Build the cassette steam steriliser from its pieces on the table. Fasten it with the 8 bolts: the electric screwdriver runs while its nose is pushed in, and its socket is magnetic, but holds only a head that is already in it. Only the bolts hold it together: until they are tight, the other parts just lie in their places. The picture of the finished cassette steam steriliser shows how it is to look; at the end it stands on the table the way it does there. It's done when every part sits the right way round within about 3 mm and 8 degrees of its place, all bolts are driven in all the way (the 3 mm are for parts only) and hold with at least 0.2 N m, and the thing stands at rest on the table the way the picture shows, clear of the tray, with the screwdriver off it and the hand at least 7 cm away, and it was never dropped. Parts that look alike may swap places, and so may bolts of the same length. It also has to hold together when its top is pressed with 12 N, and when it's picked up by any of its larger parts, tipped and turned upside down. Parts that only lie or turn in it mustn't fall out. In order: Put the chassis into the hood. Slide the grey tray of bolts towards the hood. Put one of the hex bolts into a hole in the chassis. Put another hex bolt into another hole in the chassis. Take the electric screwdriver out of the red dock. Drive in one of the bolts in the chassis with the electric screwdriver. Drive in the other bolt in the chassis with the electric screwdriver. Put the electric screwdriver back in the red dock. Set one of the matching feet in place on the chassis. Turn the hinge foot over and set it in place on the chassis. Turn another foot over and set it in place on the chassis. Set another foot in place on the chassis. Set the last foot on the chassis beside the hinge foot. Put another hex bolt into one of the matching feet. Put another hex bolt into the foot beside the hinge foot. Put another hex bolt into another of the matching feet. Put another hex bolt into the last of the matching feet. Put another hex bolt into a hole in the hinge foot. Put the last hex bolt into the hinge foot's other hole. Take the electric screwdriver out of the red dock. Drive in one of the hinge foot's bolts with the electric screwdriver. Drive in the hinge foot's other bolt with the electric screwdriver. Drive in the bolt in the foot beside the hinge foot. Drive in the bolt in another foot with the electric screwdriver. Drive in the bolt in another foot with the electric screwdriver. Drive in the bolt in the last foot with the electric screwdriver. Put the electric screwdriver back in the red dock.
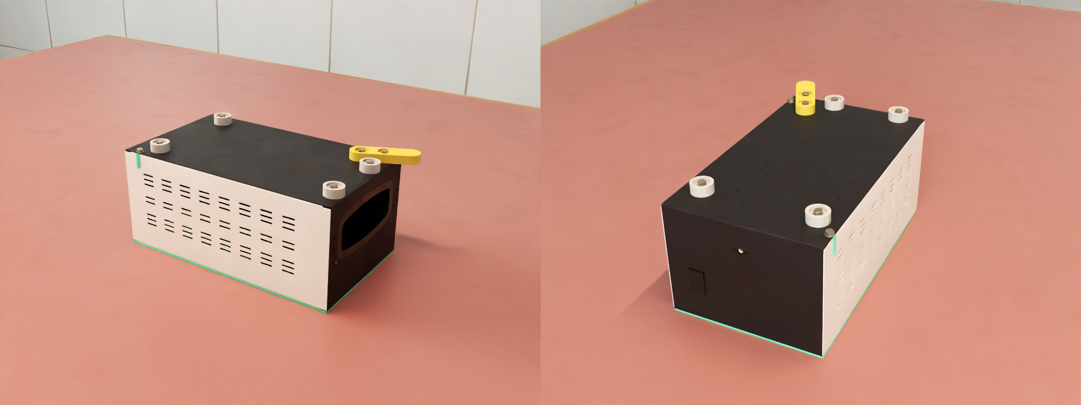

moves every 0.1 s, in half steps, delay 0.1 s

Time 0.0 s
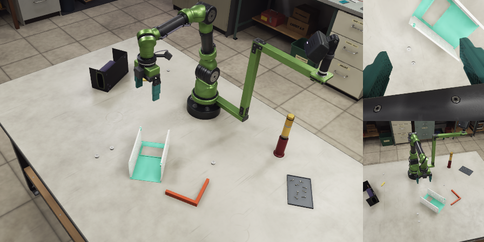C541 R473708526499600500566500425094e526650583

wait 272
R500498500
R498486501
R494464501502500500500
R493440502
R498424501e500502482
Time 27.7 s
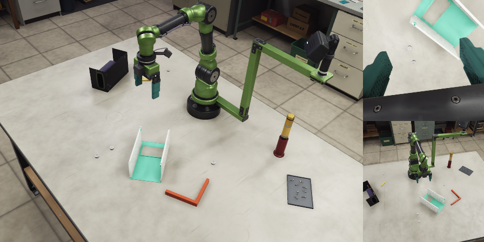C541 R473705526499600500566501425094e526650582

R502420500
R507430498
R504454499498500500500e499502487
R502480499
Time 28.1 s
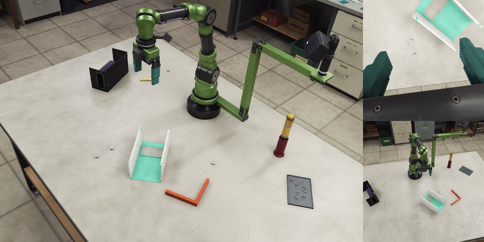C541 R472689526499600500566501425094e525650579

R502494499
hold
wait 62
R498502501500502500484
R494506509500508500500
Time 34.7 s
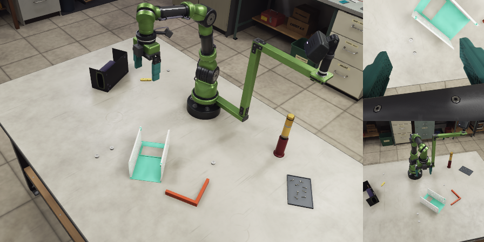C541 R473685526499600500566500425094e526651578

R489512522500516500500
R476520540500528502500
R466528556499540504500
R459534570497550505500
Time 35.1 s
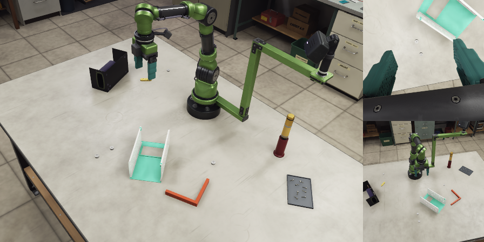C541 R470688531499600500556500417078e526650581

R454538580497558505500
R449540583499560506500
R447540582501560506500
R449542584501560506500
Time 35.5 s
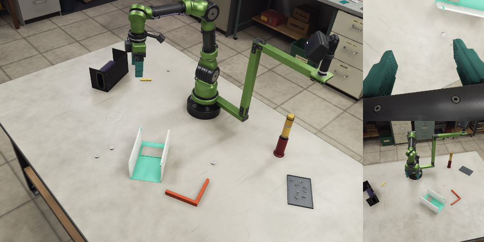C541 R460696547494600499519500402078e529649588

R450542587501560506500
R450540587501560506500
R450540587502560507500
R454542588503560505500
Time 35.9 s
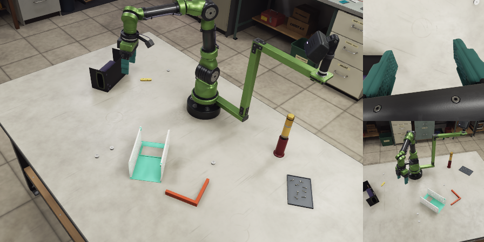C541 R449705566490600502474500404078e528649589

R456544588503560505500
R456542588505560505500
R454540588505560505500
R452540587505560505500
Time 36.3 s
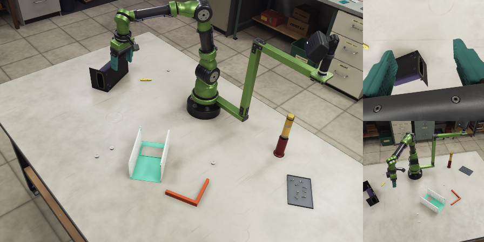C541 R440714585490599509434500425078e523650587

R454542588505560505500
R456542588505560503500
R457540586505560503500e424534474
R455542584508560502500
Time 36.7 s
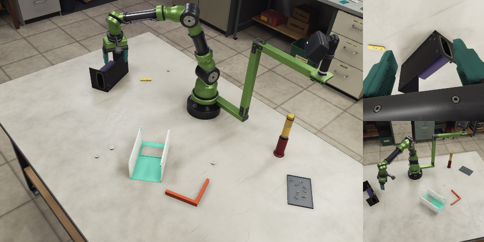C541 R430723604493598517408500462078e510654582

R456544582508560502500
R455544584506560501500
R456544582506558501500
R462542573506550499500
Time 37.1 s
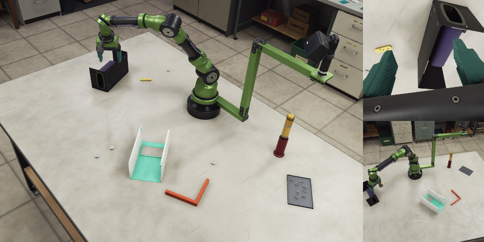C541 R421732623502597522400500507078e491665580

R471540563504540499500
R481538545502528500500
R491536529502516500500
R497528514
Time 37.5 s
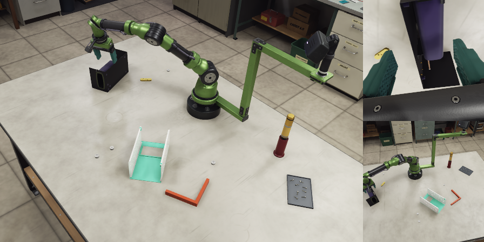C541 R414741637510597524407501538078e477677586

R499516506
R500508502500500502500
hold
hold
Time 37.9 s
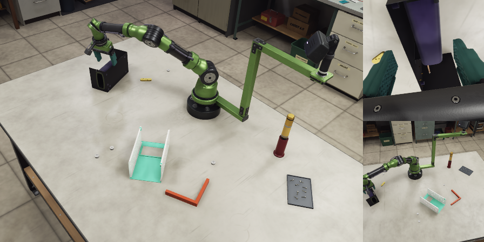C541 R414745639510597524408500540078e475679587

hold
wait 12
R501506502
R503518505
R504532509502500499500
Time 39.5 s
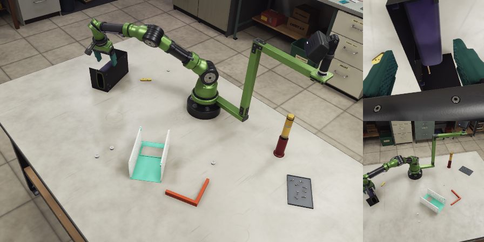C541 R414746639510597524408500540078e475679587

R504542511
R504546509500500500500
R505548512
R505546512
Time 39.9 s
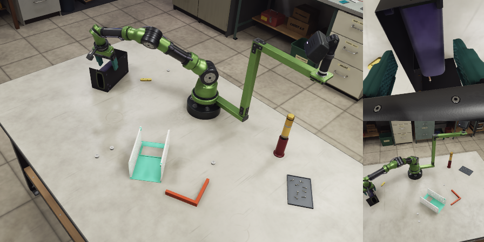C541 R415754641511596524408500540078e473681587

R505542514
R502534509
R501524506
R500512502
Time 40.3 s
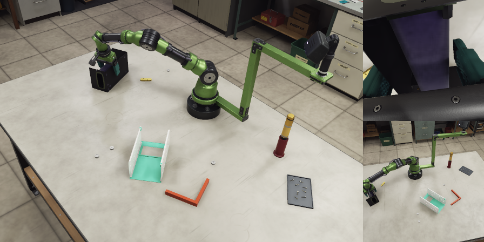C541 R416763643511596524408500540078e471684588

hold
R500500500
R500500502500500500460
R500500502500500500460
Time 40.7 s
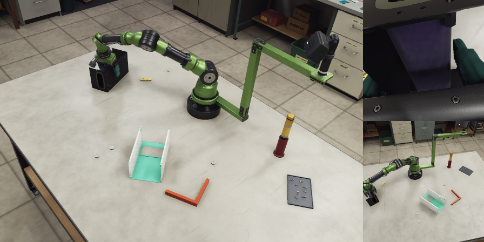C541 R416765644510596524408500540078e471685588

R500500500500500500460
hold
R500500500500500500460
R500500500500500500490
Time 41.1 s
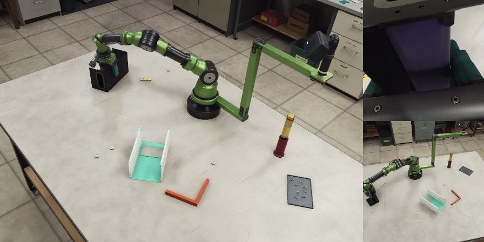C541 R416765644510596524408500540062e471685588

R500500500500500500490
R500500500500500500490
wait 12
R500496500
R500486502
R501470504502496500500
R502450507505490497500
R504440507508482492500
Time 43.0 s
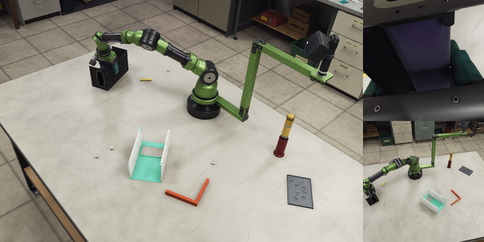C541 R416761644510596525408500538062e471684588

R507444512513476489500
R509452514515474487500
R507458514516472485500
R505460514514472485500
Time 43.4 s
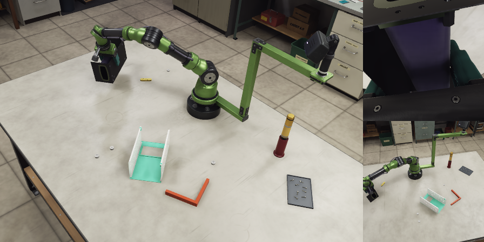C541 R418751647514592537402506521062e474681586

R507464512514472483500
R509468514516472483500
R509474513514472483500
R509478514515474481500
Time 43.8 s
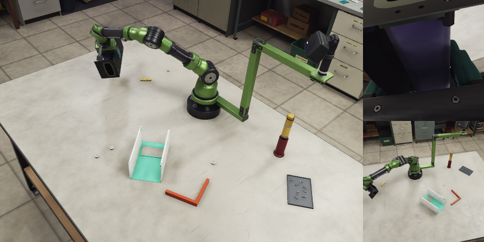C541 R419744650515585550401517501062e476679583

R507480514515474481500
R507482512515476481500
R509484513515476481500
R509486514515476479500
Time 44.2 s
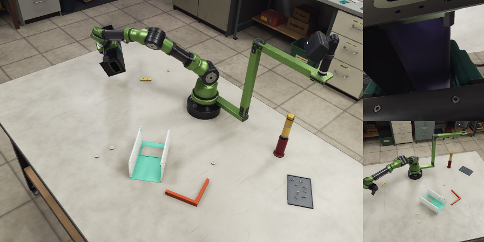C541 R421741652516578561405530487062e477678580

R507488514517476479500
R505490512517476479500
R505492512516478477500
R507492514516480477500
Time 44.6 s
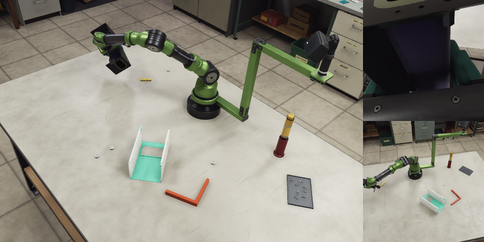C541 R423738656515566574417548474062e478678575

R507494514516478477500
R507494514516478475500
R507496512518480476500
R507498512518482476500
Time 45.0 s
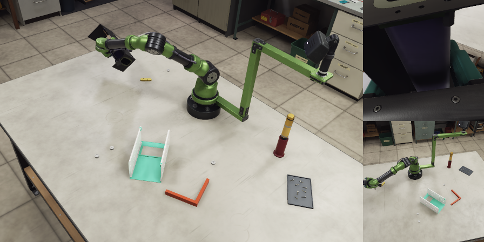C541 R424738659513554583432566468062e478680572

R507502512518482476500
R507504512518482476500
R507506512518484476500
R507508512519484474500
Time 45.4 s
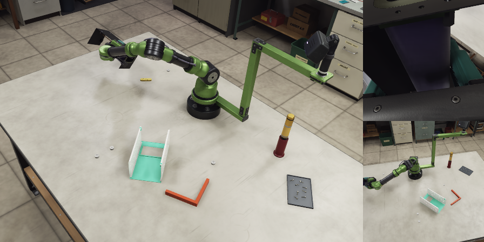C541 R426739661509540591449581470062e477683567

R507512512521486474500
R507518512521486474500
R509526513521486474500
R507532512521488472500
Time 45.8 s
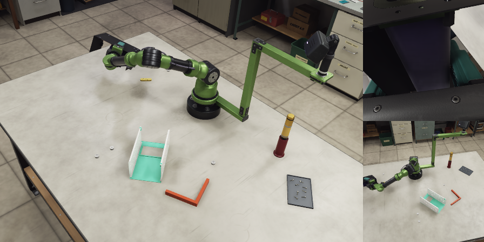C541 R427743664505525597470593478062e475691562

R505538512521490472500
R505544512521490474500
R508546510523490475500
R508546508520492478500
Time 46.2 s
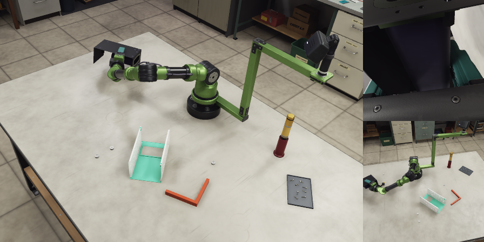C541 R428751667501511599488599489062e471706557

R505544505512496486500
R501538504506500493500
R500526502503500497500
R500516500
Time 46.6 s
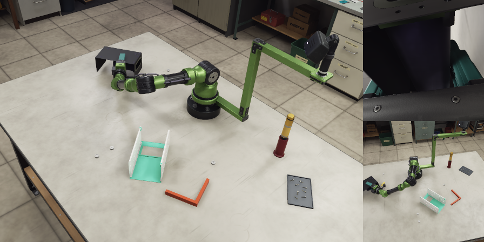C541 R429761668498501600500600499062e469719556

hold
hold
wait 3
R500500500
R500504500
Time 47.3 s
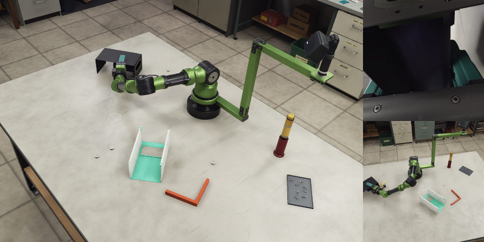C541 R429763668498501600500600499062e469721556

R500504500
R500502500502500499500
R498502500
R498502500
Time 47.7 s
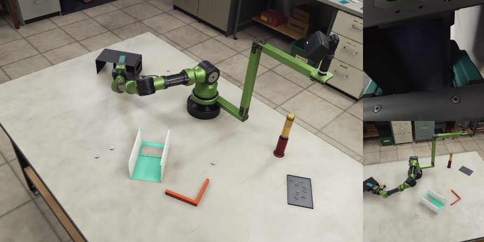C541 R430764668498501600500600499062e469722556

R500502500
R500504498
hold
R502508499
R500498500
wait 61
R500500500500500500516
hold
hold
hold
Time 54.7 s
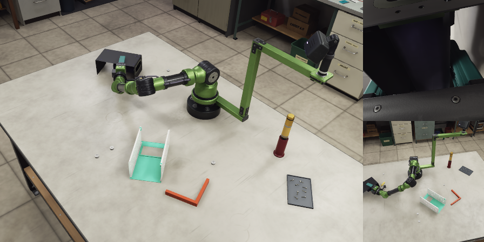C541 R429764668498500600500600499065e469722556

R502502499
hold
hold
R500500492
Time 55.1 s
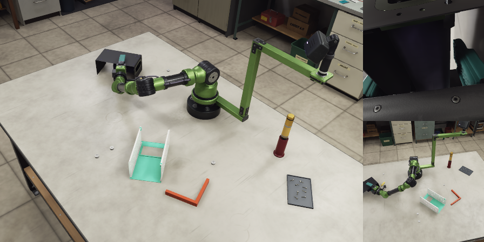C541 R430764668498501600500600499078e469722556

R499500479
R499500461
R501500445
R504500433
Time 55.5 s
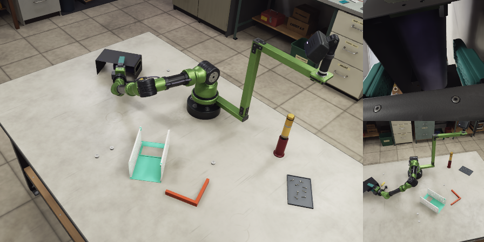C541 R429764662497501600500600499078e470721554

R505500429
R505500427
R505498427
R503472445
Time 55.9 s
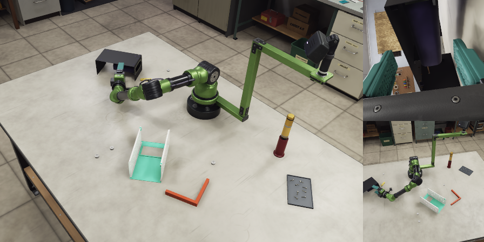C541 R430764646497501600500600499078e476718545

R499442469
R498436489
R499448498
R500464500
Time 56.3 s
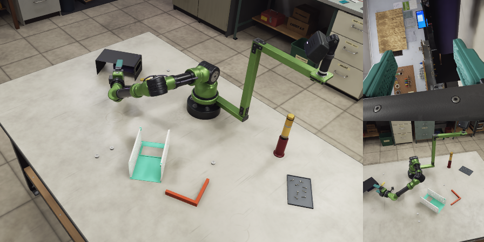C541 R430753640497501600500600499078e481710541

R500480500
R500490500
hold
hold
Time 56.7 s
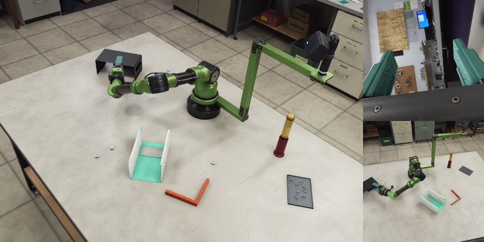C541 R430749640497501600500600499078e483707541

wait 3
R502496500499500504500
R502490500496502507500
R502486500495504513500
R504482501491506519500
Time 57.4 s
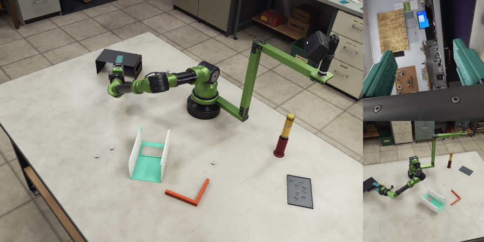C541 R431748640498502600497600498078e483706541

R508476502488508524500
R510470502487508528500
R512468501486510534500
R514466501481514539500
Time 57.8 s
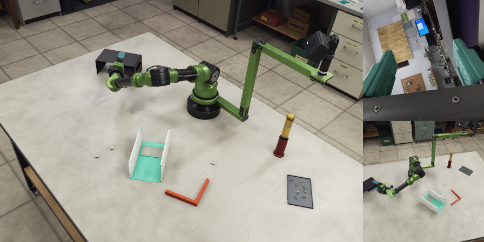C541 R432743640502509600480598491078e485699543

R516464504478516542500e519448515
R518464504477516546500
R519464505476520550500
R521466507471522551500
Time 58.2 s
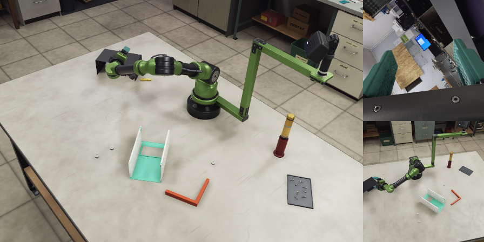C541 R435735641508526596450584481078e489687546

R523468508469524554500
R525470508466528558500e540434538
R527472508461532559500
R527476508459534558500
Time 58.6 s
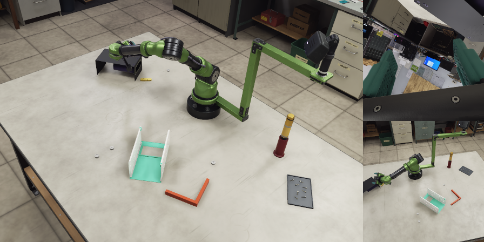C541 R440728642509551586417551478078e497673553

R525480508457536558500
R523484508453540559500
R521488507449542558500e556450569
R520490509446544555500
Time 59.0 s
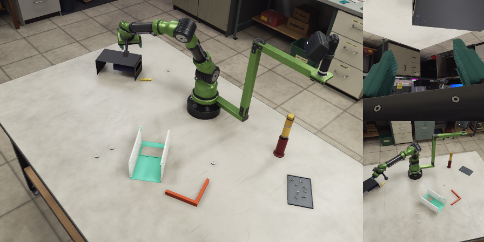C541 R446724644500578563400504495078e509659567

R517492508442546552500
R515494508441548550500
R513494507437548547500
R510496509434548544500e566484596
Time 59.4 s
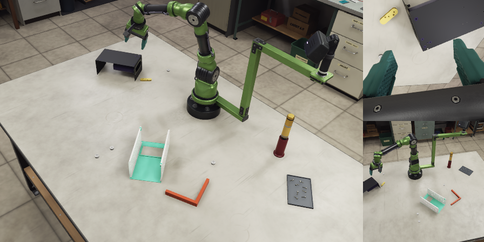C541 R449722646484593533408474529078e521651583

R509498513433548541500e567494600
R507500514430548537500e563504599
R505500515429548532500
R504504517428546528500
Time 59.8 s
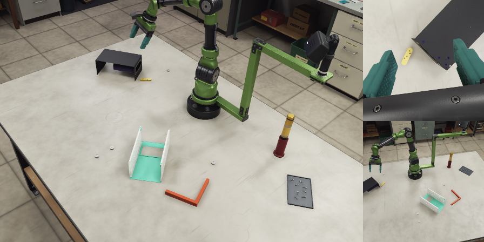C541 R452721648455589493441476577078e535649604

R505506522426544526500
R503508523427540522500
R504512526428538518500
R504516526428536516500
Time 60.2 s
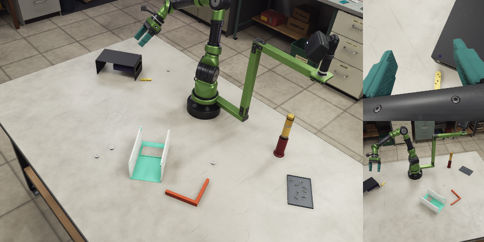C541 R452723652433566468472517594078e547655624

R502520525429534514500
R502524527432532510500
R502528527437528507500
R502530525439524506500
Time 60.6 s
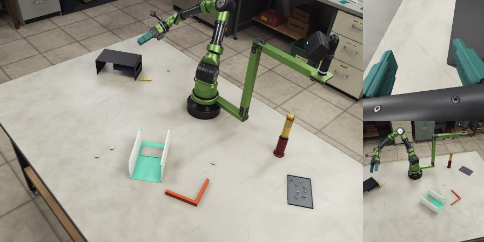C541 R453727658417538459490563577078e555666640

R503532521441522504500
R502534519446520503500
R500534516450518502500
R501532515454516501500
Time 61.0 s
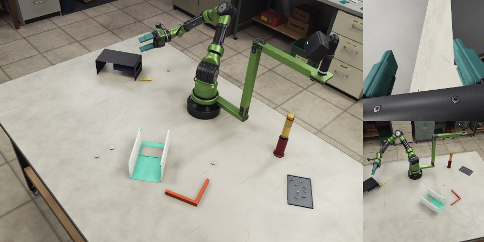C541 R453734662409517461498590544078e559678651

R502532511461514501500
R502530509467510500500
R501526506471508499500
R501520506477508501500
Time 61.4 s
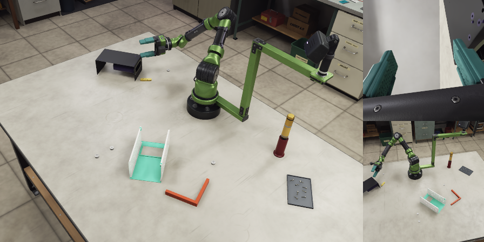C541 R454741665406504467500599514078e561687657

R501516504484506500500
R501510502488504499500
R500506500
hold
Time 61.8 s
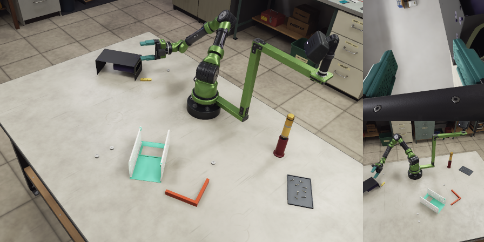C541 R454745666404500471500600500078e561691659

R500500500500500500500
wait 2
R500500500500500500460
R500508502500500500460
R500520502500500500460
R498536501502500500463
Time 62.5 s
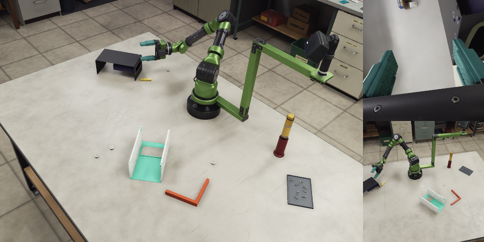C541 R454746666404500471500600499071e561692659

R498550501
R500552500
R500546498
R500532500
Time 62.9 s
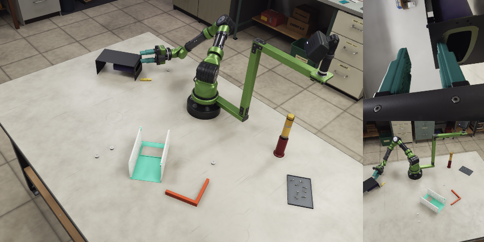C541 R453755666404500471500600500038e561700663

R500520502
hold
R500502500
hold
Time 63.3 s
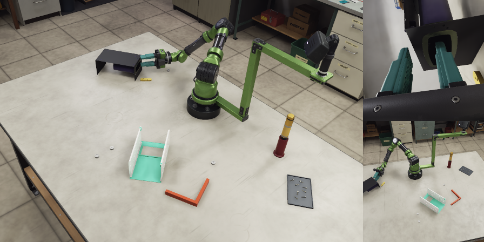C541 R453760666404500471500600500034e560704664

hold
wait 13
R492500498498498500500
R481500495
R467500490
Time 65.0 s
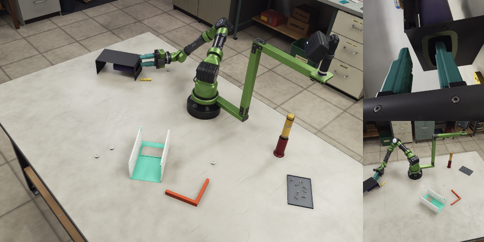C541 R452760666404500471500600499034e560704665

R458500486
R454500485
R454500485
R464500487
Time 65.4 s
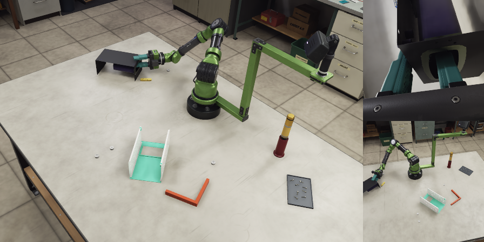C541 R443760663404500470500600499034e555706667

R477500492
R490500498
hold
hold
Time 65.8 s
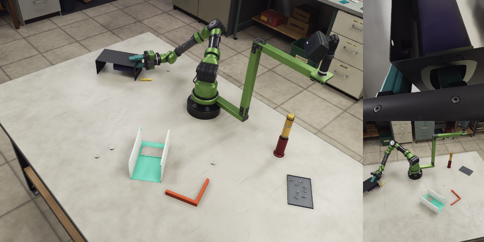C541 R439760662404500471500600499034e551707668

R500500500500500500466
hold
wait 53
R500498500498500501500
R500488500
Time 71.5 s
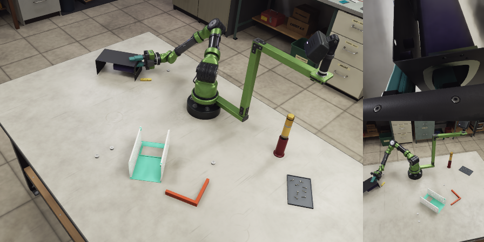C541 R439759661404500471500600500026e551707668

R500468500
R498444500
R496430493499492504500
R492426482499480504500
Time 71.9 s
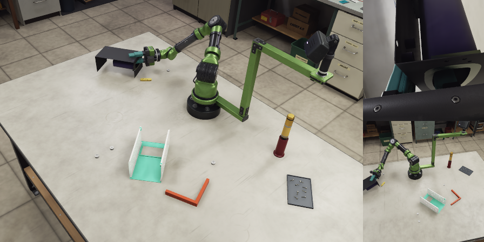C541 R439752661405500470501600499026e552702666

R490420471501472504500
R494410464501474502500
R502404459501478502500
R508400457499484504500
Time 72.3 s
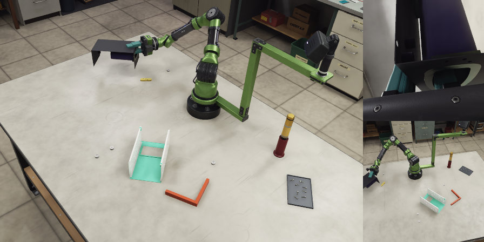C541 R438734655412500453501600499026e547689661

R515400456499488504500
R517400455500490502500
R516402450500492502500
R516404442499494504500
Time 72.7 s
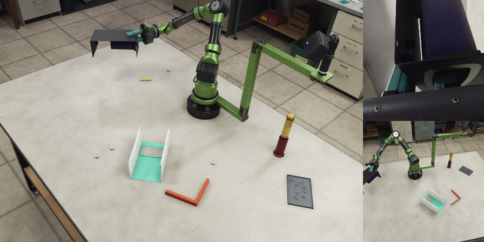C541 R441713645416500445501600499026e549674650

R516408434499494504500
R514414425500494502500
R511422418500492502500
R510428414499490504500
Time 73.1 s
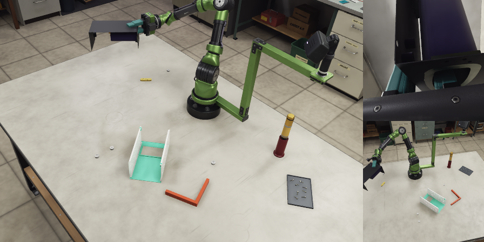C541 R444694630419500442501600499026e551660632

R509438410499486504500
R509452403500482502500
R510464398499478504500
R513476392499474504500
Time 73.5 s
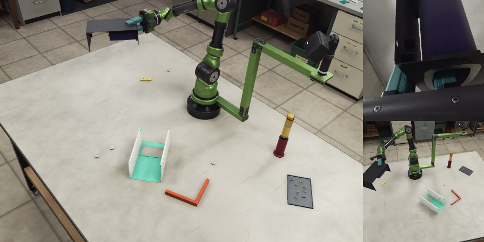C541 R446683610426500433501600499026e550652614

R518492389500472502500e513504507
R520508390500468502500
R522520390499466504500
R526530393499466504500
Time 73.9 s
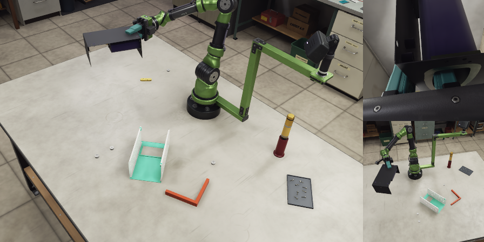C541 R449683586443500418501600499026e552652614

R530536398500464502500
R533540403500464500500e446490485
R533538415500468502500
R527532437500474502500
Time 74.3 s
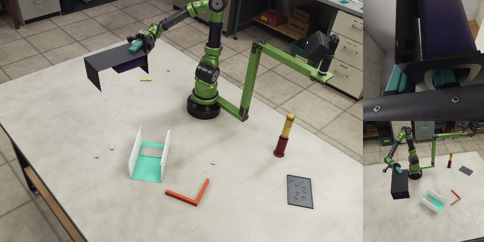C541 R456691564467499406501600499026e542650611

R521528456500480502500
R521522462500482502500e458494428
R523524456500482502500e449498393
R530538441500474502500e436510380
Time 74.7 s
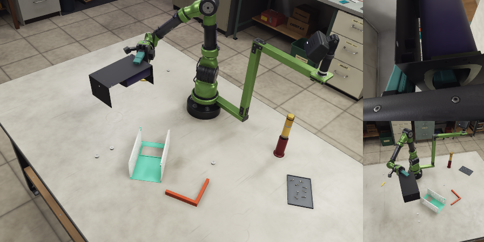C541 R460697555480500402501600499026e532649600

R538552429498468500500
R544554426498464500500
R545556431498464500500
R545556433498464500500
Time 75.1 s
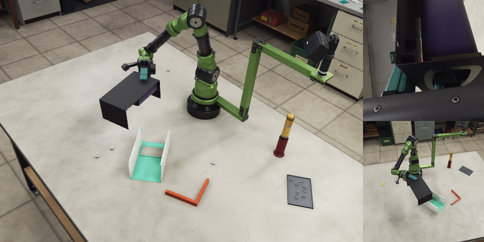C541 R469709538506500400501600500026e518652579

R544558435500466500500
R541556440500468502500
R535552447498472501500
R527548465498480501500
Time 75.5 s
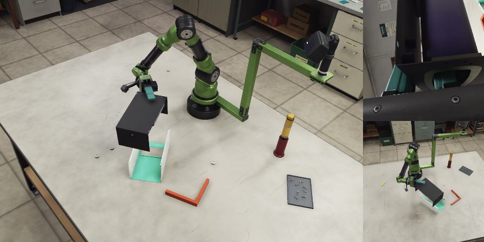C541 R478721525531500405501600500026e507659568

R517542481500488500500
R508530494
R503518497
R500508500
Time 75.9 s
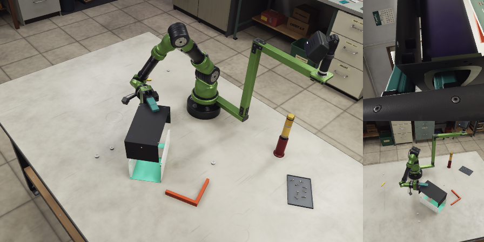C541 R482730521539500408501600501026e501664563

hold
R500498500496500499500
hold
hold
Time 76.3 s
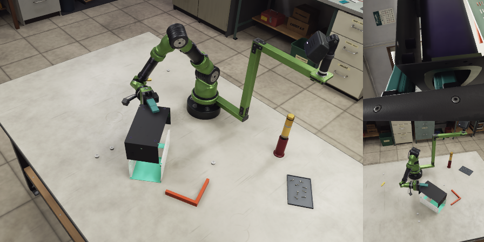C541 R482731521539499408501600500026e500665562

R500496500498500501500
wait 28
R500496500496498501500
R502494500495496503500
R504496501493494504500
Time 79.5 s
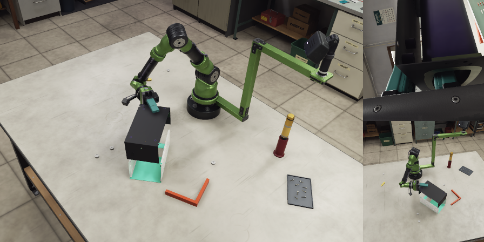C541 R482730521539499408501600499026e499665563

R504500499492492506500
R502502499
hold
hold
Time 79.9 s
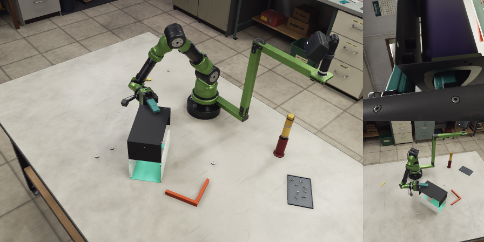C541 R482731521544497410497600496026e498666564

hold
R500498500
hold
hold
hold
hold
hold
R500498500
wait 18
R498498500497500497500
R496500501496498493500
R496504501496498491500
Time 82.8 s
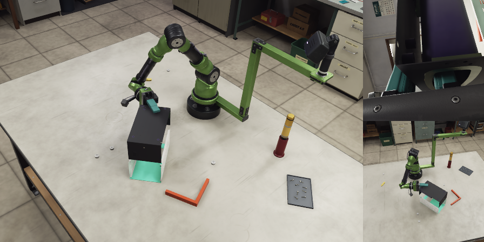C541 R482731521543497410498600496026e497666564

R496506499496500491500
R498506500498500493500
R498506500497500495500e487506509
R500508500
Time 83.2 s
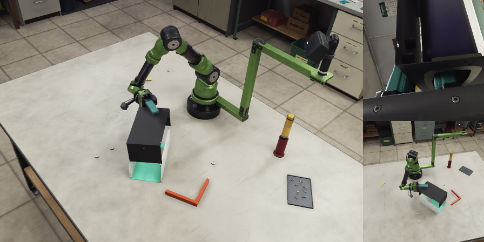C541 R481732521544493410505600495026e494669564

R500508500
R498506500
R496502501
hold
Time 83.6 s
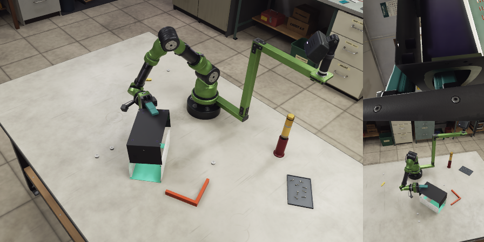C541 R481734521544492410506600494026e491670564

R498498500500502502500
R500500498
R504500499499502504500
hold
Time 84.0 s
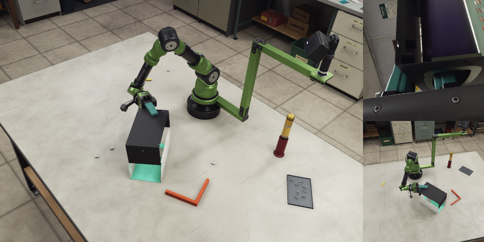C541 R481735521543493410505600495026e492670564

R502500500497502503500
R502500499497502503500
R502500499499502504500
R502500499499502504500
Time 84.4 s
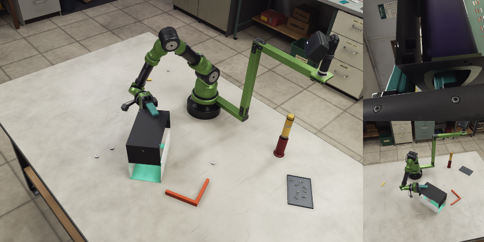C541 R481735521542494410503600495026e492670564

R502502500499502504500
R504504501499502504500
R504506499499502506500
R502508499
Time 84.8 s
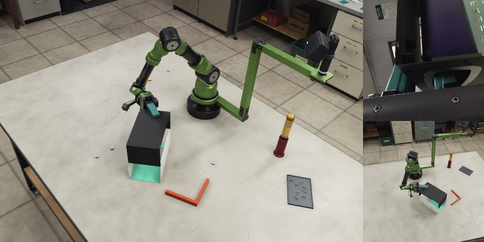C541 R482736521541496409500600495026e493669563

R500508500
R498508500498498501500
R498510500
R500508500
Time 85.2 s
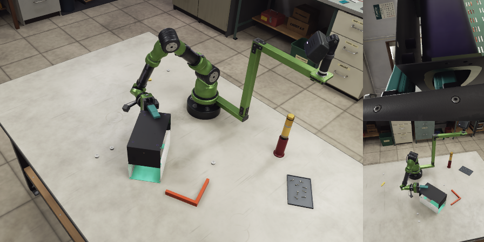C541 R482739521542497409498600495026e492671563

hold
hold
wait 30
R500500498
R501504496500500500500
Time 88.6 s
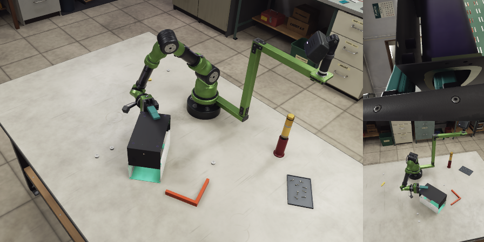C541 R482740521542497409498600495026e491672562

R501508496
R502510499
R502510499
R502510499
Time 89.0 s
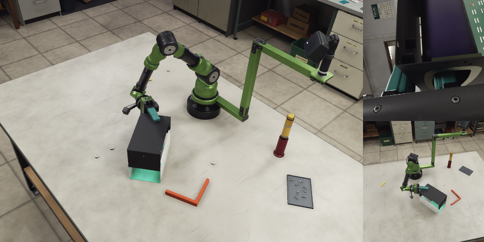C541 R483742520542497409497600496026e490673561

R500510500
R500508500
R500508500
R500510500
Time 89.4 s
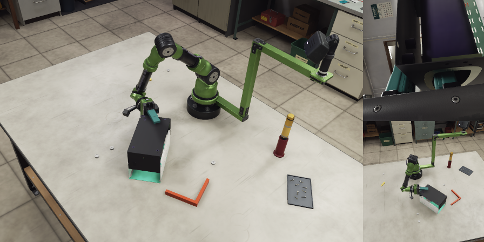C541 R483745520542497409498600496026e489675561

R500510500
R500508498
R500508498
R500508500
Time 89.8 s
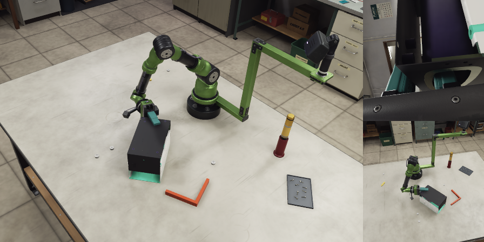C541 R482747520542497409498600496026e487677560

R500508500
R500508500
R500510500
R500510502
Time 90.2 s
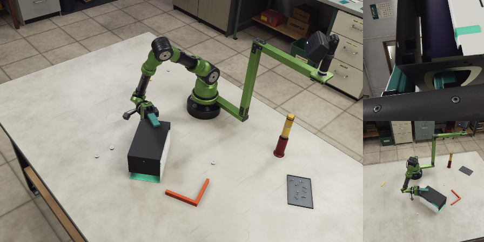C541 R482749520542497409498600496026e486678560

R500510500
R500508500
R502508500
R500510500
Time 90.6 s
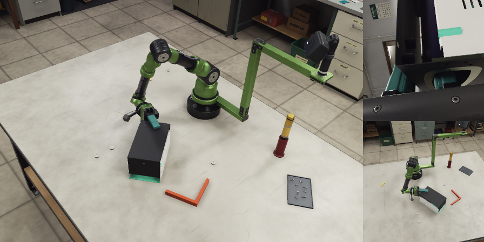C541 R482752520542497409498600496026e484680559

R500510500
R500508500
R500506500
hold
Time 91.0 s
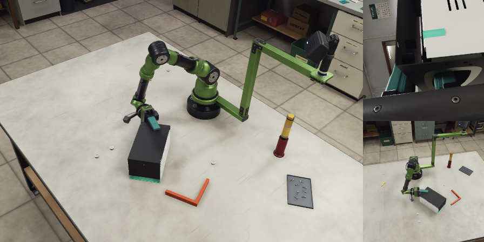C541 R482754520542497409497600496026e482683559

hold
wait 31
R500502498
R503506497
R505508497
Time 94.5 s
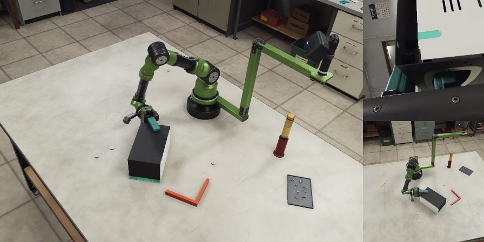C541 R482755520542497409497600496026e482683559

R505508497
R505508497
R503506497
R502504499
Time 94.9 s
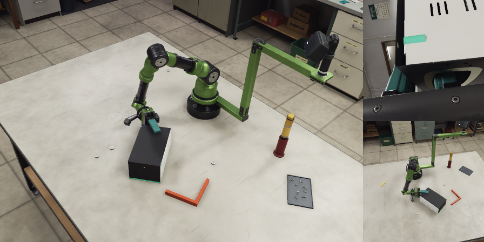C541 R483757520542497409497600496026e481685558

R502502499
R500502498
hold
R500502500
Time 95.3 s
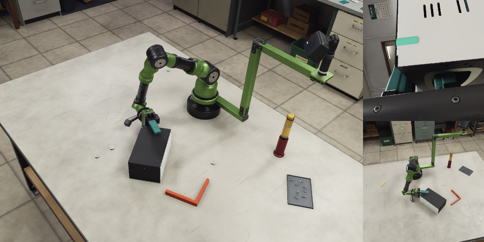C541 R483758519542497409497600496026e481686558

R500502500
R500504500
R500498500
hold
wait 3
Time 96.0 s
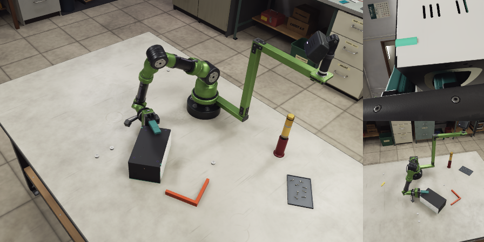C541 R483758519542497409497600496026e481686557

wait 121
R500500500500500500515
R500500500500500500508
hold
hold
hold
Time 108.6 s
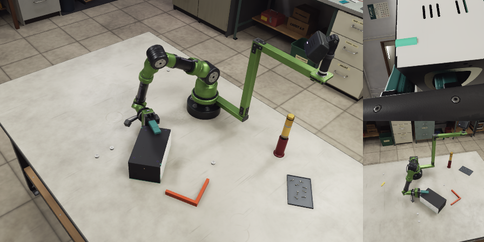C541 R483758519542498409497600496034e481686557

hold
R499502504
R495502513500502500500
R489500528
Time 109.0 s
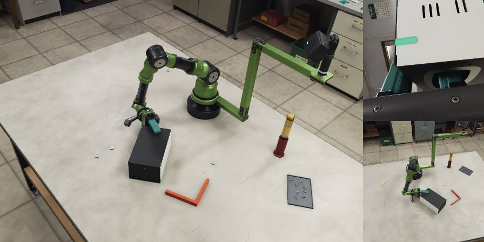C541 R483759520542497409497600496034e481686558

R483498547
R475498562
R471500569
R481490561498490500496
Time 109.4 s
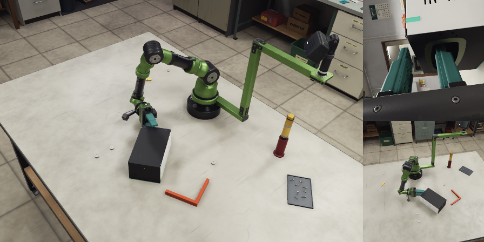C541 R479758531541498409497600496034e476686566

R501466546492474500500
R523444524486456499500
R543430502482444498506
R554422488480438497500
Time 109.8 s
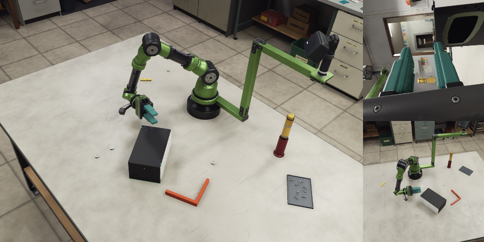C541 R481750539561492421499599489030e474683577

R558418483481434495500e510478525
R558418483481434493500e500488535
R556420482481436493500e492500535
R557422477481436495500e486512525
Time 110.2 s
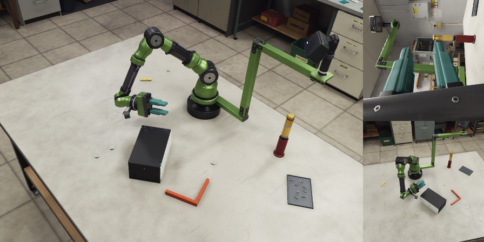C541 R493733536590481461511597477030e476679582

R558426471480438499500e481524510
R560432463478440505500e480530489
R566440458475446509500e485532468
R572450456473452510500e494526447
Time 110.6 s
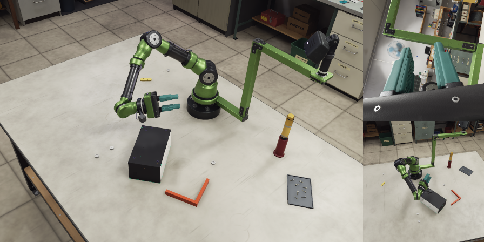C541 R506718529598481508521593471030e473683584

R579460455473456510500
R582470456471460511500
R586480457466464512500
R590490458462466512500
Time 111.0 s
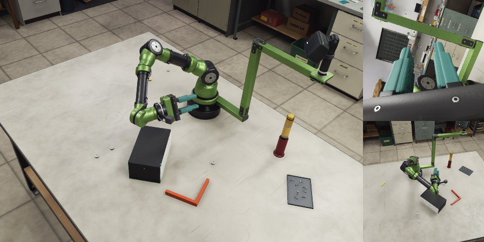C541 R523710519591495542524588458030e474687570

R594502461460468511500
R595514463458468513500e551504424
R593522463456470512500
R593528465456470512500
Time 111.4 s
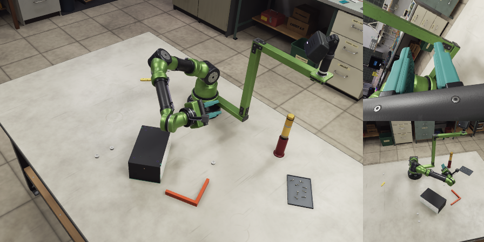C541 R543711510576519562530575440030e484687552

R593534465454470512500
R591540464450470511500
R588548466448468510500
R586552467448466510500
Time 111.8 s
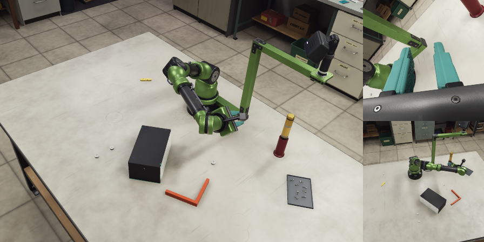C541 R562718502558547566540554426030e499687538

R585554465449464508500
R581558462449462508500
R580564459448460510500
R580568459448458510500
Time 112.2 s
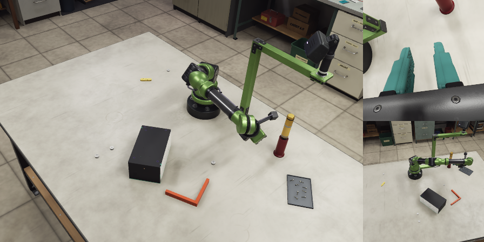C541 R580730494536574556559528425030e517688529

R576572458449456508500
R572574458451456509500
R572574456453454509500e575526487
R571574453455452508500
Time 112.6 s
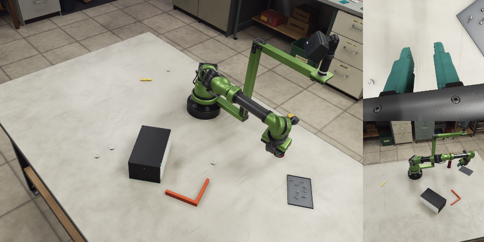C541 R597744485515593534580509441030e535690525

R571572453455452508500
R563572460459456507500e557532495
R549572467468462507500
R533568475476474505500
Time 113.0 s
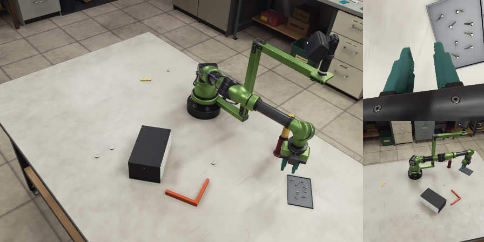C541 R612759476502600508595500470030e551697523

R518560486485486501500
R505548495494494501500
R499532498
R498518500
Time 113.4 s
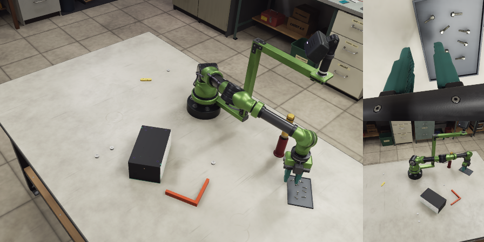C541 R616771474500600500598500480030e554702522

R498508500
hold
hold
hold
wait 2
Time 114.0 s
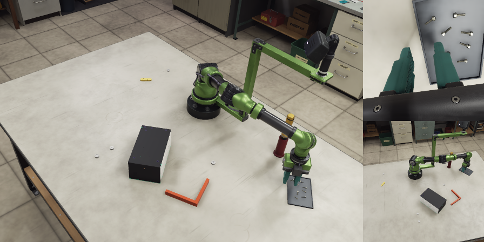C541 R615772474500600499598500480030e554703521

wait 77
R500500500500500500486
R500508500
R500520500
R500526500
R500526498e496518493
R500520498
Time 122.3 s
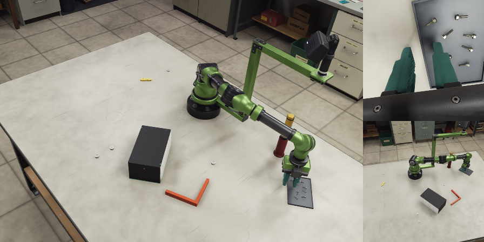C541 R615776474500600500598500480020e554705521

R498514500
hold
hold
R500500500500500500484
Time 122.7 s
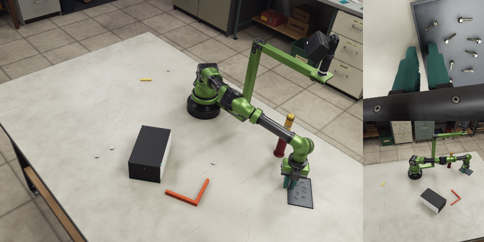C541 R615779474500600500598500480016e554707520

hold
hold
hold
hold
hold
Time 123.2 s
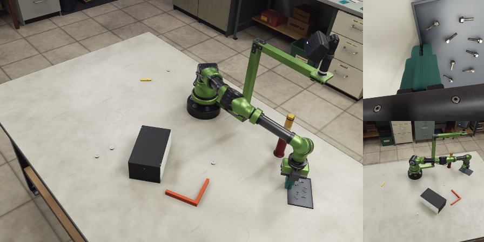C541 R615779474500600500598500480003e554707520

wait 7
R496500499
R487500501
R470500505
R449500508
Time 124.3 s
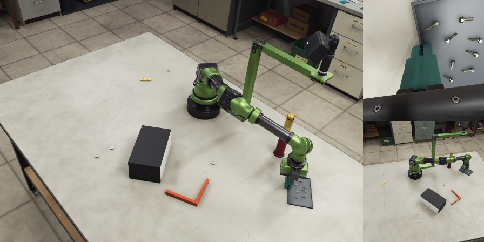C541 R614779474501600499598499480003e553707520

R436500509
R430500508
R430500510
R429500512e439484504
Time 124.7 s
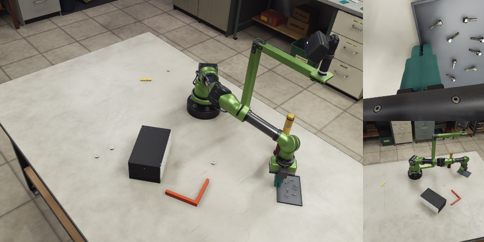C541 R603779476502600499598498481003e541702520

R431500512
R433502513
R431502512
R429500512
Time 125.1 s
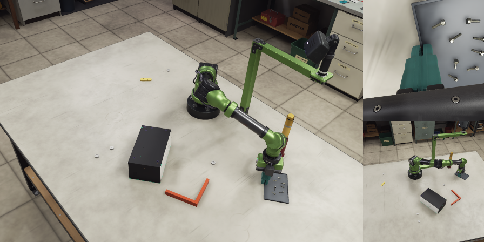C541 R591779479501600499598499481003e530699521

R432500510
R432500510
R434500511e446490518
R432500510
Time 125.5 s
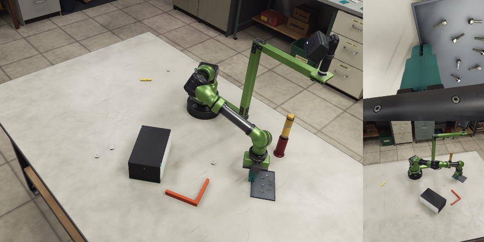C541 R578779482501600499598499481003e519696524

R432502510
R432502510
R432502510
R434502509
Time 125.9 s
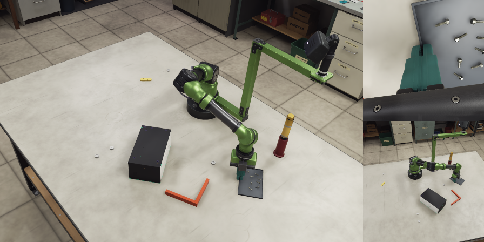C541 R566779484502600499598498481003e509694529

R442502509
R457502506
R472502506
hold
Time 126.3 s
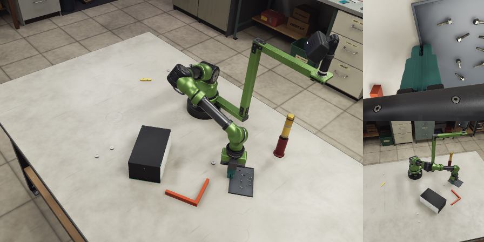C541 R558779486501600499598499481003e503692533

hold
hold
hold
R492502500
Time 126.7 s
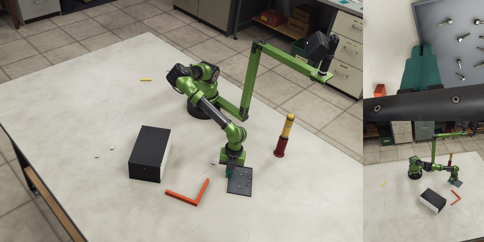C541 R557779486501600499598499481003e502691533

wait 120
R496502501
R500500500500502502514
R500500500500502502511
hold
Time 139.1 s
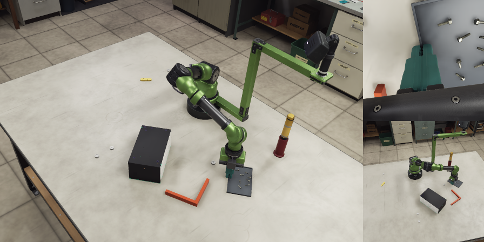C541 R557779486500600499598500481003e502691533

hold
hold
hold
R500498500e496506499
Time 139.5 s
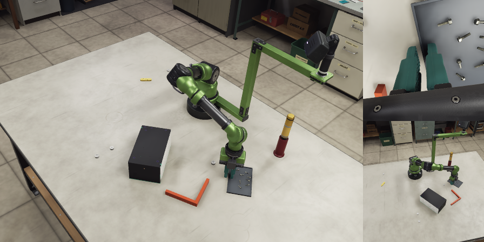C541 R557779486500600499598500480014e503691533

R500490500
R502480500500498502528
R504468501501484502500
R508464500504466501500
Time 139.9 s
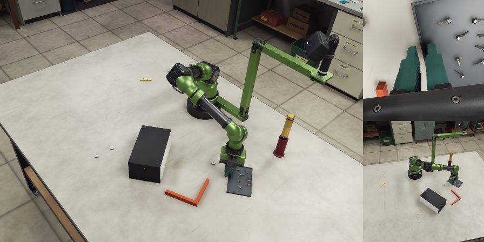C541 R557777486499600499598501480014e502691534

R510472500504450499500
R512482501506438499500
R512488503506434501500e512504493
R512488503506434501500
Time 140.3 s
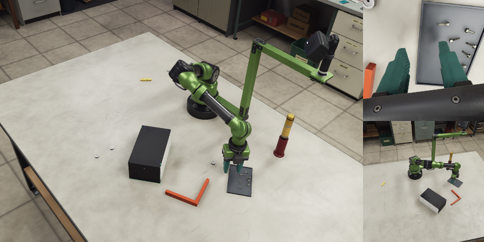C541 R559771486499600502599501515042e505688534

R512488503505434503500
R510488500505436503500
R510488500505436503500e518496494
R510488502505434505500
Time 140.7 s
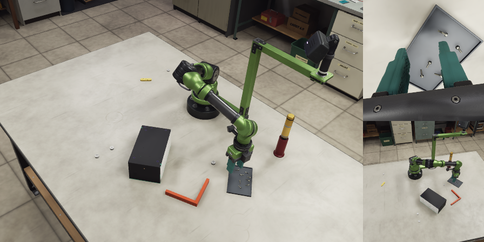C541 R562768487495600505580502560042e509687532

R510486500503434505500
R511486498503434505500
R510488500502434507500e517494498
R510492500501436506500
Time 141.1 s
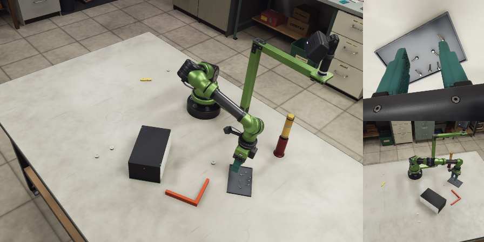C541 R564765487489599503542502591042e513685532

R510502500501438504500
R509514498501444504500
R504530499499464504500
R500540500500482502500
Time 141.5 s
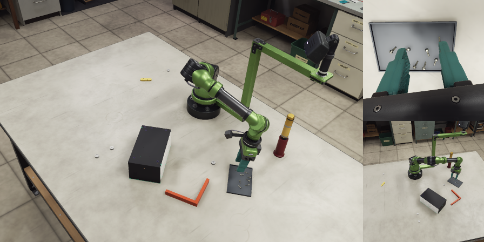C541 R566766487484599498498502600042e516685531

R500532498
R502520499
Re497510495
hold
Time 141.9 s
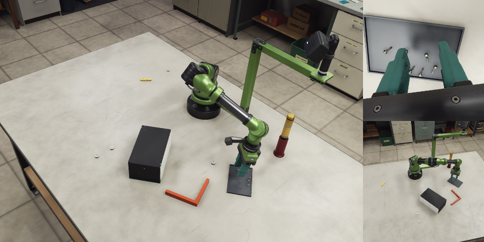C541 R566772487483598496489502599042e516687529

hold
R500502500
hold
R500500500
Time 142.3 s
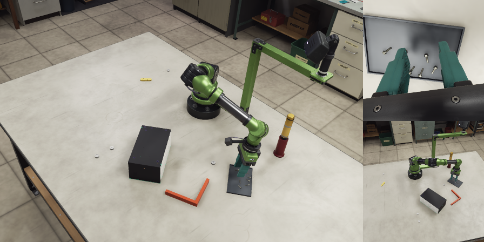C541 R566772487483599497490502599042e516688529

hold
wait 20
R500504500500500500469
R500508502
R500512502
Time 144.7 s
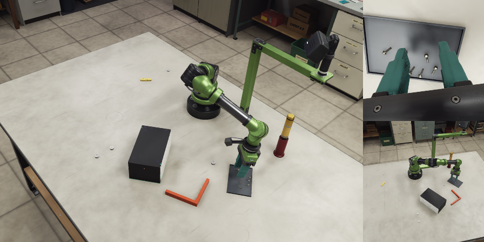C541 R566773487483599496490502599042e516688529

R500512502
R501510502
R500508502
R500506500
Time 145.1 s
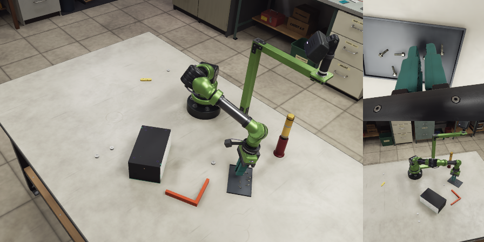C541 R566775487483599497490502599011e516689528

R500504500
R500506500
R500510500
R500512500
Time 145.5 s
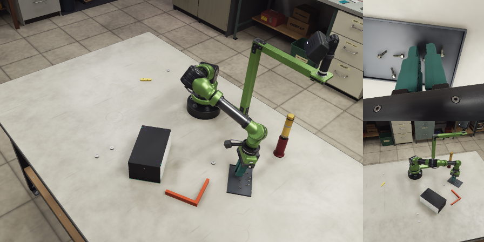C541 R566776487483599496490502599011e516690528

R498510500
R498506500
hold
hold
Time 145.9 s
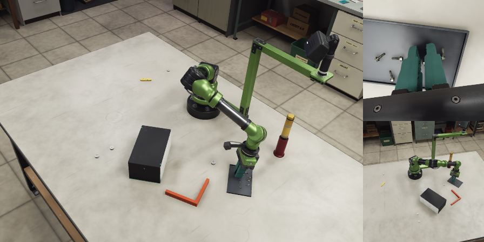C541 R566779487483599497490502599011e516691528

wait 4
R502500500
hold
R502502499
R500504498
hold
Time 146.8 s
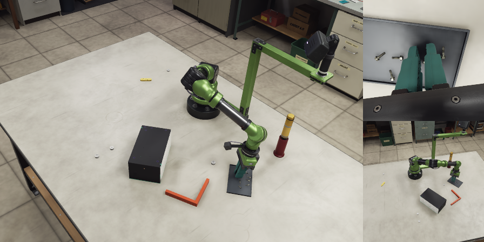C541 R566779487483599497490502599011e516691527

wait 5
R500504500500500500489
hold
hold
hold
hold
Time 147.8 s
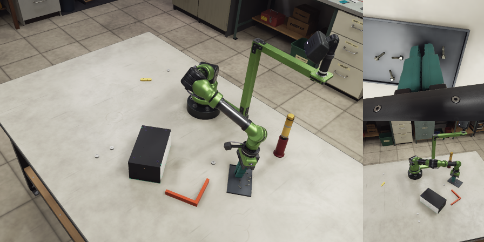C541 R566779487483599497490502599006e516691527

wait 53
R498502500
R498492500
R498478501500502502500
R488454505499512504500e498474516
R477436511500526508500
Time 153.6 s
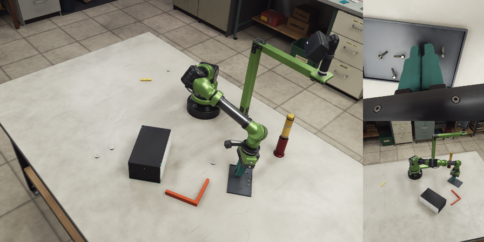C541 R566775487482598497491502600006e516690528

R458428521501544515500
R444430530503558521500e503454532
R435436532507564524500
R434438534509566523500
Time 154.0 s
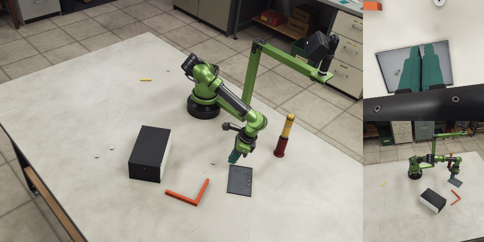C541 R556760492472596506526502597006e516680534

R436444534511566521500
R439452533514566520500
R441460533514566518500e493490513
R445466534517566516500
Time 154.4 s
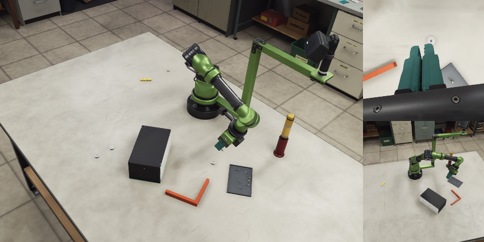C541 R543749499467590529569502573006e517673540

R445474534519564515500
R447480533522564511500
R447482533523566508500e470508505
R451484532523566506500
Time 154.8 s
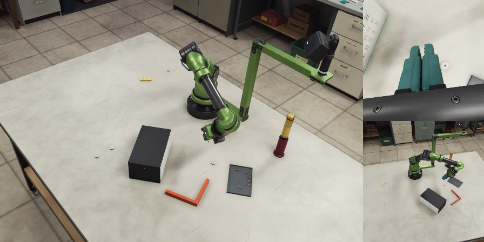C541 R531744507480581556595502532006e513673542

R451488532522564503500
R453490532522564501500
R453490532523564497500
R454492530522564493500e444514526
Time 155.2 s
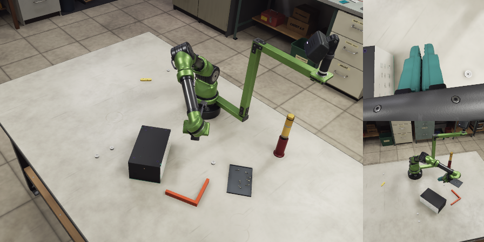C541 R521741514511570571599502483006e505674545

R453494526521566491500
R454496522521566491500
R454496522519564488500
R454496522516564483500
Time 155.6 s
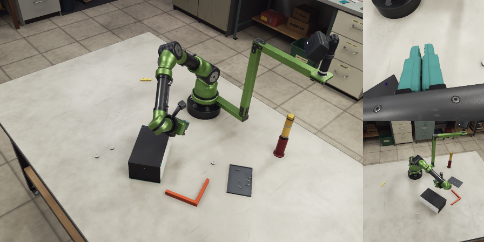C541 R510740519550557566579502439006e494677551

R452498519515564481500
R451498517513564480500
R450498513511564480500
R448498510507566479500
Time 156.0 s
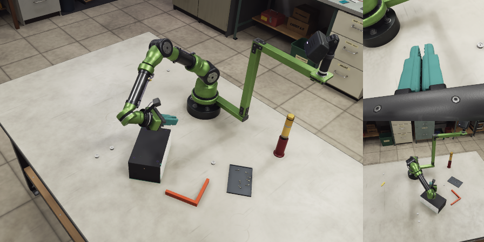C541 R500739523583541538541501409006e484679562

R446500510505566479500
R443502507503564478500
R441504506499564479500
R438504508495566478500
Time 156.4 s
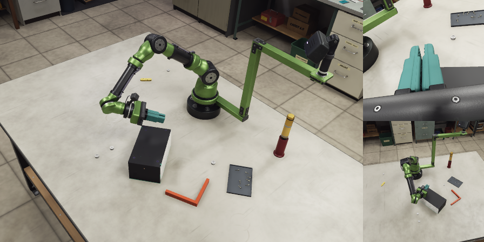C541 R488739525597525494494501400006e478680572

R436504509493566478500
R436508509493564480500
R438512510490560483500
R444518509489554485500
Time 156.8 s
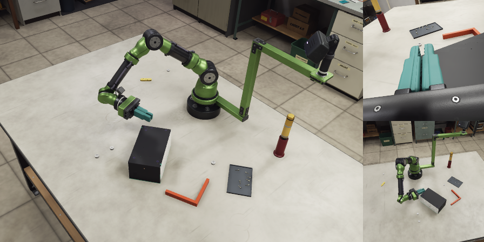C541 R474741527585509448448500415006e475680582

R459530509490540489500
R476540507495524495500
R489534504499512498500
R496522501
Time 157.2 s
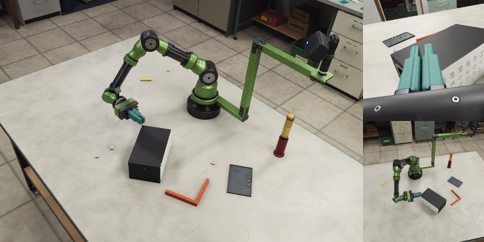C541 R467747529569500428428500431006e471684586

R500512500
hold
hold
hold
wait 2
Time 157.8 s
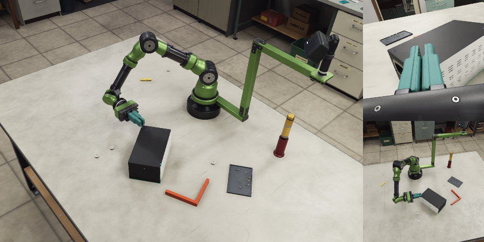C541 R466750529568500427427500432006e470686586

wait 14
R499500498
hold
R500500498
hold
hold
hold
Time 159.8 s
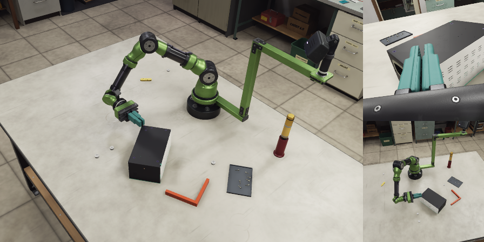C541 R466750529568500427427500432006e470686586

R500502500
R500504500
R500504500498500500500
R500504500
R500506500
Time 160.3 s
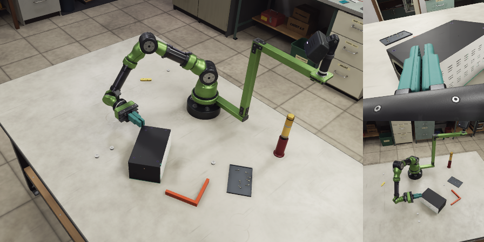C541 R466750529568500427427500432006e470687586

R500506500
R500506500
R500506500
R500504498
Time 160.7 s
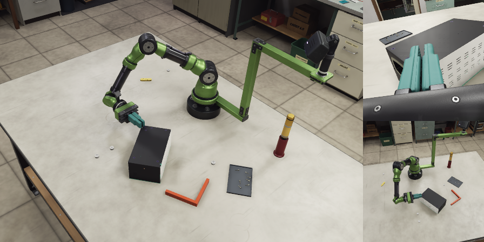C541 R466752529568499427427500432006e469688586

R500504498
hold
R500500500
R500500498
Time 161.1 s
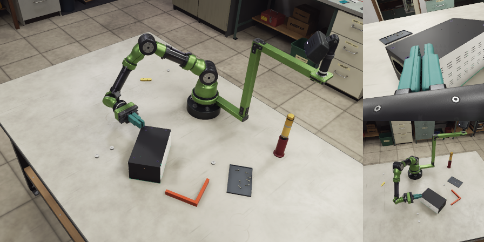C541 R466752529568499427427500432006e469689586

hold
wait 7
R502500500
R502502500
R502502499
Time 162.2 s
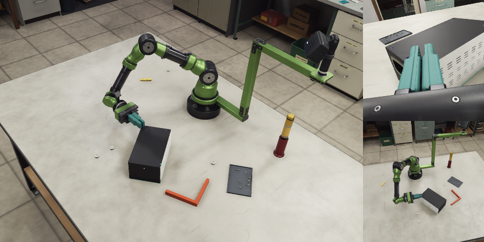C541 R466752529568499427427500432006e469688586

hold
R505502497
R503502495
R501502494
R499502496
hold
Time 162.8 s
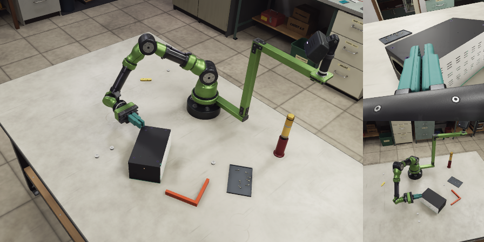C541 R466752529568500427427500432006e469688586

R499500498
R500500500
R501500502
R501502502
R502502500
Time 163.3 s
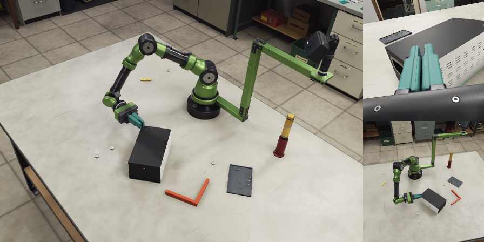C541 R466752529568499427427500432006e469689586

R504502499
hold
R504504499
R503504497
R503502497
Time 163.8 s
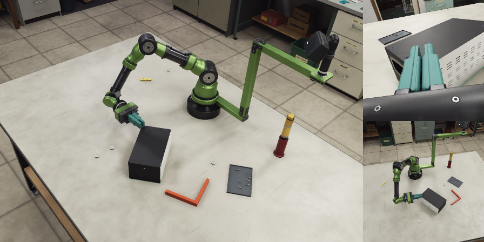C541 R466752529568499427427499432006e469688586

R502502499
R500502498
hold
R502502499
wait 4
Re496504526
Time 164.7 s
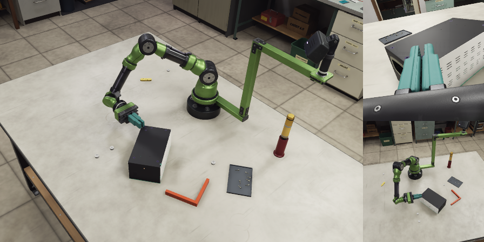C541 R466752529568499427427500432006e469689586

hold
hold
hold
hold
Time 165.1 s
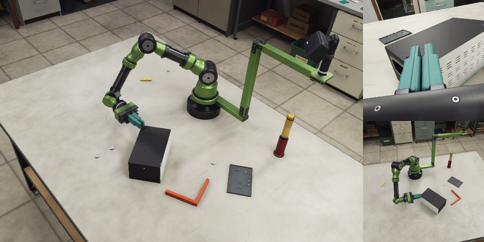C541 R466752529568500427427500432006e468689589

R502502500
hold
R500502500
R498502500
R499502498
hold
R501502496
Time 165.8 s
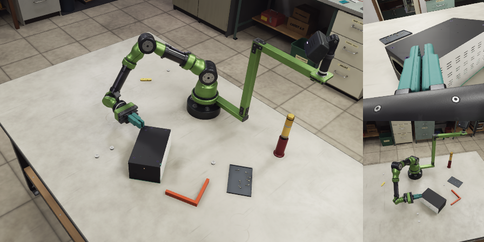C541 R466752529569499427427500431006e468689589

hold
R503502497
R502502499
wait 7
R502502499500500500528e498502510
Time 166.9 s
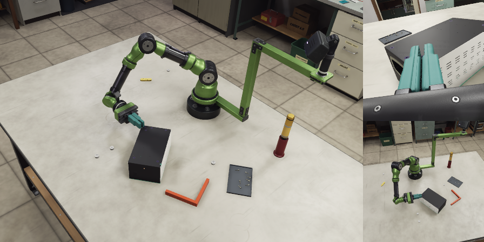C541 R466752529568499427427500432006e468689589

hold
hold
hold
hold
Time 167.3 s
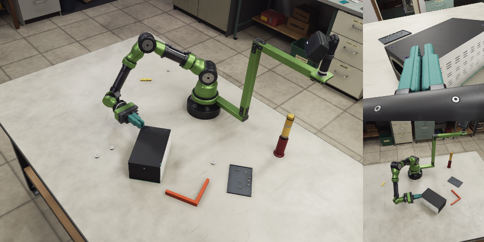C541 R466752529568499427427500432008e468689591

R500500500
hold
hold
hold
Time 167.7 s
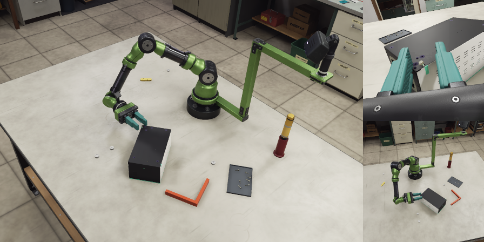C541 R466752528568500427427500432034e468690591

hold
hold
hold
hold
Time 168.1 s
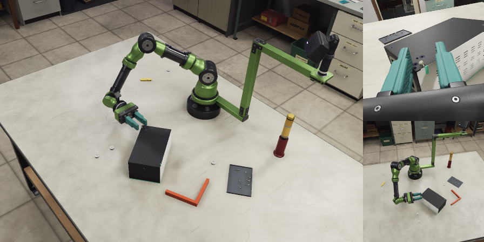C541 R466752528568499427427500432034e468690591

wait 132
R502500500
R506498501500500500479
R506498501
hold
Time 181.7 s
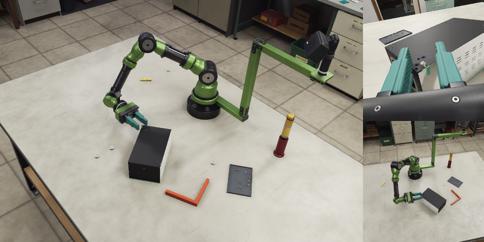C541 R467752529568499427427500432034e468689591

hold
hold
hold
hold
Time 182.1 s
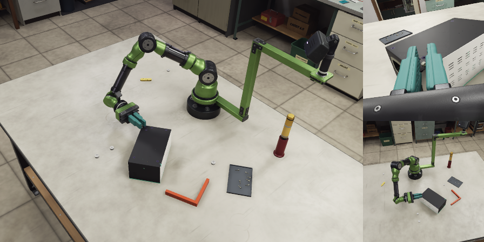C541 R467752529568499427427500432013e469689591

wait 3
R498498500
hold
R499498498
hold
hold
R499500498
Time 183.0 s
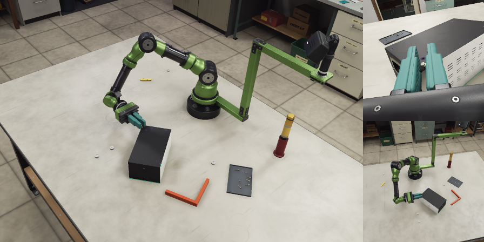C541 R467752528568499427427500432013e469689591

hold
hold
R500498500
hold
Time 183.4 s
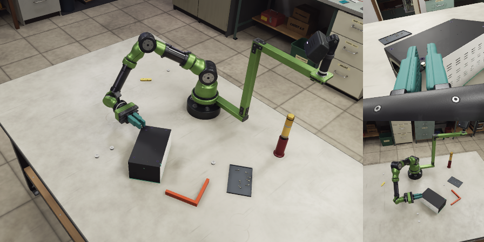C541 R467752528568499427427500432013e468689590

hold
hold
hold
hold
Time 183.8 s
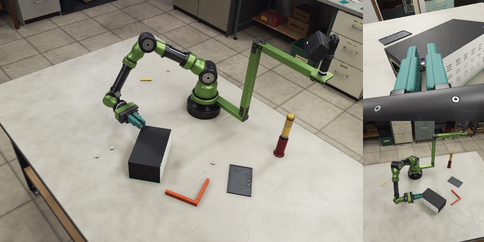C541 R467751528568499427427500432013e469689591

hold
hold
hold
hold
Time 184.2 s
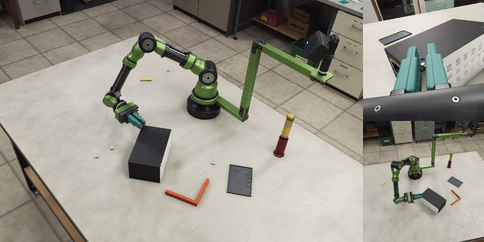C541 R467751528568499427427500432013e469689591

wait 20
R500500498500500500521
hold
hold
hold
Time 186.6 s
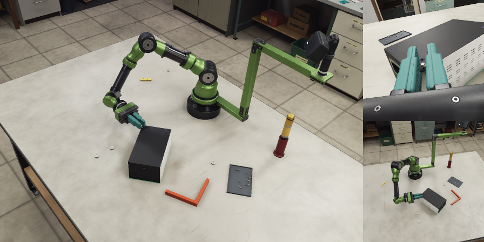C541 R467751528568499427427500432013e469689590

hold
hold
hold
hold
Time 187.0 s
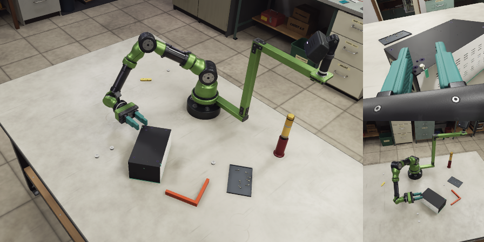C541 R467751528568499427427500432034e469689590

hold
hold
hold
hold
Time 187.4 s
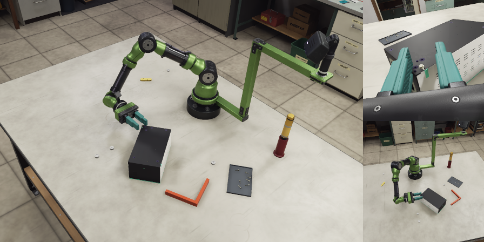C541 R467751528568499427427500432034e469689590

hold
hold
hold
hold
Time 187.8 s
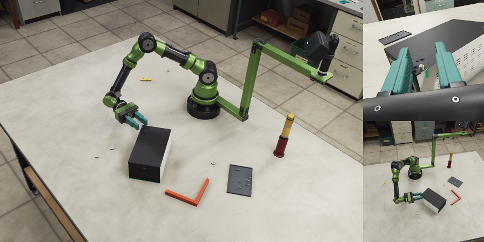C541 R467751528568499427427500432034e469689590

hold
hold
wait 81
R500498500
R498490501502500500500
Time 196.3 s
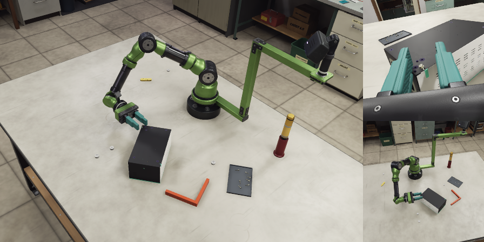C541 R467751528568499427427500432034e469689590

R499478504503498503500
R499466514505490505500
R508462518506476508508
R536472511511458513500
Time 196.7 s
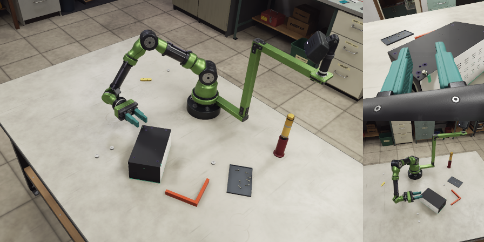C541 R467747529570503429429500430034e471685591

R563482496514444520500
R573488489513438524500
R573492487510438525500
R571494486507440524500
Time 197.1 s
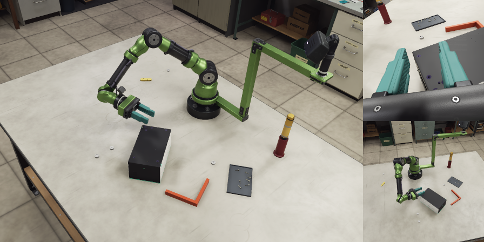C541 R478742529590519461460500408042e474680585

R571496486504440526500
R571500486502438527500
R572502484498438526500
R568502483494440525500
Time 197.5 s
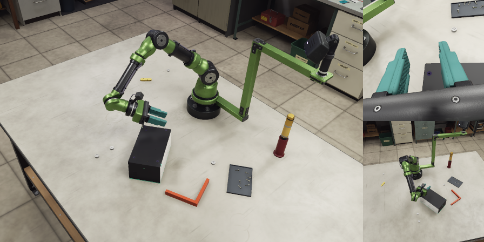C541 R493742526592538504505500400042e481676574

R563500484492440525500
R561502486490438524500
R561504484486438523500
R560504481483440521500
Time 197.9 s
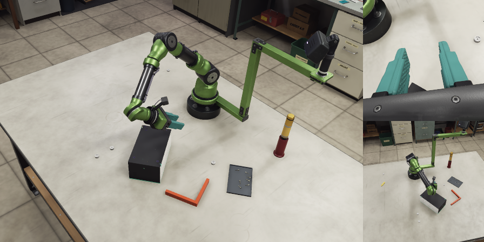C541 R507742523573555541549500413042e489672563

R559502477481440520500
R557502475479440518500
R557504475478440515500
R557508475477440511500
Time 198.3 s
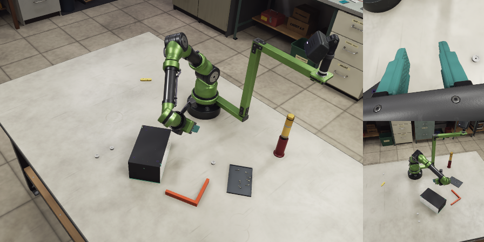C541 R520743518539571558583500444042e500669555

R558510471475440509500
R559510469474440506500
R559512469473440502500e534496486
R561516467471440499500
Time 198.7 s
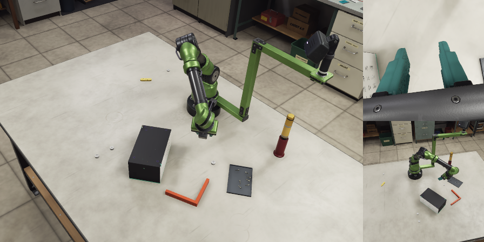C541 R533745512507583555599501486042e511667550

R564518464472440497500
R566522464473440493500
R568528467476440490500
R568534465476438488500
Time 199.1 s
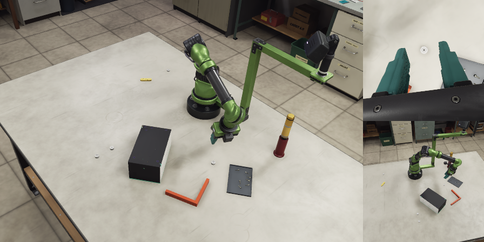C541 R544748505489592538597501525042e517667547

R569538463477438484500e508518477
R570544463479440483500
R570548465482444481500
R562554472484450482500
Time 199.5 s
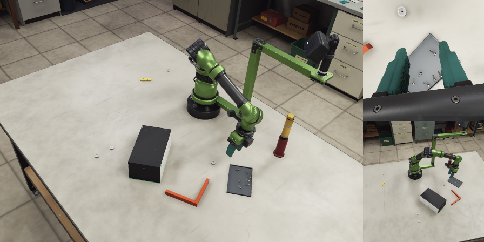C541 R561757496486598513571501570042e520671542

R546558480489460485500
R527554490494476490500
R509544496497490495500
R502530499
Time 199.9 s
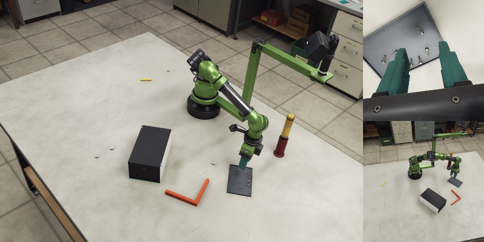C541 R572768492494600502547501588042e521677535

R502518500
R500510502
hold
hold
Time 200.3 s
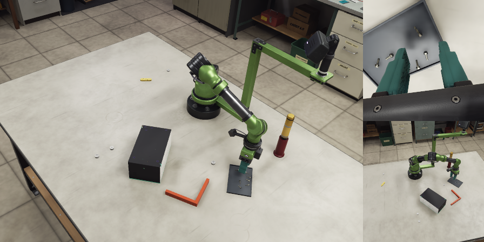C541 R572773492495600501546501589042e521679534

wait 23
R500500500500500500469
R500504500
R502508500e496510493
R502512500
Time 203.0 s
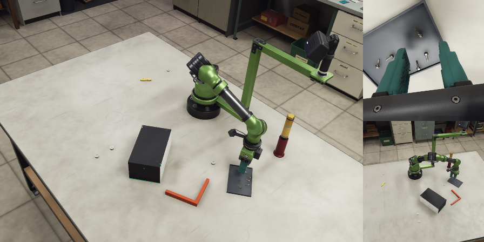C541 R572773492495600501546501589041e521679534

R501512502
R501512502
R500508502
R498508500
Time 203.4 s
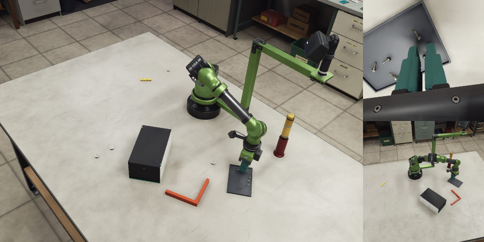C541 R573776492495600501546501589011e521681532

R498508500
R500510498
R502512499
R502510500
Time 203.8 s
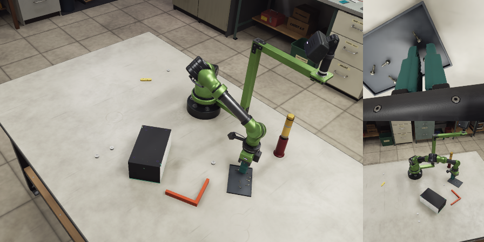C541 R572778492495600501546501589011e521682532

R500508500
R500506500
hold
hold
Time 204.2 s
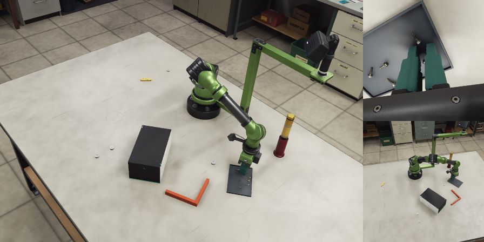C541 R573779492495600501546501589011e521683531

hold
hold
hold
R500502500500500500489
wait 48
R500494500
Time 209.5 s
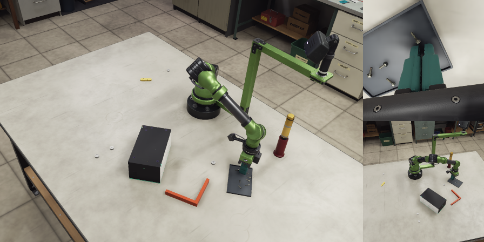C541 R573779492495600501546501589006e521683531

R500482500
R488464499503498505500
R466450496507494514500
R436452493512488526500
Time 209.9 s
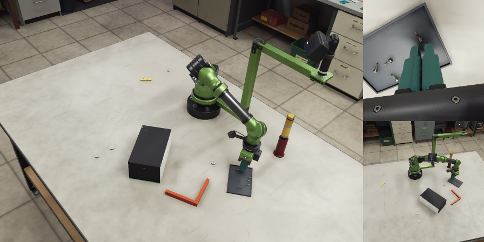C541 R571774492493600503545501589006e521681532

R408462490517484539500
R392466487520480546500
R389464484519480550500
R387462483517480551500e531496499
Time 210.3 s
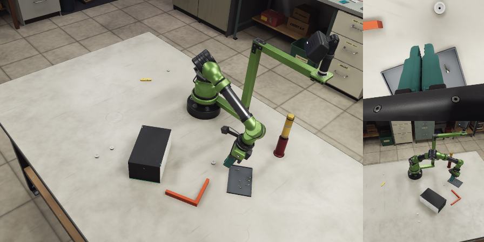C541 R551765489464593512534500594006e526676535

R387460483514478553500
R387460483512478552500
R389458482510478554500
R389460482508478553500
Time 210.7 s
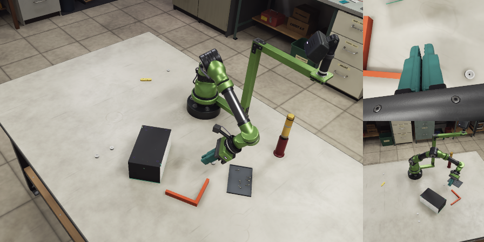C541 R526757486431571513519500598006e532675535

R390460480506478553500
R392460478504478552500e505504497
R394460477502478552500
R406468480499480547500
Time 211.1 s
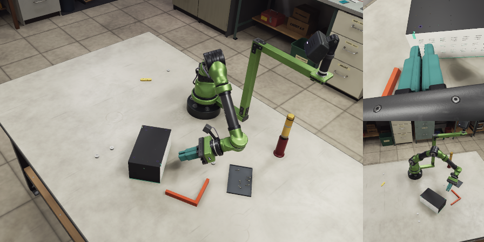C541 R503748482408539503503500600006e535675535

R424476484497482540500
R446498487497488528500
R465520492500492518500
R482528496500496510500
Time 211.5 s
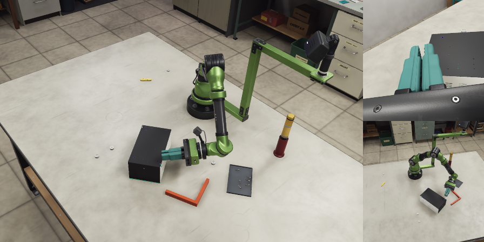C541 R488745479401514493493501600006e535677533

R494522499
R500512500
hold
hold
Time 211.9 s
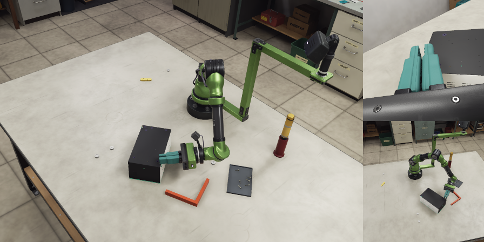C541 R486749479401511491491501600006e535681530

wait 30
R500502502498500500500
R500502502494500501500
R500500502493500502500
R500500502493500502500
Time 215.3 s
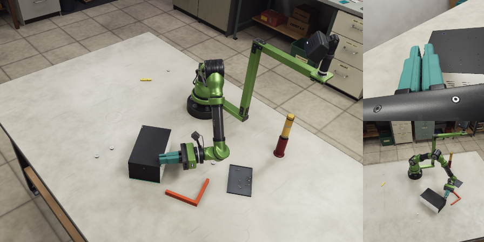C541 R486749479401511491491503600006e535681530

R500500502494500501500
hold
R500500500498500500500
hold
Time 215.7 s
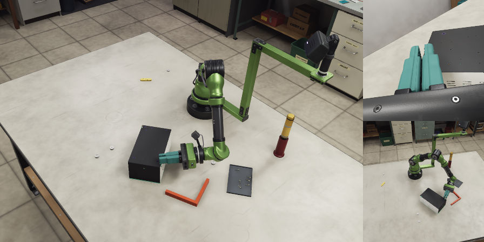C541 R486749479401510491491507599006e535681530

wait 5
R500502500
R500506500
R500506500
R500504500
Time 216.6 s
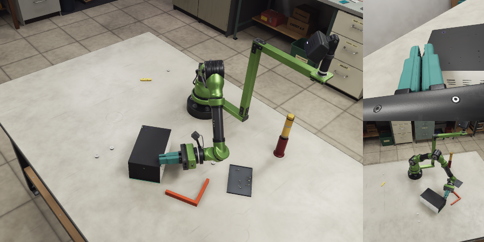C541 R486750479401510491491507599006e535682530

R500504500
R500506500
R500506500
R500506500
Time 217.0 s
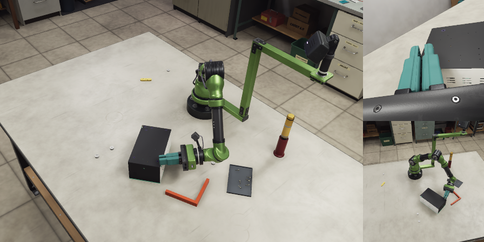C541 R486751479401510491491507599006e535682529

R500506500
R500506500
R500504500
R500500500
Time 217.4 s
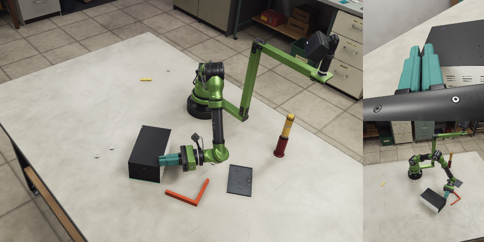C541 R486752479401510490491508599006e535683529

hold
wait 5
R500500502
hold
hold
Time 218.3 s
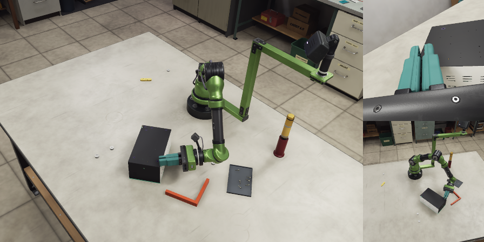C541 R486752479401510490491508599006e535683529

hold
R502502500
R502502499
hold
R501502496
R499502496
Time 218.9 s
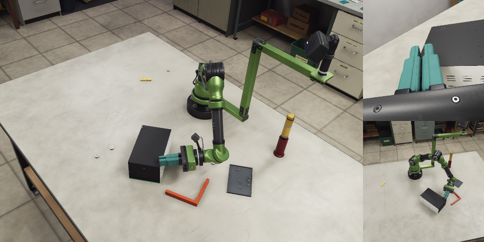C541 R486752479401509491492507599006e535683529

R497500497
R496500499
R496500501
R497500503
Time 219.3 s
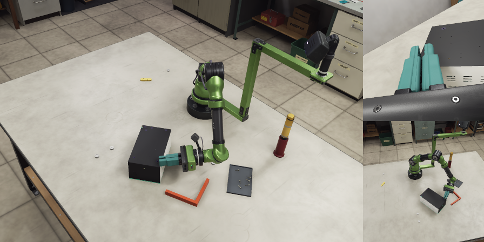C541 R486752479401510491491507599006e535683529

R499500504
R501502504
R501502502
R502502500
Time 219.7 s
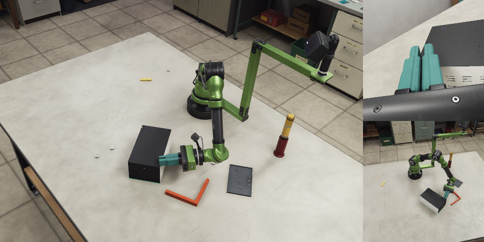C541 R486752479401510490491508599006e535683529

hold
R502500499
R500502498
hold
R499500498
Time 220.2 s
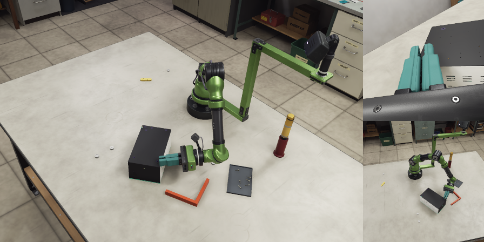C541 R486752479401510491492507599006e535683529

R498500500
hold
R500500500
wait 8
R500502498
hold
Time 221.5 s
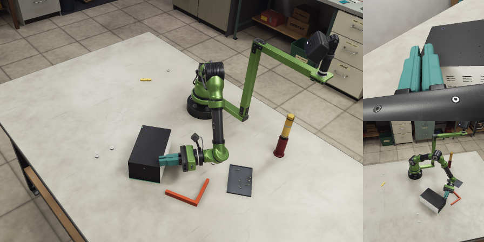C541 R486752479401510491491507599006e535683529

R502500500
hold
R501502502
R499502504
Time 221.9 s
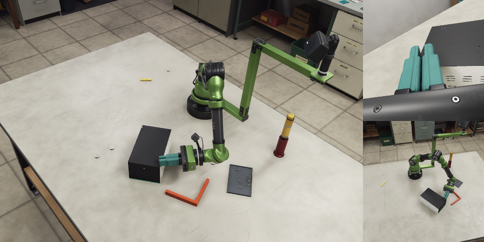C541 R486752479401510491491507599006e535683529

R497500503500500500500
R498500501
R496502501
R496502499
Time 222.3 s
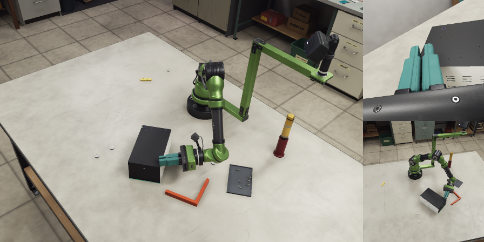C541 R486752479401510490491508599006e535683529

R498502500
hold
R500500500
hold
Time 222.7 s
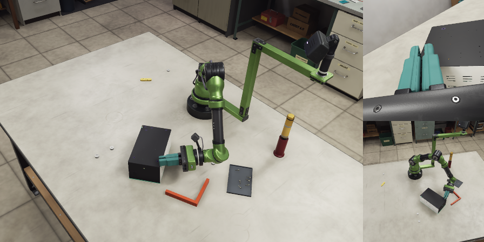C541 R486752479401510490491508599006e535683529

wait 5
R500502500500500500528
hold
hold
hold
hold
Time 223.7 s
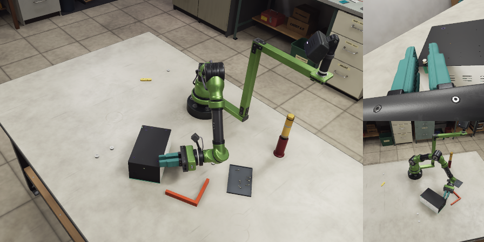C541 R486752479401510490491508599024e535683529

hold
hold
hold
hold
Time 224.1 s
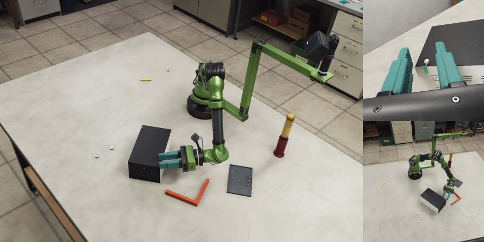C541 R486752479401510490491508599034e535683529

hold
hold
hold
hold
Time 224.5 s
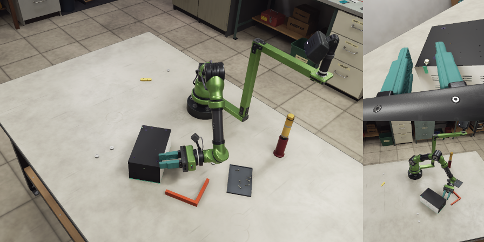C541 R486752479401510490491508599034e535683529

hold
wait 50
R500494500
R502486500
R513474505500502498500
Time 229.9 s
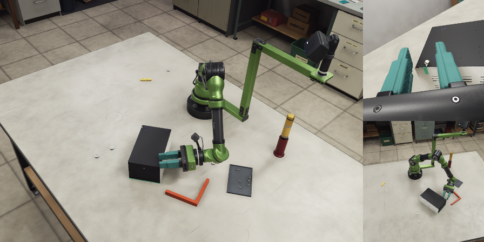C541 R486751479401510490491508599034e535683529

R532464514500506498500
R546462540501520496518
R550472574500538492500
R549482596499550487500
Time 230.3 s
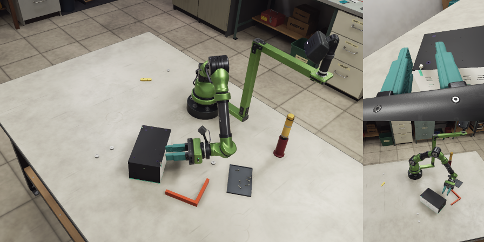C541 R494744485401512501502507600034e539678532

R549486606499556485500e506480518
R554486608497560485500
R562488603495564485500
R570486593495566486500
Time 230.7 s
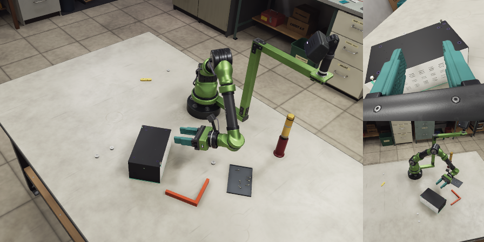C541 R505741507411523539542507591052e541673537

R579484583493566486500
R588486570491566487500e493486513
R595486560488566489500
R601484549488566491500
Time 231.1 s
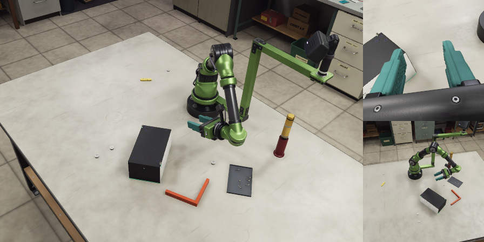C541 R523738524441534573579505561052e542670540

R610482539488566491500
R614482529485566492500
R612484521485566494500
R608484511484566496500
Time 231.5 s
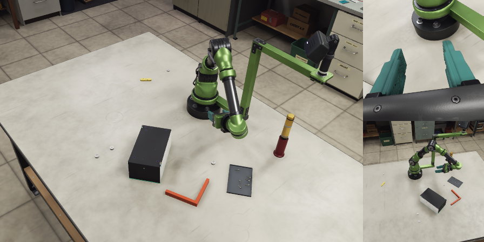C541 R543735531478544587597504523052e540666544

R607484501484568498500
R603482490483568502500e501474537
R598482478485566505500e494476535
R591482464485566505500e494478535
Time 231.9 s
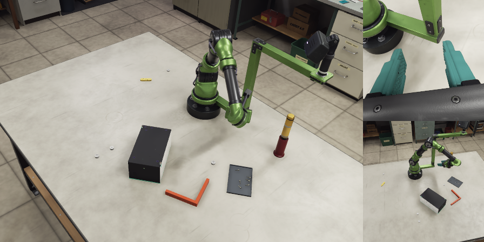C541 R568731531524556579595502469052e541661551

R583482452484566506500
R578480440486568509500e496482532
R575480434487568509500
R572482441489560510500e497486528
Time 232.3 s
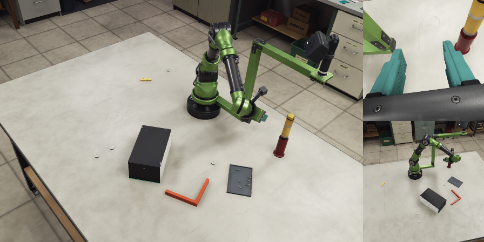C541 R586727520553566554570501429052e540657558

R571486461492546508500
R570490484495532505500e501490521
R567494504495518503500
R556500513498510501500e502496509
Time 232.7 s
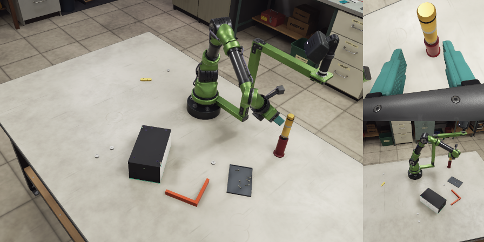C541 R601724514562571533547500412052e541655563

R551502520
R537502517e500500502
R526500512
R513500505
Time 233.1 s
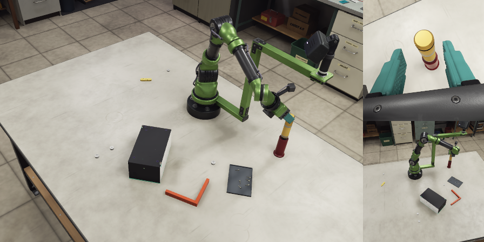C541 R611724518563571531544500410052e542654564

hold
hold
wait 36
R503504503
R517514508
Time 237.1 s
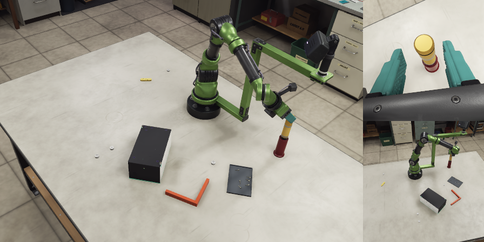C541 R612724518563571531544500410052e542654564

R530524513e497506485
R530528513
R522524511
R516516510
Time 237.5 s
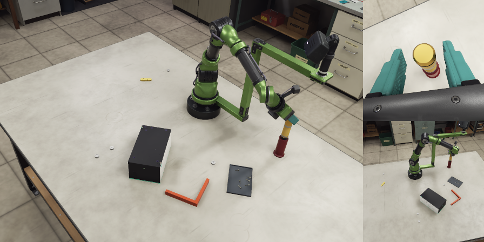C541 R617729520563571531544500410052e542655562

R511512505
hold
R501502502
R500500500500500500460
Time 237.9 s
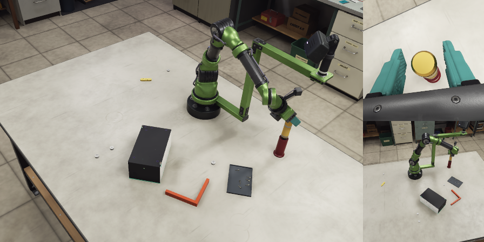C541 R619731522563571531544500410052e543656561

R500500500500500500460
R500500500500500500460
hold
hold
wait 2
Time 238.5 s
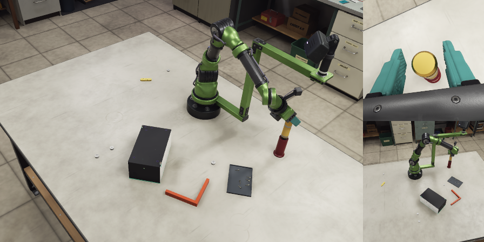C541 R620731522563571531544500410048e543656561

R500500500500500500460
hold
hold
hold
hold
hold
hold
hold
hold
hold
hold
hold
hold
hold
hold
hold
hold
hold
hold
hold
hold
hold
hold
hold
hold
hold
hold
hold
hold
hold
hold
hold
hold
hold
hold
hold
hold
R500500500
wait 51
R500494500
R500484502
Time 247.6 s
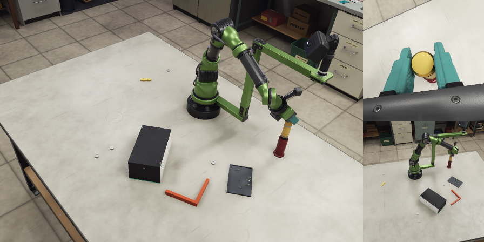C541 R620731522563571531544500410030e543656561

R498472500
R495468497503500497500
R491468494504500493500
R489468493504500491500
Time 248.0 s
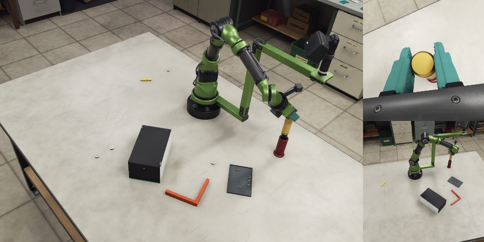C541 R619726522564570532544500410030e542655562

R487468493504500491500
R485470492505500489500
R485470492507500489500
R485470492506500491500
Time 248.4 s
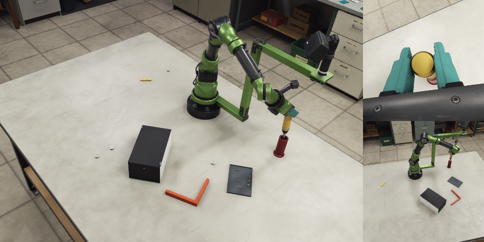C541 R616720520569564534544500410030e540655563

R483472492504500491500
R483472492504500491500
R485470492504500493500
R486470490504500493500
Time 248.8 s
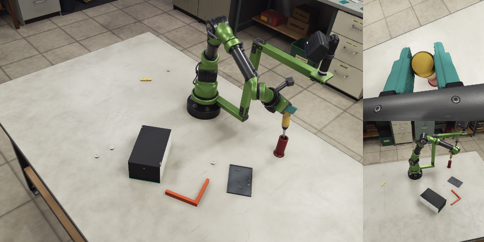C541 R612714518573558536544501410030e538654563

R488470491504500493500
R489468493503500495500
R489462495501502496500
R482456496501502496500
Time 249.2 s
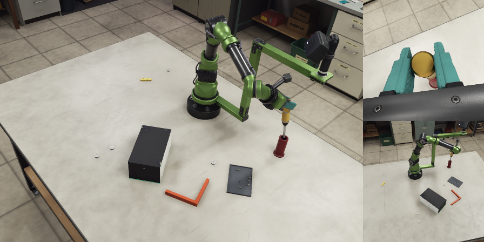C541 R610707517575554537544501410030e537654564

R461462491503508497500
R434478484504518499500
R411490479506524499500
R398496478508526500500
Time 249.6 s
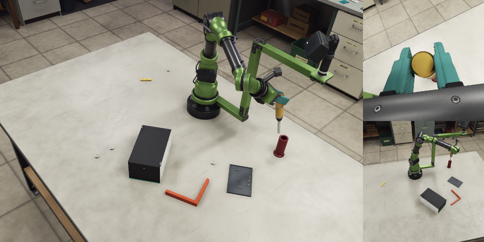C541 R599700515579552531535502406030e535652569

R393498476508528502500
R393496476506530501500
R393494474503532503500
R392494472503534505500
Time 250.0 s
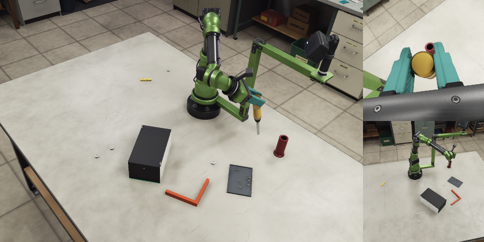C541 R576700510584551516514507401030e532651575

R391496468504538507500
R390498463504544509500
R391498456503548513500
R395498448503552515500
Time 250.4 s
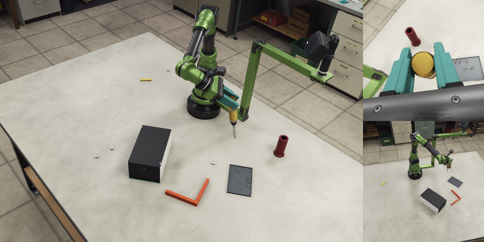C541 R555699504583555495488509401030e530650579

R397502438502554519500
R401504433503556521500
R402504429507560524500
R402502427509562525500
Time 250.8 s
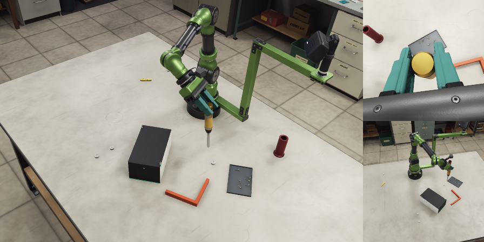C541 R530699490563568463445506417030e528650580

R403504425507562520500
R403504423505564515500
R404504438500560508500
R405504457494552501500
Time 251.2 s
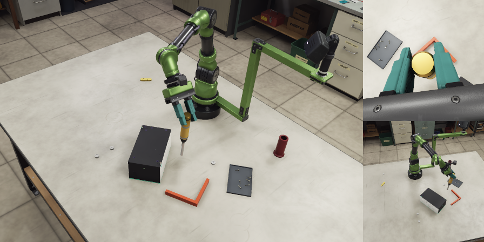C541 R509700474532577444413500451030e527651576

R418502474490542498500
R434502484490532498500
R455500489492520498500
R472500495494512499500
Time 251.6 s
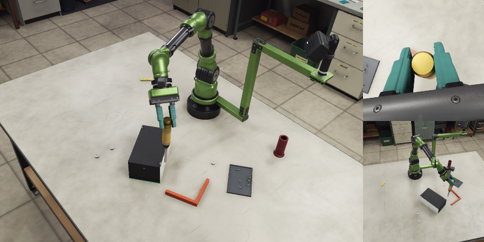C541 R492701469516572433403500477030e525652574

R486498499496506501500
hold
hold
hold
hold
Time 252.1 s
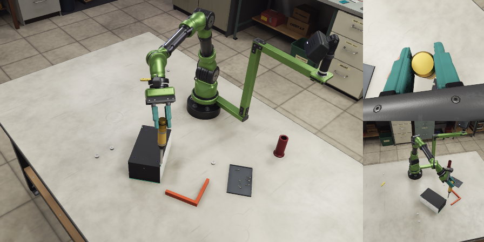C541 R490701469513571431402499481030e524652574

hold
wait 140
R500500498502502499500
R497504495507500498500
R492510492513500497500
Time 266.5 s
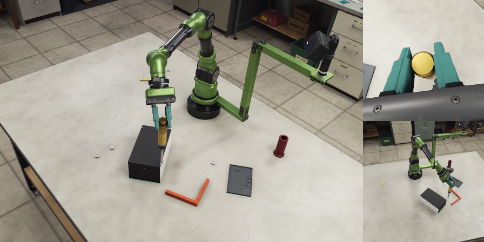C541 R490701469513572432402500481030e524652573

R486514490515500495500
R486516490515500495500
R488516491515500495500
R490514491515500495500
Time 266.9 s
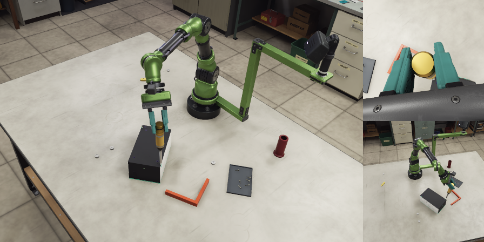C541 R487704467516579440402505481030e521655567

R493512494511500496500
R497510497
R498508500502500500500
R500508500
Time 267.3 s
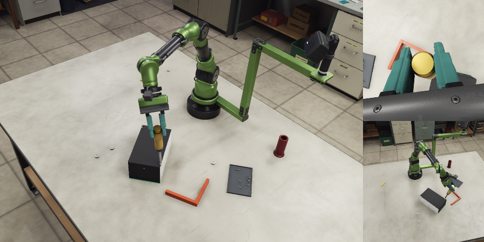C541 R486707466517582446402509482030e518658562

R500506500
R500504500
R500502502
R501500502
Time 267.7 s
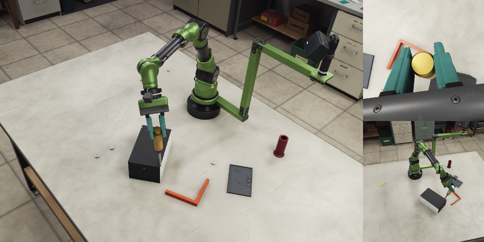C541 R486709466517582446402508482030e518658562

R501500502
R501500502
hold
hold
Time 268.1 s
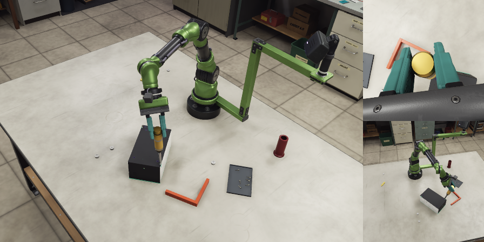C541 R486709466517583446402508482030e518657562

R500500502
hold
R501500502
R502500507498500500500
R504498517491500502500
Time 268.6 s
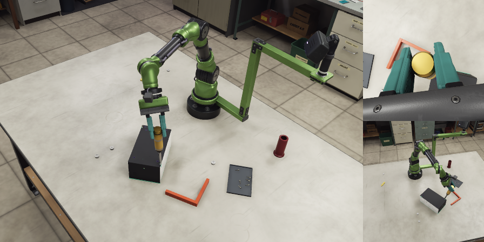C541 R486709466517582446402508482030e518657562

R507494524485500505500
R506494526483500504500
R507494524483500504500
R507496522483500504500
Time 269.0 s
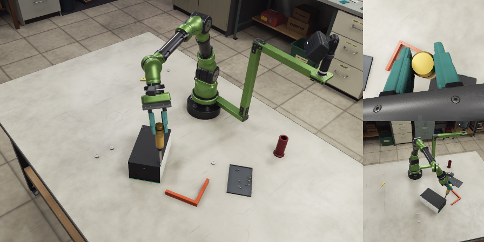C541 R487708471515577438402504481030e522653570

R508496518487500503500
hold
R500498500
R499498498500500500500
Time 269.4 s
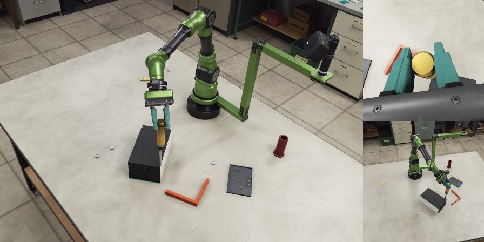C541 R488707474513571431402499481030e525651576

hold
R501500502
R501500504
R501500504
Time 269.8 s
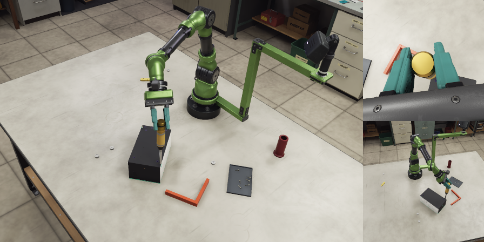C541 R488707474513571431402499481030e525651576

hold
hold
hold
hold
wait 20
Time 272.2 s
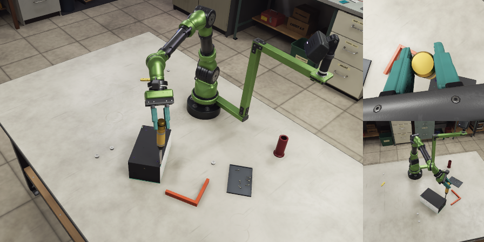C541 R489707475513571430402499481030e525651577

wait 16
R500504500
R500506500
R500508500
R498508500
R500508498
hold
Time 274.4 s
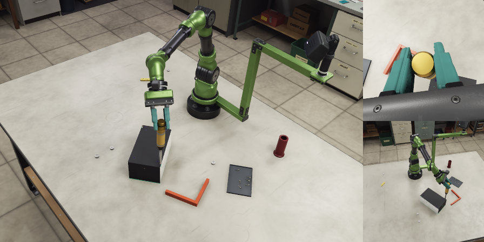C541 R488708475513571430402499481030e525651577

R502506499
R504506501
hold
R501508502
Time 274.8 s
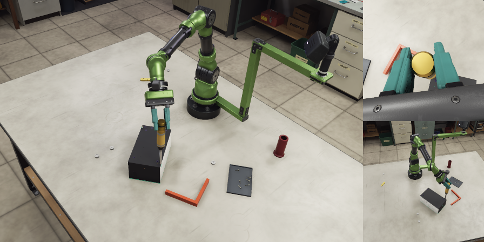C541 R489708475512571430402499481030e525651577

R499508504
R497508503
R496508499
hold
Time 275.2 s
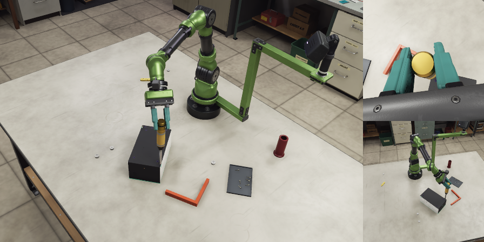C541 R488708475513570430402499481030e525651577

R497508497
R499508498
R501508496
R503508497
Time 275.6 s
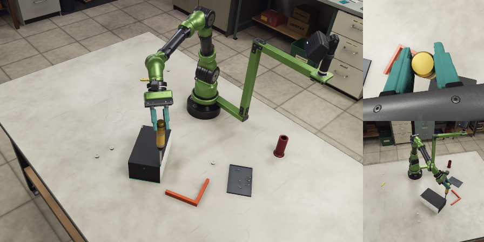C541 R488708474513571431402500481030e525651576

R502506500
R501506502
R500508502
hold
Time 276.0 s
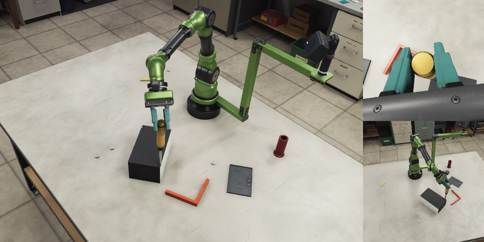C541 R488708475513571430402499481030e525651576

hold
R500508500
hold
R500510500
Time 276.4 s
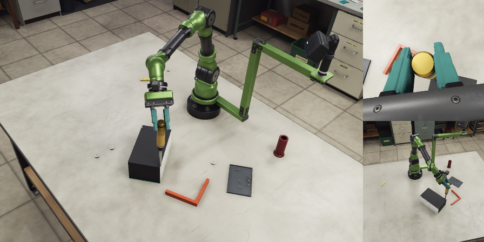C541 R488709475513571430402499481030e525651576

hold
hold
hold
R500510500
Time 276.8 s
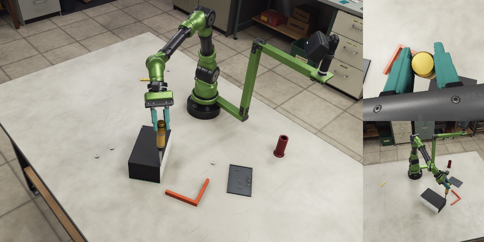C541 R488709475513571430402499481030e525651576

hold
R502510500
hold
hold
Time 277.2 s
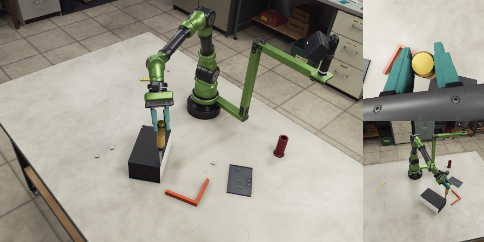C541 R488709475513571430402499481030e525651576

R500510500
hold
hold
R500510500
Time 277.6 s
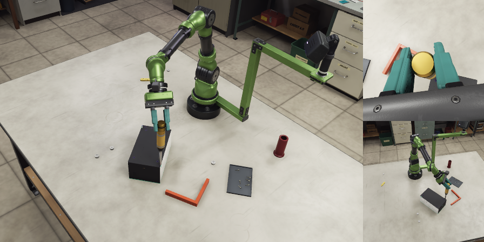C541 R488709475513571430402499481030e525651576

hold
hold
hold
hold
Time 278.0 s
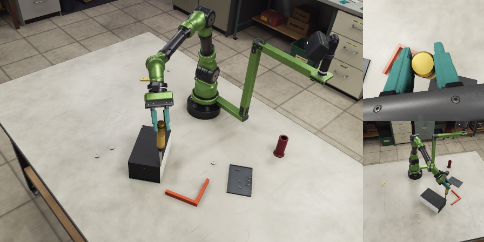C541 R488709475513571430402499481030e525651576

hold
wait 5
R500504500
R500500498
R499496498
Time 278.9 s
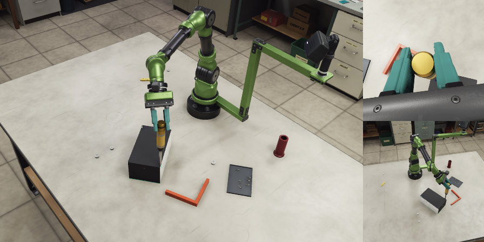C541 R488709475513571430402499481030e525651576

R497496497
R500496500
R503494503
R502494500
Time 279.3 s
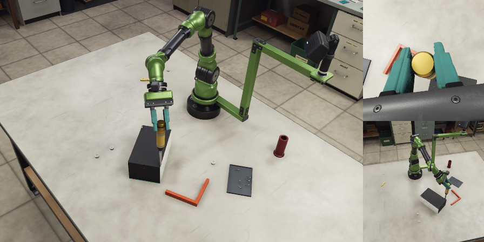C541 R488708474513571431402499481030e524651576

R497494497
R498492500
R503492503
R504496501
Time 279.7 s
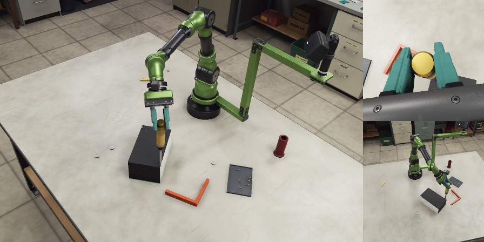C541 R488708474513571431402500481030e525651576

R503496497
R498496500
R495496505
R495494503
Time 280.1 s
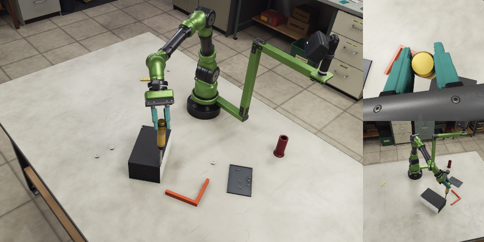C541 R489707474513571431402499481030e525651576

R500492500
R502494499
hold
hold
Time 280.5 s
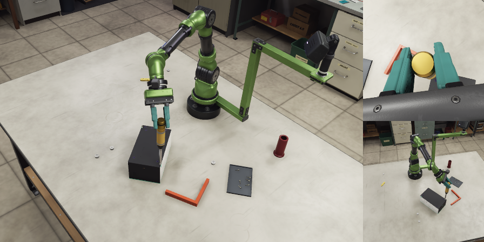C541 R488706474513571431402499481030e525651577

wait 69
R500496500
R500484500
R496474509498500500500
R488468526498502500500
R477474546500506500500
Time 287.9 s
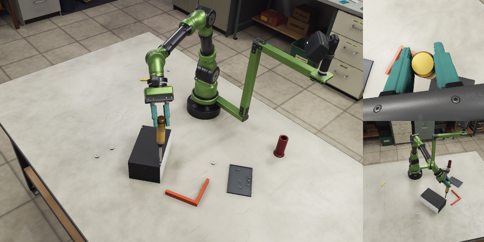C541 R488703475513571430402499481030e525651577

R467488562500510500500
R460498575500514500500
R461500579500514500500
R460500581500514500500
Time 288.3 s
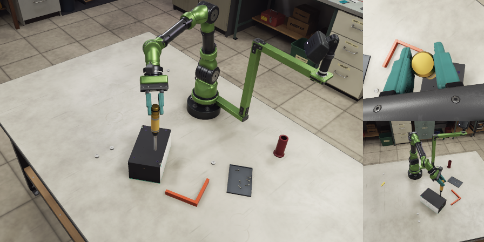C541 R482700488508570429401499488030e529649585

R458502580500512500500
R459502579500512500500
R461502575502512500500
R465500570502512500500
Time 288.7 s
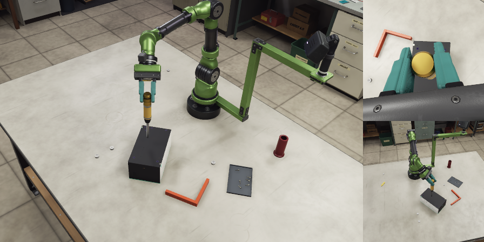C541 R473701505501570429400499498030e534648592

R470500559500510500500
R477500544500508500500
R487498528
R492498517500502500500
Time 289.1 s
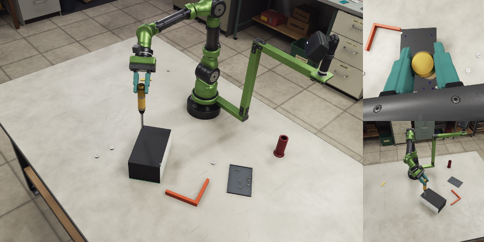C541 R467701518496570429400499505030e536648596

hold
hold
hold
hold
hold
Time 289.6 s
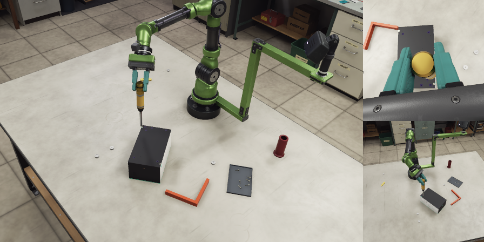C541 R466701520495571429400499506030e537648596

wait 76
R500500500
R499504498504500499500
R495508495511500496500
R494512490515500495500
R495516488517500496500
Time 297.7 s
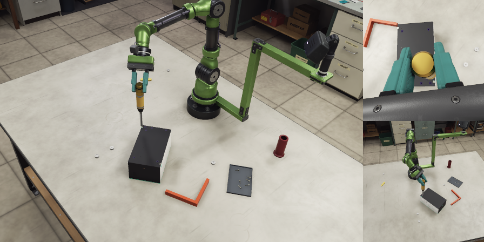C541 R465702519496574433400501506030e535648595

R496518489517500498500
R494518490517502498500
R496514493513502499500
R499512496507500498500
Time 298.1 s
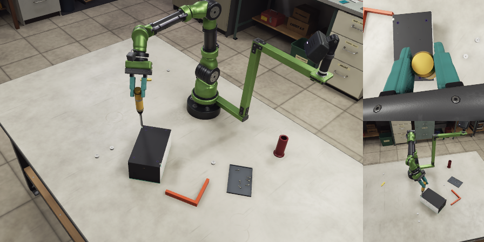C541 R464706517498582443400502507030e531649590

R500508498
R500508498
R500508500502500500500
R500506500
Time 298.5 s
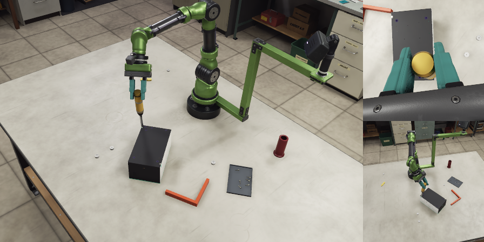C541 R464708516498583445400503507030e530649589

hold
hold
R500502502
hold
R500502502
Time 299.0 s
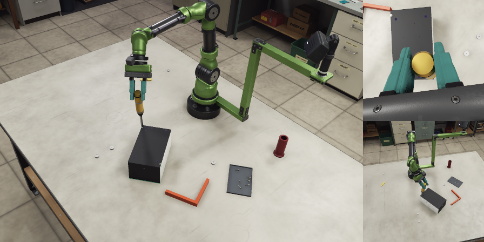C541 R464709516498584446400503507030e530649589

R500502502
R499502504
hold
hold
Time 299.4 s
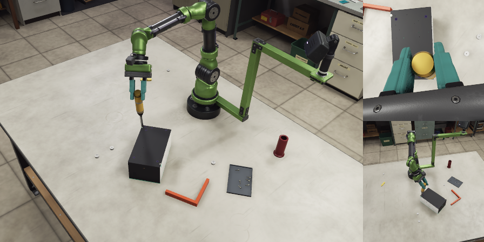C541 R464709517498584445400503507030e530649589

R501502504500500500500
R503500515493500502500
R504498526487500503500
R506496528483500504500
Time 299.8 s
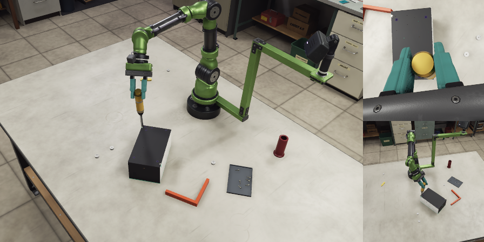C541 R464708519498581441400502507030e531649590

R506498528483500504500
R504498526485500505500
R505500522485498505500
hold
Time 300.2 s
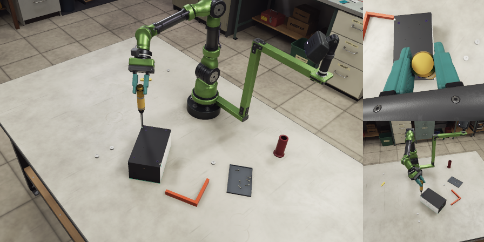C541 R466707525495573432400500507030e536648596

R500502502496500501500
hold
hold
hold
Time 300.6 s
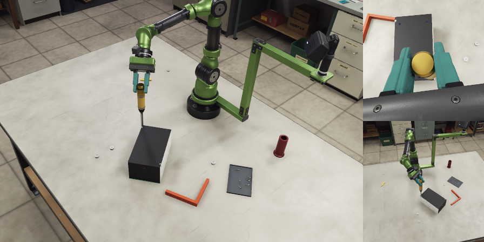C541 R466707526495571430400500507030e538648597

R502504499
R502504500
hold
hold
hold
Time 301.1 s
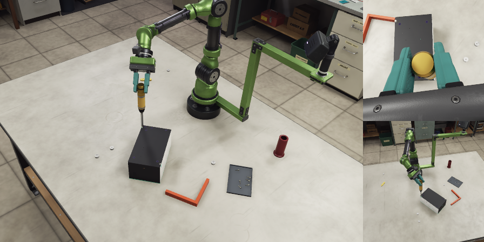C541 R466707526495571429400500507030e538648597

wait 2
R501502496
hold
R501502496
R499502496
R501502496
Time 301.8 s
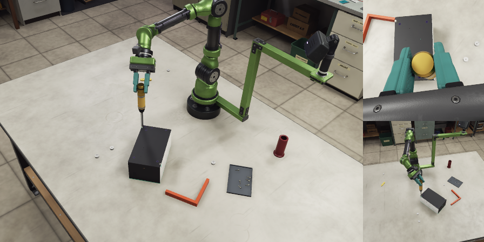C541 R466707526495571430400500507030e538648597

hold
R502504499
hold
hold
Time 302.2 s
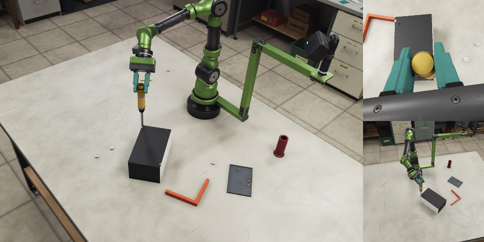C541 R466707526495571430400500507030e538648597

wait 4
R499502496
hold
hold
R501502496
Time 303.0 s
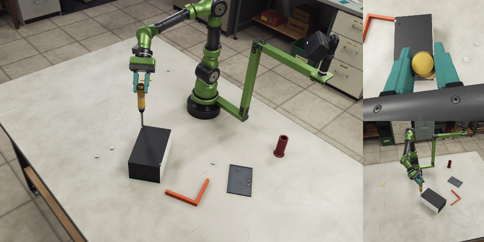C541 R466707526495571430400500507030e538648597

hold
hold
R500502498
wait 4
R501504496
R501508496
R501510496
R501510496
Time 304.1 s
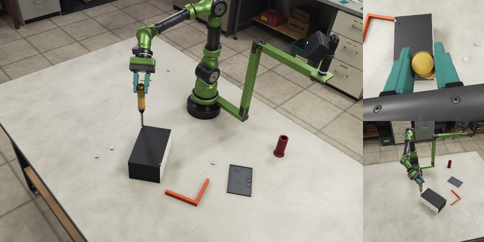C541 R466708526495571430400500507030e538648597

R499510496
hold
R501508496
R503508497
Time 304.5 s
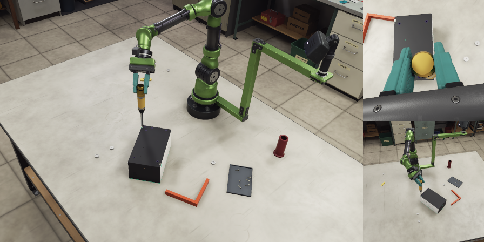C541 R466708526495571430400500507030e537648597

R505508497
R502508499
R502508500
R500510500
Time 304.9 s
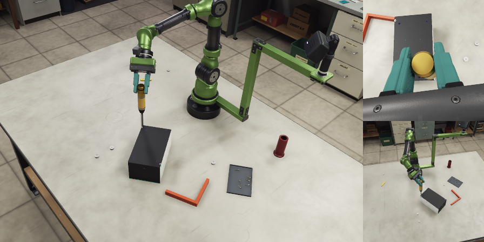C541 R466708526495571430400500507030e538648597

R498510500
R497510497
R497510495
R499510494
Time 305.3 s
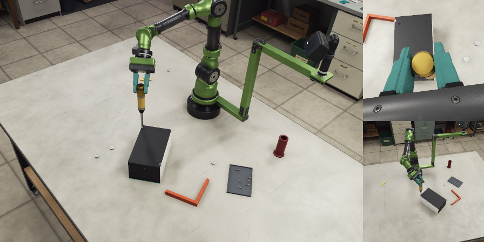C541 R466708526495571429400500507030e538648597

R502510492
hold
hold
R501512496
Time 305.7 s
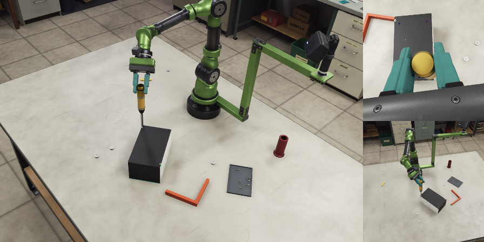C541 R466708526495571430400500507030e537648597

R500512498
hold
hold
R501514496
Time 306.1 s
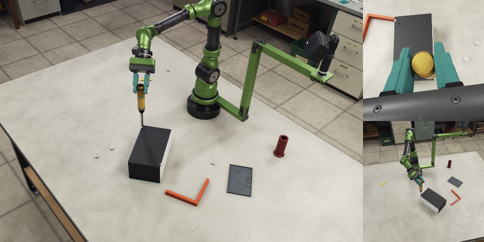C541 R466708526495571430400500507030e537648597

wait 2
R501516496
hold
R501518496
hold
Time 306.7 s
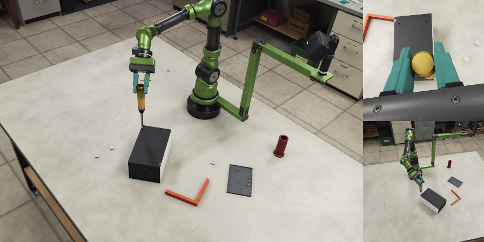C541 R466708526495571430400500507030e537648597

hold
hold
R501520496
hold
R500498500500500500500
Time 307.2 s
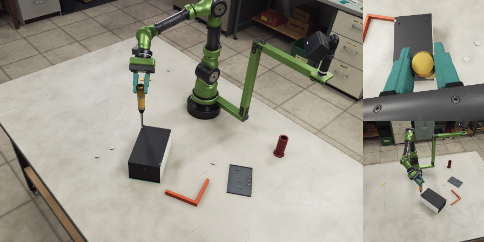C541 R466708526495571430400500507030e537648597

R500498498
hold
hold
R500504498
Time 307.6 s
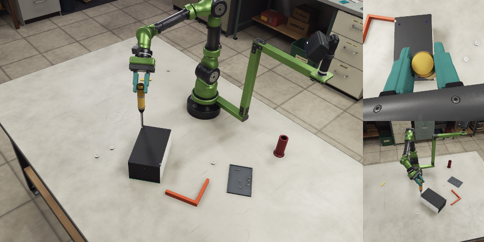C541 R466707526495571430400500507030e538648597

hold
hold
R501504496500498502500
hold
hold
R499504496
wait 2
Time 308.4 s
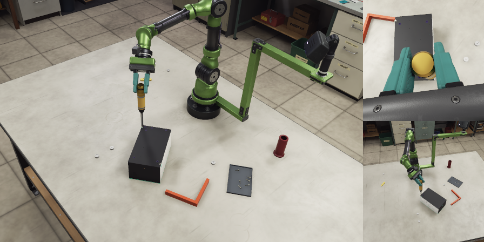C541 R466707526495571430400500507030e537648597

R501502496
hold
hold
hold
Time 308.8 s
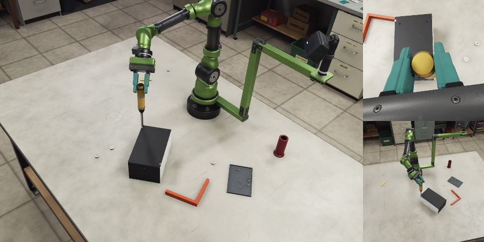C541 R466707526495571430400500507030e537648597

R500504498
R500508498
R500510498
R501510496
R503510497
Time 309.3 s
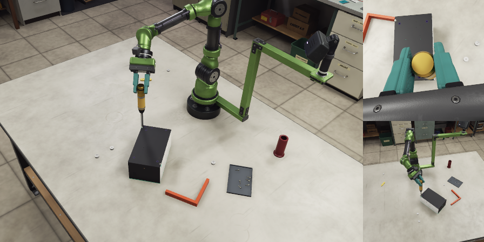C541 R466708526495571430400500507030e538648597

R502508499
R500508500
R498510500
R497510497
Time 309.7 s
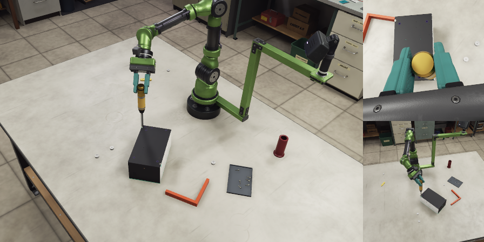C541 R466708526495571430400500507030e538648597

R495510495
R495512495
R499512494
R502512492
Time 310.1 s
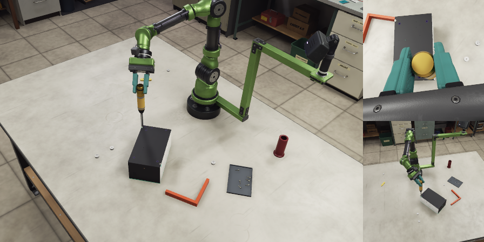C541 R465708526496571430400501507030e537648596

R506512493
R505512495
R505512497
R504512499
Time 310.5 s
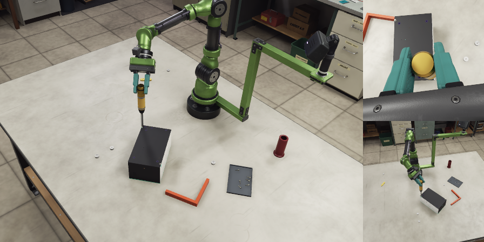C541 R466708525495572430400500507030e537648597

R502512500
R500512500
R499514498
R497514495
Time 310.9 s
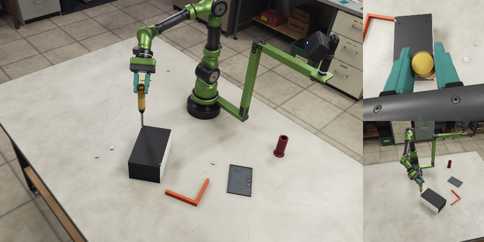C541 R466708526495571430400499507030e538648597

hold
R499516496
R501516496
hold
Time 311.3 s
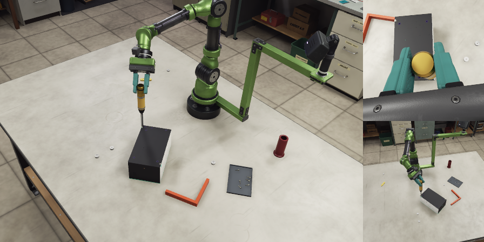C541 R466708526495571430400500507030e537648597

R501518496
hold
hold
hold
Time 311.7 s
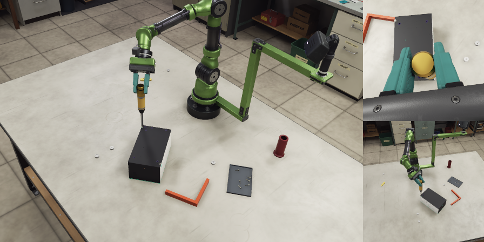C541 R466708526495571430400500507030e537648597

R501520496
hold
hold
hold
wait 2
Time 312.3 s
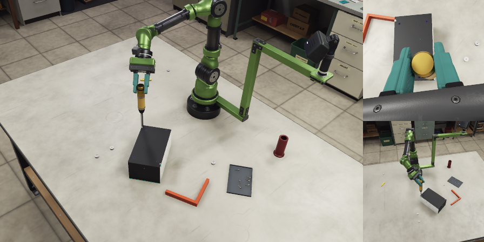C541 R466708526495571430400500507030e537648597

R501522496
hold
R500498500500500500500
R500498498
hold
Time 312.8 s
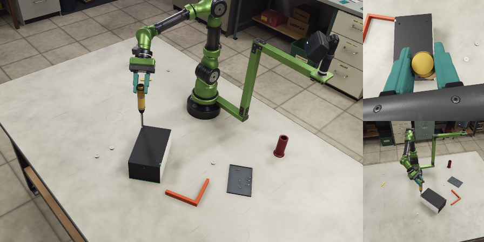C541 R466708526495571430400500507030e538648597

hold
R500504498
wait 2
R501504496500498502500
hold
R501504496
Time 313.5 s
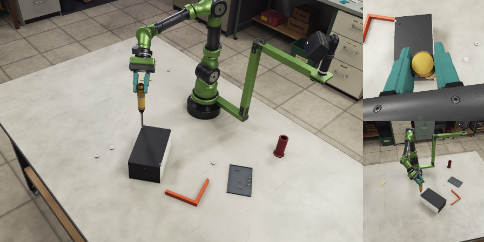C541 R466707526495571430400500507030e538648597

R501504496
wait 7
R501506496
R501510496
R499510498
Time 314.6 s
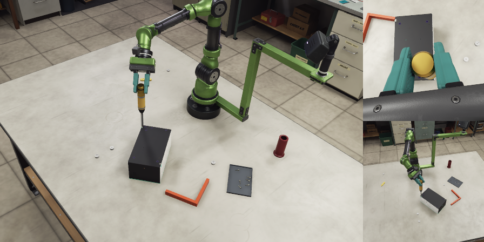C541 R466708526495571430400500506030e538648597

R499510498
R497510497
R497510495
R500510492
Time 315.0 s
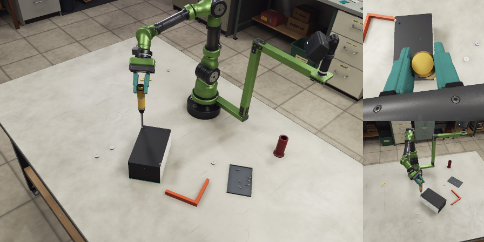C541 R466708526496571430400500506030e537648596

R502510490
R506512493
R505512495
R504512499496500501500
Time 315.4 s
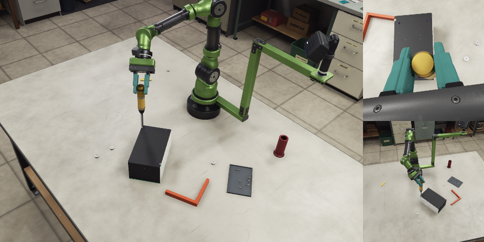C541 R466708525495572431400500507030e537648597

R504512501
R502512500
R498512500
R494512499
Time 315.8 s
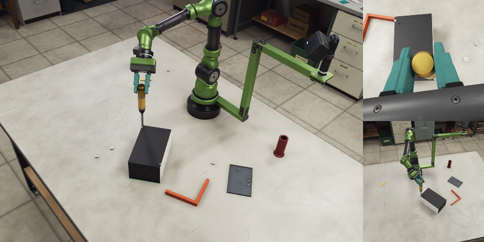C541 R466708526495571430400499507030e538648597

R493512496
R496512493
R498514491
R501514494
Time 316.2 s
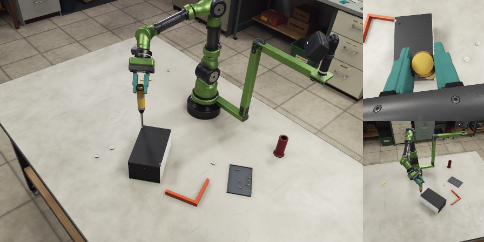C541 R465708526496571430400501507030e537648596

R503514497
R503514497
hold
hold
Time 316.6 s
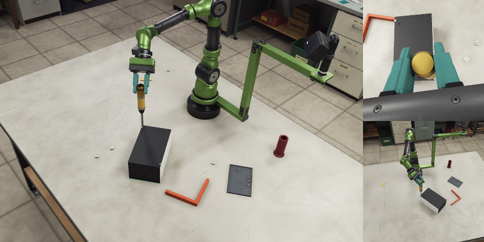C541 R466708526495571430400500507030e537648597

R501516496
hold
hold
R501518496
hold
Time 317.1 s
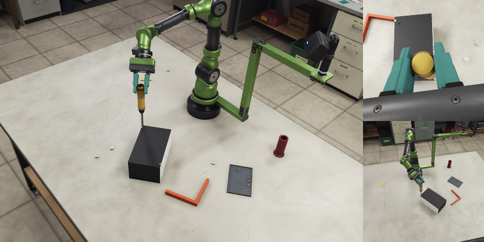C541 R466708526495571430400500507030e537648597

R501520496
hold
hold
hold
R501522496
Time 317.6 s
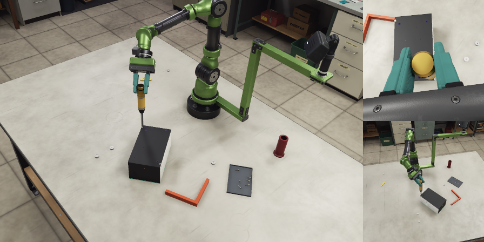C541 R466708526495571430400500507030e537648597

hold
hold
R501524494
hold
R500498500500500500500
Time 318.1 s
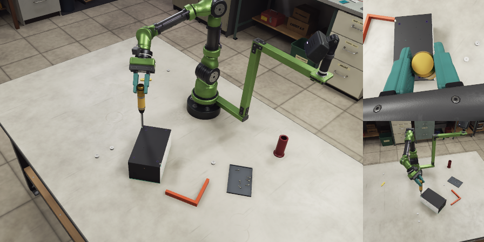C541 R466708526495571430400500507030e538648597

R500498498
hold
hold
hold
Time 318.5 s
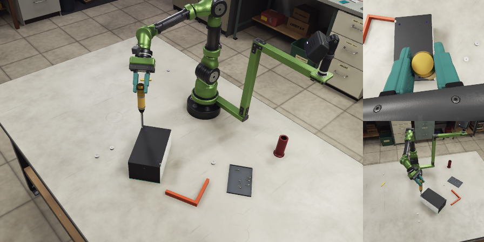C541 R466707526495571430400500507030e538648597

hold
R503504497500498502500
hold
R501504494
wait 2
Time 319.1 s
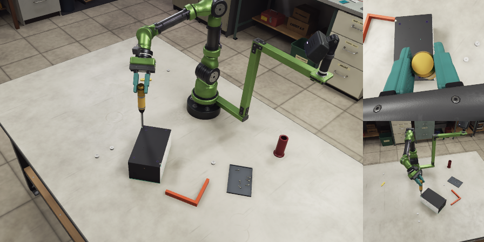C541 R466707526495571430400500507030e538648597

hold
hold
hold
hold
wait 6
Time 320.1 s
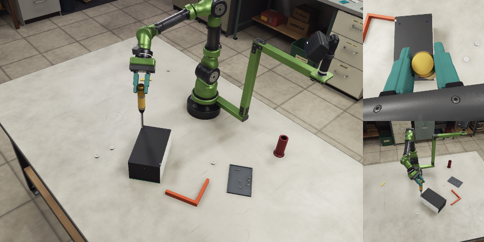C541 R466707525495571430400500507030e538648597

hold
hold
hold
hold
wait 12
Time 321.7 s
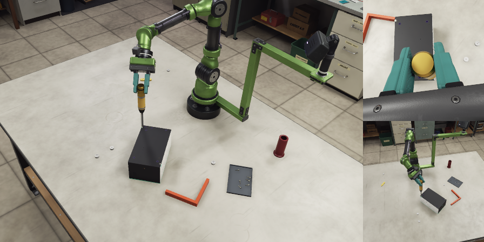C541 R466707525495571430400500507030e538648597

hold
hold
hold
hold
hold
hold
hold
hold
hold
hold
hold
hold
R500502498
R500500498
R500500498
R500500498
R500500498
hold
R500500498
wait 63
R500500498
R502498499
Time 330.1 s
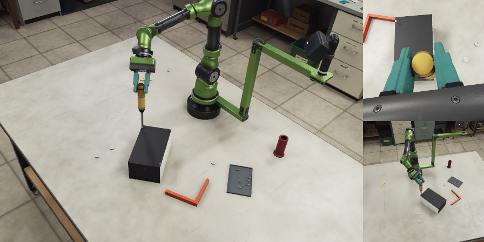C541 R466707526495571430400500507030e538648597

R502496499
hold
R500494500
R500492500
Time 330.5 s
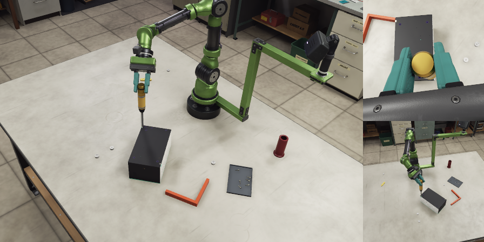C541 R466707526495571430400499507030e538648597

hold
hold
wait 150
R500500502
R499502504
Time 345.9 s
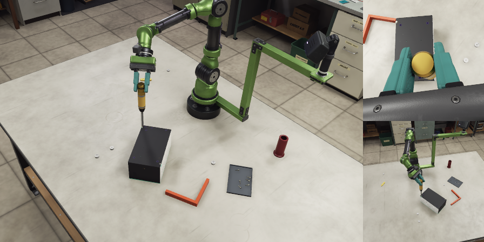C541 R466706526495571430400499506030e538648597

R500504502
hold
R500502500
R500502500
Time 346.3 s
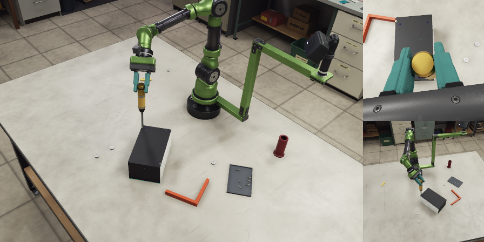C541 R466707526495571430400500507030e538648597

hold
hold
hold
hold
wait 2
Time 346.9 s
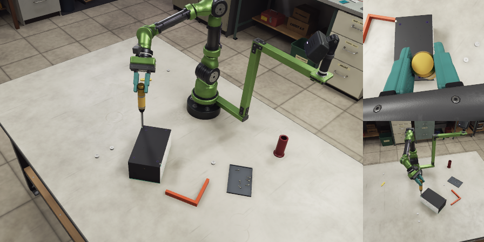C541 R466707526495571430400499506030e538648597

hold
hold
R500500498
R499500496
hold
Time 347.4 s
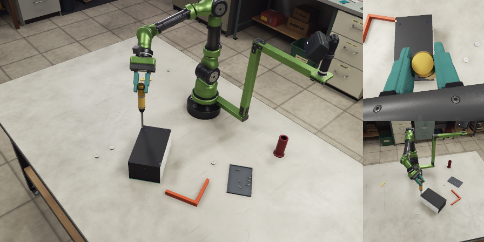C541 R466707526495571430400499506030e538648597

R499500496
hold
R499500496
hold
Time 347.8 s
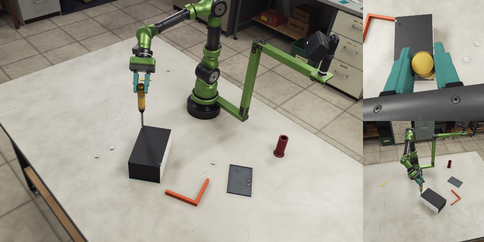C541 R466707525495572430400500506030e538648597

hold
R500502500
hold
hold
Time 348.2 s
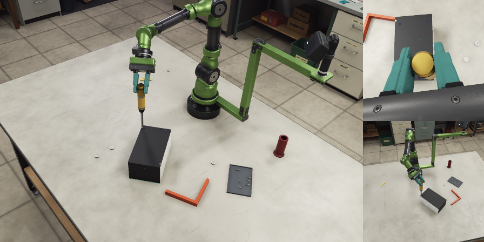C541 R466707525495572431400500506030e537648597

hold
hold
hold
hold
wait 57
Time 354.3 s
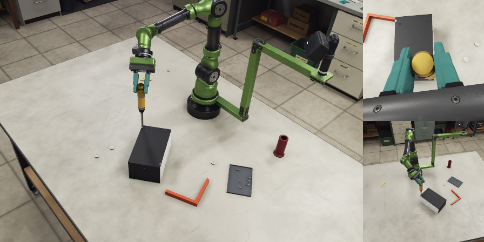C541 R466707525495572430400500506030e538648597

hold
R500502502496500501500
R502502509493500502500
R505500514489500504500
R506500518488500505500
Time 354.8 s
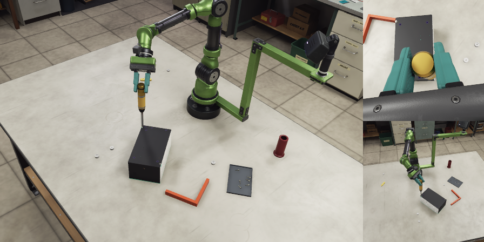C541 R466707526495570429400499506030e538648597

R506500520486500505500
R505502522486500505500
R507502522486500505500
R509502523486500505500
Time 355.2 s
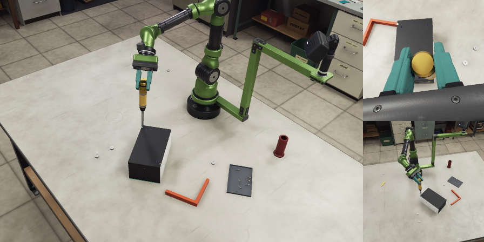C541 R468707531493563422400496506030e542649600

R509504523486500505500
R507504520488500505500
R505504515491500504500
R504504511494500501500
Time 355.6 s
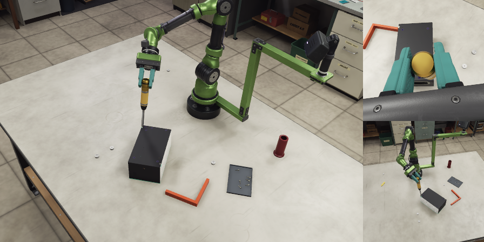C541 R470707535490555417400493507030e545649604

R501504504
R500504498
R498502491504500499500
R497502487507500498500
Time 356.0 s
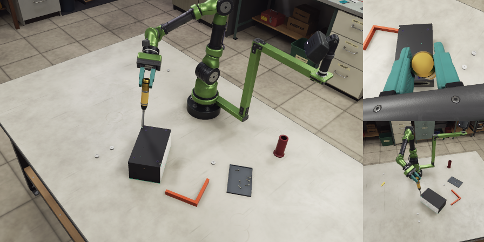C541 R470707536490553416401493507030e546649604

R496502483507500498500
R494502480509500498500
R495500478509500496500
R493502478509500496500
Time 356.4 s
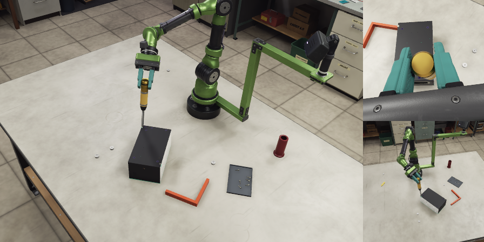C541 R469707533491559420400495507030e544649603

R493502478509500496500
R491502477509500496500
R491502477509500498500
R493502480509500498500
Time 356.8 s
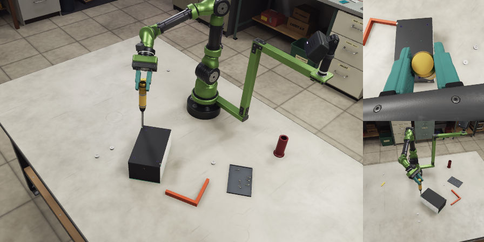C541 R467707529494566425400498507030e541649600

R493502480507500498500
R494502482506500499500
R497502487504500501500
hold
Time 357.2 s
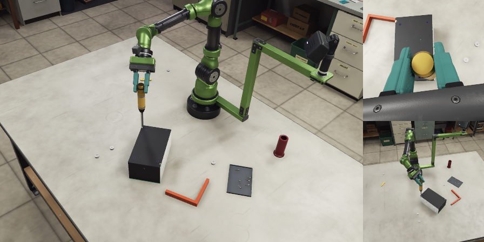C541 R466707525495571430400500506030e538648597

hold
R498502500498500501500
hold
hold
hold
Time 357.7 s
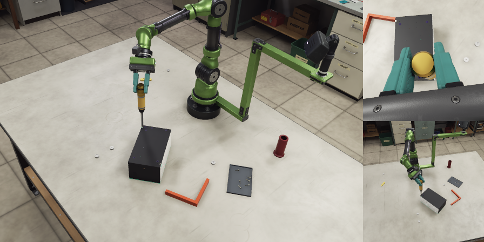C541 R466707525496571430400500506030e538648597

hold
hold
hold
hold
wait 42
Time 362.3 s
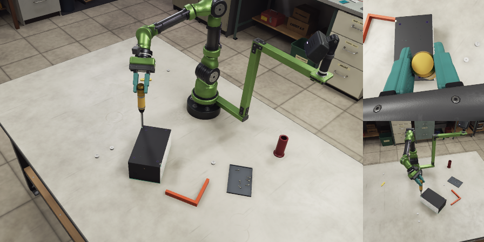C541 R466707525496571430400500506030e538648597

hold
hold
hold
hold
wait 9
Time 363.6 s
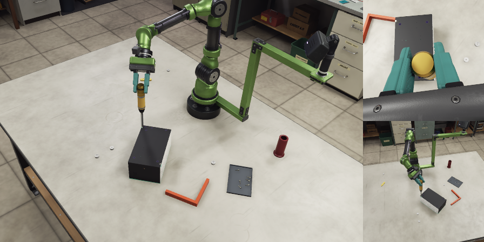C541 R466707525496571430400500506030e538648597

R500500502
R501498502
R501496502
R500494502
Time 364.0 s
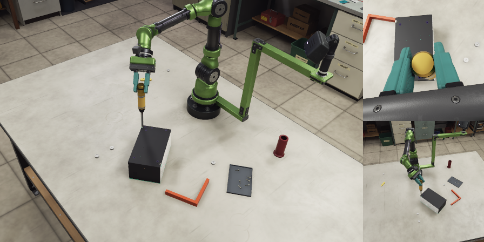C541 R466707526495571429400500506030e538648597

R500490502
R500486500
R500482498
R500480498
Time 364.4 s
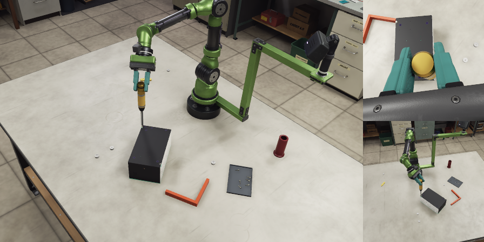C541 R466705526495571430400499506030e538648597

R500480500
R500484500
hold
hold
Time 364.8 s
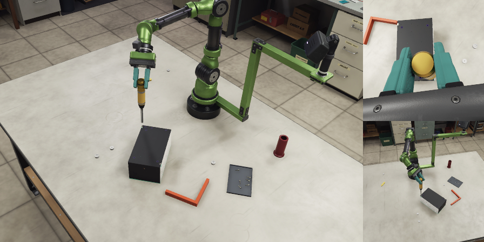C541 R466701526495571430400499506030e539648598

hold
hold
R500498502
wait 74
R500500500
R501506504
R504510509
R504512511
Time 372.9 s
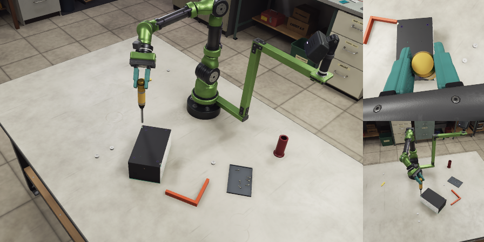C541 R466703526495571430400499506030e539648598

R502514509
R501516504
R500514502
R500512500
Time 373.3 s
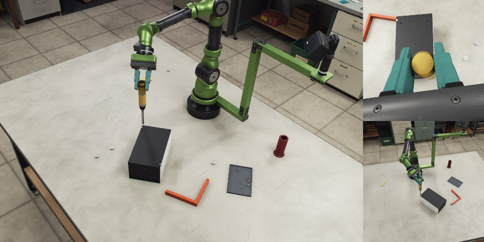C541 R467705528495571429400499506030e540648598

R500510500
R500506498
hold
hold
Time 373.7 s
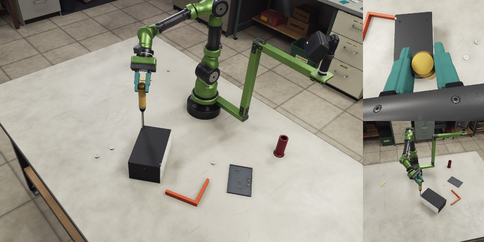C541 R467708528495571430400499506030e539648598

R500498498
hold
R499498498
R499498498498500500500
hold
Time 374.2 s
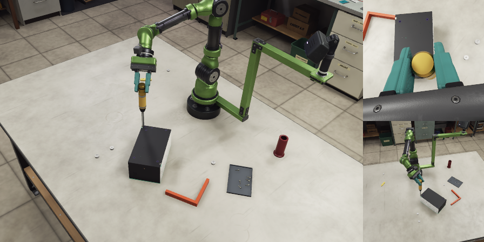C541 R467708527495571430400499506030e539648598

R500498498
R499498498
hold
hold
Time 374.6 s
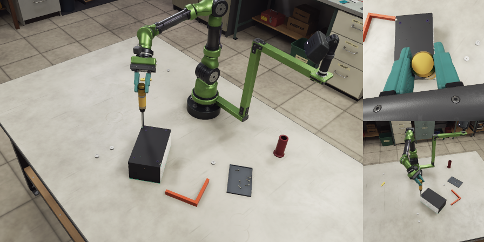C541 R467708527495571429400500506030e538648597

hold
hold
hold
hold
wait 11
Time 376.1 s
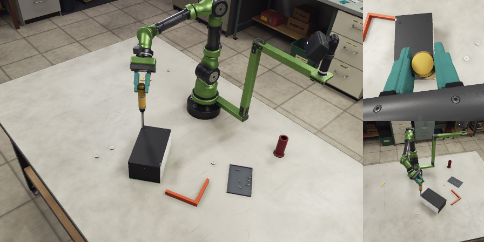C541 R467708527495571430400500506030e538648597

hold
hold
hold
hold
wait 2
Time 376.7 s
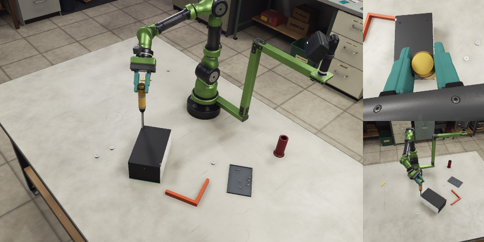C541 R467708527495571430400500506030e538648597

hold
hold
hold
hold
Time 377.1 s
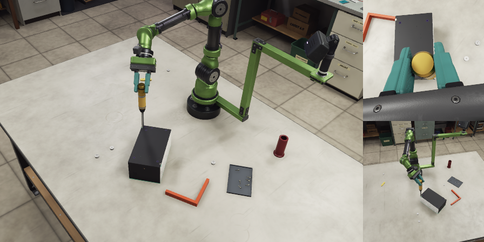C541 R467708527495571430400500506030e538648597

hold
hold
hold
hold
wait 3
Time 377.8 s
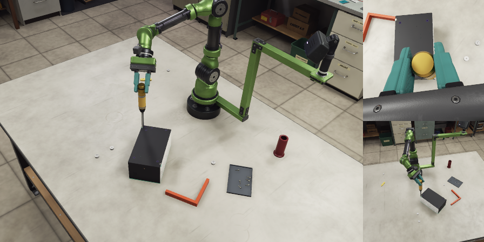C541 R467708527495571430400500506030e538648597

hold
hold
hold
hold
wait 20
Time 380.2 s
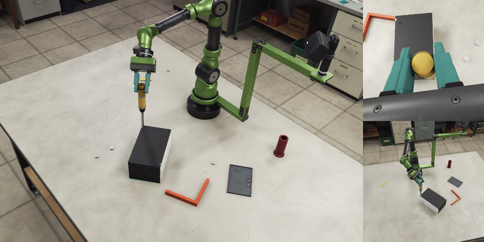C541 R467708527495571430400500506030e538648597

hold
hold
hold
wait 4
R500498500
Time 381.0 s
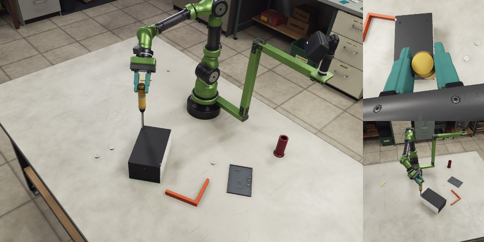C541 R467708527495571430400500506030e538648597

R500496500
R502494500
R502492500
R500490500
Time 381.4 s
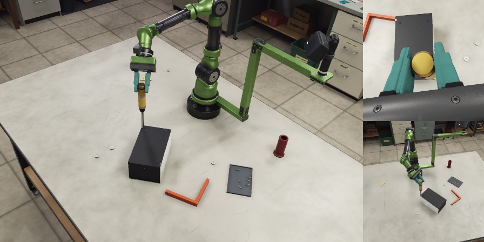C541 R467707527495571429400500506030e539648598

R498488500
R499488498
R499486496
R499490496
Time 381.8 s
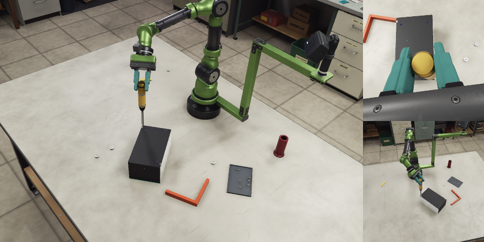C541 R467705527495571429400500506030e539648598

R499494496
hold
hold
hold
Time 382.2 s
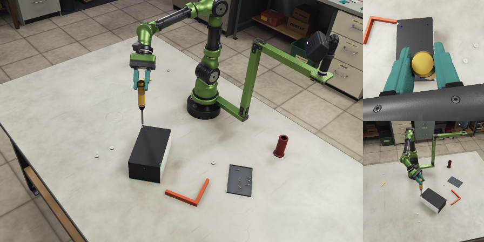C541 R466704526495571429400500506030e539648598

hold
hold
hold
hold
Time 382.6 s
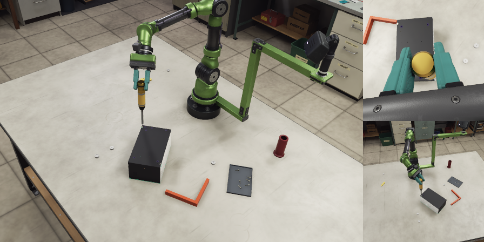C541 R466704526495571429400500506030e539648598

hold
hold
hold
hold
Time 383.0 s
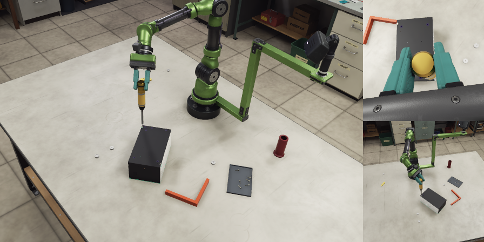C541 R466704526495571429400500506030e539648598

hold
hold
hold
hold
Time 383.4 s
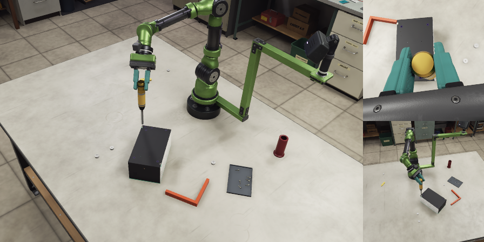C541 R466704526495571429400500506030e539648598

hold
hold
hold
hold
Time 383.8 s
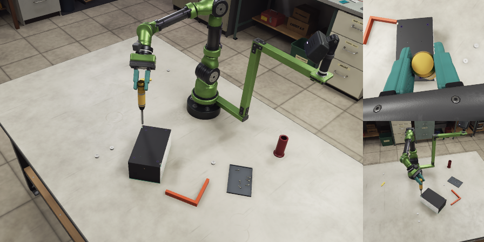C541 R466704526495571429400500506030e539648598

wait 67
R500500500
R500504502
R498508501
R498510501
R498508501
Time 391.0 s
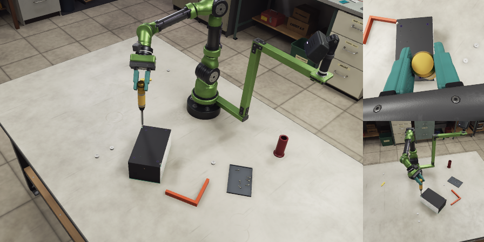C541 R466705526495571429400499506030e538648597

R500506502
R500504500
R500502500
R500502500
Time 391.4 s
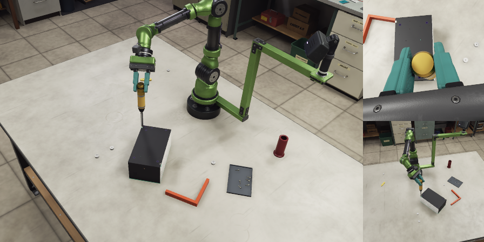C541 R466706526495571429400500507030e538648597

R500502500
hold
R500500502
hold
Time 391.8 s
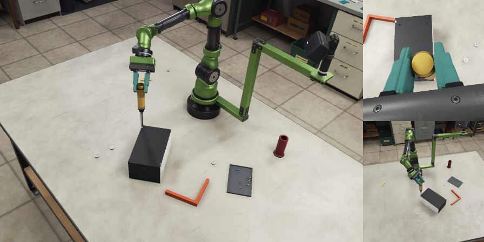C541 R466707526495570429400500506030e538648597

hold
hold
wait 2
R500500502500500500500
R499500506498500500500
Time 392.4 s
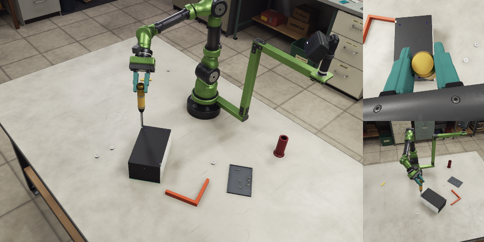C541 R466707526495570429400500506030e538648597

R500500510496500501500
R500500510494500501500
R500500510494500501500
R500500510494500501500
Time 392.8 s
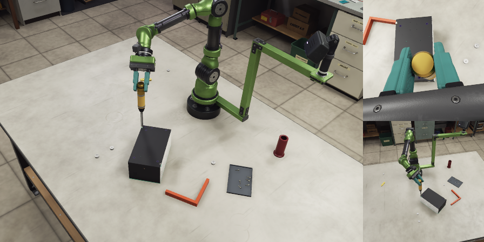C541 R466707528495567426400500506030e538648598

R500498510494500499500
R497498512496500499500
R498500510496500499500
R500500510496500501500
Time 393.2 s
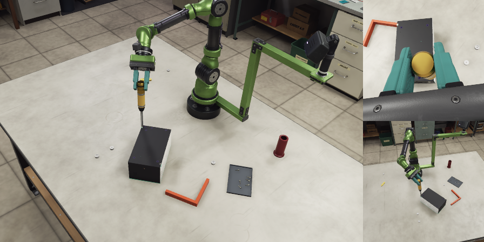C541 R466707530496564423400501506030e539648598

R499500512496500501500
R499502512496500499500
R499502512496500499500
R500502510496500499500
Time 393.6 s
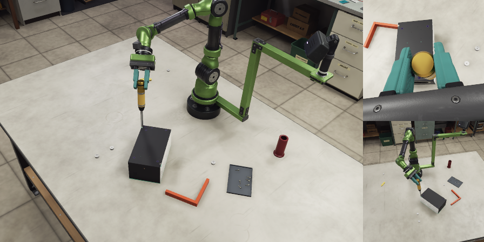C541 R465707532496560420400501506030e539648598

R499504506
R500506502
R500506500502500500500
R502508500
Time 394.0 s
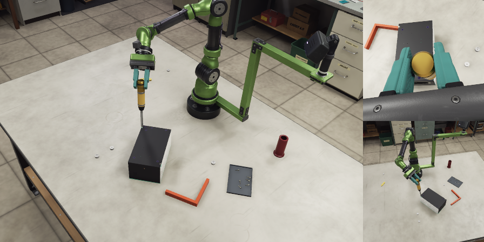C541 R465707533496558419400502506030e539648598

hold
hold
R501506496506500499500
R502506490508500500500
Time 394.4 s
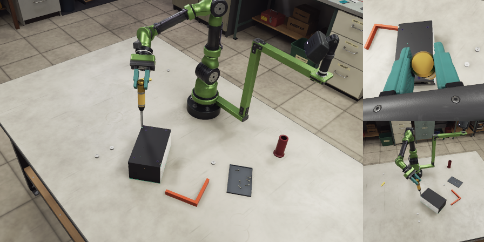C541 R465707533495558419400501507030e539648599

R503508488508500500500
R500506490508500500500
R501506488508500500500
R503508488510500500500
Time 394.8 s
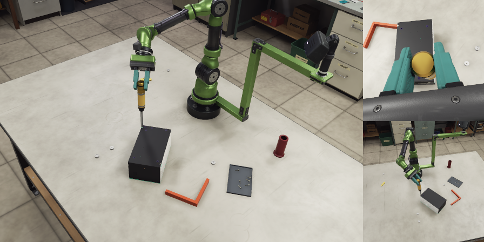C541 R465707531495562422400501507030e539648598

R503508488508498500500
R502508490508498500500
R501508488508500500500
R501508488508500500500
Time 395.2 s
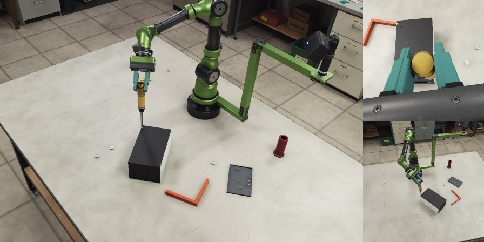C541 R466708529495565424400500506030e538648598

R501508488508500500500
R503506488508500500500
R502506490508500502500
R500506490506500499500
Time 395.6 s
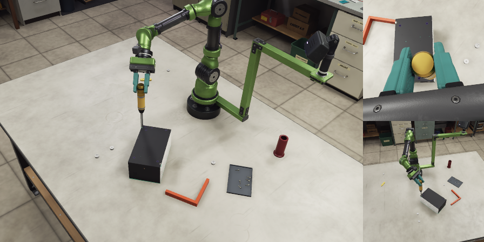C541 R466708526495569428400500506030e538648597

R500506492506500499500
hold
hold
R501506502
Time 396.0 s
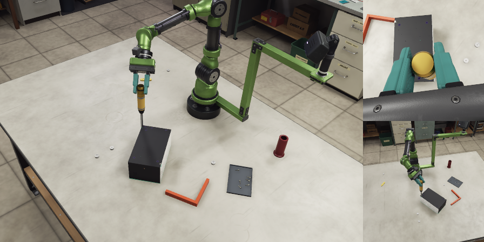C541 R466708525495571429400500507030e537648596

hold
R501508502
R500508502
R498508501
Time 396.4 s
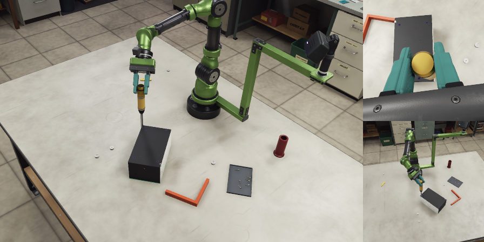C541 R466708525495570429400499506030e538648597

R496506499
R499506498
R499508496
R501508496
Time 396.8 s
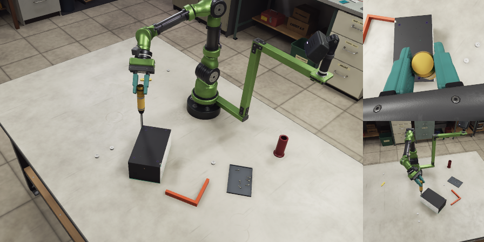C541 R466708525495571429400500506030e537648596

R502506499
R504506501
hold
R501506502
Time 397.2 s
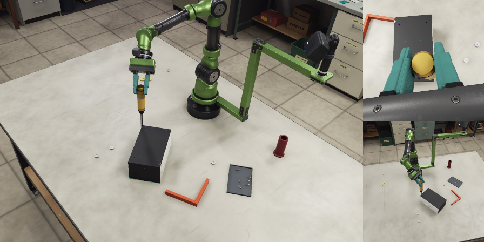C541 R466708525495571430400499507030e537648596

hold
R500508502
hold
hold
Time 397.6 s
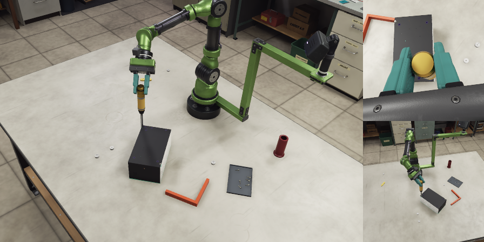C541 R466708525495570429400499506030e537648596

R500508500
hold
hold
R500508500
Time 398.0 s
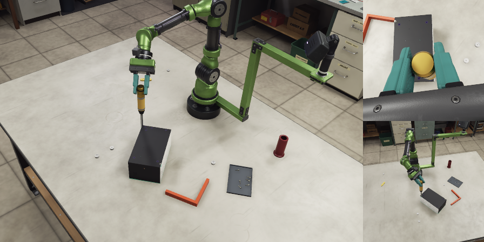C541 R466709525495570429400500506030e537648596

hold
R500510500
hold
hold
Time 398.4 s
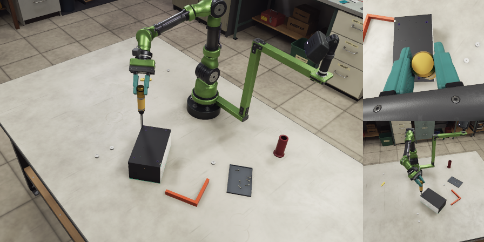C541 R466709525495571429400500506030e537648596

R502508500
hold
hold
R500508500
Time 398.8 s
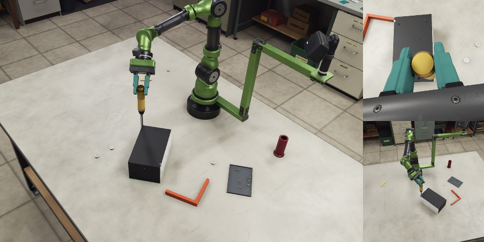C541 R466709525495570429400499507030e537648596

hold
hold
R500510500
hold
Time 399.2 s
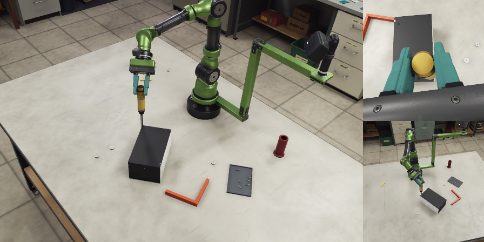C541 R466709525495571429400499506030e537648596

hold
hold
hold
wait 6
R500504500
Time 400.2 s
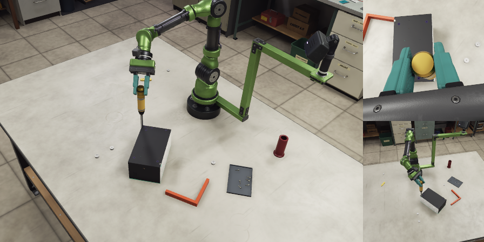C541 R466709525495571429400500506030e537648596

R500500500
R498496500
R498496500
R500496502
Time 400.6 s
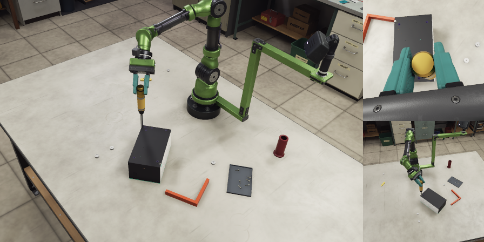C541 R466708525495571429400500506030e537648596

R503496505
R501494502
R496494499
R496494499
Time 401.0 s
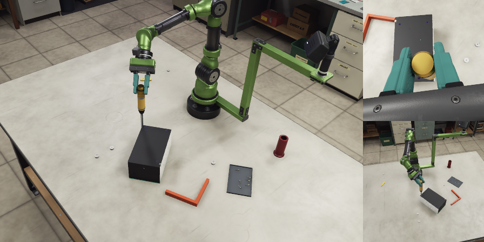C541 R466708525495571430400500507030e537648597

R503496503
R506496501
R503496497
R499498498
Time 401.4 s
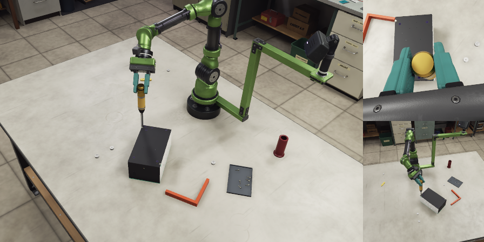C541 R466707525495571430400500507030e538648597

R495498503
R495496503
R500492500
R502492499498500500500
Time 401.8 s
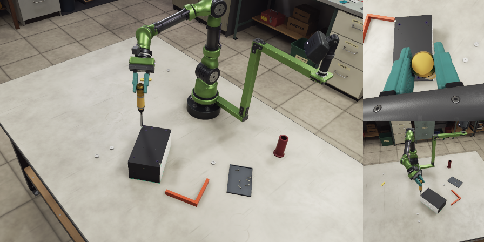C541 R465707525495571430400500506030e537648596

hold
hold
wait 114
R500492500
R500482500
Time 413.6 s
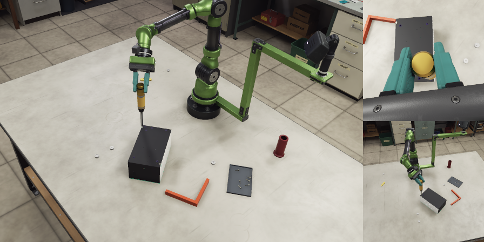C541 R466706525495571429400500506030e538648597

R517472498500494502500
R539468493498484501500
R569474486496470499500
R595488482496456499500
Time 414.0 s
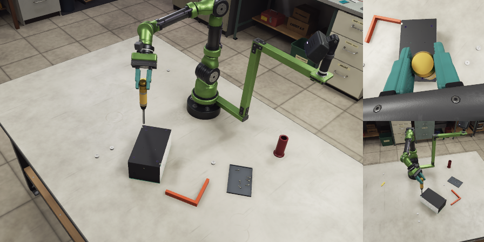C541 R470701524498570429400499501030e540648598

R611496481494450499500
R617498483494448499500
R616498487494448499500
R616500489495448497500
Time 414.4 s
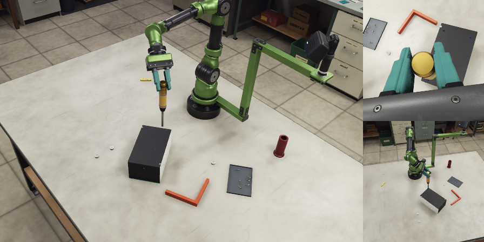C541 R492700520524568430405499467030e543649602

R616500489495448495500
R616500489495448495500
R616502489495448495500
R614502488495448495500
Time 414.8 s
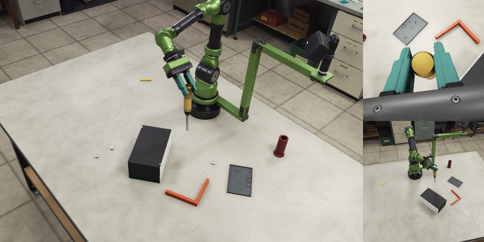C541 R517700518550564442425499434030e543649604

R612500488495448495500
R611498492497448495500
R613496492498448493500
R613496492498450493500
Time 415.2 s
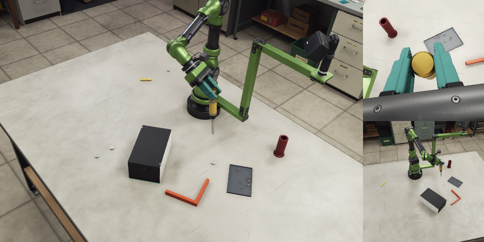C541 R541700515571561464456499410030e540649600

R611498492499450494500
R609498491499450494500
R605498492500450492500
R601498491500450492500
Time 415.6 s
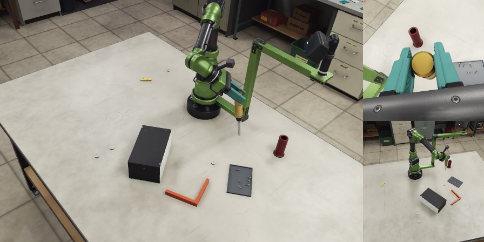C541 R566700513582557494492500400030e536648590

R601498491499450494500
R600498493501452494500
R593498500501460494500
R581500505501470494500
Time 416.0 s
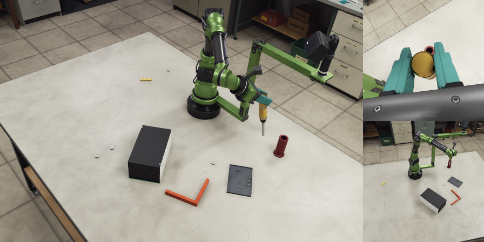C541 R588700511581554525530500405030e534651572

R569504514501484496500
R562506523500494498500
R552510525
R540516520500500502500
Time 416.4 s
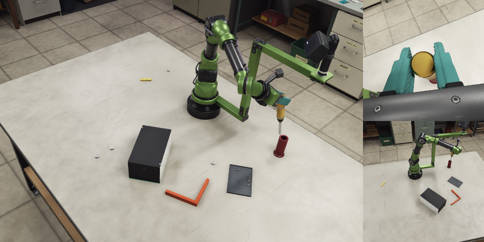C541 R602700514577551537544500410030e537654565

R524524512
R511530507500500502500
R505534503499500504500
R509536504497500505500
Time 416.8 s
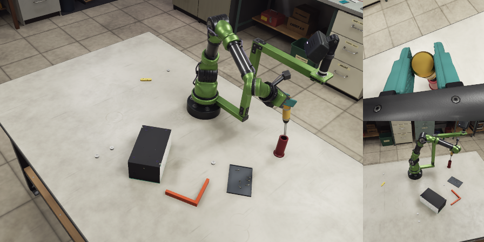C541 R610705517577552537544500410030e539654565

R513536505496500507500
R515534506496500507500
R517534508496500509500
R518532510496500509500
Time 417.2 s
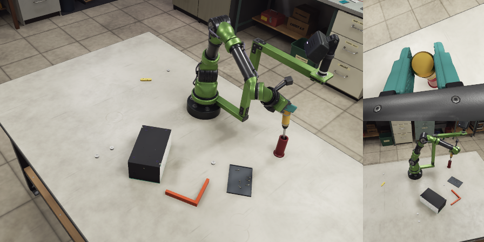C541 R613713518574557536544500410030e540654564

R516532510495500511500
R517532508493500511500
R517532508493500511500e499502494
R519530509493500511500
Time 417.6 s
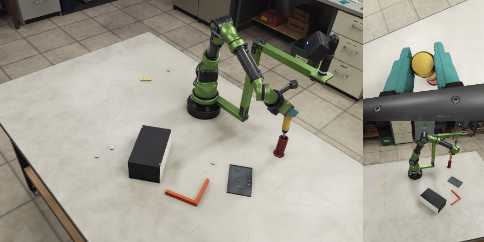C541 R616721520569564534544499410030e542654564

R513526505495502511500
R509522504
R504520501499500504500e495506488
R502520500
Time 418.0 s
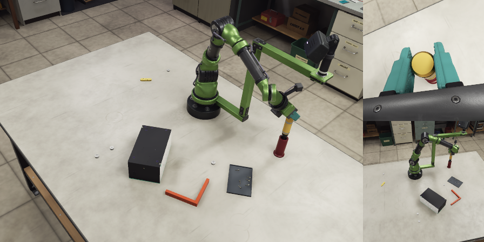C541 R620727522564570531544500410030e543655563

R500516500
R500514500
R498508500
hold
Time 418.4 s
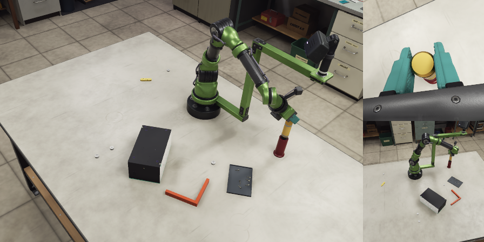C541 R620731522563571531544500410030e542656560

R500500500500500498500
hold
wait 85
R502502500500500500520
hold
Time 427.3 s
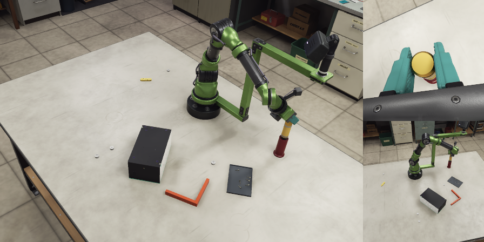C541 R620731522564571531544500410030e542656560

hold
hold
hold
hold
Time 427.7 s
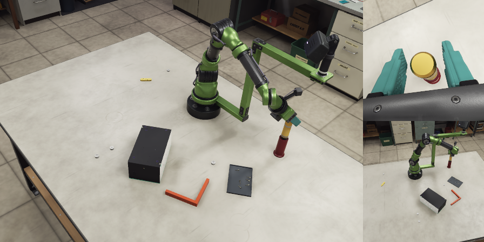C541 R620731522564571531544500410050e542656560

R498498500
R493492496
R487484493
R476472488
R463462483
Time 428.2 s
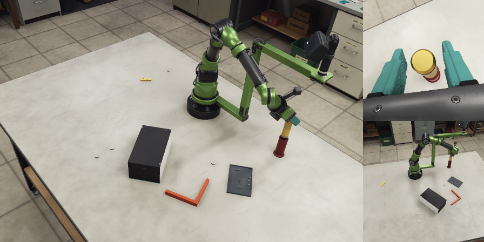C541 R619730521564571531544500410050e542656561

R451468474
R440484467
R424500463498496501500
R412514463496492507484
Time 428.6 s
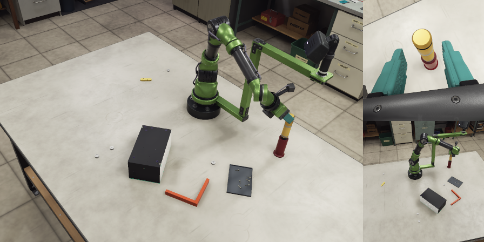C541 R610724517564571531544500410050e539655563

R404534471492482517500
R404552481486472523500
R404564487479466528500
R408568490477462529500
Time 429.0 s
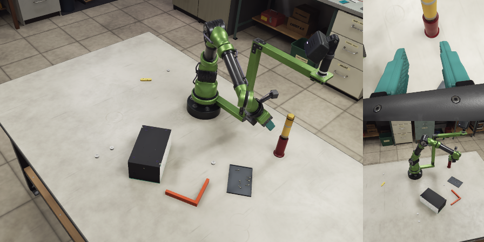C541 R588730510552579533555499417037e535656559

R408568490475462529500
R410566489473462528500
R411564487469462526500
R411564485468464523500
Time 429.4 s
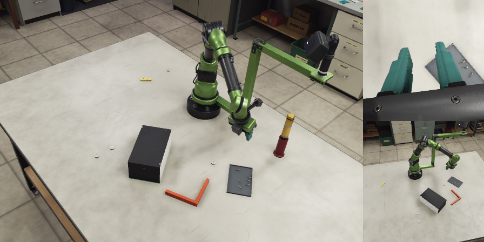C541 R571743508528591529574499433034e534657558

R412562483466464521500
R415562484467464517500
R431564486474472512500
R453564489481480510500
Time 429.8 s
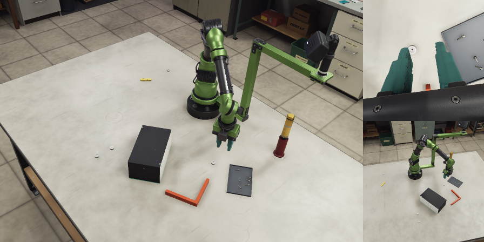C541 R549758504505600508591499459034e532656561

R475560494488490505500
R490550500495496503500
R498536500
R498524500
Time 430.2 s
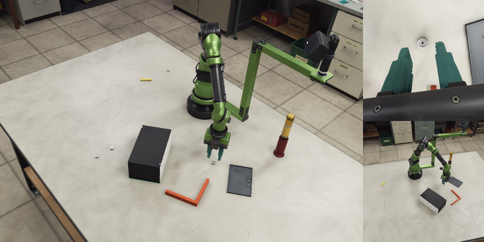C541 R543771503500600500595500468034e531658556

R498512500498500500500
hold
hold
hold
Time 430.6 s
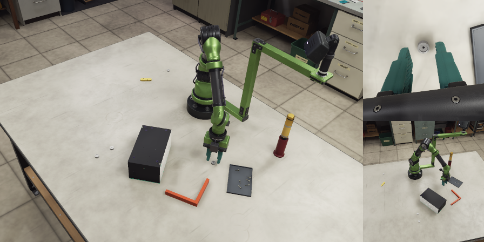C541 R542774503500600499595500468034e531659554

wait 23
R500504500
R500514500
R500522502
R500522500
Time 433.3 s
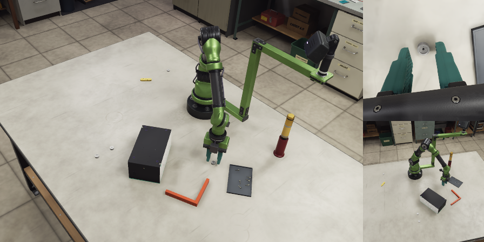C541 R542776503500600499595500468034e531660553

R500518500
R500514500
R500510502
hold
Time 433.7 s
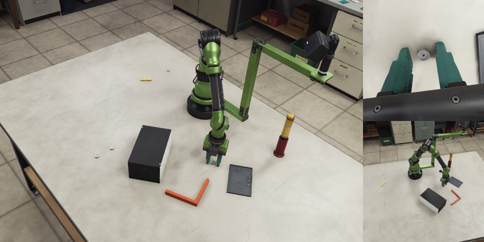C541 R542780503500600499595500468034e531662551

R500502500500500500476
hold
hold
hold
hold
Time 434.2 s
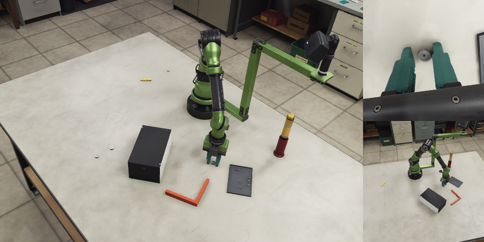C541 R542780503499600499595500468020e531662550

hold
hold
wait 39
R500496500
R498488500
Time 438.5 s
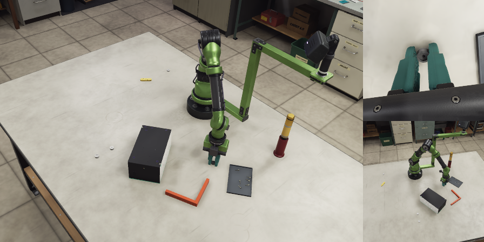C541 R543780503500600499595500468017e531662550

R495470497500498500500
R489452493500494500500
R470446487500482500500
R442450478502466500500
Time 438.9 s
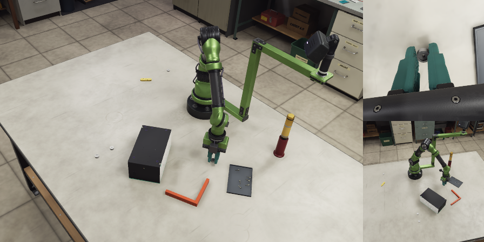C541 R542776502500600499595500469017e530659554

R421454471502454500500
R415458469500448500500
R413460469500448500500
R410460470500448500500
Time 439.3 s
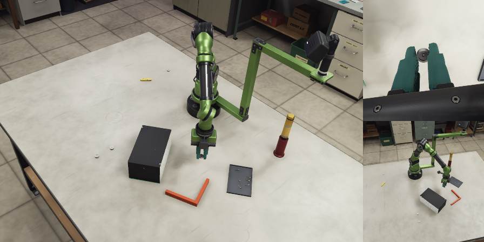C541 R526764497500600499600500501017e523658558

R411458468500446500500
R411460466500446502500
R411464466500448502500
R411464466500448500500
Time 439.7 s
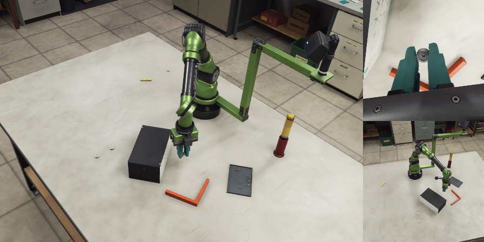C541 R507755490500600500592500539017e515660558

R417468468500450500500
R428478473500454500500
R447500479500466502500
R468524486500480502500
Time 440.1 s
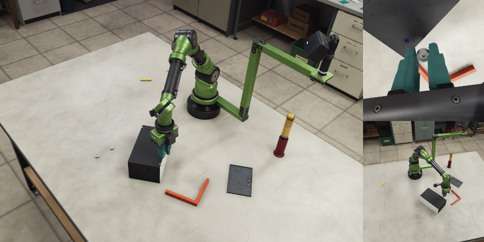C541 R489748484500600500572500569017e507666555

R485532494
R494524499498496500500
R500512500
R502504500500500500500
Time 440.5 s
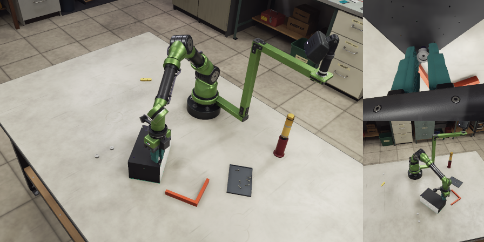C541 R485753482499600500566500576017e504669552

R502502500
hold
hold
hold
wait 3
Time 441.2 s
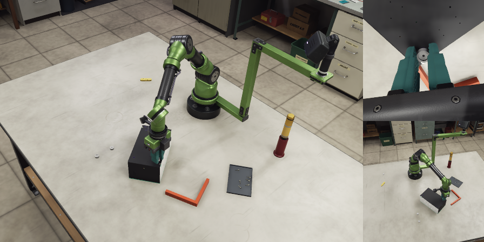C541 R485754482499600500565501576017e504669552

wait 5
R498506501
R498510501
R500510502
R500508502
hold
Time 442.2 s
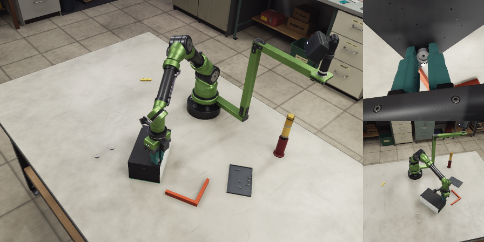C541 R485755482499600500565501576017e503669552

R498504500
hold
hold
hold
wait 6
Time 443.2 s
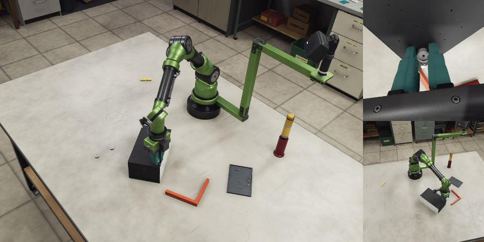C541 R484756483500600500565500576017e503670552

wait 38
R500502500
hold
hold
hold
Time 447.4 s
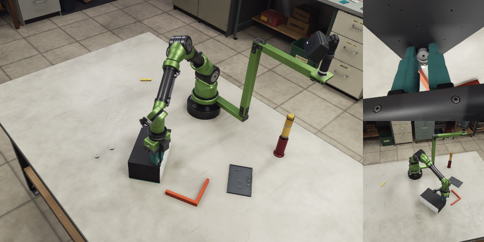C541 R484756483500600500565501576017e503670552

hold
hold
hold
hold
R500502500500500500515
R500502500500500500509
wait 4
R500496500
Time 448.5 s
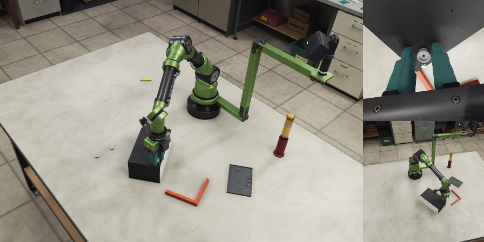C541 R484756483500600500565501576026e503670552

R500486500
R498470508498506501540
R496454526498516500540
R492456550500534500540
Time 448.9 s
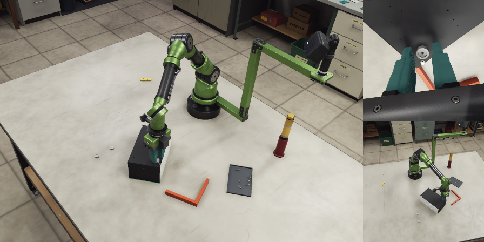C541 R484752484499600499568501574026e504668553

R490476576502552500540
R487492596500564500540
R487498604500570500540
R487498604500570500500
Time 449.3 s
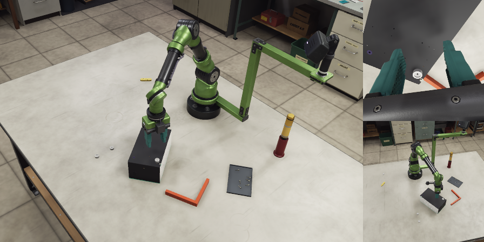C541 R482747501499600499591502541060e510659565

R486498602500568498500
R484500601502568499500
R486502602502570500500
R486502602502570500500
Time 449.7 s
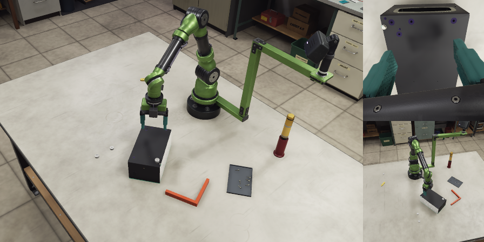C541 R479747523499600499600501490079e518652577

R486502603500568498500
R484502601500568498500
R485502599502568500500
R485502597502568500500
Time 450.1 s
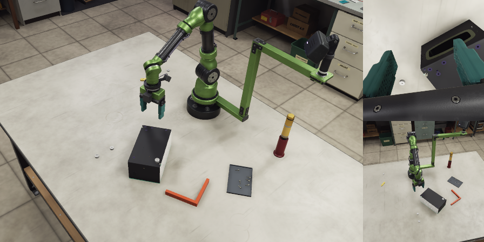C541 R476748545499600499581500442079e527649586

R485502599500568500500
R486502603500570500500
R483500605502570499500
R484500603502568499500
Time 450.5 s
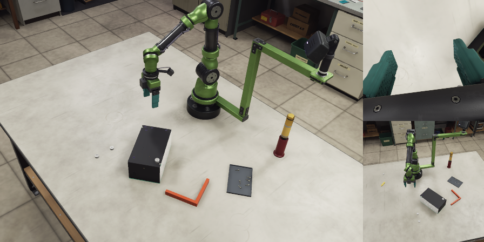C541 R473748567499600499541500409079e533648592

R486500603502568500500
R486500603502568500500
R486500602500568500500
R486504600500568500500
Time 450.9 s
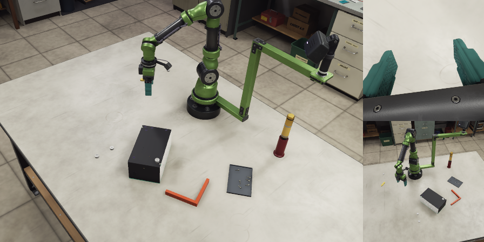C541 R470748590499600500491500400079e536648594

R486510602502568500500
R484516603502568499500
R482520603502568500500
R482526601502568500500
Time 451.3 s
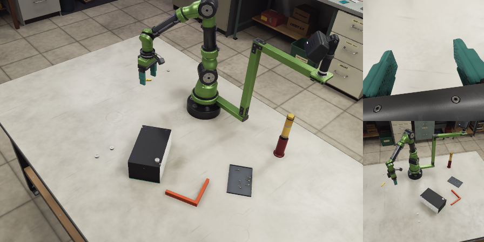C541 R467750612500600500443500418079e530649595

R482530601502568500500
R482534601500568500500
R482538601500568500500e427522530
R486546591502564500500
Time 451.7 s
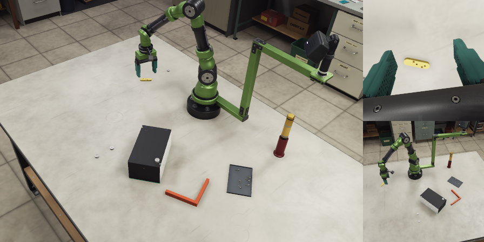C541 R463757634500600500410500457079e516651598

R491554572502552500500
R494558550502536500500e440532521
R496556526501518502500
R498544510501506502500
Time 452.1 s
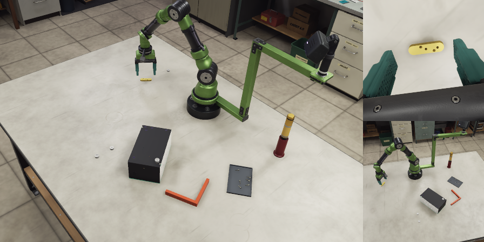C541 R462769648501600500400501491079e501658605

R500530502
R498516500
hold
R500502500
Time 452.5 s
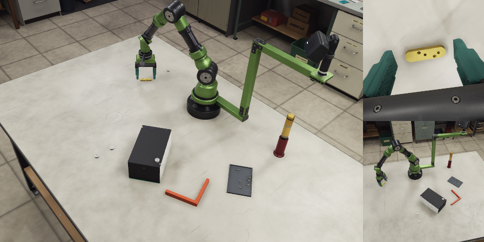C541 R461775649500600501400500492079e496661607

R500500500
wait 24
R500506500e489506495
R500516502
R500522502
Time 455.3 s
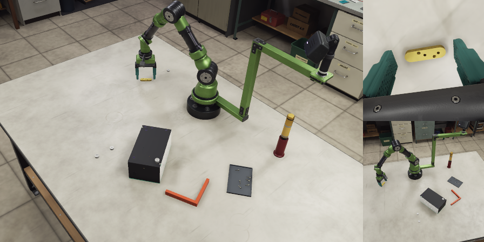C541 R461775649500600501400500492079e496661607

R500522502e480514499
R498518501
R498512500
R500508500
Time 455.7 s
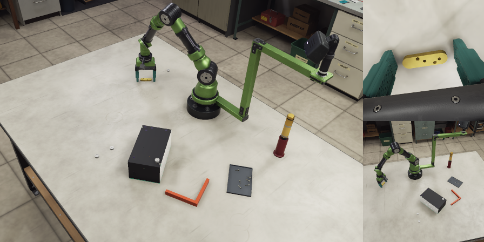C541 R461780649500600501400500492079e492664607

hold
R502504500500500500476
hold
hold
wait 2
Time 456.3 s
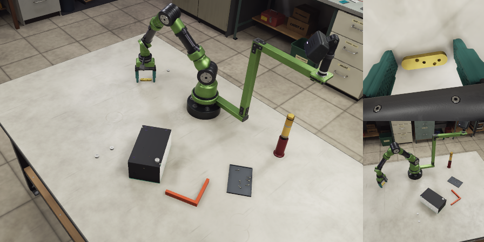C541 R461780649500600501400500492072e491664607

hold
hold
hold
R502504499500500500490
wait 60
R500496498498502500500
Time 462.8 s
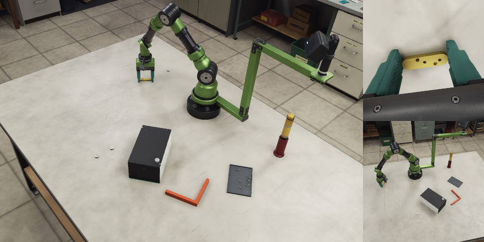C541 R461780649500600501400500492061e491664607

R500482500
R499460498498500500500
R499442487496498499500
R498428467488492499500
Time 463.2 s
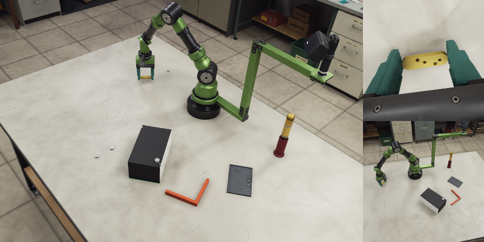C541 R461774648500600499400500492061e494662606

R499420442480488497500
R501420426476484496500
R501422418475482494500
R501426412473482493500
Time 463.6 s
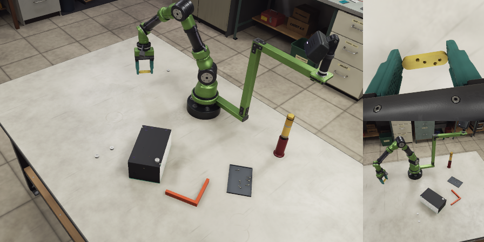C541 R461757636502599486402500483061e505656601

R501432408471482493500
R505440402469480491500
R506448397470478489500
R507458393468478488500
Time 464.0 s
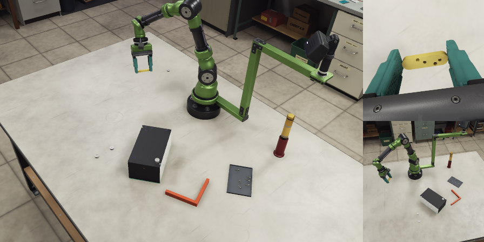C541 R462743616511594467405500469061e512652599

R508466391466478486500
R508472389467476484500
R507478386467476482500
R506486388467476482500
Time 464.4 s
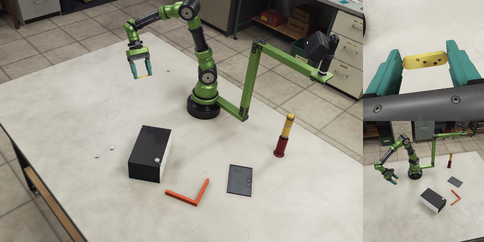C541 R463736592528582449412501453061e512652596

R506492388468476480500
R506496388470476478500
R506496388470478478500
R506500390471478477500
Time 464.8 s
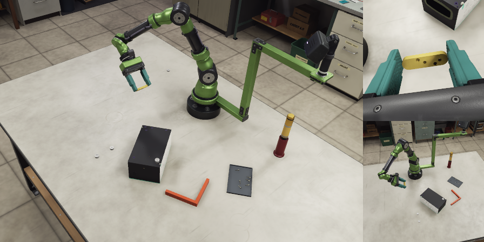C541 R464735568549563440422501437061e502656593

R505504392473478475500
R505508394475478476500
R506512397477478474500
R508518399478478472500
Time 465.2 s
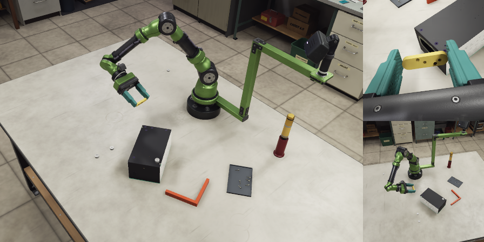C541 R465736544570540440435501424061e489665587

R507526401478478472500
R504534406481480475500
R503536410484480473500
R509536420485484476500
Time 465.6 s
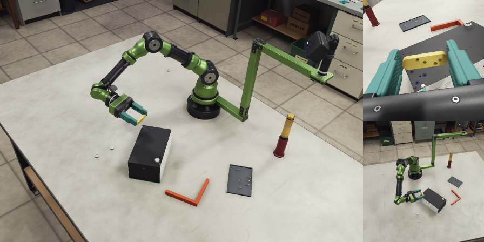C541 R466741523585515449449501414061e475682579

R518534432490488481500
R527530449495492488500
R533524465497496495500
R529518480499498498500
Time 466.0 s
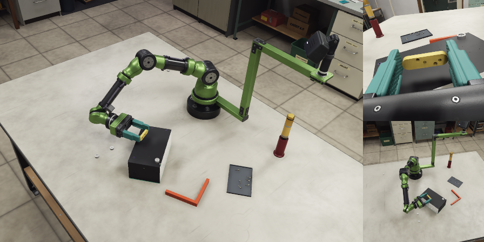C541 R471748510590501457457500410061e468698570

R521512489
R512506495
hold
R500500500
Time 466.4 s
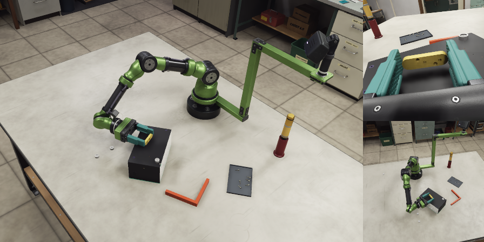C541 R475750507590500457457500410061e469698567

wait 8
R500502500
R500506500
R500510500
R500510500
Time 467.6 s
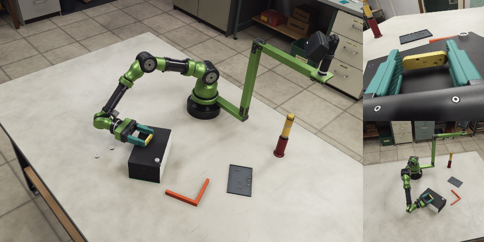C541 R475751507590500457457500410061e469699567

R500506500
R500504500
R500504500
hold
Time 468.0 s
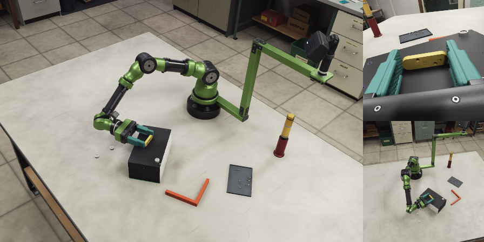C541 R475752507590500457457500410061e469700567

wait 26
R500504502502500500514
R500504502502500500512
hold
hold
hold
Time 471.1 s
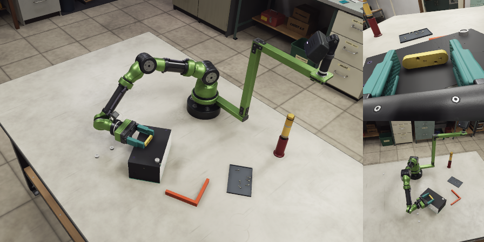C541 R475752508590500457457500410075e469700567

R500492498501502504500
R502486499504502511500
R505488497510500525500
R507496496519500540500
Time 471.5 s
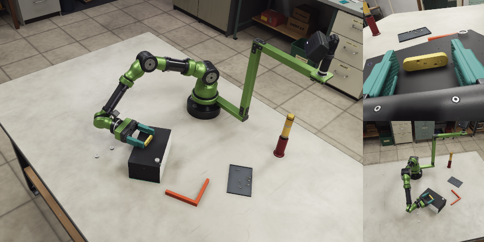C541 R475751507590504456456500410073e470697567

R507504496523500549505
R507510496526500556500
R507510496527500558500
R505506497527500558500
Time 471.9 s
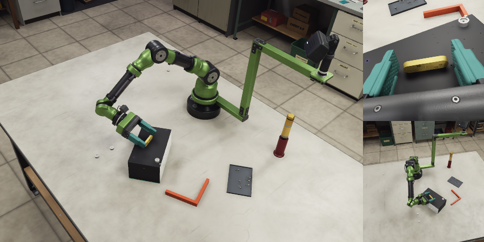C541 R476751506582541460456500410077e482681561

R502506500527500558497
R500504500529500558500
R500502500529500558500
R500502500527498558507
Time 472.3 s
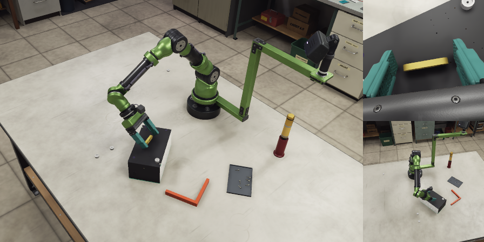C541 R477753506556578472456500410078e500667558

R498500501526498556500
R498498501524500553500
R498498501520500544500
R498498501516500535500
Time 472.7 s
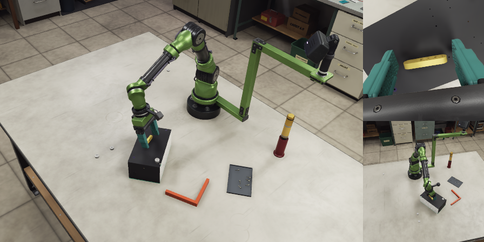C541 R477752506519598490457499410075e517660558

R498498501511500523500
R500498500507500514500
R500498500504500507500
hold
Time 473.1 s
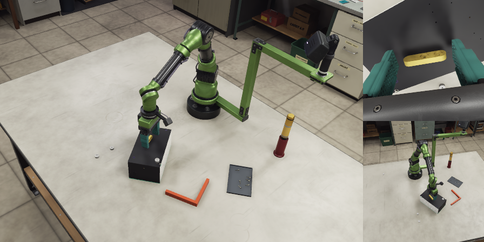C541 R476752506500600499457499410075e523658558

hold
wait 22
R500502500
R500512500
R500522502500498500500
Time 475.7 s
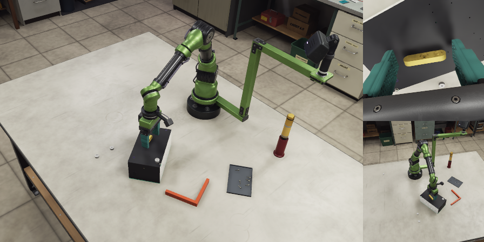C541 R476752506499600500457499410075e523658558

R501520502
R500514500
R500508500
hold
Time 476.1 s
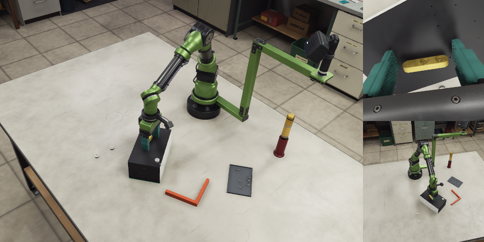C541 R476756507499600500458499409075e523659556

R500502500500500500480
hold
hold
hold
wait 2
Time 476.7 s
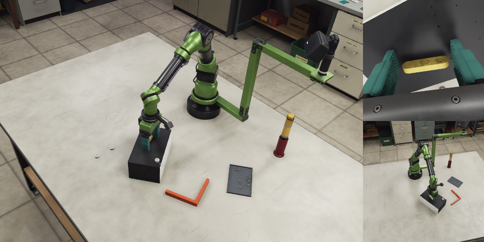C541 R477756507499600500458500409064e522659556

hold
hold
hold
R498502500500500502490
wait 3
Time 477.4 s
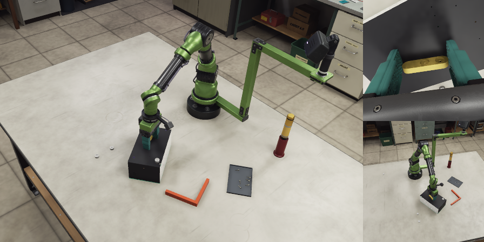C541 R477756507499600500458499409061e523659556

hold
hold
hold
hold
hold
hold
hold
hold
hold
R500502500
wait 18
R500498500499500498500
R498486500497500495500
R496472501493500488500
R491462502485500470500
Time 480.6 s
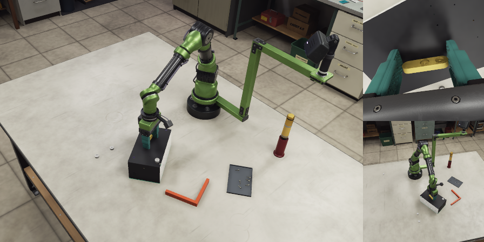C541 R476754507501600498458499409061e522659557

R489460504479500452500
R485466505475500441500
R483474502472500438500
R481480502470502437500
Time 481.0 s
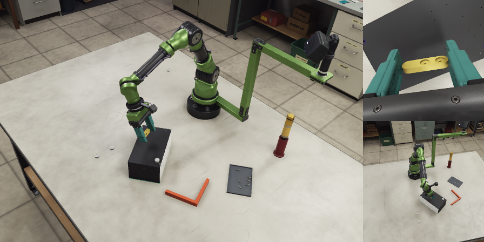C541 R474746508536592483458500409061e512661560

R481484504470502437500
R480488506470500435500
R480492507470500435500
R478498507470500435500
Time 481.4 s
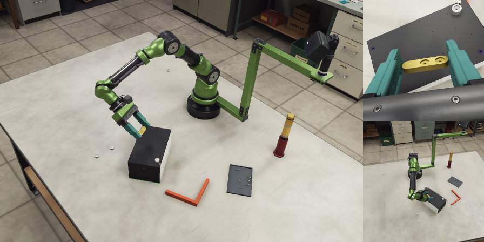C541 R469743508573559465457500410061e492672561

R478506507470502437500
R480520506471502440500
R493530502475500449500
R516530494486500466500
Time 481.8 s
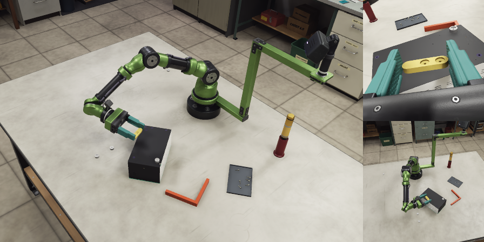C541 R465746510589513457456499410061e472693567

R530524487494500484500
R528516486497500495500
R518510492
hold
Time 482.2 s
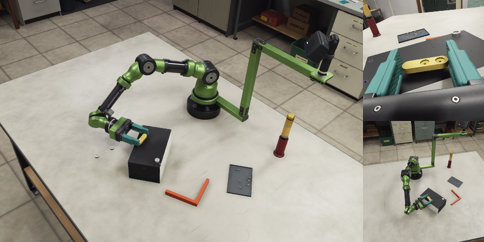C541 R470750508590500456456499410061e468701567

hold
hold
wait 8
R500504500
R500508500
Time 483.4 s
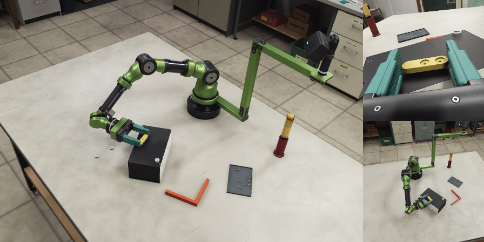C541 R471750507590501456456499410061e469701566

R500508500
R500506500
R498506500
hold
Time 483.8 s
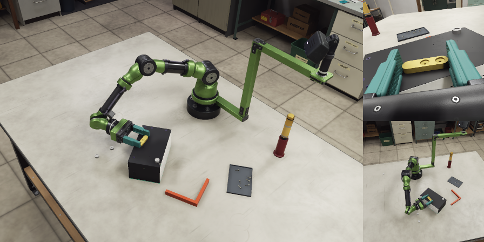C541 R470752507590501456456499410061e468702566

R500504500500500500500
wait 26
R500504500500500502514
R500504500500500502512
hold
hold
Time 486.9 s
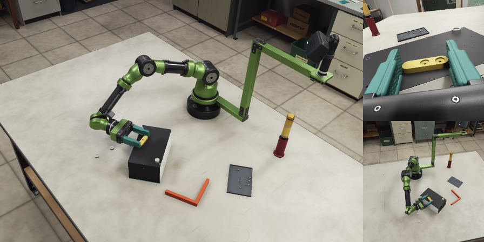C541 R470752507590500456456500410061e468702566

hold
R501494502500498502500
R501482502501496504460
R503482505506484516460
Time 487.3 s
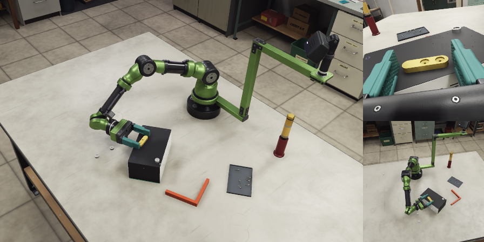C541 R470752507590501457457500410073e468702566

R508492510511468529490
R509500513511458540490
R507504514510454545490
R505506514507452549500
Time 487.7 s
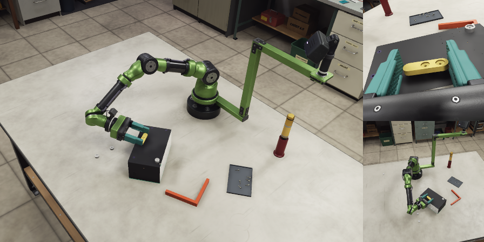C541 R472750509595521476476499403061e471698564

R503508513502452550500
R501508513497452549500
R499506512493452548500
R499506512489452547500
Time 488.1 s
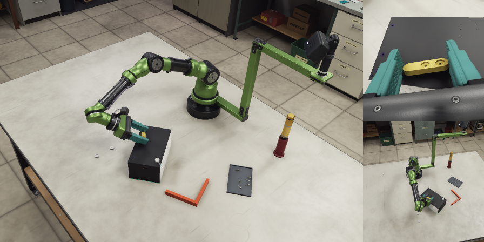C541 R472751512583555509512499401061e477692558

R496506507487452546500
R495504505481452545500
R495502503477452544500
R496502501472452541500
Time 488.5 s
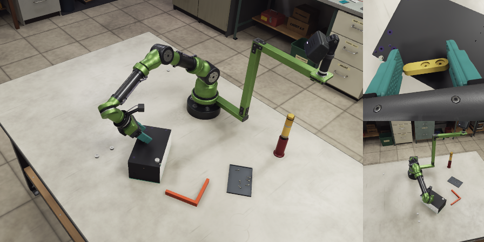C541 R472752514556578526542500409061e487680556

R497500497468452538500
R497500497467454533500
R497498495466456531500
R497496495468462523500
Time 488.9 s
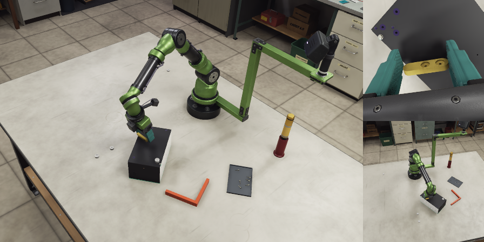C541 R471753514517597520575500434061e498666563

R499496496473468518500
R499498496481478512500
R499498498488486507500
hold
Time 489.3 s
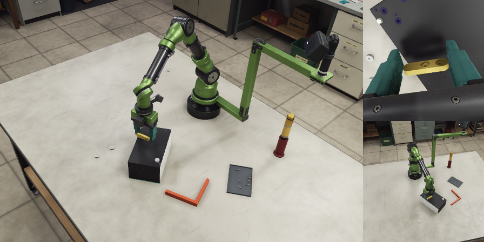C541 R471752513500600502589501453061e505659571

hold
R500500500500500500500
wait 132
R500500500500502498500
R500496500505506497500
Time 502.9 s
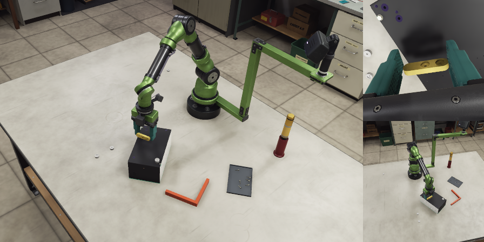C541 R471752513499600500590501456061e506658572

R500494502512514493500
R499496506522526487500
R498500508529536480500
R498502508533542475500
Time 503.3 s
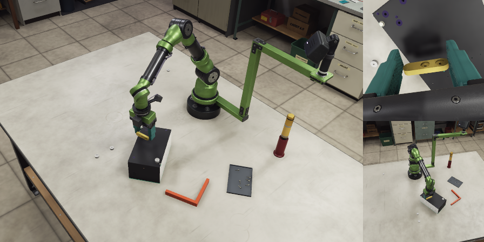C541 R471751514507599511582500443061e503660569

R500500508534544469500
R501498506531544466500
R503498503529544464500
R504498501526546461500
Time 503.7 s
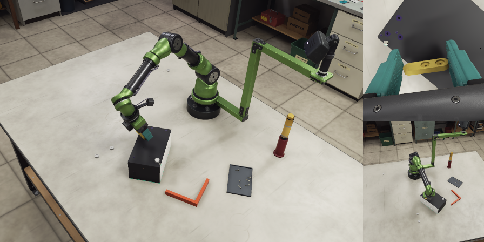C541 R470751515536590526559500420061e493671560

R502496499522546458500
R502496499518546457500
R501494496515546456500
R499492494511546455500
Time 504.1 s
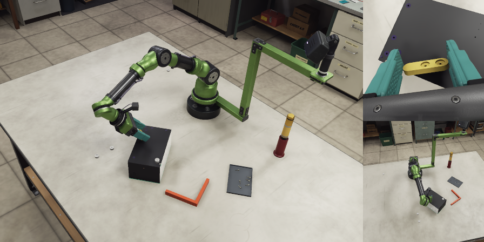C541 R471750515566572523533500406061e483684556

R498492491507546454500
R498492491503544453500
R494492490499544452500
R492492490495546453500
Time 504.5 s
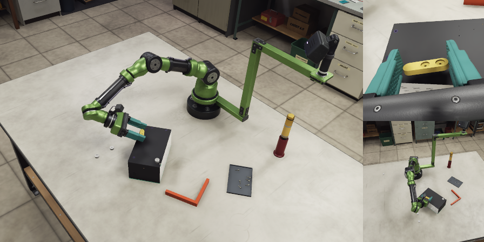C541 R470748513592540495495500400061e474694560

R495492488492546457500e477514536
R502496484489542458500
R513502480489534467500
R525510479493522480500
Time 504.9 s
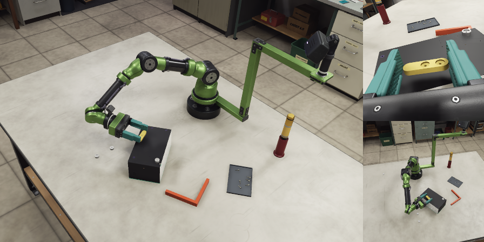C541 R470747510593508464463500407061e469698567

R529512482496512491500
R524510487
R514506493
hold
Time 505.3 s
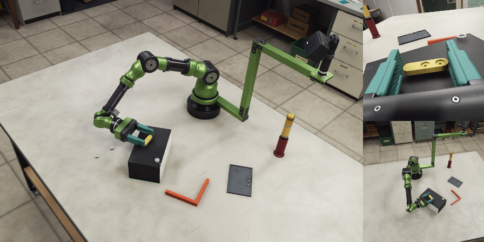C541 R475750507590501456456500410061e471697565

hold
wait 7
R500502500
R500508500
R500510500
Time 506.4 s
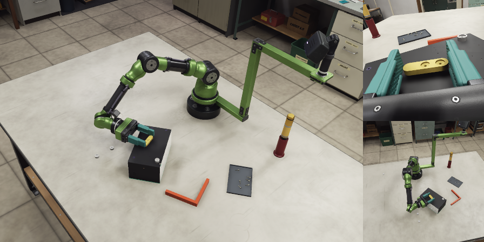C541 R476750506590501456456500410061e471697564

R500508500
hold
R500504500
hold
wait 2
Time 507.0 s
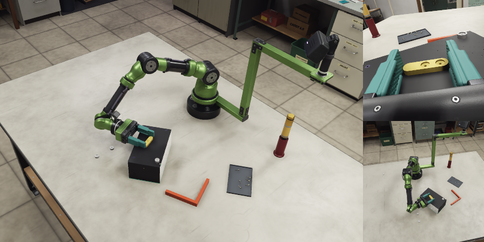C541 R476751506590501456456500410061e471698564

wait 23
R500504502500500502514
R500504502500500502512
hold
hold
hold
hold
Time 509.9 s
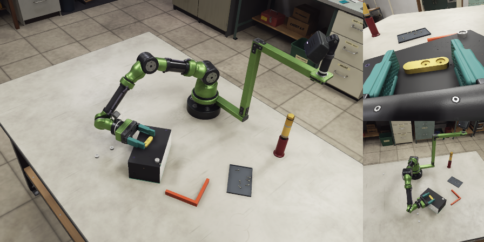C541 R475752507590501456456500410073e471698564

R500498500
R500488500500498502500
R501480502501492506500
R504482507506478518500
R508490510511466531500
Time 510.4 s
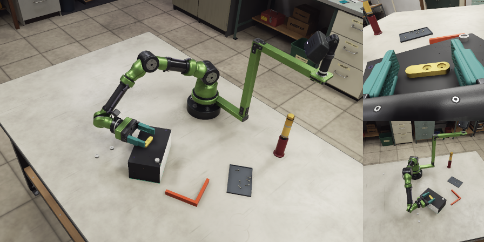C541 R476749507592505460460499408073e471696565

R509496513513458542500
R507496514509454547500
R505500514505452548500
R504502511501452549460
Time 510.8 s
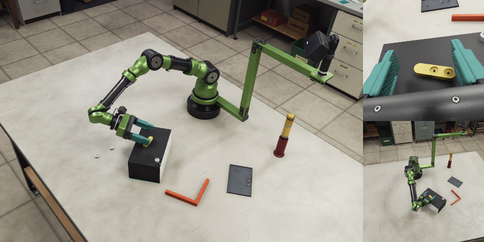C541 R477748510593537492491499400073e475692561

R501506513497452549460
R500506510493452548460
R498508510489454547500
R496510507484454548500
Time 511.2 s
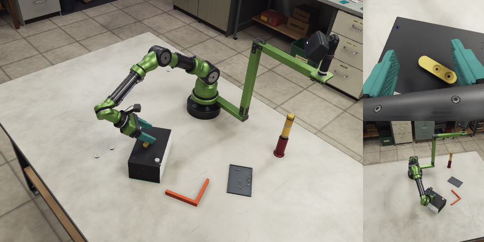C541 R477749512571568520528499404073e483684556

R497510505481454545500
R495508503476452541500
R496506501472452541467
R497506497468454538500
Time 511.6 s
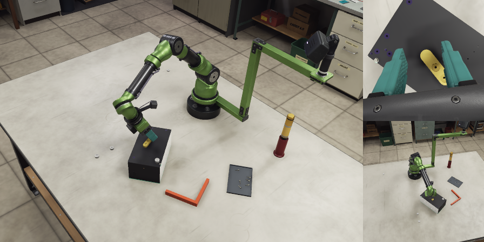C541 R476751513536590526560499420041e494672557

R497506495467456533500
R497504495468458529500
R497502495470464524500
R499500496475472517500
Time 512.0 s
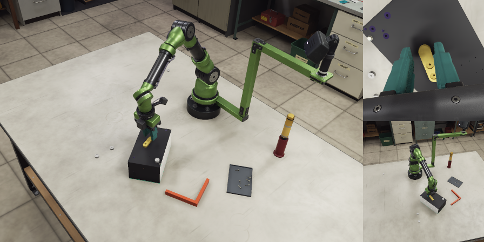C541 R476752512509599513580500440030e505661566

R499498496483482510500
R500498498490488506500
R500500500
hold
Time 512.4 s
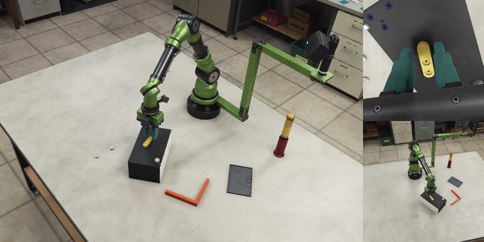C541 R476752512499600500589501454030e510657571

hold
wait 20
R500508500
R500518500498498500500
R500522502
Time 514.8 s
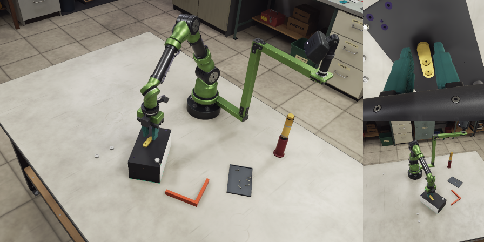C541 R476753512499600500589501454030e509657571

R501518502500498500500
hold
R500502500
R500502500500500500480
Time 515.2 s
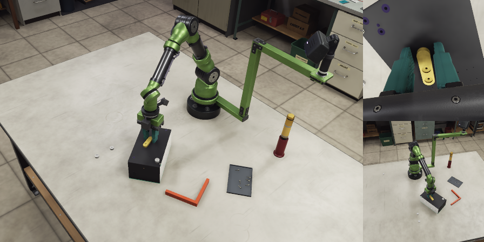C541 R476756512499600499589500455030e508658570

hold
hold
hold
hold
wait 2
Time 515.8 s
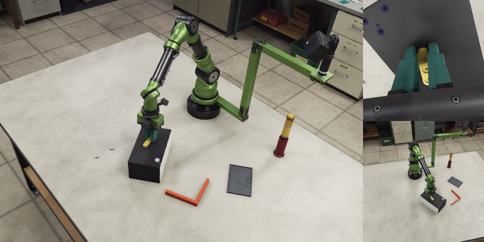C541 R476756512499600499589500455017e508658570

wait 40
R500494502
R499484506500496500500
R491474522500482500500
R483470543500462500500
R479472561500448500500
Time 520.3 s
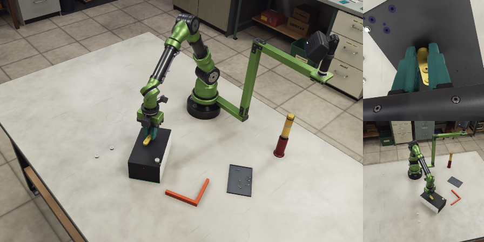C541 R476753514499600499592501460017e510656572

R477476569500440500500
R475486570500438500500
R475496568502440500500
R482514551502454500500
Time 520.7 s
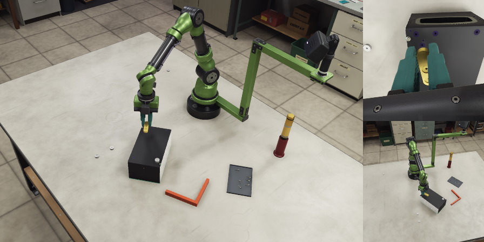C541 R471748528499600499600501502017e514653581

R491532529500474500500
R495534511500490500500
R497522503
R500510500
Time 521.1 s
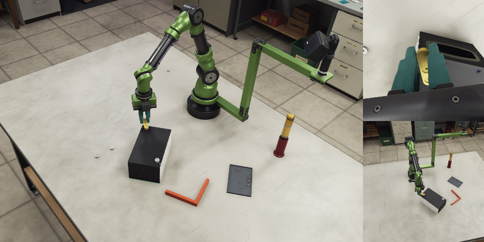C541 R468753536499600499597501524017e513653583

R500504500
hold
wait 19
R500502500
R500504500
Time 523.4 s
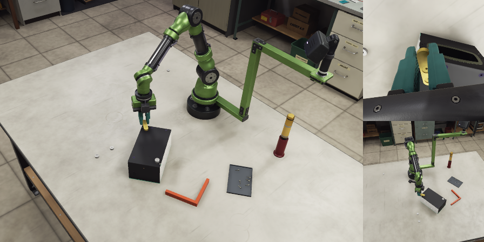C541 R468754536499600499597501524017e512653583

R502506500
hold
R500504500
R500504500
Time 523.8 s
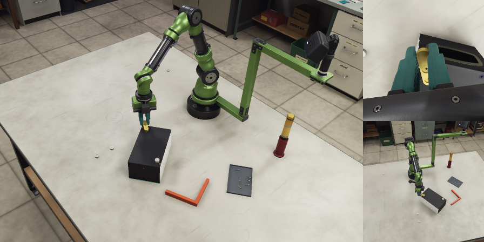C541 R468755536499600499597501524017e512653583

R500504500
R500504500
R500500500
hold
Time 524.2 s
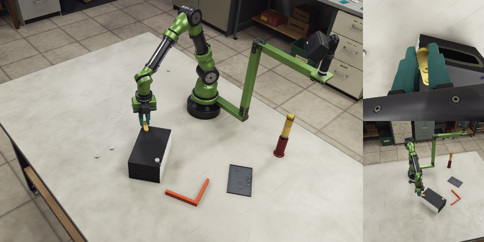C541 R468756536499600499597501524017e512653583

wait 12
R500502500
hold
R500504500
R500504502
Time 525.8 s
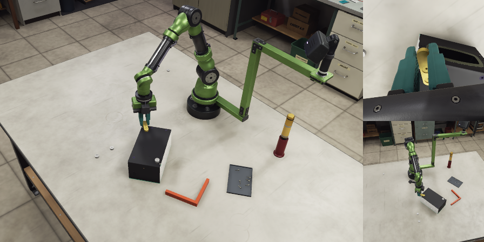C541 R468756536499600499597501524017e512653583

hold
R498504501
R498504500
hold
R500504498
hold
R502502499
R504502499
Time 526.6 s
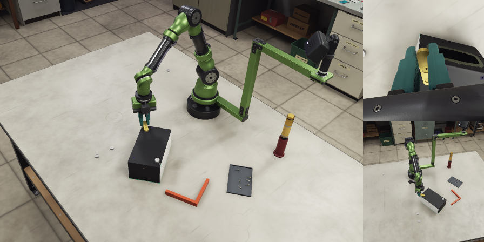C541 R468756536499600499597501524017e511653583

R504504501
R506504501
hold
hold
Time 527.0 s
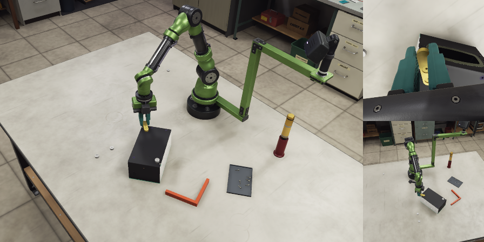C541 R468756536499600499597502524017e512653583

hold
hold
Re506500491
hold
hold
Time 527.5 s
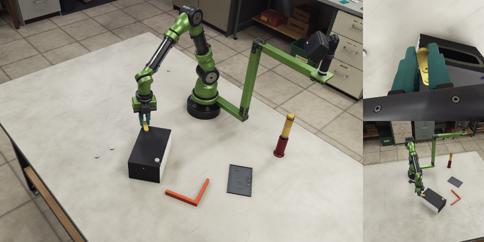C541 R469756536499600499597502524017e513653582

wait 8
R502504500
R498506500
hold
R499506498
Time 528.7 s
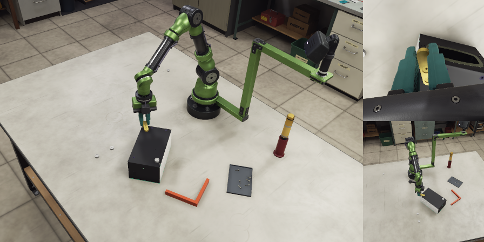C541 R468756536499600499597501524017e513653582

R500504498
R502504500
hold
R501504502
R500506502
hold
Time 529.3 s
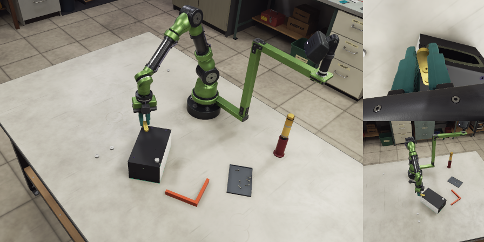C541 R468756536499600499597501524017e513653582

hold
hold
R500506500
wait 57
R500504500
R500500502502500500515
R500500502502500500509
hold
hold
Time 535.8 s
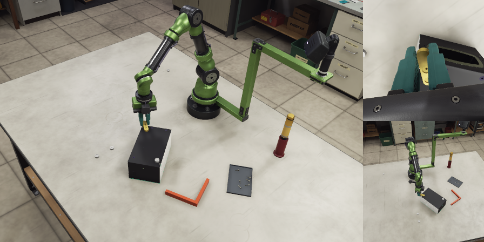C541 R468756536499600500597501524017e513653581

R500500500
R500492500
R500482500500502500508
R491466496500508500500
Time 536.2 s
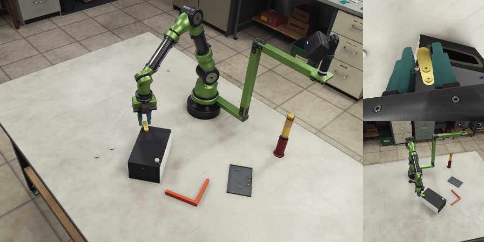C541 R468755536499600500597501524026e513653582

R476454490500516500500
R449462480500536500500
R424482467500556500500
R408502464500566498500
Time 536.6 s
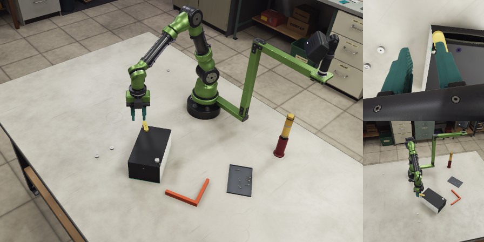C541 R461747533499600500600501504034e512653581

R406516463500566500500
R414540465500560500500
R428564466500550502500
R448580475500536502500
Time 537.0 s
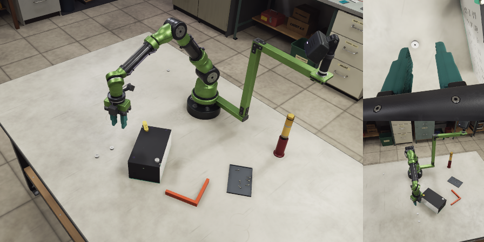C541 R441753525500600500591500459034e497663572

R467582482500524502500
R482574490498514501500
R493562494
R498544500500502500500
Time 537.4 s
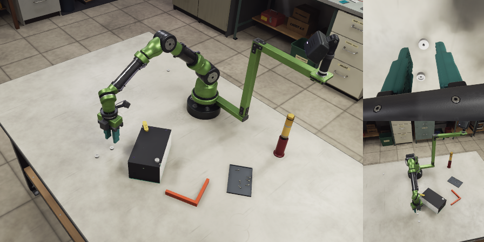C541 R435769522500600500583500445034e488673565

R500528500
R498514500
R500506500
hold
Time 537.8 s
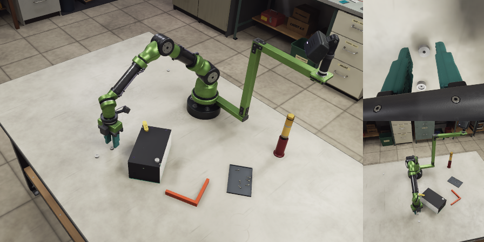C541 R435774522500600500583500444034e485676564

hold
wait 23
R500502502
R501512502
R501520502
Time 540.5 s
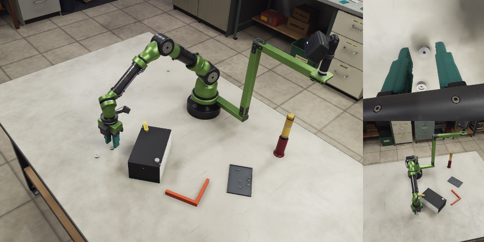C541 R435775522500600500583500444034e485676564

R501520502
R501518502
R501516502
R500510500
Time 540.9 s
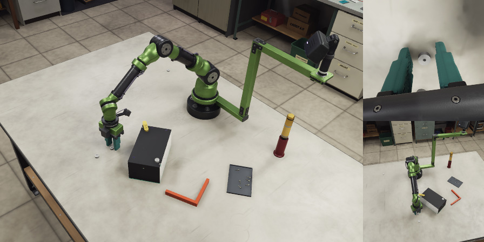C541 R435779522500600500583500444034e484677563

R500504500
hold
R500500500500500500476
hold
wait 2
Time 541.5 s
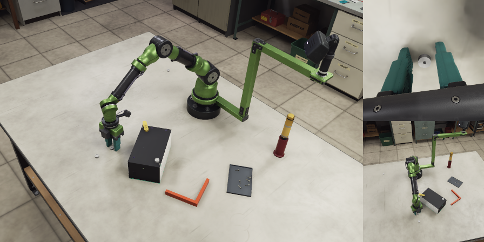C541 R435780522500600500583500444034e484678563

hold
hold
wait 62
R500492500
R500480500498500501500
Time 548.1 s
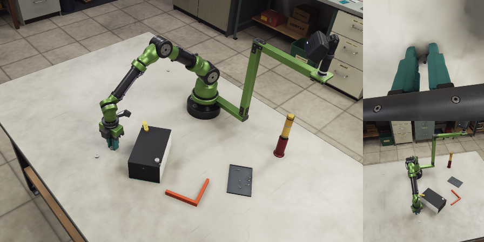C541 R435780522500600500583500444017e484678563

R501460502500502500500
R504444507505506497500
R517426516513516491500
R532412530521528482500
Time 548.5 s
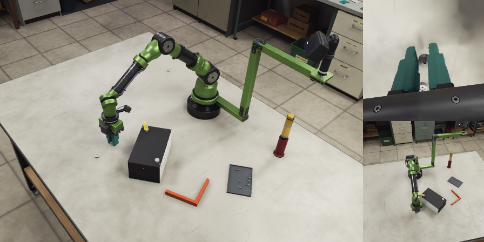C541 R436772523500600501582500443017e487674565

R543406537526536475500
R546408538527540472500
R553414529526544467500
R557420520525546463500
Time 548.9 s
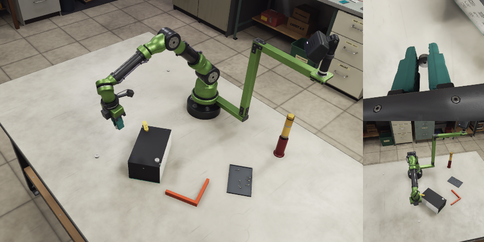C541 R442755529515598514568500427017e492670565

R558430508524548460500
R557440493520548458500
R555450478517548455500
R549458467513550454500
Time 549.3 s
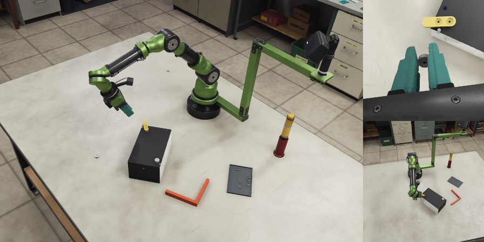C541 R456737532550585518535500406017e490672563

R546470455507550452500
R539478448503548453500e468524515
R530490445499548454500e467524519
R518500443495550453500e472524516
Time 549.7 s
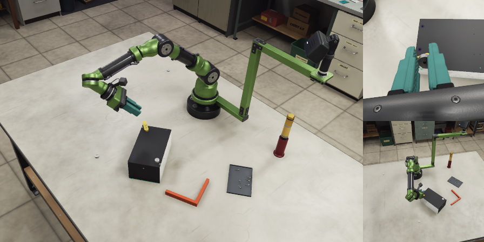C541 R465730523579562499499500400017e484677564

R505518435490550455500e472532506
R492534430487548458500
R476550428485548459500
R466560428482546463500
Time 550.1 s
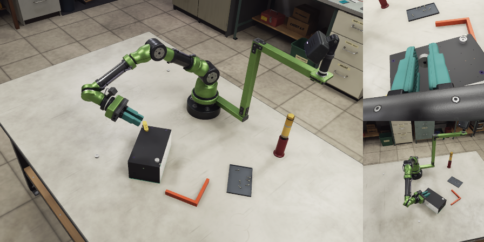C541 R467733510589532466464500407017e478684565

R471560431482540471500
R488554438485532478500
R506546448489522487500
R518536459493512494500
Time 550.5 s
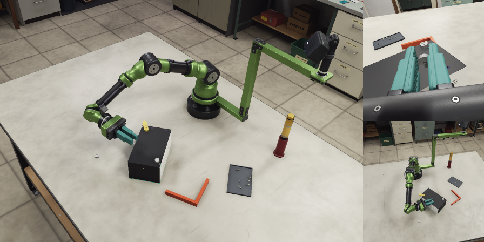C541 R462744495579505439439500421017e473697559

R521522472
R516512483500502500500
R510506492
hold
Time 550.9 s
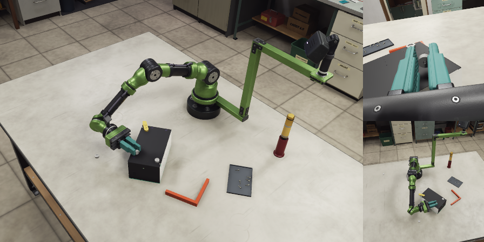C541 R465749489576501435435500424017e475700554

hold
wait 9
R501504502
R501508502
R500508502
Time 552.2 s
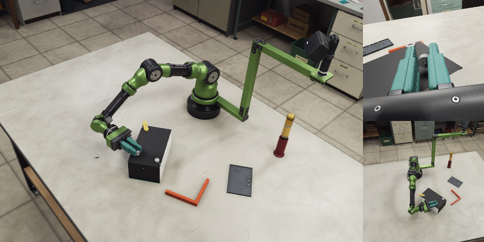C541 R466750488576501435435500424017e475700554

R500506500
R500504500
R500504500
hold
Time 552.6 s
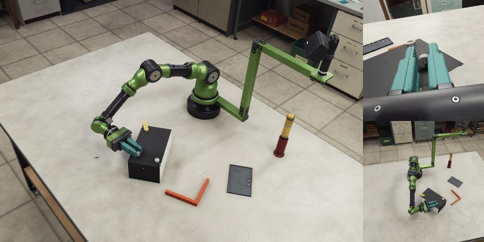C541 R466751489576501435435500424017e475701554

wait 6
R500502500500500502515
R500502500500500502512
hold
hold
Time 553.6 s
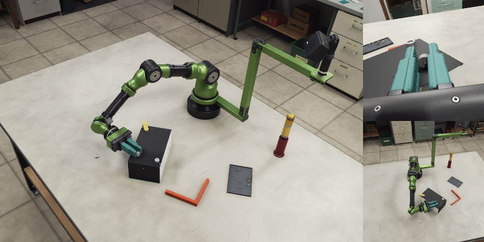C541 R466752489576501435435499424021e475701554

hold
hold
R500494500502500500500
R500488500505500503500
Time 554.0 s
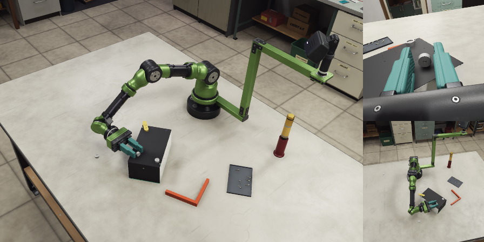C541 R466752489576501435435499424029e475701554

R504488499511500513500
R507494496522500528500
R508502494532500538500
R505508495539500544500
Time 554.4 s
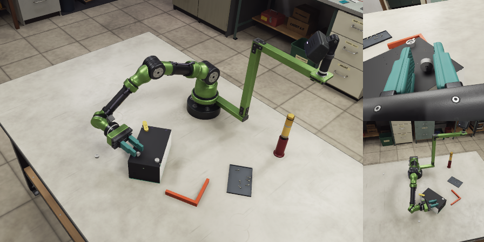C541 R467750488575515436435499424029e479694553

R505510497542500549500
R503508497542500549500
R503506497542500549500
R502506499542500549500e583464471
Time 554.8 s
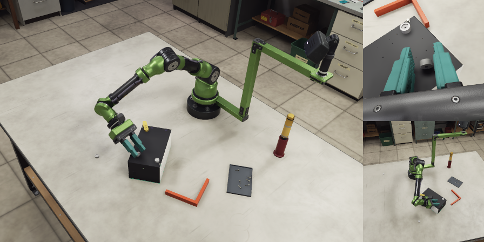C541 R468752487562557446435500424029e494681547

R500504498542500549500
R500504500542500549500
R498502500540500549500
R498498501538500546500
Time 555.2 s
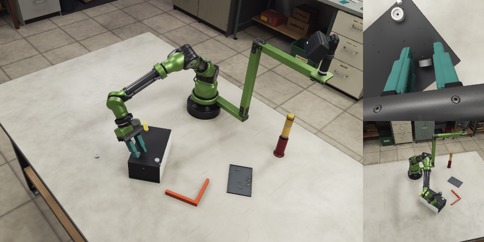C541 R468753487535589469435500424029e511675541

R500498502534500539500
R500498500527500531500
R500498500521500524500
R500498500513500515500
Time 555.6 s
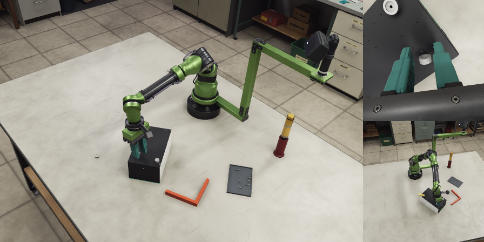C541 R467752487507600493434500424029e524675536

R500500500506500508500
hold
hold
hold
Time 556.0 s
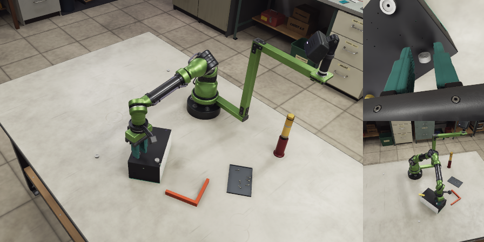C541 R467752487500600500435500424029e527677534

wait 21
R500506500
R500516500500498500500
R500522500
R500518500
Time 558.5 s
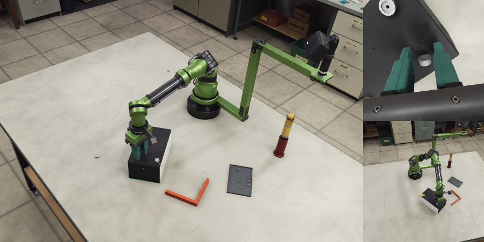C541 R467754487500600500435500424029e527677534

R502512500
hold
hold
R500502500500500500481
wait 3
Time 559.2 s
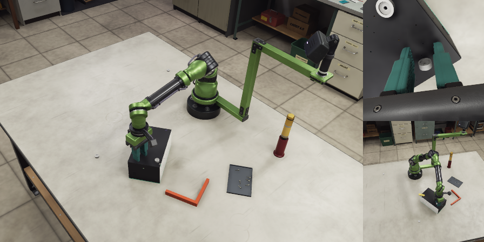C541 R467756487500600500435500424029e527678534

hold
hold
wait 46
R500496500
R500484500498500500500
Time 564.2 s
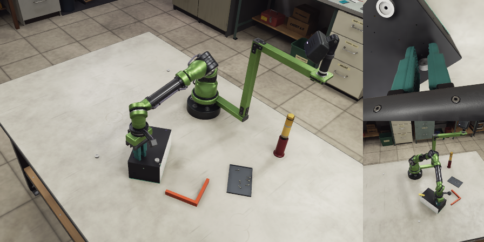C541 R467756488500600500435500424017e527678534

R500470502490500489500
R494460501476502472500
R489458502465502457500e434482534
R487466503458500451500
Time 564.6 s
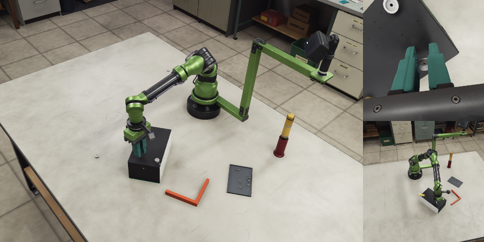C541 R467752488505600495435499424017e523674537

R487476501455500448500
R485480501455500446500
R485484503455500446500
R483488504453500446500
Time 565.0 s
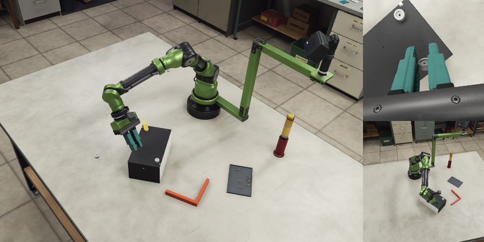C541 R464745488544581462435500424017e505675544

R482492506453500446500
R482498508455500446500
R482508506457502449500
R487522503456502450500
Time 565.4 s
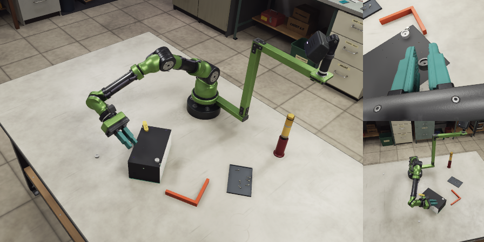C541 R461743489569541441435500424017e485686551

R499532496463500458500
R516532483477500474500
R524524477491500487500
R521516480
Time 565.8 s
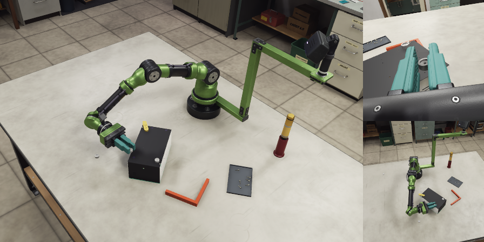C541 R460748488575503434434499424017e474702555

R513508489
hold
hold
hold
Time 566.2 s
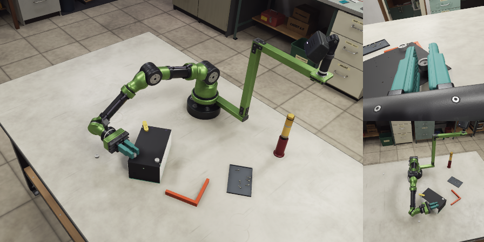C541 R463750485576501435435500424017e475703553

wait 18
R500502500
R498506500
R498508500
R498506500
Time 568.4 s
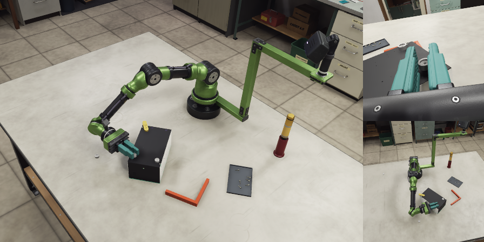C541 R463751485576501435435500424017e474704553

R498506500
R500506500
R500504500
R500502500
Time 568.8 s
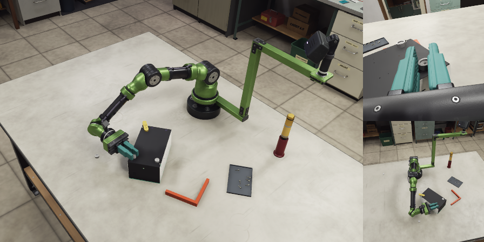C541 R463752485576501435435500424017e474705553

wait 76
R500502500500500500514
R500502500500500500509
hold
hold
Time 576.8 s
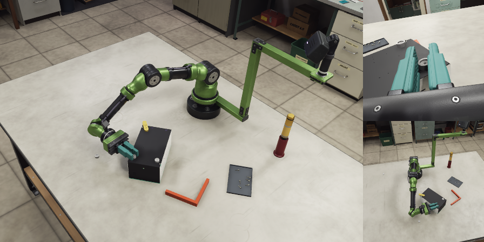C541 R463752485576500435435500424017e474705553

hold
hold
hold
hold
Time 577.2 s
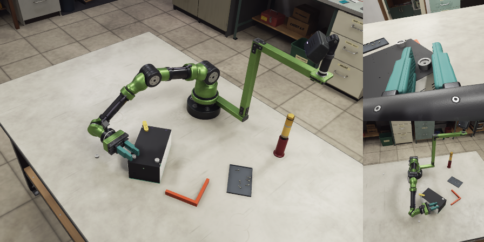C541 R463752485576500435435500424026e474705553

R500496502
R497486503
R485474513501500504500e503484505
R464472529508498510500
R450484535517492523508
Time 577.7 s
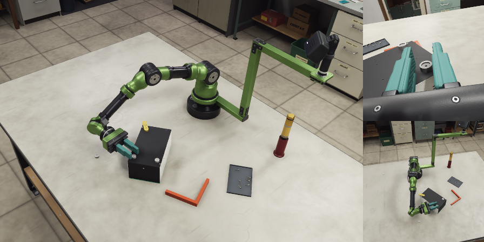C541 R462750487576502435435500424026e474703553

R445506534530488538500
R444522530537484550500
R446530526538484554500
R448534527538484556500
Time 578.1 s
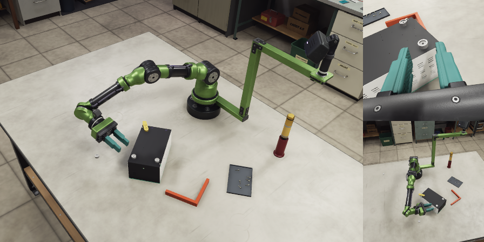C541 R450750494576534444441499419034e473703555

R446532526536484558500
R444528526534484557500
R444526528531484559500
R442526527529484560500
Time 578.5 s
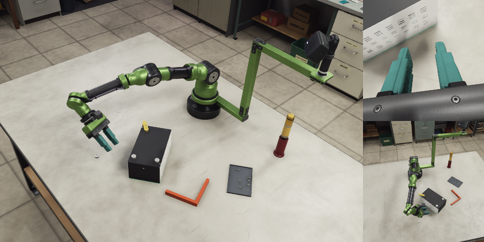C541 R438757500558575468452500413034e475704552

R440524527529484560500
R443530525525486559500
R445540524521486557500
R459548517516488545500e545484466
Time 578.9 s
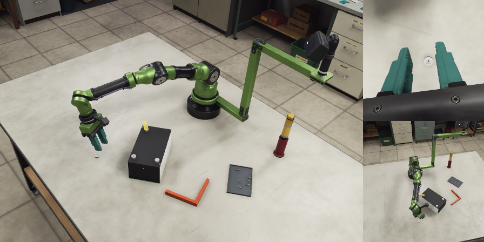C541 R426762506521597491462499407034e483697546

R475550509509494525500
R489544504504498511500
R498532501
R502518499
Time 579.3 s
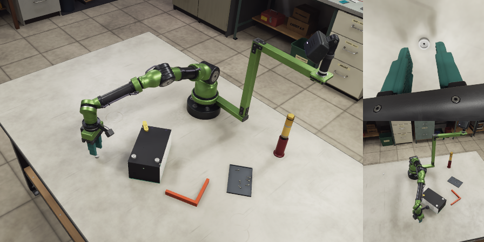C541 R419772508500600500468499405034e488696541

hold
hold
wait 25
R500504500
R500514500
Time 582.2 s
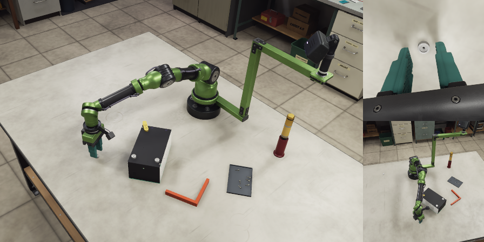C541 R420774508499600500468499405034e488697540

R500522500
R500522500
R500518500
R500514500
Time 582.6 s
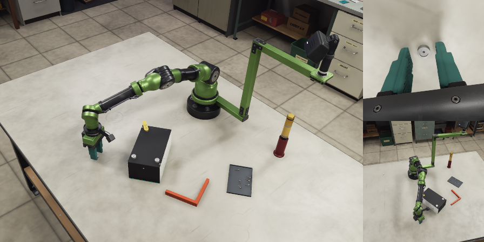C541 R420778508499600500468499405034e488699540

R500510500
hold
hold
R500502500500500500476
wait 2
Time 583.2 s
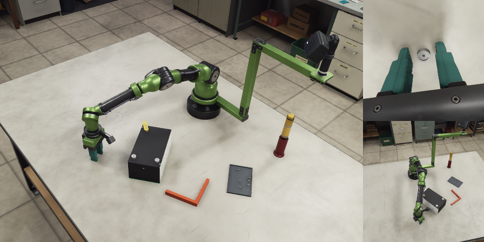C541 R420780508499600500468499405034e487700540

hold
hold
hold
hold
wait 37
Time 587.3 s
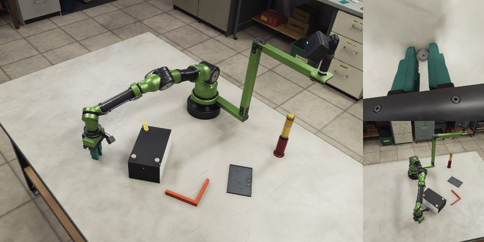C541 R420780508499600500468500405017e487700540

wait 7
R500496498
R500486500
R503466503
R509444506500496500500
R523424508500490500500
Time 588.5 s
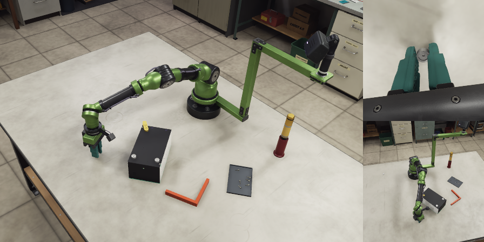C541 R420777508499600500468499405017e488697540

R544412515500480498500
R560410516500472498500
R570418519500468500500
R579430521500462500500
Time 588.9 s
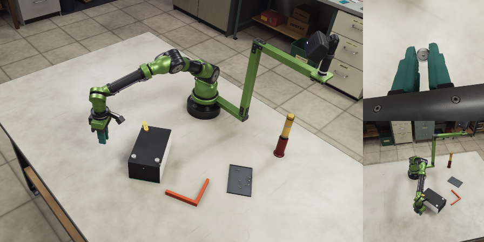C541 R430757511499600499484499401017e497682543

R589444521502458499500
R597460523502454499500
R603476527502450499500
R604488529500448498500
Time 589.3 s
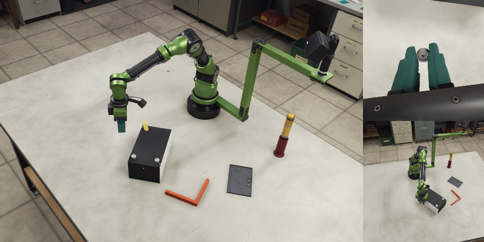C541 R450746516499600499516499401017e512665552

R604496529500448498500
R607500528502450499500
R607498526502450500500
R603500525500450500500
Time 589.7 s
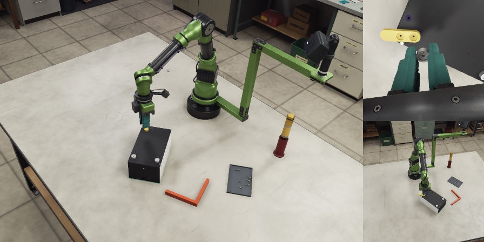C541 R473745522500600499551499414017e524654566

R593508524500454498500
R572522519502466499500
R543536508500480500500
R522540503500490500500
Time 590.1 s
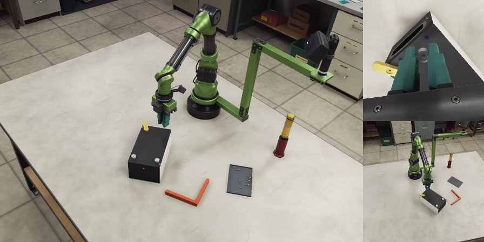C541 R490748526500600499574500433017e531650579

R508530502
R502518500
hold
hold
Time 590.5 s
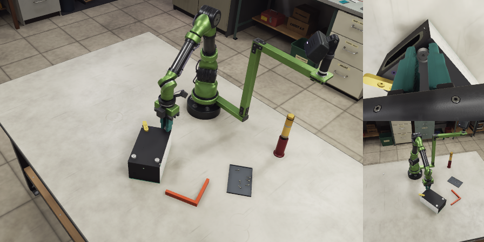C541 R492754526500600499576500435017e530650576

hold
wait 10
R500502500
R498506500
R498510500
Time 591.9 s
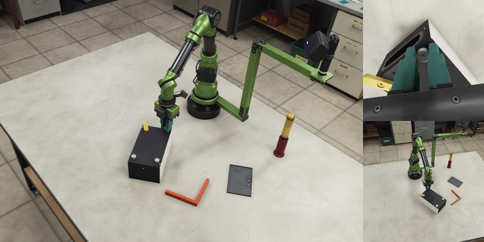C541 R492754526500600499576500435017e530650576

R498510500
R500510500
R500508500
hold
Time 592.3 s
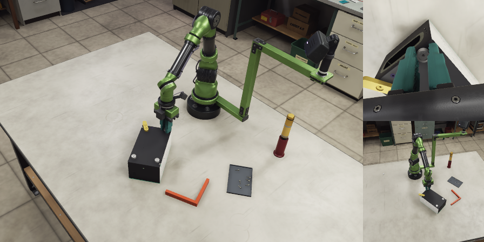C541 R492756526500600499576500435017e530651575

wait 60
R500506500500500500514
R500506500500500500509
hold
hold
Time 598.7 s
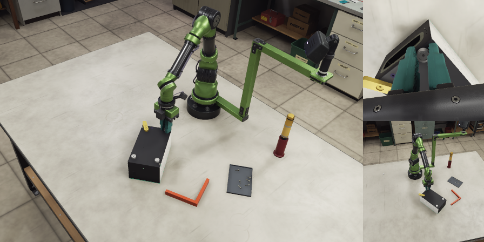C541 R492756526500600499576500435017e530651575

R500504500
R500492502
R499478504500500500508
R499456512
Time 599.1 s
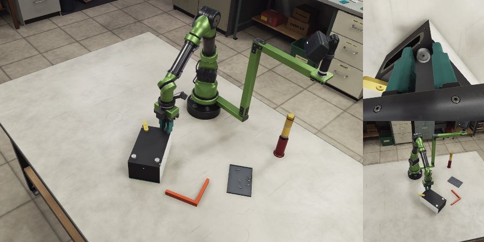C541 R492755526500600500576500435026e530651575

R498442526
R497440555500502500500
R496446583
R499452598500502500500
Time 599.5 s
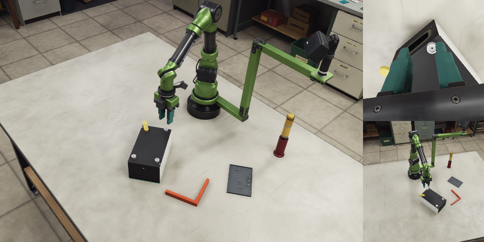C541 R491744533500600499575500434034e532649587

R499456600e521508612
R498464602502502499500
R500472603502504499500
R499480607
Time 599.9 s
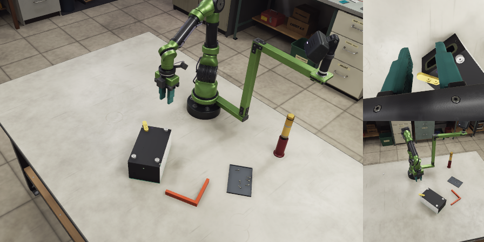C541 R491735554500600499575499433034e538650611

R499484609502502500500
R500486611502504500500
R500488613
R502492613502502499500e553542552
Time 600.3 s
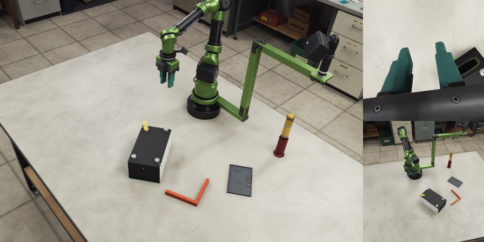C541 R491731577499600499573500431034e548658629

R500496611502504499500
R499498609
R497500608502502500500
R496504610502502500500
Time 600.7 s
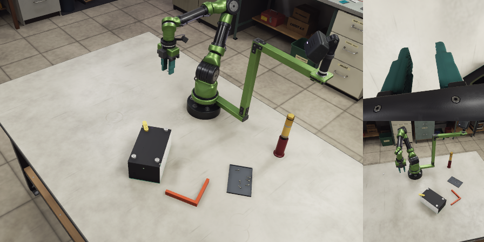C541 R491730598500600499571499430034e560666638

R497510608502504499500e530518505
R497514608
R499520609502502500500
R499530607502502500500
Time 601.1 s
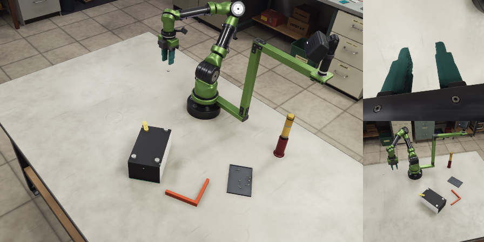C541 R491732624500600499570499428034e567670639

R498538604502502500500e501512513
R497544598502504500500
R496552594
R497560590502502500500e486522532
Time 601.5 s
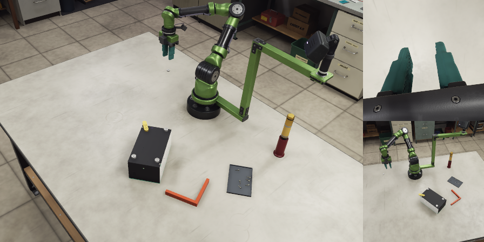C541 R491740646500600499568499427034e568673642

R498566586
R500572584502502500500
R501574581
R501574566502502500500e489544538
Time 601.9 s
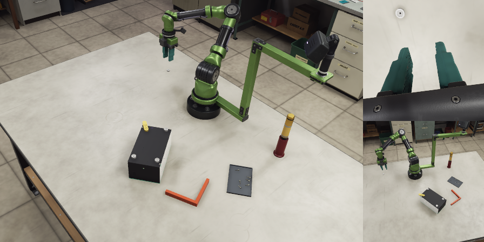C541 R491754664500600498567499426034e565679649

R501574549
R501566529
R501554513
R501538504
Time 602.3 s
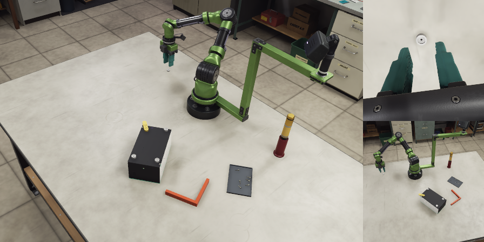C541 R491770675500600499566499425034e563688656

R500522500
R500510498
hold
R500500500
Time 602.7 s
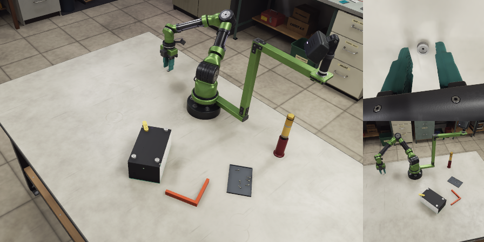C541 R491775675500600499566500425034e562690658

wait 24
R500502500
R498512501
R498520501
R498520501
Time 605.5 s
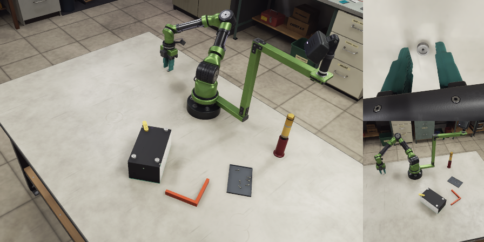C541 R491777675500600499566500425034e562691659

R498518500
R500514500
R500510500
hold
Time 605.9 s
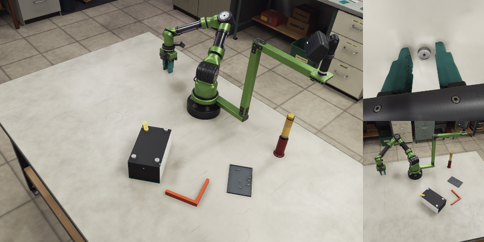C541 R491780676500600499566500425034e561693660

R502508500500500500477
hold
hold
hold
hold
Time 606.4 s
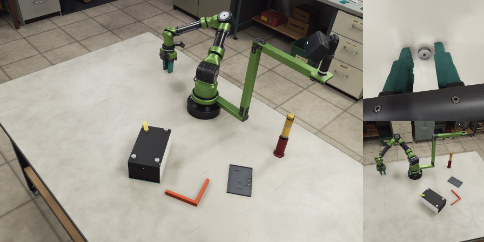C541 R491780676500600500566500425024e561693660

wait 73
R500504500
R498490500
R500470500e506490493
R505444497503498497500
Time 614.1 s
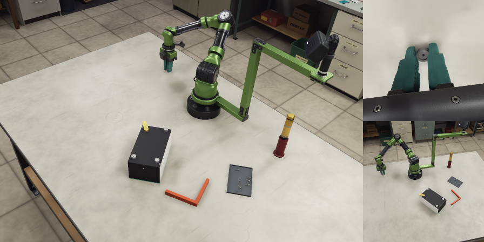C541 R491778676500600500566500425017e561692659

R512426493509496490500
R523414483518492476500
R531406473526488467500e468406437
R533400465530484462500
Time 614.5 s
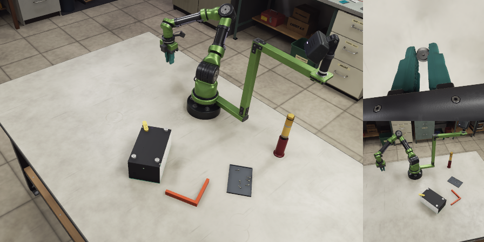C541 R493765674508599507568499427017e560681653

R534400463530484460500
R532400462528486461500e464422409
R530400462525486465500
R525400457524488469500
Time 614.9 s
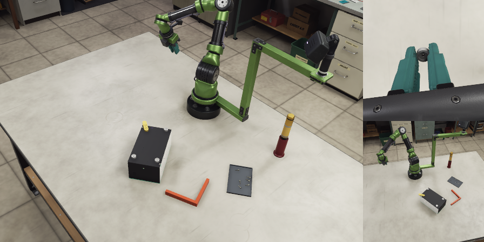C541 R501740665535588533576494436017e552661634

R522402452522488470500e492462412
R519402447519488474500
R515402444518490478500
R512406441519490480500
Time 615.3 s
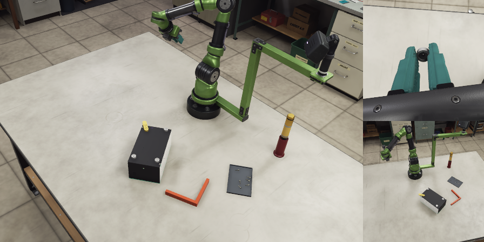C541 R506719654547573550581488442017e551653616

R507410438518488484500
R503412435516486485500
R500416432515486489500
R495422427514484495500
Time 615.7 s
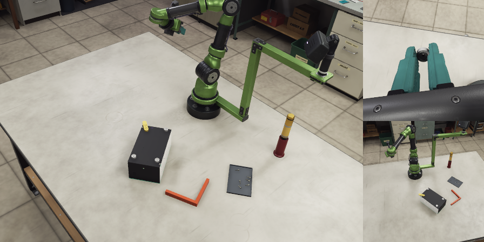C541 R507700641549560563584486448017e555652608

R490432422508480500500e519498447
R482448411502476507500e519500445
R474466403497472512500e518502457
R469486396492466517500e516504475
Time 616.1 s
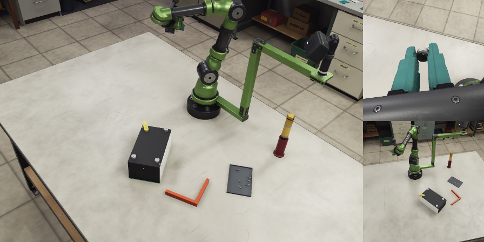C541 R504687623536558573592490462017e558651598

R468502394485464519500e511504490
R464514391479464518500
R462522390475462517500
R464530391472462512500
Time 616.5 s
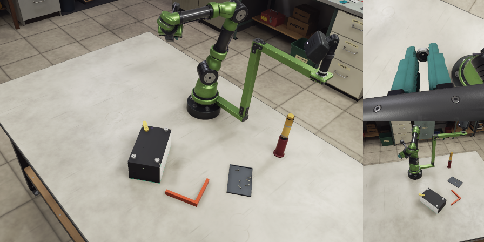C541 R497687603513567573599498485017e559651595

R467538389471460508500
R471546390470460505500
R475550391469458501500
R479552392468454496500
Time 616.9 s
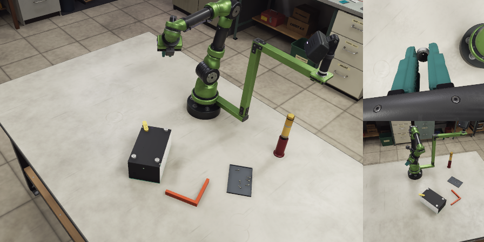C541 R490696580489580559599503513017e552650599

R482554393469450493500
R488558394472446489500
R492560397474444488500
R492564404475440484500
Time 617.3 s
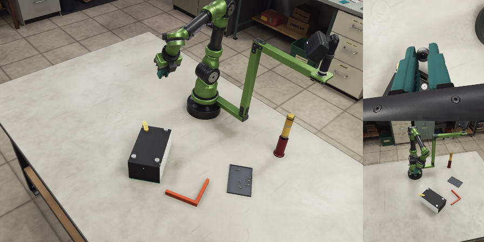C541 R486709555477592532586503551017e546649597

R490566411478438480500
R487566425482436479500
R486564439486434480500
R484560453490434483500
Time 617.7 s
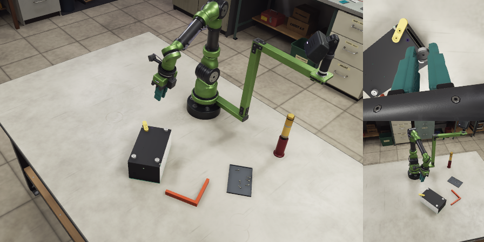C541 R484724537482598511554501584017e539648593

R482560465494434484500
R477560476495432485500
R477562486497434485500
R480566491499442487500
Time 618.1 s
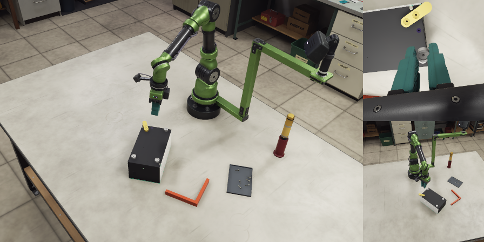C541 R480737531493600501508500600017e530649586

R483566494500452490500
R491560496501468494500
R497548497500484498500
R500532500500494500500
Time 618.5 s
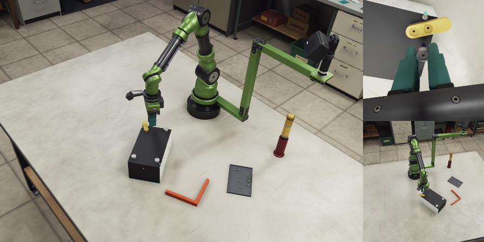C541 R477750530499600501478499598017e520651580

R500518500
hold
hold
R500500500
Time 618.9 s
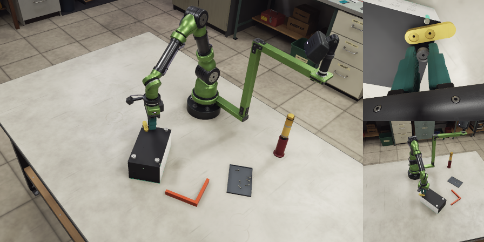C541 R477754529499600501476499597017e518652578

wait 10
R500502500
R502506500
R501510502
R500508502
R500504500
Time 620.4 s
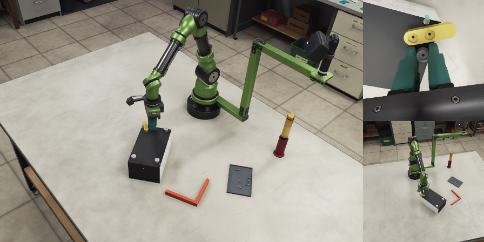C541 R477756530499600501476499597017e517652578

R500502500
hold
hold
hold
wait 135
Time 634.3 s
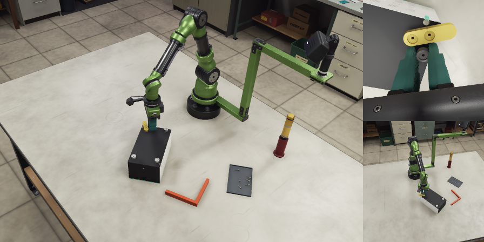C541 R477756530499600501476499597017e517653578

hold
hold
hold
hold
hold
R500502500500500500515
R500502500500500500509
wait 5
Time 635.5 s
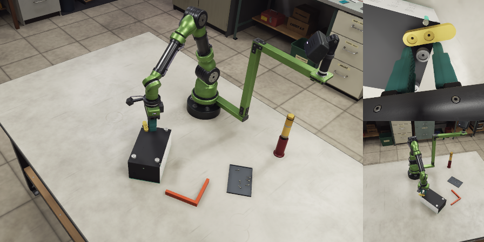C541 R477756530500600500476499597026e517653578

R500492500
R502482499498500500516
R510464492498506500500
R524454485498514500500
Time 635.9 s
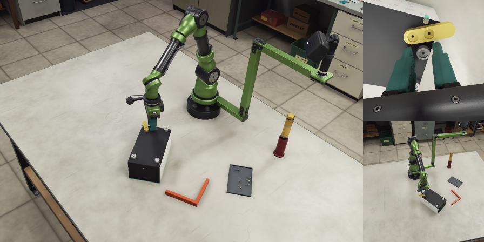C541 R477754530500600500476500597026e518652578

R552462471500530502500
R580482459500544502500
R594496452500552502500
R596502451500554500500
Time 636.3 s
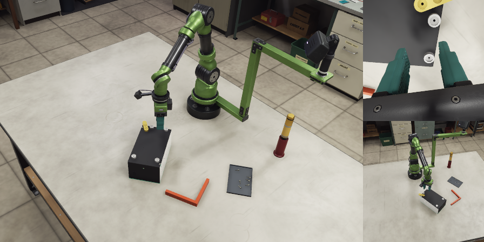C541 R488747524499600499496501600042e524650581

R596502451502554500500
R596500449502554500500
R598500450500554500500
R598498451500554502500
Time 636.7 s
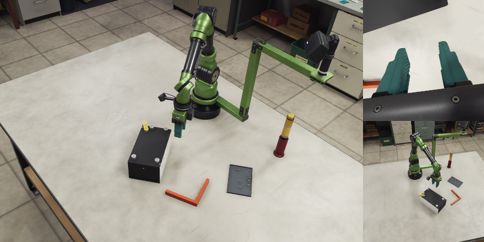C541 R508747513498600500536501593042e527651577

R598500453500556502500
R596504451500556500500
R594510451500554500500
R592514450500554500500
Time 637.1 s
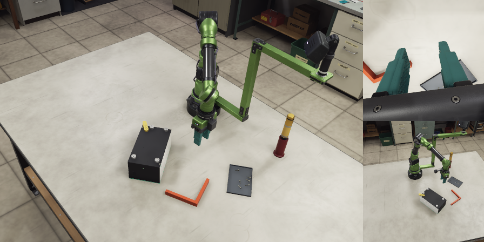C541 R530747502497600501570501572042e529653569

R592522450500552500500
R590532450500552500500
R587542455502550500500
R586552459500548498500
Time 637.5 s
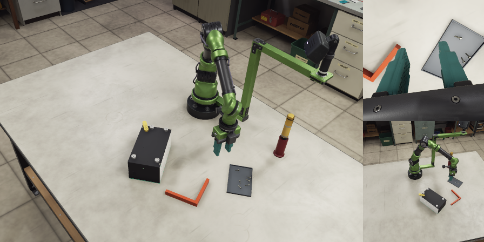C541 R550752491497600503592501540042e533658556

R574558466500540498500
R556560472500530500500
R533558483498520500500
R513554491498510500500
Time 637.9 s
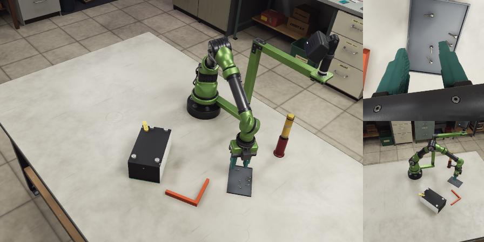C541 R565764483499600505599501511042e541668543

R503540497
R500526498
R498512500
hold
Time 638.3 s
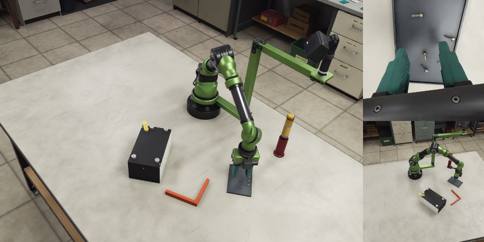C541 R567773482499600504600501507042e542672538

hold
hold
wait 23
R500502500500502500469
R502506500500504500500
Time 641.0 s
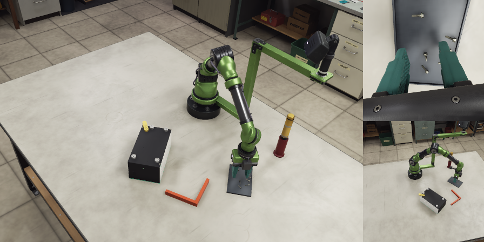C541 R567773482499600504600501507042e542672538

R501510502500506498500
R501512502500508498500
R500512500500508500500
R500508500
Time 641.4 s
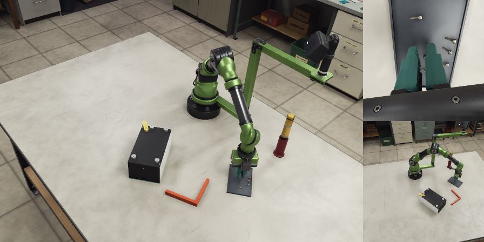C541 R567775482500600504600500503011e542672538

R500506498
R500506498
R500508500
R500510500
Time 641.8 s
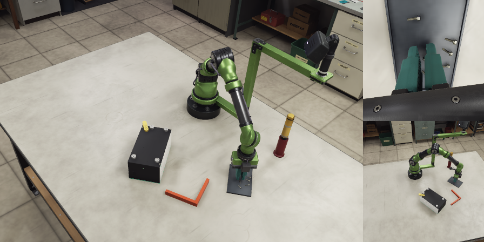C541 R568777482500600504600500501011e542673537

R500512500
R500510500
R500508500
hold
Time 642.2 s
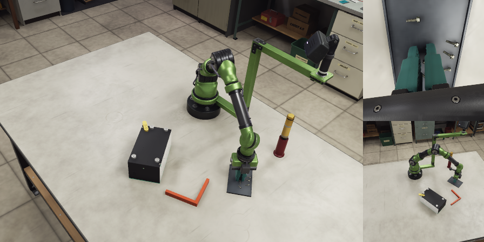C541 R567779482500600504600500501011e543674536

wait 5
R500502500500500500489
hold
hold
hold
hold
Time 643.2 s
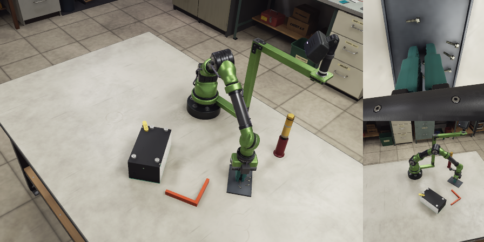C541 R568779482500600504600500501007e543674536

hold
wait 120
R500496500
R500484500
R490466506502498499500
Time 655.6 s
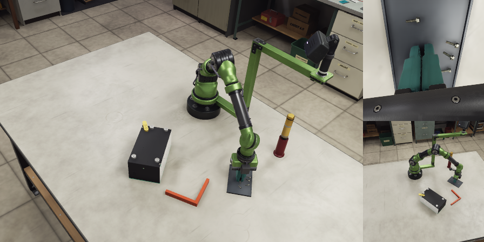C541 R568779482500600504600500501006e543674536

R473452516510494500500
R451448532520490503500
R427454546528484503500
R410460557534480504500
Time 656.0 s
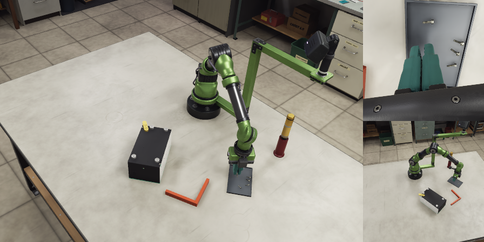C541 R562770486499599511600500505006e539670540

R406464560538480505500
R404464559539478507500
R402464559539478509500
R399464560538478511500
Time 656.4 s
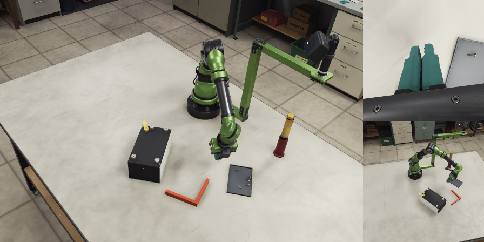C541 R542762498492593536598500520006e533668542

R397464560536478513500
R397462560536478515500
R400460558536480515500
R402460557536480515500
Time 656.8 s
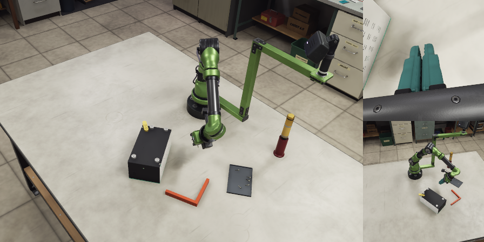C541 R521754511478580556593501536006e530667544

R401460554535478517500
R404464551533478518500
R414470543529482517500
R432488535521486513500
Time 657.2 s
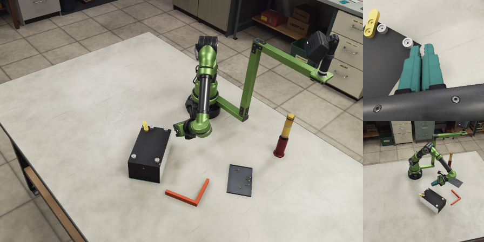C541 R500746523460560569587501549006e528665546

R455514526516490510500
R476528515509494506500
R490524506503496503500
R498514501
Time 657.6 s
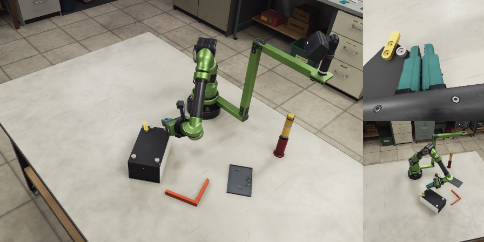C541 R490746529452549573583500555006e527667544

R500506500
hold
hold
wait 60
R502504500
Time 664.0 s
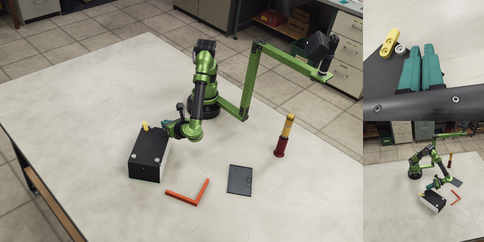C541 R489749529450548572583500556006e527668543

hold
R502502500
hold
R501502502
R501504502
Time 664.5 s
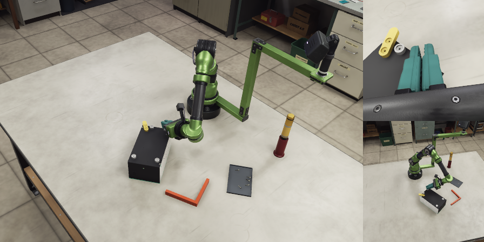C541 R490749529450548572583501556006e527668543

hold
hold
R500504500
hold
R501504502
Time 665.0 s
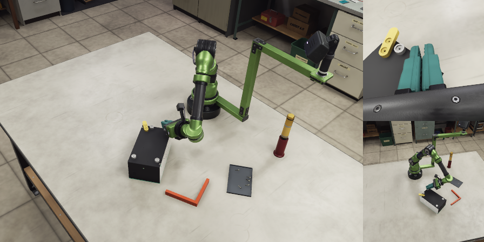C541 R490749529450548572583501556006e527668543

hold
R500504502
hold
R501504504
hold
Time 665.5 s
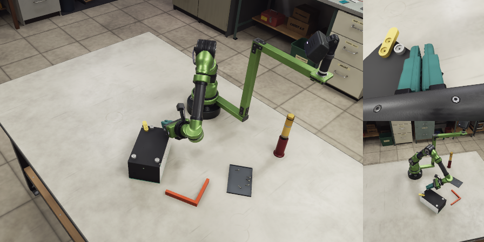C541 R490749529450548572583501556006e527668543

R499504504
R500502502505502503500
R500502500516502510500
R503502497523500516500
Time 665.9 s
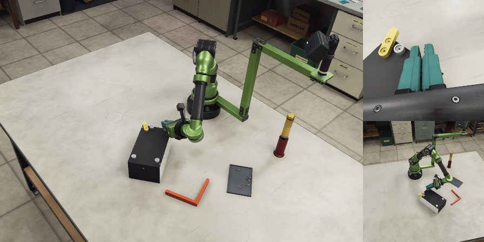C541 R490749529450547573583501556006e527668542

R503502495525498516500
R498502501491500494500
R497502503
hold
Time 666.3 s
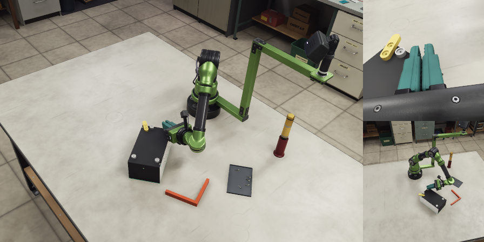C541 R490749529447536577583501556006e529672538

hold
hold
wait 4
R500500500498500500500
R500498500497500497500
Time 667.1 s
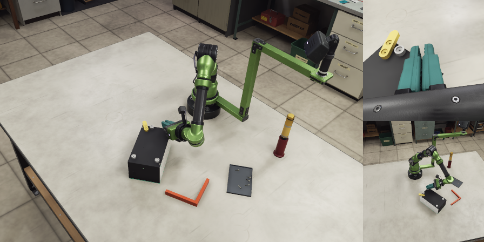C541 R490749529449541575583501556006e528671540

R500496500495500497500
R500498500495500497500
R500500500495500497500
R500500502495500495500
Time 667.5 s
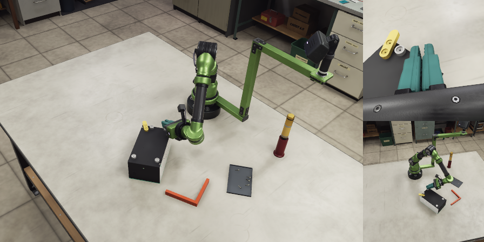C541 R490749529450545574583501556006e528669542

R500500502495500497500
hold
R500502500500500500500
hold
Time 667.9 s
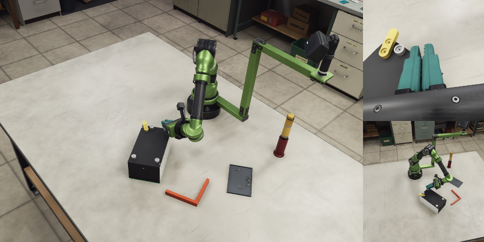C541 R490749529451548572583501556006e527668543

R500504500
hold
R498502500
hold
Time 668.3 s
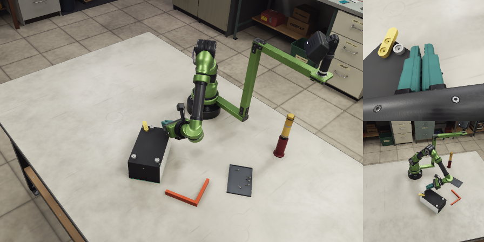C541 R490749529451548572583501556006e527668543

hold
hold
R501500502
R500500500
R498500500
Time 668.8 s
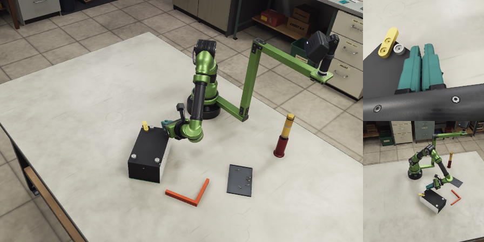C541 R490749529451548572583501556006e527668543

R498500501
R501500504
R501500502
R500500498503500503500
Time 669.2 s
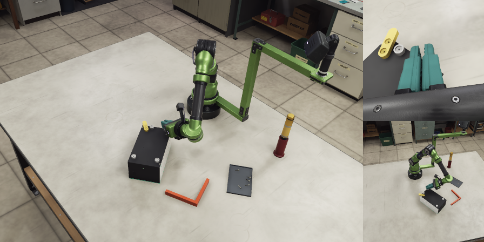C541 R490749530451548572583501556006e527668543

R501500496514500510500
R503498495523500516500
R503498495525500516500
R504498493524500518500
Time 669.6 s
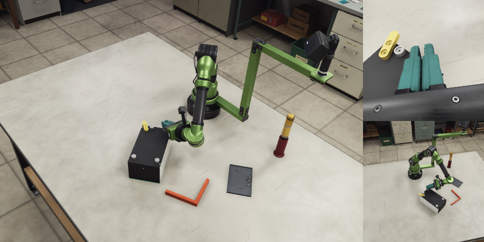C541 R490749529448538577583501556006e529672538

R504498493526500519500
R506500493527500517500
R503500495516500510500
hold
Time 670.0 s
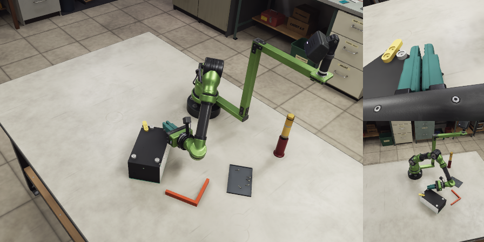C541 R491748528445515582583501556006e535682530

hold
R500502500500500500500
hold
hold
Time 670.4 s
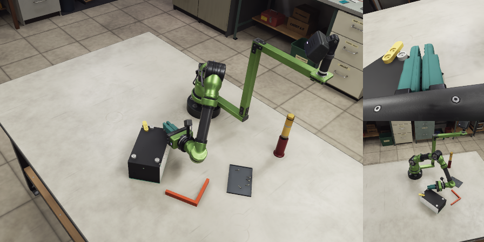C541 R491748527445512582583501556006e536683529

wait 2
R500502500497500497500
R500498502488498491500
R500496502480498487500
R498496501477500486500
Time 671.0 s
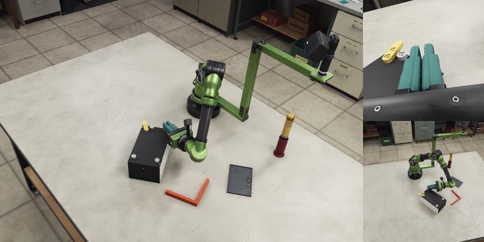C541 R491748527445516582583501556006e535681530

R497500505475502484500
R496502507474502481500
R496504507474500481500
R499504506477500484500
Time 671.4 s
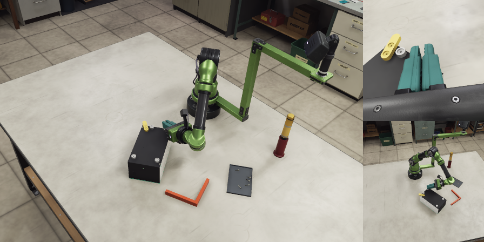C541 R490748528448537577583501556006e530672538

R500502502486500490500
R500502502
hold
R500502500
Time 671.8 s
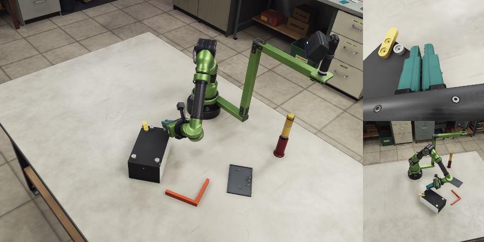C541 R490749529451549572583501556006e527667543

R500502500
R500502500
R500502500
hold
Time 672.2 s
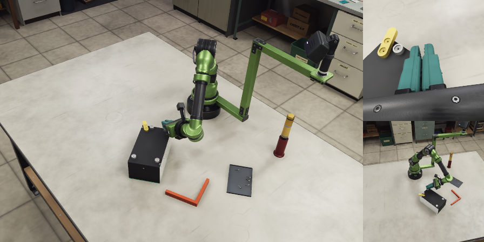C541 R490749529451549572583501556006e527668543

hold
R500500502
hold
R498500500
R500500500
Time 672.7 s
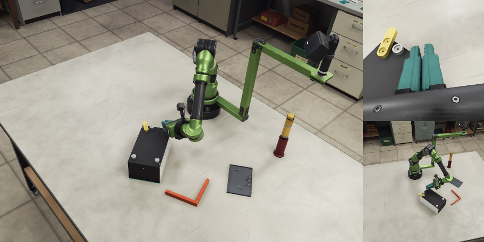C541 R490749529451549572583501556006e527668543

hold
R500500502
R498498500503500503500
R500498498514500510500
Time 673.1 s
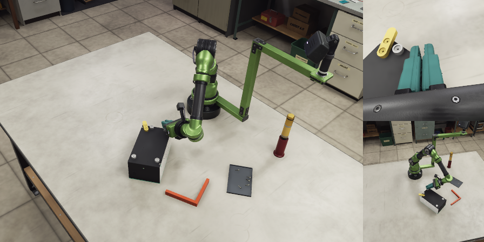C541 R490749529451549572583501556006e527668543

R503500495523500516500
R506498493526500519500
R506498493526500519500
R503500495527500517500
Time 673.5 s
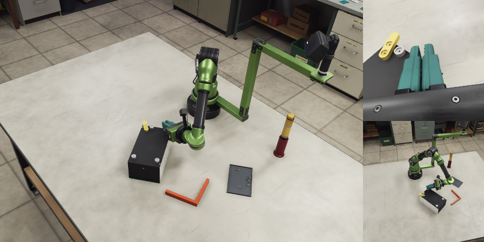C541 R490749529447533578583501556006e530674536

R503500495525500516500
R501502496516500510500
R500502498
hold
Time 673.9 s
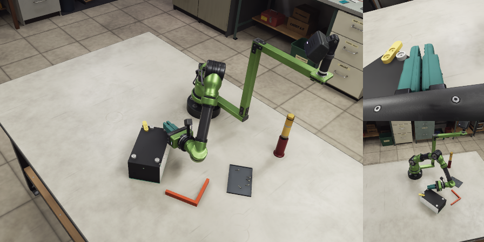C541 R491748528445512582583501556006e536683529

hold
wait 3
R500502500497498497500
R498500501489498493500
R496498501482500490500e474468525
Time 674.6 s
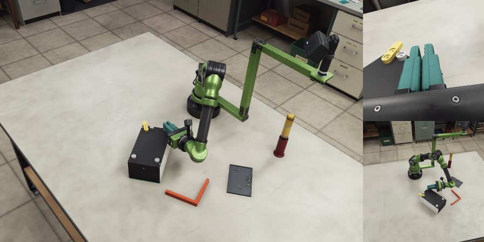C541 R491748528444513582583501556006e536682529

R495496503479502487500
R495498505477502484500
R495502505477500484500
R495504505477500484500
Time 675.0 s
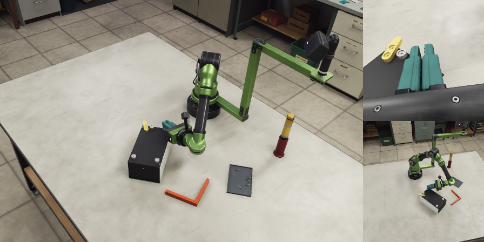C541 R490748528447530579583501556006e530675535

R495504505477500484500
R497502505482500488500
R500500502491500494500
R500500500
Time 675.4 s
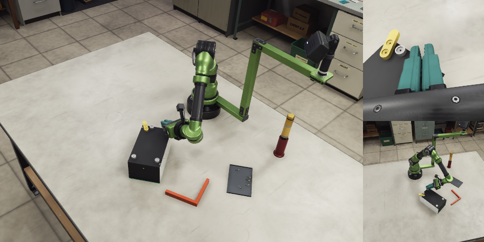C541 R489749529451547573583501556006e526668543

R500502500
R498504500
hold
hold
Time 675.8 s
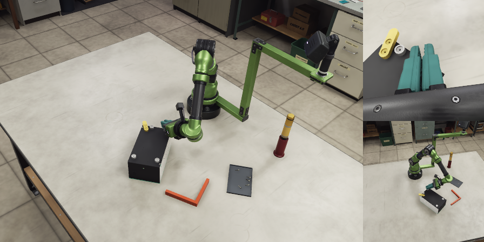C541 R489749529451548572583501556006e526668543

hold
hold
R501500502
hold
R500502500
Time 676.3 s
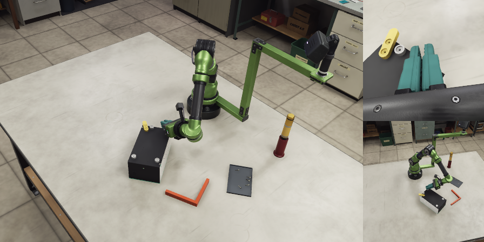C541 R489749529451548572583501556006e526668543

hold
R500502500
R501502502
R500502502
R500502500505500503500
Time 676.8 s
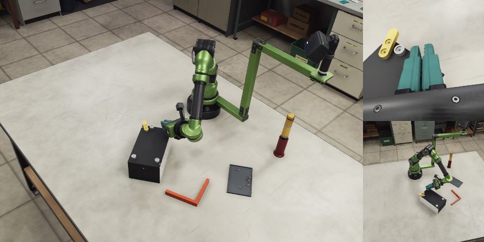C541 R489749530451548572583501556006e526668543

R500500498516500510500
R503500497523500516500
R503500495526500519500
R503500495527500517500
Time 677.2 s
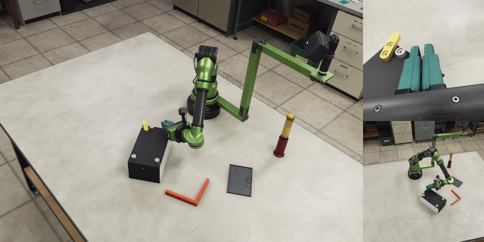C541 R490749529447535578583501556006e528672538

R503500495527500517500
R503500495525500516500
R503502497
R500502498503498503500
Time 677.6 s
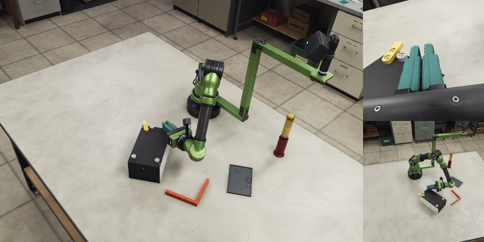C541 R490749528445514582583500555006e534682530

hold
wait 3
R500502498498500500500
R500500500491500494500
R498498501484500490500
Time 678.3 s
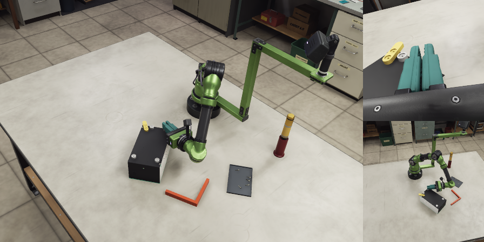C541 R490748528444512582583501556006e535683529

R498498501480500487500
R499500504477500484500
R499500504474500481500
R499502504472500481500
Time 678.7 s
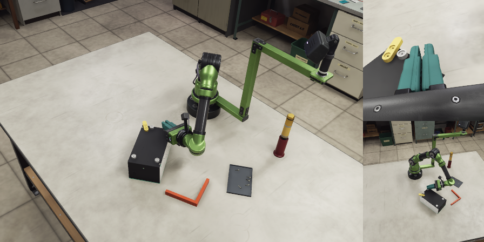C541 R490748528446529579583501556006e531675535

R500504502474500481500
R500504502484500488500
hold
R500502500
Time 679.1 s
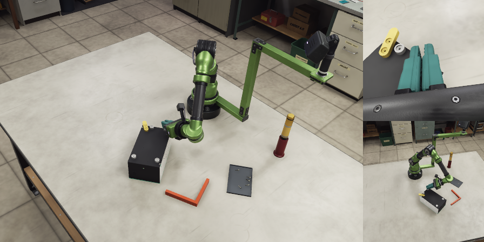C541 R490749529451548572583501556006e527668543

hold
R500502500
hold
R500500498
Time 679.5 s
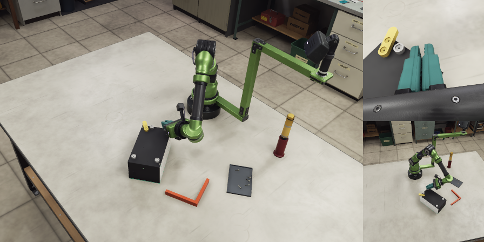C541 R490749529451548572583501556006e527668543

R499500498
R500500500
hold
R500500502
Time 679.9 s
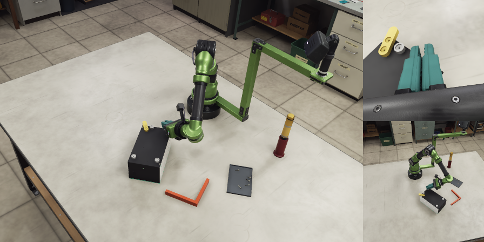C541 R490749529451548572583501556006e527668543

R498500501
hold
R501500502
R501500502
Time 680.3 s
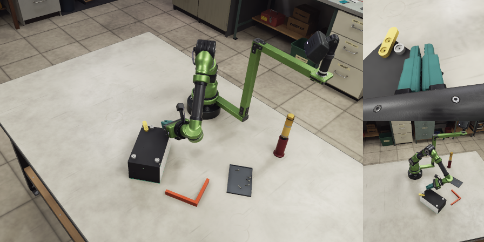C541 R490749529451548572583501556006e527668543

R500500500501500502500
R500500498510500509500
R503498497521500515500e508532467
R503498495527500517500
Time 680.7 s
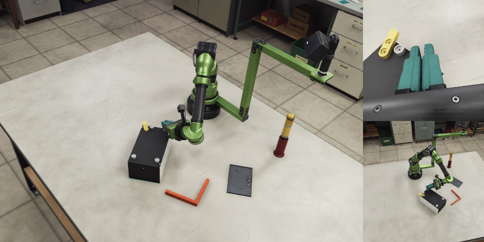C541 R490749529449542575583501556006e527669541

R504498493527500517500
R506500493526500519500
R506500493526500519500
R503500495518500512500
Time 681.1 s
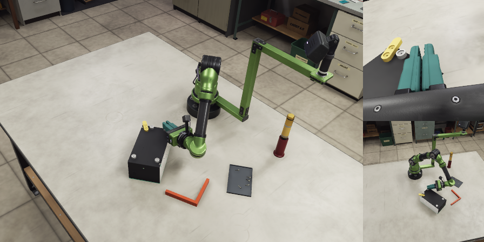C541 R491749528445518581583501556006e532678532

hold
hold
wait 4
R500502500497500497500
R500500502488500491500
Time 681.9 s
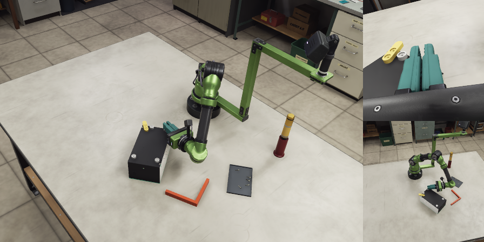C541 R491748527444512582583501556006e534683529

R499498504482500488500
R499496504480500487500
R497500505479500487500
R496502507477500484500
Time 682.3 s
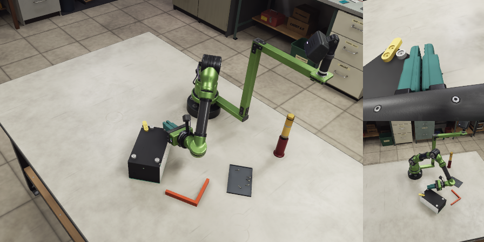C541 R491748528446525580583501556006e531677534

R498502508477500484500
R498502508479500485500
R498502508482500488500
R499502506489500493500
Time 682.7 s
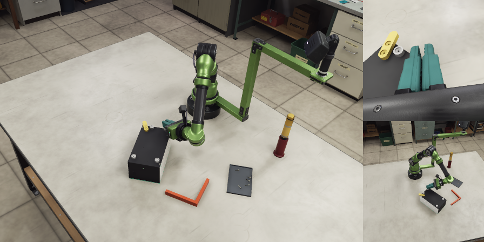C541 R490749529449543574583501556006e527669541

R500502502
R498502500
R498502500
R498502500
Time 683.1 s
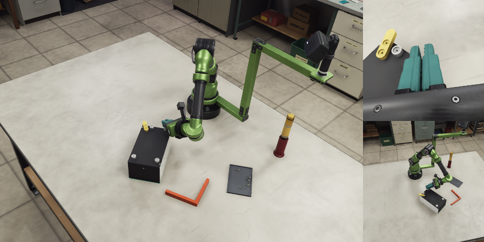C541 R490749530451549572583501556006e526667544

hold
R498502500
hold
R500502502
hold
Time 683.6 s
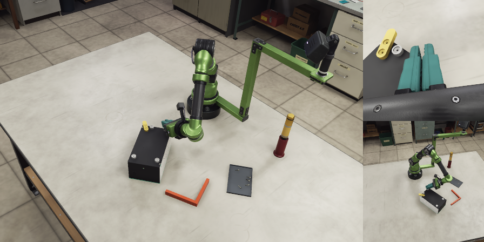C541 R490749530451548572583501556006e526668544

hold
R498500501
R500500502
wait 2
R500500500504500501500
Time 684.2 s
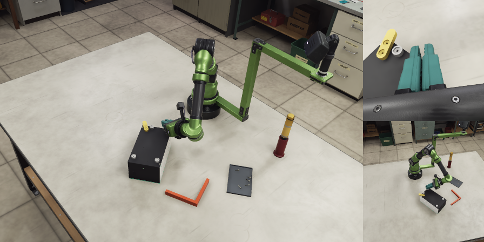C541 R490749530451548572583501556006e526667544

R502500499513500507500
R503500497521500515500
R505500495526500519500
R504502493526500519500
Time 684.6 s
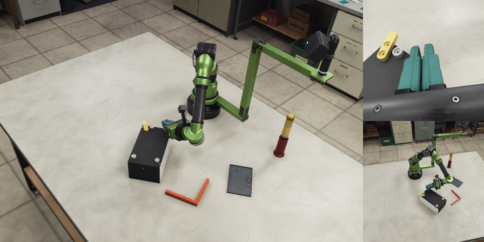C541 R490749530448539576583501556006e528671540

R504502493527500517500
R504502493525500516500
R503502495516500510500
hold
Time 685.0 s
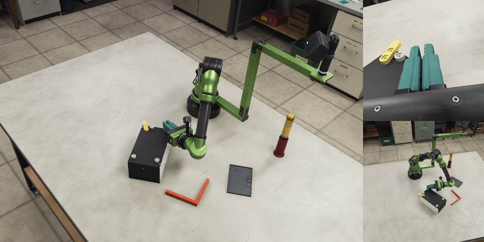C541 R491749529445515582583501556006e533681530

R500504498
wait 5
R500502500491498494500
R498500501484498490500
R498498501480500487500
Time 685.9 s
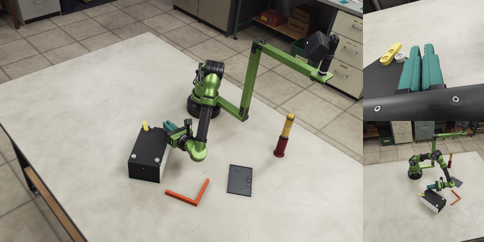C541 R491748529445512582583501556006e534681530

R495498503479500485500
R495500503475500484500e468460538
R493502504475500484500
R493502504477502484500
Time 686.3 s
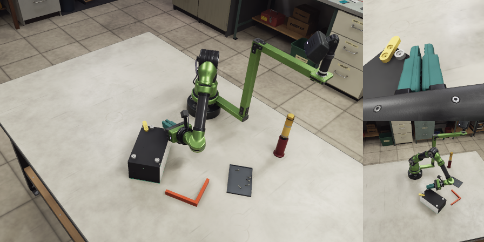C541 R490748529447533578583501556006e529673537

R495502503479502487500
R498502501488500491500
hold
hold
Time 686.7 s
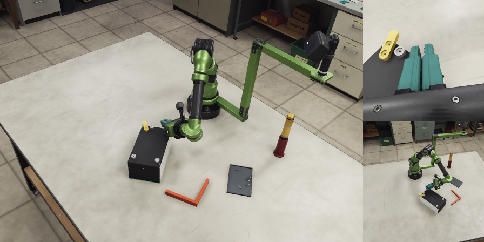C541 R489749530451548572583501556006e525668544

R498502501
hold
R500502500
R498502500
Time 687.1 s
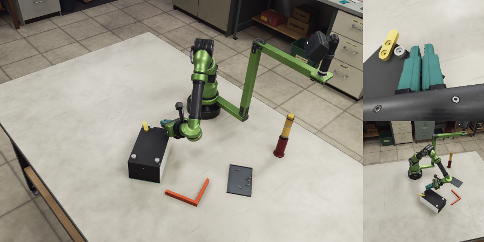C541 R489749530451549572583501556006e525668544

hold
R500500500
R501500502
R500500502
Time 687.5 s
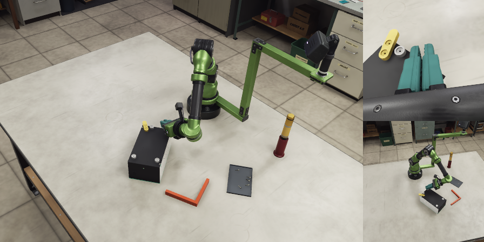C541 R489749530451548572583501556006e525668544

hold
hold
R501500502
R500500502
R500500500501500502500
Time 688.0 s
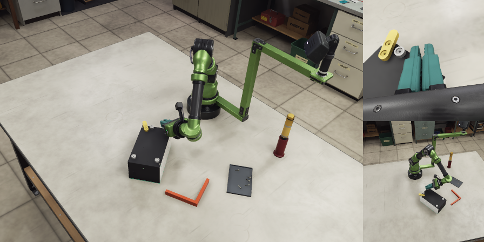C541 R489749530451548572583501556006e525668544

R501500496510500509500
R503500495521500513500
R503500495527500517500
R503500495526500519500
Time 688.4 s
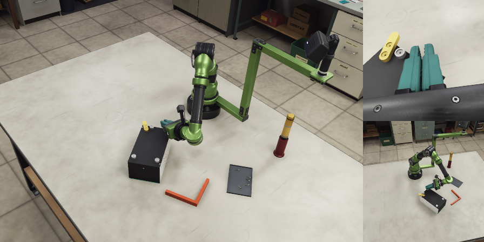C541 R489749530449542575583501556006e526671540

R504500493526500519500
R504502493527500517500
R503502495518498510500
R503502497
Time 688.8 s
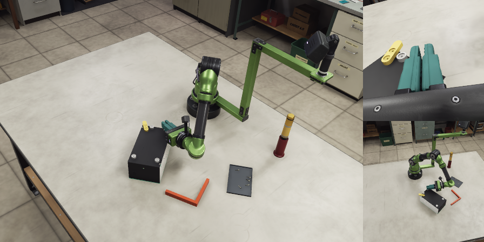C541 R490749529445516582583501555006e532681531

R502502499500500500500
hold
hold
hold
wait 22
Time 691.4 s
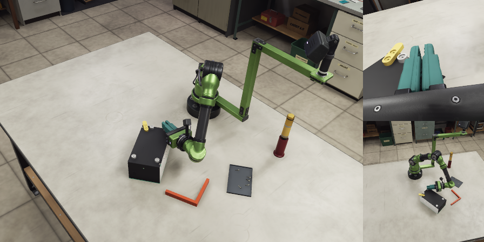C541 R490748528445512582583501556006e533682529

hold
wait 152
R498500500493500494500
R498496501486500490500
R498496501480500487500
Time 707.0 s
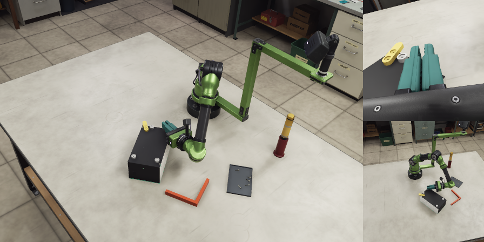C541 R490748528445514582583501556006e533681530

R499498504479500485500
R501502504479500485500
R501502502479500487500
R502502500482500490500
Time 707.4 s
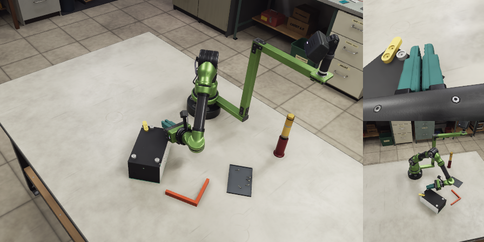C541 R490748529446529579583501556006e529674537

R501502502488500491500
R500500502493500494500
hold
hold
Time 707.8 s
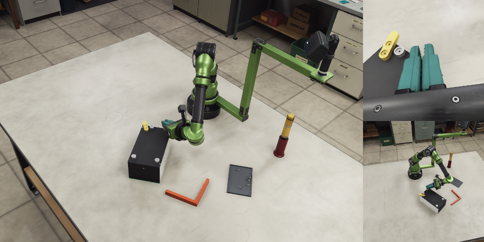C541 R490748529449543575583501556006e527670541

hold
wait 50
R500502500
R500504502
R500504502
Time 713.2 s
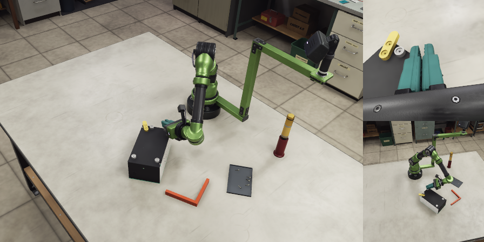C541 R490749529449543575583501556006e527670541

hold
R500502500
R500502500
R500502500
R500502500
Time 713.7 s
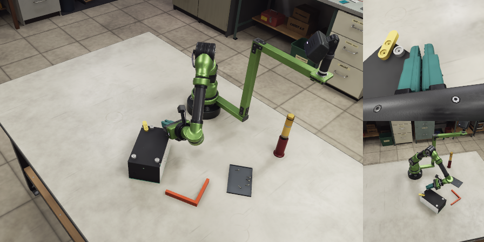C541 R490749530449543575583501556006e526670541

hold
R498500500
R500500500
R501500502
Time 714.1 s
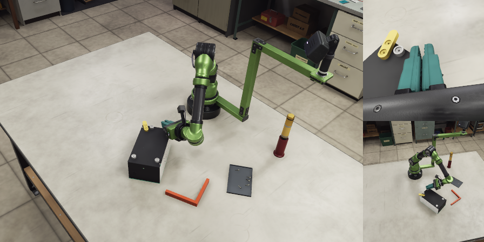C541 R490749529449543575583501556006e526670541

hold
R498500500
R498500500
R500500502
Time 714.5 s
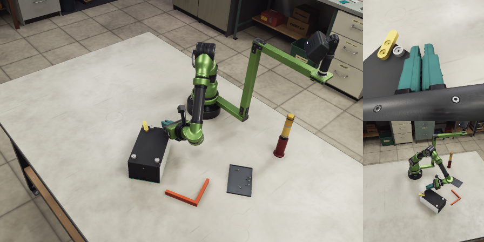C541 R490749530449543575583501556006e526670541

hold
R500500500501500502500
R501500496512500509500
R503498495521500515500
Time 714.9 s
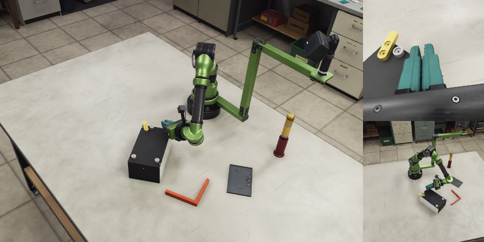C541 R490749530449541575583501556006e526670541

R503498495527500517500
R504498493527500517500
R506498493526500519500e523548462
R506498493526500519500
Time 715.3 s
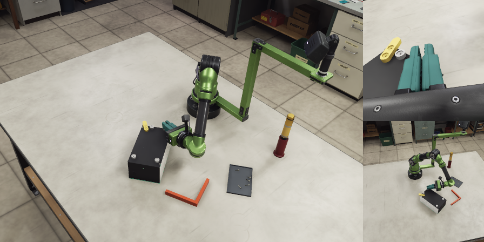C541 R490749528445519581583501556006e531678533

R503500495520500513500
hold
hold
hold
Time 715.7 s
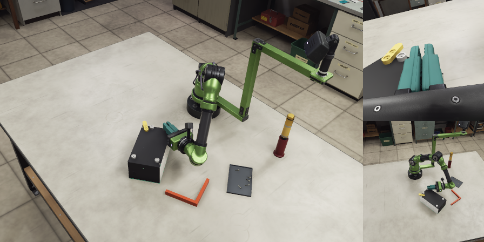C541 R491749528444506583583501556006e535686527

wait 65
R502502500
R502504499
hold
R500502498
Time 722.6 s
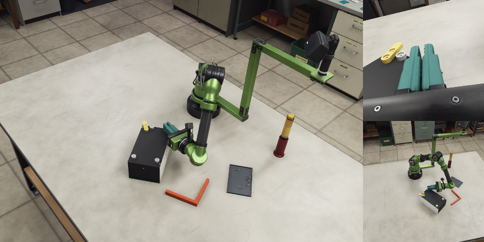C541 R491750527444506583583501556006e535686527

R500502498
R500502498
R500502498
R500502500
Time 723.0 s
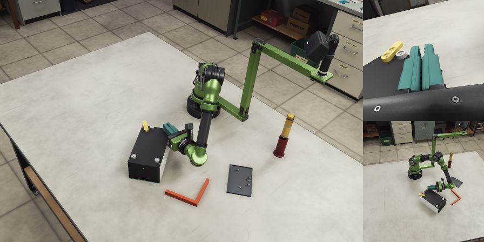C541 R491750527444506583583501556006e535686527

R500504500
hold
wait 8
R501504502
R501504504
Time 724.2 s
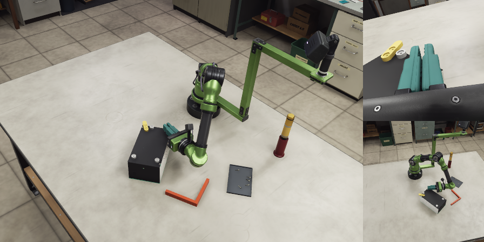C541 R491750527444506583583501556006e535687527

R501504504
R499502504
R497502503
R495504503
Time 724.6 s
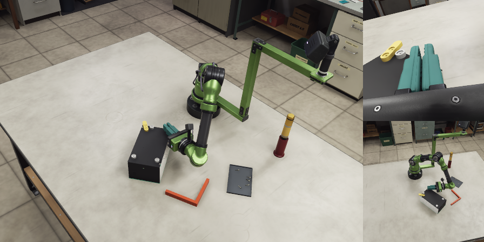C541 R491750527444506583583501556006e535686527

R496504501
R496504499
R498502500
R500502500
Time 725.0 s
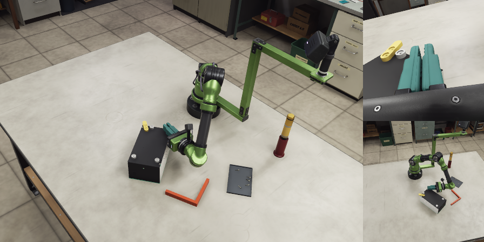C541 R491750527444506583583501556006e535687527

R502502500
R503502503
hold
R503502505
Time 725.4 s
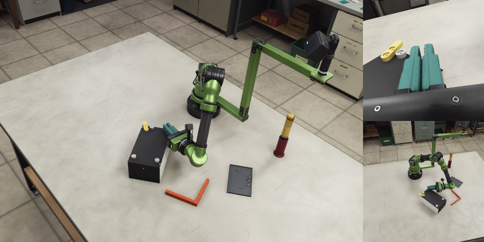C541 R491750527444506583583501556006e535686527

R501502504
R499502504
R498502501
R498502500
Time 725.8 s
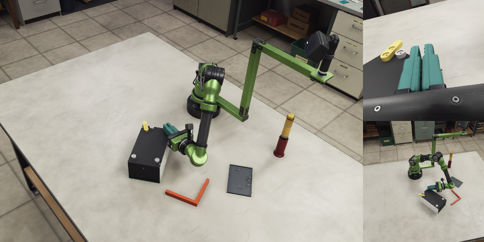C541 R491751527444506582583501556006e535686527

hold
R499502498
R500504500
R500504502
hold
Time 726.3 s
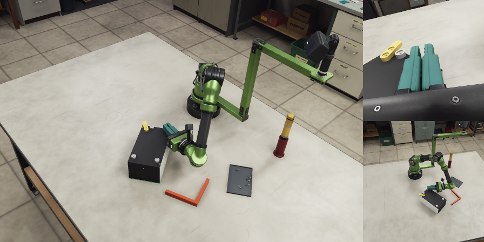C541 R491751527444505583583501556006e535687527

hold
R498502501
hold
hold
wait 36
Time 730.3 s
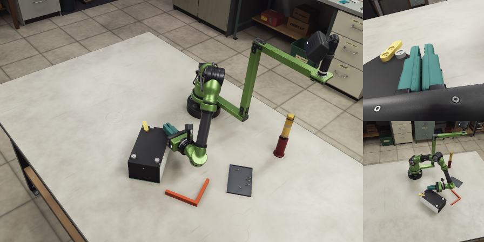C541 R491751527444506583583501556006e535686527

hold
hold
hold
hold
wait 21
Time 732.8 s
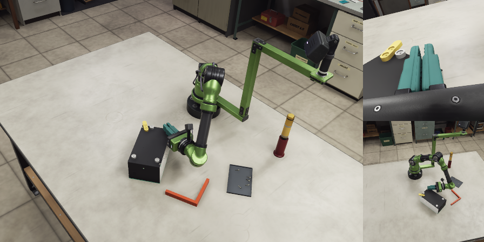C541 R491751527444506583583501556006e535686527

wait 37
R498500500
R498500500500500500515
R500500500500500500505
hold
hold
hold
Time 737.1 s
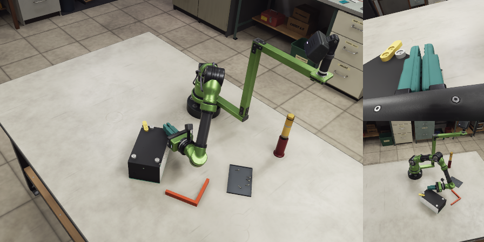C541 R491751527444506583583501556007e535687527

hold
hold
hold
hold
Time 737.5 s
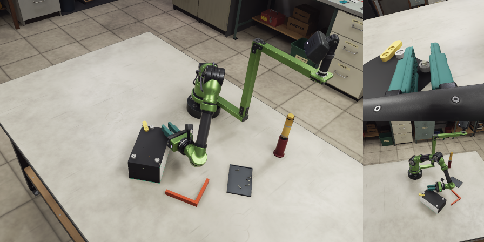C541 R491751527444506583583501556021e535687527

hold
R500496500
R500488498
R508478492500502500500
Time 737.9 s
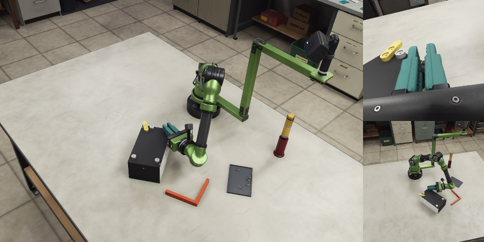C541 R491750527444506583583501556011e535686527

R524470477497508497500
R542474469489520495531
R564490472480536491500
R579506478472550487500
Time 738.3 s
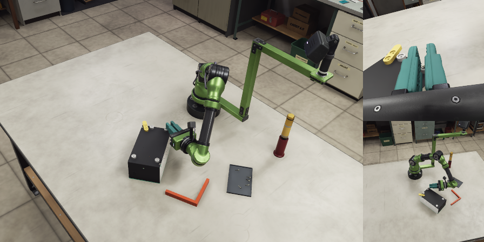C541 R496745523451510586587501550011e539685528

R581514478468556488500
R581518478465558492500
R579522478464558496500e482486508
R577522477465558500500
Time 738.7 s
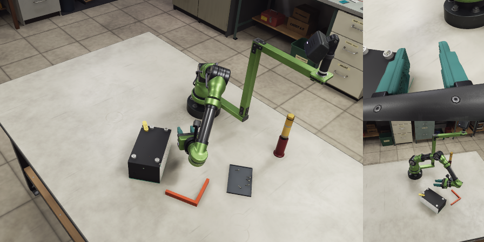C541 R513747518488534593599501513042e539686527

R576520475466558504500e498472518
R574520473465556508500e504464526
R575518471467556511500e507456532
R575518469468558515500e505450540
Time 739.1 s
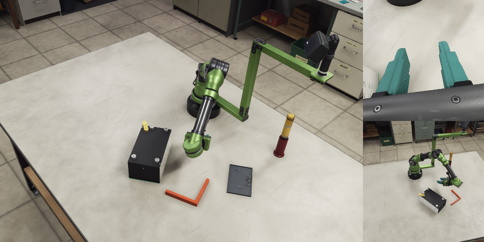C541 R530752513523557579596501471042e538680531

R571518468469560517500e503448546
R570518467471558520500e504448552
R565518468472558524500e505450555
R563518468475558527500e507454555
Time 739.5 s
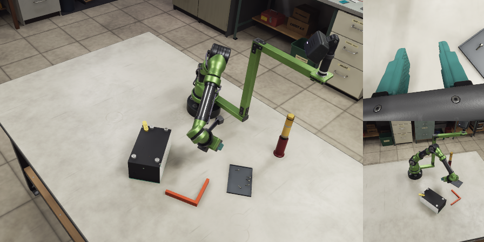C541 R545756506542576549575501434042e539670540

R561516469479558528500e508460553
R558516471482558531500e511468548
R556516472486556534500e515476539
R554518472488556534500e521486525
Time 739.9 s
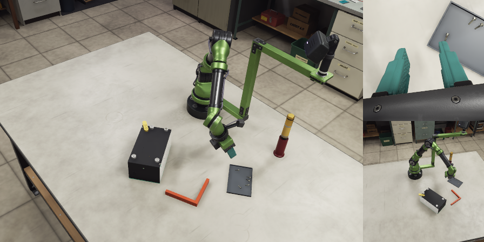C541 R558760499539591518541501409042e541661551

R549526475493552531500e527498508
R542536481496542526500
R524544487498526516500e513514479
R510542494498514508500
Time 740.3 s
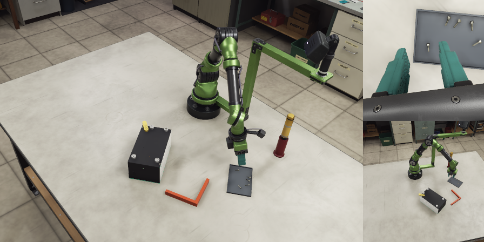C541 R569765494520598501505500400042e547660553

R502532499e492510482
R502518500
hold
R500502500
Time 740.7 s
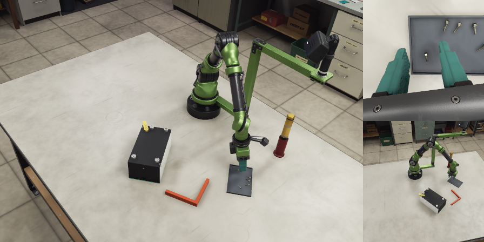C541 R570772493517599500499500400042e547663549

hold
R500500500
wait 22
R500500500500500500469
R500504500
R500510502e492504492
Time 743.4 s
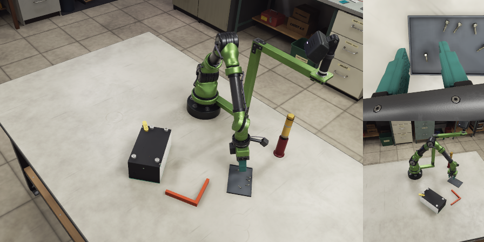C541 R570772493517599499499500400042e547663549

R500514502
R500514500
R502512500e490506491
R502508500
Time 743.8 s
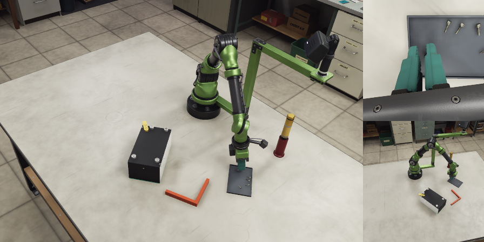C541 R570775493517599500499500400011e546664548

R500506500
R500508500e491504494
R500510498
R500512498
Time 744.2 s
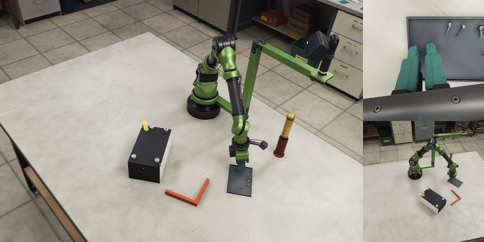C541 R570777493517599499499500400011e544665546

R500510500e490506491
R498508500
hold
hold
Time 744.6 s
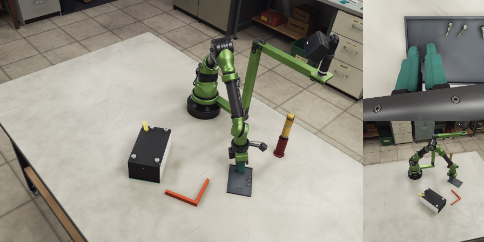C541 R570779493517599499499500400011e542666544

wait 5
R502500500
R502500499
hold
R500502500
hold
hold
R500504500
hold
hold
hold
R500504500500500500489
hold
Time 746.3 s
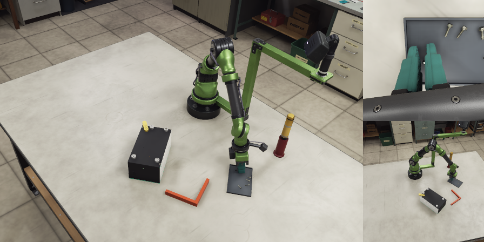C541 R571779493517599499499500400011e542666544

hold
hold
hold
hold
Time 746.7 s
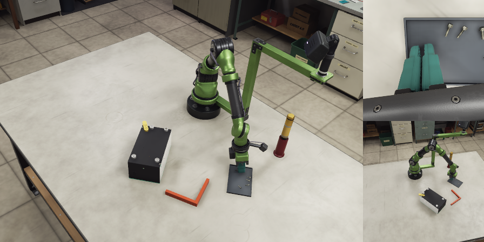C541 R571779493517599500499500400006e542666544

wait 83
R500498500
R500488502
R497472503500500498500
R491450504501504496500
R480434507500510492500
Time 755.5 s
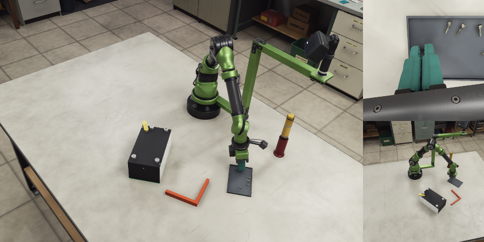C541 R570776493517598499499500400006e541665546

R463422516499516487500
R449418523500522484500
R443416525500526482500
R438420526499528479500
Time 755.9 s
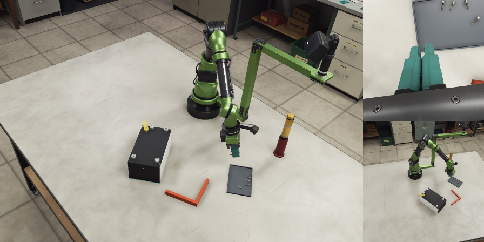C541 R561758497527596495485500401006e536656559

R432428525495530478500
R426440527493532476500
R418452532491534475500
R412462532490538475500
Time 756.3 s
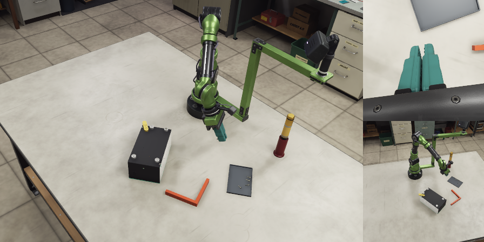C541 R546743504541590483462500407006e532650576

R410474532488540474500
R406484533484540473500
R404490533481540475500
R402494532480540479500
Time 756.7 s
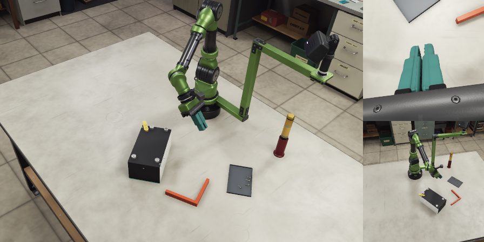C541 R526738511549577460437500423006e533649587

R400498530478540480500
R398502529478540482500
R398504531475540484500
R400506532475540486500
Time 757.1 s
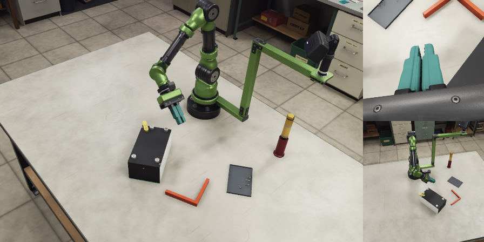C541 R505737518544561434417500445006e529649587

R402512530474540488500
R411516528476536490500
R424520525479530493500
R440526519484524496500
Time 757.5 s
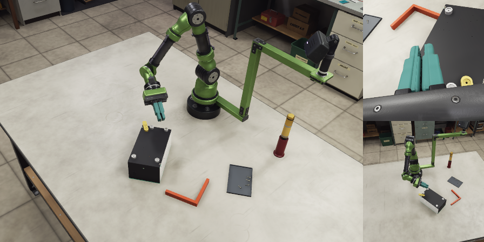C541 R485740525527543414405500470006e516652583

R462534512490514500500
R480536507494508501500
R493528502
R500518502
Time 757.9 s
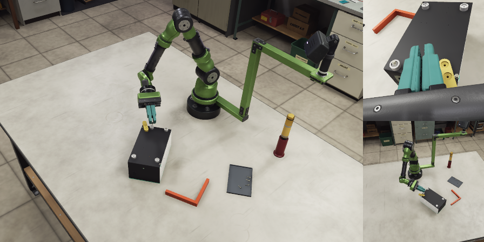C541 R477746527519537409402499479006e504657579

R500508500
hold
hold
hold
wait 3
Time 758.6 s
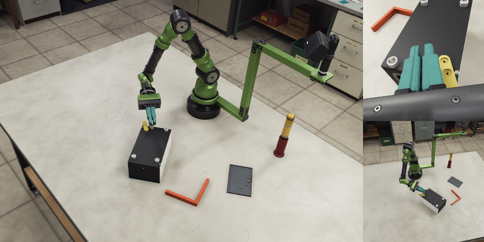C541 R477748527519537409402499480006e502658578

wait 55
R500502500
R499502498
R497502497
hold
hold
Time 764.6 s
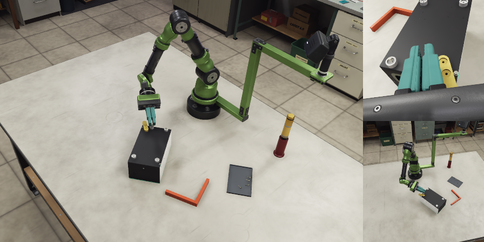C541 R477749527519537409402499480006e502658578

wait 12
R500502500
R499502498502500500500
hold
hold
R500502502
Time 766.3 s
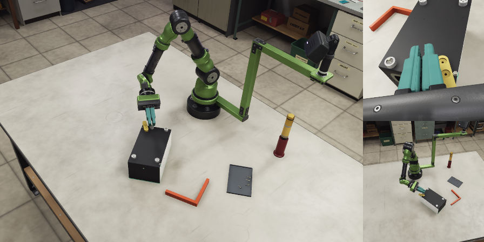C541 R477749526519537409402499480006e502658578

R500504500
hold
hold
R500502500
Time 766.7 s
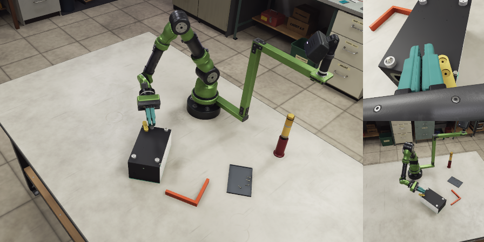C541 R477749526519537409402499480006e502659578

hold
R498502500
hold
R500502498
R500500498500500500500
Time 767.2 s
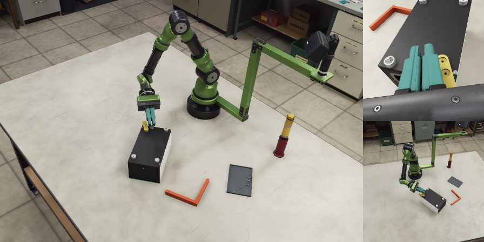C541 R477749526519537409402499480006e501659578

R499500498
hold
hold
R500502500496500499500
R501502502484500496500
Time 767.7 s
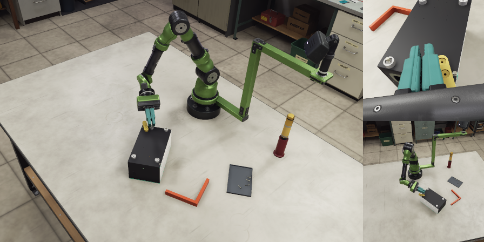C541 R477749526519537409402500479006e501659578

R501500506473500493500
R501500506469500493500
R498500508469500493500
R498498508468500495500
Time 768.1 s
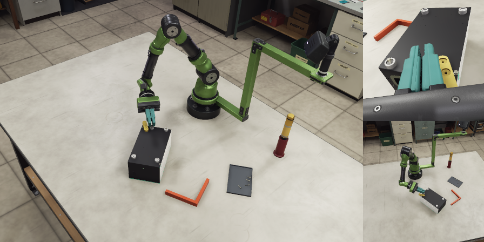C541 R477749527520520404402500480006e492664579

R498498508468500495500
R497500503481500495500
R498500501
hold
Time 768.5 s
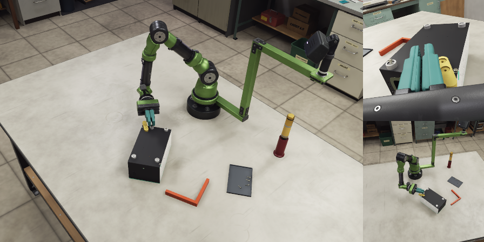C541 R476749528520500402402499480006e481673583

R500500500500500500500
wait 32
R500502500
R501504502
hold
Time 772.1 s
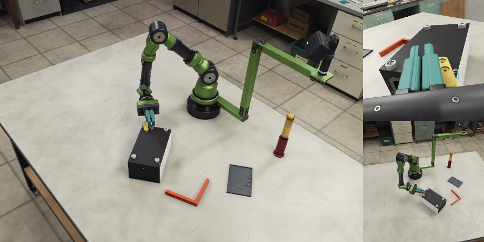C541 R476749528521500402402499479006e481673583

R501502502
R500502502
R500504502
hold
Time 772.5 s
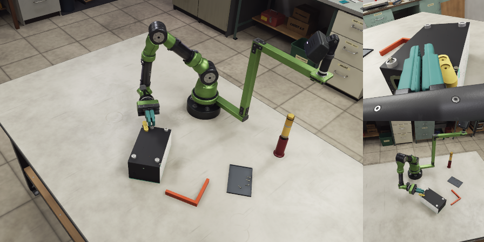C541 R476750529521500402402499479006e480674584

R500504500
hold
hold
R502506499
hold
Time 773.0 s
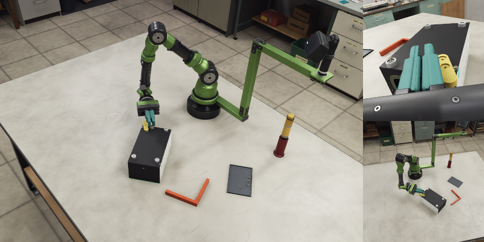C541 R476750529521499402402499479006e480674584

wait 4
R500506500
hold
R498504500
R499504498
R501504496
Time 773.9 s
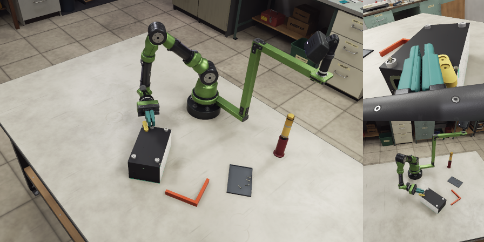C541 R476750529521499402402500479006e479674584

R503504497
R507504498
R506504499
R505504503
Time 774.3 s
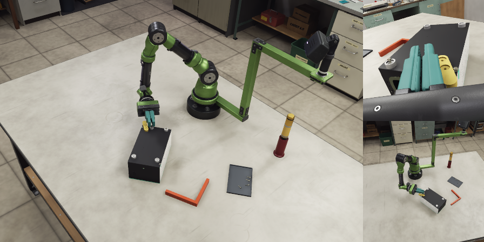C541 R476750528520499402402499480006e480674584

R503504505
R499504506
R495504503
R496504499
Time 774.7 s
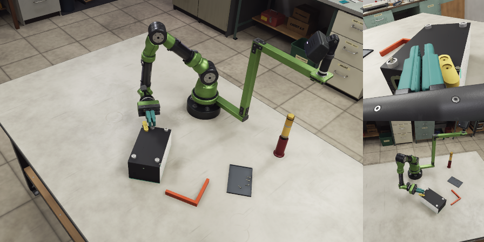C541 R477750529521499402402499479006e480674584

R499504498
hold
R502504499
R504504499
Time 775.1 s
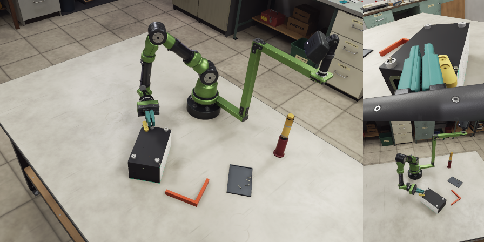C541 R476750529521499402402500479006e480674584

hold
R506504501
R503504503
R501504504
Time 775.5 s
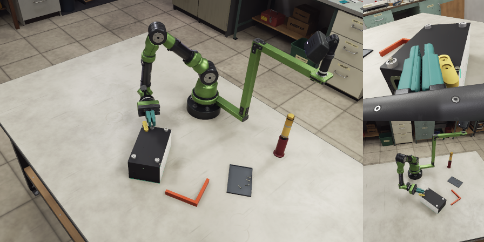C541 R477750529520499402402499480006e480674584

R498504501
R499506498
hold
R500504500
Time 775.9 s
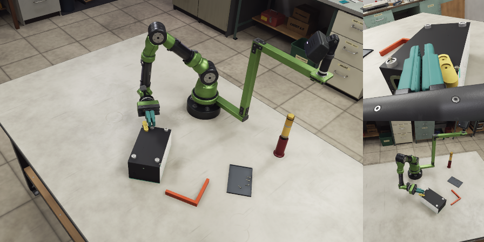C541 R477750529521499402402500479006e480674584

hold
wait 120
R500502500
R500500500502500500514
R500500500502500500505
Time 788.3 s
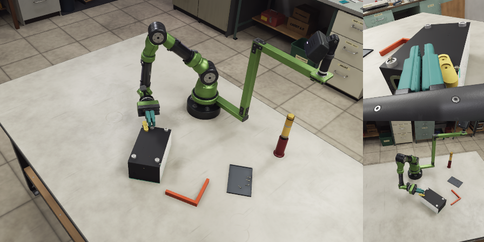C541 R477750529521499402402500479006e480674584

hold
hold
hold
hold
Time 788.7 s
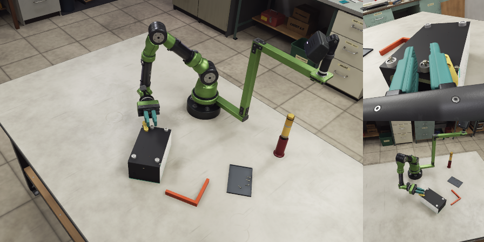C541 R477750529521500402402500479015e480674584

R500498500
R500490502
R501480504
R509470514503494497500
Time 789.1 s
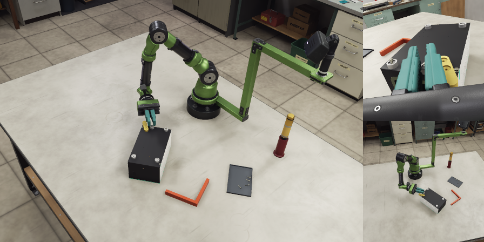C541 R477749529521500402402499479011e481673584

R524464520510484494531
R555468501521470489500
R586476475530458485500
R600484460534454486500
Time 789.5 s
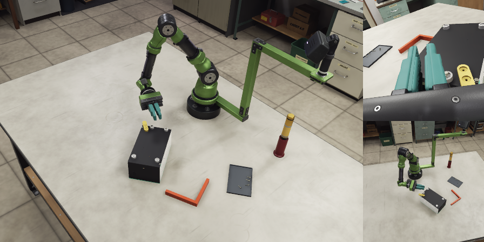C541 R485742530536509407407509465011e489665584

R601486456538454488500
R599488456539458493500
R597492457541462500500
R595494457542466506500
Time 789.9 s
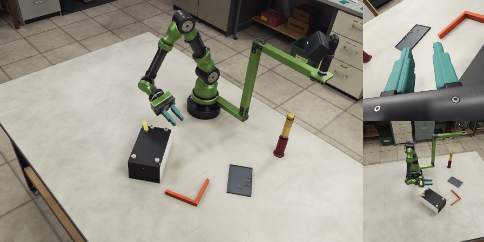C541 R507740521564529429424528442035e506657576

R593494454542470512500
R591496448539476518500
R584502442536484523500
R577508436532490528500
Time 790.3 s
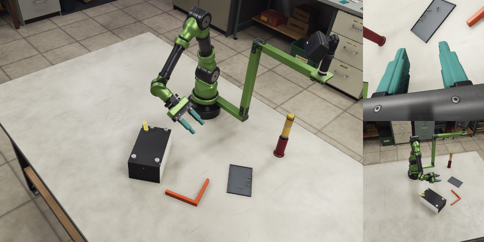C541 R527739510572554457433539437042e521652575

R574512433527496531500
R572518431523502534500
R570522432518508535500
R570526432516512537500
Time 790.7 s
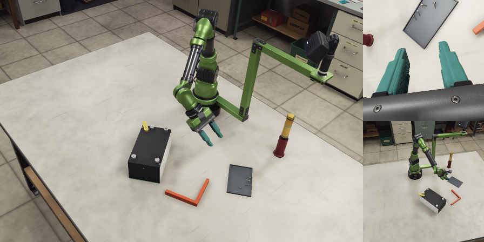C541 R542742495557577471425534443042e528652572

R567530434512512538500
R564538437509512539500
R560546440510510537500
R557556442509506533500e542538426
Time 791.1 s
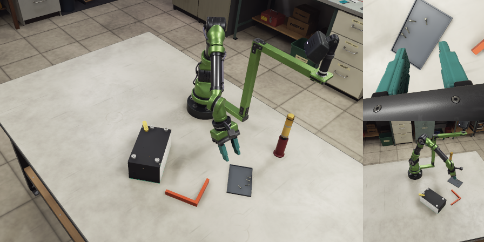C541 R557748481531592475414516452042e536654563

R552564445507502530500e533548422
R538570454505498522500e522550427
R524574469503496515500e511548439
R508566483502496509500
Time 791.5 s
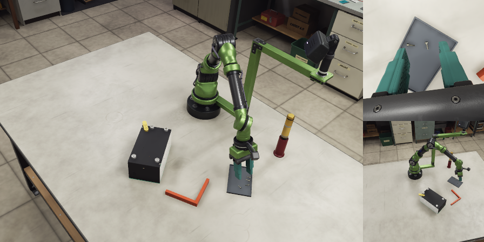C541 R567762470513597479412501452042e544664547

R499552494
R499536498
R498524500
R498512500
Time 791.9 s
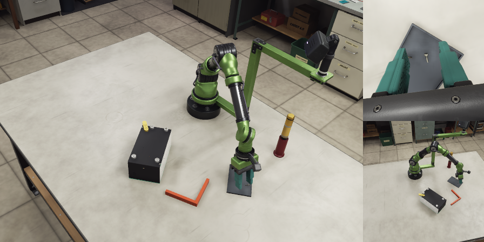C541 R568771468511597480413499451042e545670540

hold
hold
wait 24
R500502500500500500469
R500506500
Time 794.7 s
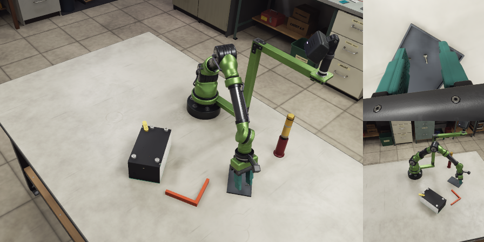C541 R568772468511597480413499451042e545671540

R500512500
R498514500
R498512500
R500508500
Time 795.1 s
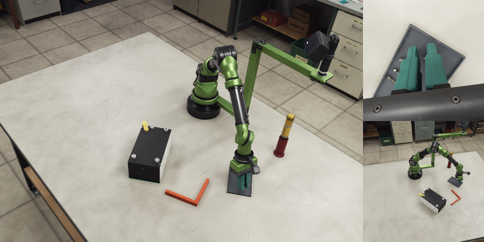C541 R568775468511597480413499451011e545671539

R502506500
R502506500
R500508500
R500510500
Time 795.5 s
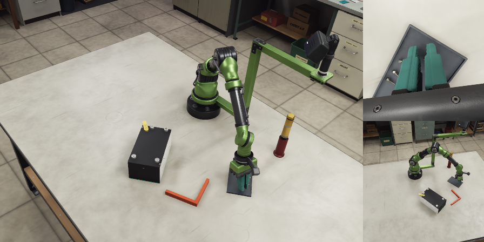C541 R568776468511597480413500451011e545672538

R500512500
R500510500
R500506500
hold
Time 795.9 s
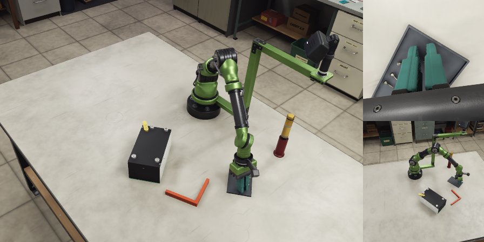C541 R568778468511597480413499451011e545673537

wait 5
R500500500500500500489
hold
hold
hold
hold
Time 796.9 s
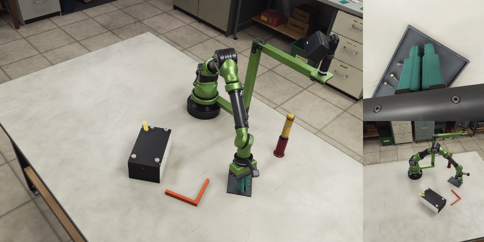C541 R568778468511597480413499451006e545673537

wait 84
R500496500
R500484500
R496468501498500500500
R485448503496500499500
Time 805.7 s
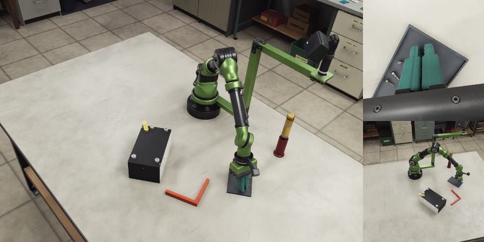C541 R568776468511597480413499451006e545673538

R468434505493498496500
R447426506488496491500
R433424507484496488500
R424426507482496490500
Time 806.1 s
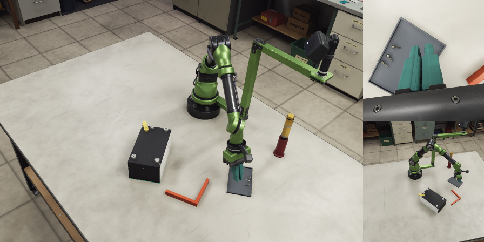C541 R559762469515595473414499449006e539665546

R418434509482496490500
R411446510480494487500
R407458513479494485500
R402468514477494484500
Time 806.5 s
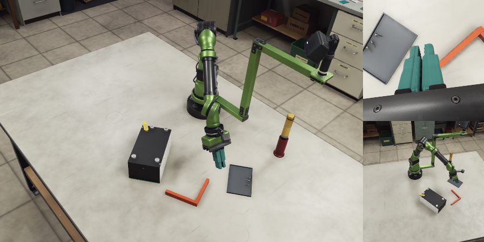C541 R541748471525588460416499446006e527657559

R398478515477494484500e426500542
R395486516477494484500
R395490516477494484500
R395492518475492484500
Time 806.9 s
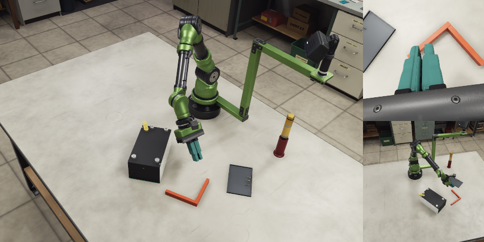C541 R520744475536577447418500443006e512657568

R395494518475492484500
R395494518478494482500
R395494516478494482500
R396492514478494482500
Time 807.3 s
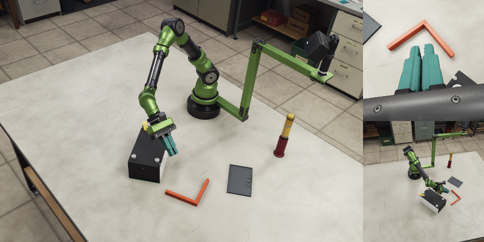C541 R497743479548562438421500439006e495663575

R398494515478494482500
R400496515479494483500
R406498515481496483500e434572517
R418502515483496486500
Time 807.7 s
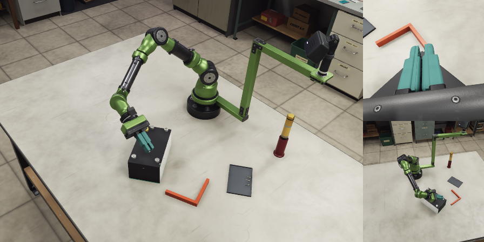C541 R475741482558544432424500435006e479676579

R438512512486496488500
R461528507492498492500
R481534502
R494528499498500500500
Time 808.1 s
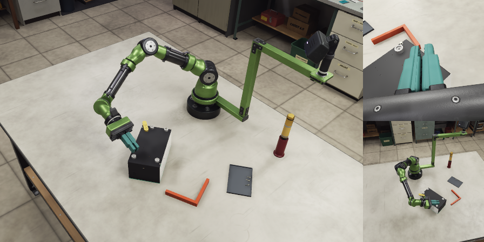C541 R464745485563533430425500433006e469689581

R500516498
R500508500
R500502500
hold
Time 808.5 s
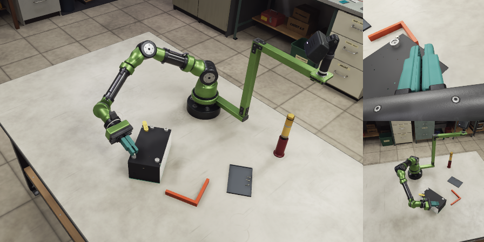C541 R463748485563533429425500433006e468692581

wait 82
R500502500
R500504500
hold
R498502501
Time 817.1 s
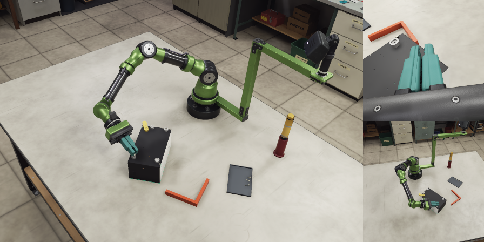C541 R463748485563533429425500433006e468693580

R498502501
hold
R500502500
hold
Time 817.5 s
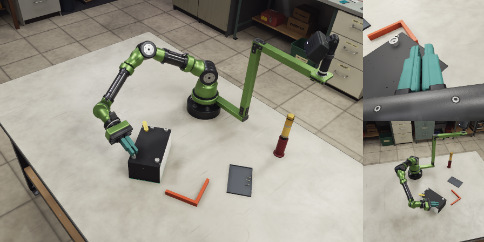C541 R463749485563533429425500433006e468693580

R501502502
R500500500
R499500498
R500500498
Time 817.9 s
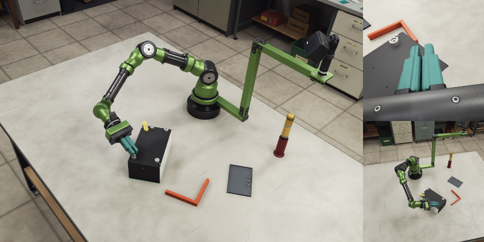C541 R463749485563533429425500433006e468693581

R504500501
R502500500
R499500498
hold
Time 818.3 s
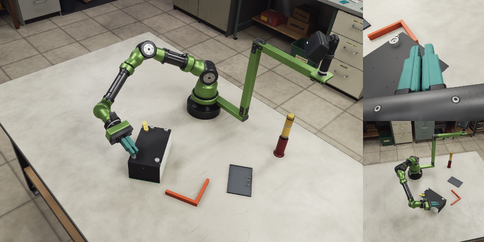C541 R463749485563533429425500433006e468693581

hold
R500500502492500492500
R497498503483500484500
R495498505476500480500
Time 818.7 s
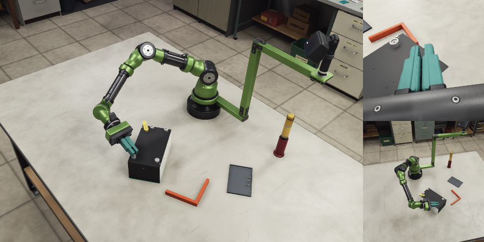C541 R463749485564528428425500433006e467694581

R495500505475500477500
R494500507475500477500
R494500507476500478500
R495500505481502483500
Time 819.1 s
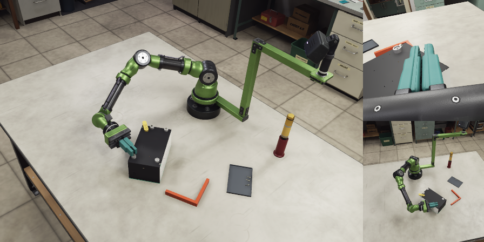C541 R462749486567503426426499433006e462706584

hold
R500500502497500497500
hold
R500500500
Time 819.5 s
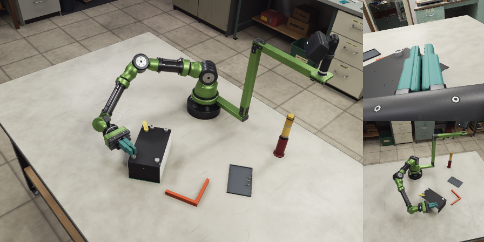C541 R461749487566495425425500434006e461712585

hold
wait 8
R500502502
R500504502
R500504500
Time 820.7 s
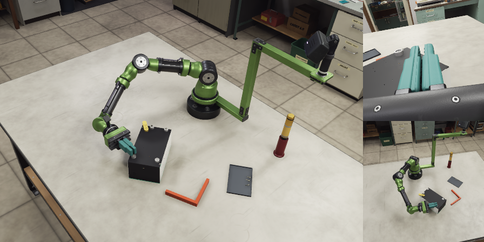C541 R461749487566494425425500434006e461712585

hold
hold
R500502500
R500504500
hold
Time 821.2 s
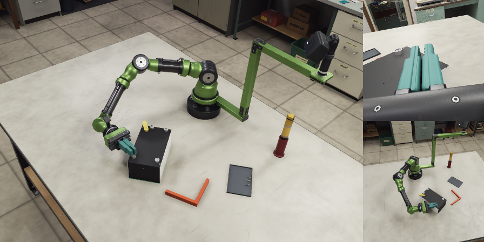C541 R461750487566494425425500434006e461713585

R500502500
R500502500
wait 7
R499502498
R499502496
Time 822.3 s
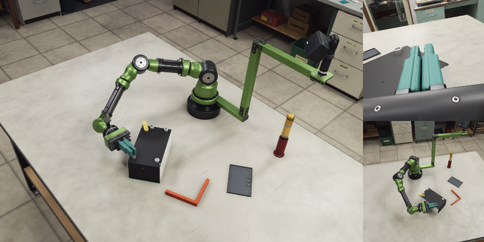C541 R461750487566494425425500434006e461713585

R501502496
R503502497
R504502499
R506502501
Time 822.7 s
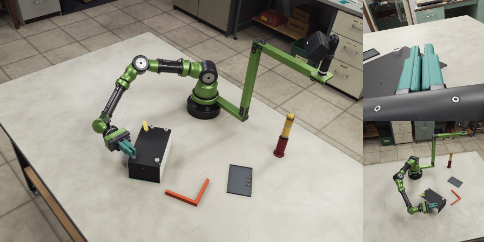C541 R461750486566494425425500434006e461713584

R503502505
R501502506
R499502504
R498502501
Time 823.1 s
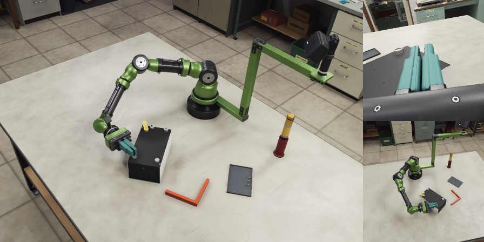C541 R462750487566494425425500434006e461713585

R496502499
R497502495
hold
R500502498
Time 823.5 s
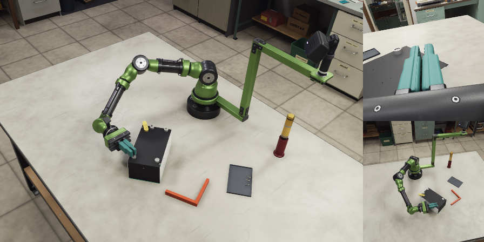C541 R462750486566494425425500434006e461713584

R502502499
R504502501
hold
R501504502
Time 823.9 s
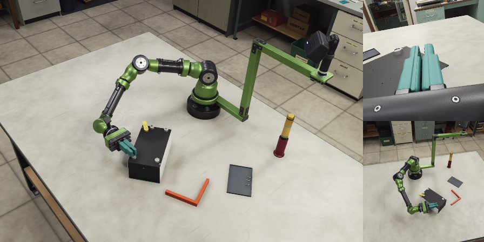C541 R462750486566494425425500434006e461713584

hold
R500502502
R498502500502498500500
R499502498
hold
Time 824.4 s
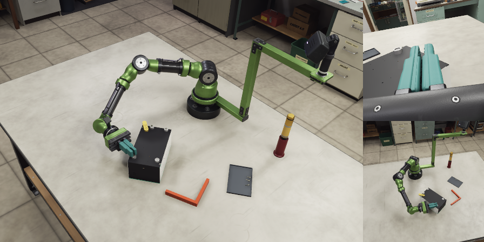C541 R462750486567494426426500433006e461713584

R500502500
hold
hold
hold
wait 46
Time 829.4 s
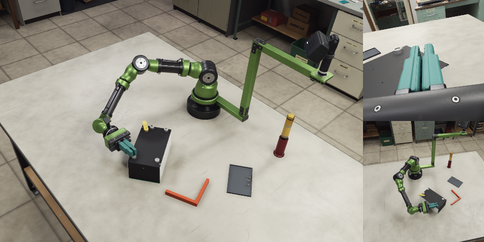C541 R462750486567494426426500433006e461713584

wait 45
R500500500
R498498500500500500515
R498496500500500500505
hold
hold
R500498500
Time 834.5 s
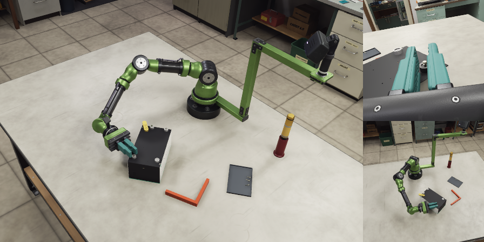C541 R462750486567495426426500433018e461713584

R500490502
R499480504502500500531
R503470515505498505500
R513464522508492510500
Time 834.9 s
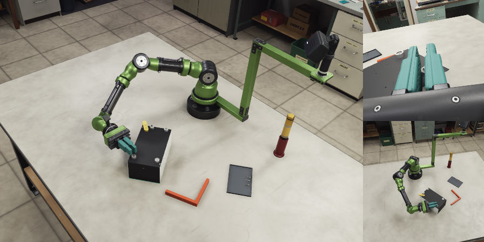C541 R462747487567496426426500433011e461711585

R548470514516484518500e518434502
R585480498525478526500
R603490490528474529500
R605498490526474531500
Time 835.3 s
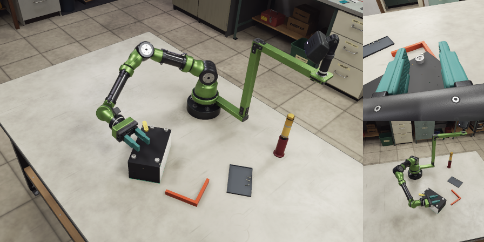C541 R474741488575517436435499424042e465697585

R603502490523474532500
R603504490523474534500
R603504490520474536500
R603504490518474537500
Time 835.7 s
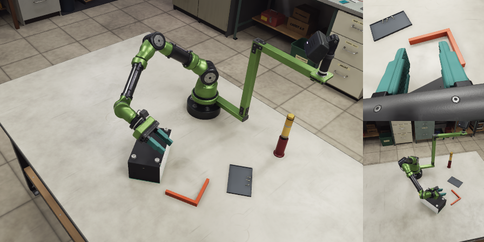C541 R497742486577545456451500413042e477680576

R601506489518476537500e567452461
R602506487515476539500
R602508487513474538500
R600510487511474540500
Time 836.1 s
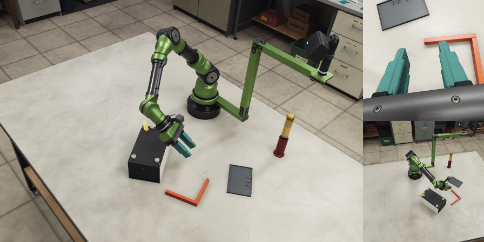C541 R519743483567570477468499405042e491669566

R596512486509476539500
R596514486507476539500
R593518487505474540500
R590524486503476540500
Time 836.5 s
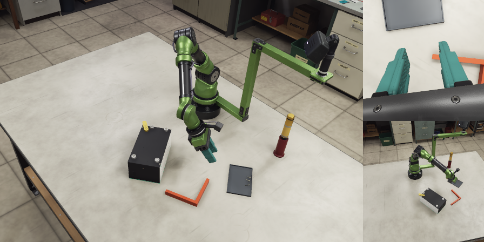C541 R540746480546588493486499401042e507664557

R586532486501476539500
R586542484501476537500
R584548483499478537500
R580552484496480534500
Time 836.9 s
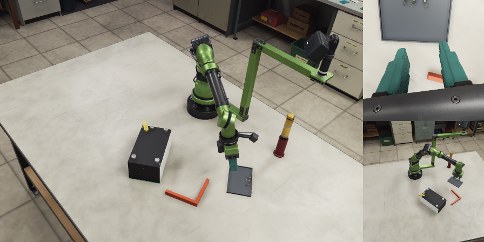C541 R559754476520598500505499400042e523666546

R567556487495482528500
R549558491497486520500
R528554494497492512500
R513548497e509522480
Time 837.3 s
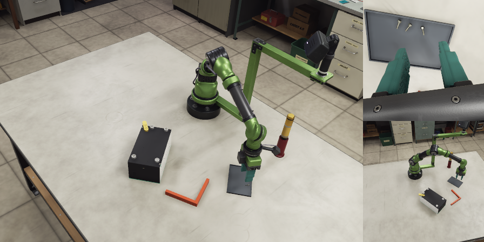C541 R572766474501600500517500401042e538673537

R504536499
R500522500500500500500
R500510502
hold
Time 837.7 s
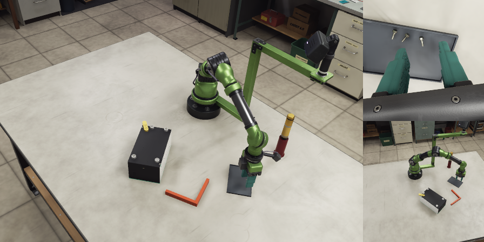C541 R572772473500600499517499401042e539677533

R500500500
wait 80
R500500500500500500469
R500504500
R500510500
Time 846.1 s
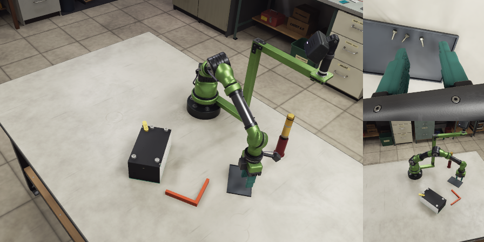C541 R572773474500600499517499401042e539677533

R500512500
R500512500
R500510500
R500510502
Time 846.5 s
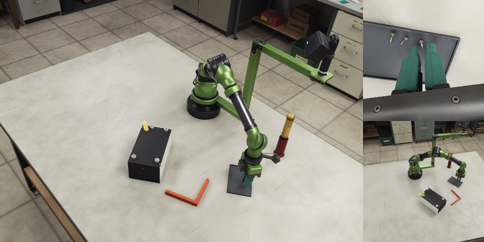C541 R572775473500600499517499402011e539678532

R500508502
R500508500
R500508500
R500510500
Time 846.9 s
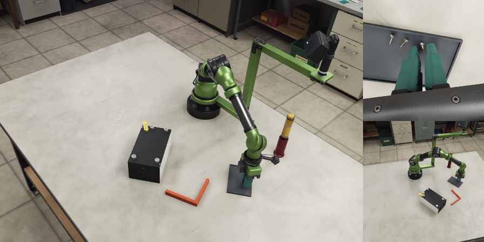C541 R572777474500600499517499401011e539679532

R500510500
R500508498
R500506498
R500502500
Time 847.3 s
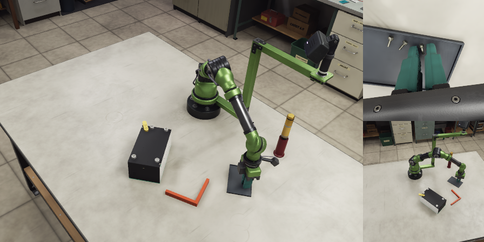C541 R572779473500600499517499401011e539680531

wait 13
R500500500500500500489
hold
hold
hold
hold
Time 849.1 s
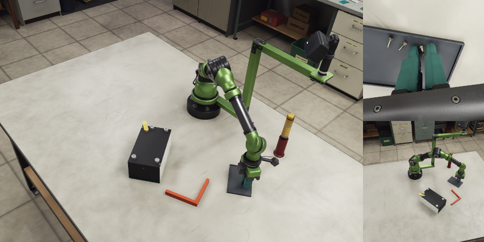C541 R572779474500600499517499401011e539680531

hold
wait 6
R496500499
R490498498
R482496496
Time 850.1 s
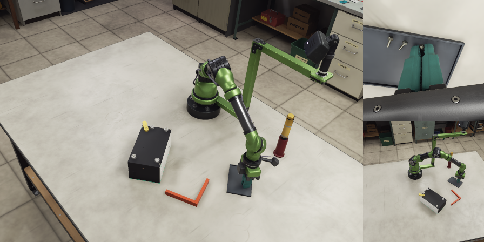C541 R572779473500600499517499402006e539680531

R474498496
R472500495
R479502495
R488502497
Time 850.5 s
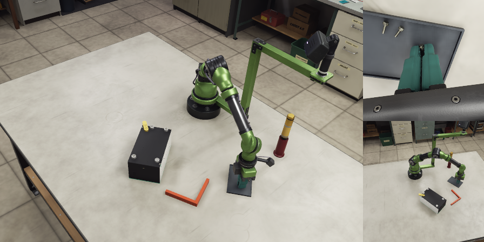C541 R567779473500600499517499401006e537679531

hold
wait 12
R500500500500500500515
R500500500500500500507
hold
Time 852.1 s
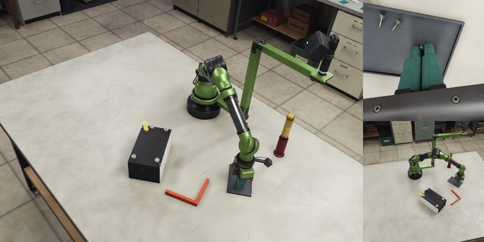C541 R566779472500600499517499401006e536679531

hold
hold
hold
R500496500
R500488500
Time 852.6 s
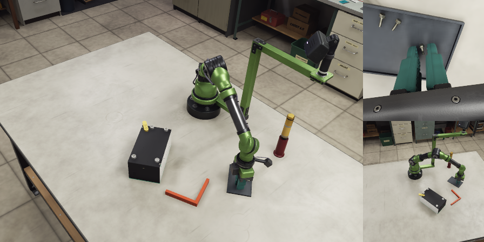C541 R566779472500600499517499401013e536679531

R504480501501500496529
R518476504502502484500
R529476507504502476500
R527482507505502479500
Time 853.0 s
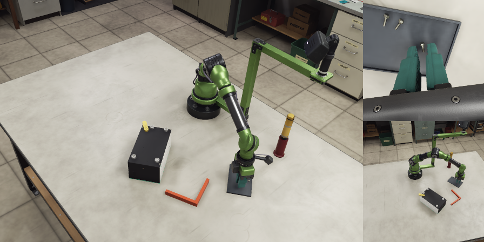C541 R567775473505600500517499401020e534678533

R519490505504502484500
hold
hold
R500500500
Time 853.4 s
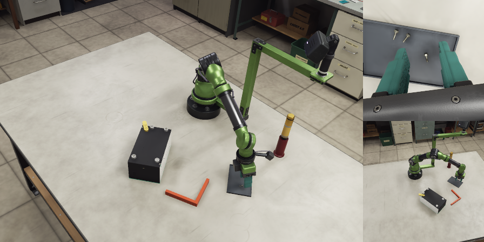C541 R571772474516599502515499401042e531678533

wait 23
R500500500500500500469
R500504500
R500508498
R500512498
R502514499
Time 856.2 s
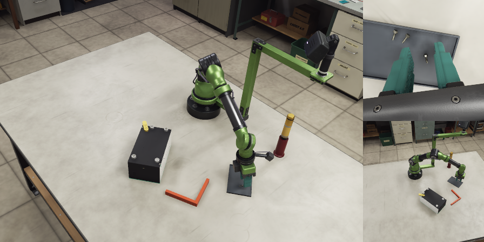C541 R572774473516599502515499401024e531678533

R502512499
R500508498
R500506500
R500506502
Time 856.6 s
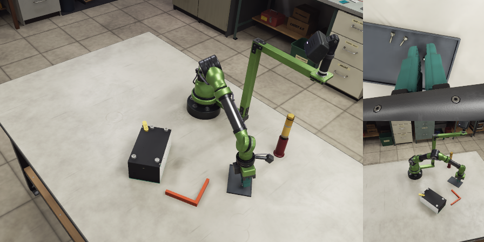C541 R572776473516599502515499401011e531680532

R500508502
R498510500
R500510500
R500508500
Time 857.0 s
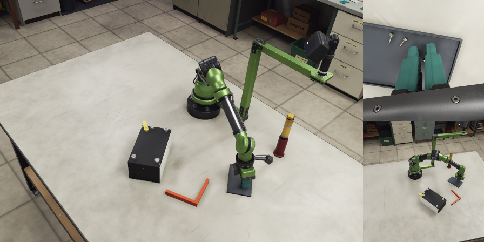C541 R572778473516599502515499401011e531680531

R500506500
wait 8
R500502500
hold
hold
hold
hold
hold
hold
R500502500500500500489
hold
hold
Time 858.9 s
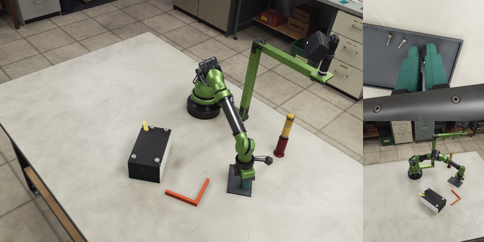C541 R572779473516599502515499401011e531681531

hold
hold
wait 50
R500492500
R500480500500498498500e490494506
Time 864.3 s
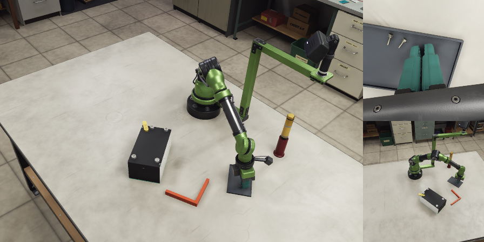C541 R572779473516599502515499401006e531681531

R500464510501486494500
R497454522503470488500
R496460534506454483500
R492474543509442480500
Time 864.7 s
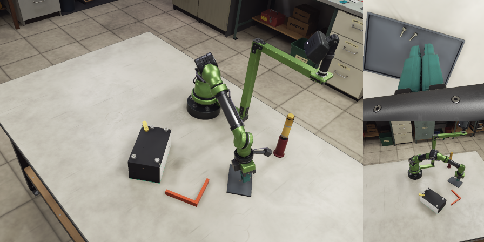C541 R571771477521598506530499405006e528678533

R485484546513438479500
R479488546515438481500
R469486544516436483500e469524491
R459484544518436484500
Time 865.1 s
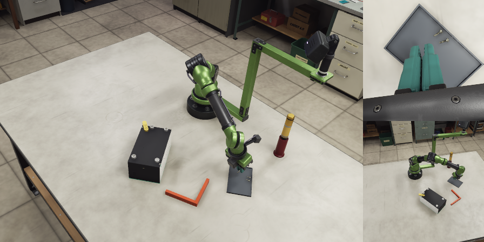C541 R568767486528592526569500428006e519680533

R445482542522436487500
R437480540523436489500
R425478540525436491500
R415478537524436495500
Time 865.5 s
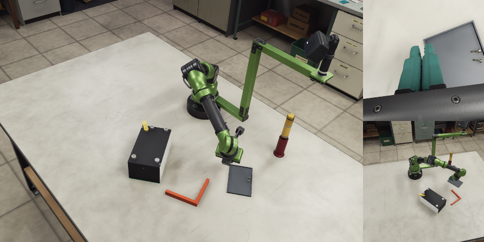C541 R556763496518584551595500468006e516684531

R410476532525436500500
R405476527524436502500
R401474518524436504500
R397470508525436506500
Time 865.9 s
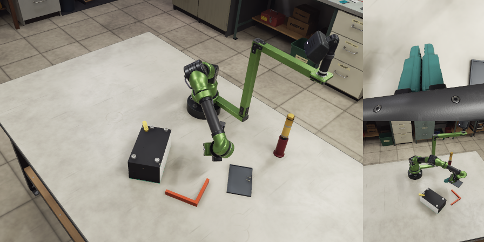C541 R536758502490573568599500514006e518685531

R394466495524436510500
R394464481521436513500
R393462466519436515500
R392462454519436517500
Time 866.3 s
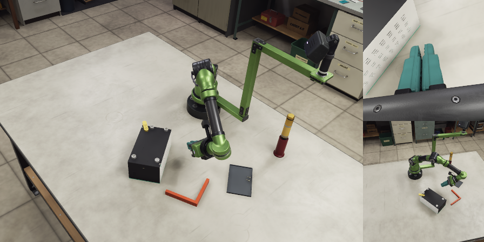C541 R516752502459561568585500552006e525682530

R394462446516438518500e507494504
R400464443512442519500
R410472446510448519500
R424482449508454516500
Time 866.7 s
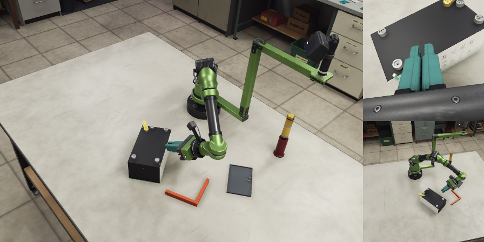C541 R492743490423545546551500586006e527681531

R445504462504466511500
R466524478501478506500
R484528488501488504500
R495522495
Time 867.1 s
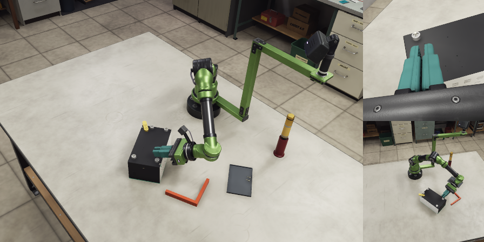C541 R482746484412538530532500595006e525681531

hold
R500504500
hold
hold
hold
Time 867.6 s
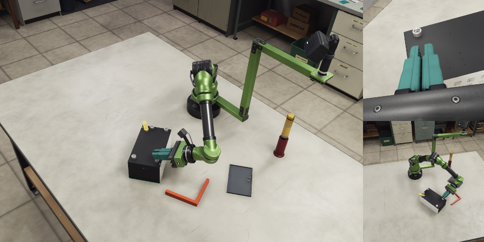C541 R481748483412537529531500595006e524683530

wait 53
R500504500
R500506502
hold
R500504500
Re492504500
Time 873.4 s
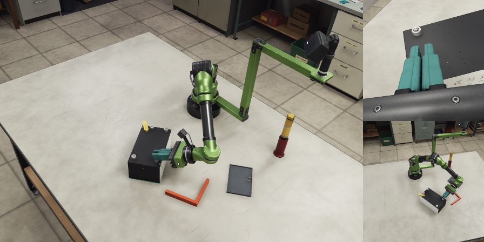C541 R481748484412537529531500595006e524683530

R500502500
R500502500
R500502500
R499500498
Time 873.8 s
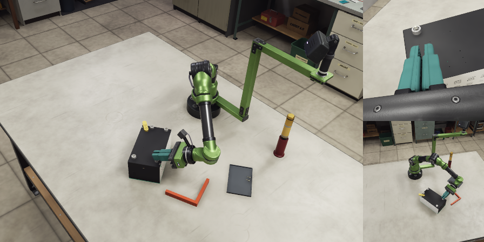C541 R481749484412537529531500595006e523684530

R498500500
R500500502
hold
R498500500
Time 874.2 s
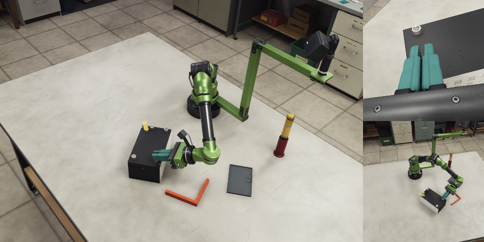C541 R481749484412537529531500595006e523684530

hold
R500500502
hold
hold
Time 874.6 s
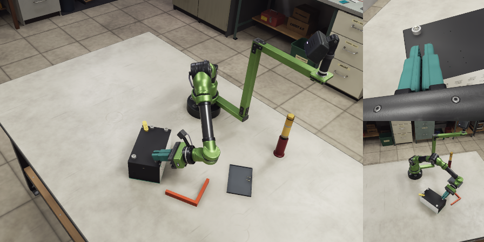C541 R481749484412537529531500595006e523684530

R500500498501500506500
R503500497506500518500
R507498498510500527500
R509500498511500531500
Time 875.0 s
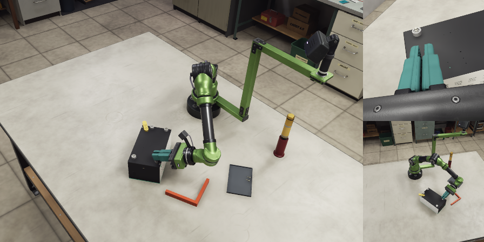C541 R481749483410531530531500595006e525685528

R509500498509500531500
R507498498509500531500
R507498498510500527500
R504500499506500516500
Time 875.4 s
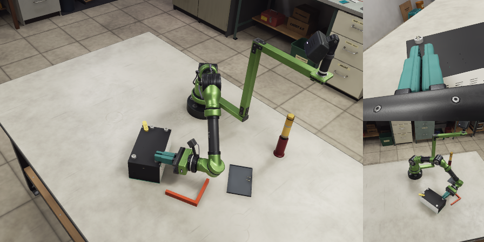C541 R483749483405508531531500595006e534693523

hold
hold
hold
hold
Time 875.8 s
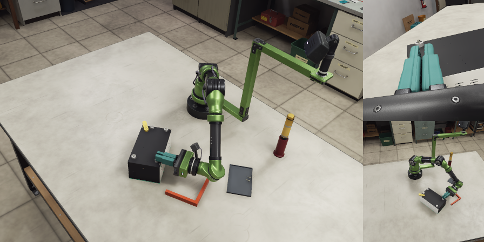C541 R484749483405500532532500595006e537696522

hold
hold
hold
hold
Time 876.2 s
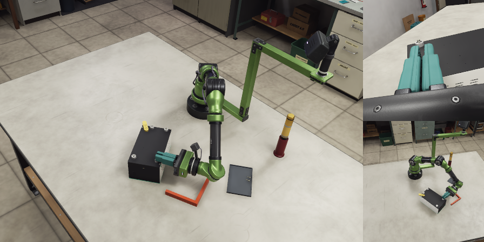C541 R484749483405500532532500595006e537696522

hold
hold
hold
hold
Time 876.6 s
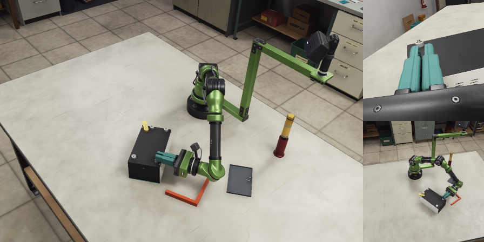C541 R484749483405500532532500595006e537696522

R500502498
hold
R502502499
R502502499
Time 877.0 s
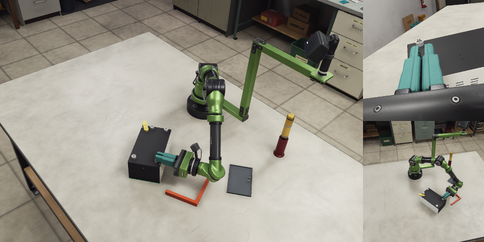C541 R484749483405500532532500595006e537697522

R502502499
R500502498
R500502500
R500504500
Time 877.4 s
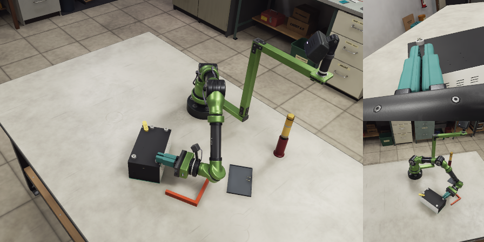C541 R484750482405500532532500595006e537697521

hold
R500502500
R500502500
hold
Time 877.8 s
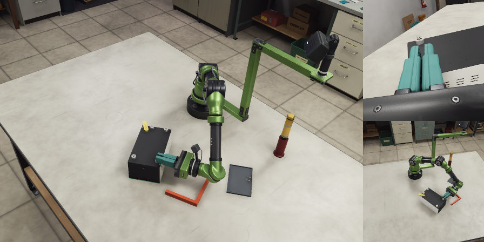C541 R484750482405500532532500595006e537698521

hold
hold
hold
hold
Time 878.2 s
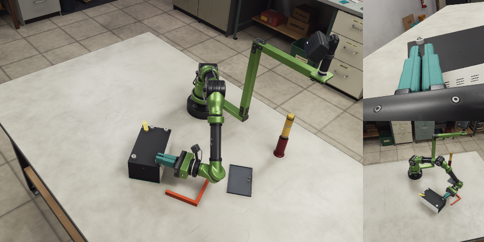C541 R484750482405500532532500595006e537698521

hold
R500502502
R499502504
R499504506
R497502503
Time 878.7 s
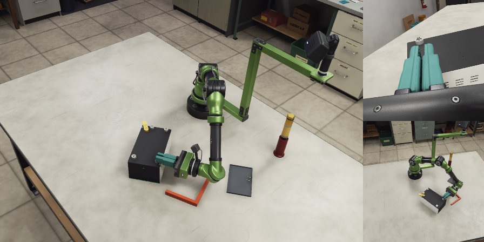C541 R484750483405500531531500595006e537698521

R496502501
R496502499
R497502497
R499502496
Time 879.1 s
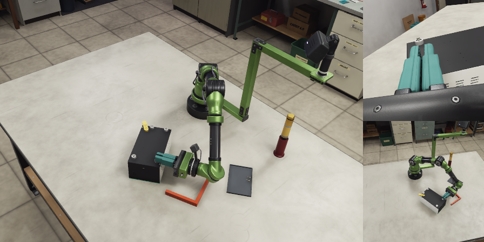C541 R483750483405500532532500595006e537697521

R503502497
R506502499
R506502501
R503502503
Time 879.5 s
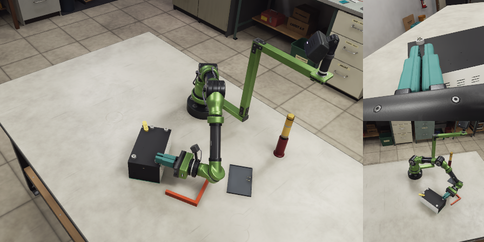C541 R484750482405500531531500595006e537698521

hold
R500502502
R498502501
R496502499
hold
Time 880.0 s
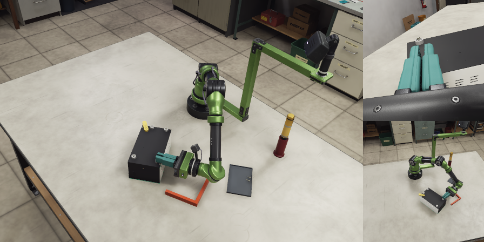C541 R484750483405500531531500595006e537697521

R499500498
hold
R500500498
hold
R500502500
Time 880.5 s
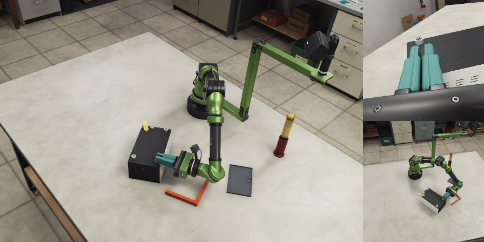C541 R484750483405500532532499595006e537698521

hold
hold
hold
R500502498
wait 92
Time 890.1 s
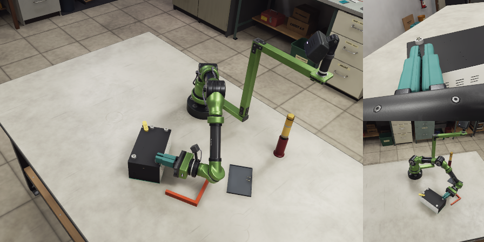C541 R484750483405500532532500595006e537698521

R500500498
R500498498498500500514
R500498498498500500505
hold
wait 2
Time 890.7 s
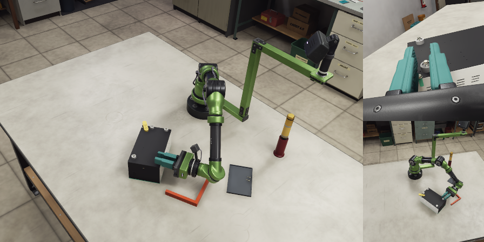C541 R484750482405500532532500595016e537698521

hold
R500498500
R500490500
R506480501
R530470505497504495500e508476510
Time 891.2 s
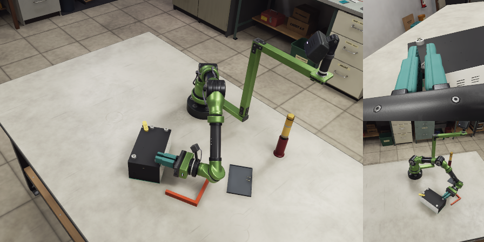C541 R484750482405500532532500595011e537697522

R552468515491512487531
R563482538481526475500
R566500559471538466500
R564508569465544465500
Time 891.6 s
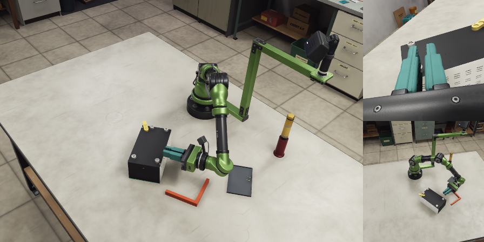C541 R493744486409512540541504591011e539690525

R564512569461548466500e451450532
R570512562460550470500
R574510553460552476500
R579508538461554481500
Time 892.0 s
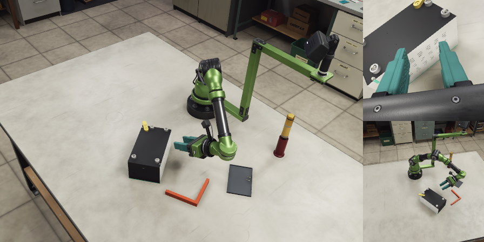C541 R507746500433546558570513570042e531680532

R585508524462558485500
R583510516463560491500e455490518
R580510511464562496500
R577510504466562496500
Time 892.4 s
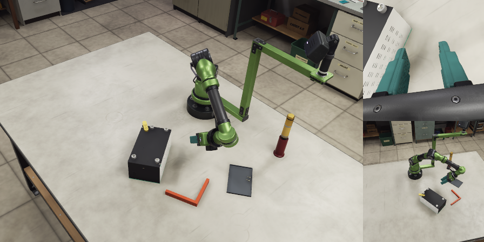C541 R525748506464570562593519532042e522675537

R575510497469562499500
R570512490473564502500
R566512483474566504500
R559514477476566505500
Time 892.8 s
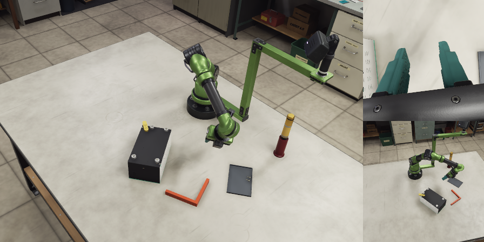C541 R541750505492584554596521483042e517673540

R556514474478566505500e491492510
R550518471480566507500
R546518470482566508500
R543518467484568508500
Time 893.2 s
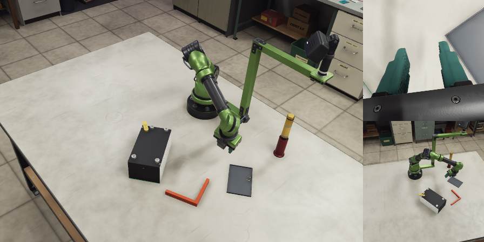C541 R553753500511592538575518436042e516671543

R539518466486568509500
R536518463487566509500
R532516462487568509500
R527516463489568512500e522492503
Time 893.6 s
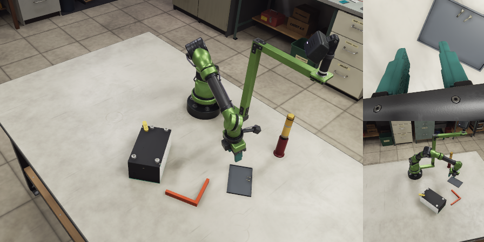C541 R562757492519596520534513407042e519669544

R524516467489566512500
R523514475490566514500
R520512484492568515500
R520512494496568518500
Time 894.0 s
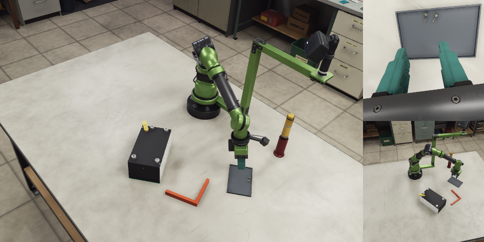C541 R567760485517599503484506401042e526667544

R520512503500566518500
R520518509504562517500
R518526512507556514500
R512538509504538509500
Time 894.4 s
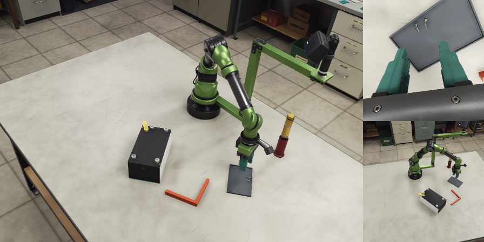C541 R572763486504600498440501420042e537665545

R505546503503518505500
R501538502
R500524500
hold
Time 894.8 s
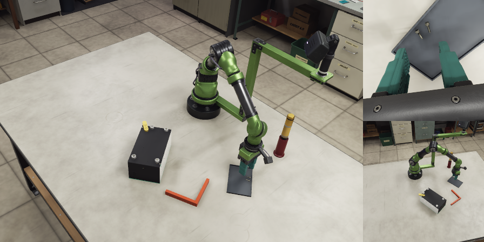C541 R573772487500600500426500433042e542669541

hold
hold
R500500502
hold
R500500500
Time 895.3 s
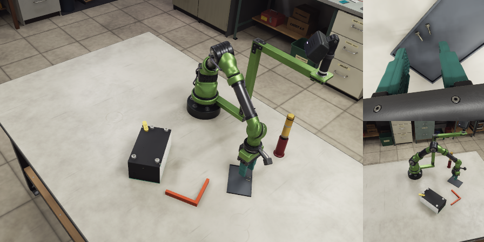C541 R573773487500600500426500432042e542669541

hold
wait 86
R500502500500502500468
R500506500
R501510502e493504494
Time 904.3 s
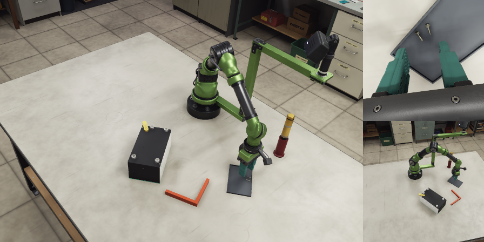C541 R573773487500600500426500433042e542669541

R501510502
R500510500
R500510500
R500510500
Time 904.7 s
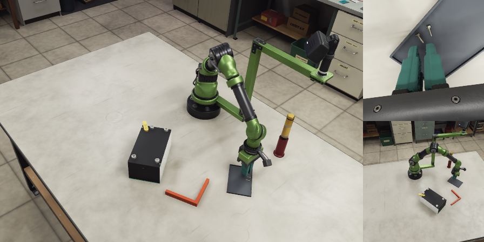C541 R574775487500600500426500433010e541670539

R500508500
R500506500
R500508502
R500510502
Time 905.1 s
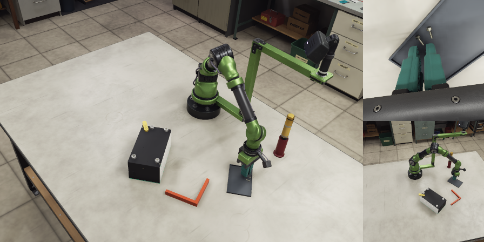C541 R574777487500600500426500433010e541671539

R500510500
R500508500
hold
hold
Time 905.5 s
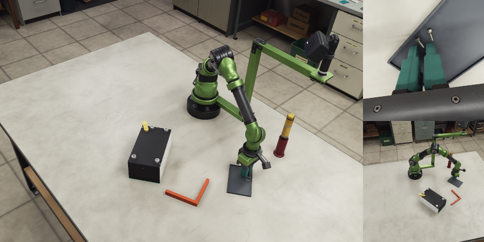C541 R574779487500600500426500433010e542672538

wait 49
R500502498
R501504496
hold
hold
R500502500
hold
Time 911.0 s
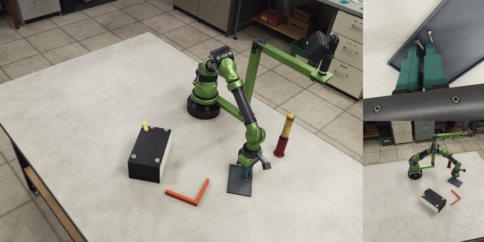C541 R574779487500600500426500433010e542672538

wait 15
R500502500500500500490
hold
hold
hold
hold
hold
hold
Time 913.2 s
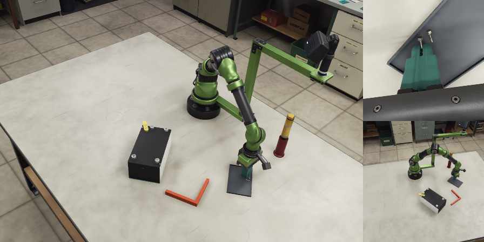C541 R574779487500600500426500433002e542672538

hold
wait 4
R493500504
R486498509
R481498512
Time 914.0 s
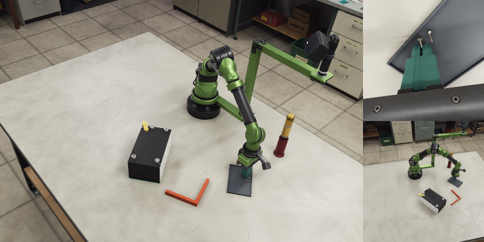C541 R573779487500600500426500433002e542672538

R478498513
R474500512
R475498510
R479500509
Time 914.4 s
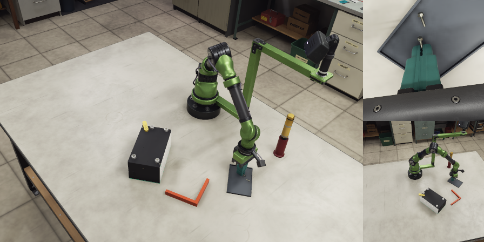C541 R568779490500600500426500433002e539670540

R486504507
hold
R498500500
hold
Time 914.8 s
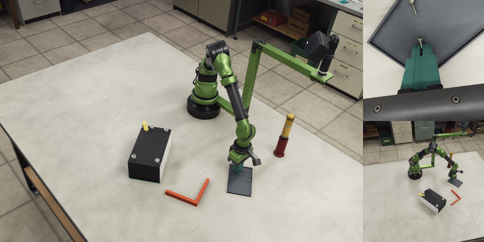C541 R565779491500600500426500433002e538669541

hold
R500500500
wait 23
R500500500500500500514
R500500500500500500511
hold
hold
hold
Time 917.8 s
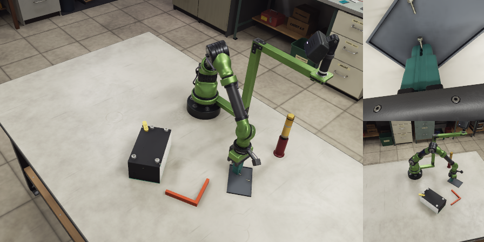C541 R565779491500600500426500433006e538669541

hold
R500498500498498500500
R500490500
R503482495497498497529
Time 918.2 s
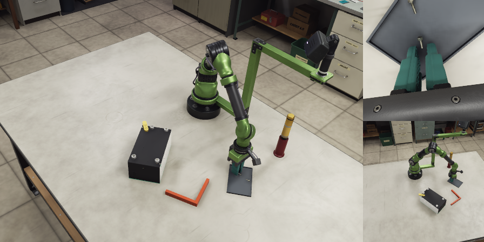C541 R565779491500600499426500432013e538669541

R512474486491498494500
R518474478486500488500
R521480474485502486500
R520488478487500487500
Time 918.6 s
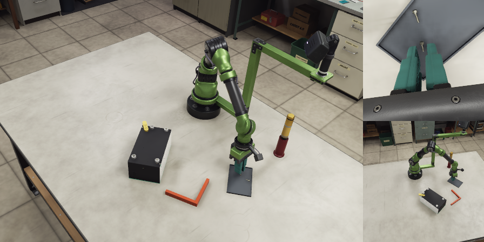C541 R568774488506600492427499432018e536666544

R516494485492500492500
R508496492495500495500
hold
hold
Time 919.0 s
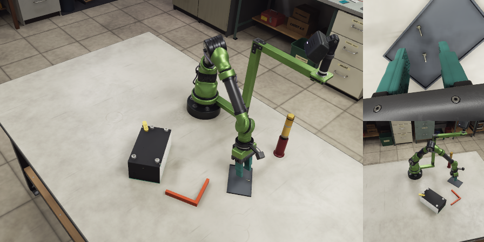C541 R571772485512598486427499432042e535666545

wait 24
R500500500500500500469
R500504500500502500500
R502510500500504500500
R502514500500504500500
R500514498500504500500
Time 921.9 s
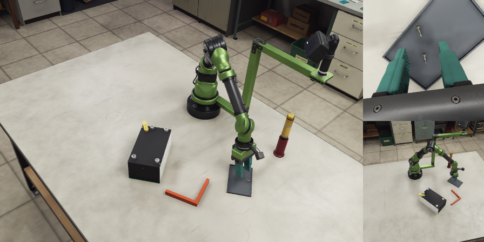C541 R571773485512598486426499433042e535666544

R500510498
R500506498
R500506500e512500501
R500506502
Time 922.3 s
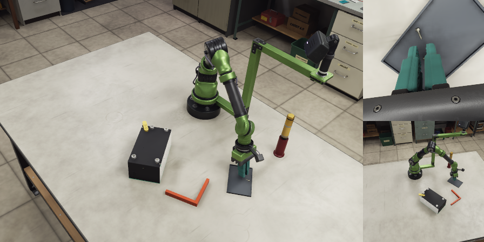C541 R571776485511598486424499434011e536667543

R501508502
R502512500
R500512500
R499508498e511502498
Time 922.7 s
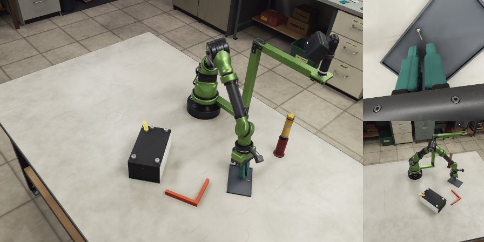C541 R571778485511598486425499434011e538667543

R500506500
hold
hold
hold
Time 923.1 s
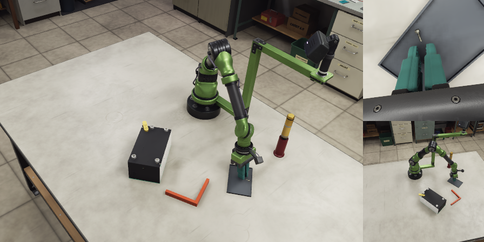C541 R571779485511598486425499434011e539668542

hold
hold
R500500500500500500489
hold
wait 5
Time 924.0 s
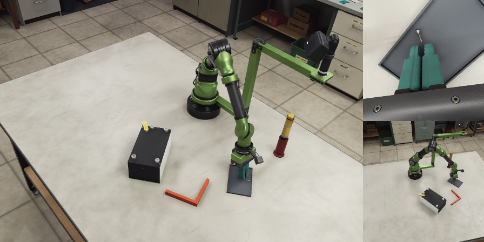C541 R571779485511598486425499434006e539668542

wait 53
R500496500
R500486502
R495470503
R488450505499498498500
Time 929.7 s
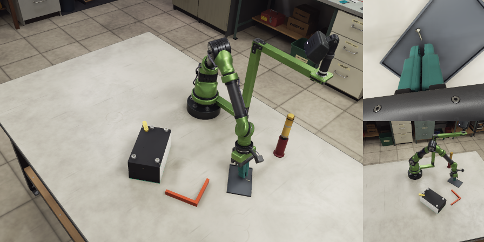C541 R571777485511598486425499434006e539667543

R474434512493496494500
R454426520490492491500
R437424522487490487500
R430426524485488484500
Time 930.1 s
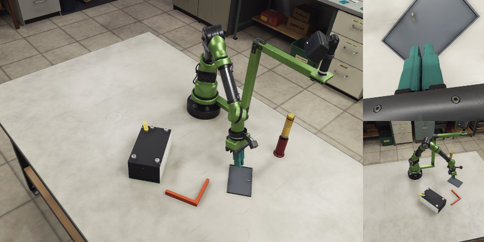C541 R563762488517597480427499431006e534659554

R426432527485488484500
R419444530486486482500
R412456532484486480500
R408466533482486479500
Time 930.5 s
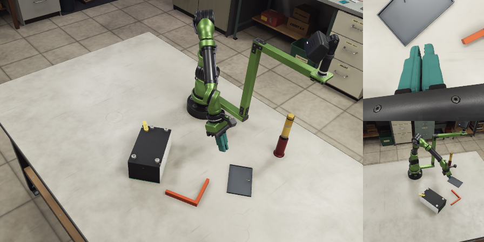C541 R547749495531591472434499425006e526652573

R405474535483484477500
R405482535483484477500
R405490535483484477500e439512514
R404496539485484478500
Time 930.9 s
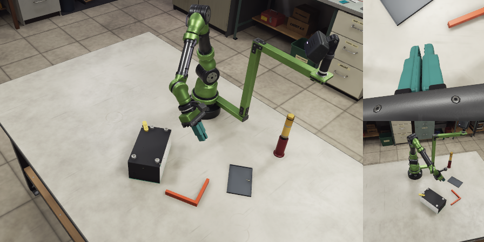C541 R526744503548580465442499419006e521651581

R404498541485484476500
R402498540485484476500
R400498540487484476500
R402498538488484474500
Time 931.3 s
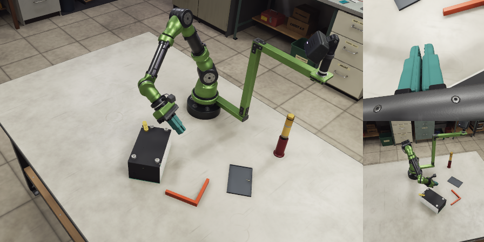C541 R506743511566566463452499412006e503657584

R404498539488484474500
R408494540490484475500
R413492537491486475500
R425498531493488478500
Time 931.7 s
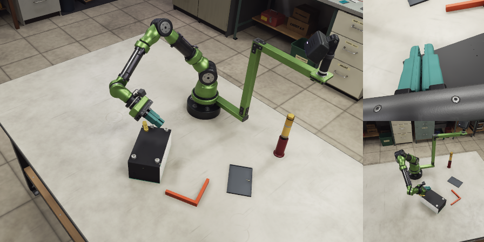C541 R485742520581549467462500407006e483670588

R443510523494490482500e444568511
R464524514496494489500
R480530507498496493500
R493526504
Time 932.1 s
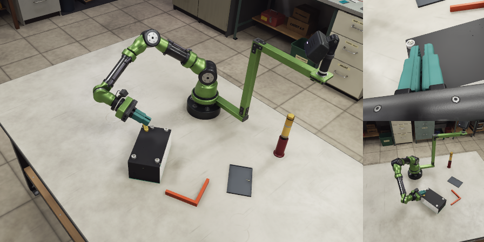C541 R474745525588538471468500405006e471684590

R500518502
hold
hold
hold
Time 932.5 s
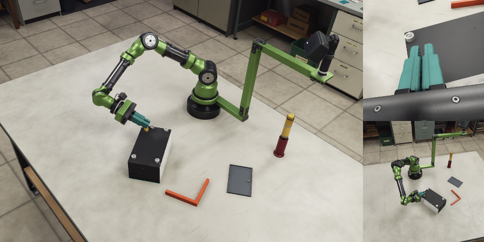C541 R473748525588537471469500405006e469687590

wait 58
R500504498
hold
R500504498
R500504500
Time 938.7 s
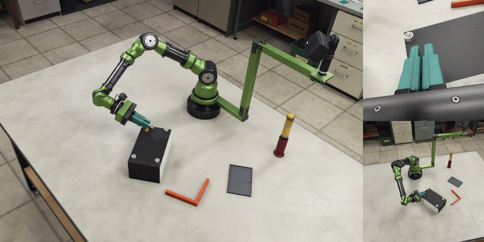C541 R474748525588537471469500405006e469688590

R500504500
R500504500
hold
hold
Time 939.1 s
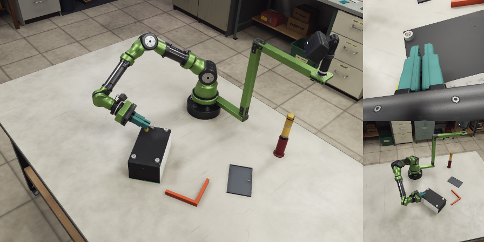C541 R474749525588537471469500405006e469688590

R501502502
hold
R500500498
hold
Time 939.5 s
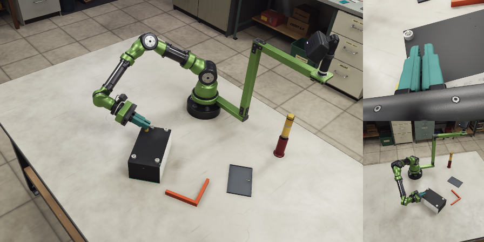C541 R474750525588537471469500405006e469688590

R502500500
hold
R502500499
hold
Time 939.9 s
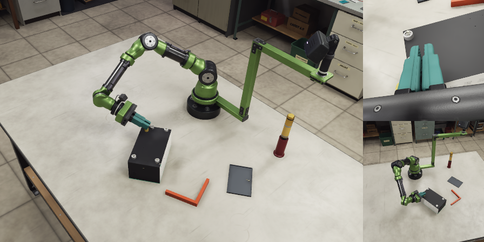C541 R474750525588537471469500405006e469688590

hold
R502500499497500495500
R500498500494500482500
R498498500492500473500
R496498501490500471500
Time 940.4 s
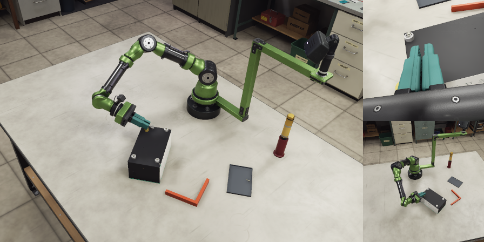C541 R473749525591530470469500405006e468690590

R494500501489500469500
R494500501489500469500
R494500501490500471500
R494500501494502480500
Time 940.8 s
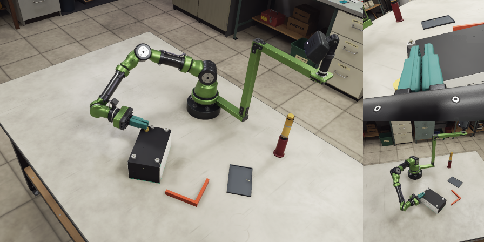C541 R472749525595509469469500405006e463702591

R498500501496502491500
R500500500499500498500
hold
hold
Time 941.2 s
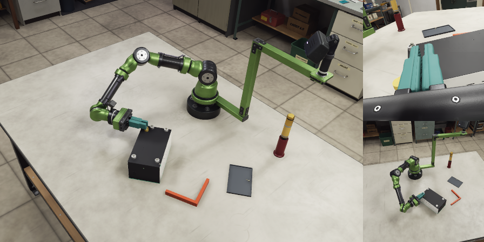C541 R472749525595499469469500405006e461707592

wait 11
R500502500
hold
R500504500
hold
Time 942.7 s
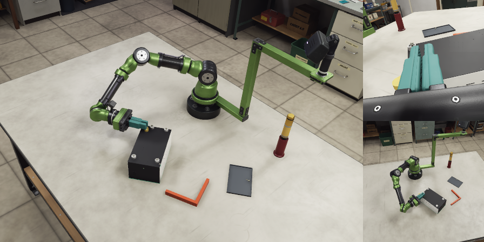C541 R472749525595500469469500405006e461707592

R500502500
R500502500
R500504500
hold
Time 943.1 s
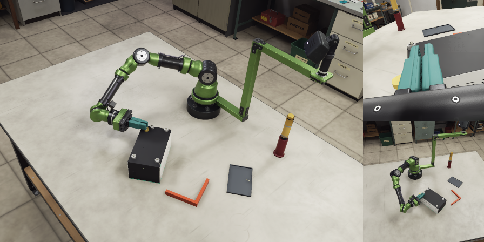C541 R472750525595500469469500405006e461708592

R500502500
R500502500
R500504500
hold
hold
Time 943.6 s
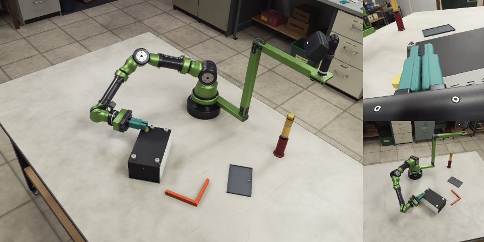C541 R472750525595499469469500405006e461708592

hold
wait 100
R500502500
R500500500500500502514
R500500500500500502505
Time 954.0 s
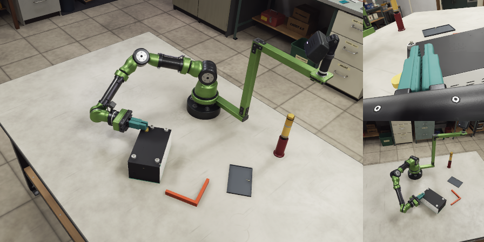C541 R472750525595499469469500405006e461708592

hold
hold
R500496500
R498488500
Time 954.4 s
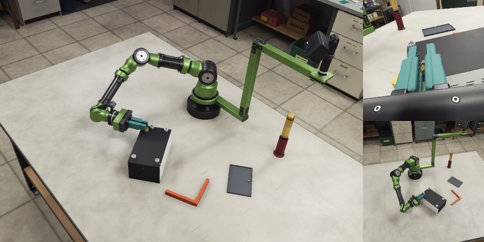C541 R472750525595500469469500405011e461708592

R496478501502500500531
R494466501502502507500
R503462495505502515500
R541470483509502525500
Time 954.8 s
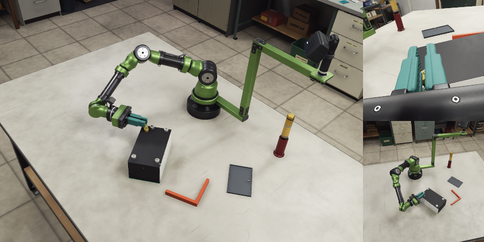C541 R471745525595504468468500405011e462704592

R577480469512504534500e552388488
R594488461513506538500
R597494457513506538500
R596498459514504536500
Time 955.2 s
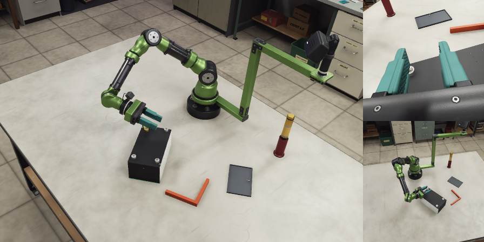C541 R487741518589529467465500406042e472683589

R596500461514504536500
R594502459514504536500
R594504459514504536500
R592506460514504536500
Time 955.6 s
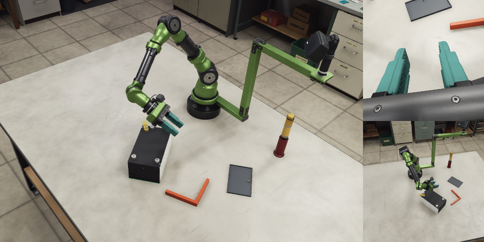C541 R508741509577556469462500407042e491664582

R591506462516506537500
R591508462516506537500
R591510462516504537500
R592514460516504537500
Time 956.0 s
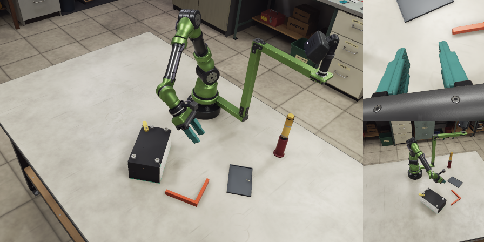C541 R525743502560575473459500409042e511654577

R590516460516506537500
R590522460514506534500
R589528462515506532500
R586534465517506533500
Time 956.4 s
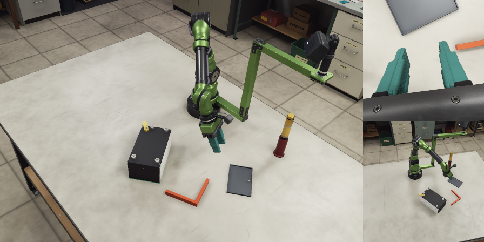C541 R547747492534592483456499410042e522653570

R582542466517504533500
R580552468515504532500
R575560471513504530500
R563564476511504523500
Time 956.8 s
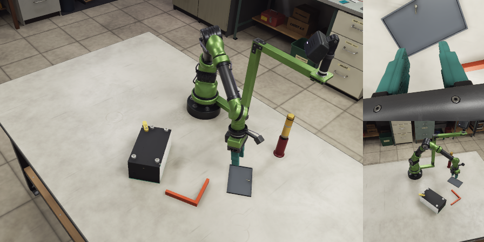C541 R564757484511599494454499411042e532660553

R550564481508504516500
R529556489506502510500e527540457
R513548497503500505500
R502532500
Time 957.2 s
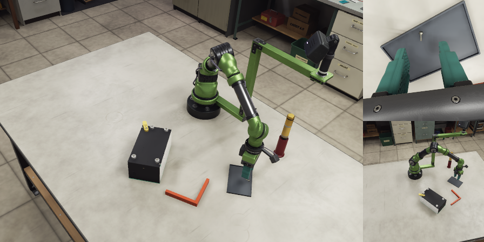C541 R573769481499600500452500412042e542670540

R502518500
R500508500
hold
hold
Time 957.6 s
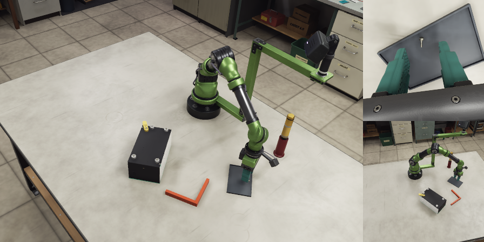C541 R574773481499600500452499412042e543673538

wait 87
R500500500500500500469
R500504500
R501508502
R501512502
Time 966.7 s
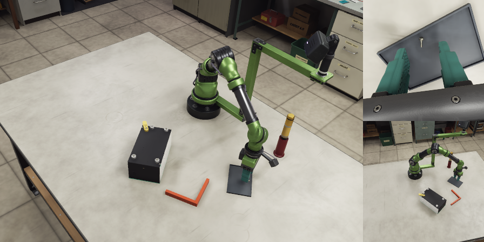C541 R574774481499600500452499412042e542673537

R502512500
R500510500
R500508500
R500508500
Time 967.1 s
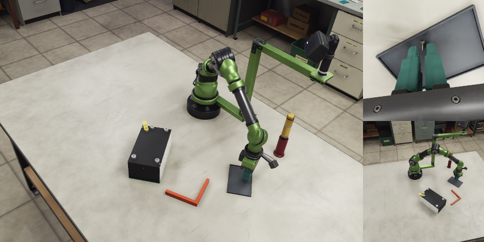C541 R574776481499600500452499412011e543674537

R500508500
R500510500
R500512500
R502510500
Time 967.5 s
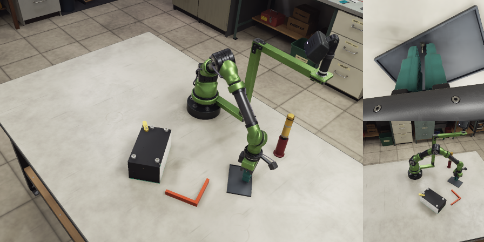C541 R574778481499600500452499412011e543674536

R502506500
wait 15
R500500500500500500489
hold
hold
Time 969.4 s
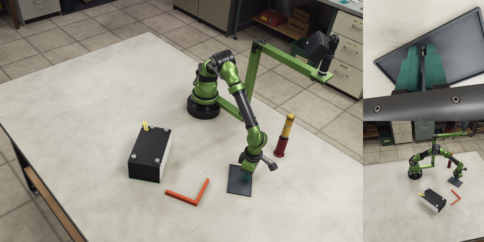C541 R574779481499600500452499412011e543675535

hold
hold
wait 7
R497500503
R490498508
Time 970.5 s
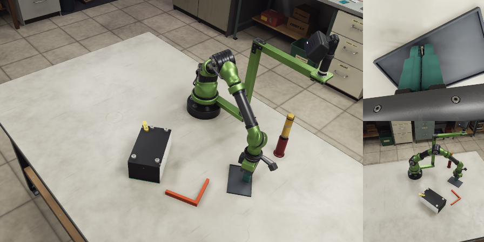C541 R574779481499600500452499412006e543675535

R485496513
R480498516
R479500518
R482502514
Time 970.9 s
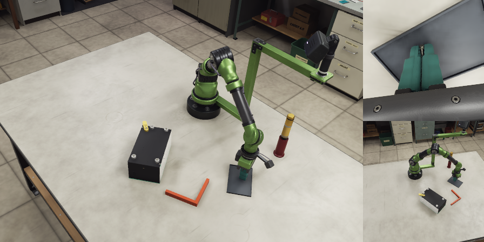C541 R570779484499600500452499412006e542673537

R487502509
hold
R498500501
hold
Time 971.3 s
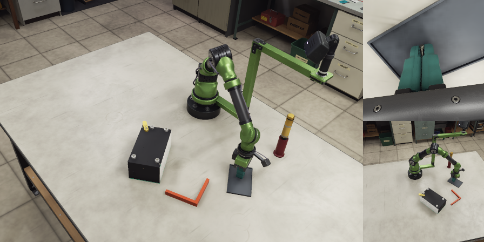C541 R568779486499600500452499412006e540671538

hold
hold
R500500500500500500515
R500500500500500500507
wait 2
R500498500
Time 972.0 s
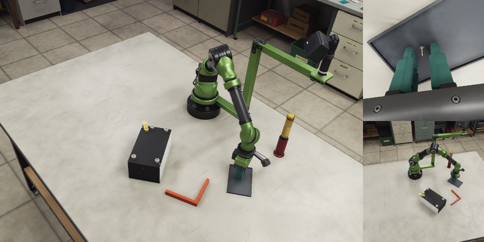C541 R568779486499600500452499412021e540671538

R500490500
R503482497497506497529
R511476490493514488500
R517476488490520483500
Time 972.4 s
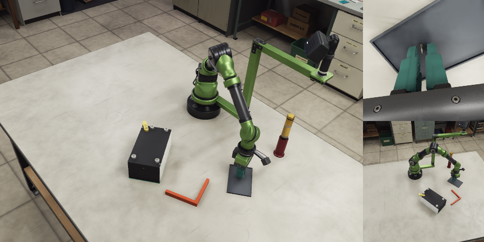C541 R568777486500600499451499413013e540670540

R517482488490522483500
R517488490491520486500
R512494493494514490500
R507496496495508495500
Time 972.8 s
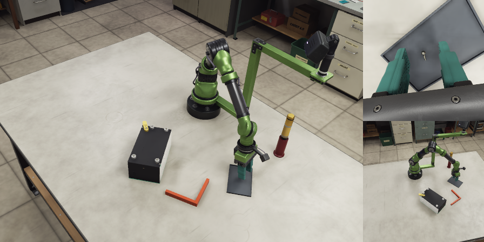C541 R572773483512599490437500422042e538667543

hold
hold
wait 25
R500504500500496500469
R502508500500490500500
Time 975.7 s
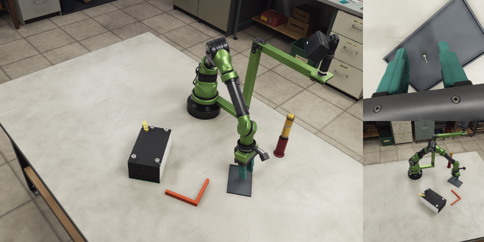C541 R573772483513598488435499424042e538667543

R501512502500488500500
R501514502500488500500
R501512502500490500500
R500508500
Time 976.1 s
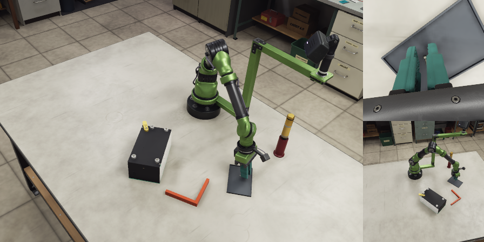C541 R573775483514598489442499419011e537668542

R500506500
R498508500e493506494
R500510500
R500512500
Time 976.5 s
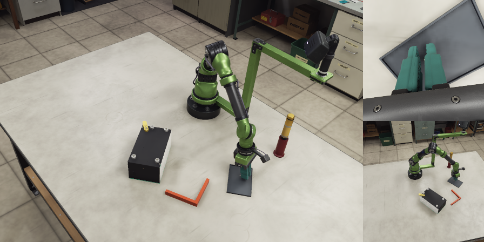C541 R573776483514598489444499417011e536669541

R500512502
R500508502
R500504500
hold
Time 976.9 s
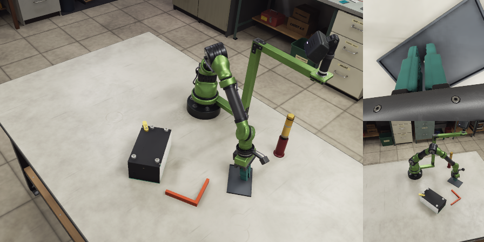C541 R573779483514598489443499418011e536670539

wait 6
R502500499
hold
R500502498
R500502498
hold
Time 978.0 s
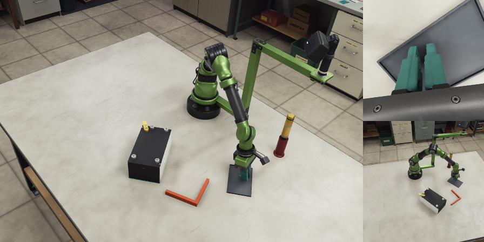C541 R573779483514598490443499418011e536670539

hold
hold
hold
hold
R500502500500500500489
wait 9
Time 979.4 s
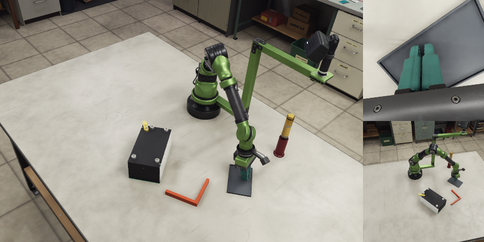C541 R573779483514598490443499418006e536671539

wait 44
R500496500
R500486500
R495468503498502500500
R488448507499502498500
R474436514496504493500
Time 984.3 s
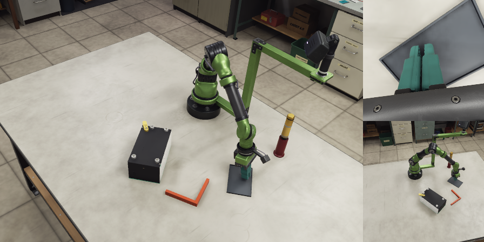C541 R573775483514598489443499418006e536669541

R456430522493508488500
R442428527491512486500
R438428528489512485500
R431436529488512483500
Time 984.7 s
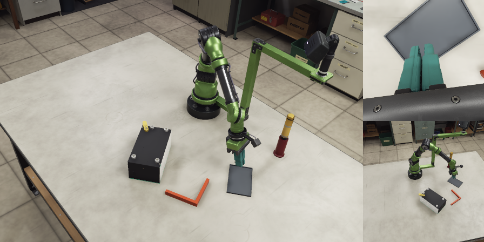C541 R564761488521596483438499421006e529659555

R425448529486514482500
R420458532486516482500
R415466535484516482500
R411474538484514482500
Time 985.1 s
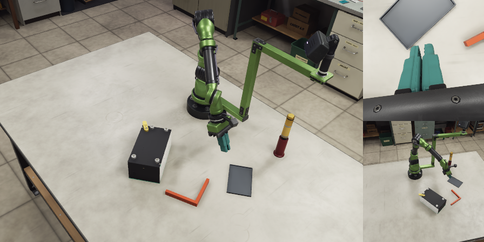C541 R548749494530591470430499428006e526651575

R407480537481514483500
R407486537479516483500
R405492537479516483500
R404494539479516485500
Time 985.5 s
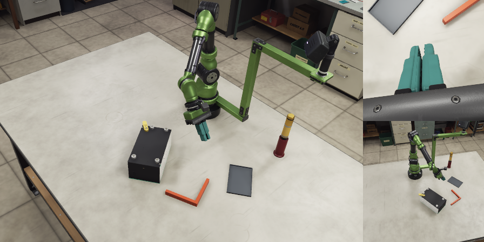C541 R531745502536582456423500436006e530649586

R404496541479516487500
R406494541479516487500
R408492540479516487500
R407492537479516487500e436512520
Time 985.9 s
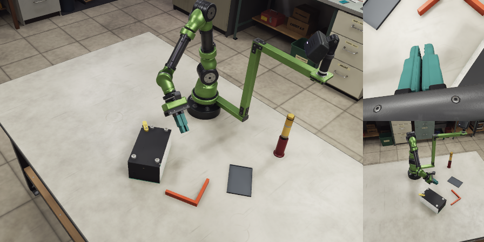C541 R508743512539568437415500447006e525649588

R403494536478516489500
R403494536476516490500
R407498537478516491500
R415502535480514491500
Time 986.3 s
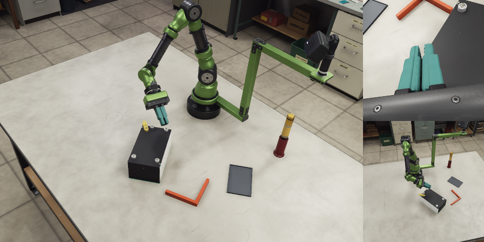C541 R488742520536552423409500458006e510653593

R429508530481512493500
R447516522487510495500e449528515
R466528512493506496500
R484532506496502499500
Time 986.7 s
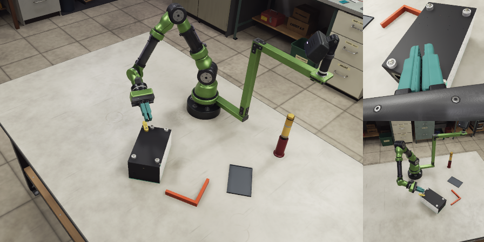C541 R472743527531539413406500466006e497659598

R493524502
R498512500
hold
hold
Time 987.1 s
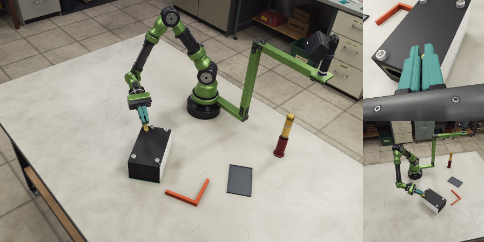C541 R470748528531537412406500467006e492663599

R500500500
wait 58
R500502500
R502504500
hold
hold
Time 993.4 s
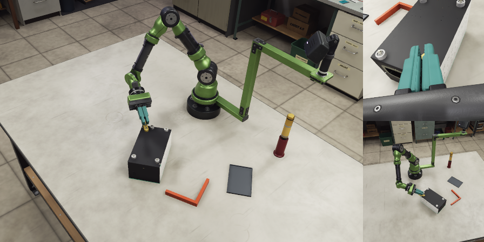C541 R470749528531537412406500467006e492663599

R500502502
R501504502
hold
hold
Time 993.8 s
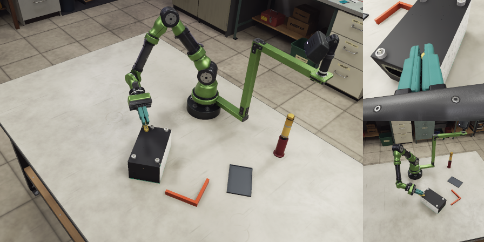C541 R470749528530537412406499467006e491663599

hold
R504502499
R502502499
R500502498
R503504497
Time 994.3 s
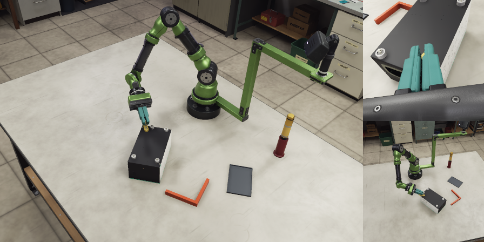C541 R470749528530537412406499467006e491663599

R505504497
hold
R501502496
hold
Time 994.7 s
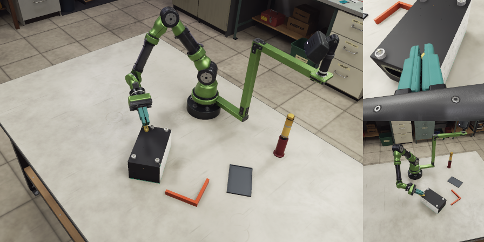C541 R471749528530537412405499467006e491663599

R503502497
R502502499491500496500
R500500502479500493500e468526513
R499498504471500491500e458536513
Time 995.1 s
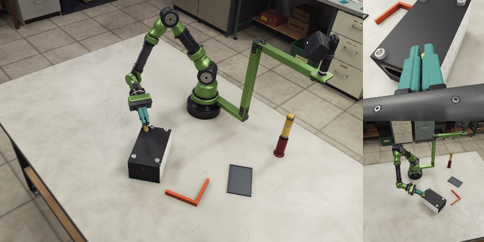C541 R471749528531535411405500467006e490664600

R499498504470500489500e456540510
R499498506470500489500e457542508
R499498506470500489500
R499500506474500490500
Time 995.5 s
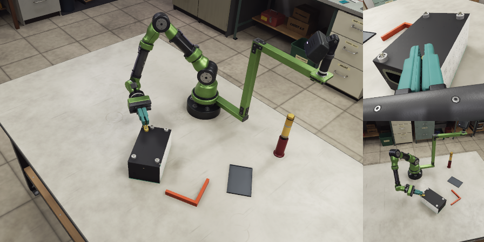C541 R470749529532513406405500467006e481672602

R499500504485500494500e479528509
R500500502494500499500
hold
R500500500
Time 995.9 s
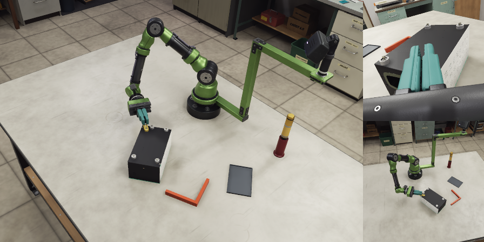C541 R470749530532499405405500468006e476678605

hold
hold
hold
hold
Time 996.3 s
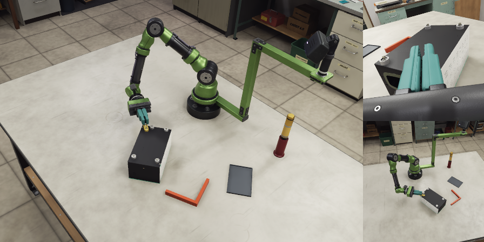C541 R470749530532499405405500468006e476678605

hold
hold
hold
hold
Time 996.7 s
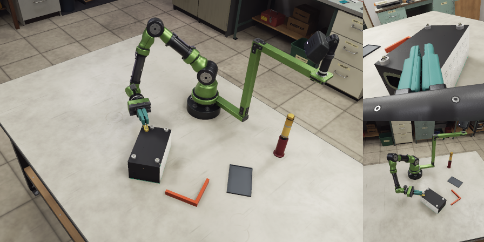C541 R470749530532499405405500468006e476678605

hold
hold
hold
R502502500e500498492
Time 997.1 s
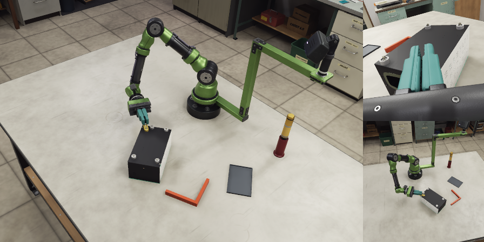C541 R470749530532499405405500468006e476678605

hold
R502504500e499498485
hold
R502504500
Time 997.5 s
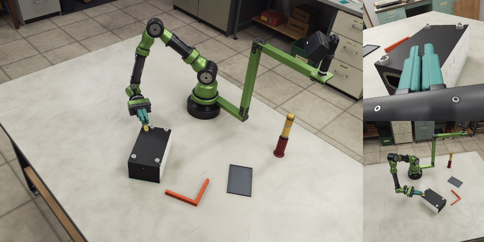C541 R470749530532499405405500468006e476678603

hold
R502504500
hold
R502504500
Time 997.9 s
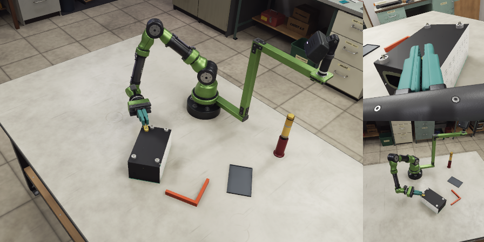C541 R470749530532499405405499468006e476678603

R502504500
R502504500
R502504500
hold
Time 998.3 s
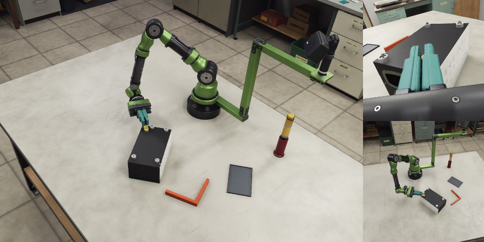C541 R470750530532499405405499468006e476679603

hold
hold
hold
hold
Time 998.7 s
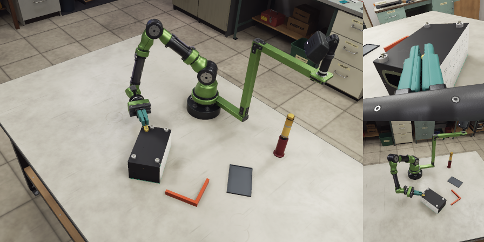C541 R470750530532499405405499468006e475679603

hold
hold
hold
hold
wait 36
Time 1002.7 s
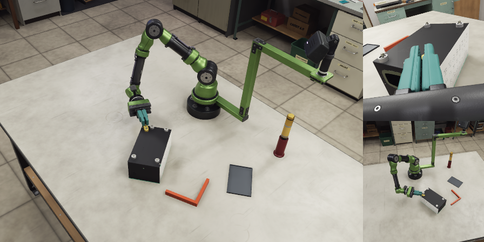C541 R470750530532499405405499468006e475679603

hold
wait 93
R502500500502498500515
R502500500502498500505
hold
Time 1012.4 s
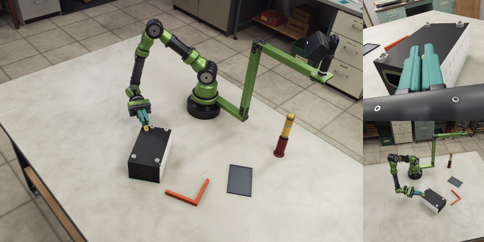C541 R470750530533500405405499467006e476679603

hold
hold
hold
R498498500
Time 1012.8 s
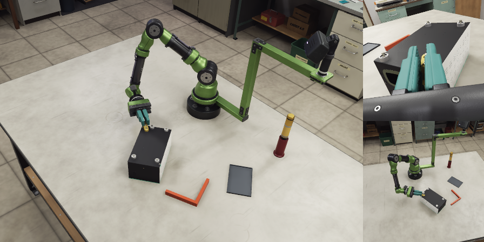C541 R470750530533500406406499467011e476679602

R498490501
R501480504
R508470516502496500500
R521462525504488501540
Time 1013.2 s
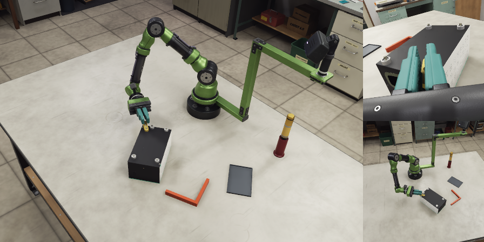C541 R470747531533500406406500467011e477677603

R556466513509476504540
R592476495515466508540
R609482483517462508540
R611484481514460510534
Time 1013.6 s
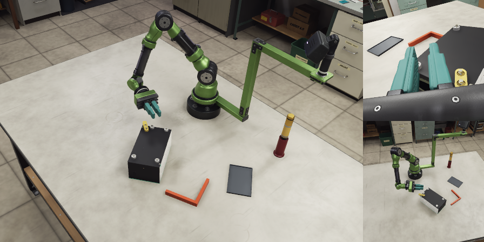C541 R485741532550510414414500449025e486668601

R609484481514460510500
R605486482514460512500
R603486481513460513500
R603486481511460513500
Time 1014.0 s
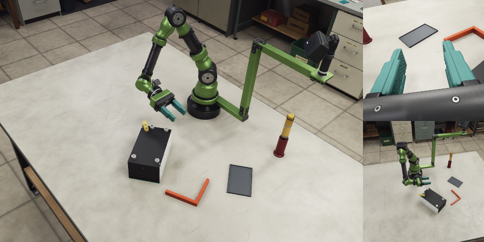C541 R508738528572523434432500427052e497659592

R603484483511460515500
R605484484508460516500
R603484483506462516500
R601484483506462516500
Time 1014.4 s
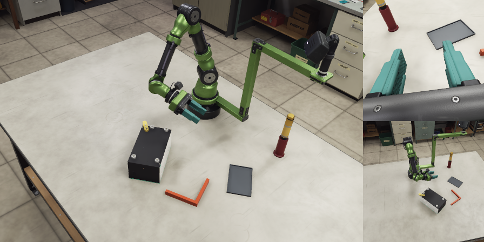C541 R531735524584536460457500410052e511653586

R599482482506462516500
R599482482504462517500
R599484481502462517500
R600484479502462517500
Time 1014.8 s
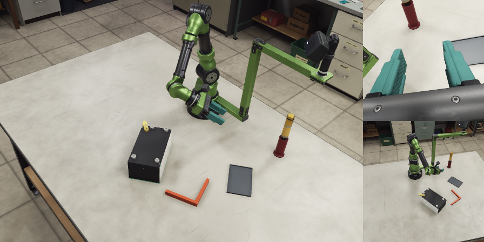C541 R549732521586547483481500402052e522651583

R598484476502462517500
R596484476500462518500
R596484478498462518500
R593486479496462516500
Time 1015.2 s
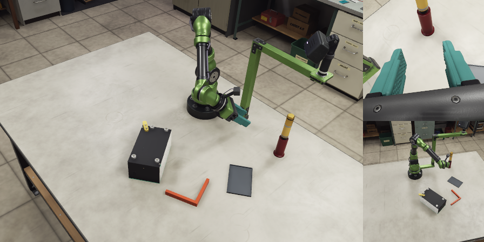C541 R573728515579561511514501401052e523652576

R591486481494464515500
R588488484494466515500
R581490497495476511500
R572494509497486505500
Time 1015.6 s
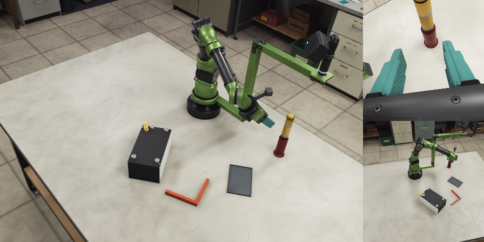C541 R591725512567569527537501407052e524656562

R564498517497492503500
R558498522498496501500
R552498523
R544500521500500500500
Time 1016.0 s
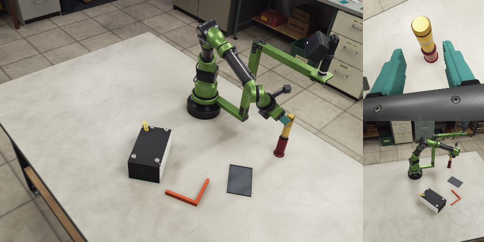C541 R607724516562572531544501410052e529657558

R529500515
R519500509
hold
R502500500
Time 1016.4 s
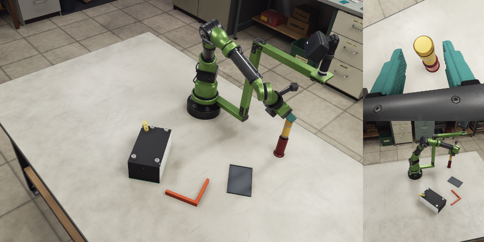C541 R613724518562572531544501410052e532657558

R500500500
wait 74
R502502500
R513516507
R523528514
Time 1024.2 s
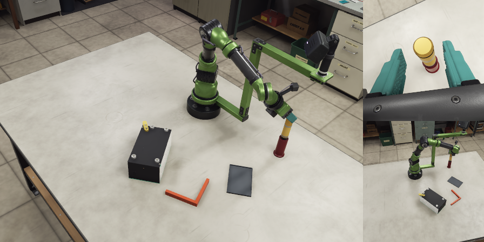C541 R613724519562572531544500410052e532657558

R527530515
R524526512
R519518509
R513512505
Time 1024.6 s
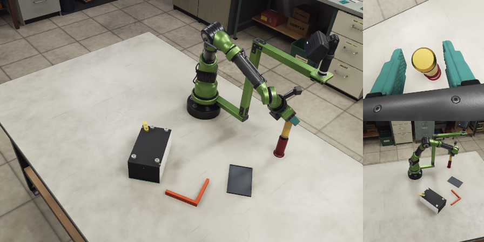C541 R619731521562572531544501410052e534658556

hold
R502502500
hold
R500500500500500500460
R500500500500500500460
R500500500500500500460
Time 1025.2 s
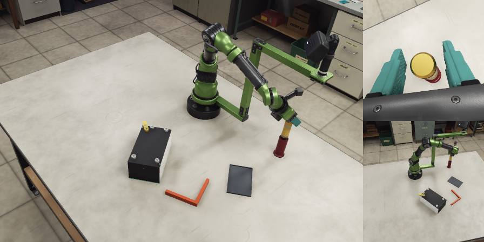C541 R620732522562572531544501410052e534659555

hold
R500500500500500500460
R500500500500500500470
hold
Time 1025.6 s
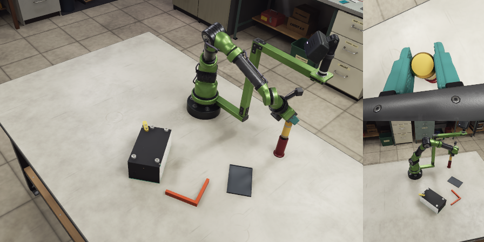C541 R620732522562572531544501410030e534659555

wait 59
R500494502
R500484502499498498500
R498474500e490496506
R495468497501500496500
R491466494504500493500
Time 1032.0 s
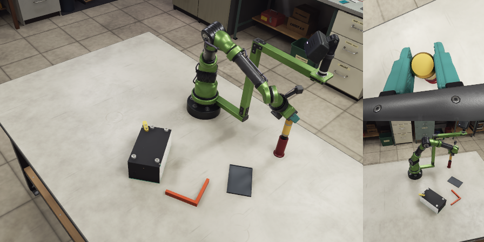C541 R620729522563571531545499411030e534658556

R487468493506500491500
R485470492507500489500
R485470492505500489500
R485470492504500491500
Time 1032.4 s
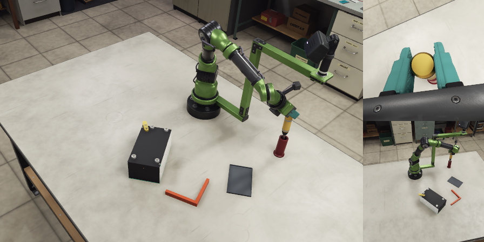C541 R617722521567566534545500411030e531658557

R485470492504500491500
R483472492504500491500
R483472492504500491500
R485472494504500493500
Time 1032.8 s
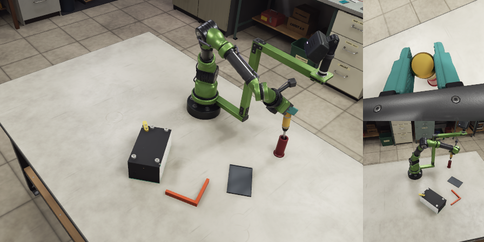C541 R614716519572560535545500411030e528658558

R487472495504500493500
R489470493504500493500
R491468494503500495500
R491462496503500497500
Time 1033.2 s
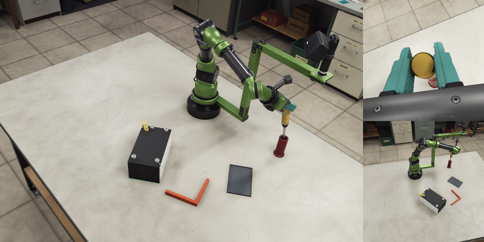C541 R611710518575555537545500410030e526657559

R488452497501502496500
R466462496500508498500
R439480496500516502500
R421494495499522504500
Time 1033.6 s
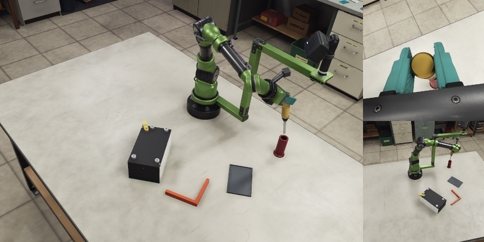C541 R607702517577553536542500409030e525655563

R414498498499524504500
R412500499499526504500
R410500497499526504500
R411500495499524504500
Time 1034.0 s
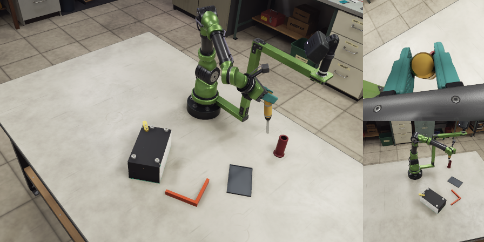C541 R589701517580556521525500403030e529650579

R411500495499524506500
R408502497501524506500
R406502498501526504500
R407500500501526504500
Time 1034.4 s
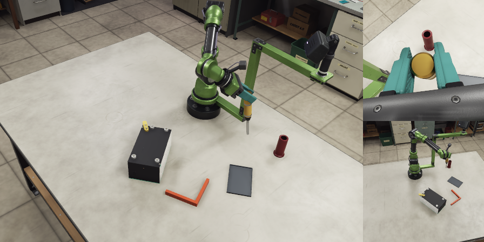C541 R570701516580559505506500400030e536648587

R407498500501526506500
R408498499501524504500
R408500499501524504500
R407500500501526504500
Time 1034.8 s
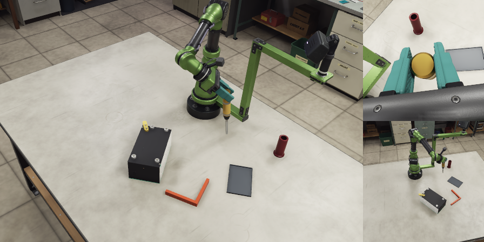C541 R550701516578562490487500401030e539648590

R407500500501526504500
R407500500501526504500
R406496498501526504500
R406496498501526504500
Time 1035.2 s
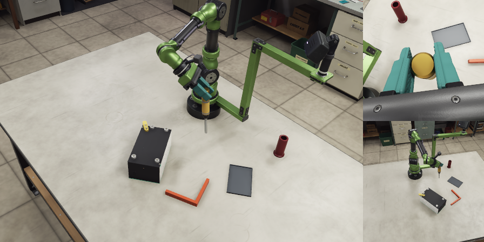C541 R532701516574564478471500404030e536648589

R406500498503524505500
R406500496503524505500
R406496496501526504500
R408496499501526504500
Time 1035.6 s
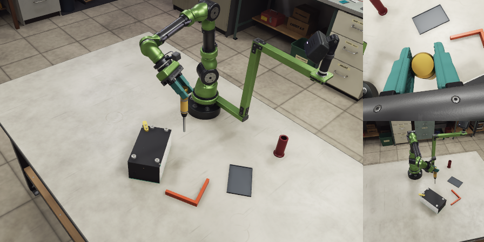C541 R509701516565567464451500413030e528649588

R408498499503526505500
R410498499503526505500
R414498500501524504500
R426500501501520502500
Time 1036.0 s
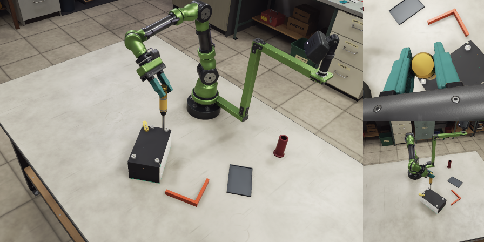C541 R489700516554570454435500424030e520650588

R440500500501518502500
R459500498501512502500
R474498498502508500500
R488498499
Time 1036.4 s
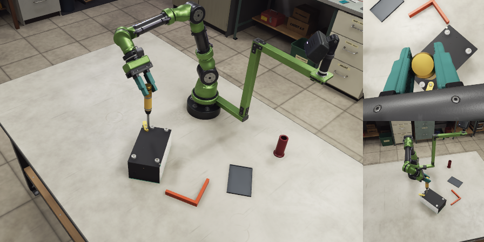C541 R476700516547571448426499433030e515652587

hold
hold
hold
hold
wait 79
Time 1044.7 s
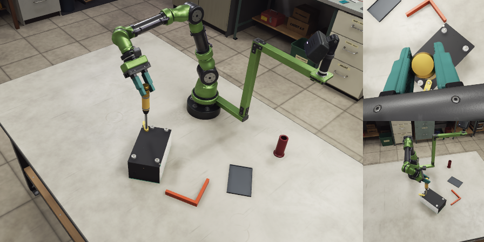C541 R475700516546572448425500434030e514652587

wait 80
R499500504
R499502514
R498506524
R499508529
R498510526
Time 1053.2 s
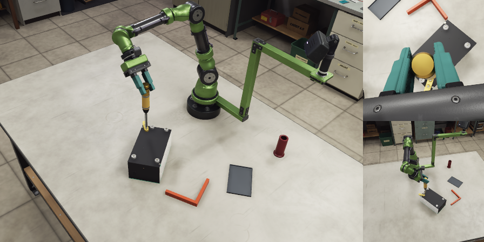C541 R474701518546572447425500434030e515652588

R498510518
R500510508
R499510504
R500510502
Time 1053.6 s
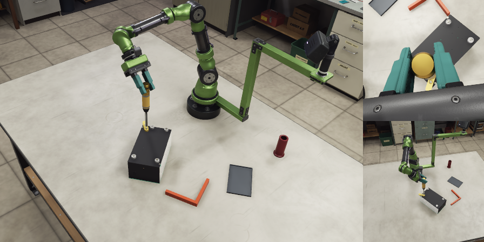C541 R474704522546572448425500434030e516651588

R500508500
R500506500
R500504500
R500504500
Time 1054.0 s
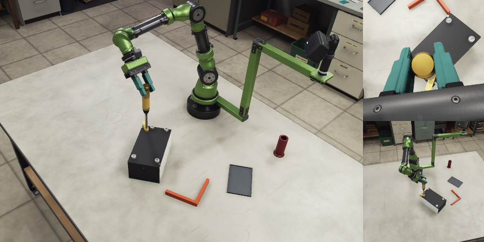C541 R474705522546572448425500434030e515651588

R502502499
R504502499
R504502501
R501502504
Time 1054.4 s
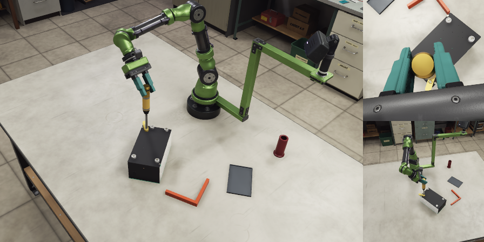C541 R475706522545572448425499434030e516651588

hold
R497502503
R495502503
R494504501
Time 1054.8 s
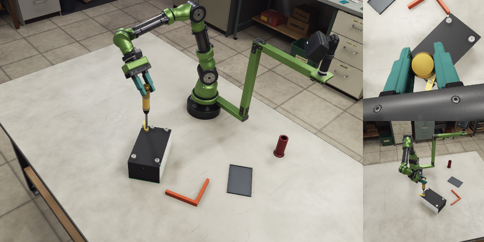C541 R474706523546571447425499434030e516651589

R494504499
R497502495
R499502494
R501502494
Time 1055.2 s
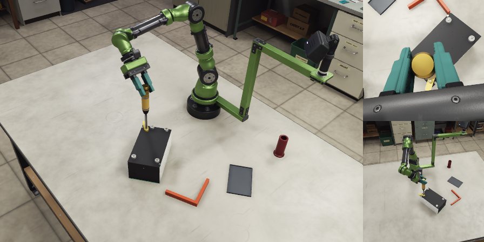C541 R474706522547571448425500434030e514652588

R503502497
R505502497
R506502499
R506502501
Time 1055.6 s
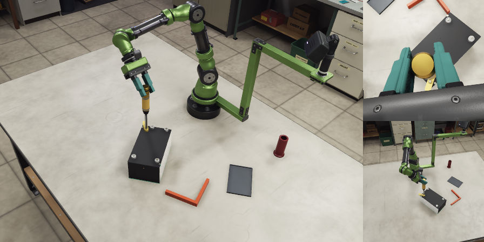C541 R474706522546572448425500434030e515652588

R501502502
hold
R498502501
R498502501
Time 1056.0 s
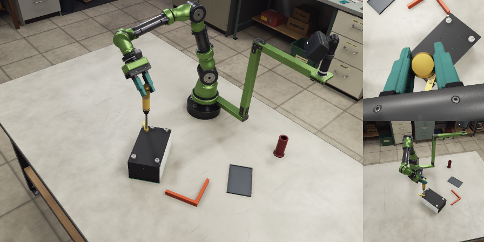C541 R474706522546572448425499434030e516651588

R498502501
R498502501500500500500
R498504501
R500504500
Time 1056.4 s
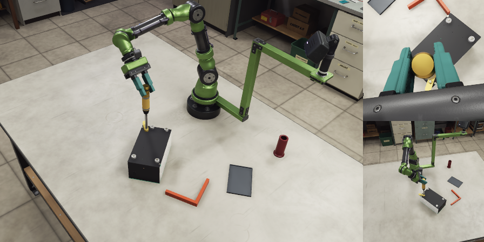C541 R474706522546571447425500434030e515651588

hold
R500504500
hold
R500504500
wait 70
R500504500
R500508500
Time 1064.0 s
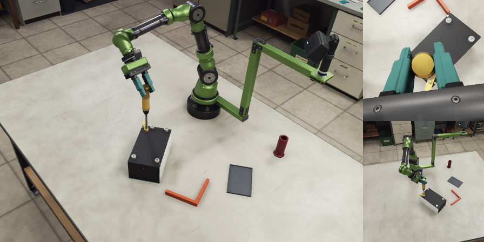C541 R474706522546571447425499434030e515651588

R500512500
hold
R498510500
R500508498
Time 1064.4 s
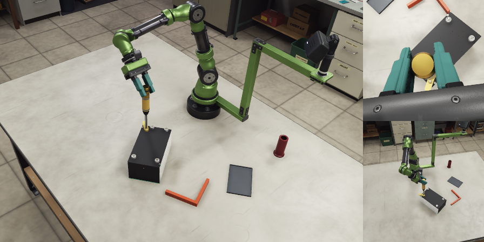C541 R474707522546572447425499434030e515651588

hold
hold
R502508500
hold
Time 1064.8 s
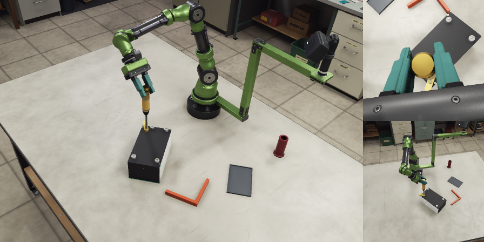C541 R474707522546572448425499434030e515652588

R501504502
R500504502
R498506501
hold
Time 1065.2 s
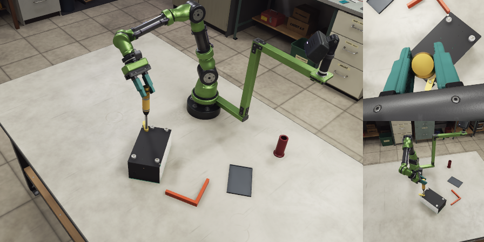C541 R474707523546571447425499434030e515651588

R496506499
R497506497
R499506496
R501506496
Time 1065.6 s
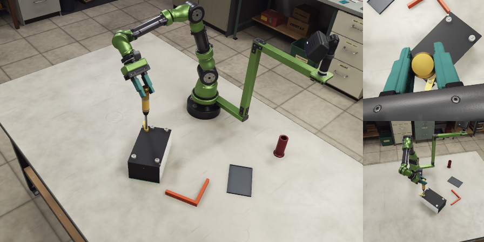C541 R474707522546571447425500434030e514652588

R502506499
R502506500
R501506502
hold
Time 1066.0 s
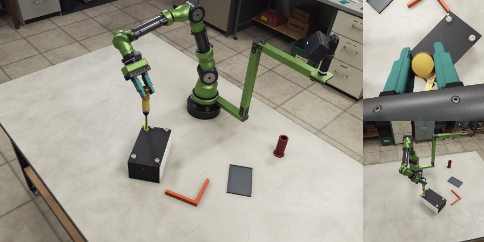C541 R474708522546572448425500434030e515652588

R500508500
hold
hold
hold
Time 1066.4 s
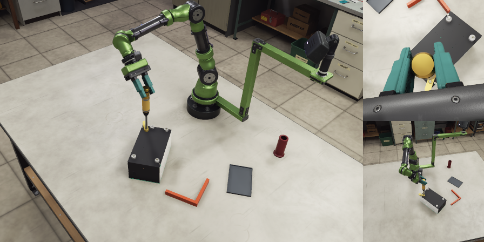C541 R474708522546571447425500434030e515652588

R500508500
hold
hold
hold
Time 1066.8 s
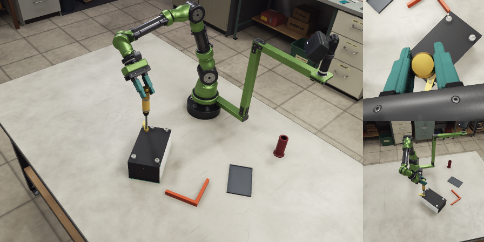C541 R474708522546571447425500434030e515652588

R500508500
hold
hold
hold
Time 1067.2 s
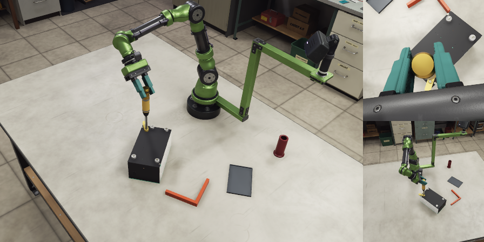C541 R474708522546571447425500434030e515652588

R500508500
hold
R500508500
R500508498
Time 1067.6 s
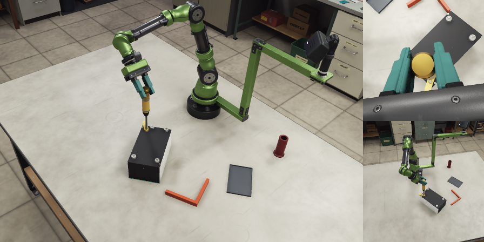C541 R474708522546571447425500434030e515652588

hold
R500508500
R500508500
hold
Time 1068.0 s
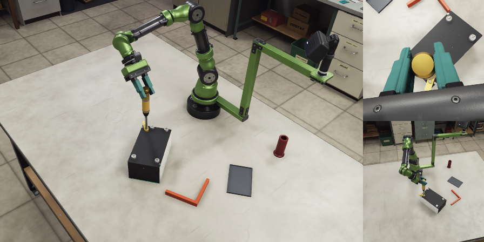C541 R474708522546571447425500434030e515652588

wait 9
R500504500
R500498500
R498496500
R498496500
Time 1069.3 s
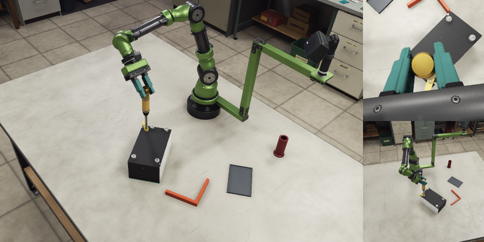C541 R474708522546571447425500434030e515652588

R501496502
R503496503
R500494500
R497494497
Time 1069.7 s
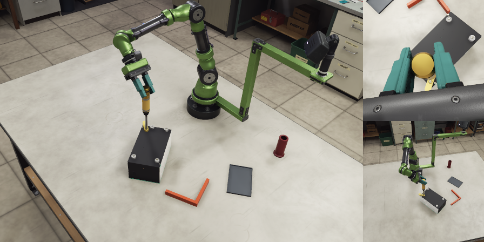C541 R474707523546571447425499434030e515651588

R500492500
R503494503
R502496500
R499496498
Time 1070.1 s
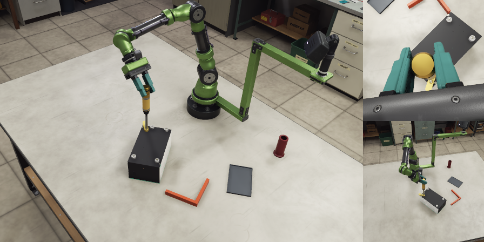C541 R474706523546572447425500434030e516651588

R496496499
R495496503
R498494501
R500492500
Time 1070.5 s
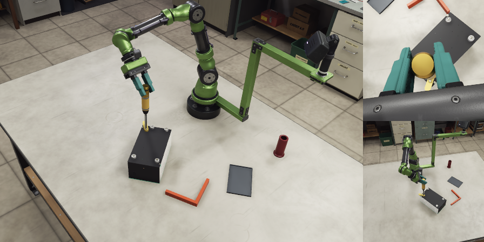C541 R474706523546572447425499434030e515652588

R502494499
hold
hold
hold
hold
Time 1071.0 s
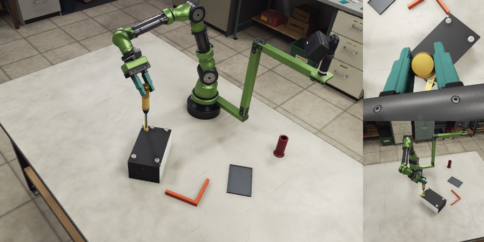C541 R474705522546572447425500434030e515651588

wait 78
R500494500
R500488500
R497482495
R496478489e493502504
R497480487
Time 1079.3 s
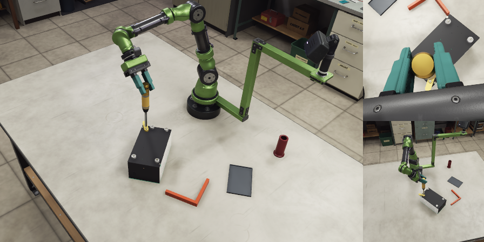C541 R474703522546572447425499434030e515651588

R494486490498502500500
hold
R499498498
hold
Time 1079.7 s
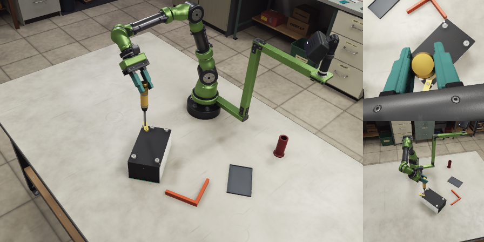C541 R473700520546571447425499434030e514652589

hold
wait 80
R500502510
R501506523
R499508531
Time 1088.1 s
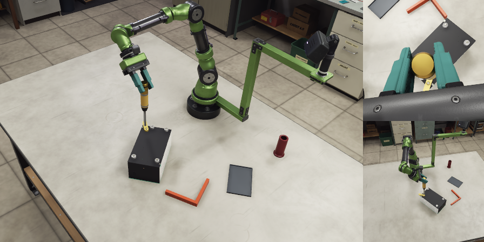C541 R473701521546571447425499434030e514652589

R498508533
R498510526
R500512516
R501510506
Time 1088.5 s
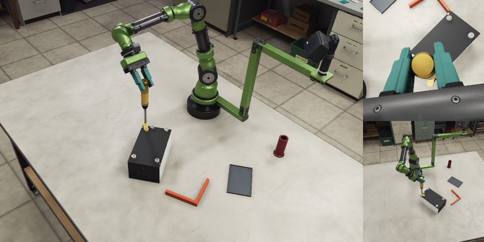C541 R473703527546571447425499434030e516651590

R500508502
R500508500
R500506500
R500506500
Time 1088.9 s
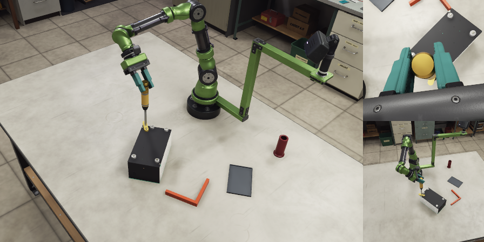C541 R473705528546571447425499434030e516651590

R500506500
hold
R502504499
hold
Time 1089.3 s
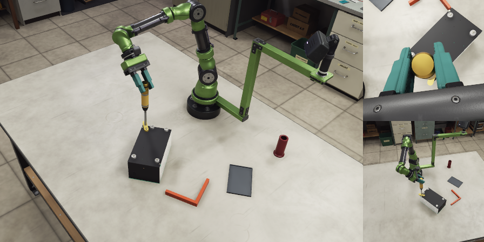C541 R473706528546571447425499434030e516651590

R504502501
R503502503
R503504505
R499504506
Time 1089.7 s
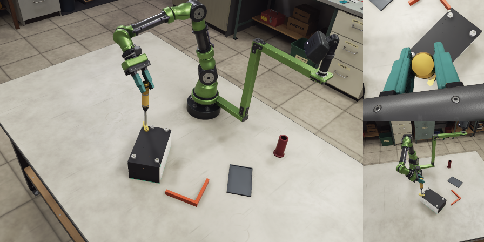C541 R473706528545571446425498434030e517651590

R497502505
R493502502
R494504501
R495504497502500500500
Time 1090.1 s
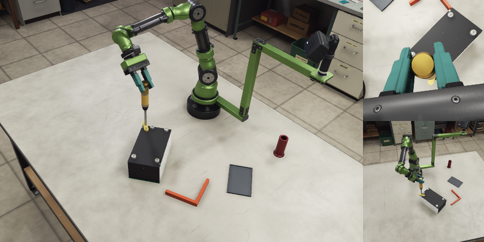C541 R473706528546571446425499434030e516651590

R495504495
R497504495
R501504494
R503502497
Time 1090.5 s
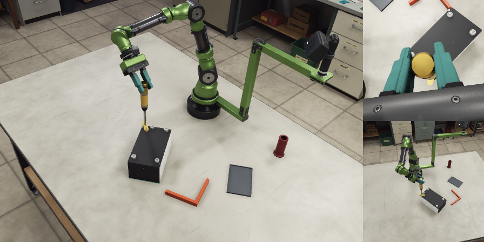C541 R472706528546571447425500434030e515651590

R505502497
R504502501
hold
R499504504
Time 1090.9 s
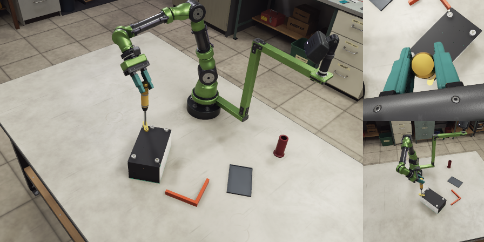C541 R473706527546571447425499434030e516651590

R499504504
R499504504
hold
hold
hold
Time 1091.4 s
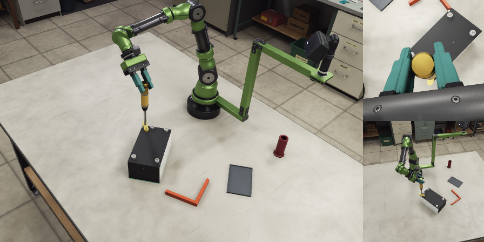C541 R473706528546571446425499434030e516651590

R500506500
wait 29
R502506500
R502510500
R502512500
R500510500
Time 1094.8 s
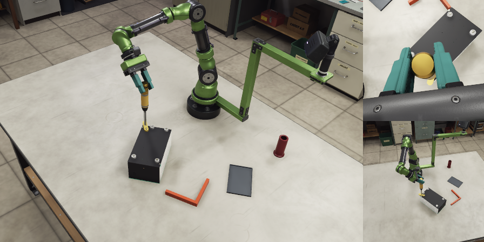C541 R473706528546571447425499434030e516651590

R500510500
R500510498
R502508499
R502506500
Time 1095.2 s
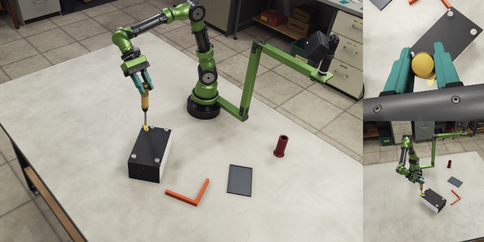C541 R473707527546571447425500434030e516651590

R503506503
hold
R501506502
R499506504
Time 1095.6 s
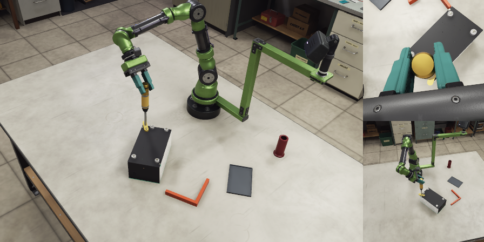C541 R473707528545571447425499434030e516651590

R497508503
R496508501
R499508498
hold
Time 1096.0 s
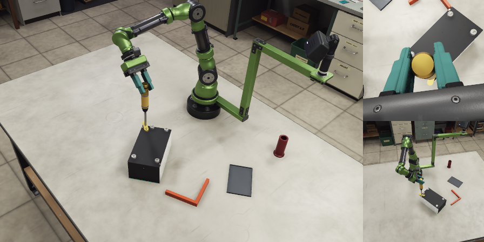C541 R473707528546571446425499434030e515651590

R501508496
hold
R502506499
R501506502
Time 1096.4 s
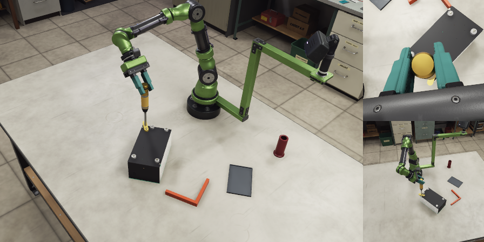C541 R473708527546571447425500434030e515651590

hold
R500508502
hold
hold
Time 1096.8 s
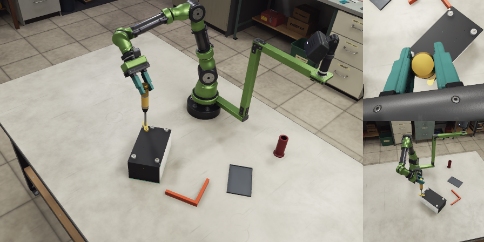C541 R473708528546571447425499434030e516651590

hold
R501508502
hold
R500508500
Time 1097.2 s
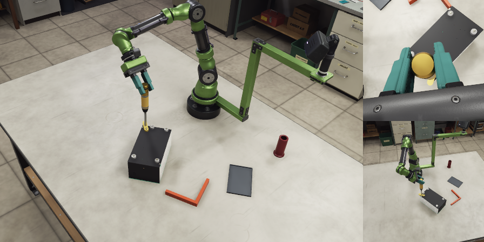C541 R473708528546571447425499434030e516651590

hold
R500508500
R500508500
hold
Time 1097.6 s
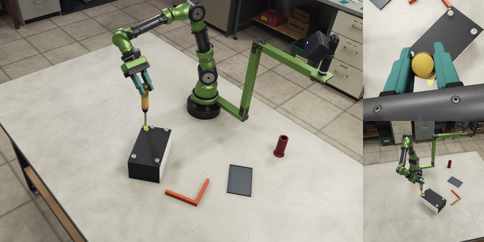C541 R473708528546571447425499434030e515651590

R500508500
hold
R500510500
hold
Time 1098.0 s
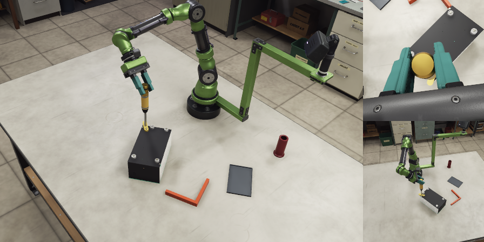C541 R473708528546571447425499434030e515651590

hold
R500508502
hold
hold
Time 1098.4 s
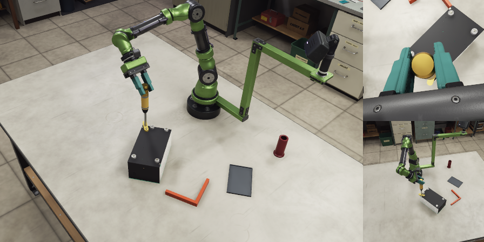C541 R473708528546571447425499434030e515651590

hold
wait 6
R500504502
R500500502
R498498501
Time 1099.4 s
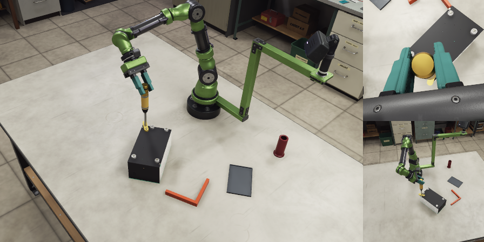C541 R473708528546571447425499434030e515651590

R498498500
R500498502
R503498505
R501498502
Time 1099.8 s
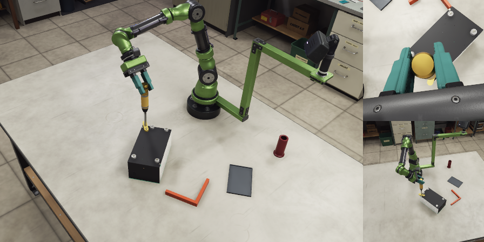C541 R473707528546571446425499434030e515651590

R497496497
R498494500
R501494502
R502494500
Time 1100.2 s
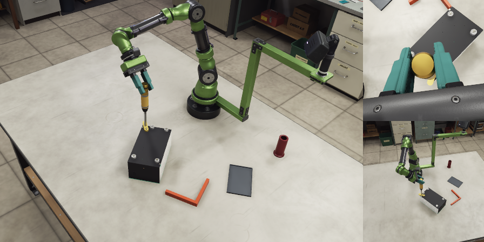C541 R473707528546571447425499434030e515651590

R501496496
R499496498
R495496503
R495494503
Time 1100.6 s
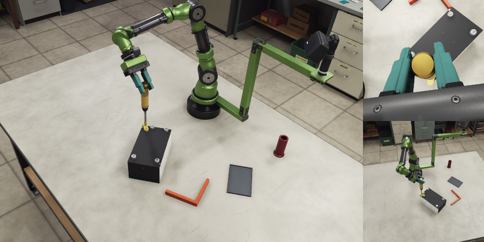C541 R473706528546571447425500434030e516651590

R500492500
hold
R500496500
hold
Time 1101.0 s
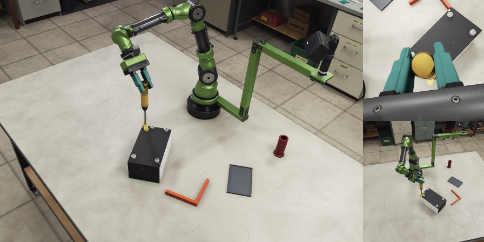C541 R472705528546571447425500434030e516651590

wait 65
R500498500
R500490500
R503482495
R517478481
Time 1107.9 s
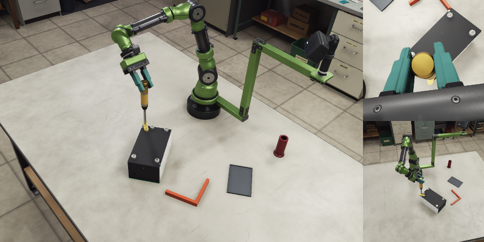C541 R472704528546571447425499434030e516651590

R528480468
R531486464
R528492470
R520494478
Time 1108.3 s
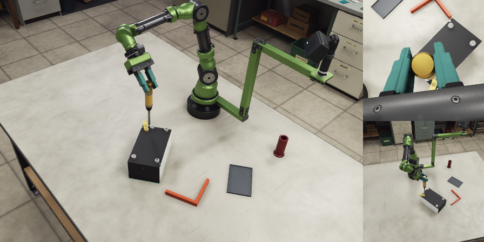C541 R478701521546571447425499434030e519651589

R512496486
hold
hold
hold
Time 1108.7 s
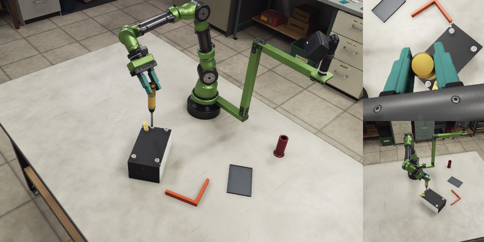C541 R480700519546571447425499434030e520650589

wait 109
R499500504
R498502516
R497506528
R498508533
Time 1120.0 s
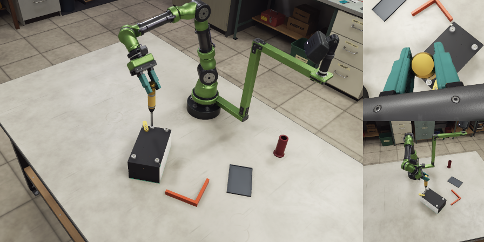C541 R480701521546571447425499434030e520650589

R497510528
R498510518
R500510510
R501508506
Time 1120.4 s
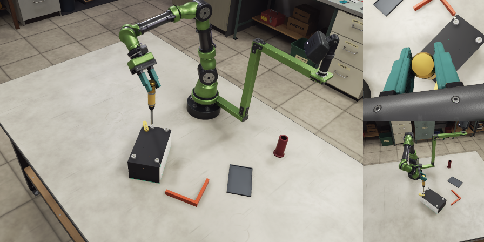C541 R480703526546571447425499434030e522650590

R500508502
R500508500
R500506500
R500506500
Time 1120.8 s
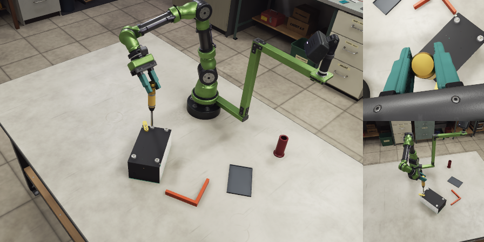C541 R480705527546571447425500434030e522650590

R498504500
hold
R498502500
R499502498
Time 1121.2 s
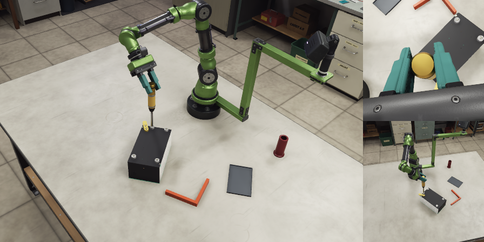C541 R479706526546571447425500434030e522650590

R499502496
R501502496
R503502497
R507502498
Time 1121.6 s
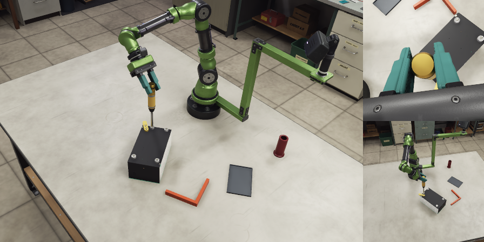C541 R479706526546571447425500434030e521650590

R506502499
R505502503
R503502505
R501502506
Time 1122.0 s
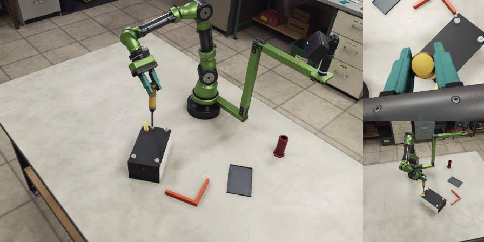C541 R480706526545572447425499434030e523650590

R499502506
R497502505
R495502503504500499500
R496502501
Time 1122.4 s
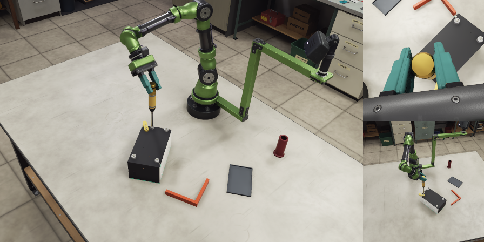C541 R480706527546571446425498434030e523650590

R499500498
R500500498
hold
R502500499
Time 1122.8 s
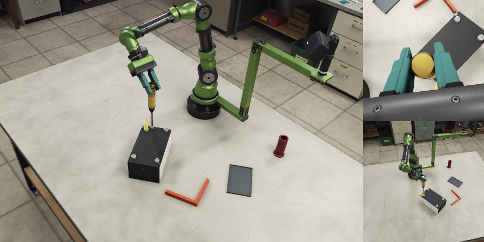C541 R480706527546572447425500434030e522650590

R503502497
R503502497
R502500499
R502500500
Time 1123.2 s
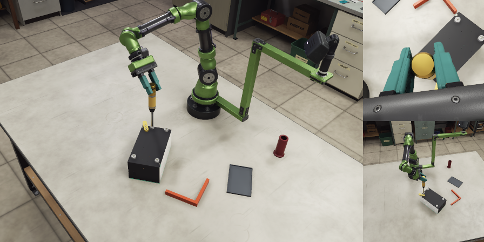C541 R480706526546572447425499434030e522650590

R500502502
hold
hold
hold
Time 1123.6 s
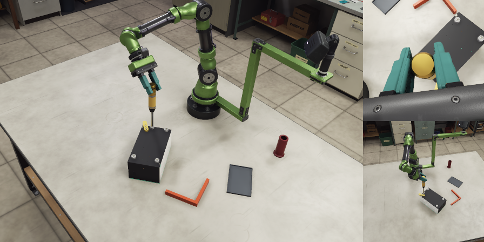C541 R480706526546571447425499434030e522650590

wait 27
R500506500
R500510502
R498510500
R498508500
hold
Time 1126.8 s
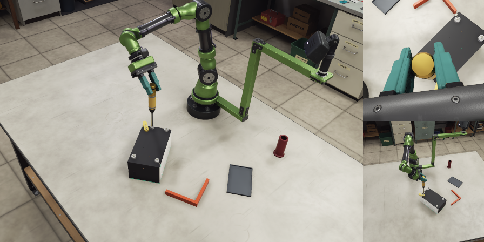C541 R480707526546571447425499434030e522650590

R500508500
R502508500
hold
R501506502
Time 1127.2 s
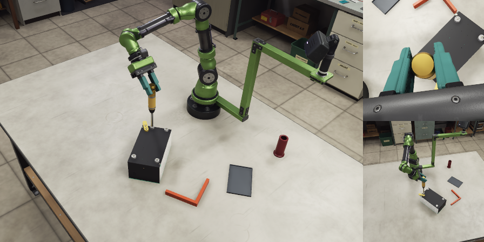C541 R480707526546571447425500434030e522650590

R501506504
hold
R498506501
hold
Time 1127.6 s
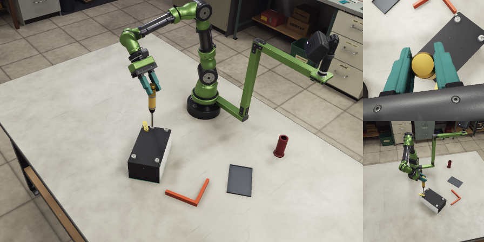C541 R480707527546571446425499434030e522650590

R498508500
R499508498
hold
R500506498
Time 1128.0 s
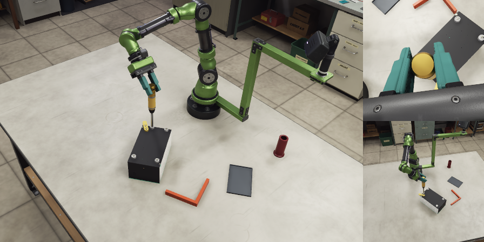C541 R480707526546571447425500434030e521650590

hold
R502506500
R501508502
hold
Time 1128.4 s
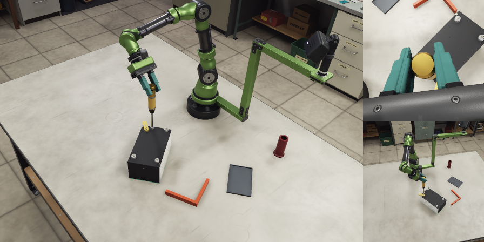C541 R480708526546571447425500434030e521650590

hold
hold
R500508500
hold
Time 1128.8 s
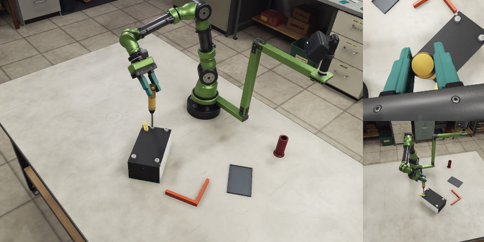C541 R480708526546571447425500434030e521650590

hold
R502508500
hold
hold
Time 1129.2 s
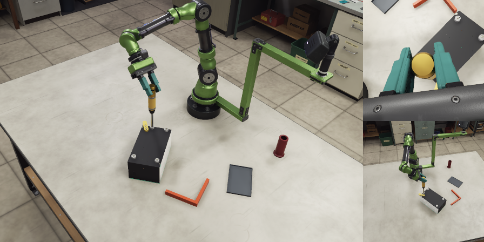C541 R480708526546571447425500434030e521650590

hold
hold
hold
R500508500
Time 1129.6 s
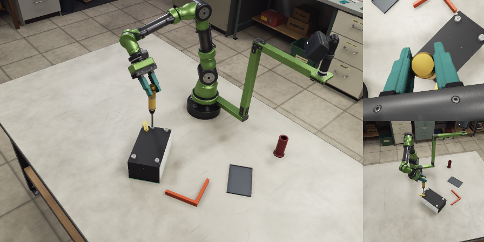C541 R480708526546571447425499434030e522650590

hold
hold
R502508500
hold
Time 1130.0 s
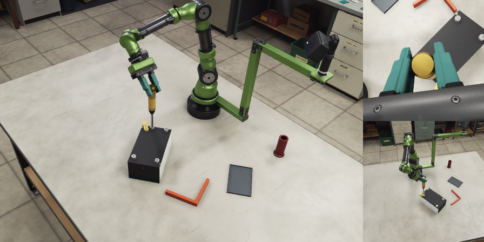C541 R480708526546571447425500434030e521650590

hold
R500508502
hold
hold
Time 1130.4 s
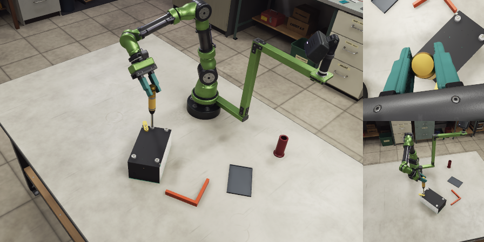C541 R480708526546571447425499434030e522650590

hold
hold
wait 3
R502506500
R500500500
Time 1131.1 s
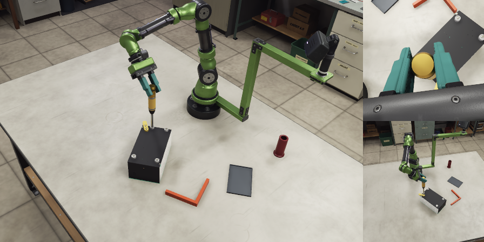C541 R480708526546571447425499434030e521650590

R500496500
R498496500
R500498500
R503498505
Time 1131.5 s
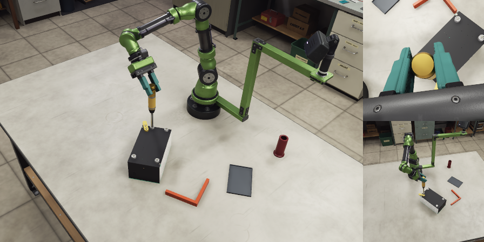C541 R480707526546571447425500434030e521650590

R503496503
R498494500
hold
R501494502
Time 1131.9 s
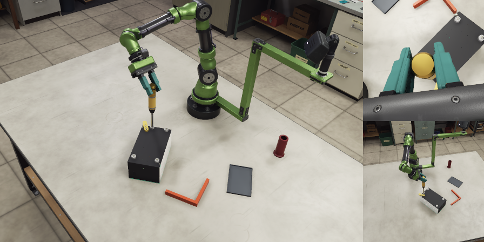C541 R480707526546571447425499434030e522650590

R503496503
R502496499
R499496496
R496496501
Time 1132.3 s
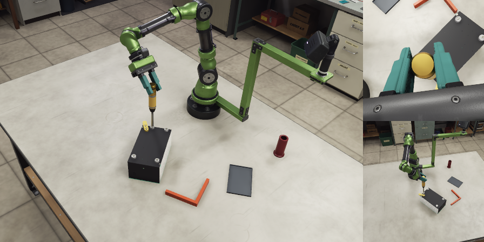C541 R480706526546572447425500434030e522650590

R497494505
R500492502
R500492498
R500496498
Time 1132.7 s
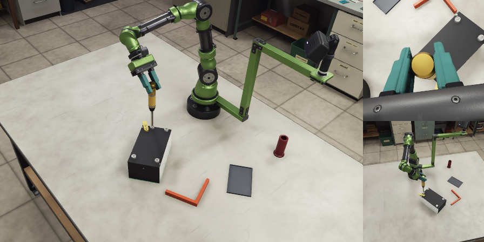C541 R480705527546572447425500434030e522650590

hold
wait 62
R500496500
R500488500
R505482495500502500500
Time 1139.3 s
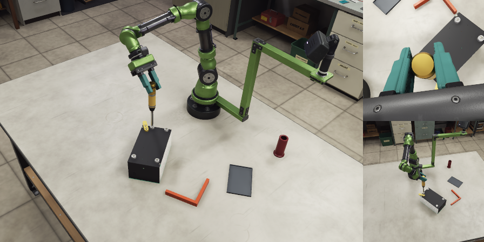C541 R480705526546572447425500434030e522650590

R520480484500512500500
R534482471500520500500
R541488465500524500500
R541492465500524500500
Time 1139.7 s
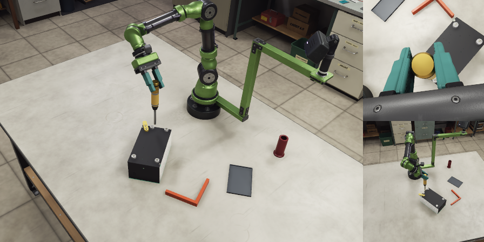C541 R483702524543572445421500439030e528649590

R534496469500520500500
R524496477500516500500
R516496485498510500500
R508498492500506500500
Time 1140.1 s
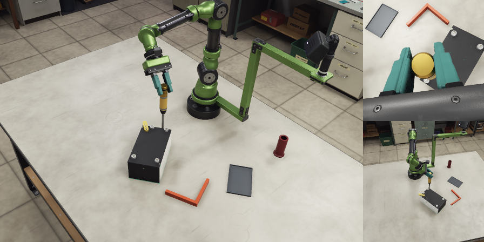C541 R491701516532572438412500453030e539648591

hold
hold
R500498500
hold
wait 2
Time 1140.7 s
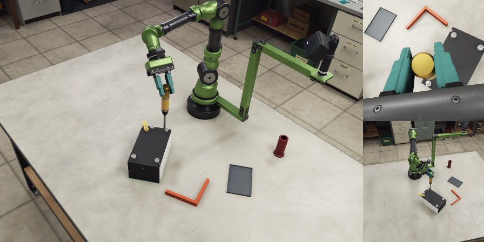C541 R492700515531572437410499456030e540648591

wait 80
R501500506
R504504517
R507506524
R508508527
R507508524
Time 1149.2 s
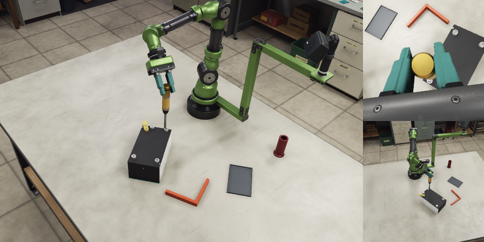C541 R493701518530571437410499456030e543648592

R504508517
R502510509
R500510502
R500508500
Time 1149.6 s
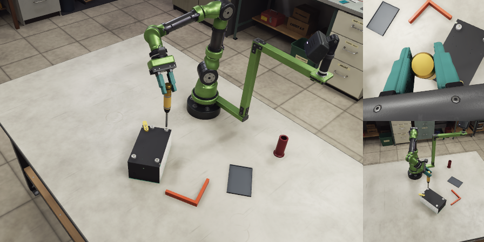C541 R494703522531572437410499456030e545649592

R500508500
R500508502
R500506500
hold
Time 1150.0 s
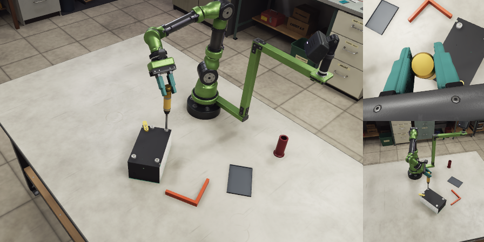C541 R494706522531572437410499456030e544649592

hold
R502500500
hold
R503502503
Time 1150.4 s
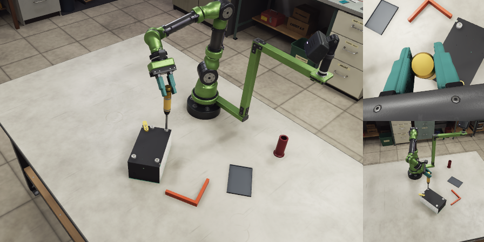C541 R494706522530572437410499456030e544649592

R502500507
R500500508500500498500
R496500507
R493500502
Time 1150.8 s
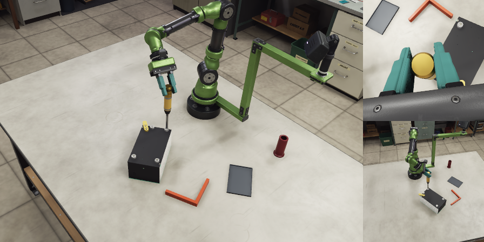C541 R494706523531571437410499456030e545649593

R494500501
R494500499
R495500497
R497500495
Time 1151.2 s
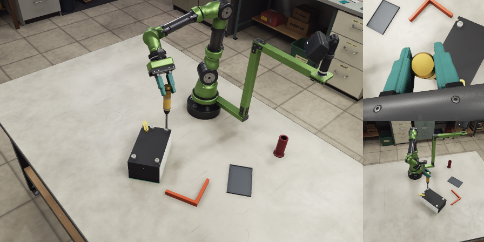C541 R494706523532571437410501456030e544649592

R501500494
R505498495
R505498497
R504498499
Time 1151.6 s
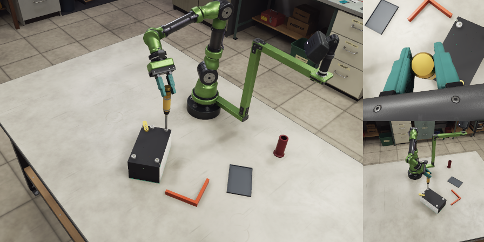C541 R494706522531572437410500456030e544649592

hold
R500498502
hold
R499500504
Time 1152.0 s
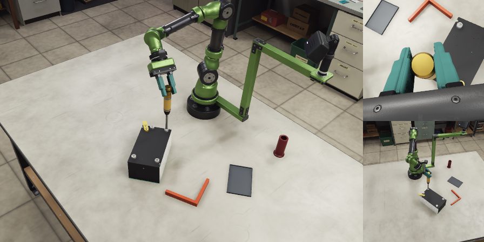C541 R494706522531571437410500456030e544649592

R499500504
hold
hold
R500502500
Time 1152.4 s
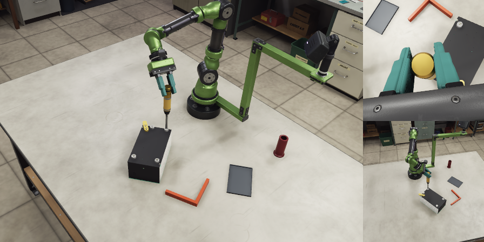C541 R494706522531571437410499456030e544649592

hold
hold
R500502498
hold
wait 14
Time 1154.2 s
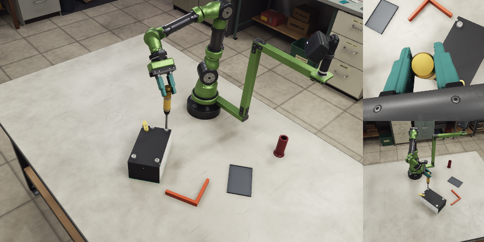C541 R494706522531572437410500456030e544649592

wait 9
R500502500
R500504500
R500508500
R500510500
R498508500
R498508500
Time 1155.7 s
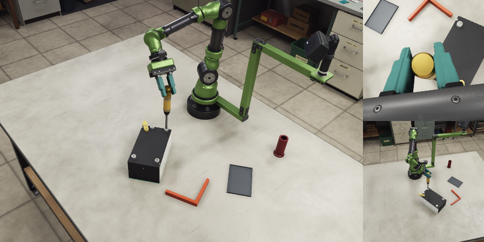C541 R494707522531571437410500456030e544649592

R500508498
R502508499
R504506499
R504506501
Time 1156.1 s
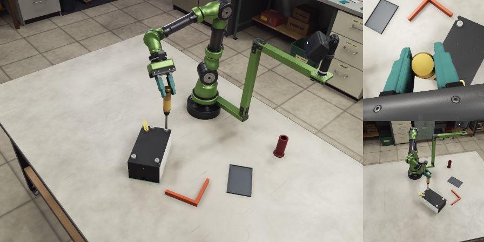C541 R494707522531572437410500456030e544649592

R501506502
hold
R499508504
R498508501
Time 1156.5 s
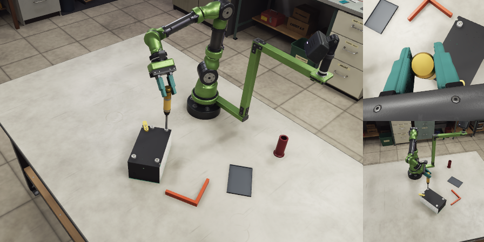C541 R494707523531571437410499456030e544649592

hold
R498506500
R499508498
hold
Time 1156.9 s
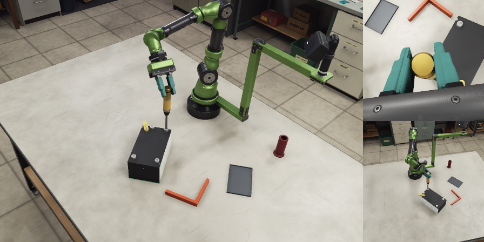C541 R494707523531571437410500456030e544649592

R502506499
hold
R502506500
hold
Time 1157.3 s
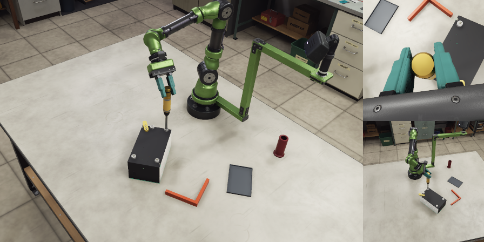C541 R494707522531571437410500456030e544649592

R500508500
hold
hold
hold
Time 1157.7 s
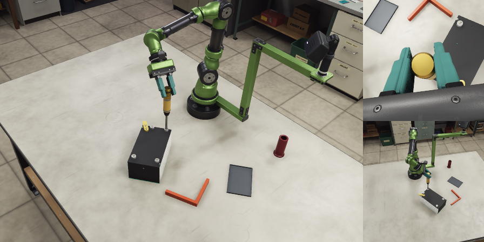C541 R494708522531571437410500456030e544649592

hold
R502508500
hold
R500508500
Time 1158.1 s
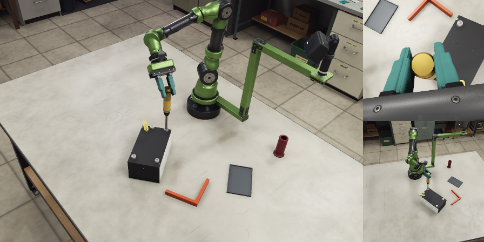C541 R494708522531571437410500456030e544649592

hold
hold
hold
hold
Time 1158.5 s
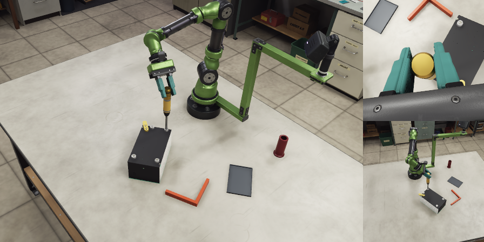C541 R494708522531571437410500456030e544649592

R500508500
hold
R500508500
R502508500
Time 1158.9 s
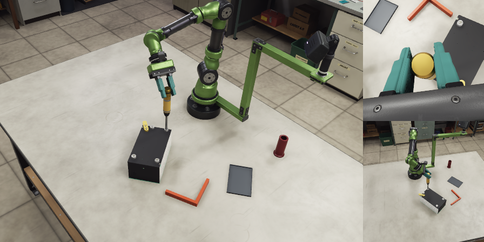C541 R494708522531571437410500456030e544649592

R502510500
R500508500
hold
hold
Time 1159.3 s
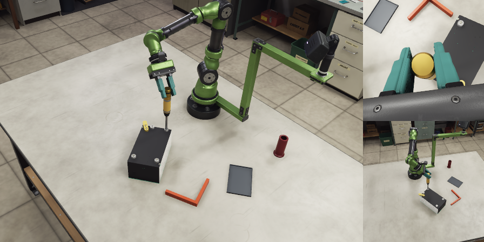C541 R494708522531571437410500455030e543649592

hold
hold
hold
hold
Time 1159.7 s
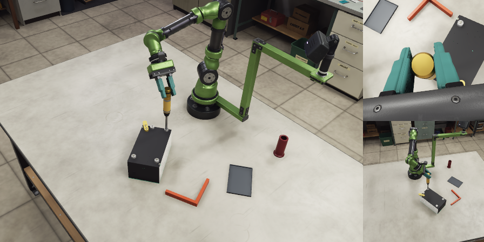C541 R494708522531571437410500456030e543649592

hold
hold
R500502500
R500498500
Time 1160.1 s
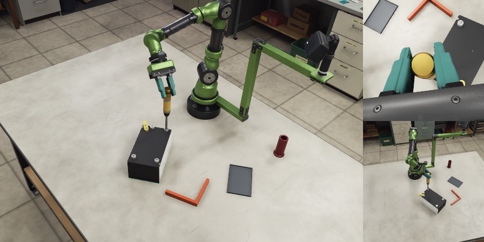C541 R494708522531571437410500456030e544649592

R498496500
R498496500
R501498502
R505496503
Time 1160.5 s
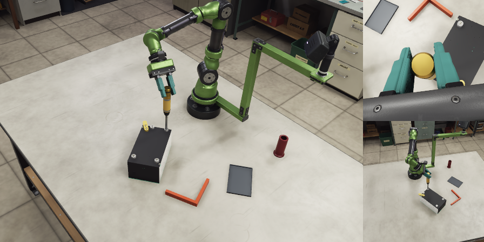C541 R494707522531571437410500456030e543649592

R502496500
R497494497
R500494500
R505494503e510502494
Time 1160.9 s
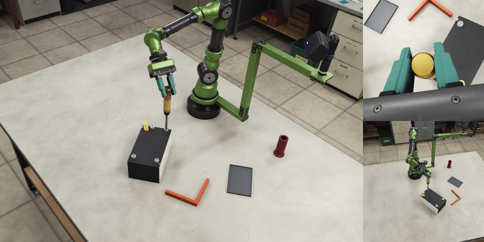C541 R494707522531571437410500456030e544649592

R504496501
R500496498
R496496499
R495496505
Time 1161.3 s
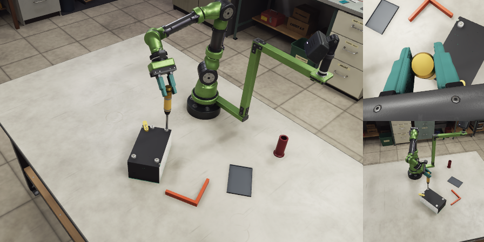C541 R494706522531571437410500456030e545649592

R497492503
R500490498
hold
hold
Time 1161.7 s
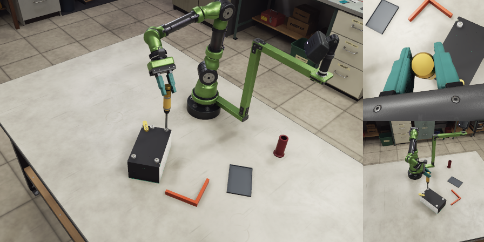C541 R494705523531571437410500456030e545649592

hold
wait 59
R500494500
R500486502
R494480492
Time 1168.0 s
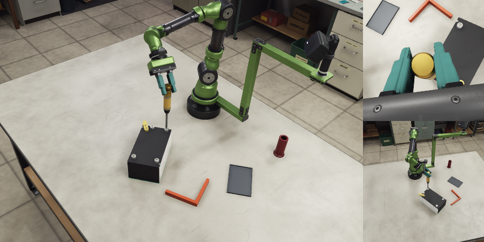C541 R494704523531571437410500456030e545649592

R481480475500496500500
R470484454500492500500
R463490438500490500500
R459496431498490500500
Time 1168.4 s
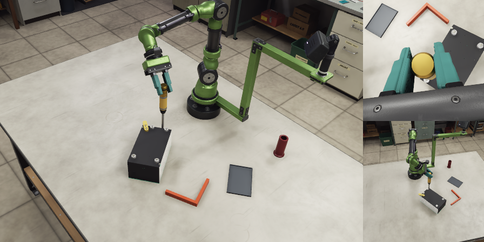C541 R489701516533572439412500452030e538648591

R457500430498490500500
R457500432500490500500
R457498432500490502500
R457496432498490500500
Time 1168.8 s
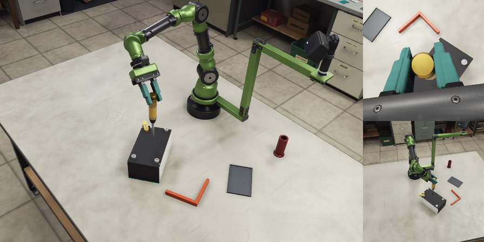C541 R480700501538572442417500445030e518651587

R457496432498490500500
R459498433498490500500
R462498435498490500500
R466498443500492500500
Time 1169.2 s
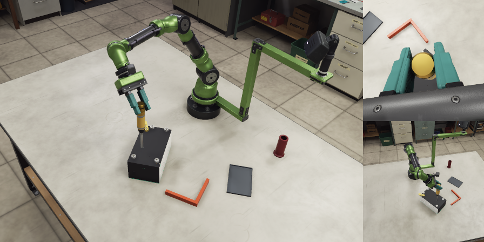C541 R471700486543571445421500438030e501659577

R470498454500494500500
R477500466498496501500
R485500478498496501500
R493498488500498500500
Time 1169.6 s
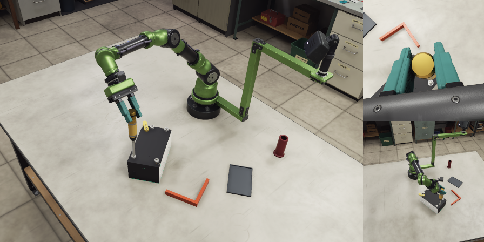C541 R465700477545571446424499435030e491670566

hold
hold
hold
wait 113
R499500504
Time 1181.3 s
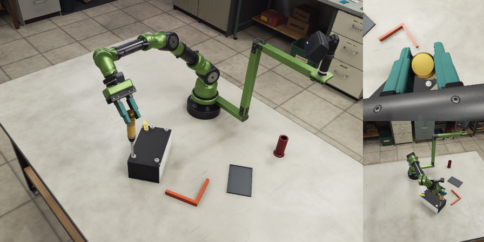C541 R465700476546571447425500434030e490672564

R498502516
R498504526
R499510529
R500512527
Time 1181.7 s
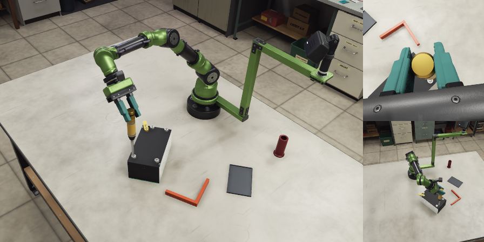C541 R464700479546571447425499434030e490670566

R500514518
R500512510
R501510504
R500508502
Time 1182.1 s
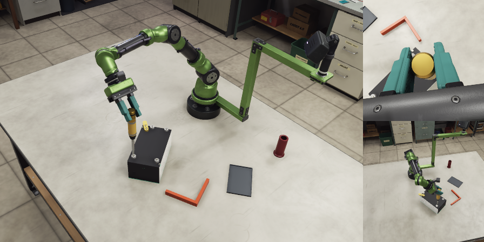C541 R465704483546571447425500434030e491667570

R500506502
R500506500
R498506500
R498506500
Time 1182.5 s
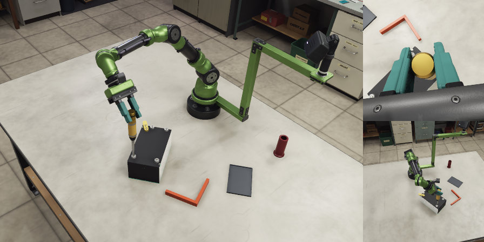C541 R465705483546571447425500434030e492667570

R500502498
R502500499
R504500501
R501498504
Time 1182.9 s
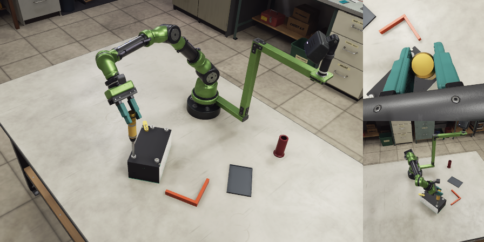C541 R465706483546571447425499434030e491667570

R501498506
R499498506
R497500503
R493500502
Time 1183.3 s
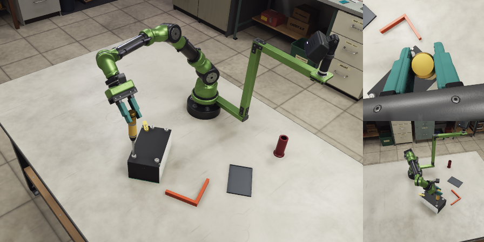C541 R465706484546571447425499434030e492667571

R494500499
R495500497
R497500495
R499500494
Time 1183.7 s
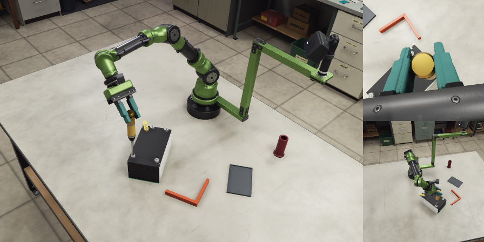C541 R463706484546571447425500434030e491668570

R503502495
R505502495
R507502496
R507502498
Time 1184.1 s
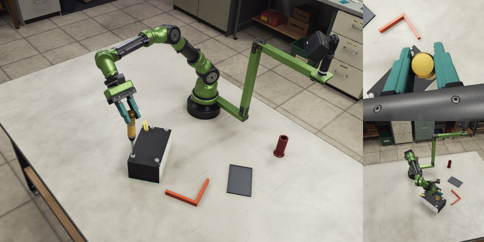C541 R464706483545572448425500434030e491668570

R501500502
R499500504
R497500503
R497500503
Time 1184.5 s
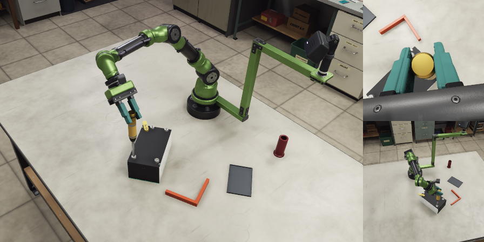C541 R465706483546571447425499434030e491667570

R497500503
hold
hold
hold
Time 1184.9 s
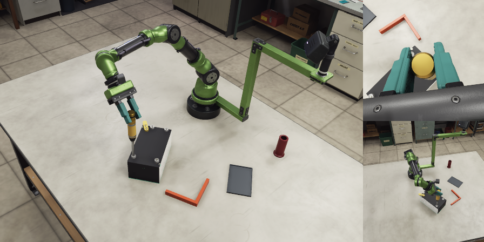C541 R464706484546571447425500434030e491667571

R500500500
hold
hold
hold
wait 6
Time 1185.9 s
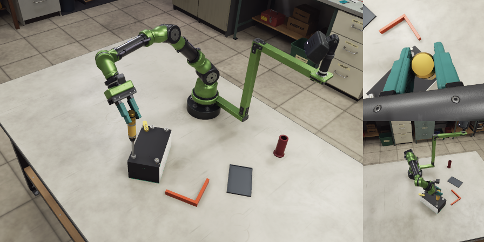C541 R464706484546571447425500434030e491667571

hold
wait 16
R500504500e495502505
R500508500
R498510500
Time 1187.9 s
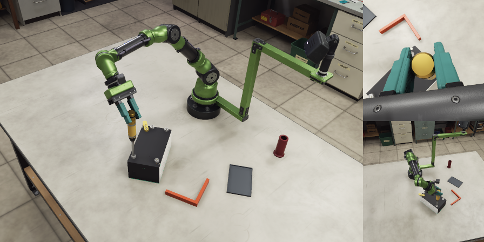C541 R464706484546571447425499434030e491667571

R498510500
hold
R500508498
hold
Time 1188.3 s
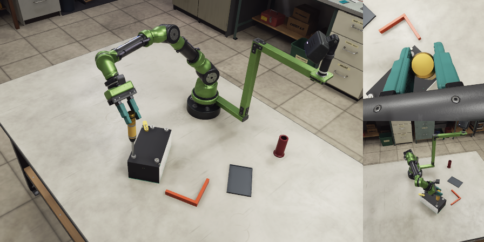C541 R464707484546571447425500434030e491668571

R502508500
hold
R501508502
R500508502
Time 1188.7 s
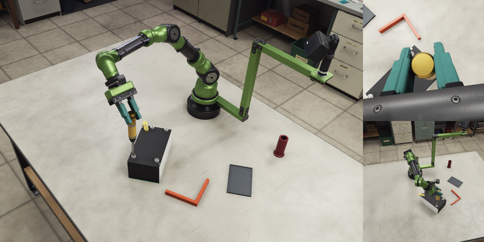C541 R464707484546571447425499434030e491667571

R498508501
hold
R496508499
R497508497
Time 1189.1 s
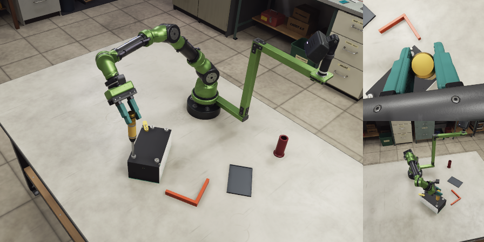C541 R464707484546571447425499434030e491667572

hold
R499508498
R500508498
hold
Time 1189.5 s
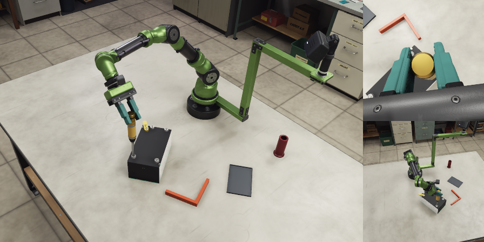C541 R464707483546571447425500434030e490668571

R500508500
R500508502
hold
R500508500
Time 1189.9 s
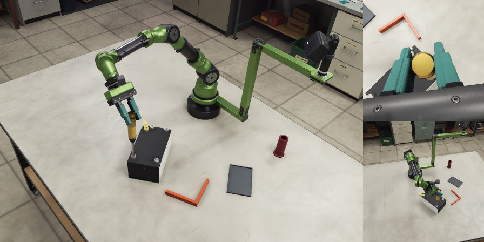C541 R464707484546571447425500434030e491668571

hold
R500510500
hold
hold
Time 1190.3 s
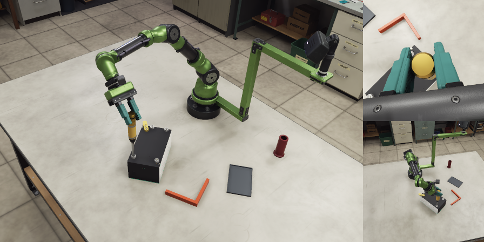C541 R464708484546571447425499434030e491668571

hold
R498510500
hold
hold
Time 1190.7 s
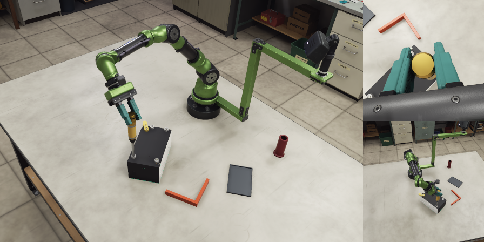C541 R464708484546571447425499434030e491668571

hold
R500510500
hold
hold
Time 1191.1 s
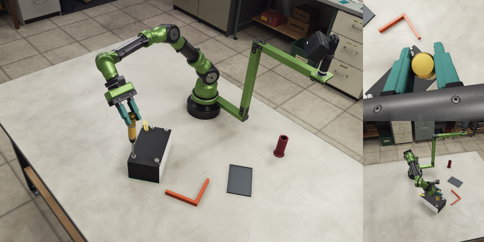C541 R464708484546571447425500434030e491668571

hold
R498510500
hold
hold
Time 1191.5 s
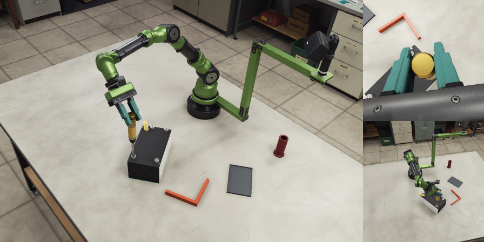C541 R464708484546571447425499434030e491668571

hold
hold
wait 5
R500508500
R500502500
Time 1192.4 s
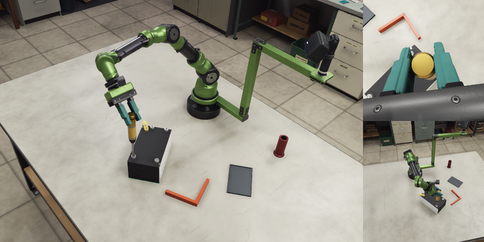C541 R464708484546571447425500434030e490668571

R498498500
R497498497
R499498498
R501498502
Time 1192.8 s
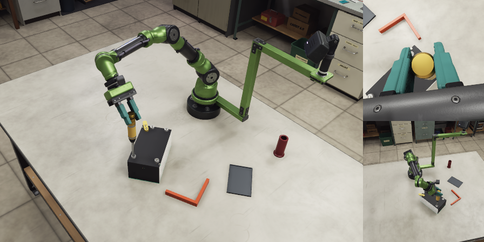C541 R464707483546571447425500434030e490668571

R503496505
R500496500
R497494497
R500494502
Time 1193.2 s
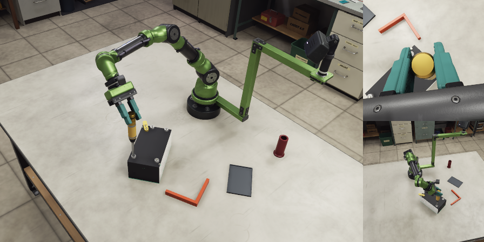C541 R464707484546571447425500434030e491667571

R503494505
R502494500
hold
R496496501
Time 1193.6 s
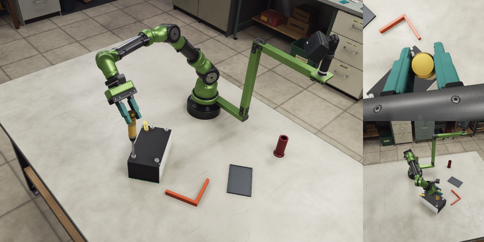C541 R464706484546571447425499434030e491667571

R495496503
R498494501
R500494498
R500494498
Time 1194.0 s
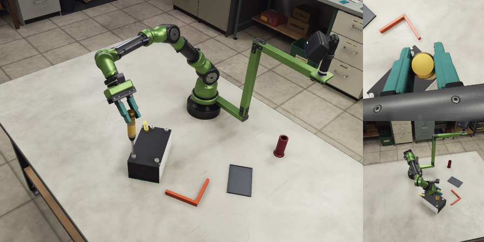C541 R464706484546571447425500434030e491668571

hold
hold
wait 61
R500492500
R502484500
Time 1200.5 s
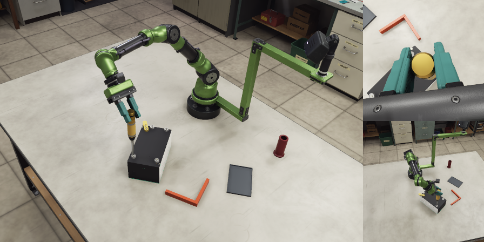C541 R464705484546571447425500434030e491668571

R517478496500494500500
R538478488500488500500
R558484479500484500500
R571492472498480500500
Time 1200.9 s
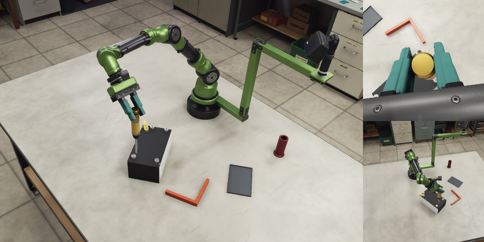C541 R469701482549571450428500430030e492667570

R573494470500480500500
R566496475500480500500
R555494478500484500500
R542494481500488500500
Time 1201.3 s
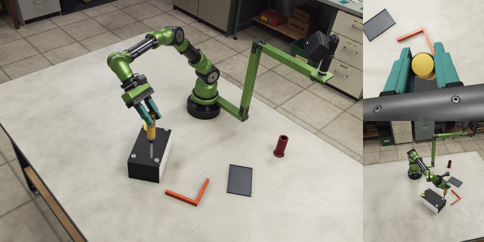C541 R483700477555571457438500421030e495667565

R530496487500492500500
R518500492498494500500
R509500496
hold
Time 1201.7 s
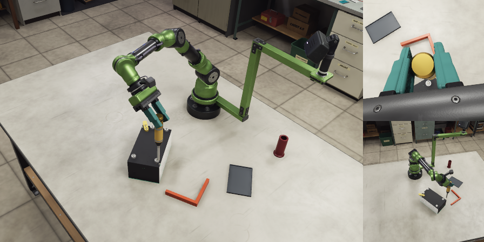C541 R490700473558571460444499417030e496667562

hold
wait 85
R498500508
R495504519
R492506527
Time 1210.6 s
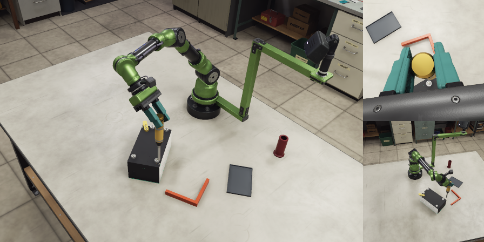C541 R490700474558571460444499417030e496667563

R491508529
R492512523502500500500
R494512515
R496512507
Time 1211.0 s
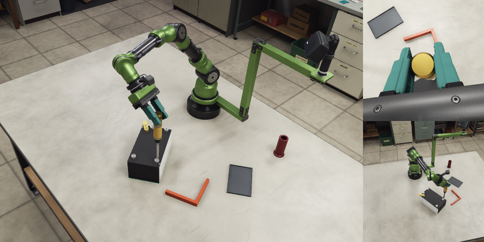C541 R489702479558571460444499417030e497665567

R500510502
R500510500
R500508500
R500506500
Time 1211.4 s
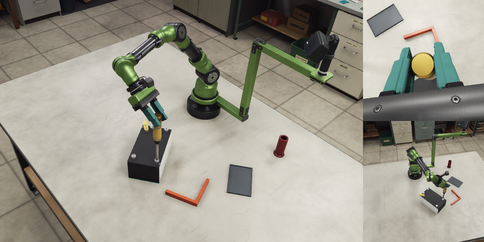C541 R488705480558571461444500417030e497664568

R500506500
R500504500
R502504499
hold
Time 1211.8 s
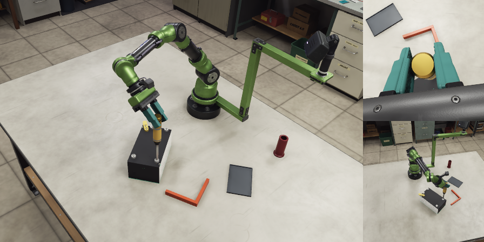C541 R488706480558571460444499417030e497664568

R503502503
R501502504
R497504505
R495504505
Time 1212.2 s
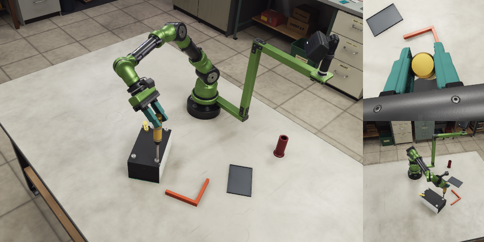C541 R488706480558571460444499417030e497664569

R493502502
R492502498
R493502494
R498504493
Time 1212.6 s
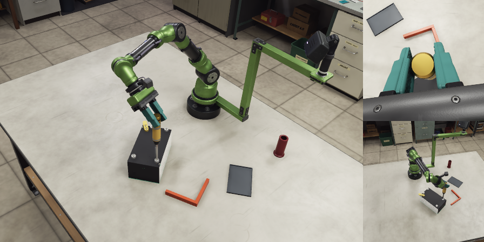C541 R487706480558571461444500417030e497665568

R499504494
R501502494
R505502497
R506502499
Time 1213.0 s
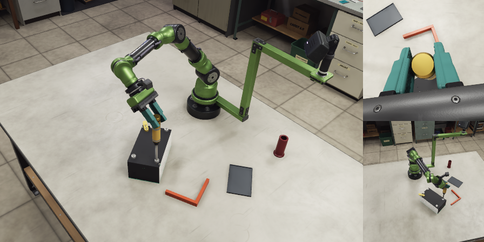C541 R487706479558572461444500417030e496665567

R506502501
R503502503
hold
hold
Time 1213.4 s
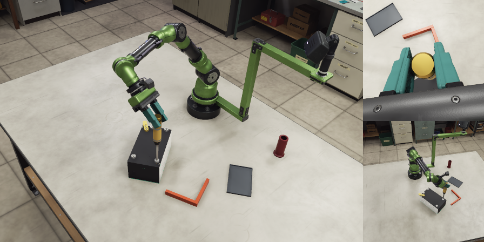C541 R488706480558572460444499417030e497664568

R500502502
R498502501
R498504501
hold
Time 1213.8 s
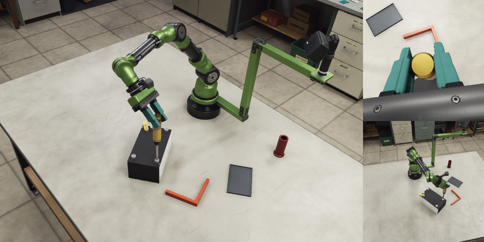C541 R488706480558571460444499417030e497664568

R498504500
R500504498
hold
R502504500
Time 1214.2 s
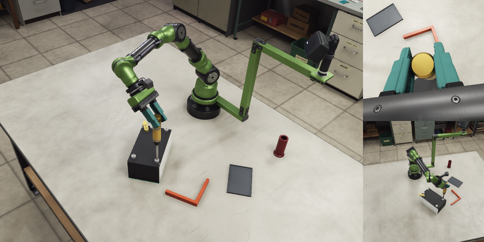C541 R488706480558571460444500417030e497665568

hold
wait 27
R500506500
R500510500
R500512500
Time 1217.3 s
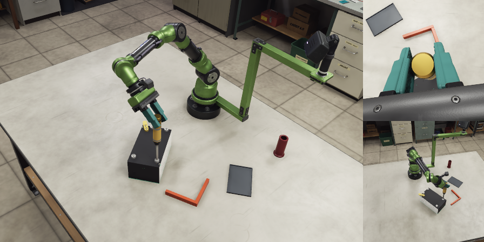C541 R488706480558571460444499417030e497664568

R499512498
hold
R500508500
R502508500
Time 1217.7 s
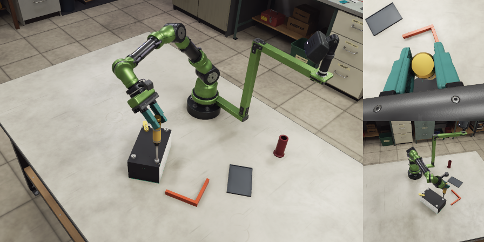C541 R488707480558571461444500417030e497665568

R502508500
R502508500e493502504
R501508502
hold
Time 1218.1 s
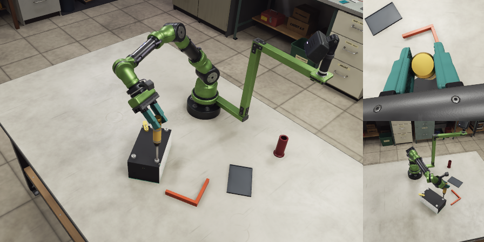C541 R488707480558571460444499417030e496665568

R500506502
R498506501
R496508501
R496508499
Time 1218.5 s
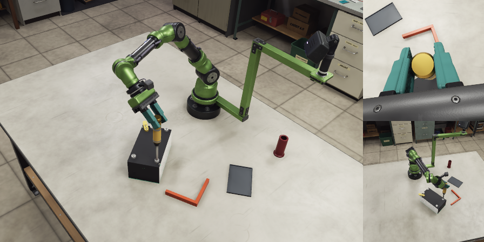C541 R488707480558571460444499417030e496665569

R499508498
hold
R500508498
hold
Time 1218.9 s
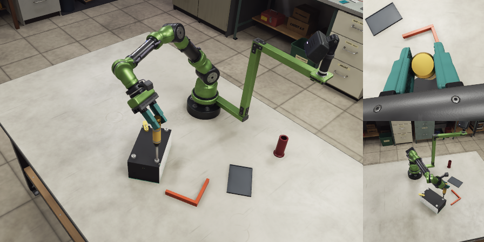C541 R488707480558571460444500417030e496665568

R502506500
R501506502
R500508502
hold
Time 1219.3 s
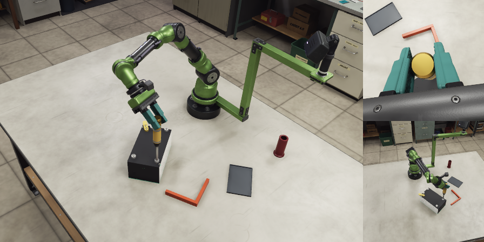C541 R488708480558571460444499417030e496665569

hold
hold
R500508500
hold
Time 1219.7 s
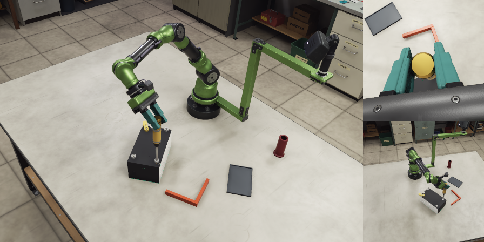C541 R488708480558571460444499417030e496665569

hold
R500508500
hold
R500508500
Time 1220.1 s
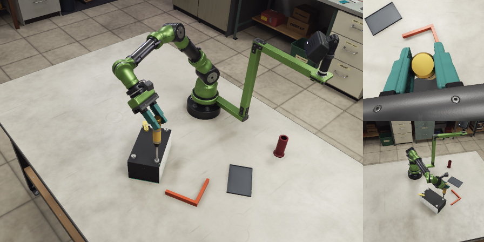C541 R488708480558571460444499417030e496665569

hold
R500510500
hold
hold
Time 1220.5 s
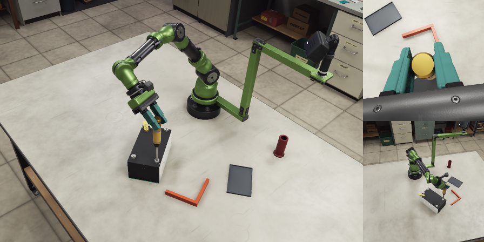C541 R488708480558571460444499417030e496665569

hold
R500510500
hold
hold
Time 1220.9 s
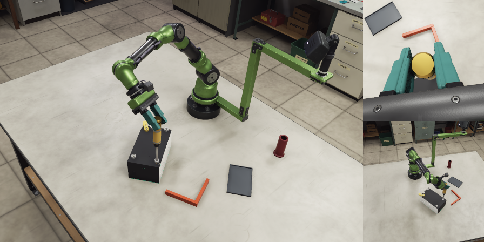C541 R488708480558571460444499417030e496665569

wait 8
R500506500
R500502500
R499498498
R497496497
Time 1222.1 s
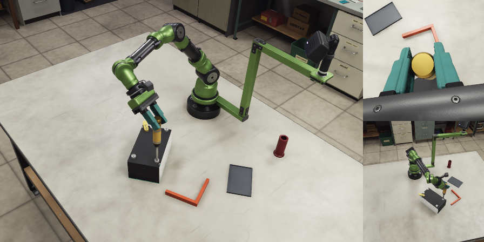C541 R488708480558571460444499417030e496665569

R498496500
R503498503
R502496500
R497496497
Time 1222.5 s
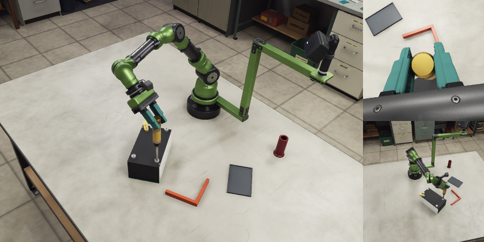C541 R488707480558571460444499417030e496665568

R498494500
R503494505
R505492503
R502494499
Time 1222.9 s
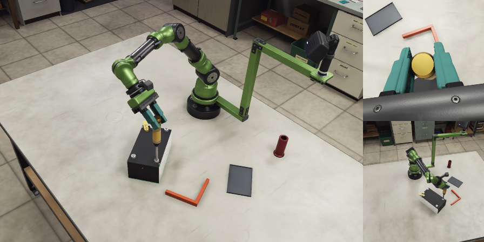C541 R488707480558571460444499417030e496665569

R498496500
R493496504
R495494503
R500492500
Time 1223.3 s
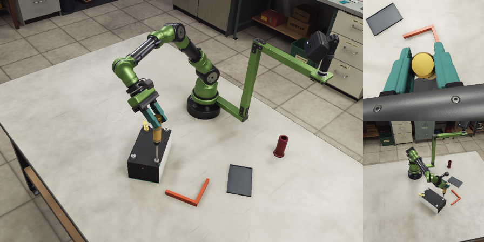C541 R488706480558571461444500417030e496665568

hold
hold
hold
hold
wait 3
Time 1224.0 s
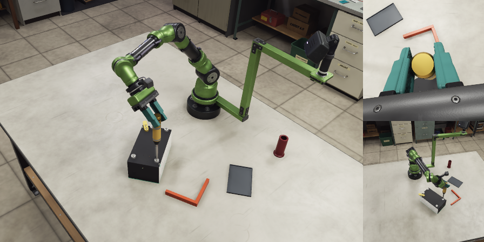C541 R488705480558571461444500417030e496665568

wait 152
R500494500
R500484500
R511478505498496500500
R540480512499488498500
R570484519499480496500
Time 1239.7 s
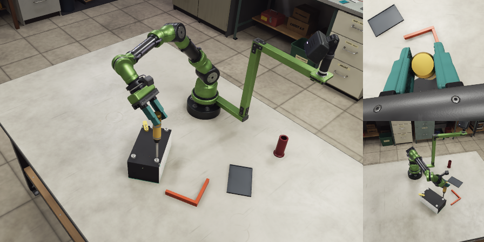C541 R489703481558571461445499416030e497664569

R593492524497474495500
R604498529497472495500
R606498529498470493500
R608498530498470493500
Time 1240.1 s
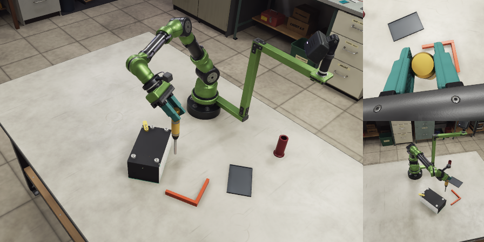C541 R507701485567569471460499408030e503659572

R612498529498470493500
R612498529499470494500
R612500531500470492500
R611498533500470492500e518494500
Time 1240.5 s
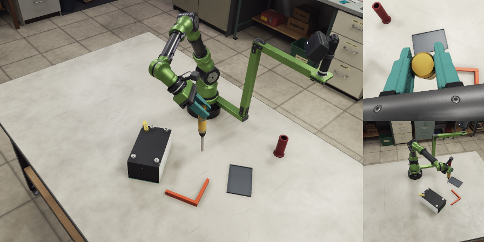C541 R531701491575565486482499402030e510656574

R605498533499470494500
R603496533499470494500
R605496533500470492500
R605496533502470492500
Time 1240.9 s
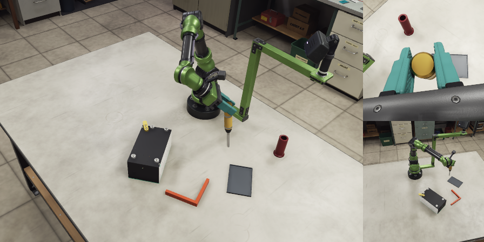C541 R555701498579561503504499400030e515654573

R606496531502470492500
R606494529501470494500
R606494529501470494500
R600496530502474492500
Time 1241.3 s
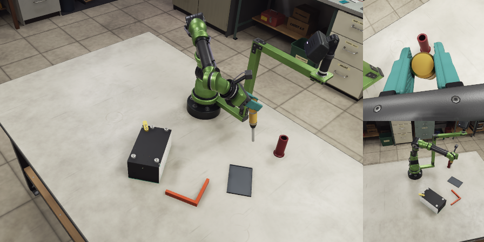C541 R575701504580557520524500403030e518655568

R590500530501478494500
R575502528503484497500
R567504528500492498500
R559506527500498498500
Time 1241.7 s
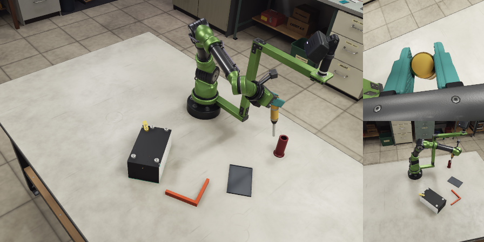C541 R598701512576553537543500410030e521658560

R550510522
R537518517500500500500
R520528509500500502500
R509534504499500504500e496506489
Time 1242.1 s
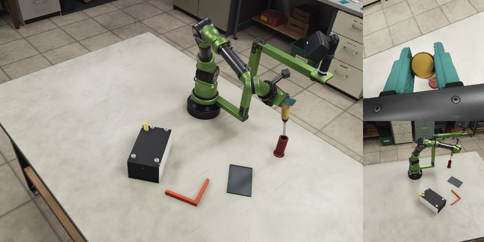C541 R609703517576553538544499410030e525657560

R510536502497500503500
R513536505497500505500
R515534508496500507500
R515532508496500509500
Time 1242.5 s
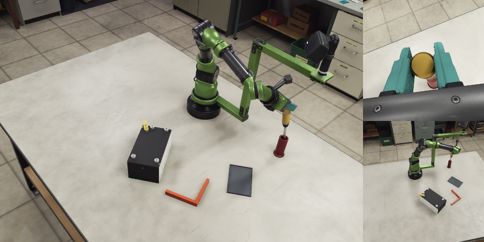C541 R612711518575556537545499410030e525658558

R517532508496500509500
R517532508495500511500
R516532510493500511500
R516532512493500511500
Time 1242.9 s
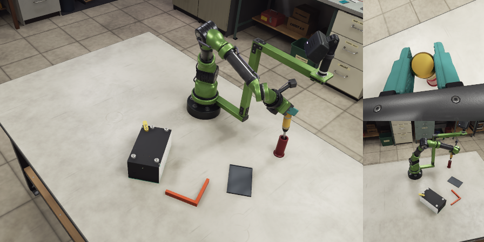C541 R615718519570562535545500411030e528658557

R516534510495500511500
R517532508495500511500
R511526507496500509500
R505522503497502505500
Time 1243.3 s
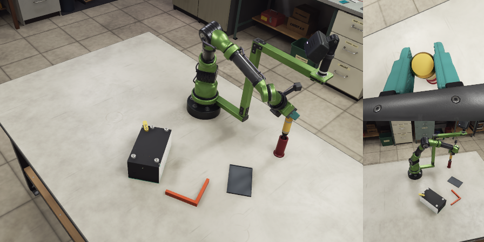C541 R619726521565569532545500411030e532658556

R504520501
R502518499
R500514500
R498510501
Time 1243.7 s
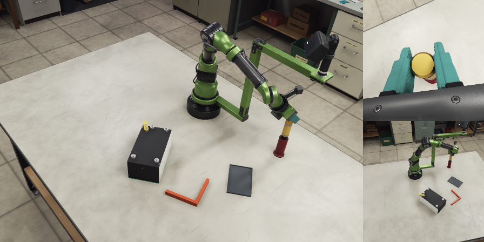C541 R620730522563571531544499410030e533659555

R500504500
hold
hold
hold
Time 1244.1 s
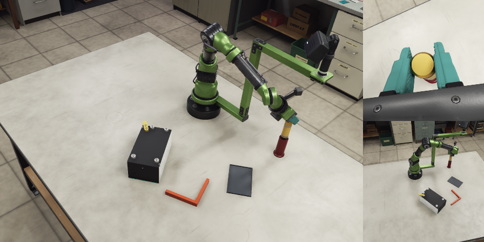C541 R620732522563571531544499410030e533659555

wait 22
R500502500500500500520
hold
hold
hold
hold
hold
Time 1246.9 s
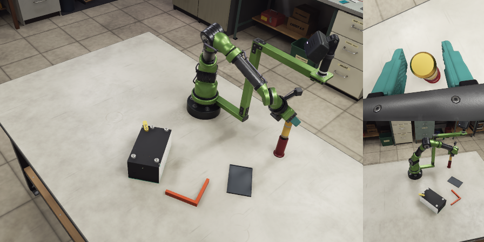C541 R620732522563571531544499410050e533659554

hold
R496494499
R489488495
R480476489
R471466485
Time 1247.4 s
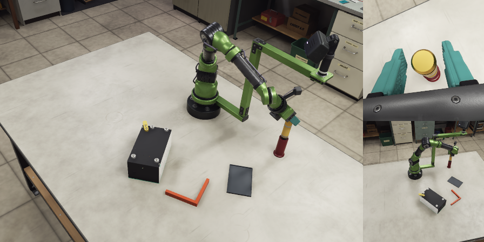C541 R618730521563571531544499410050e533659555

R461468481
R453476474
R447488473
R443496472
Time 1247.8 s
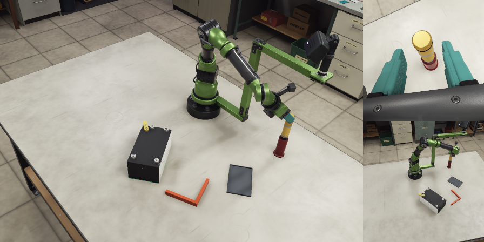C541 R609724517563571530544499410050e530657558

R449500473
R458502478
R470500487
R481500491
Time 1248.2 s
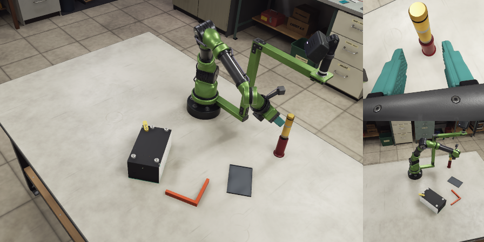C541 R599724512563571531544499410050e526658558

R491500496
hold
hold
hold
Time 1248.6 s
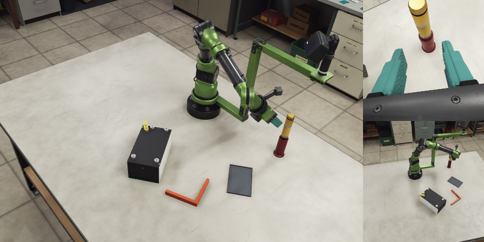C541 R597724511563571531544500410050e525658558

hold
hold
hold
hold
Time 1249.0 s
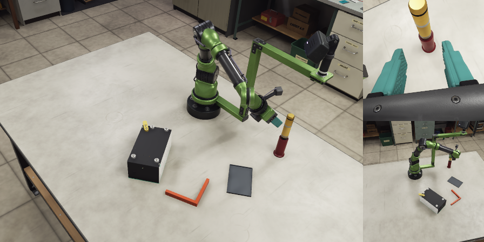C541 R597724511563571531544500410050e525658558

hold
hold
hold
hold
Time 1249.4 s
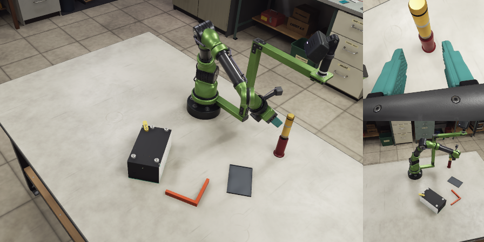C541 R597724511563571531544500410050e525658558

done
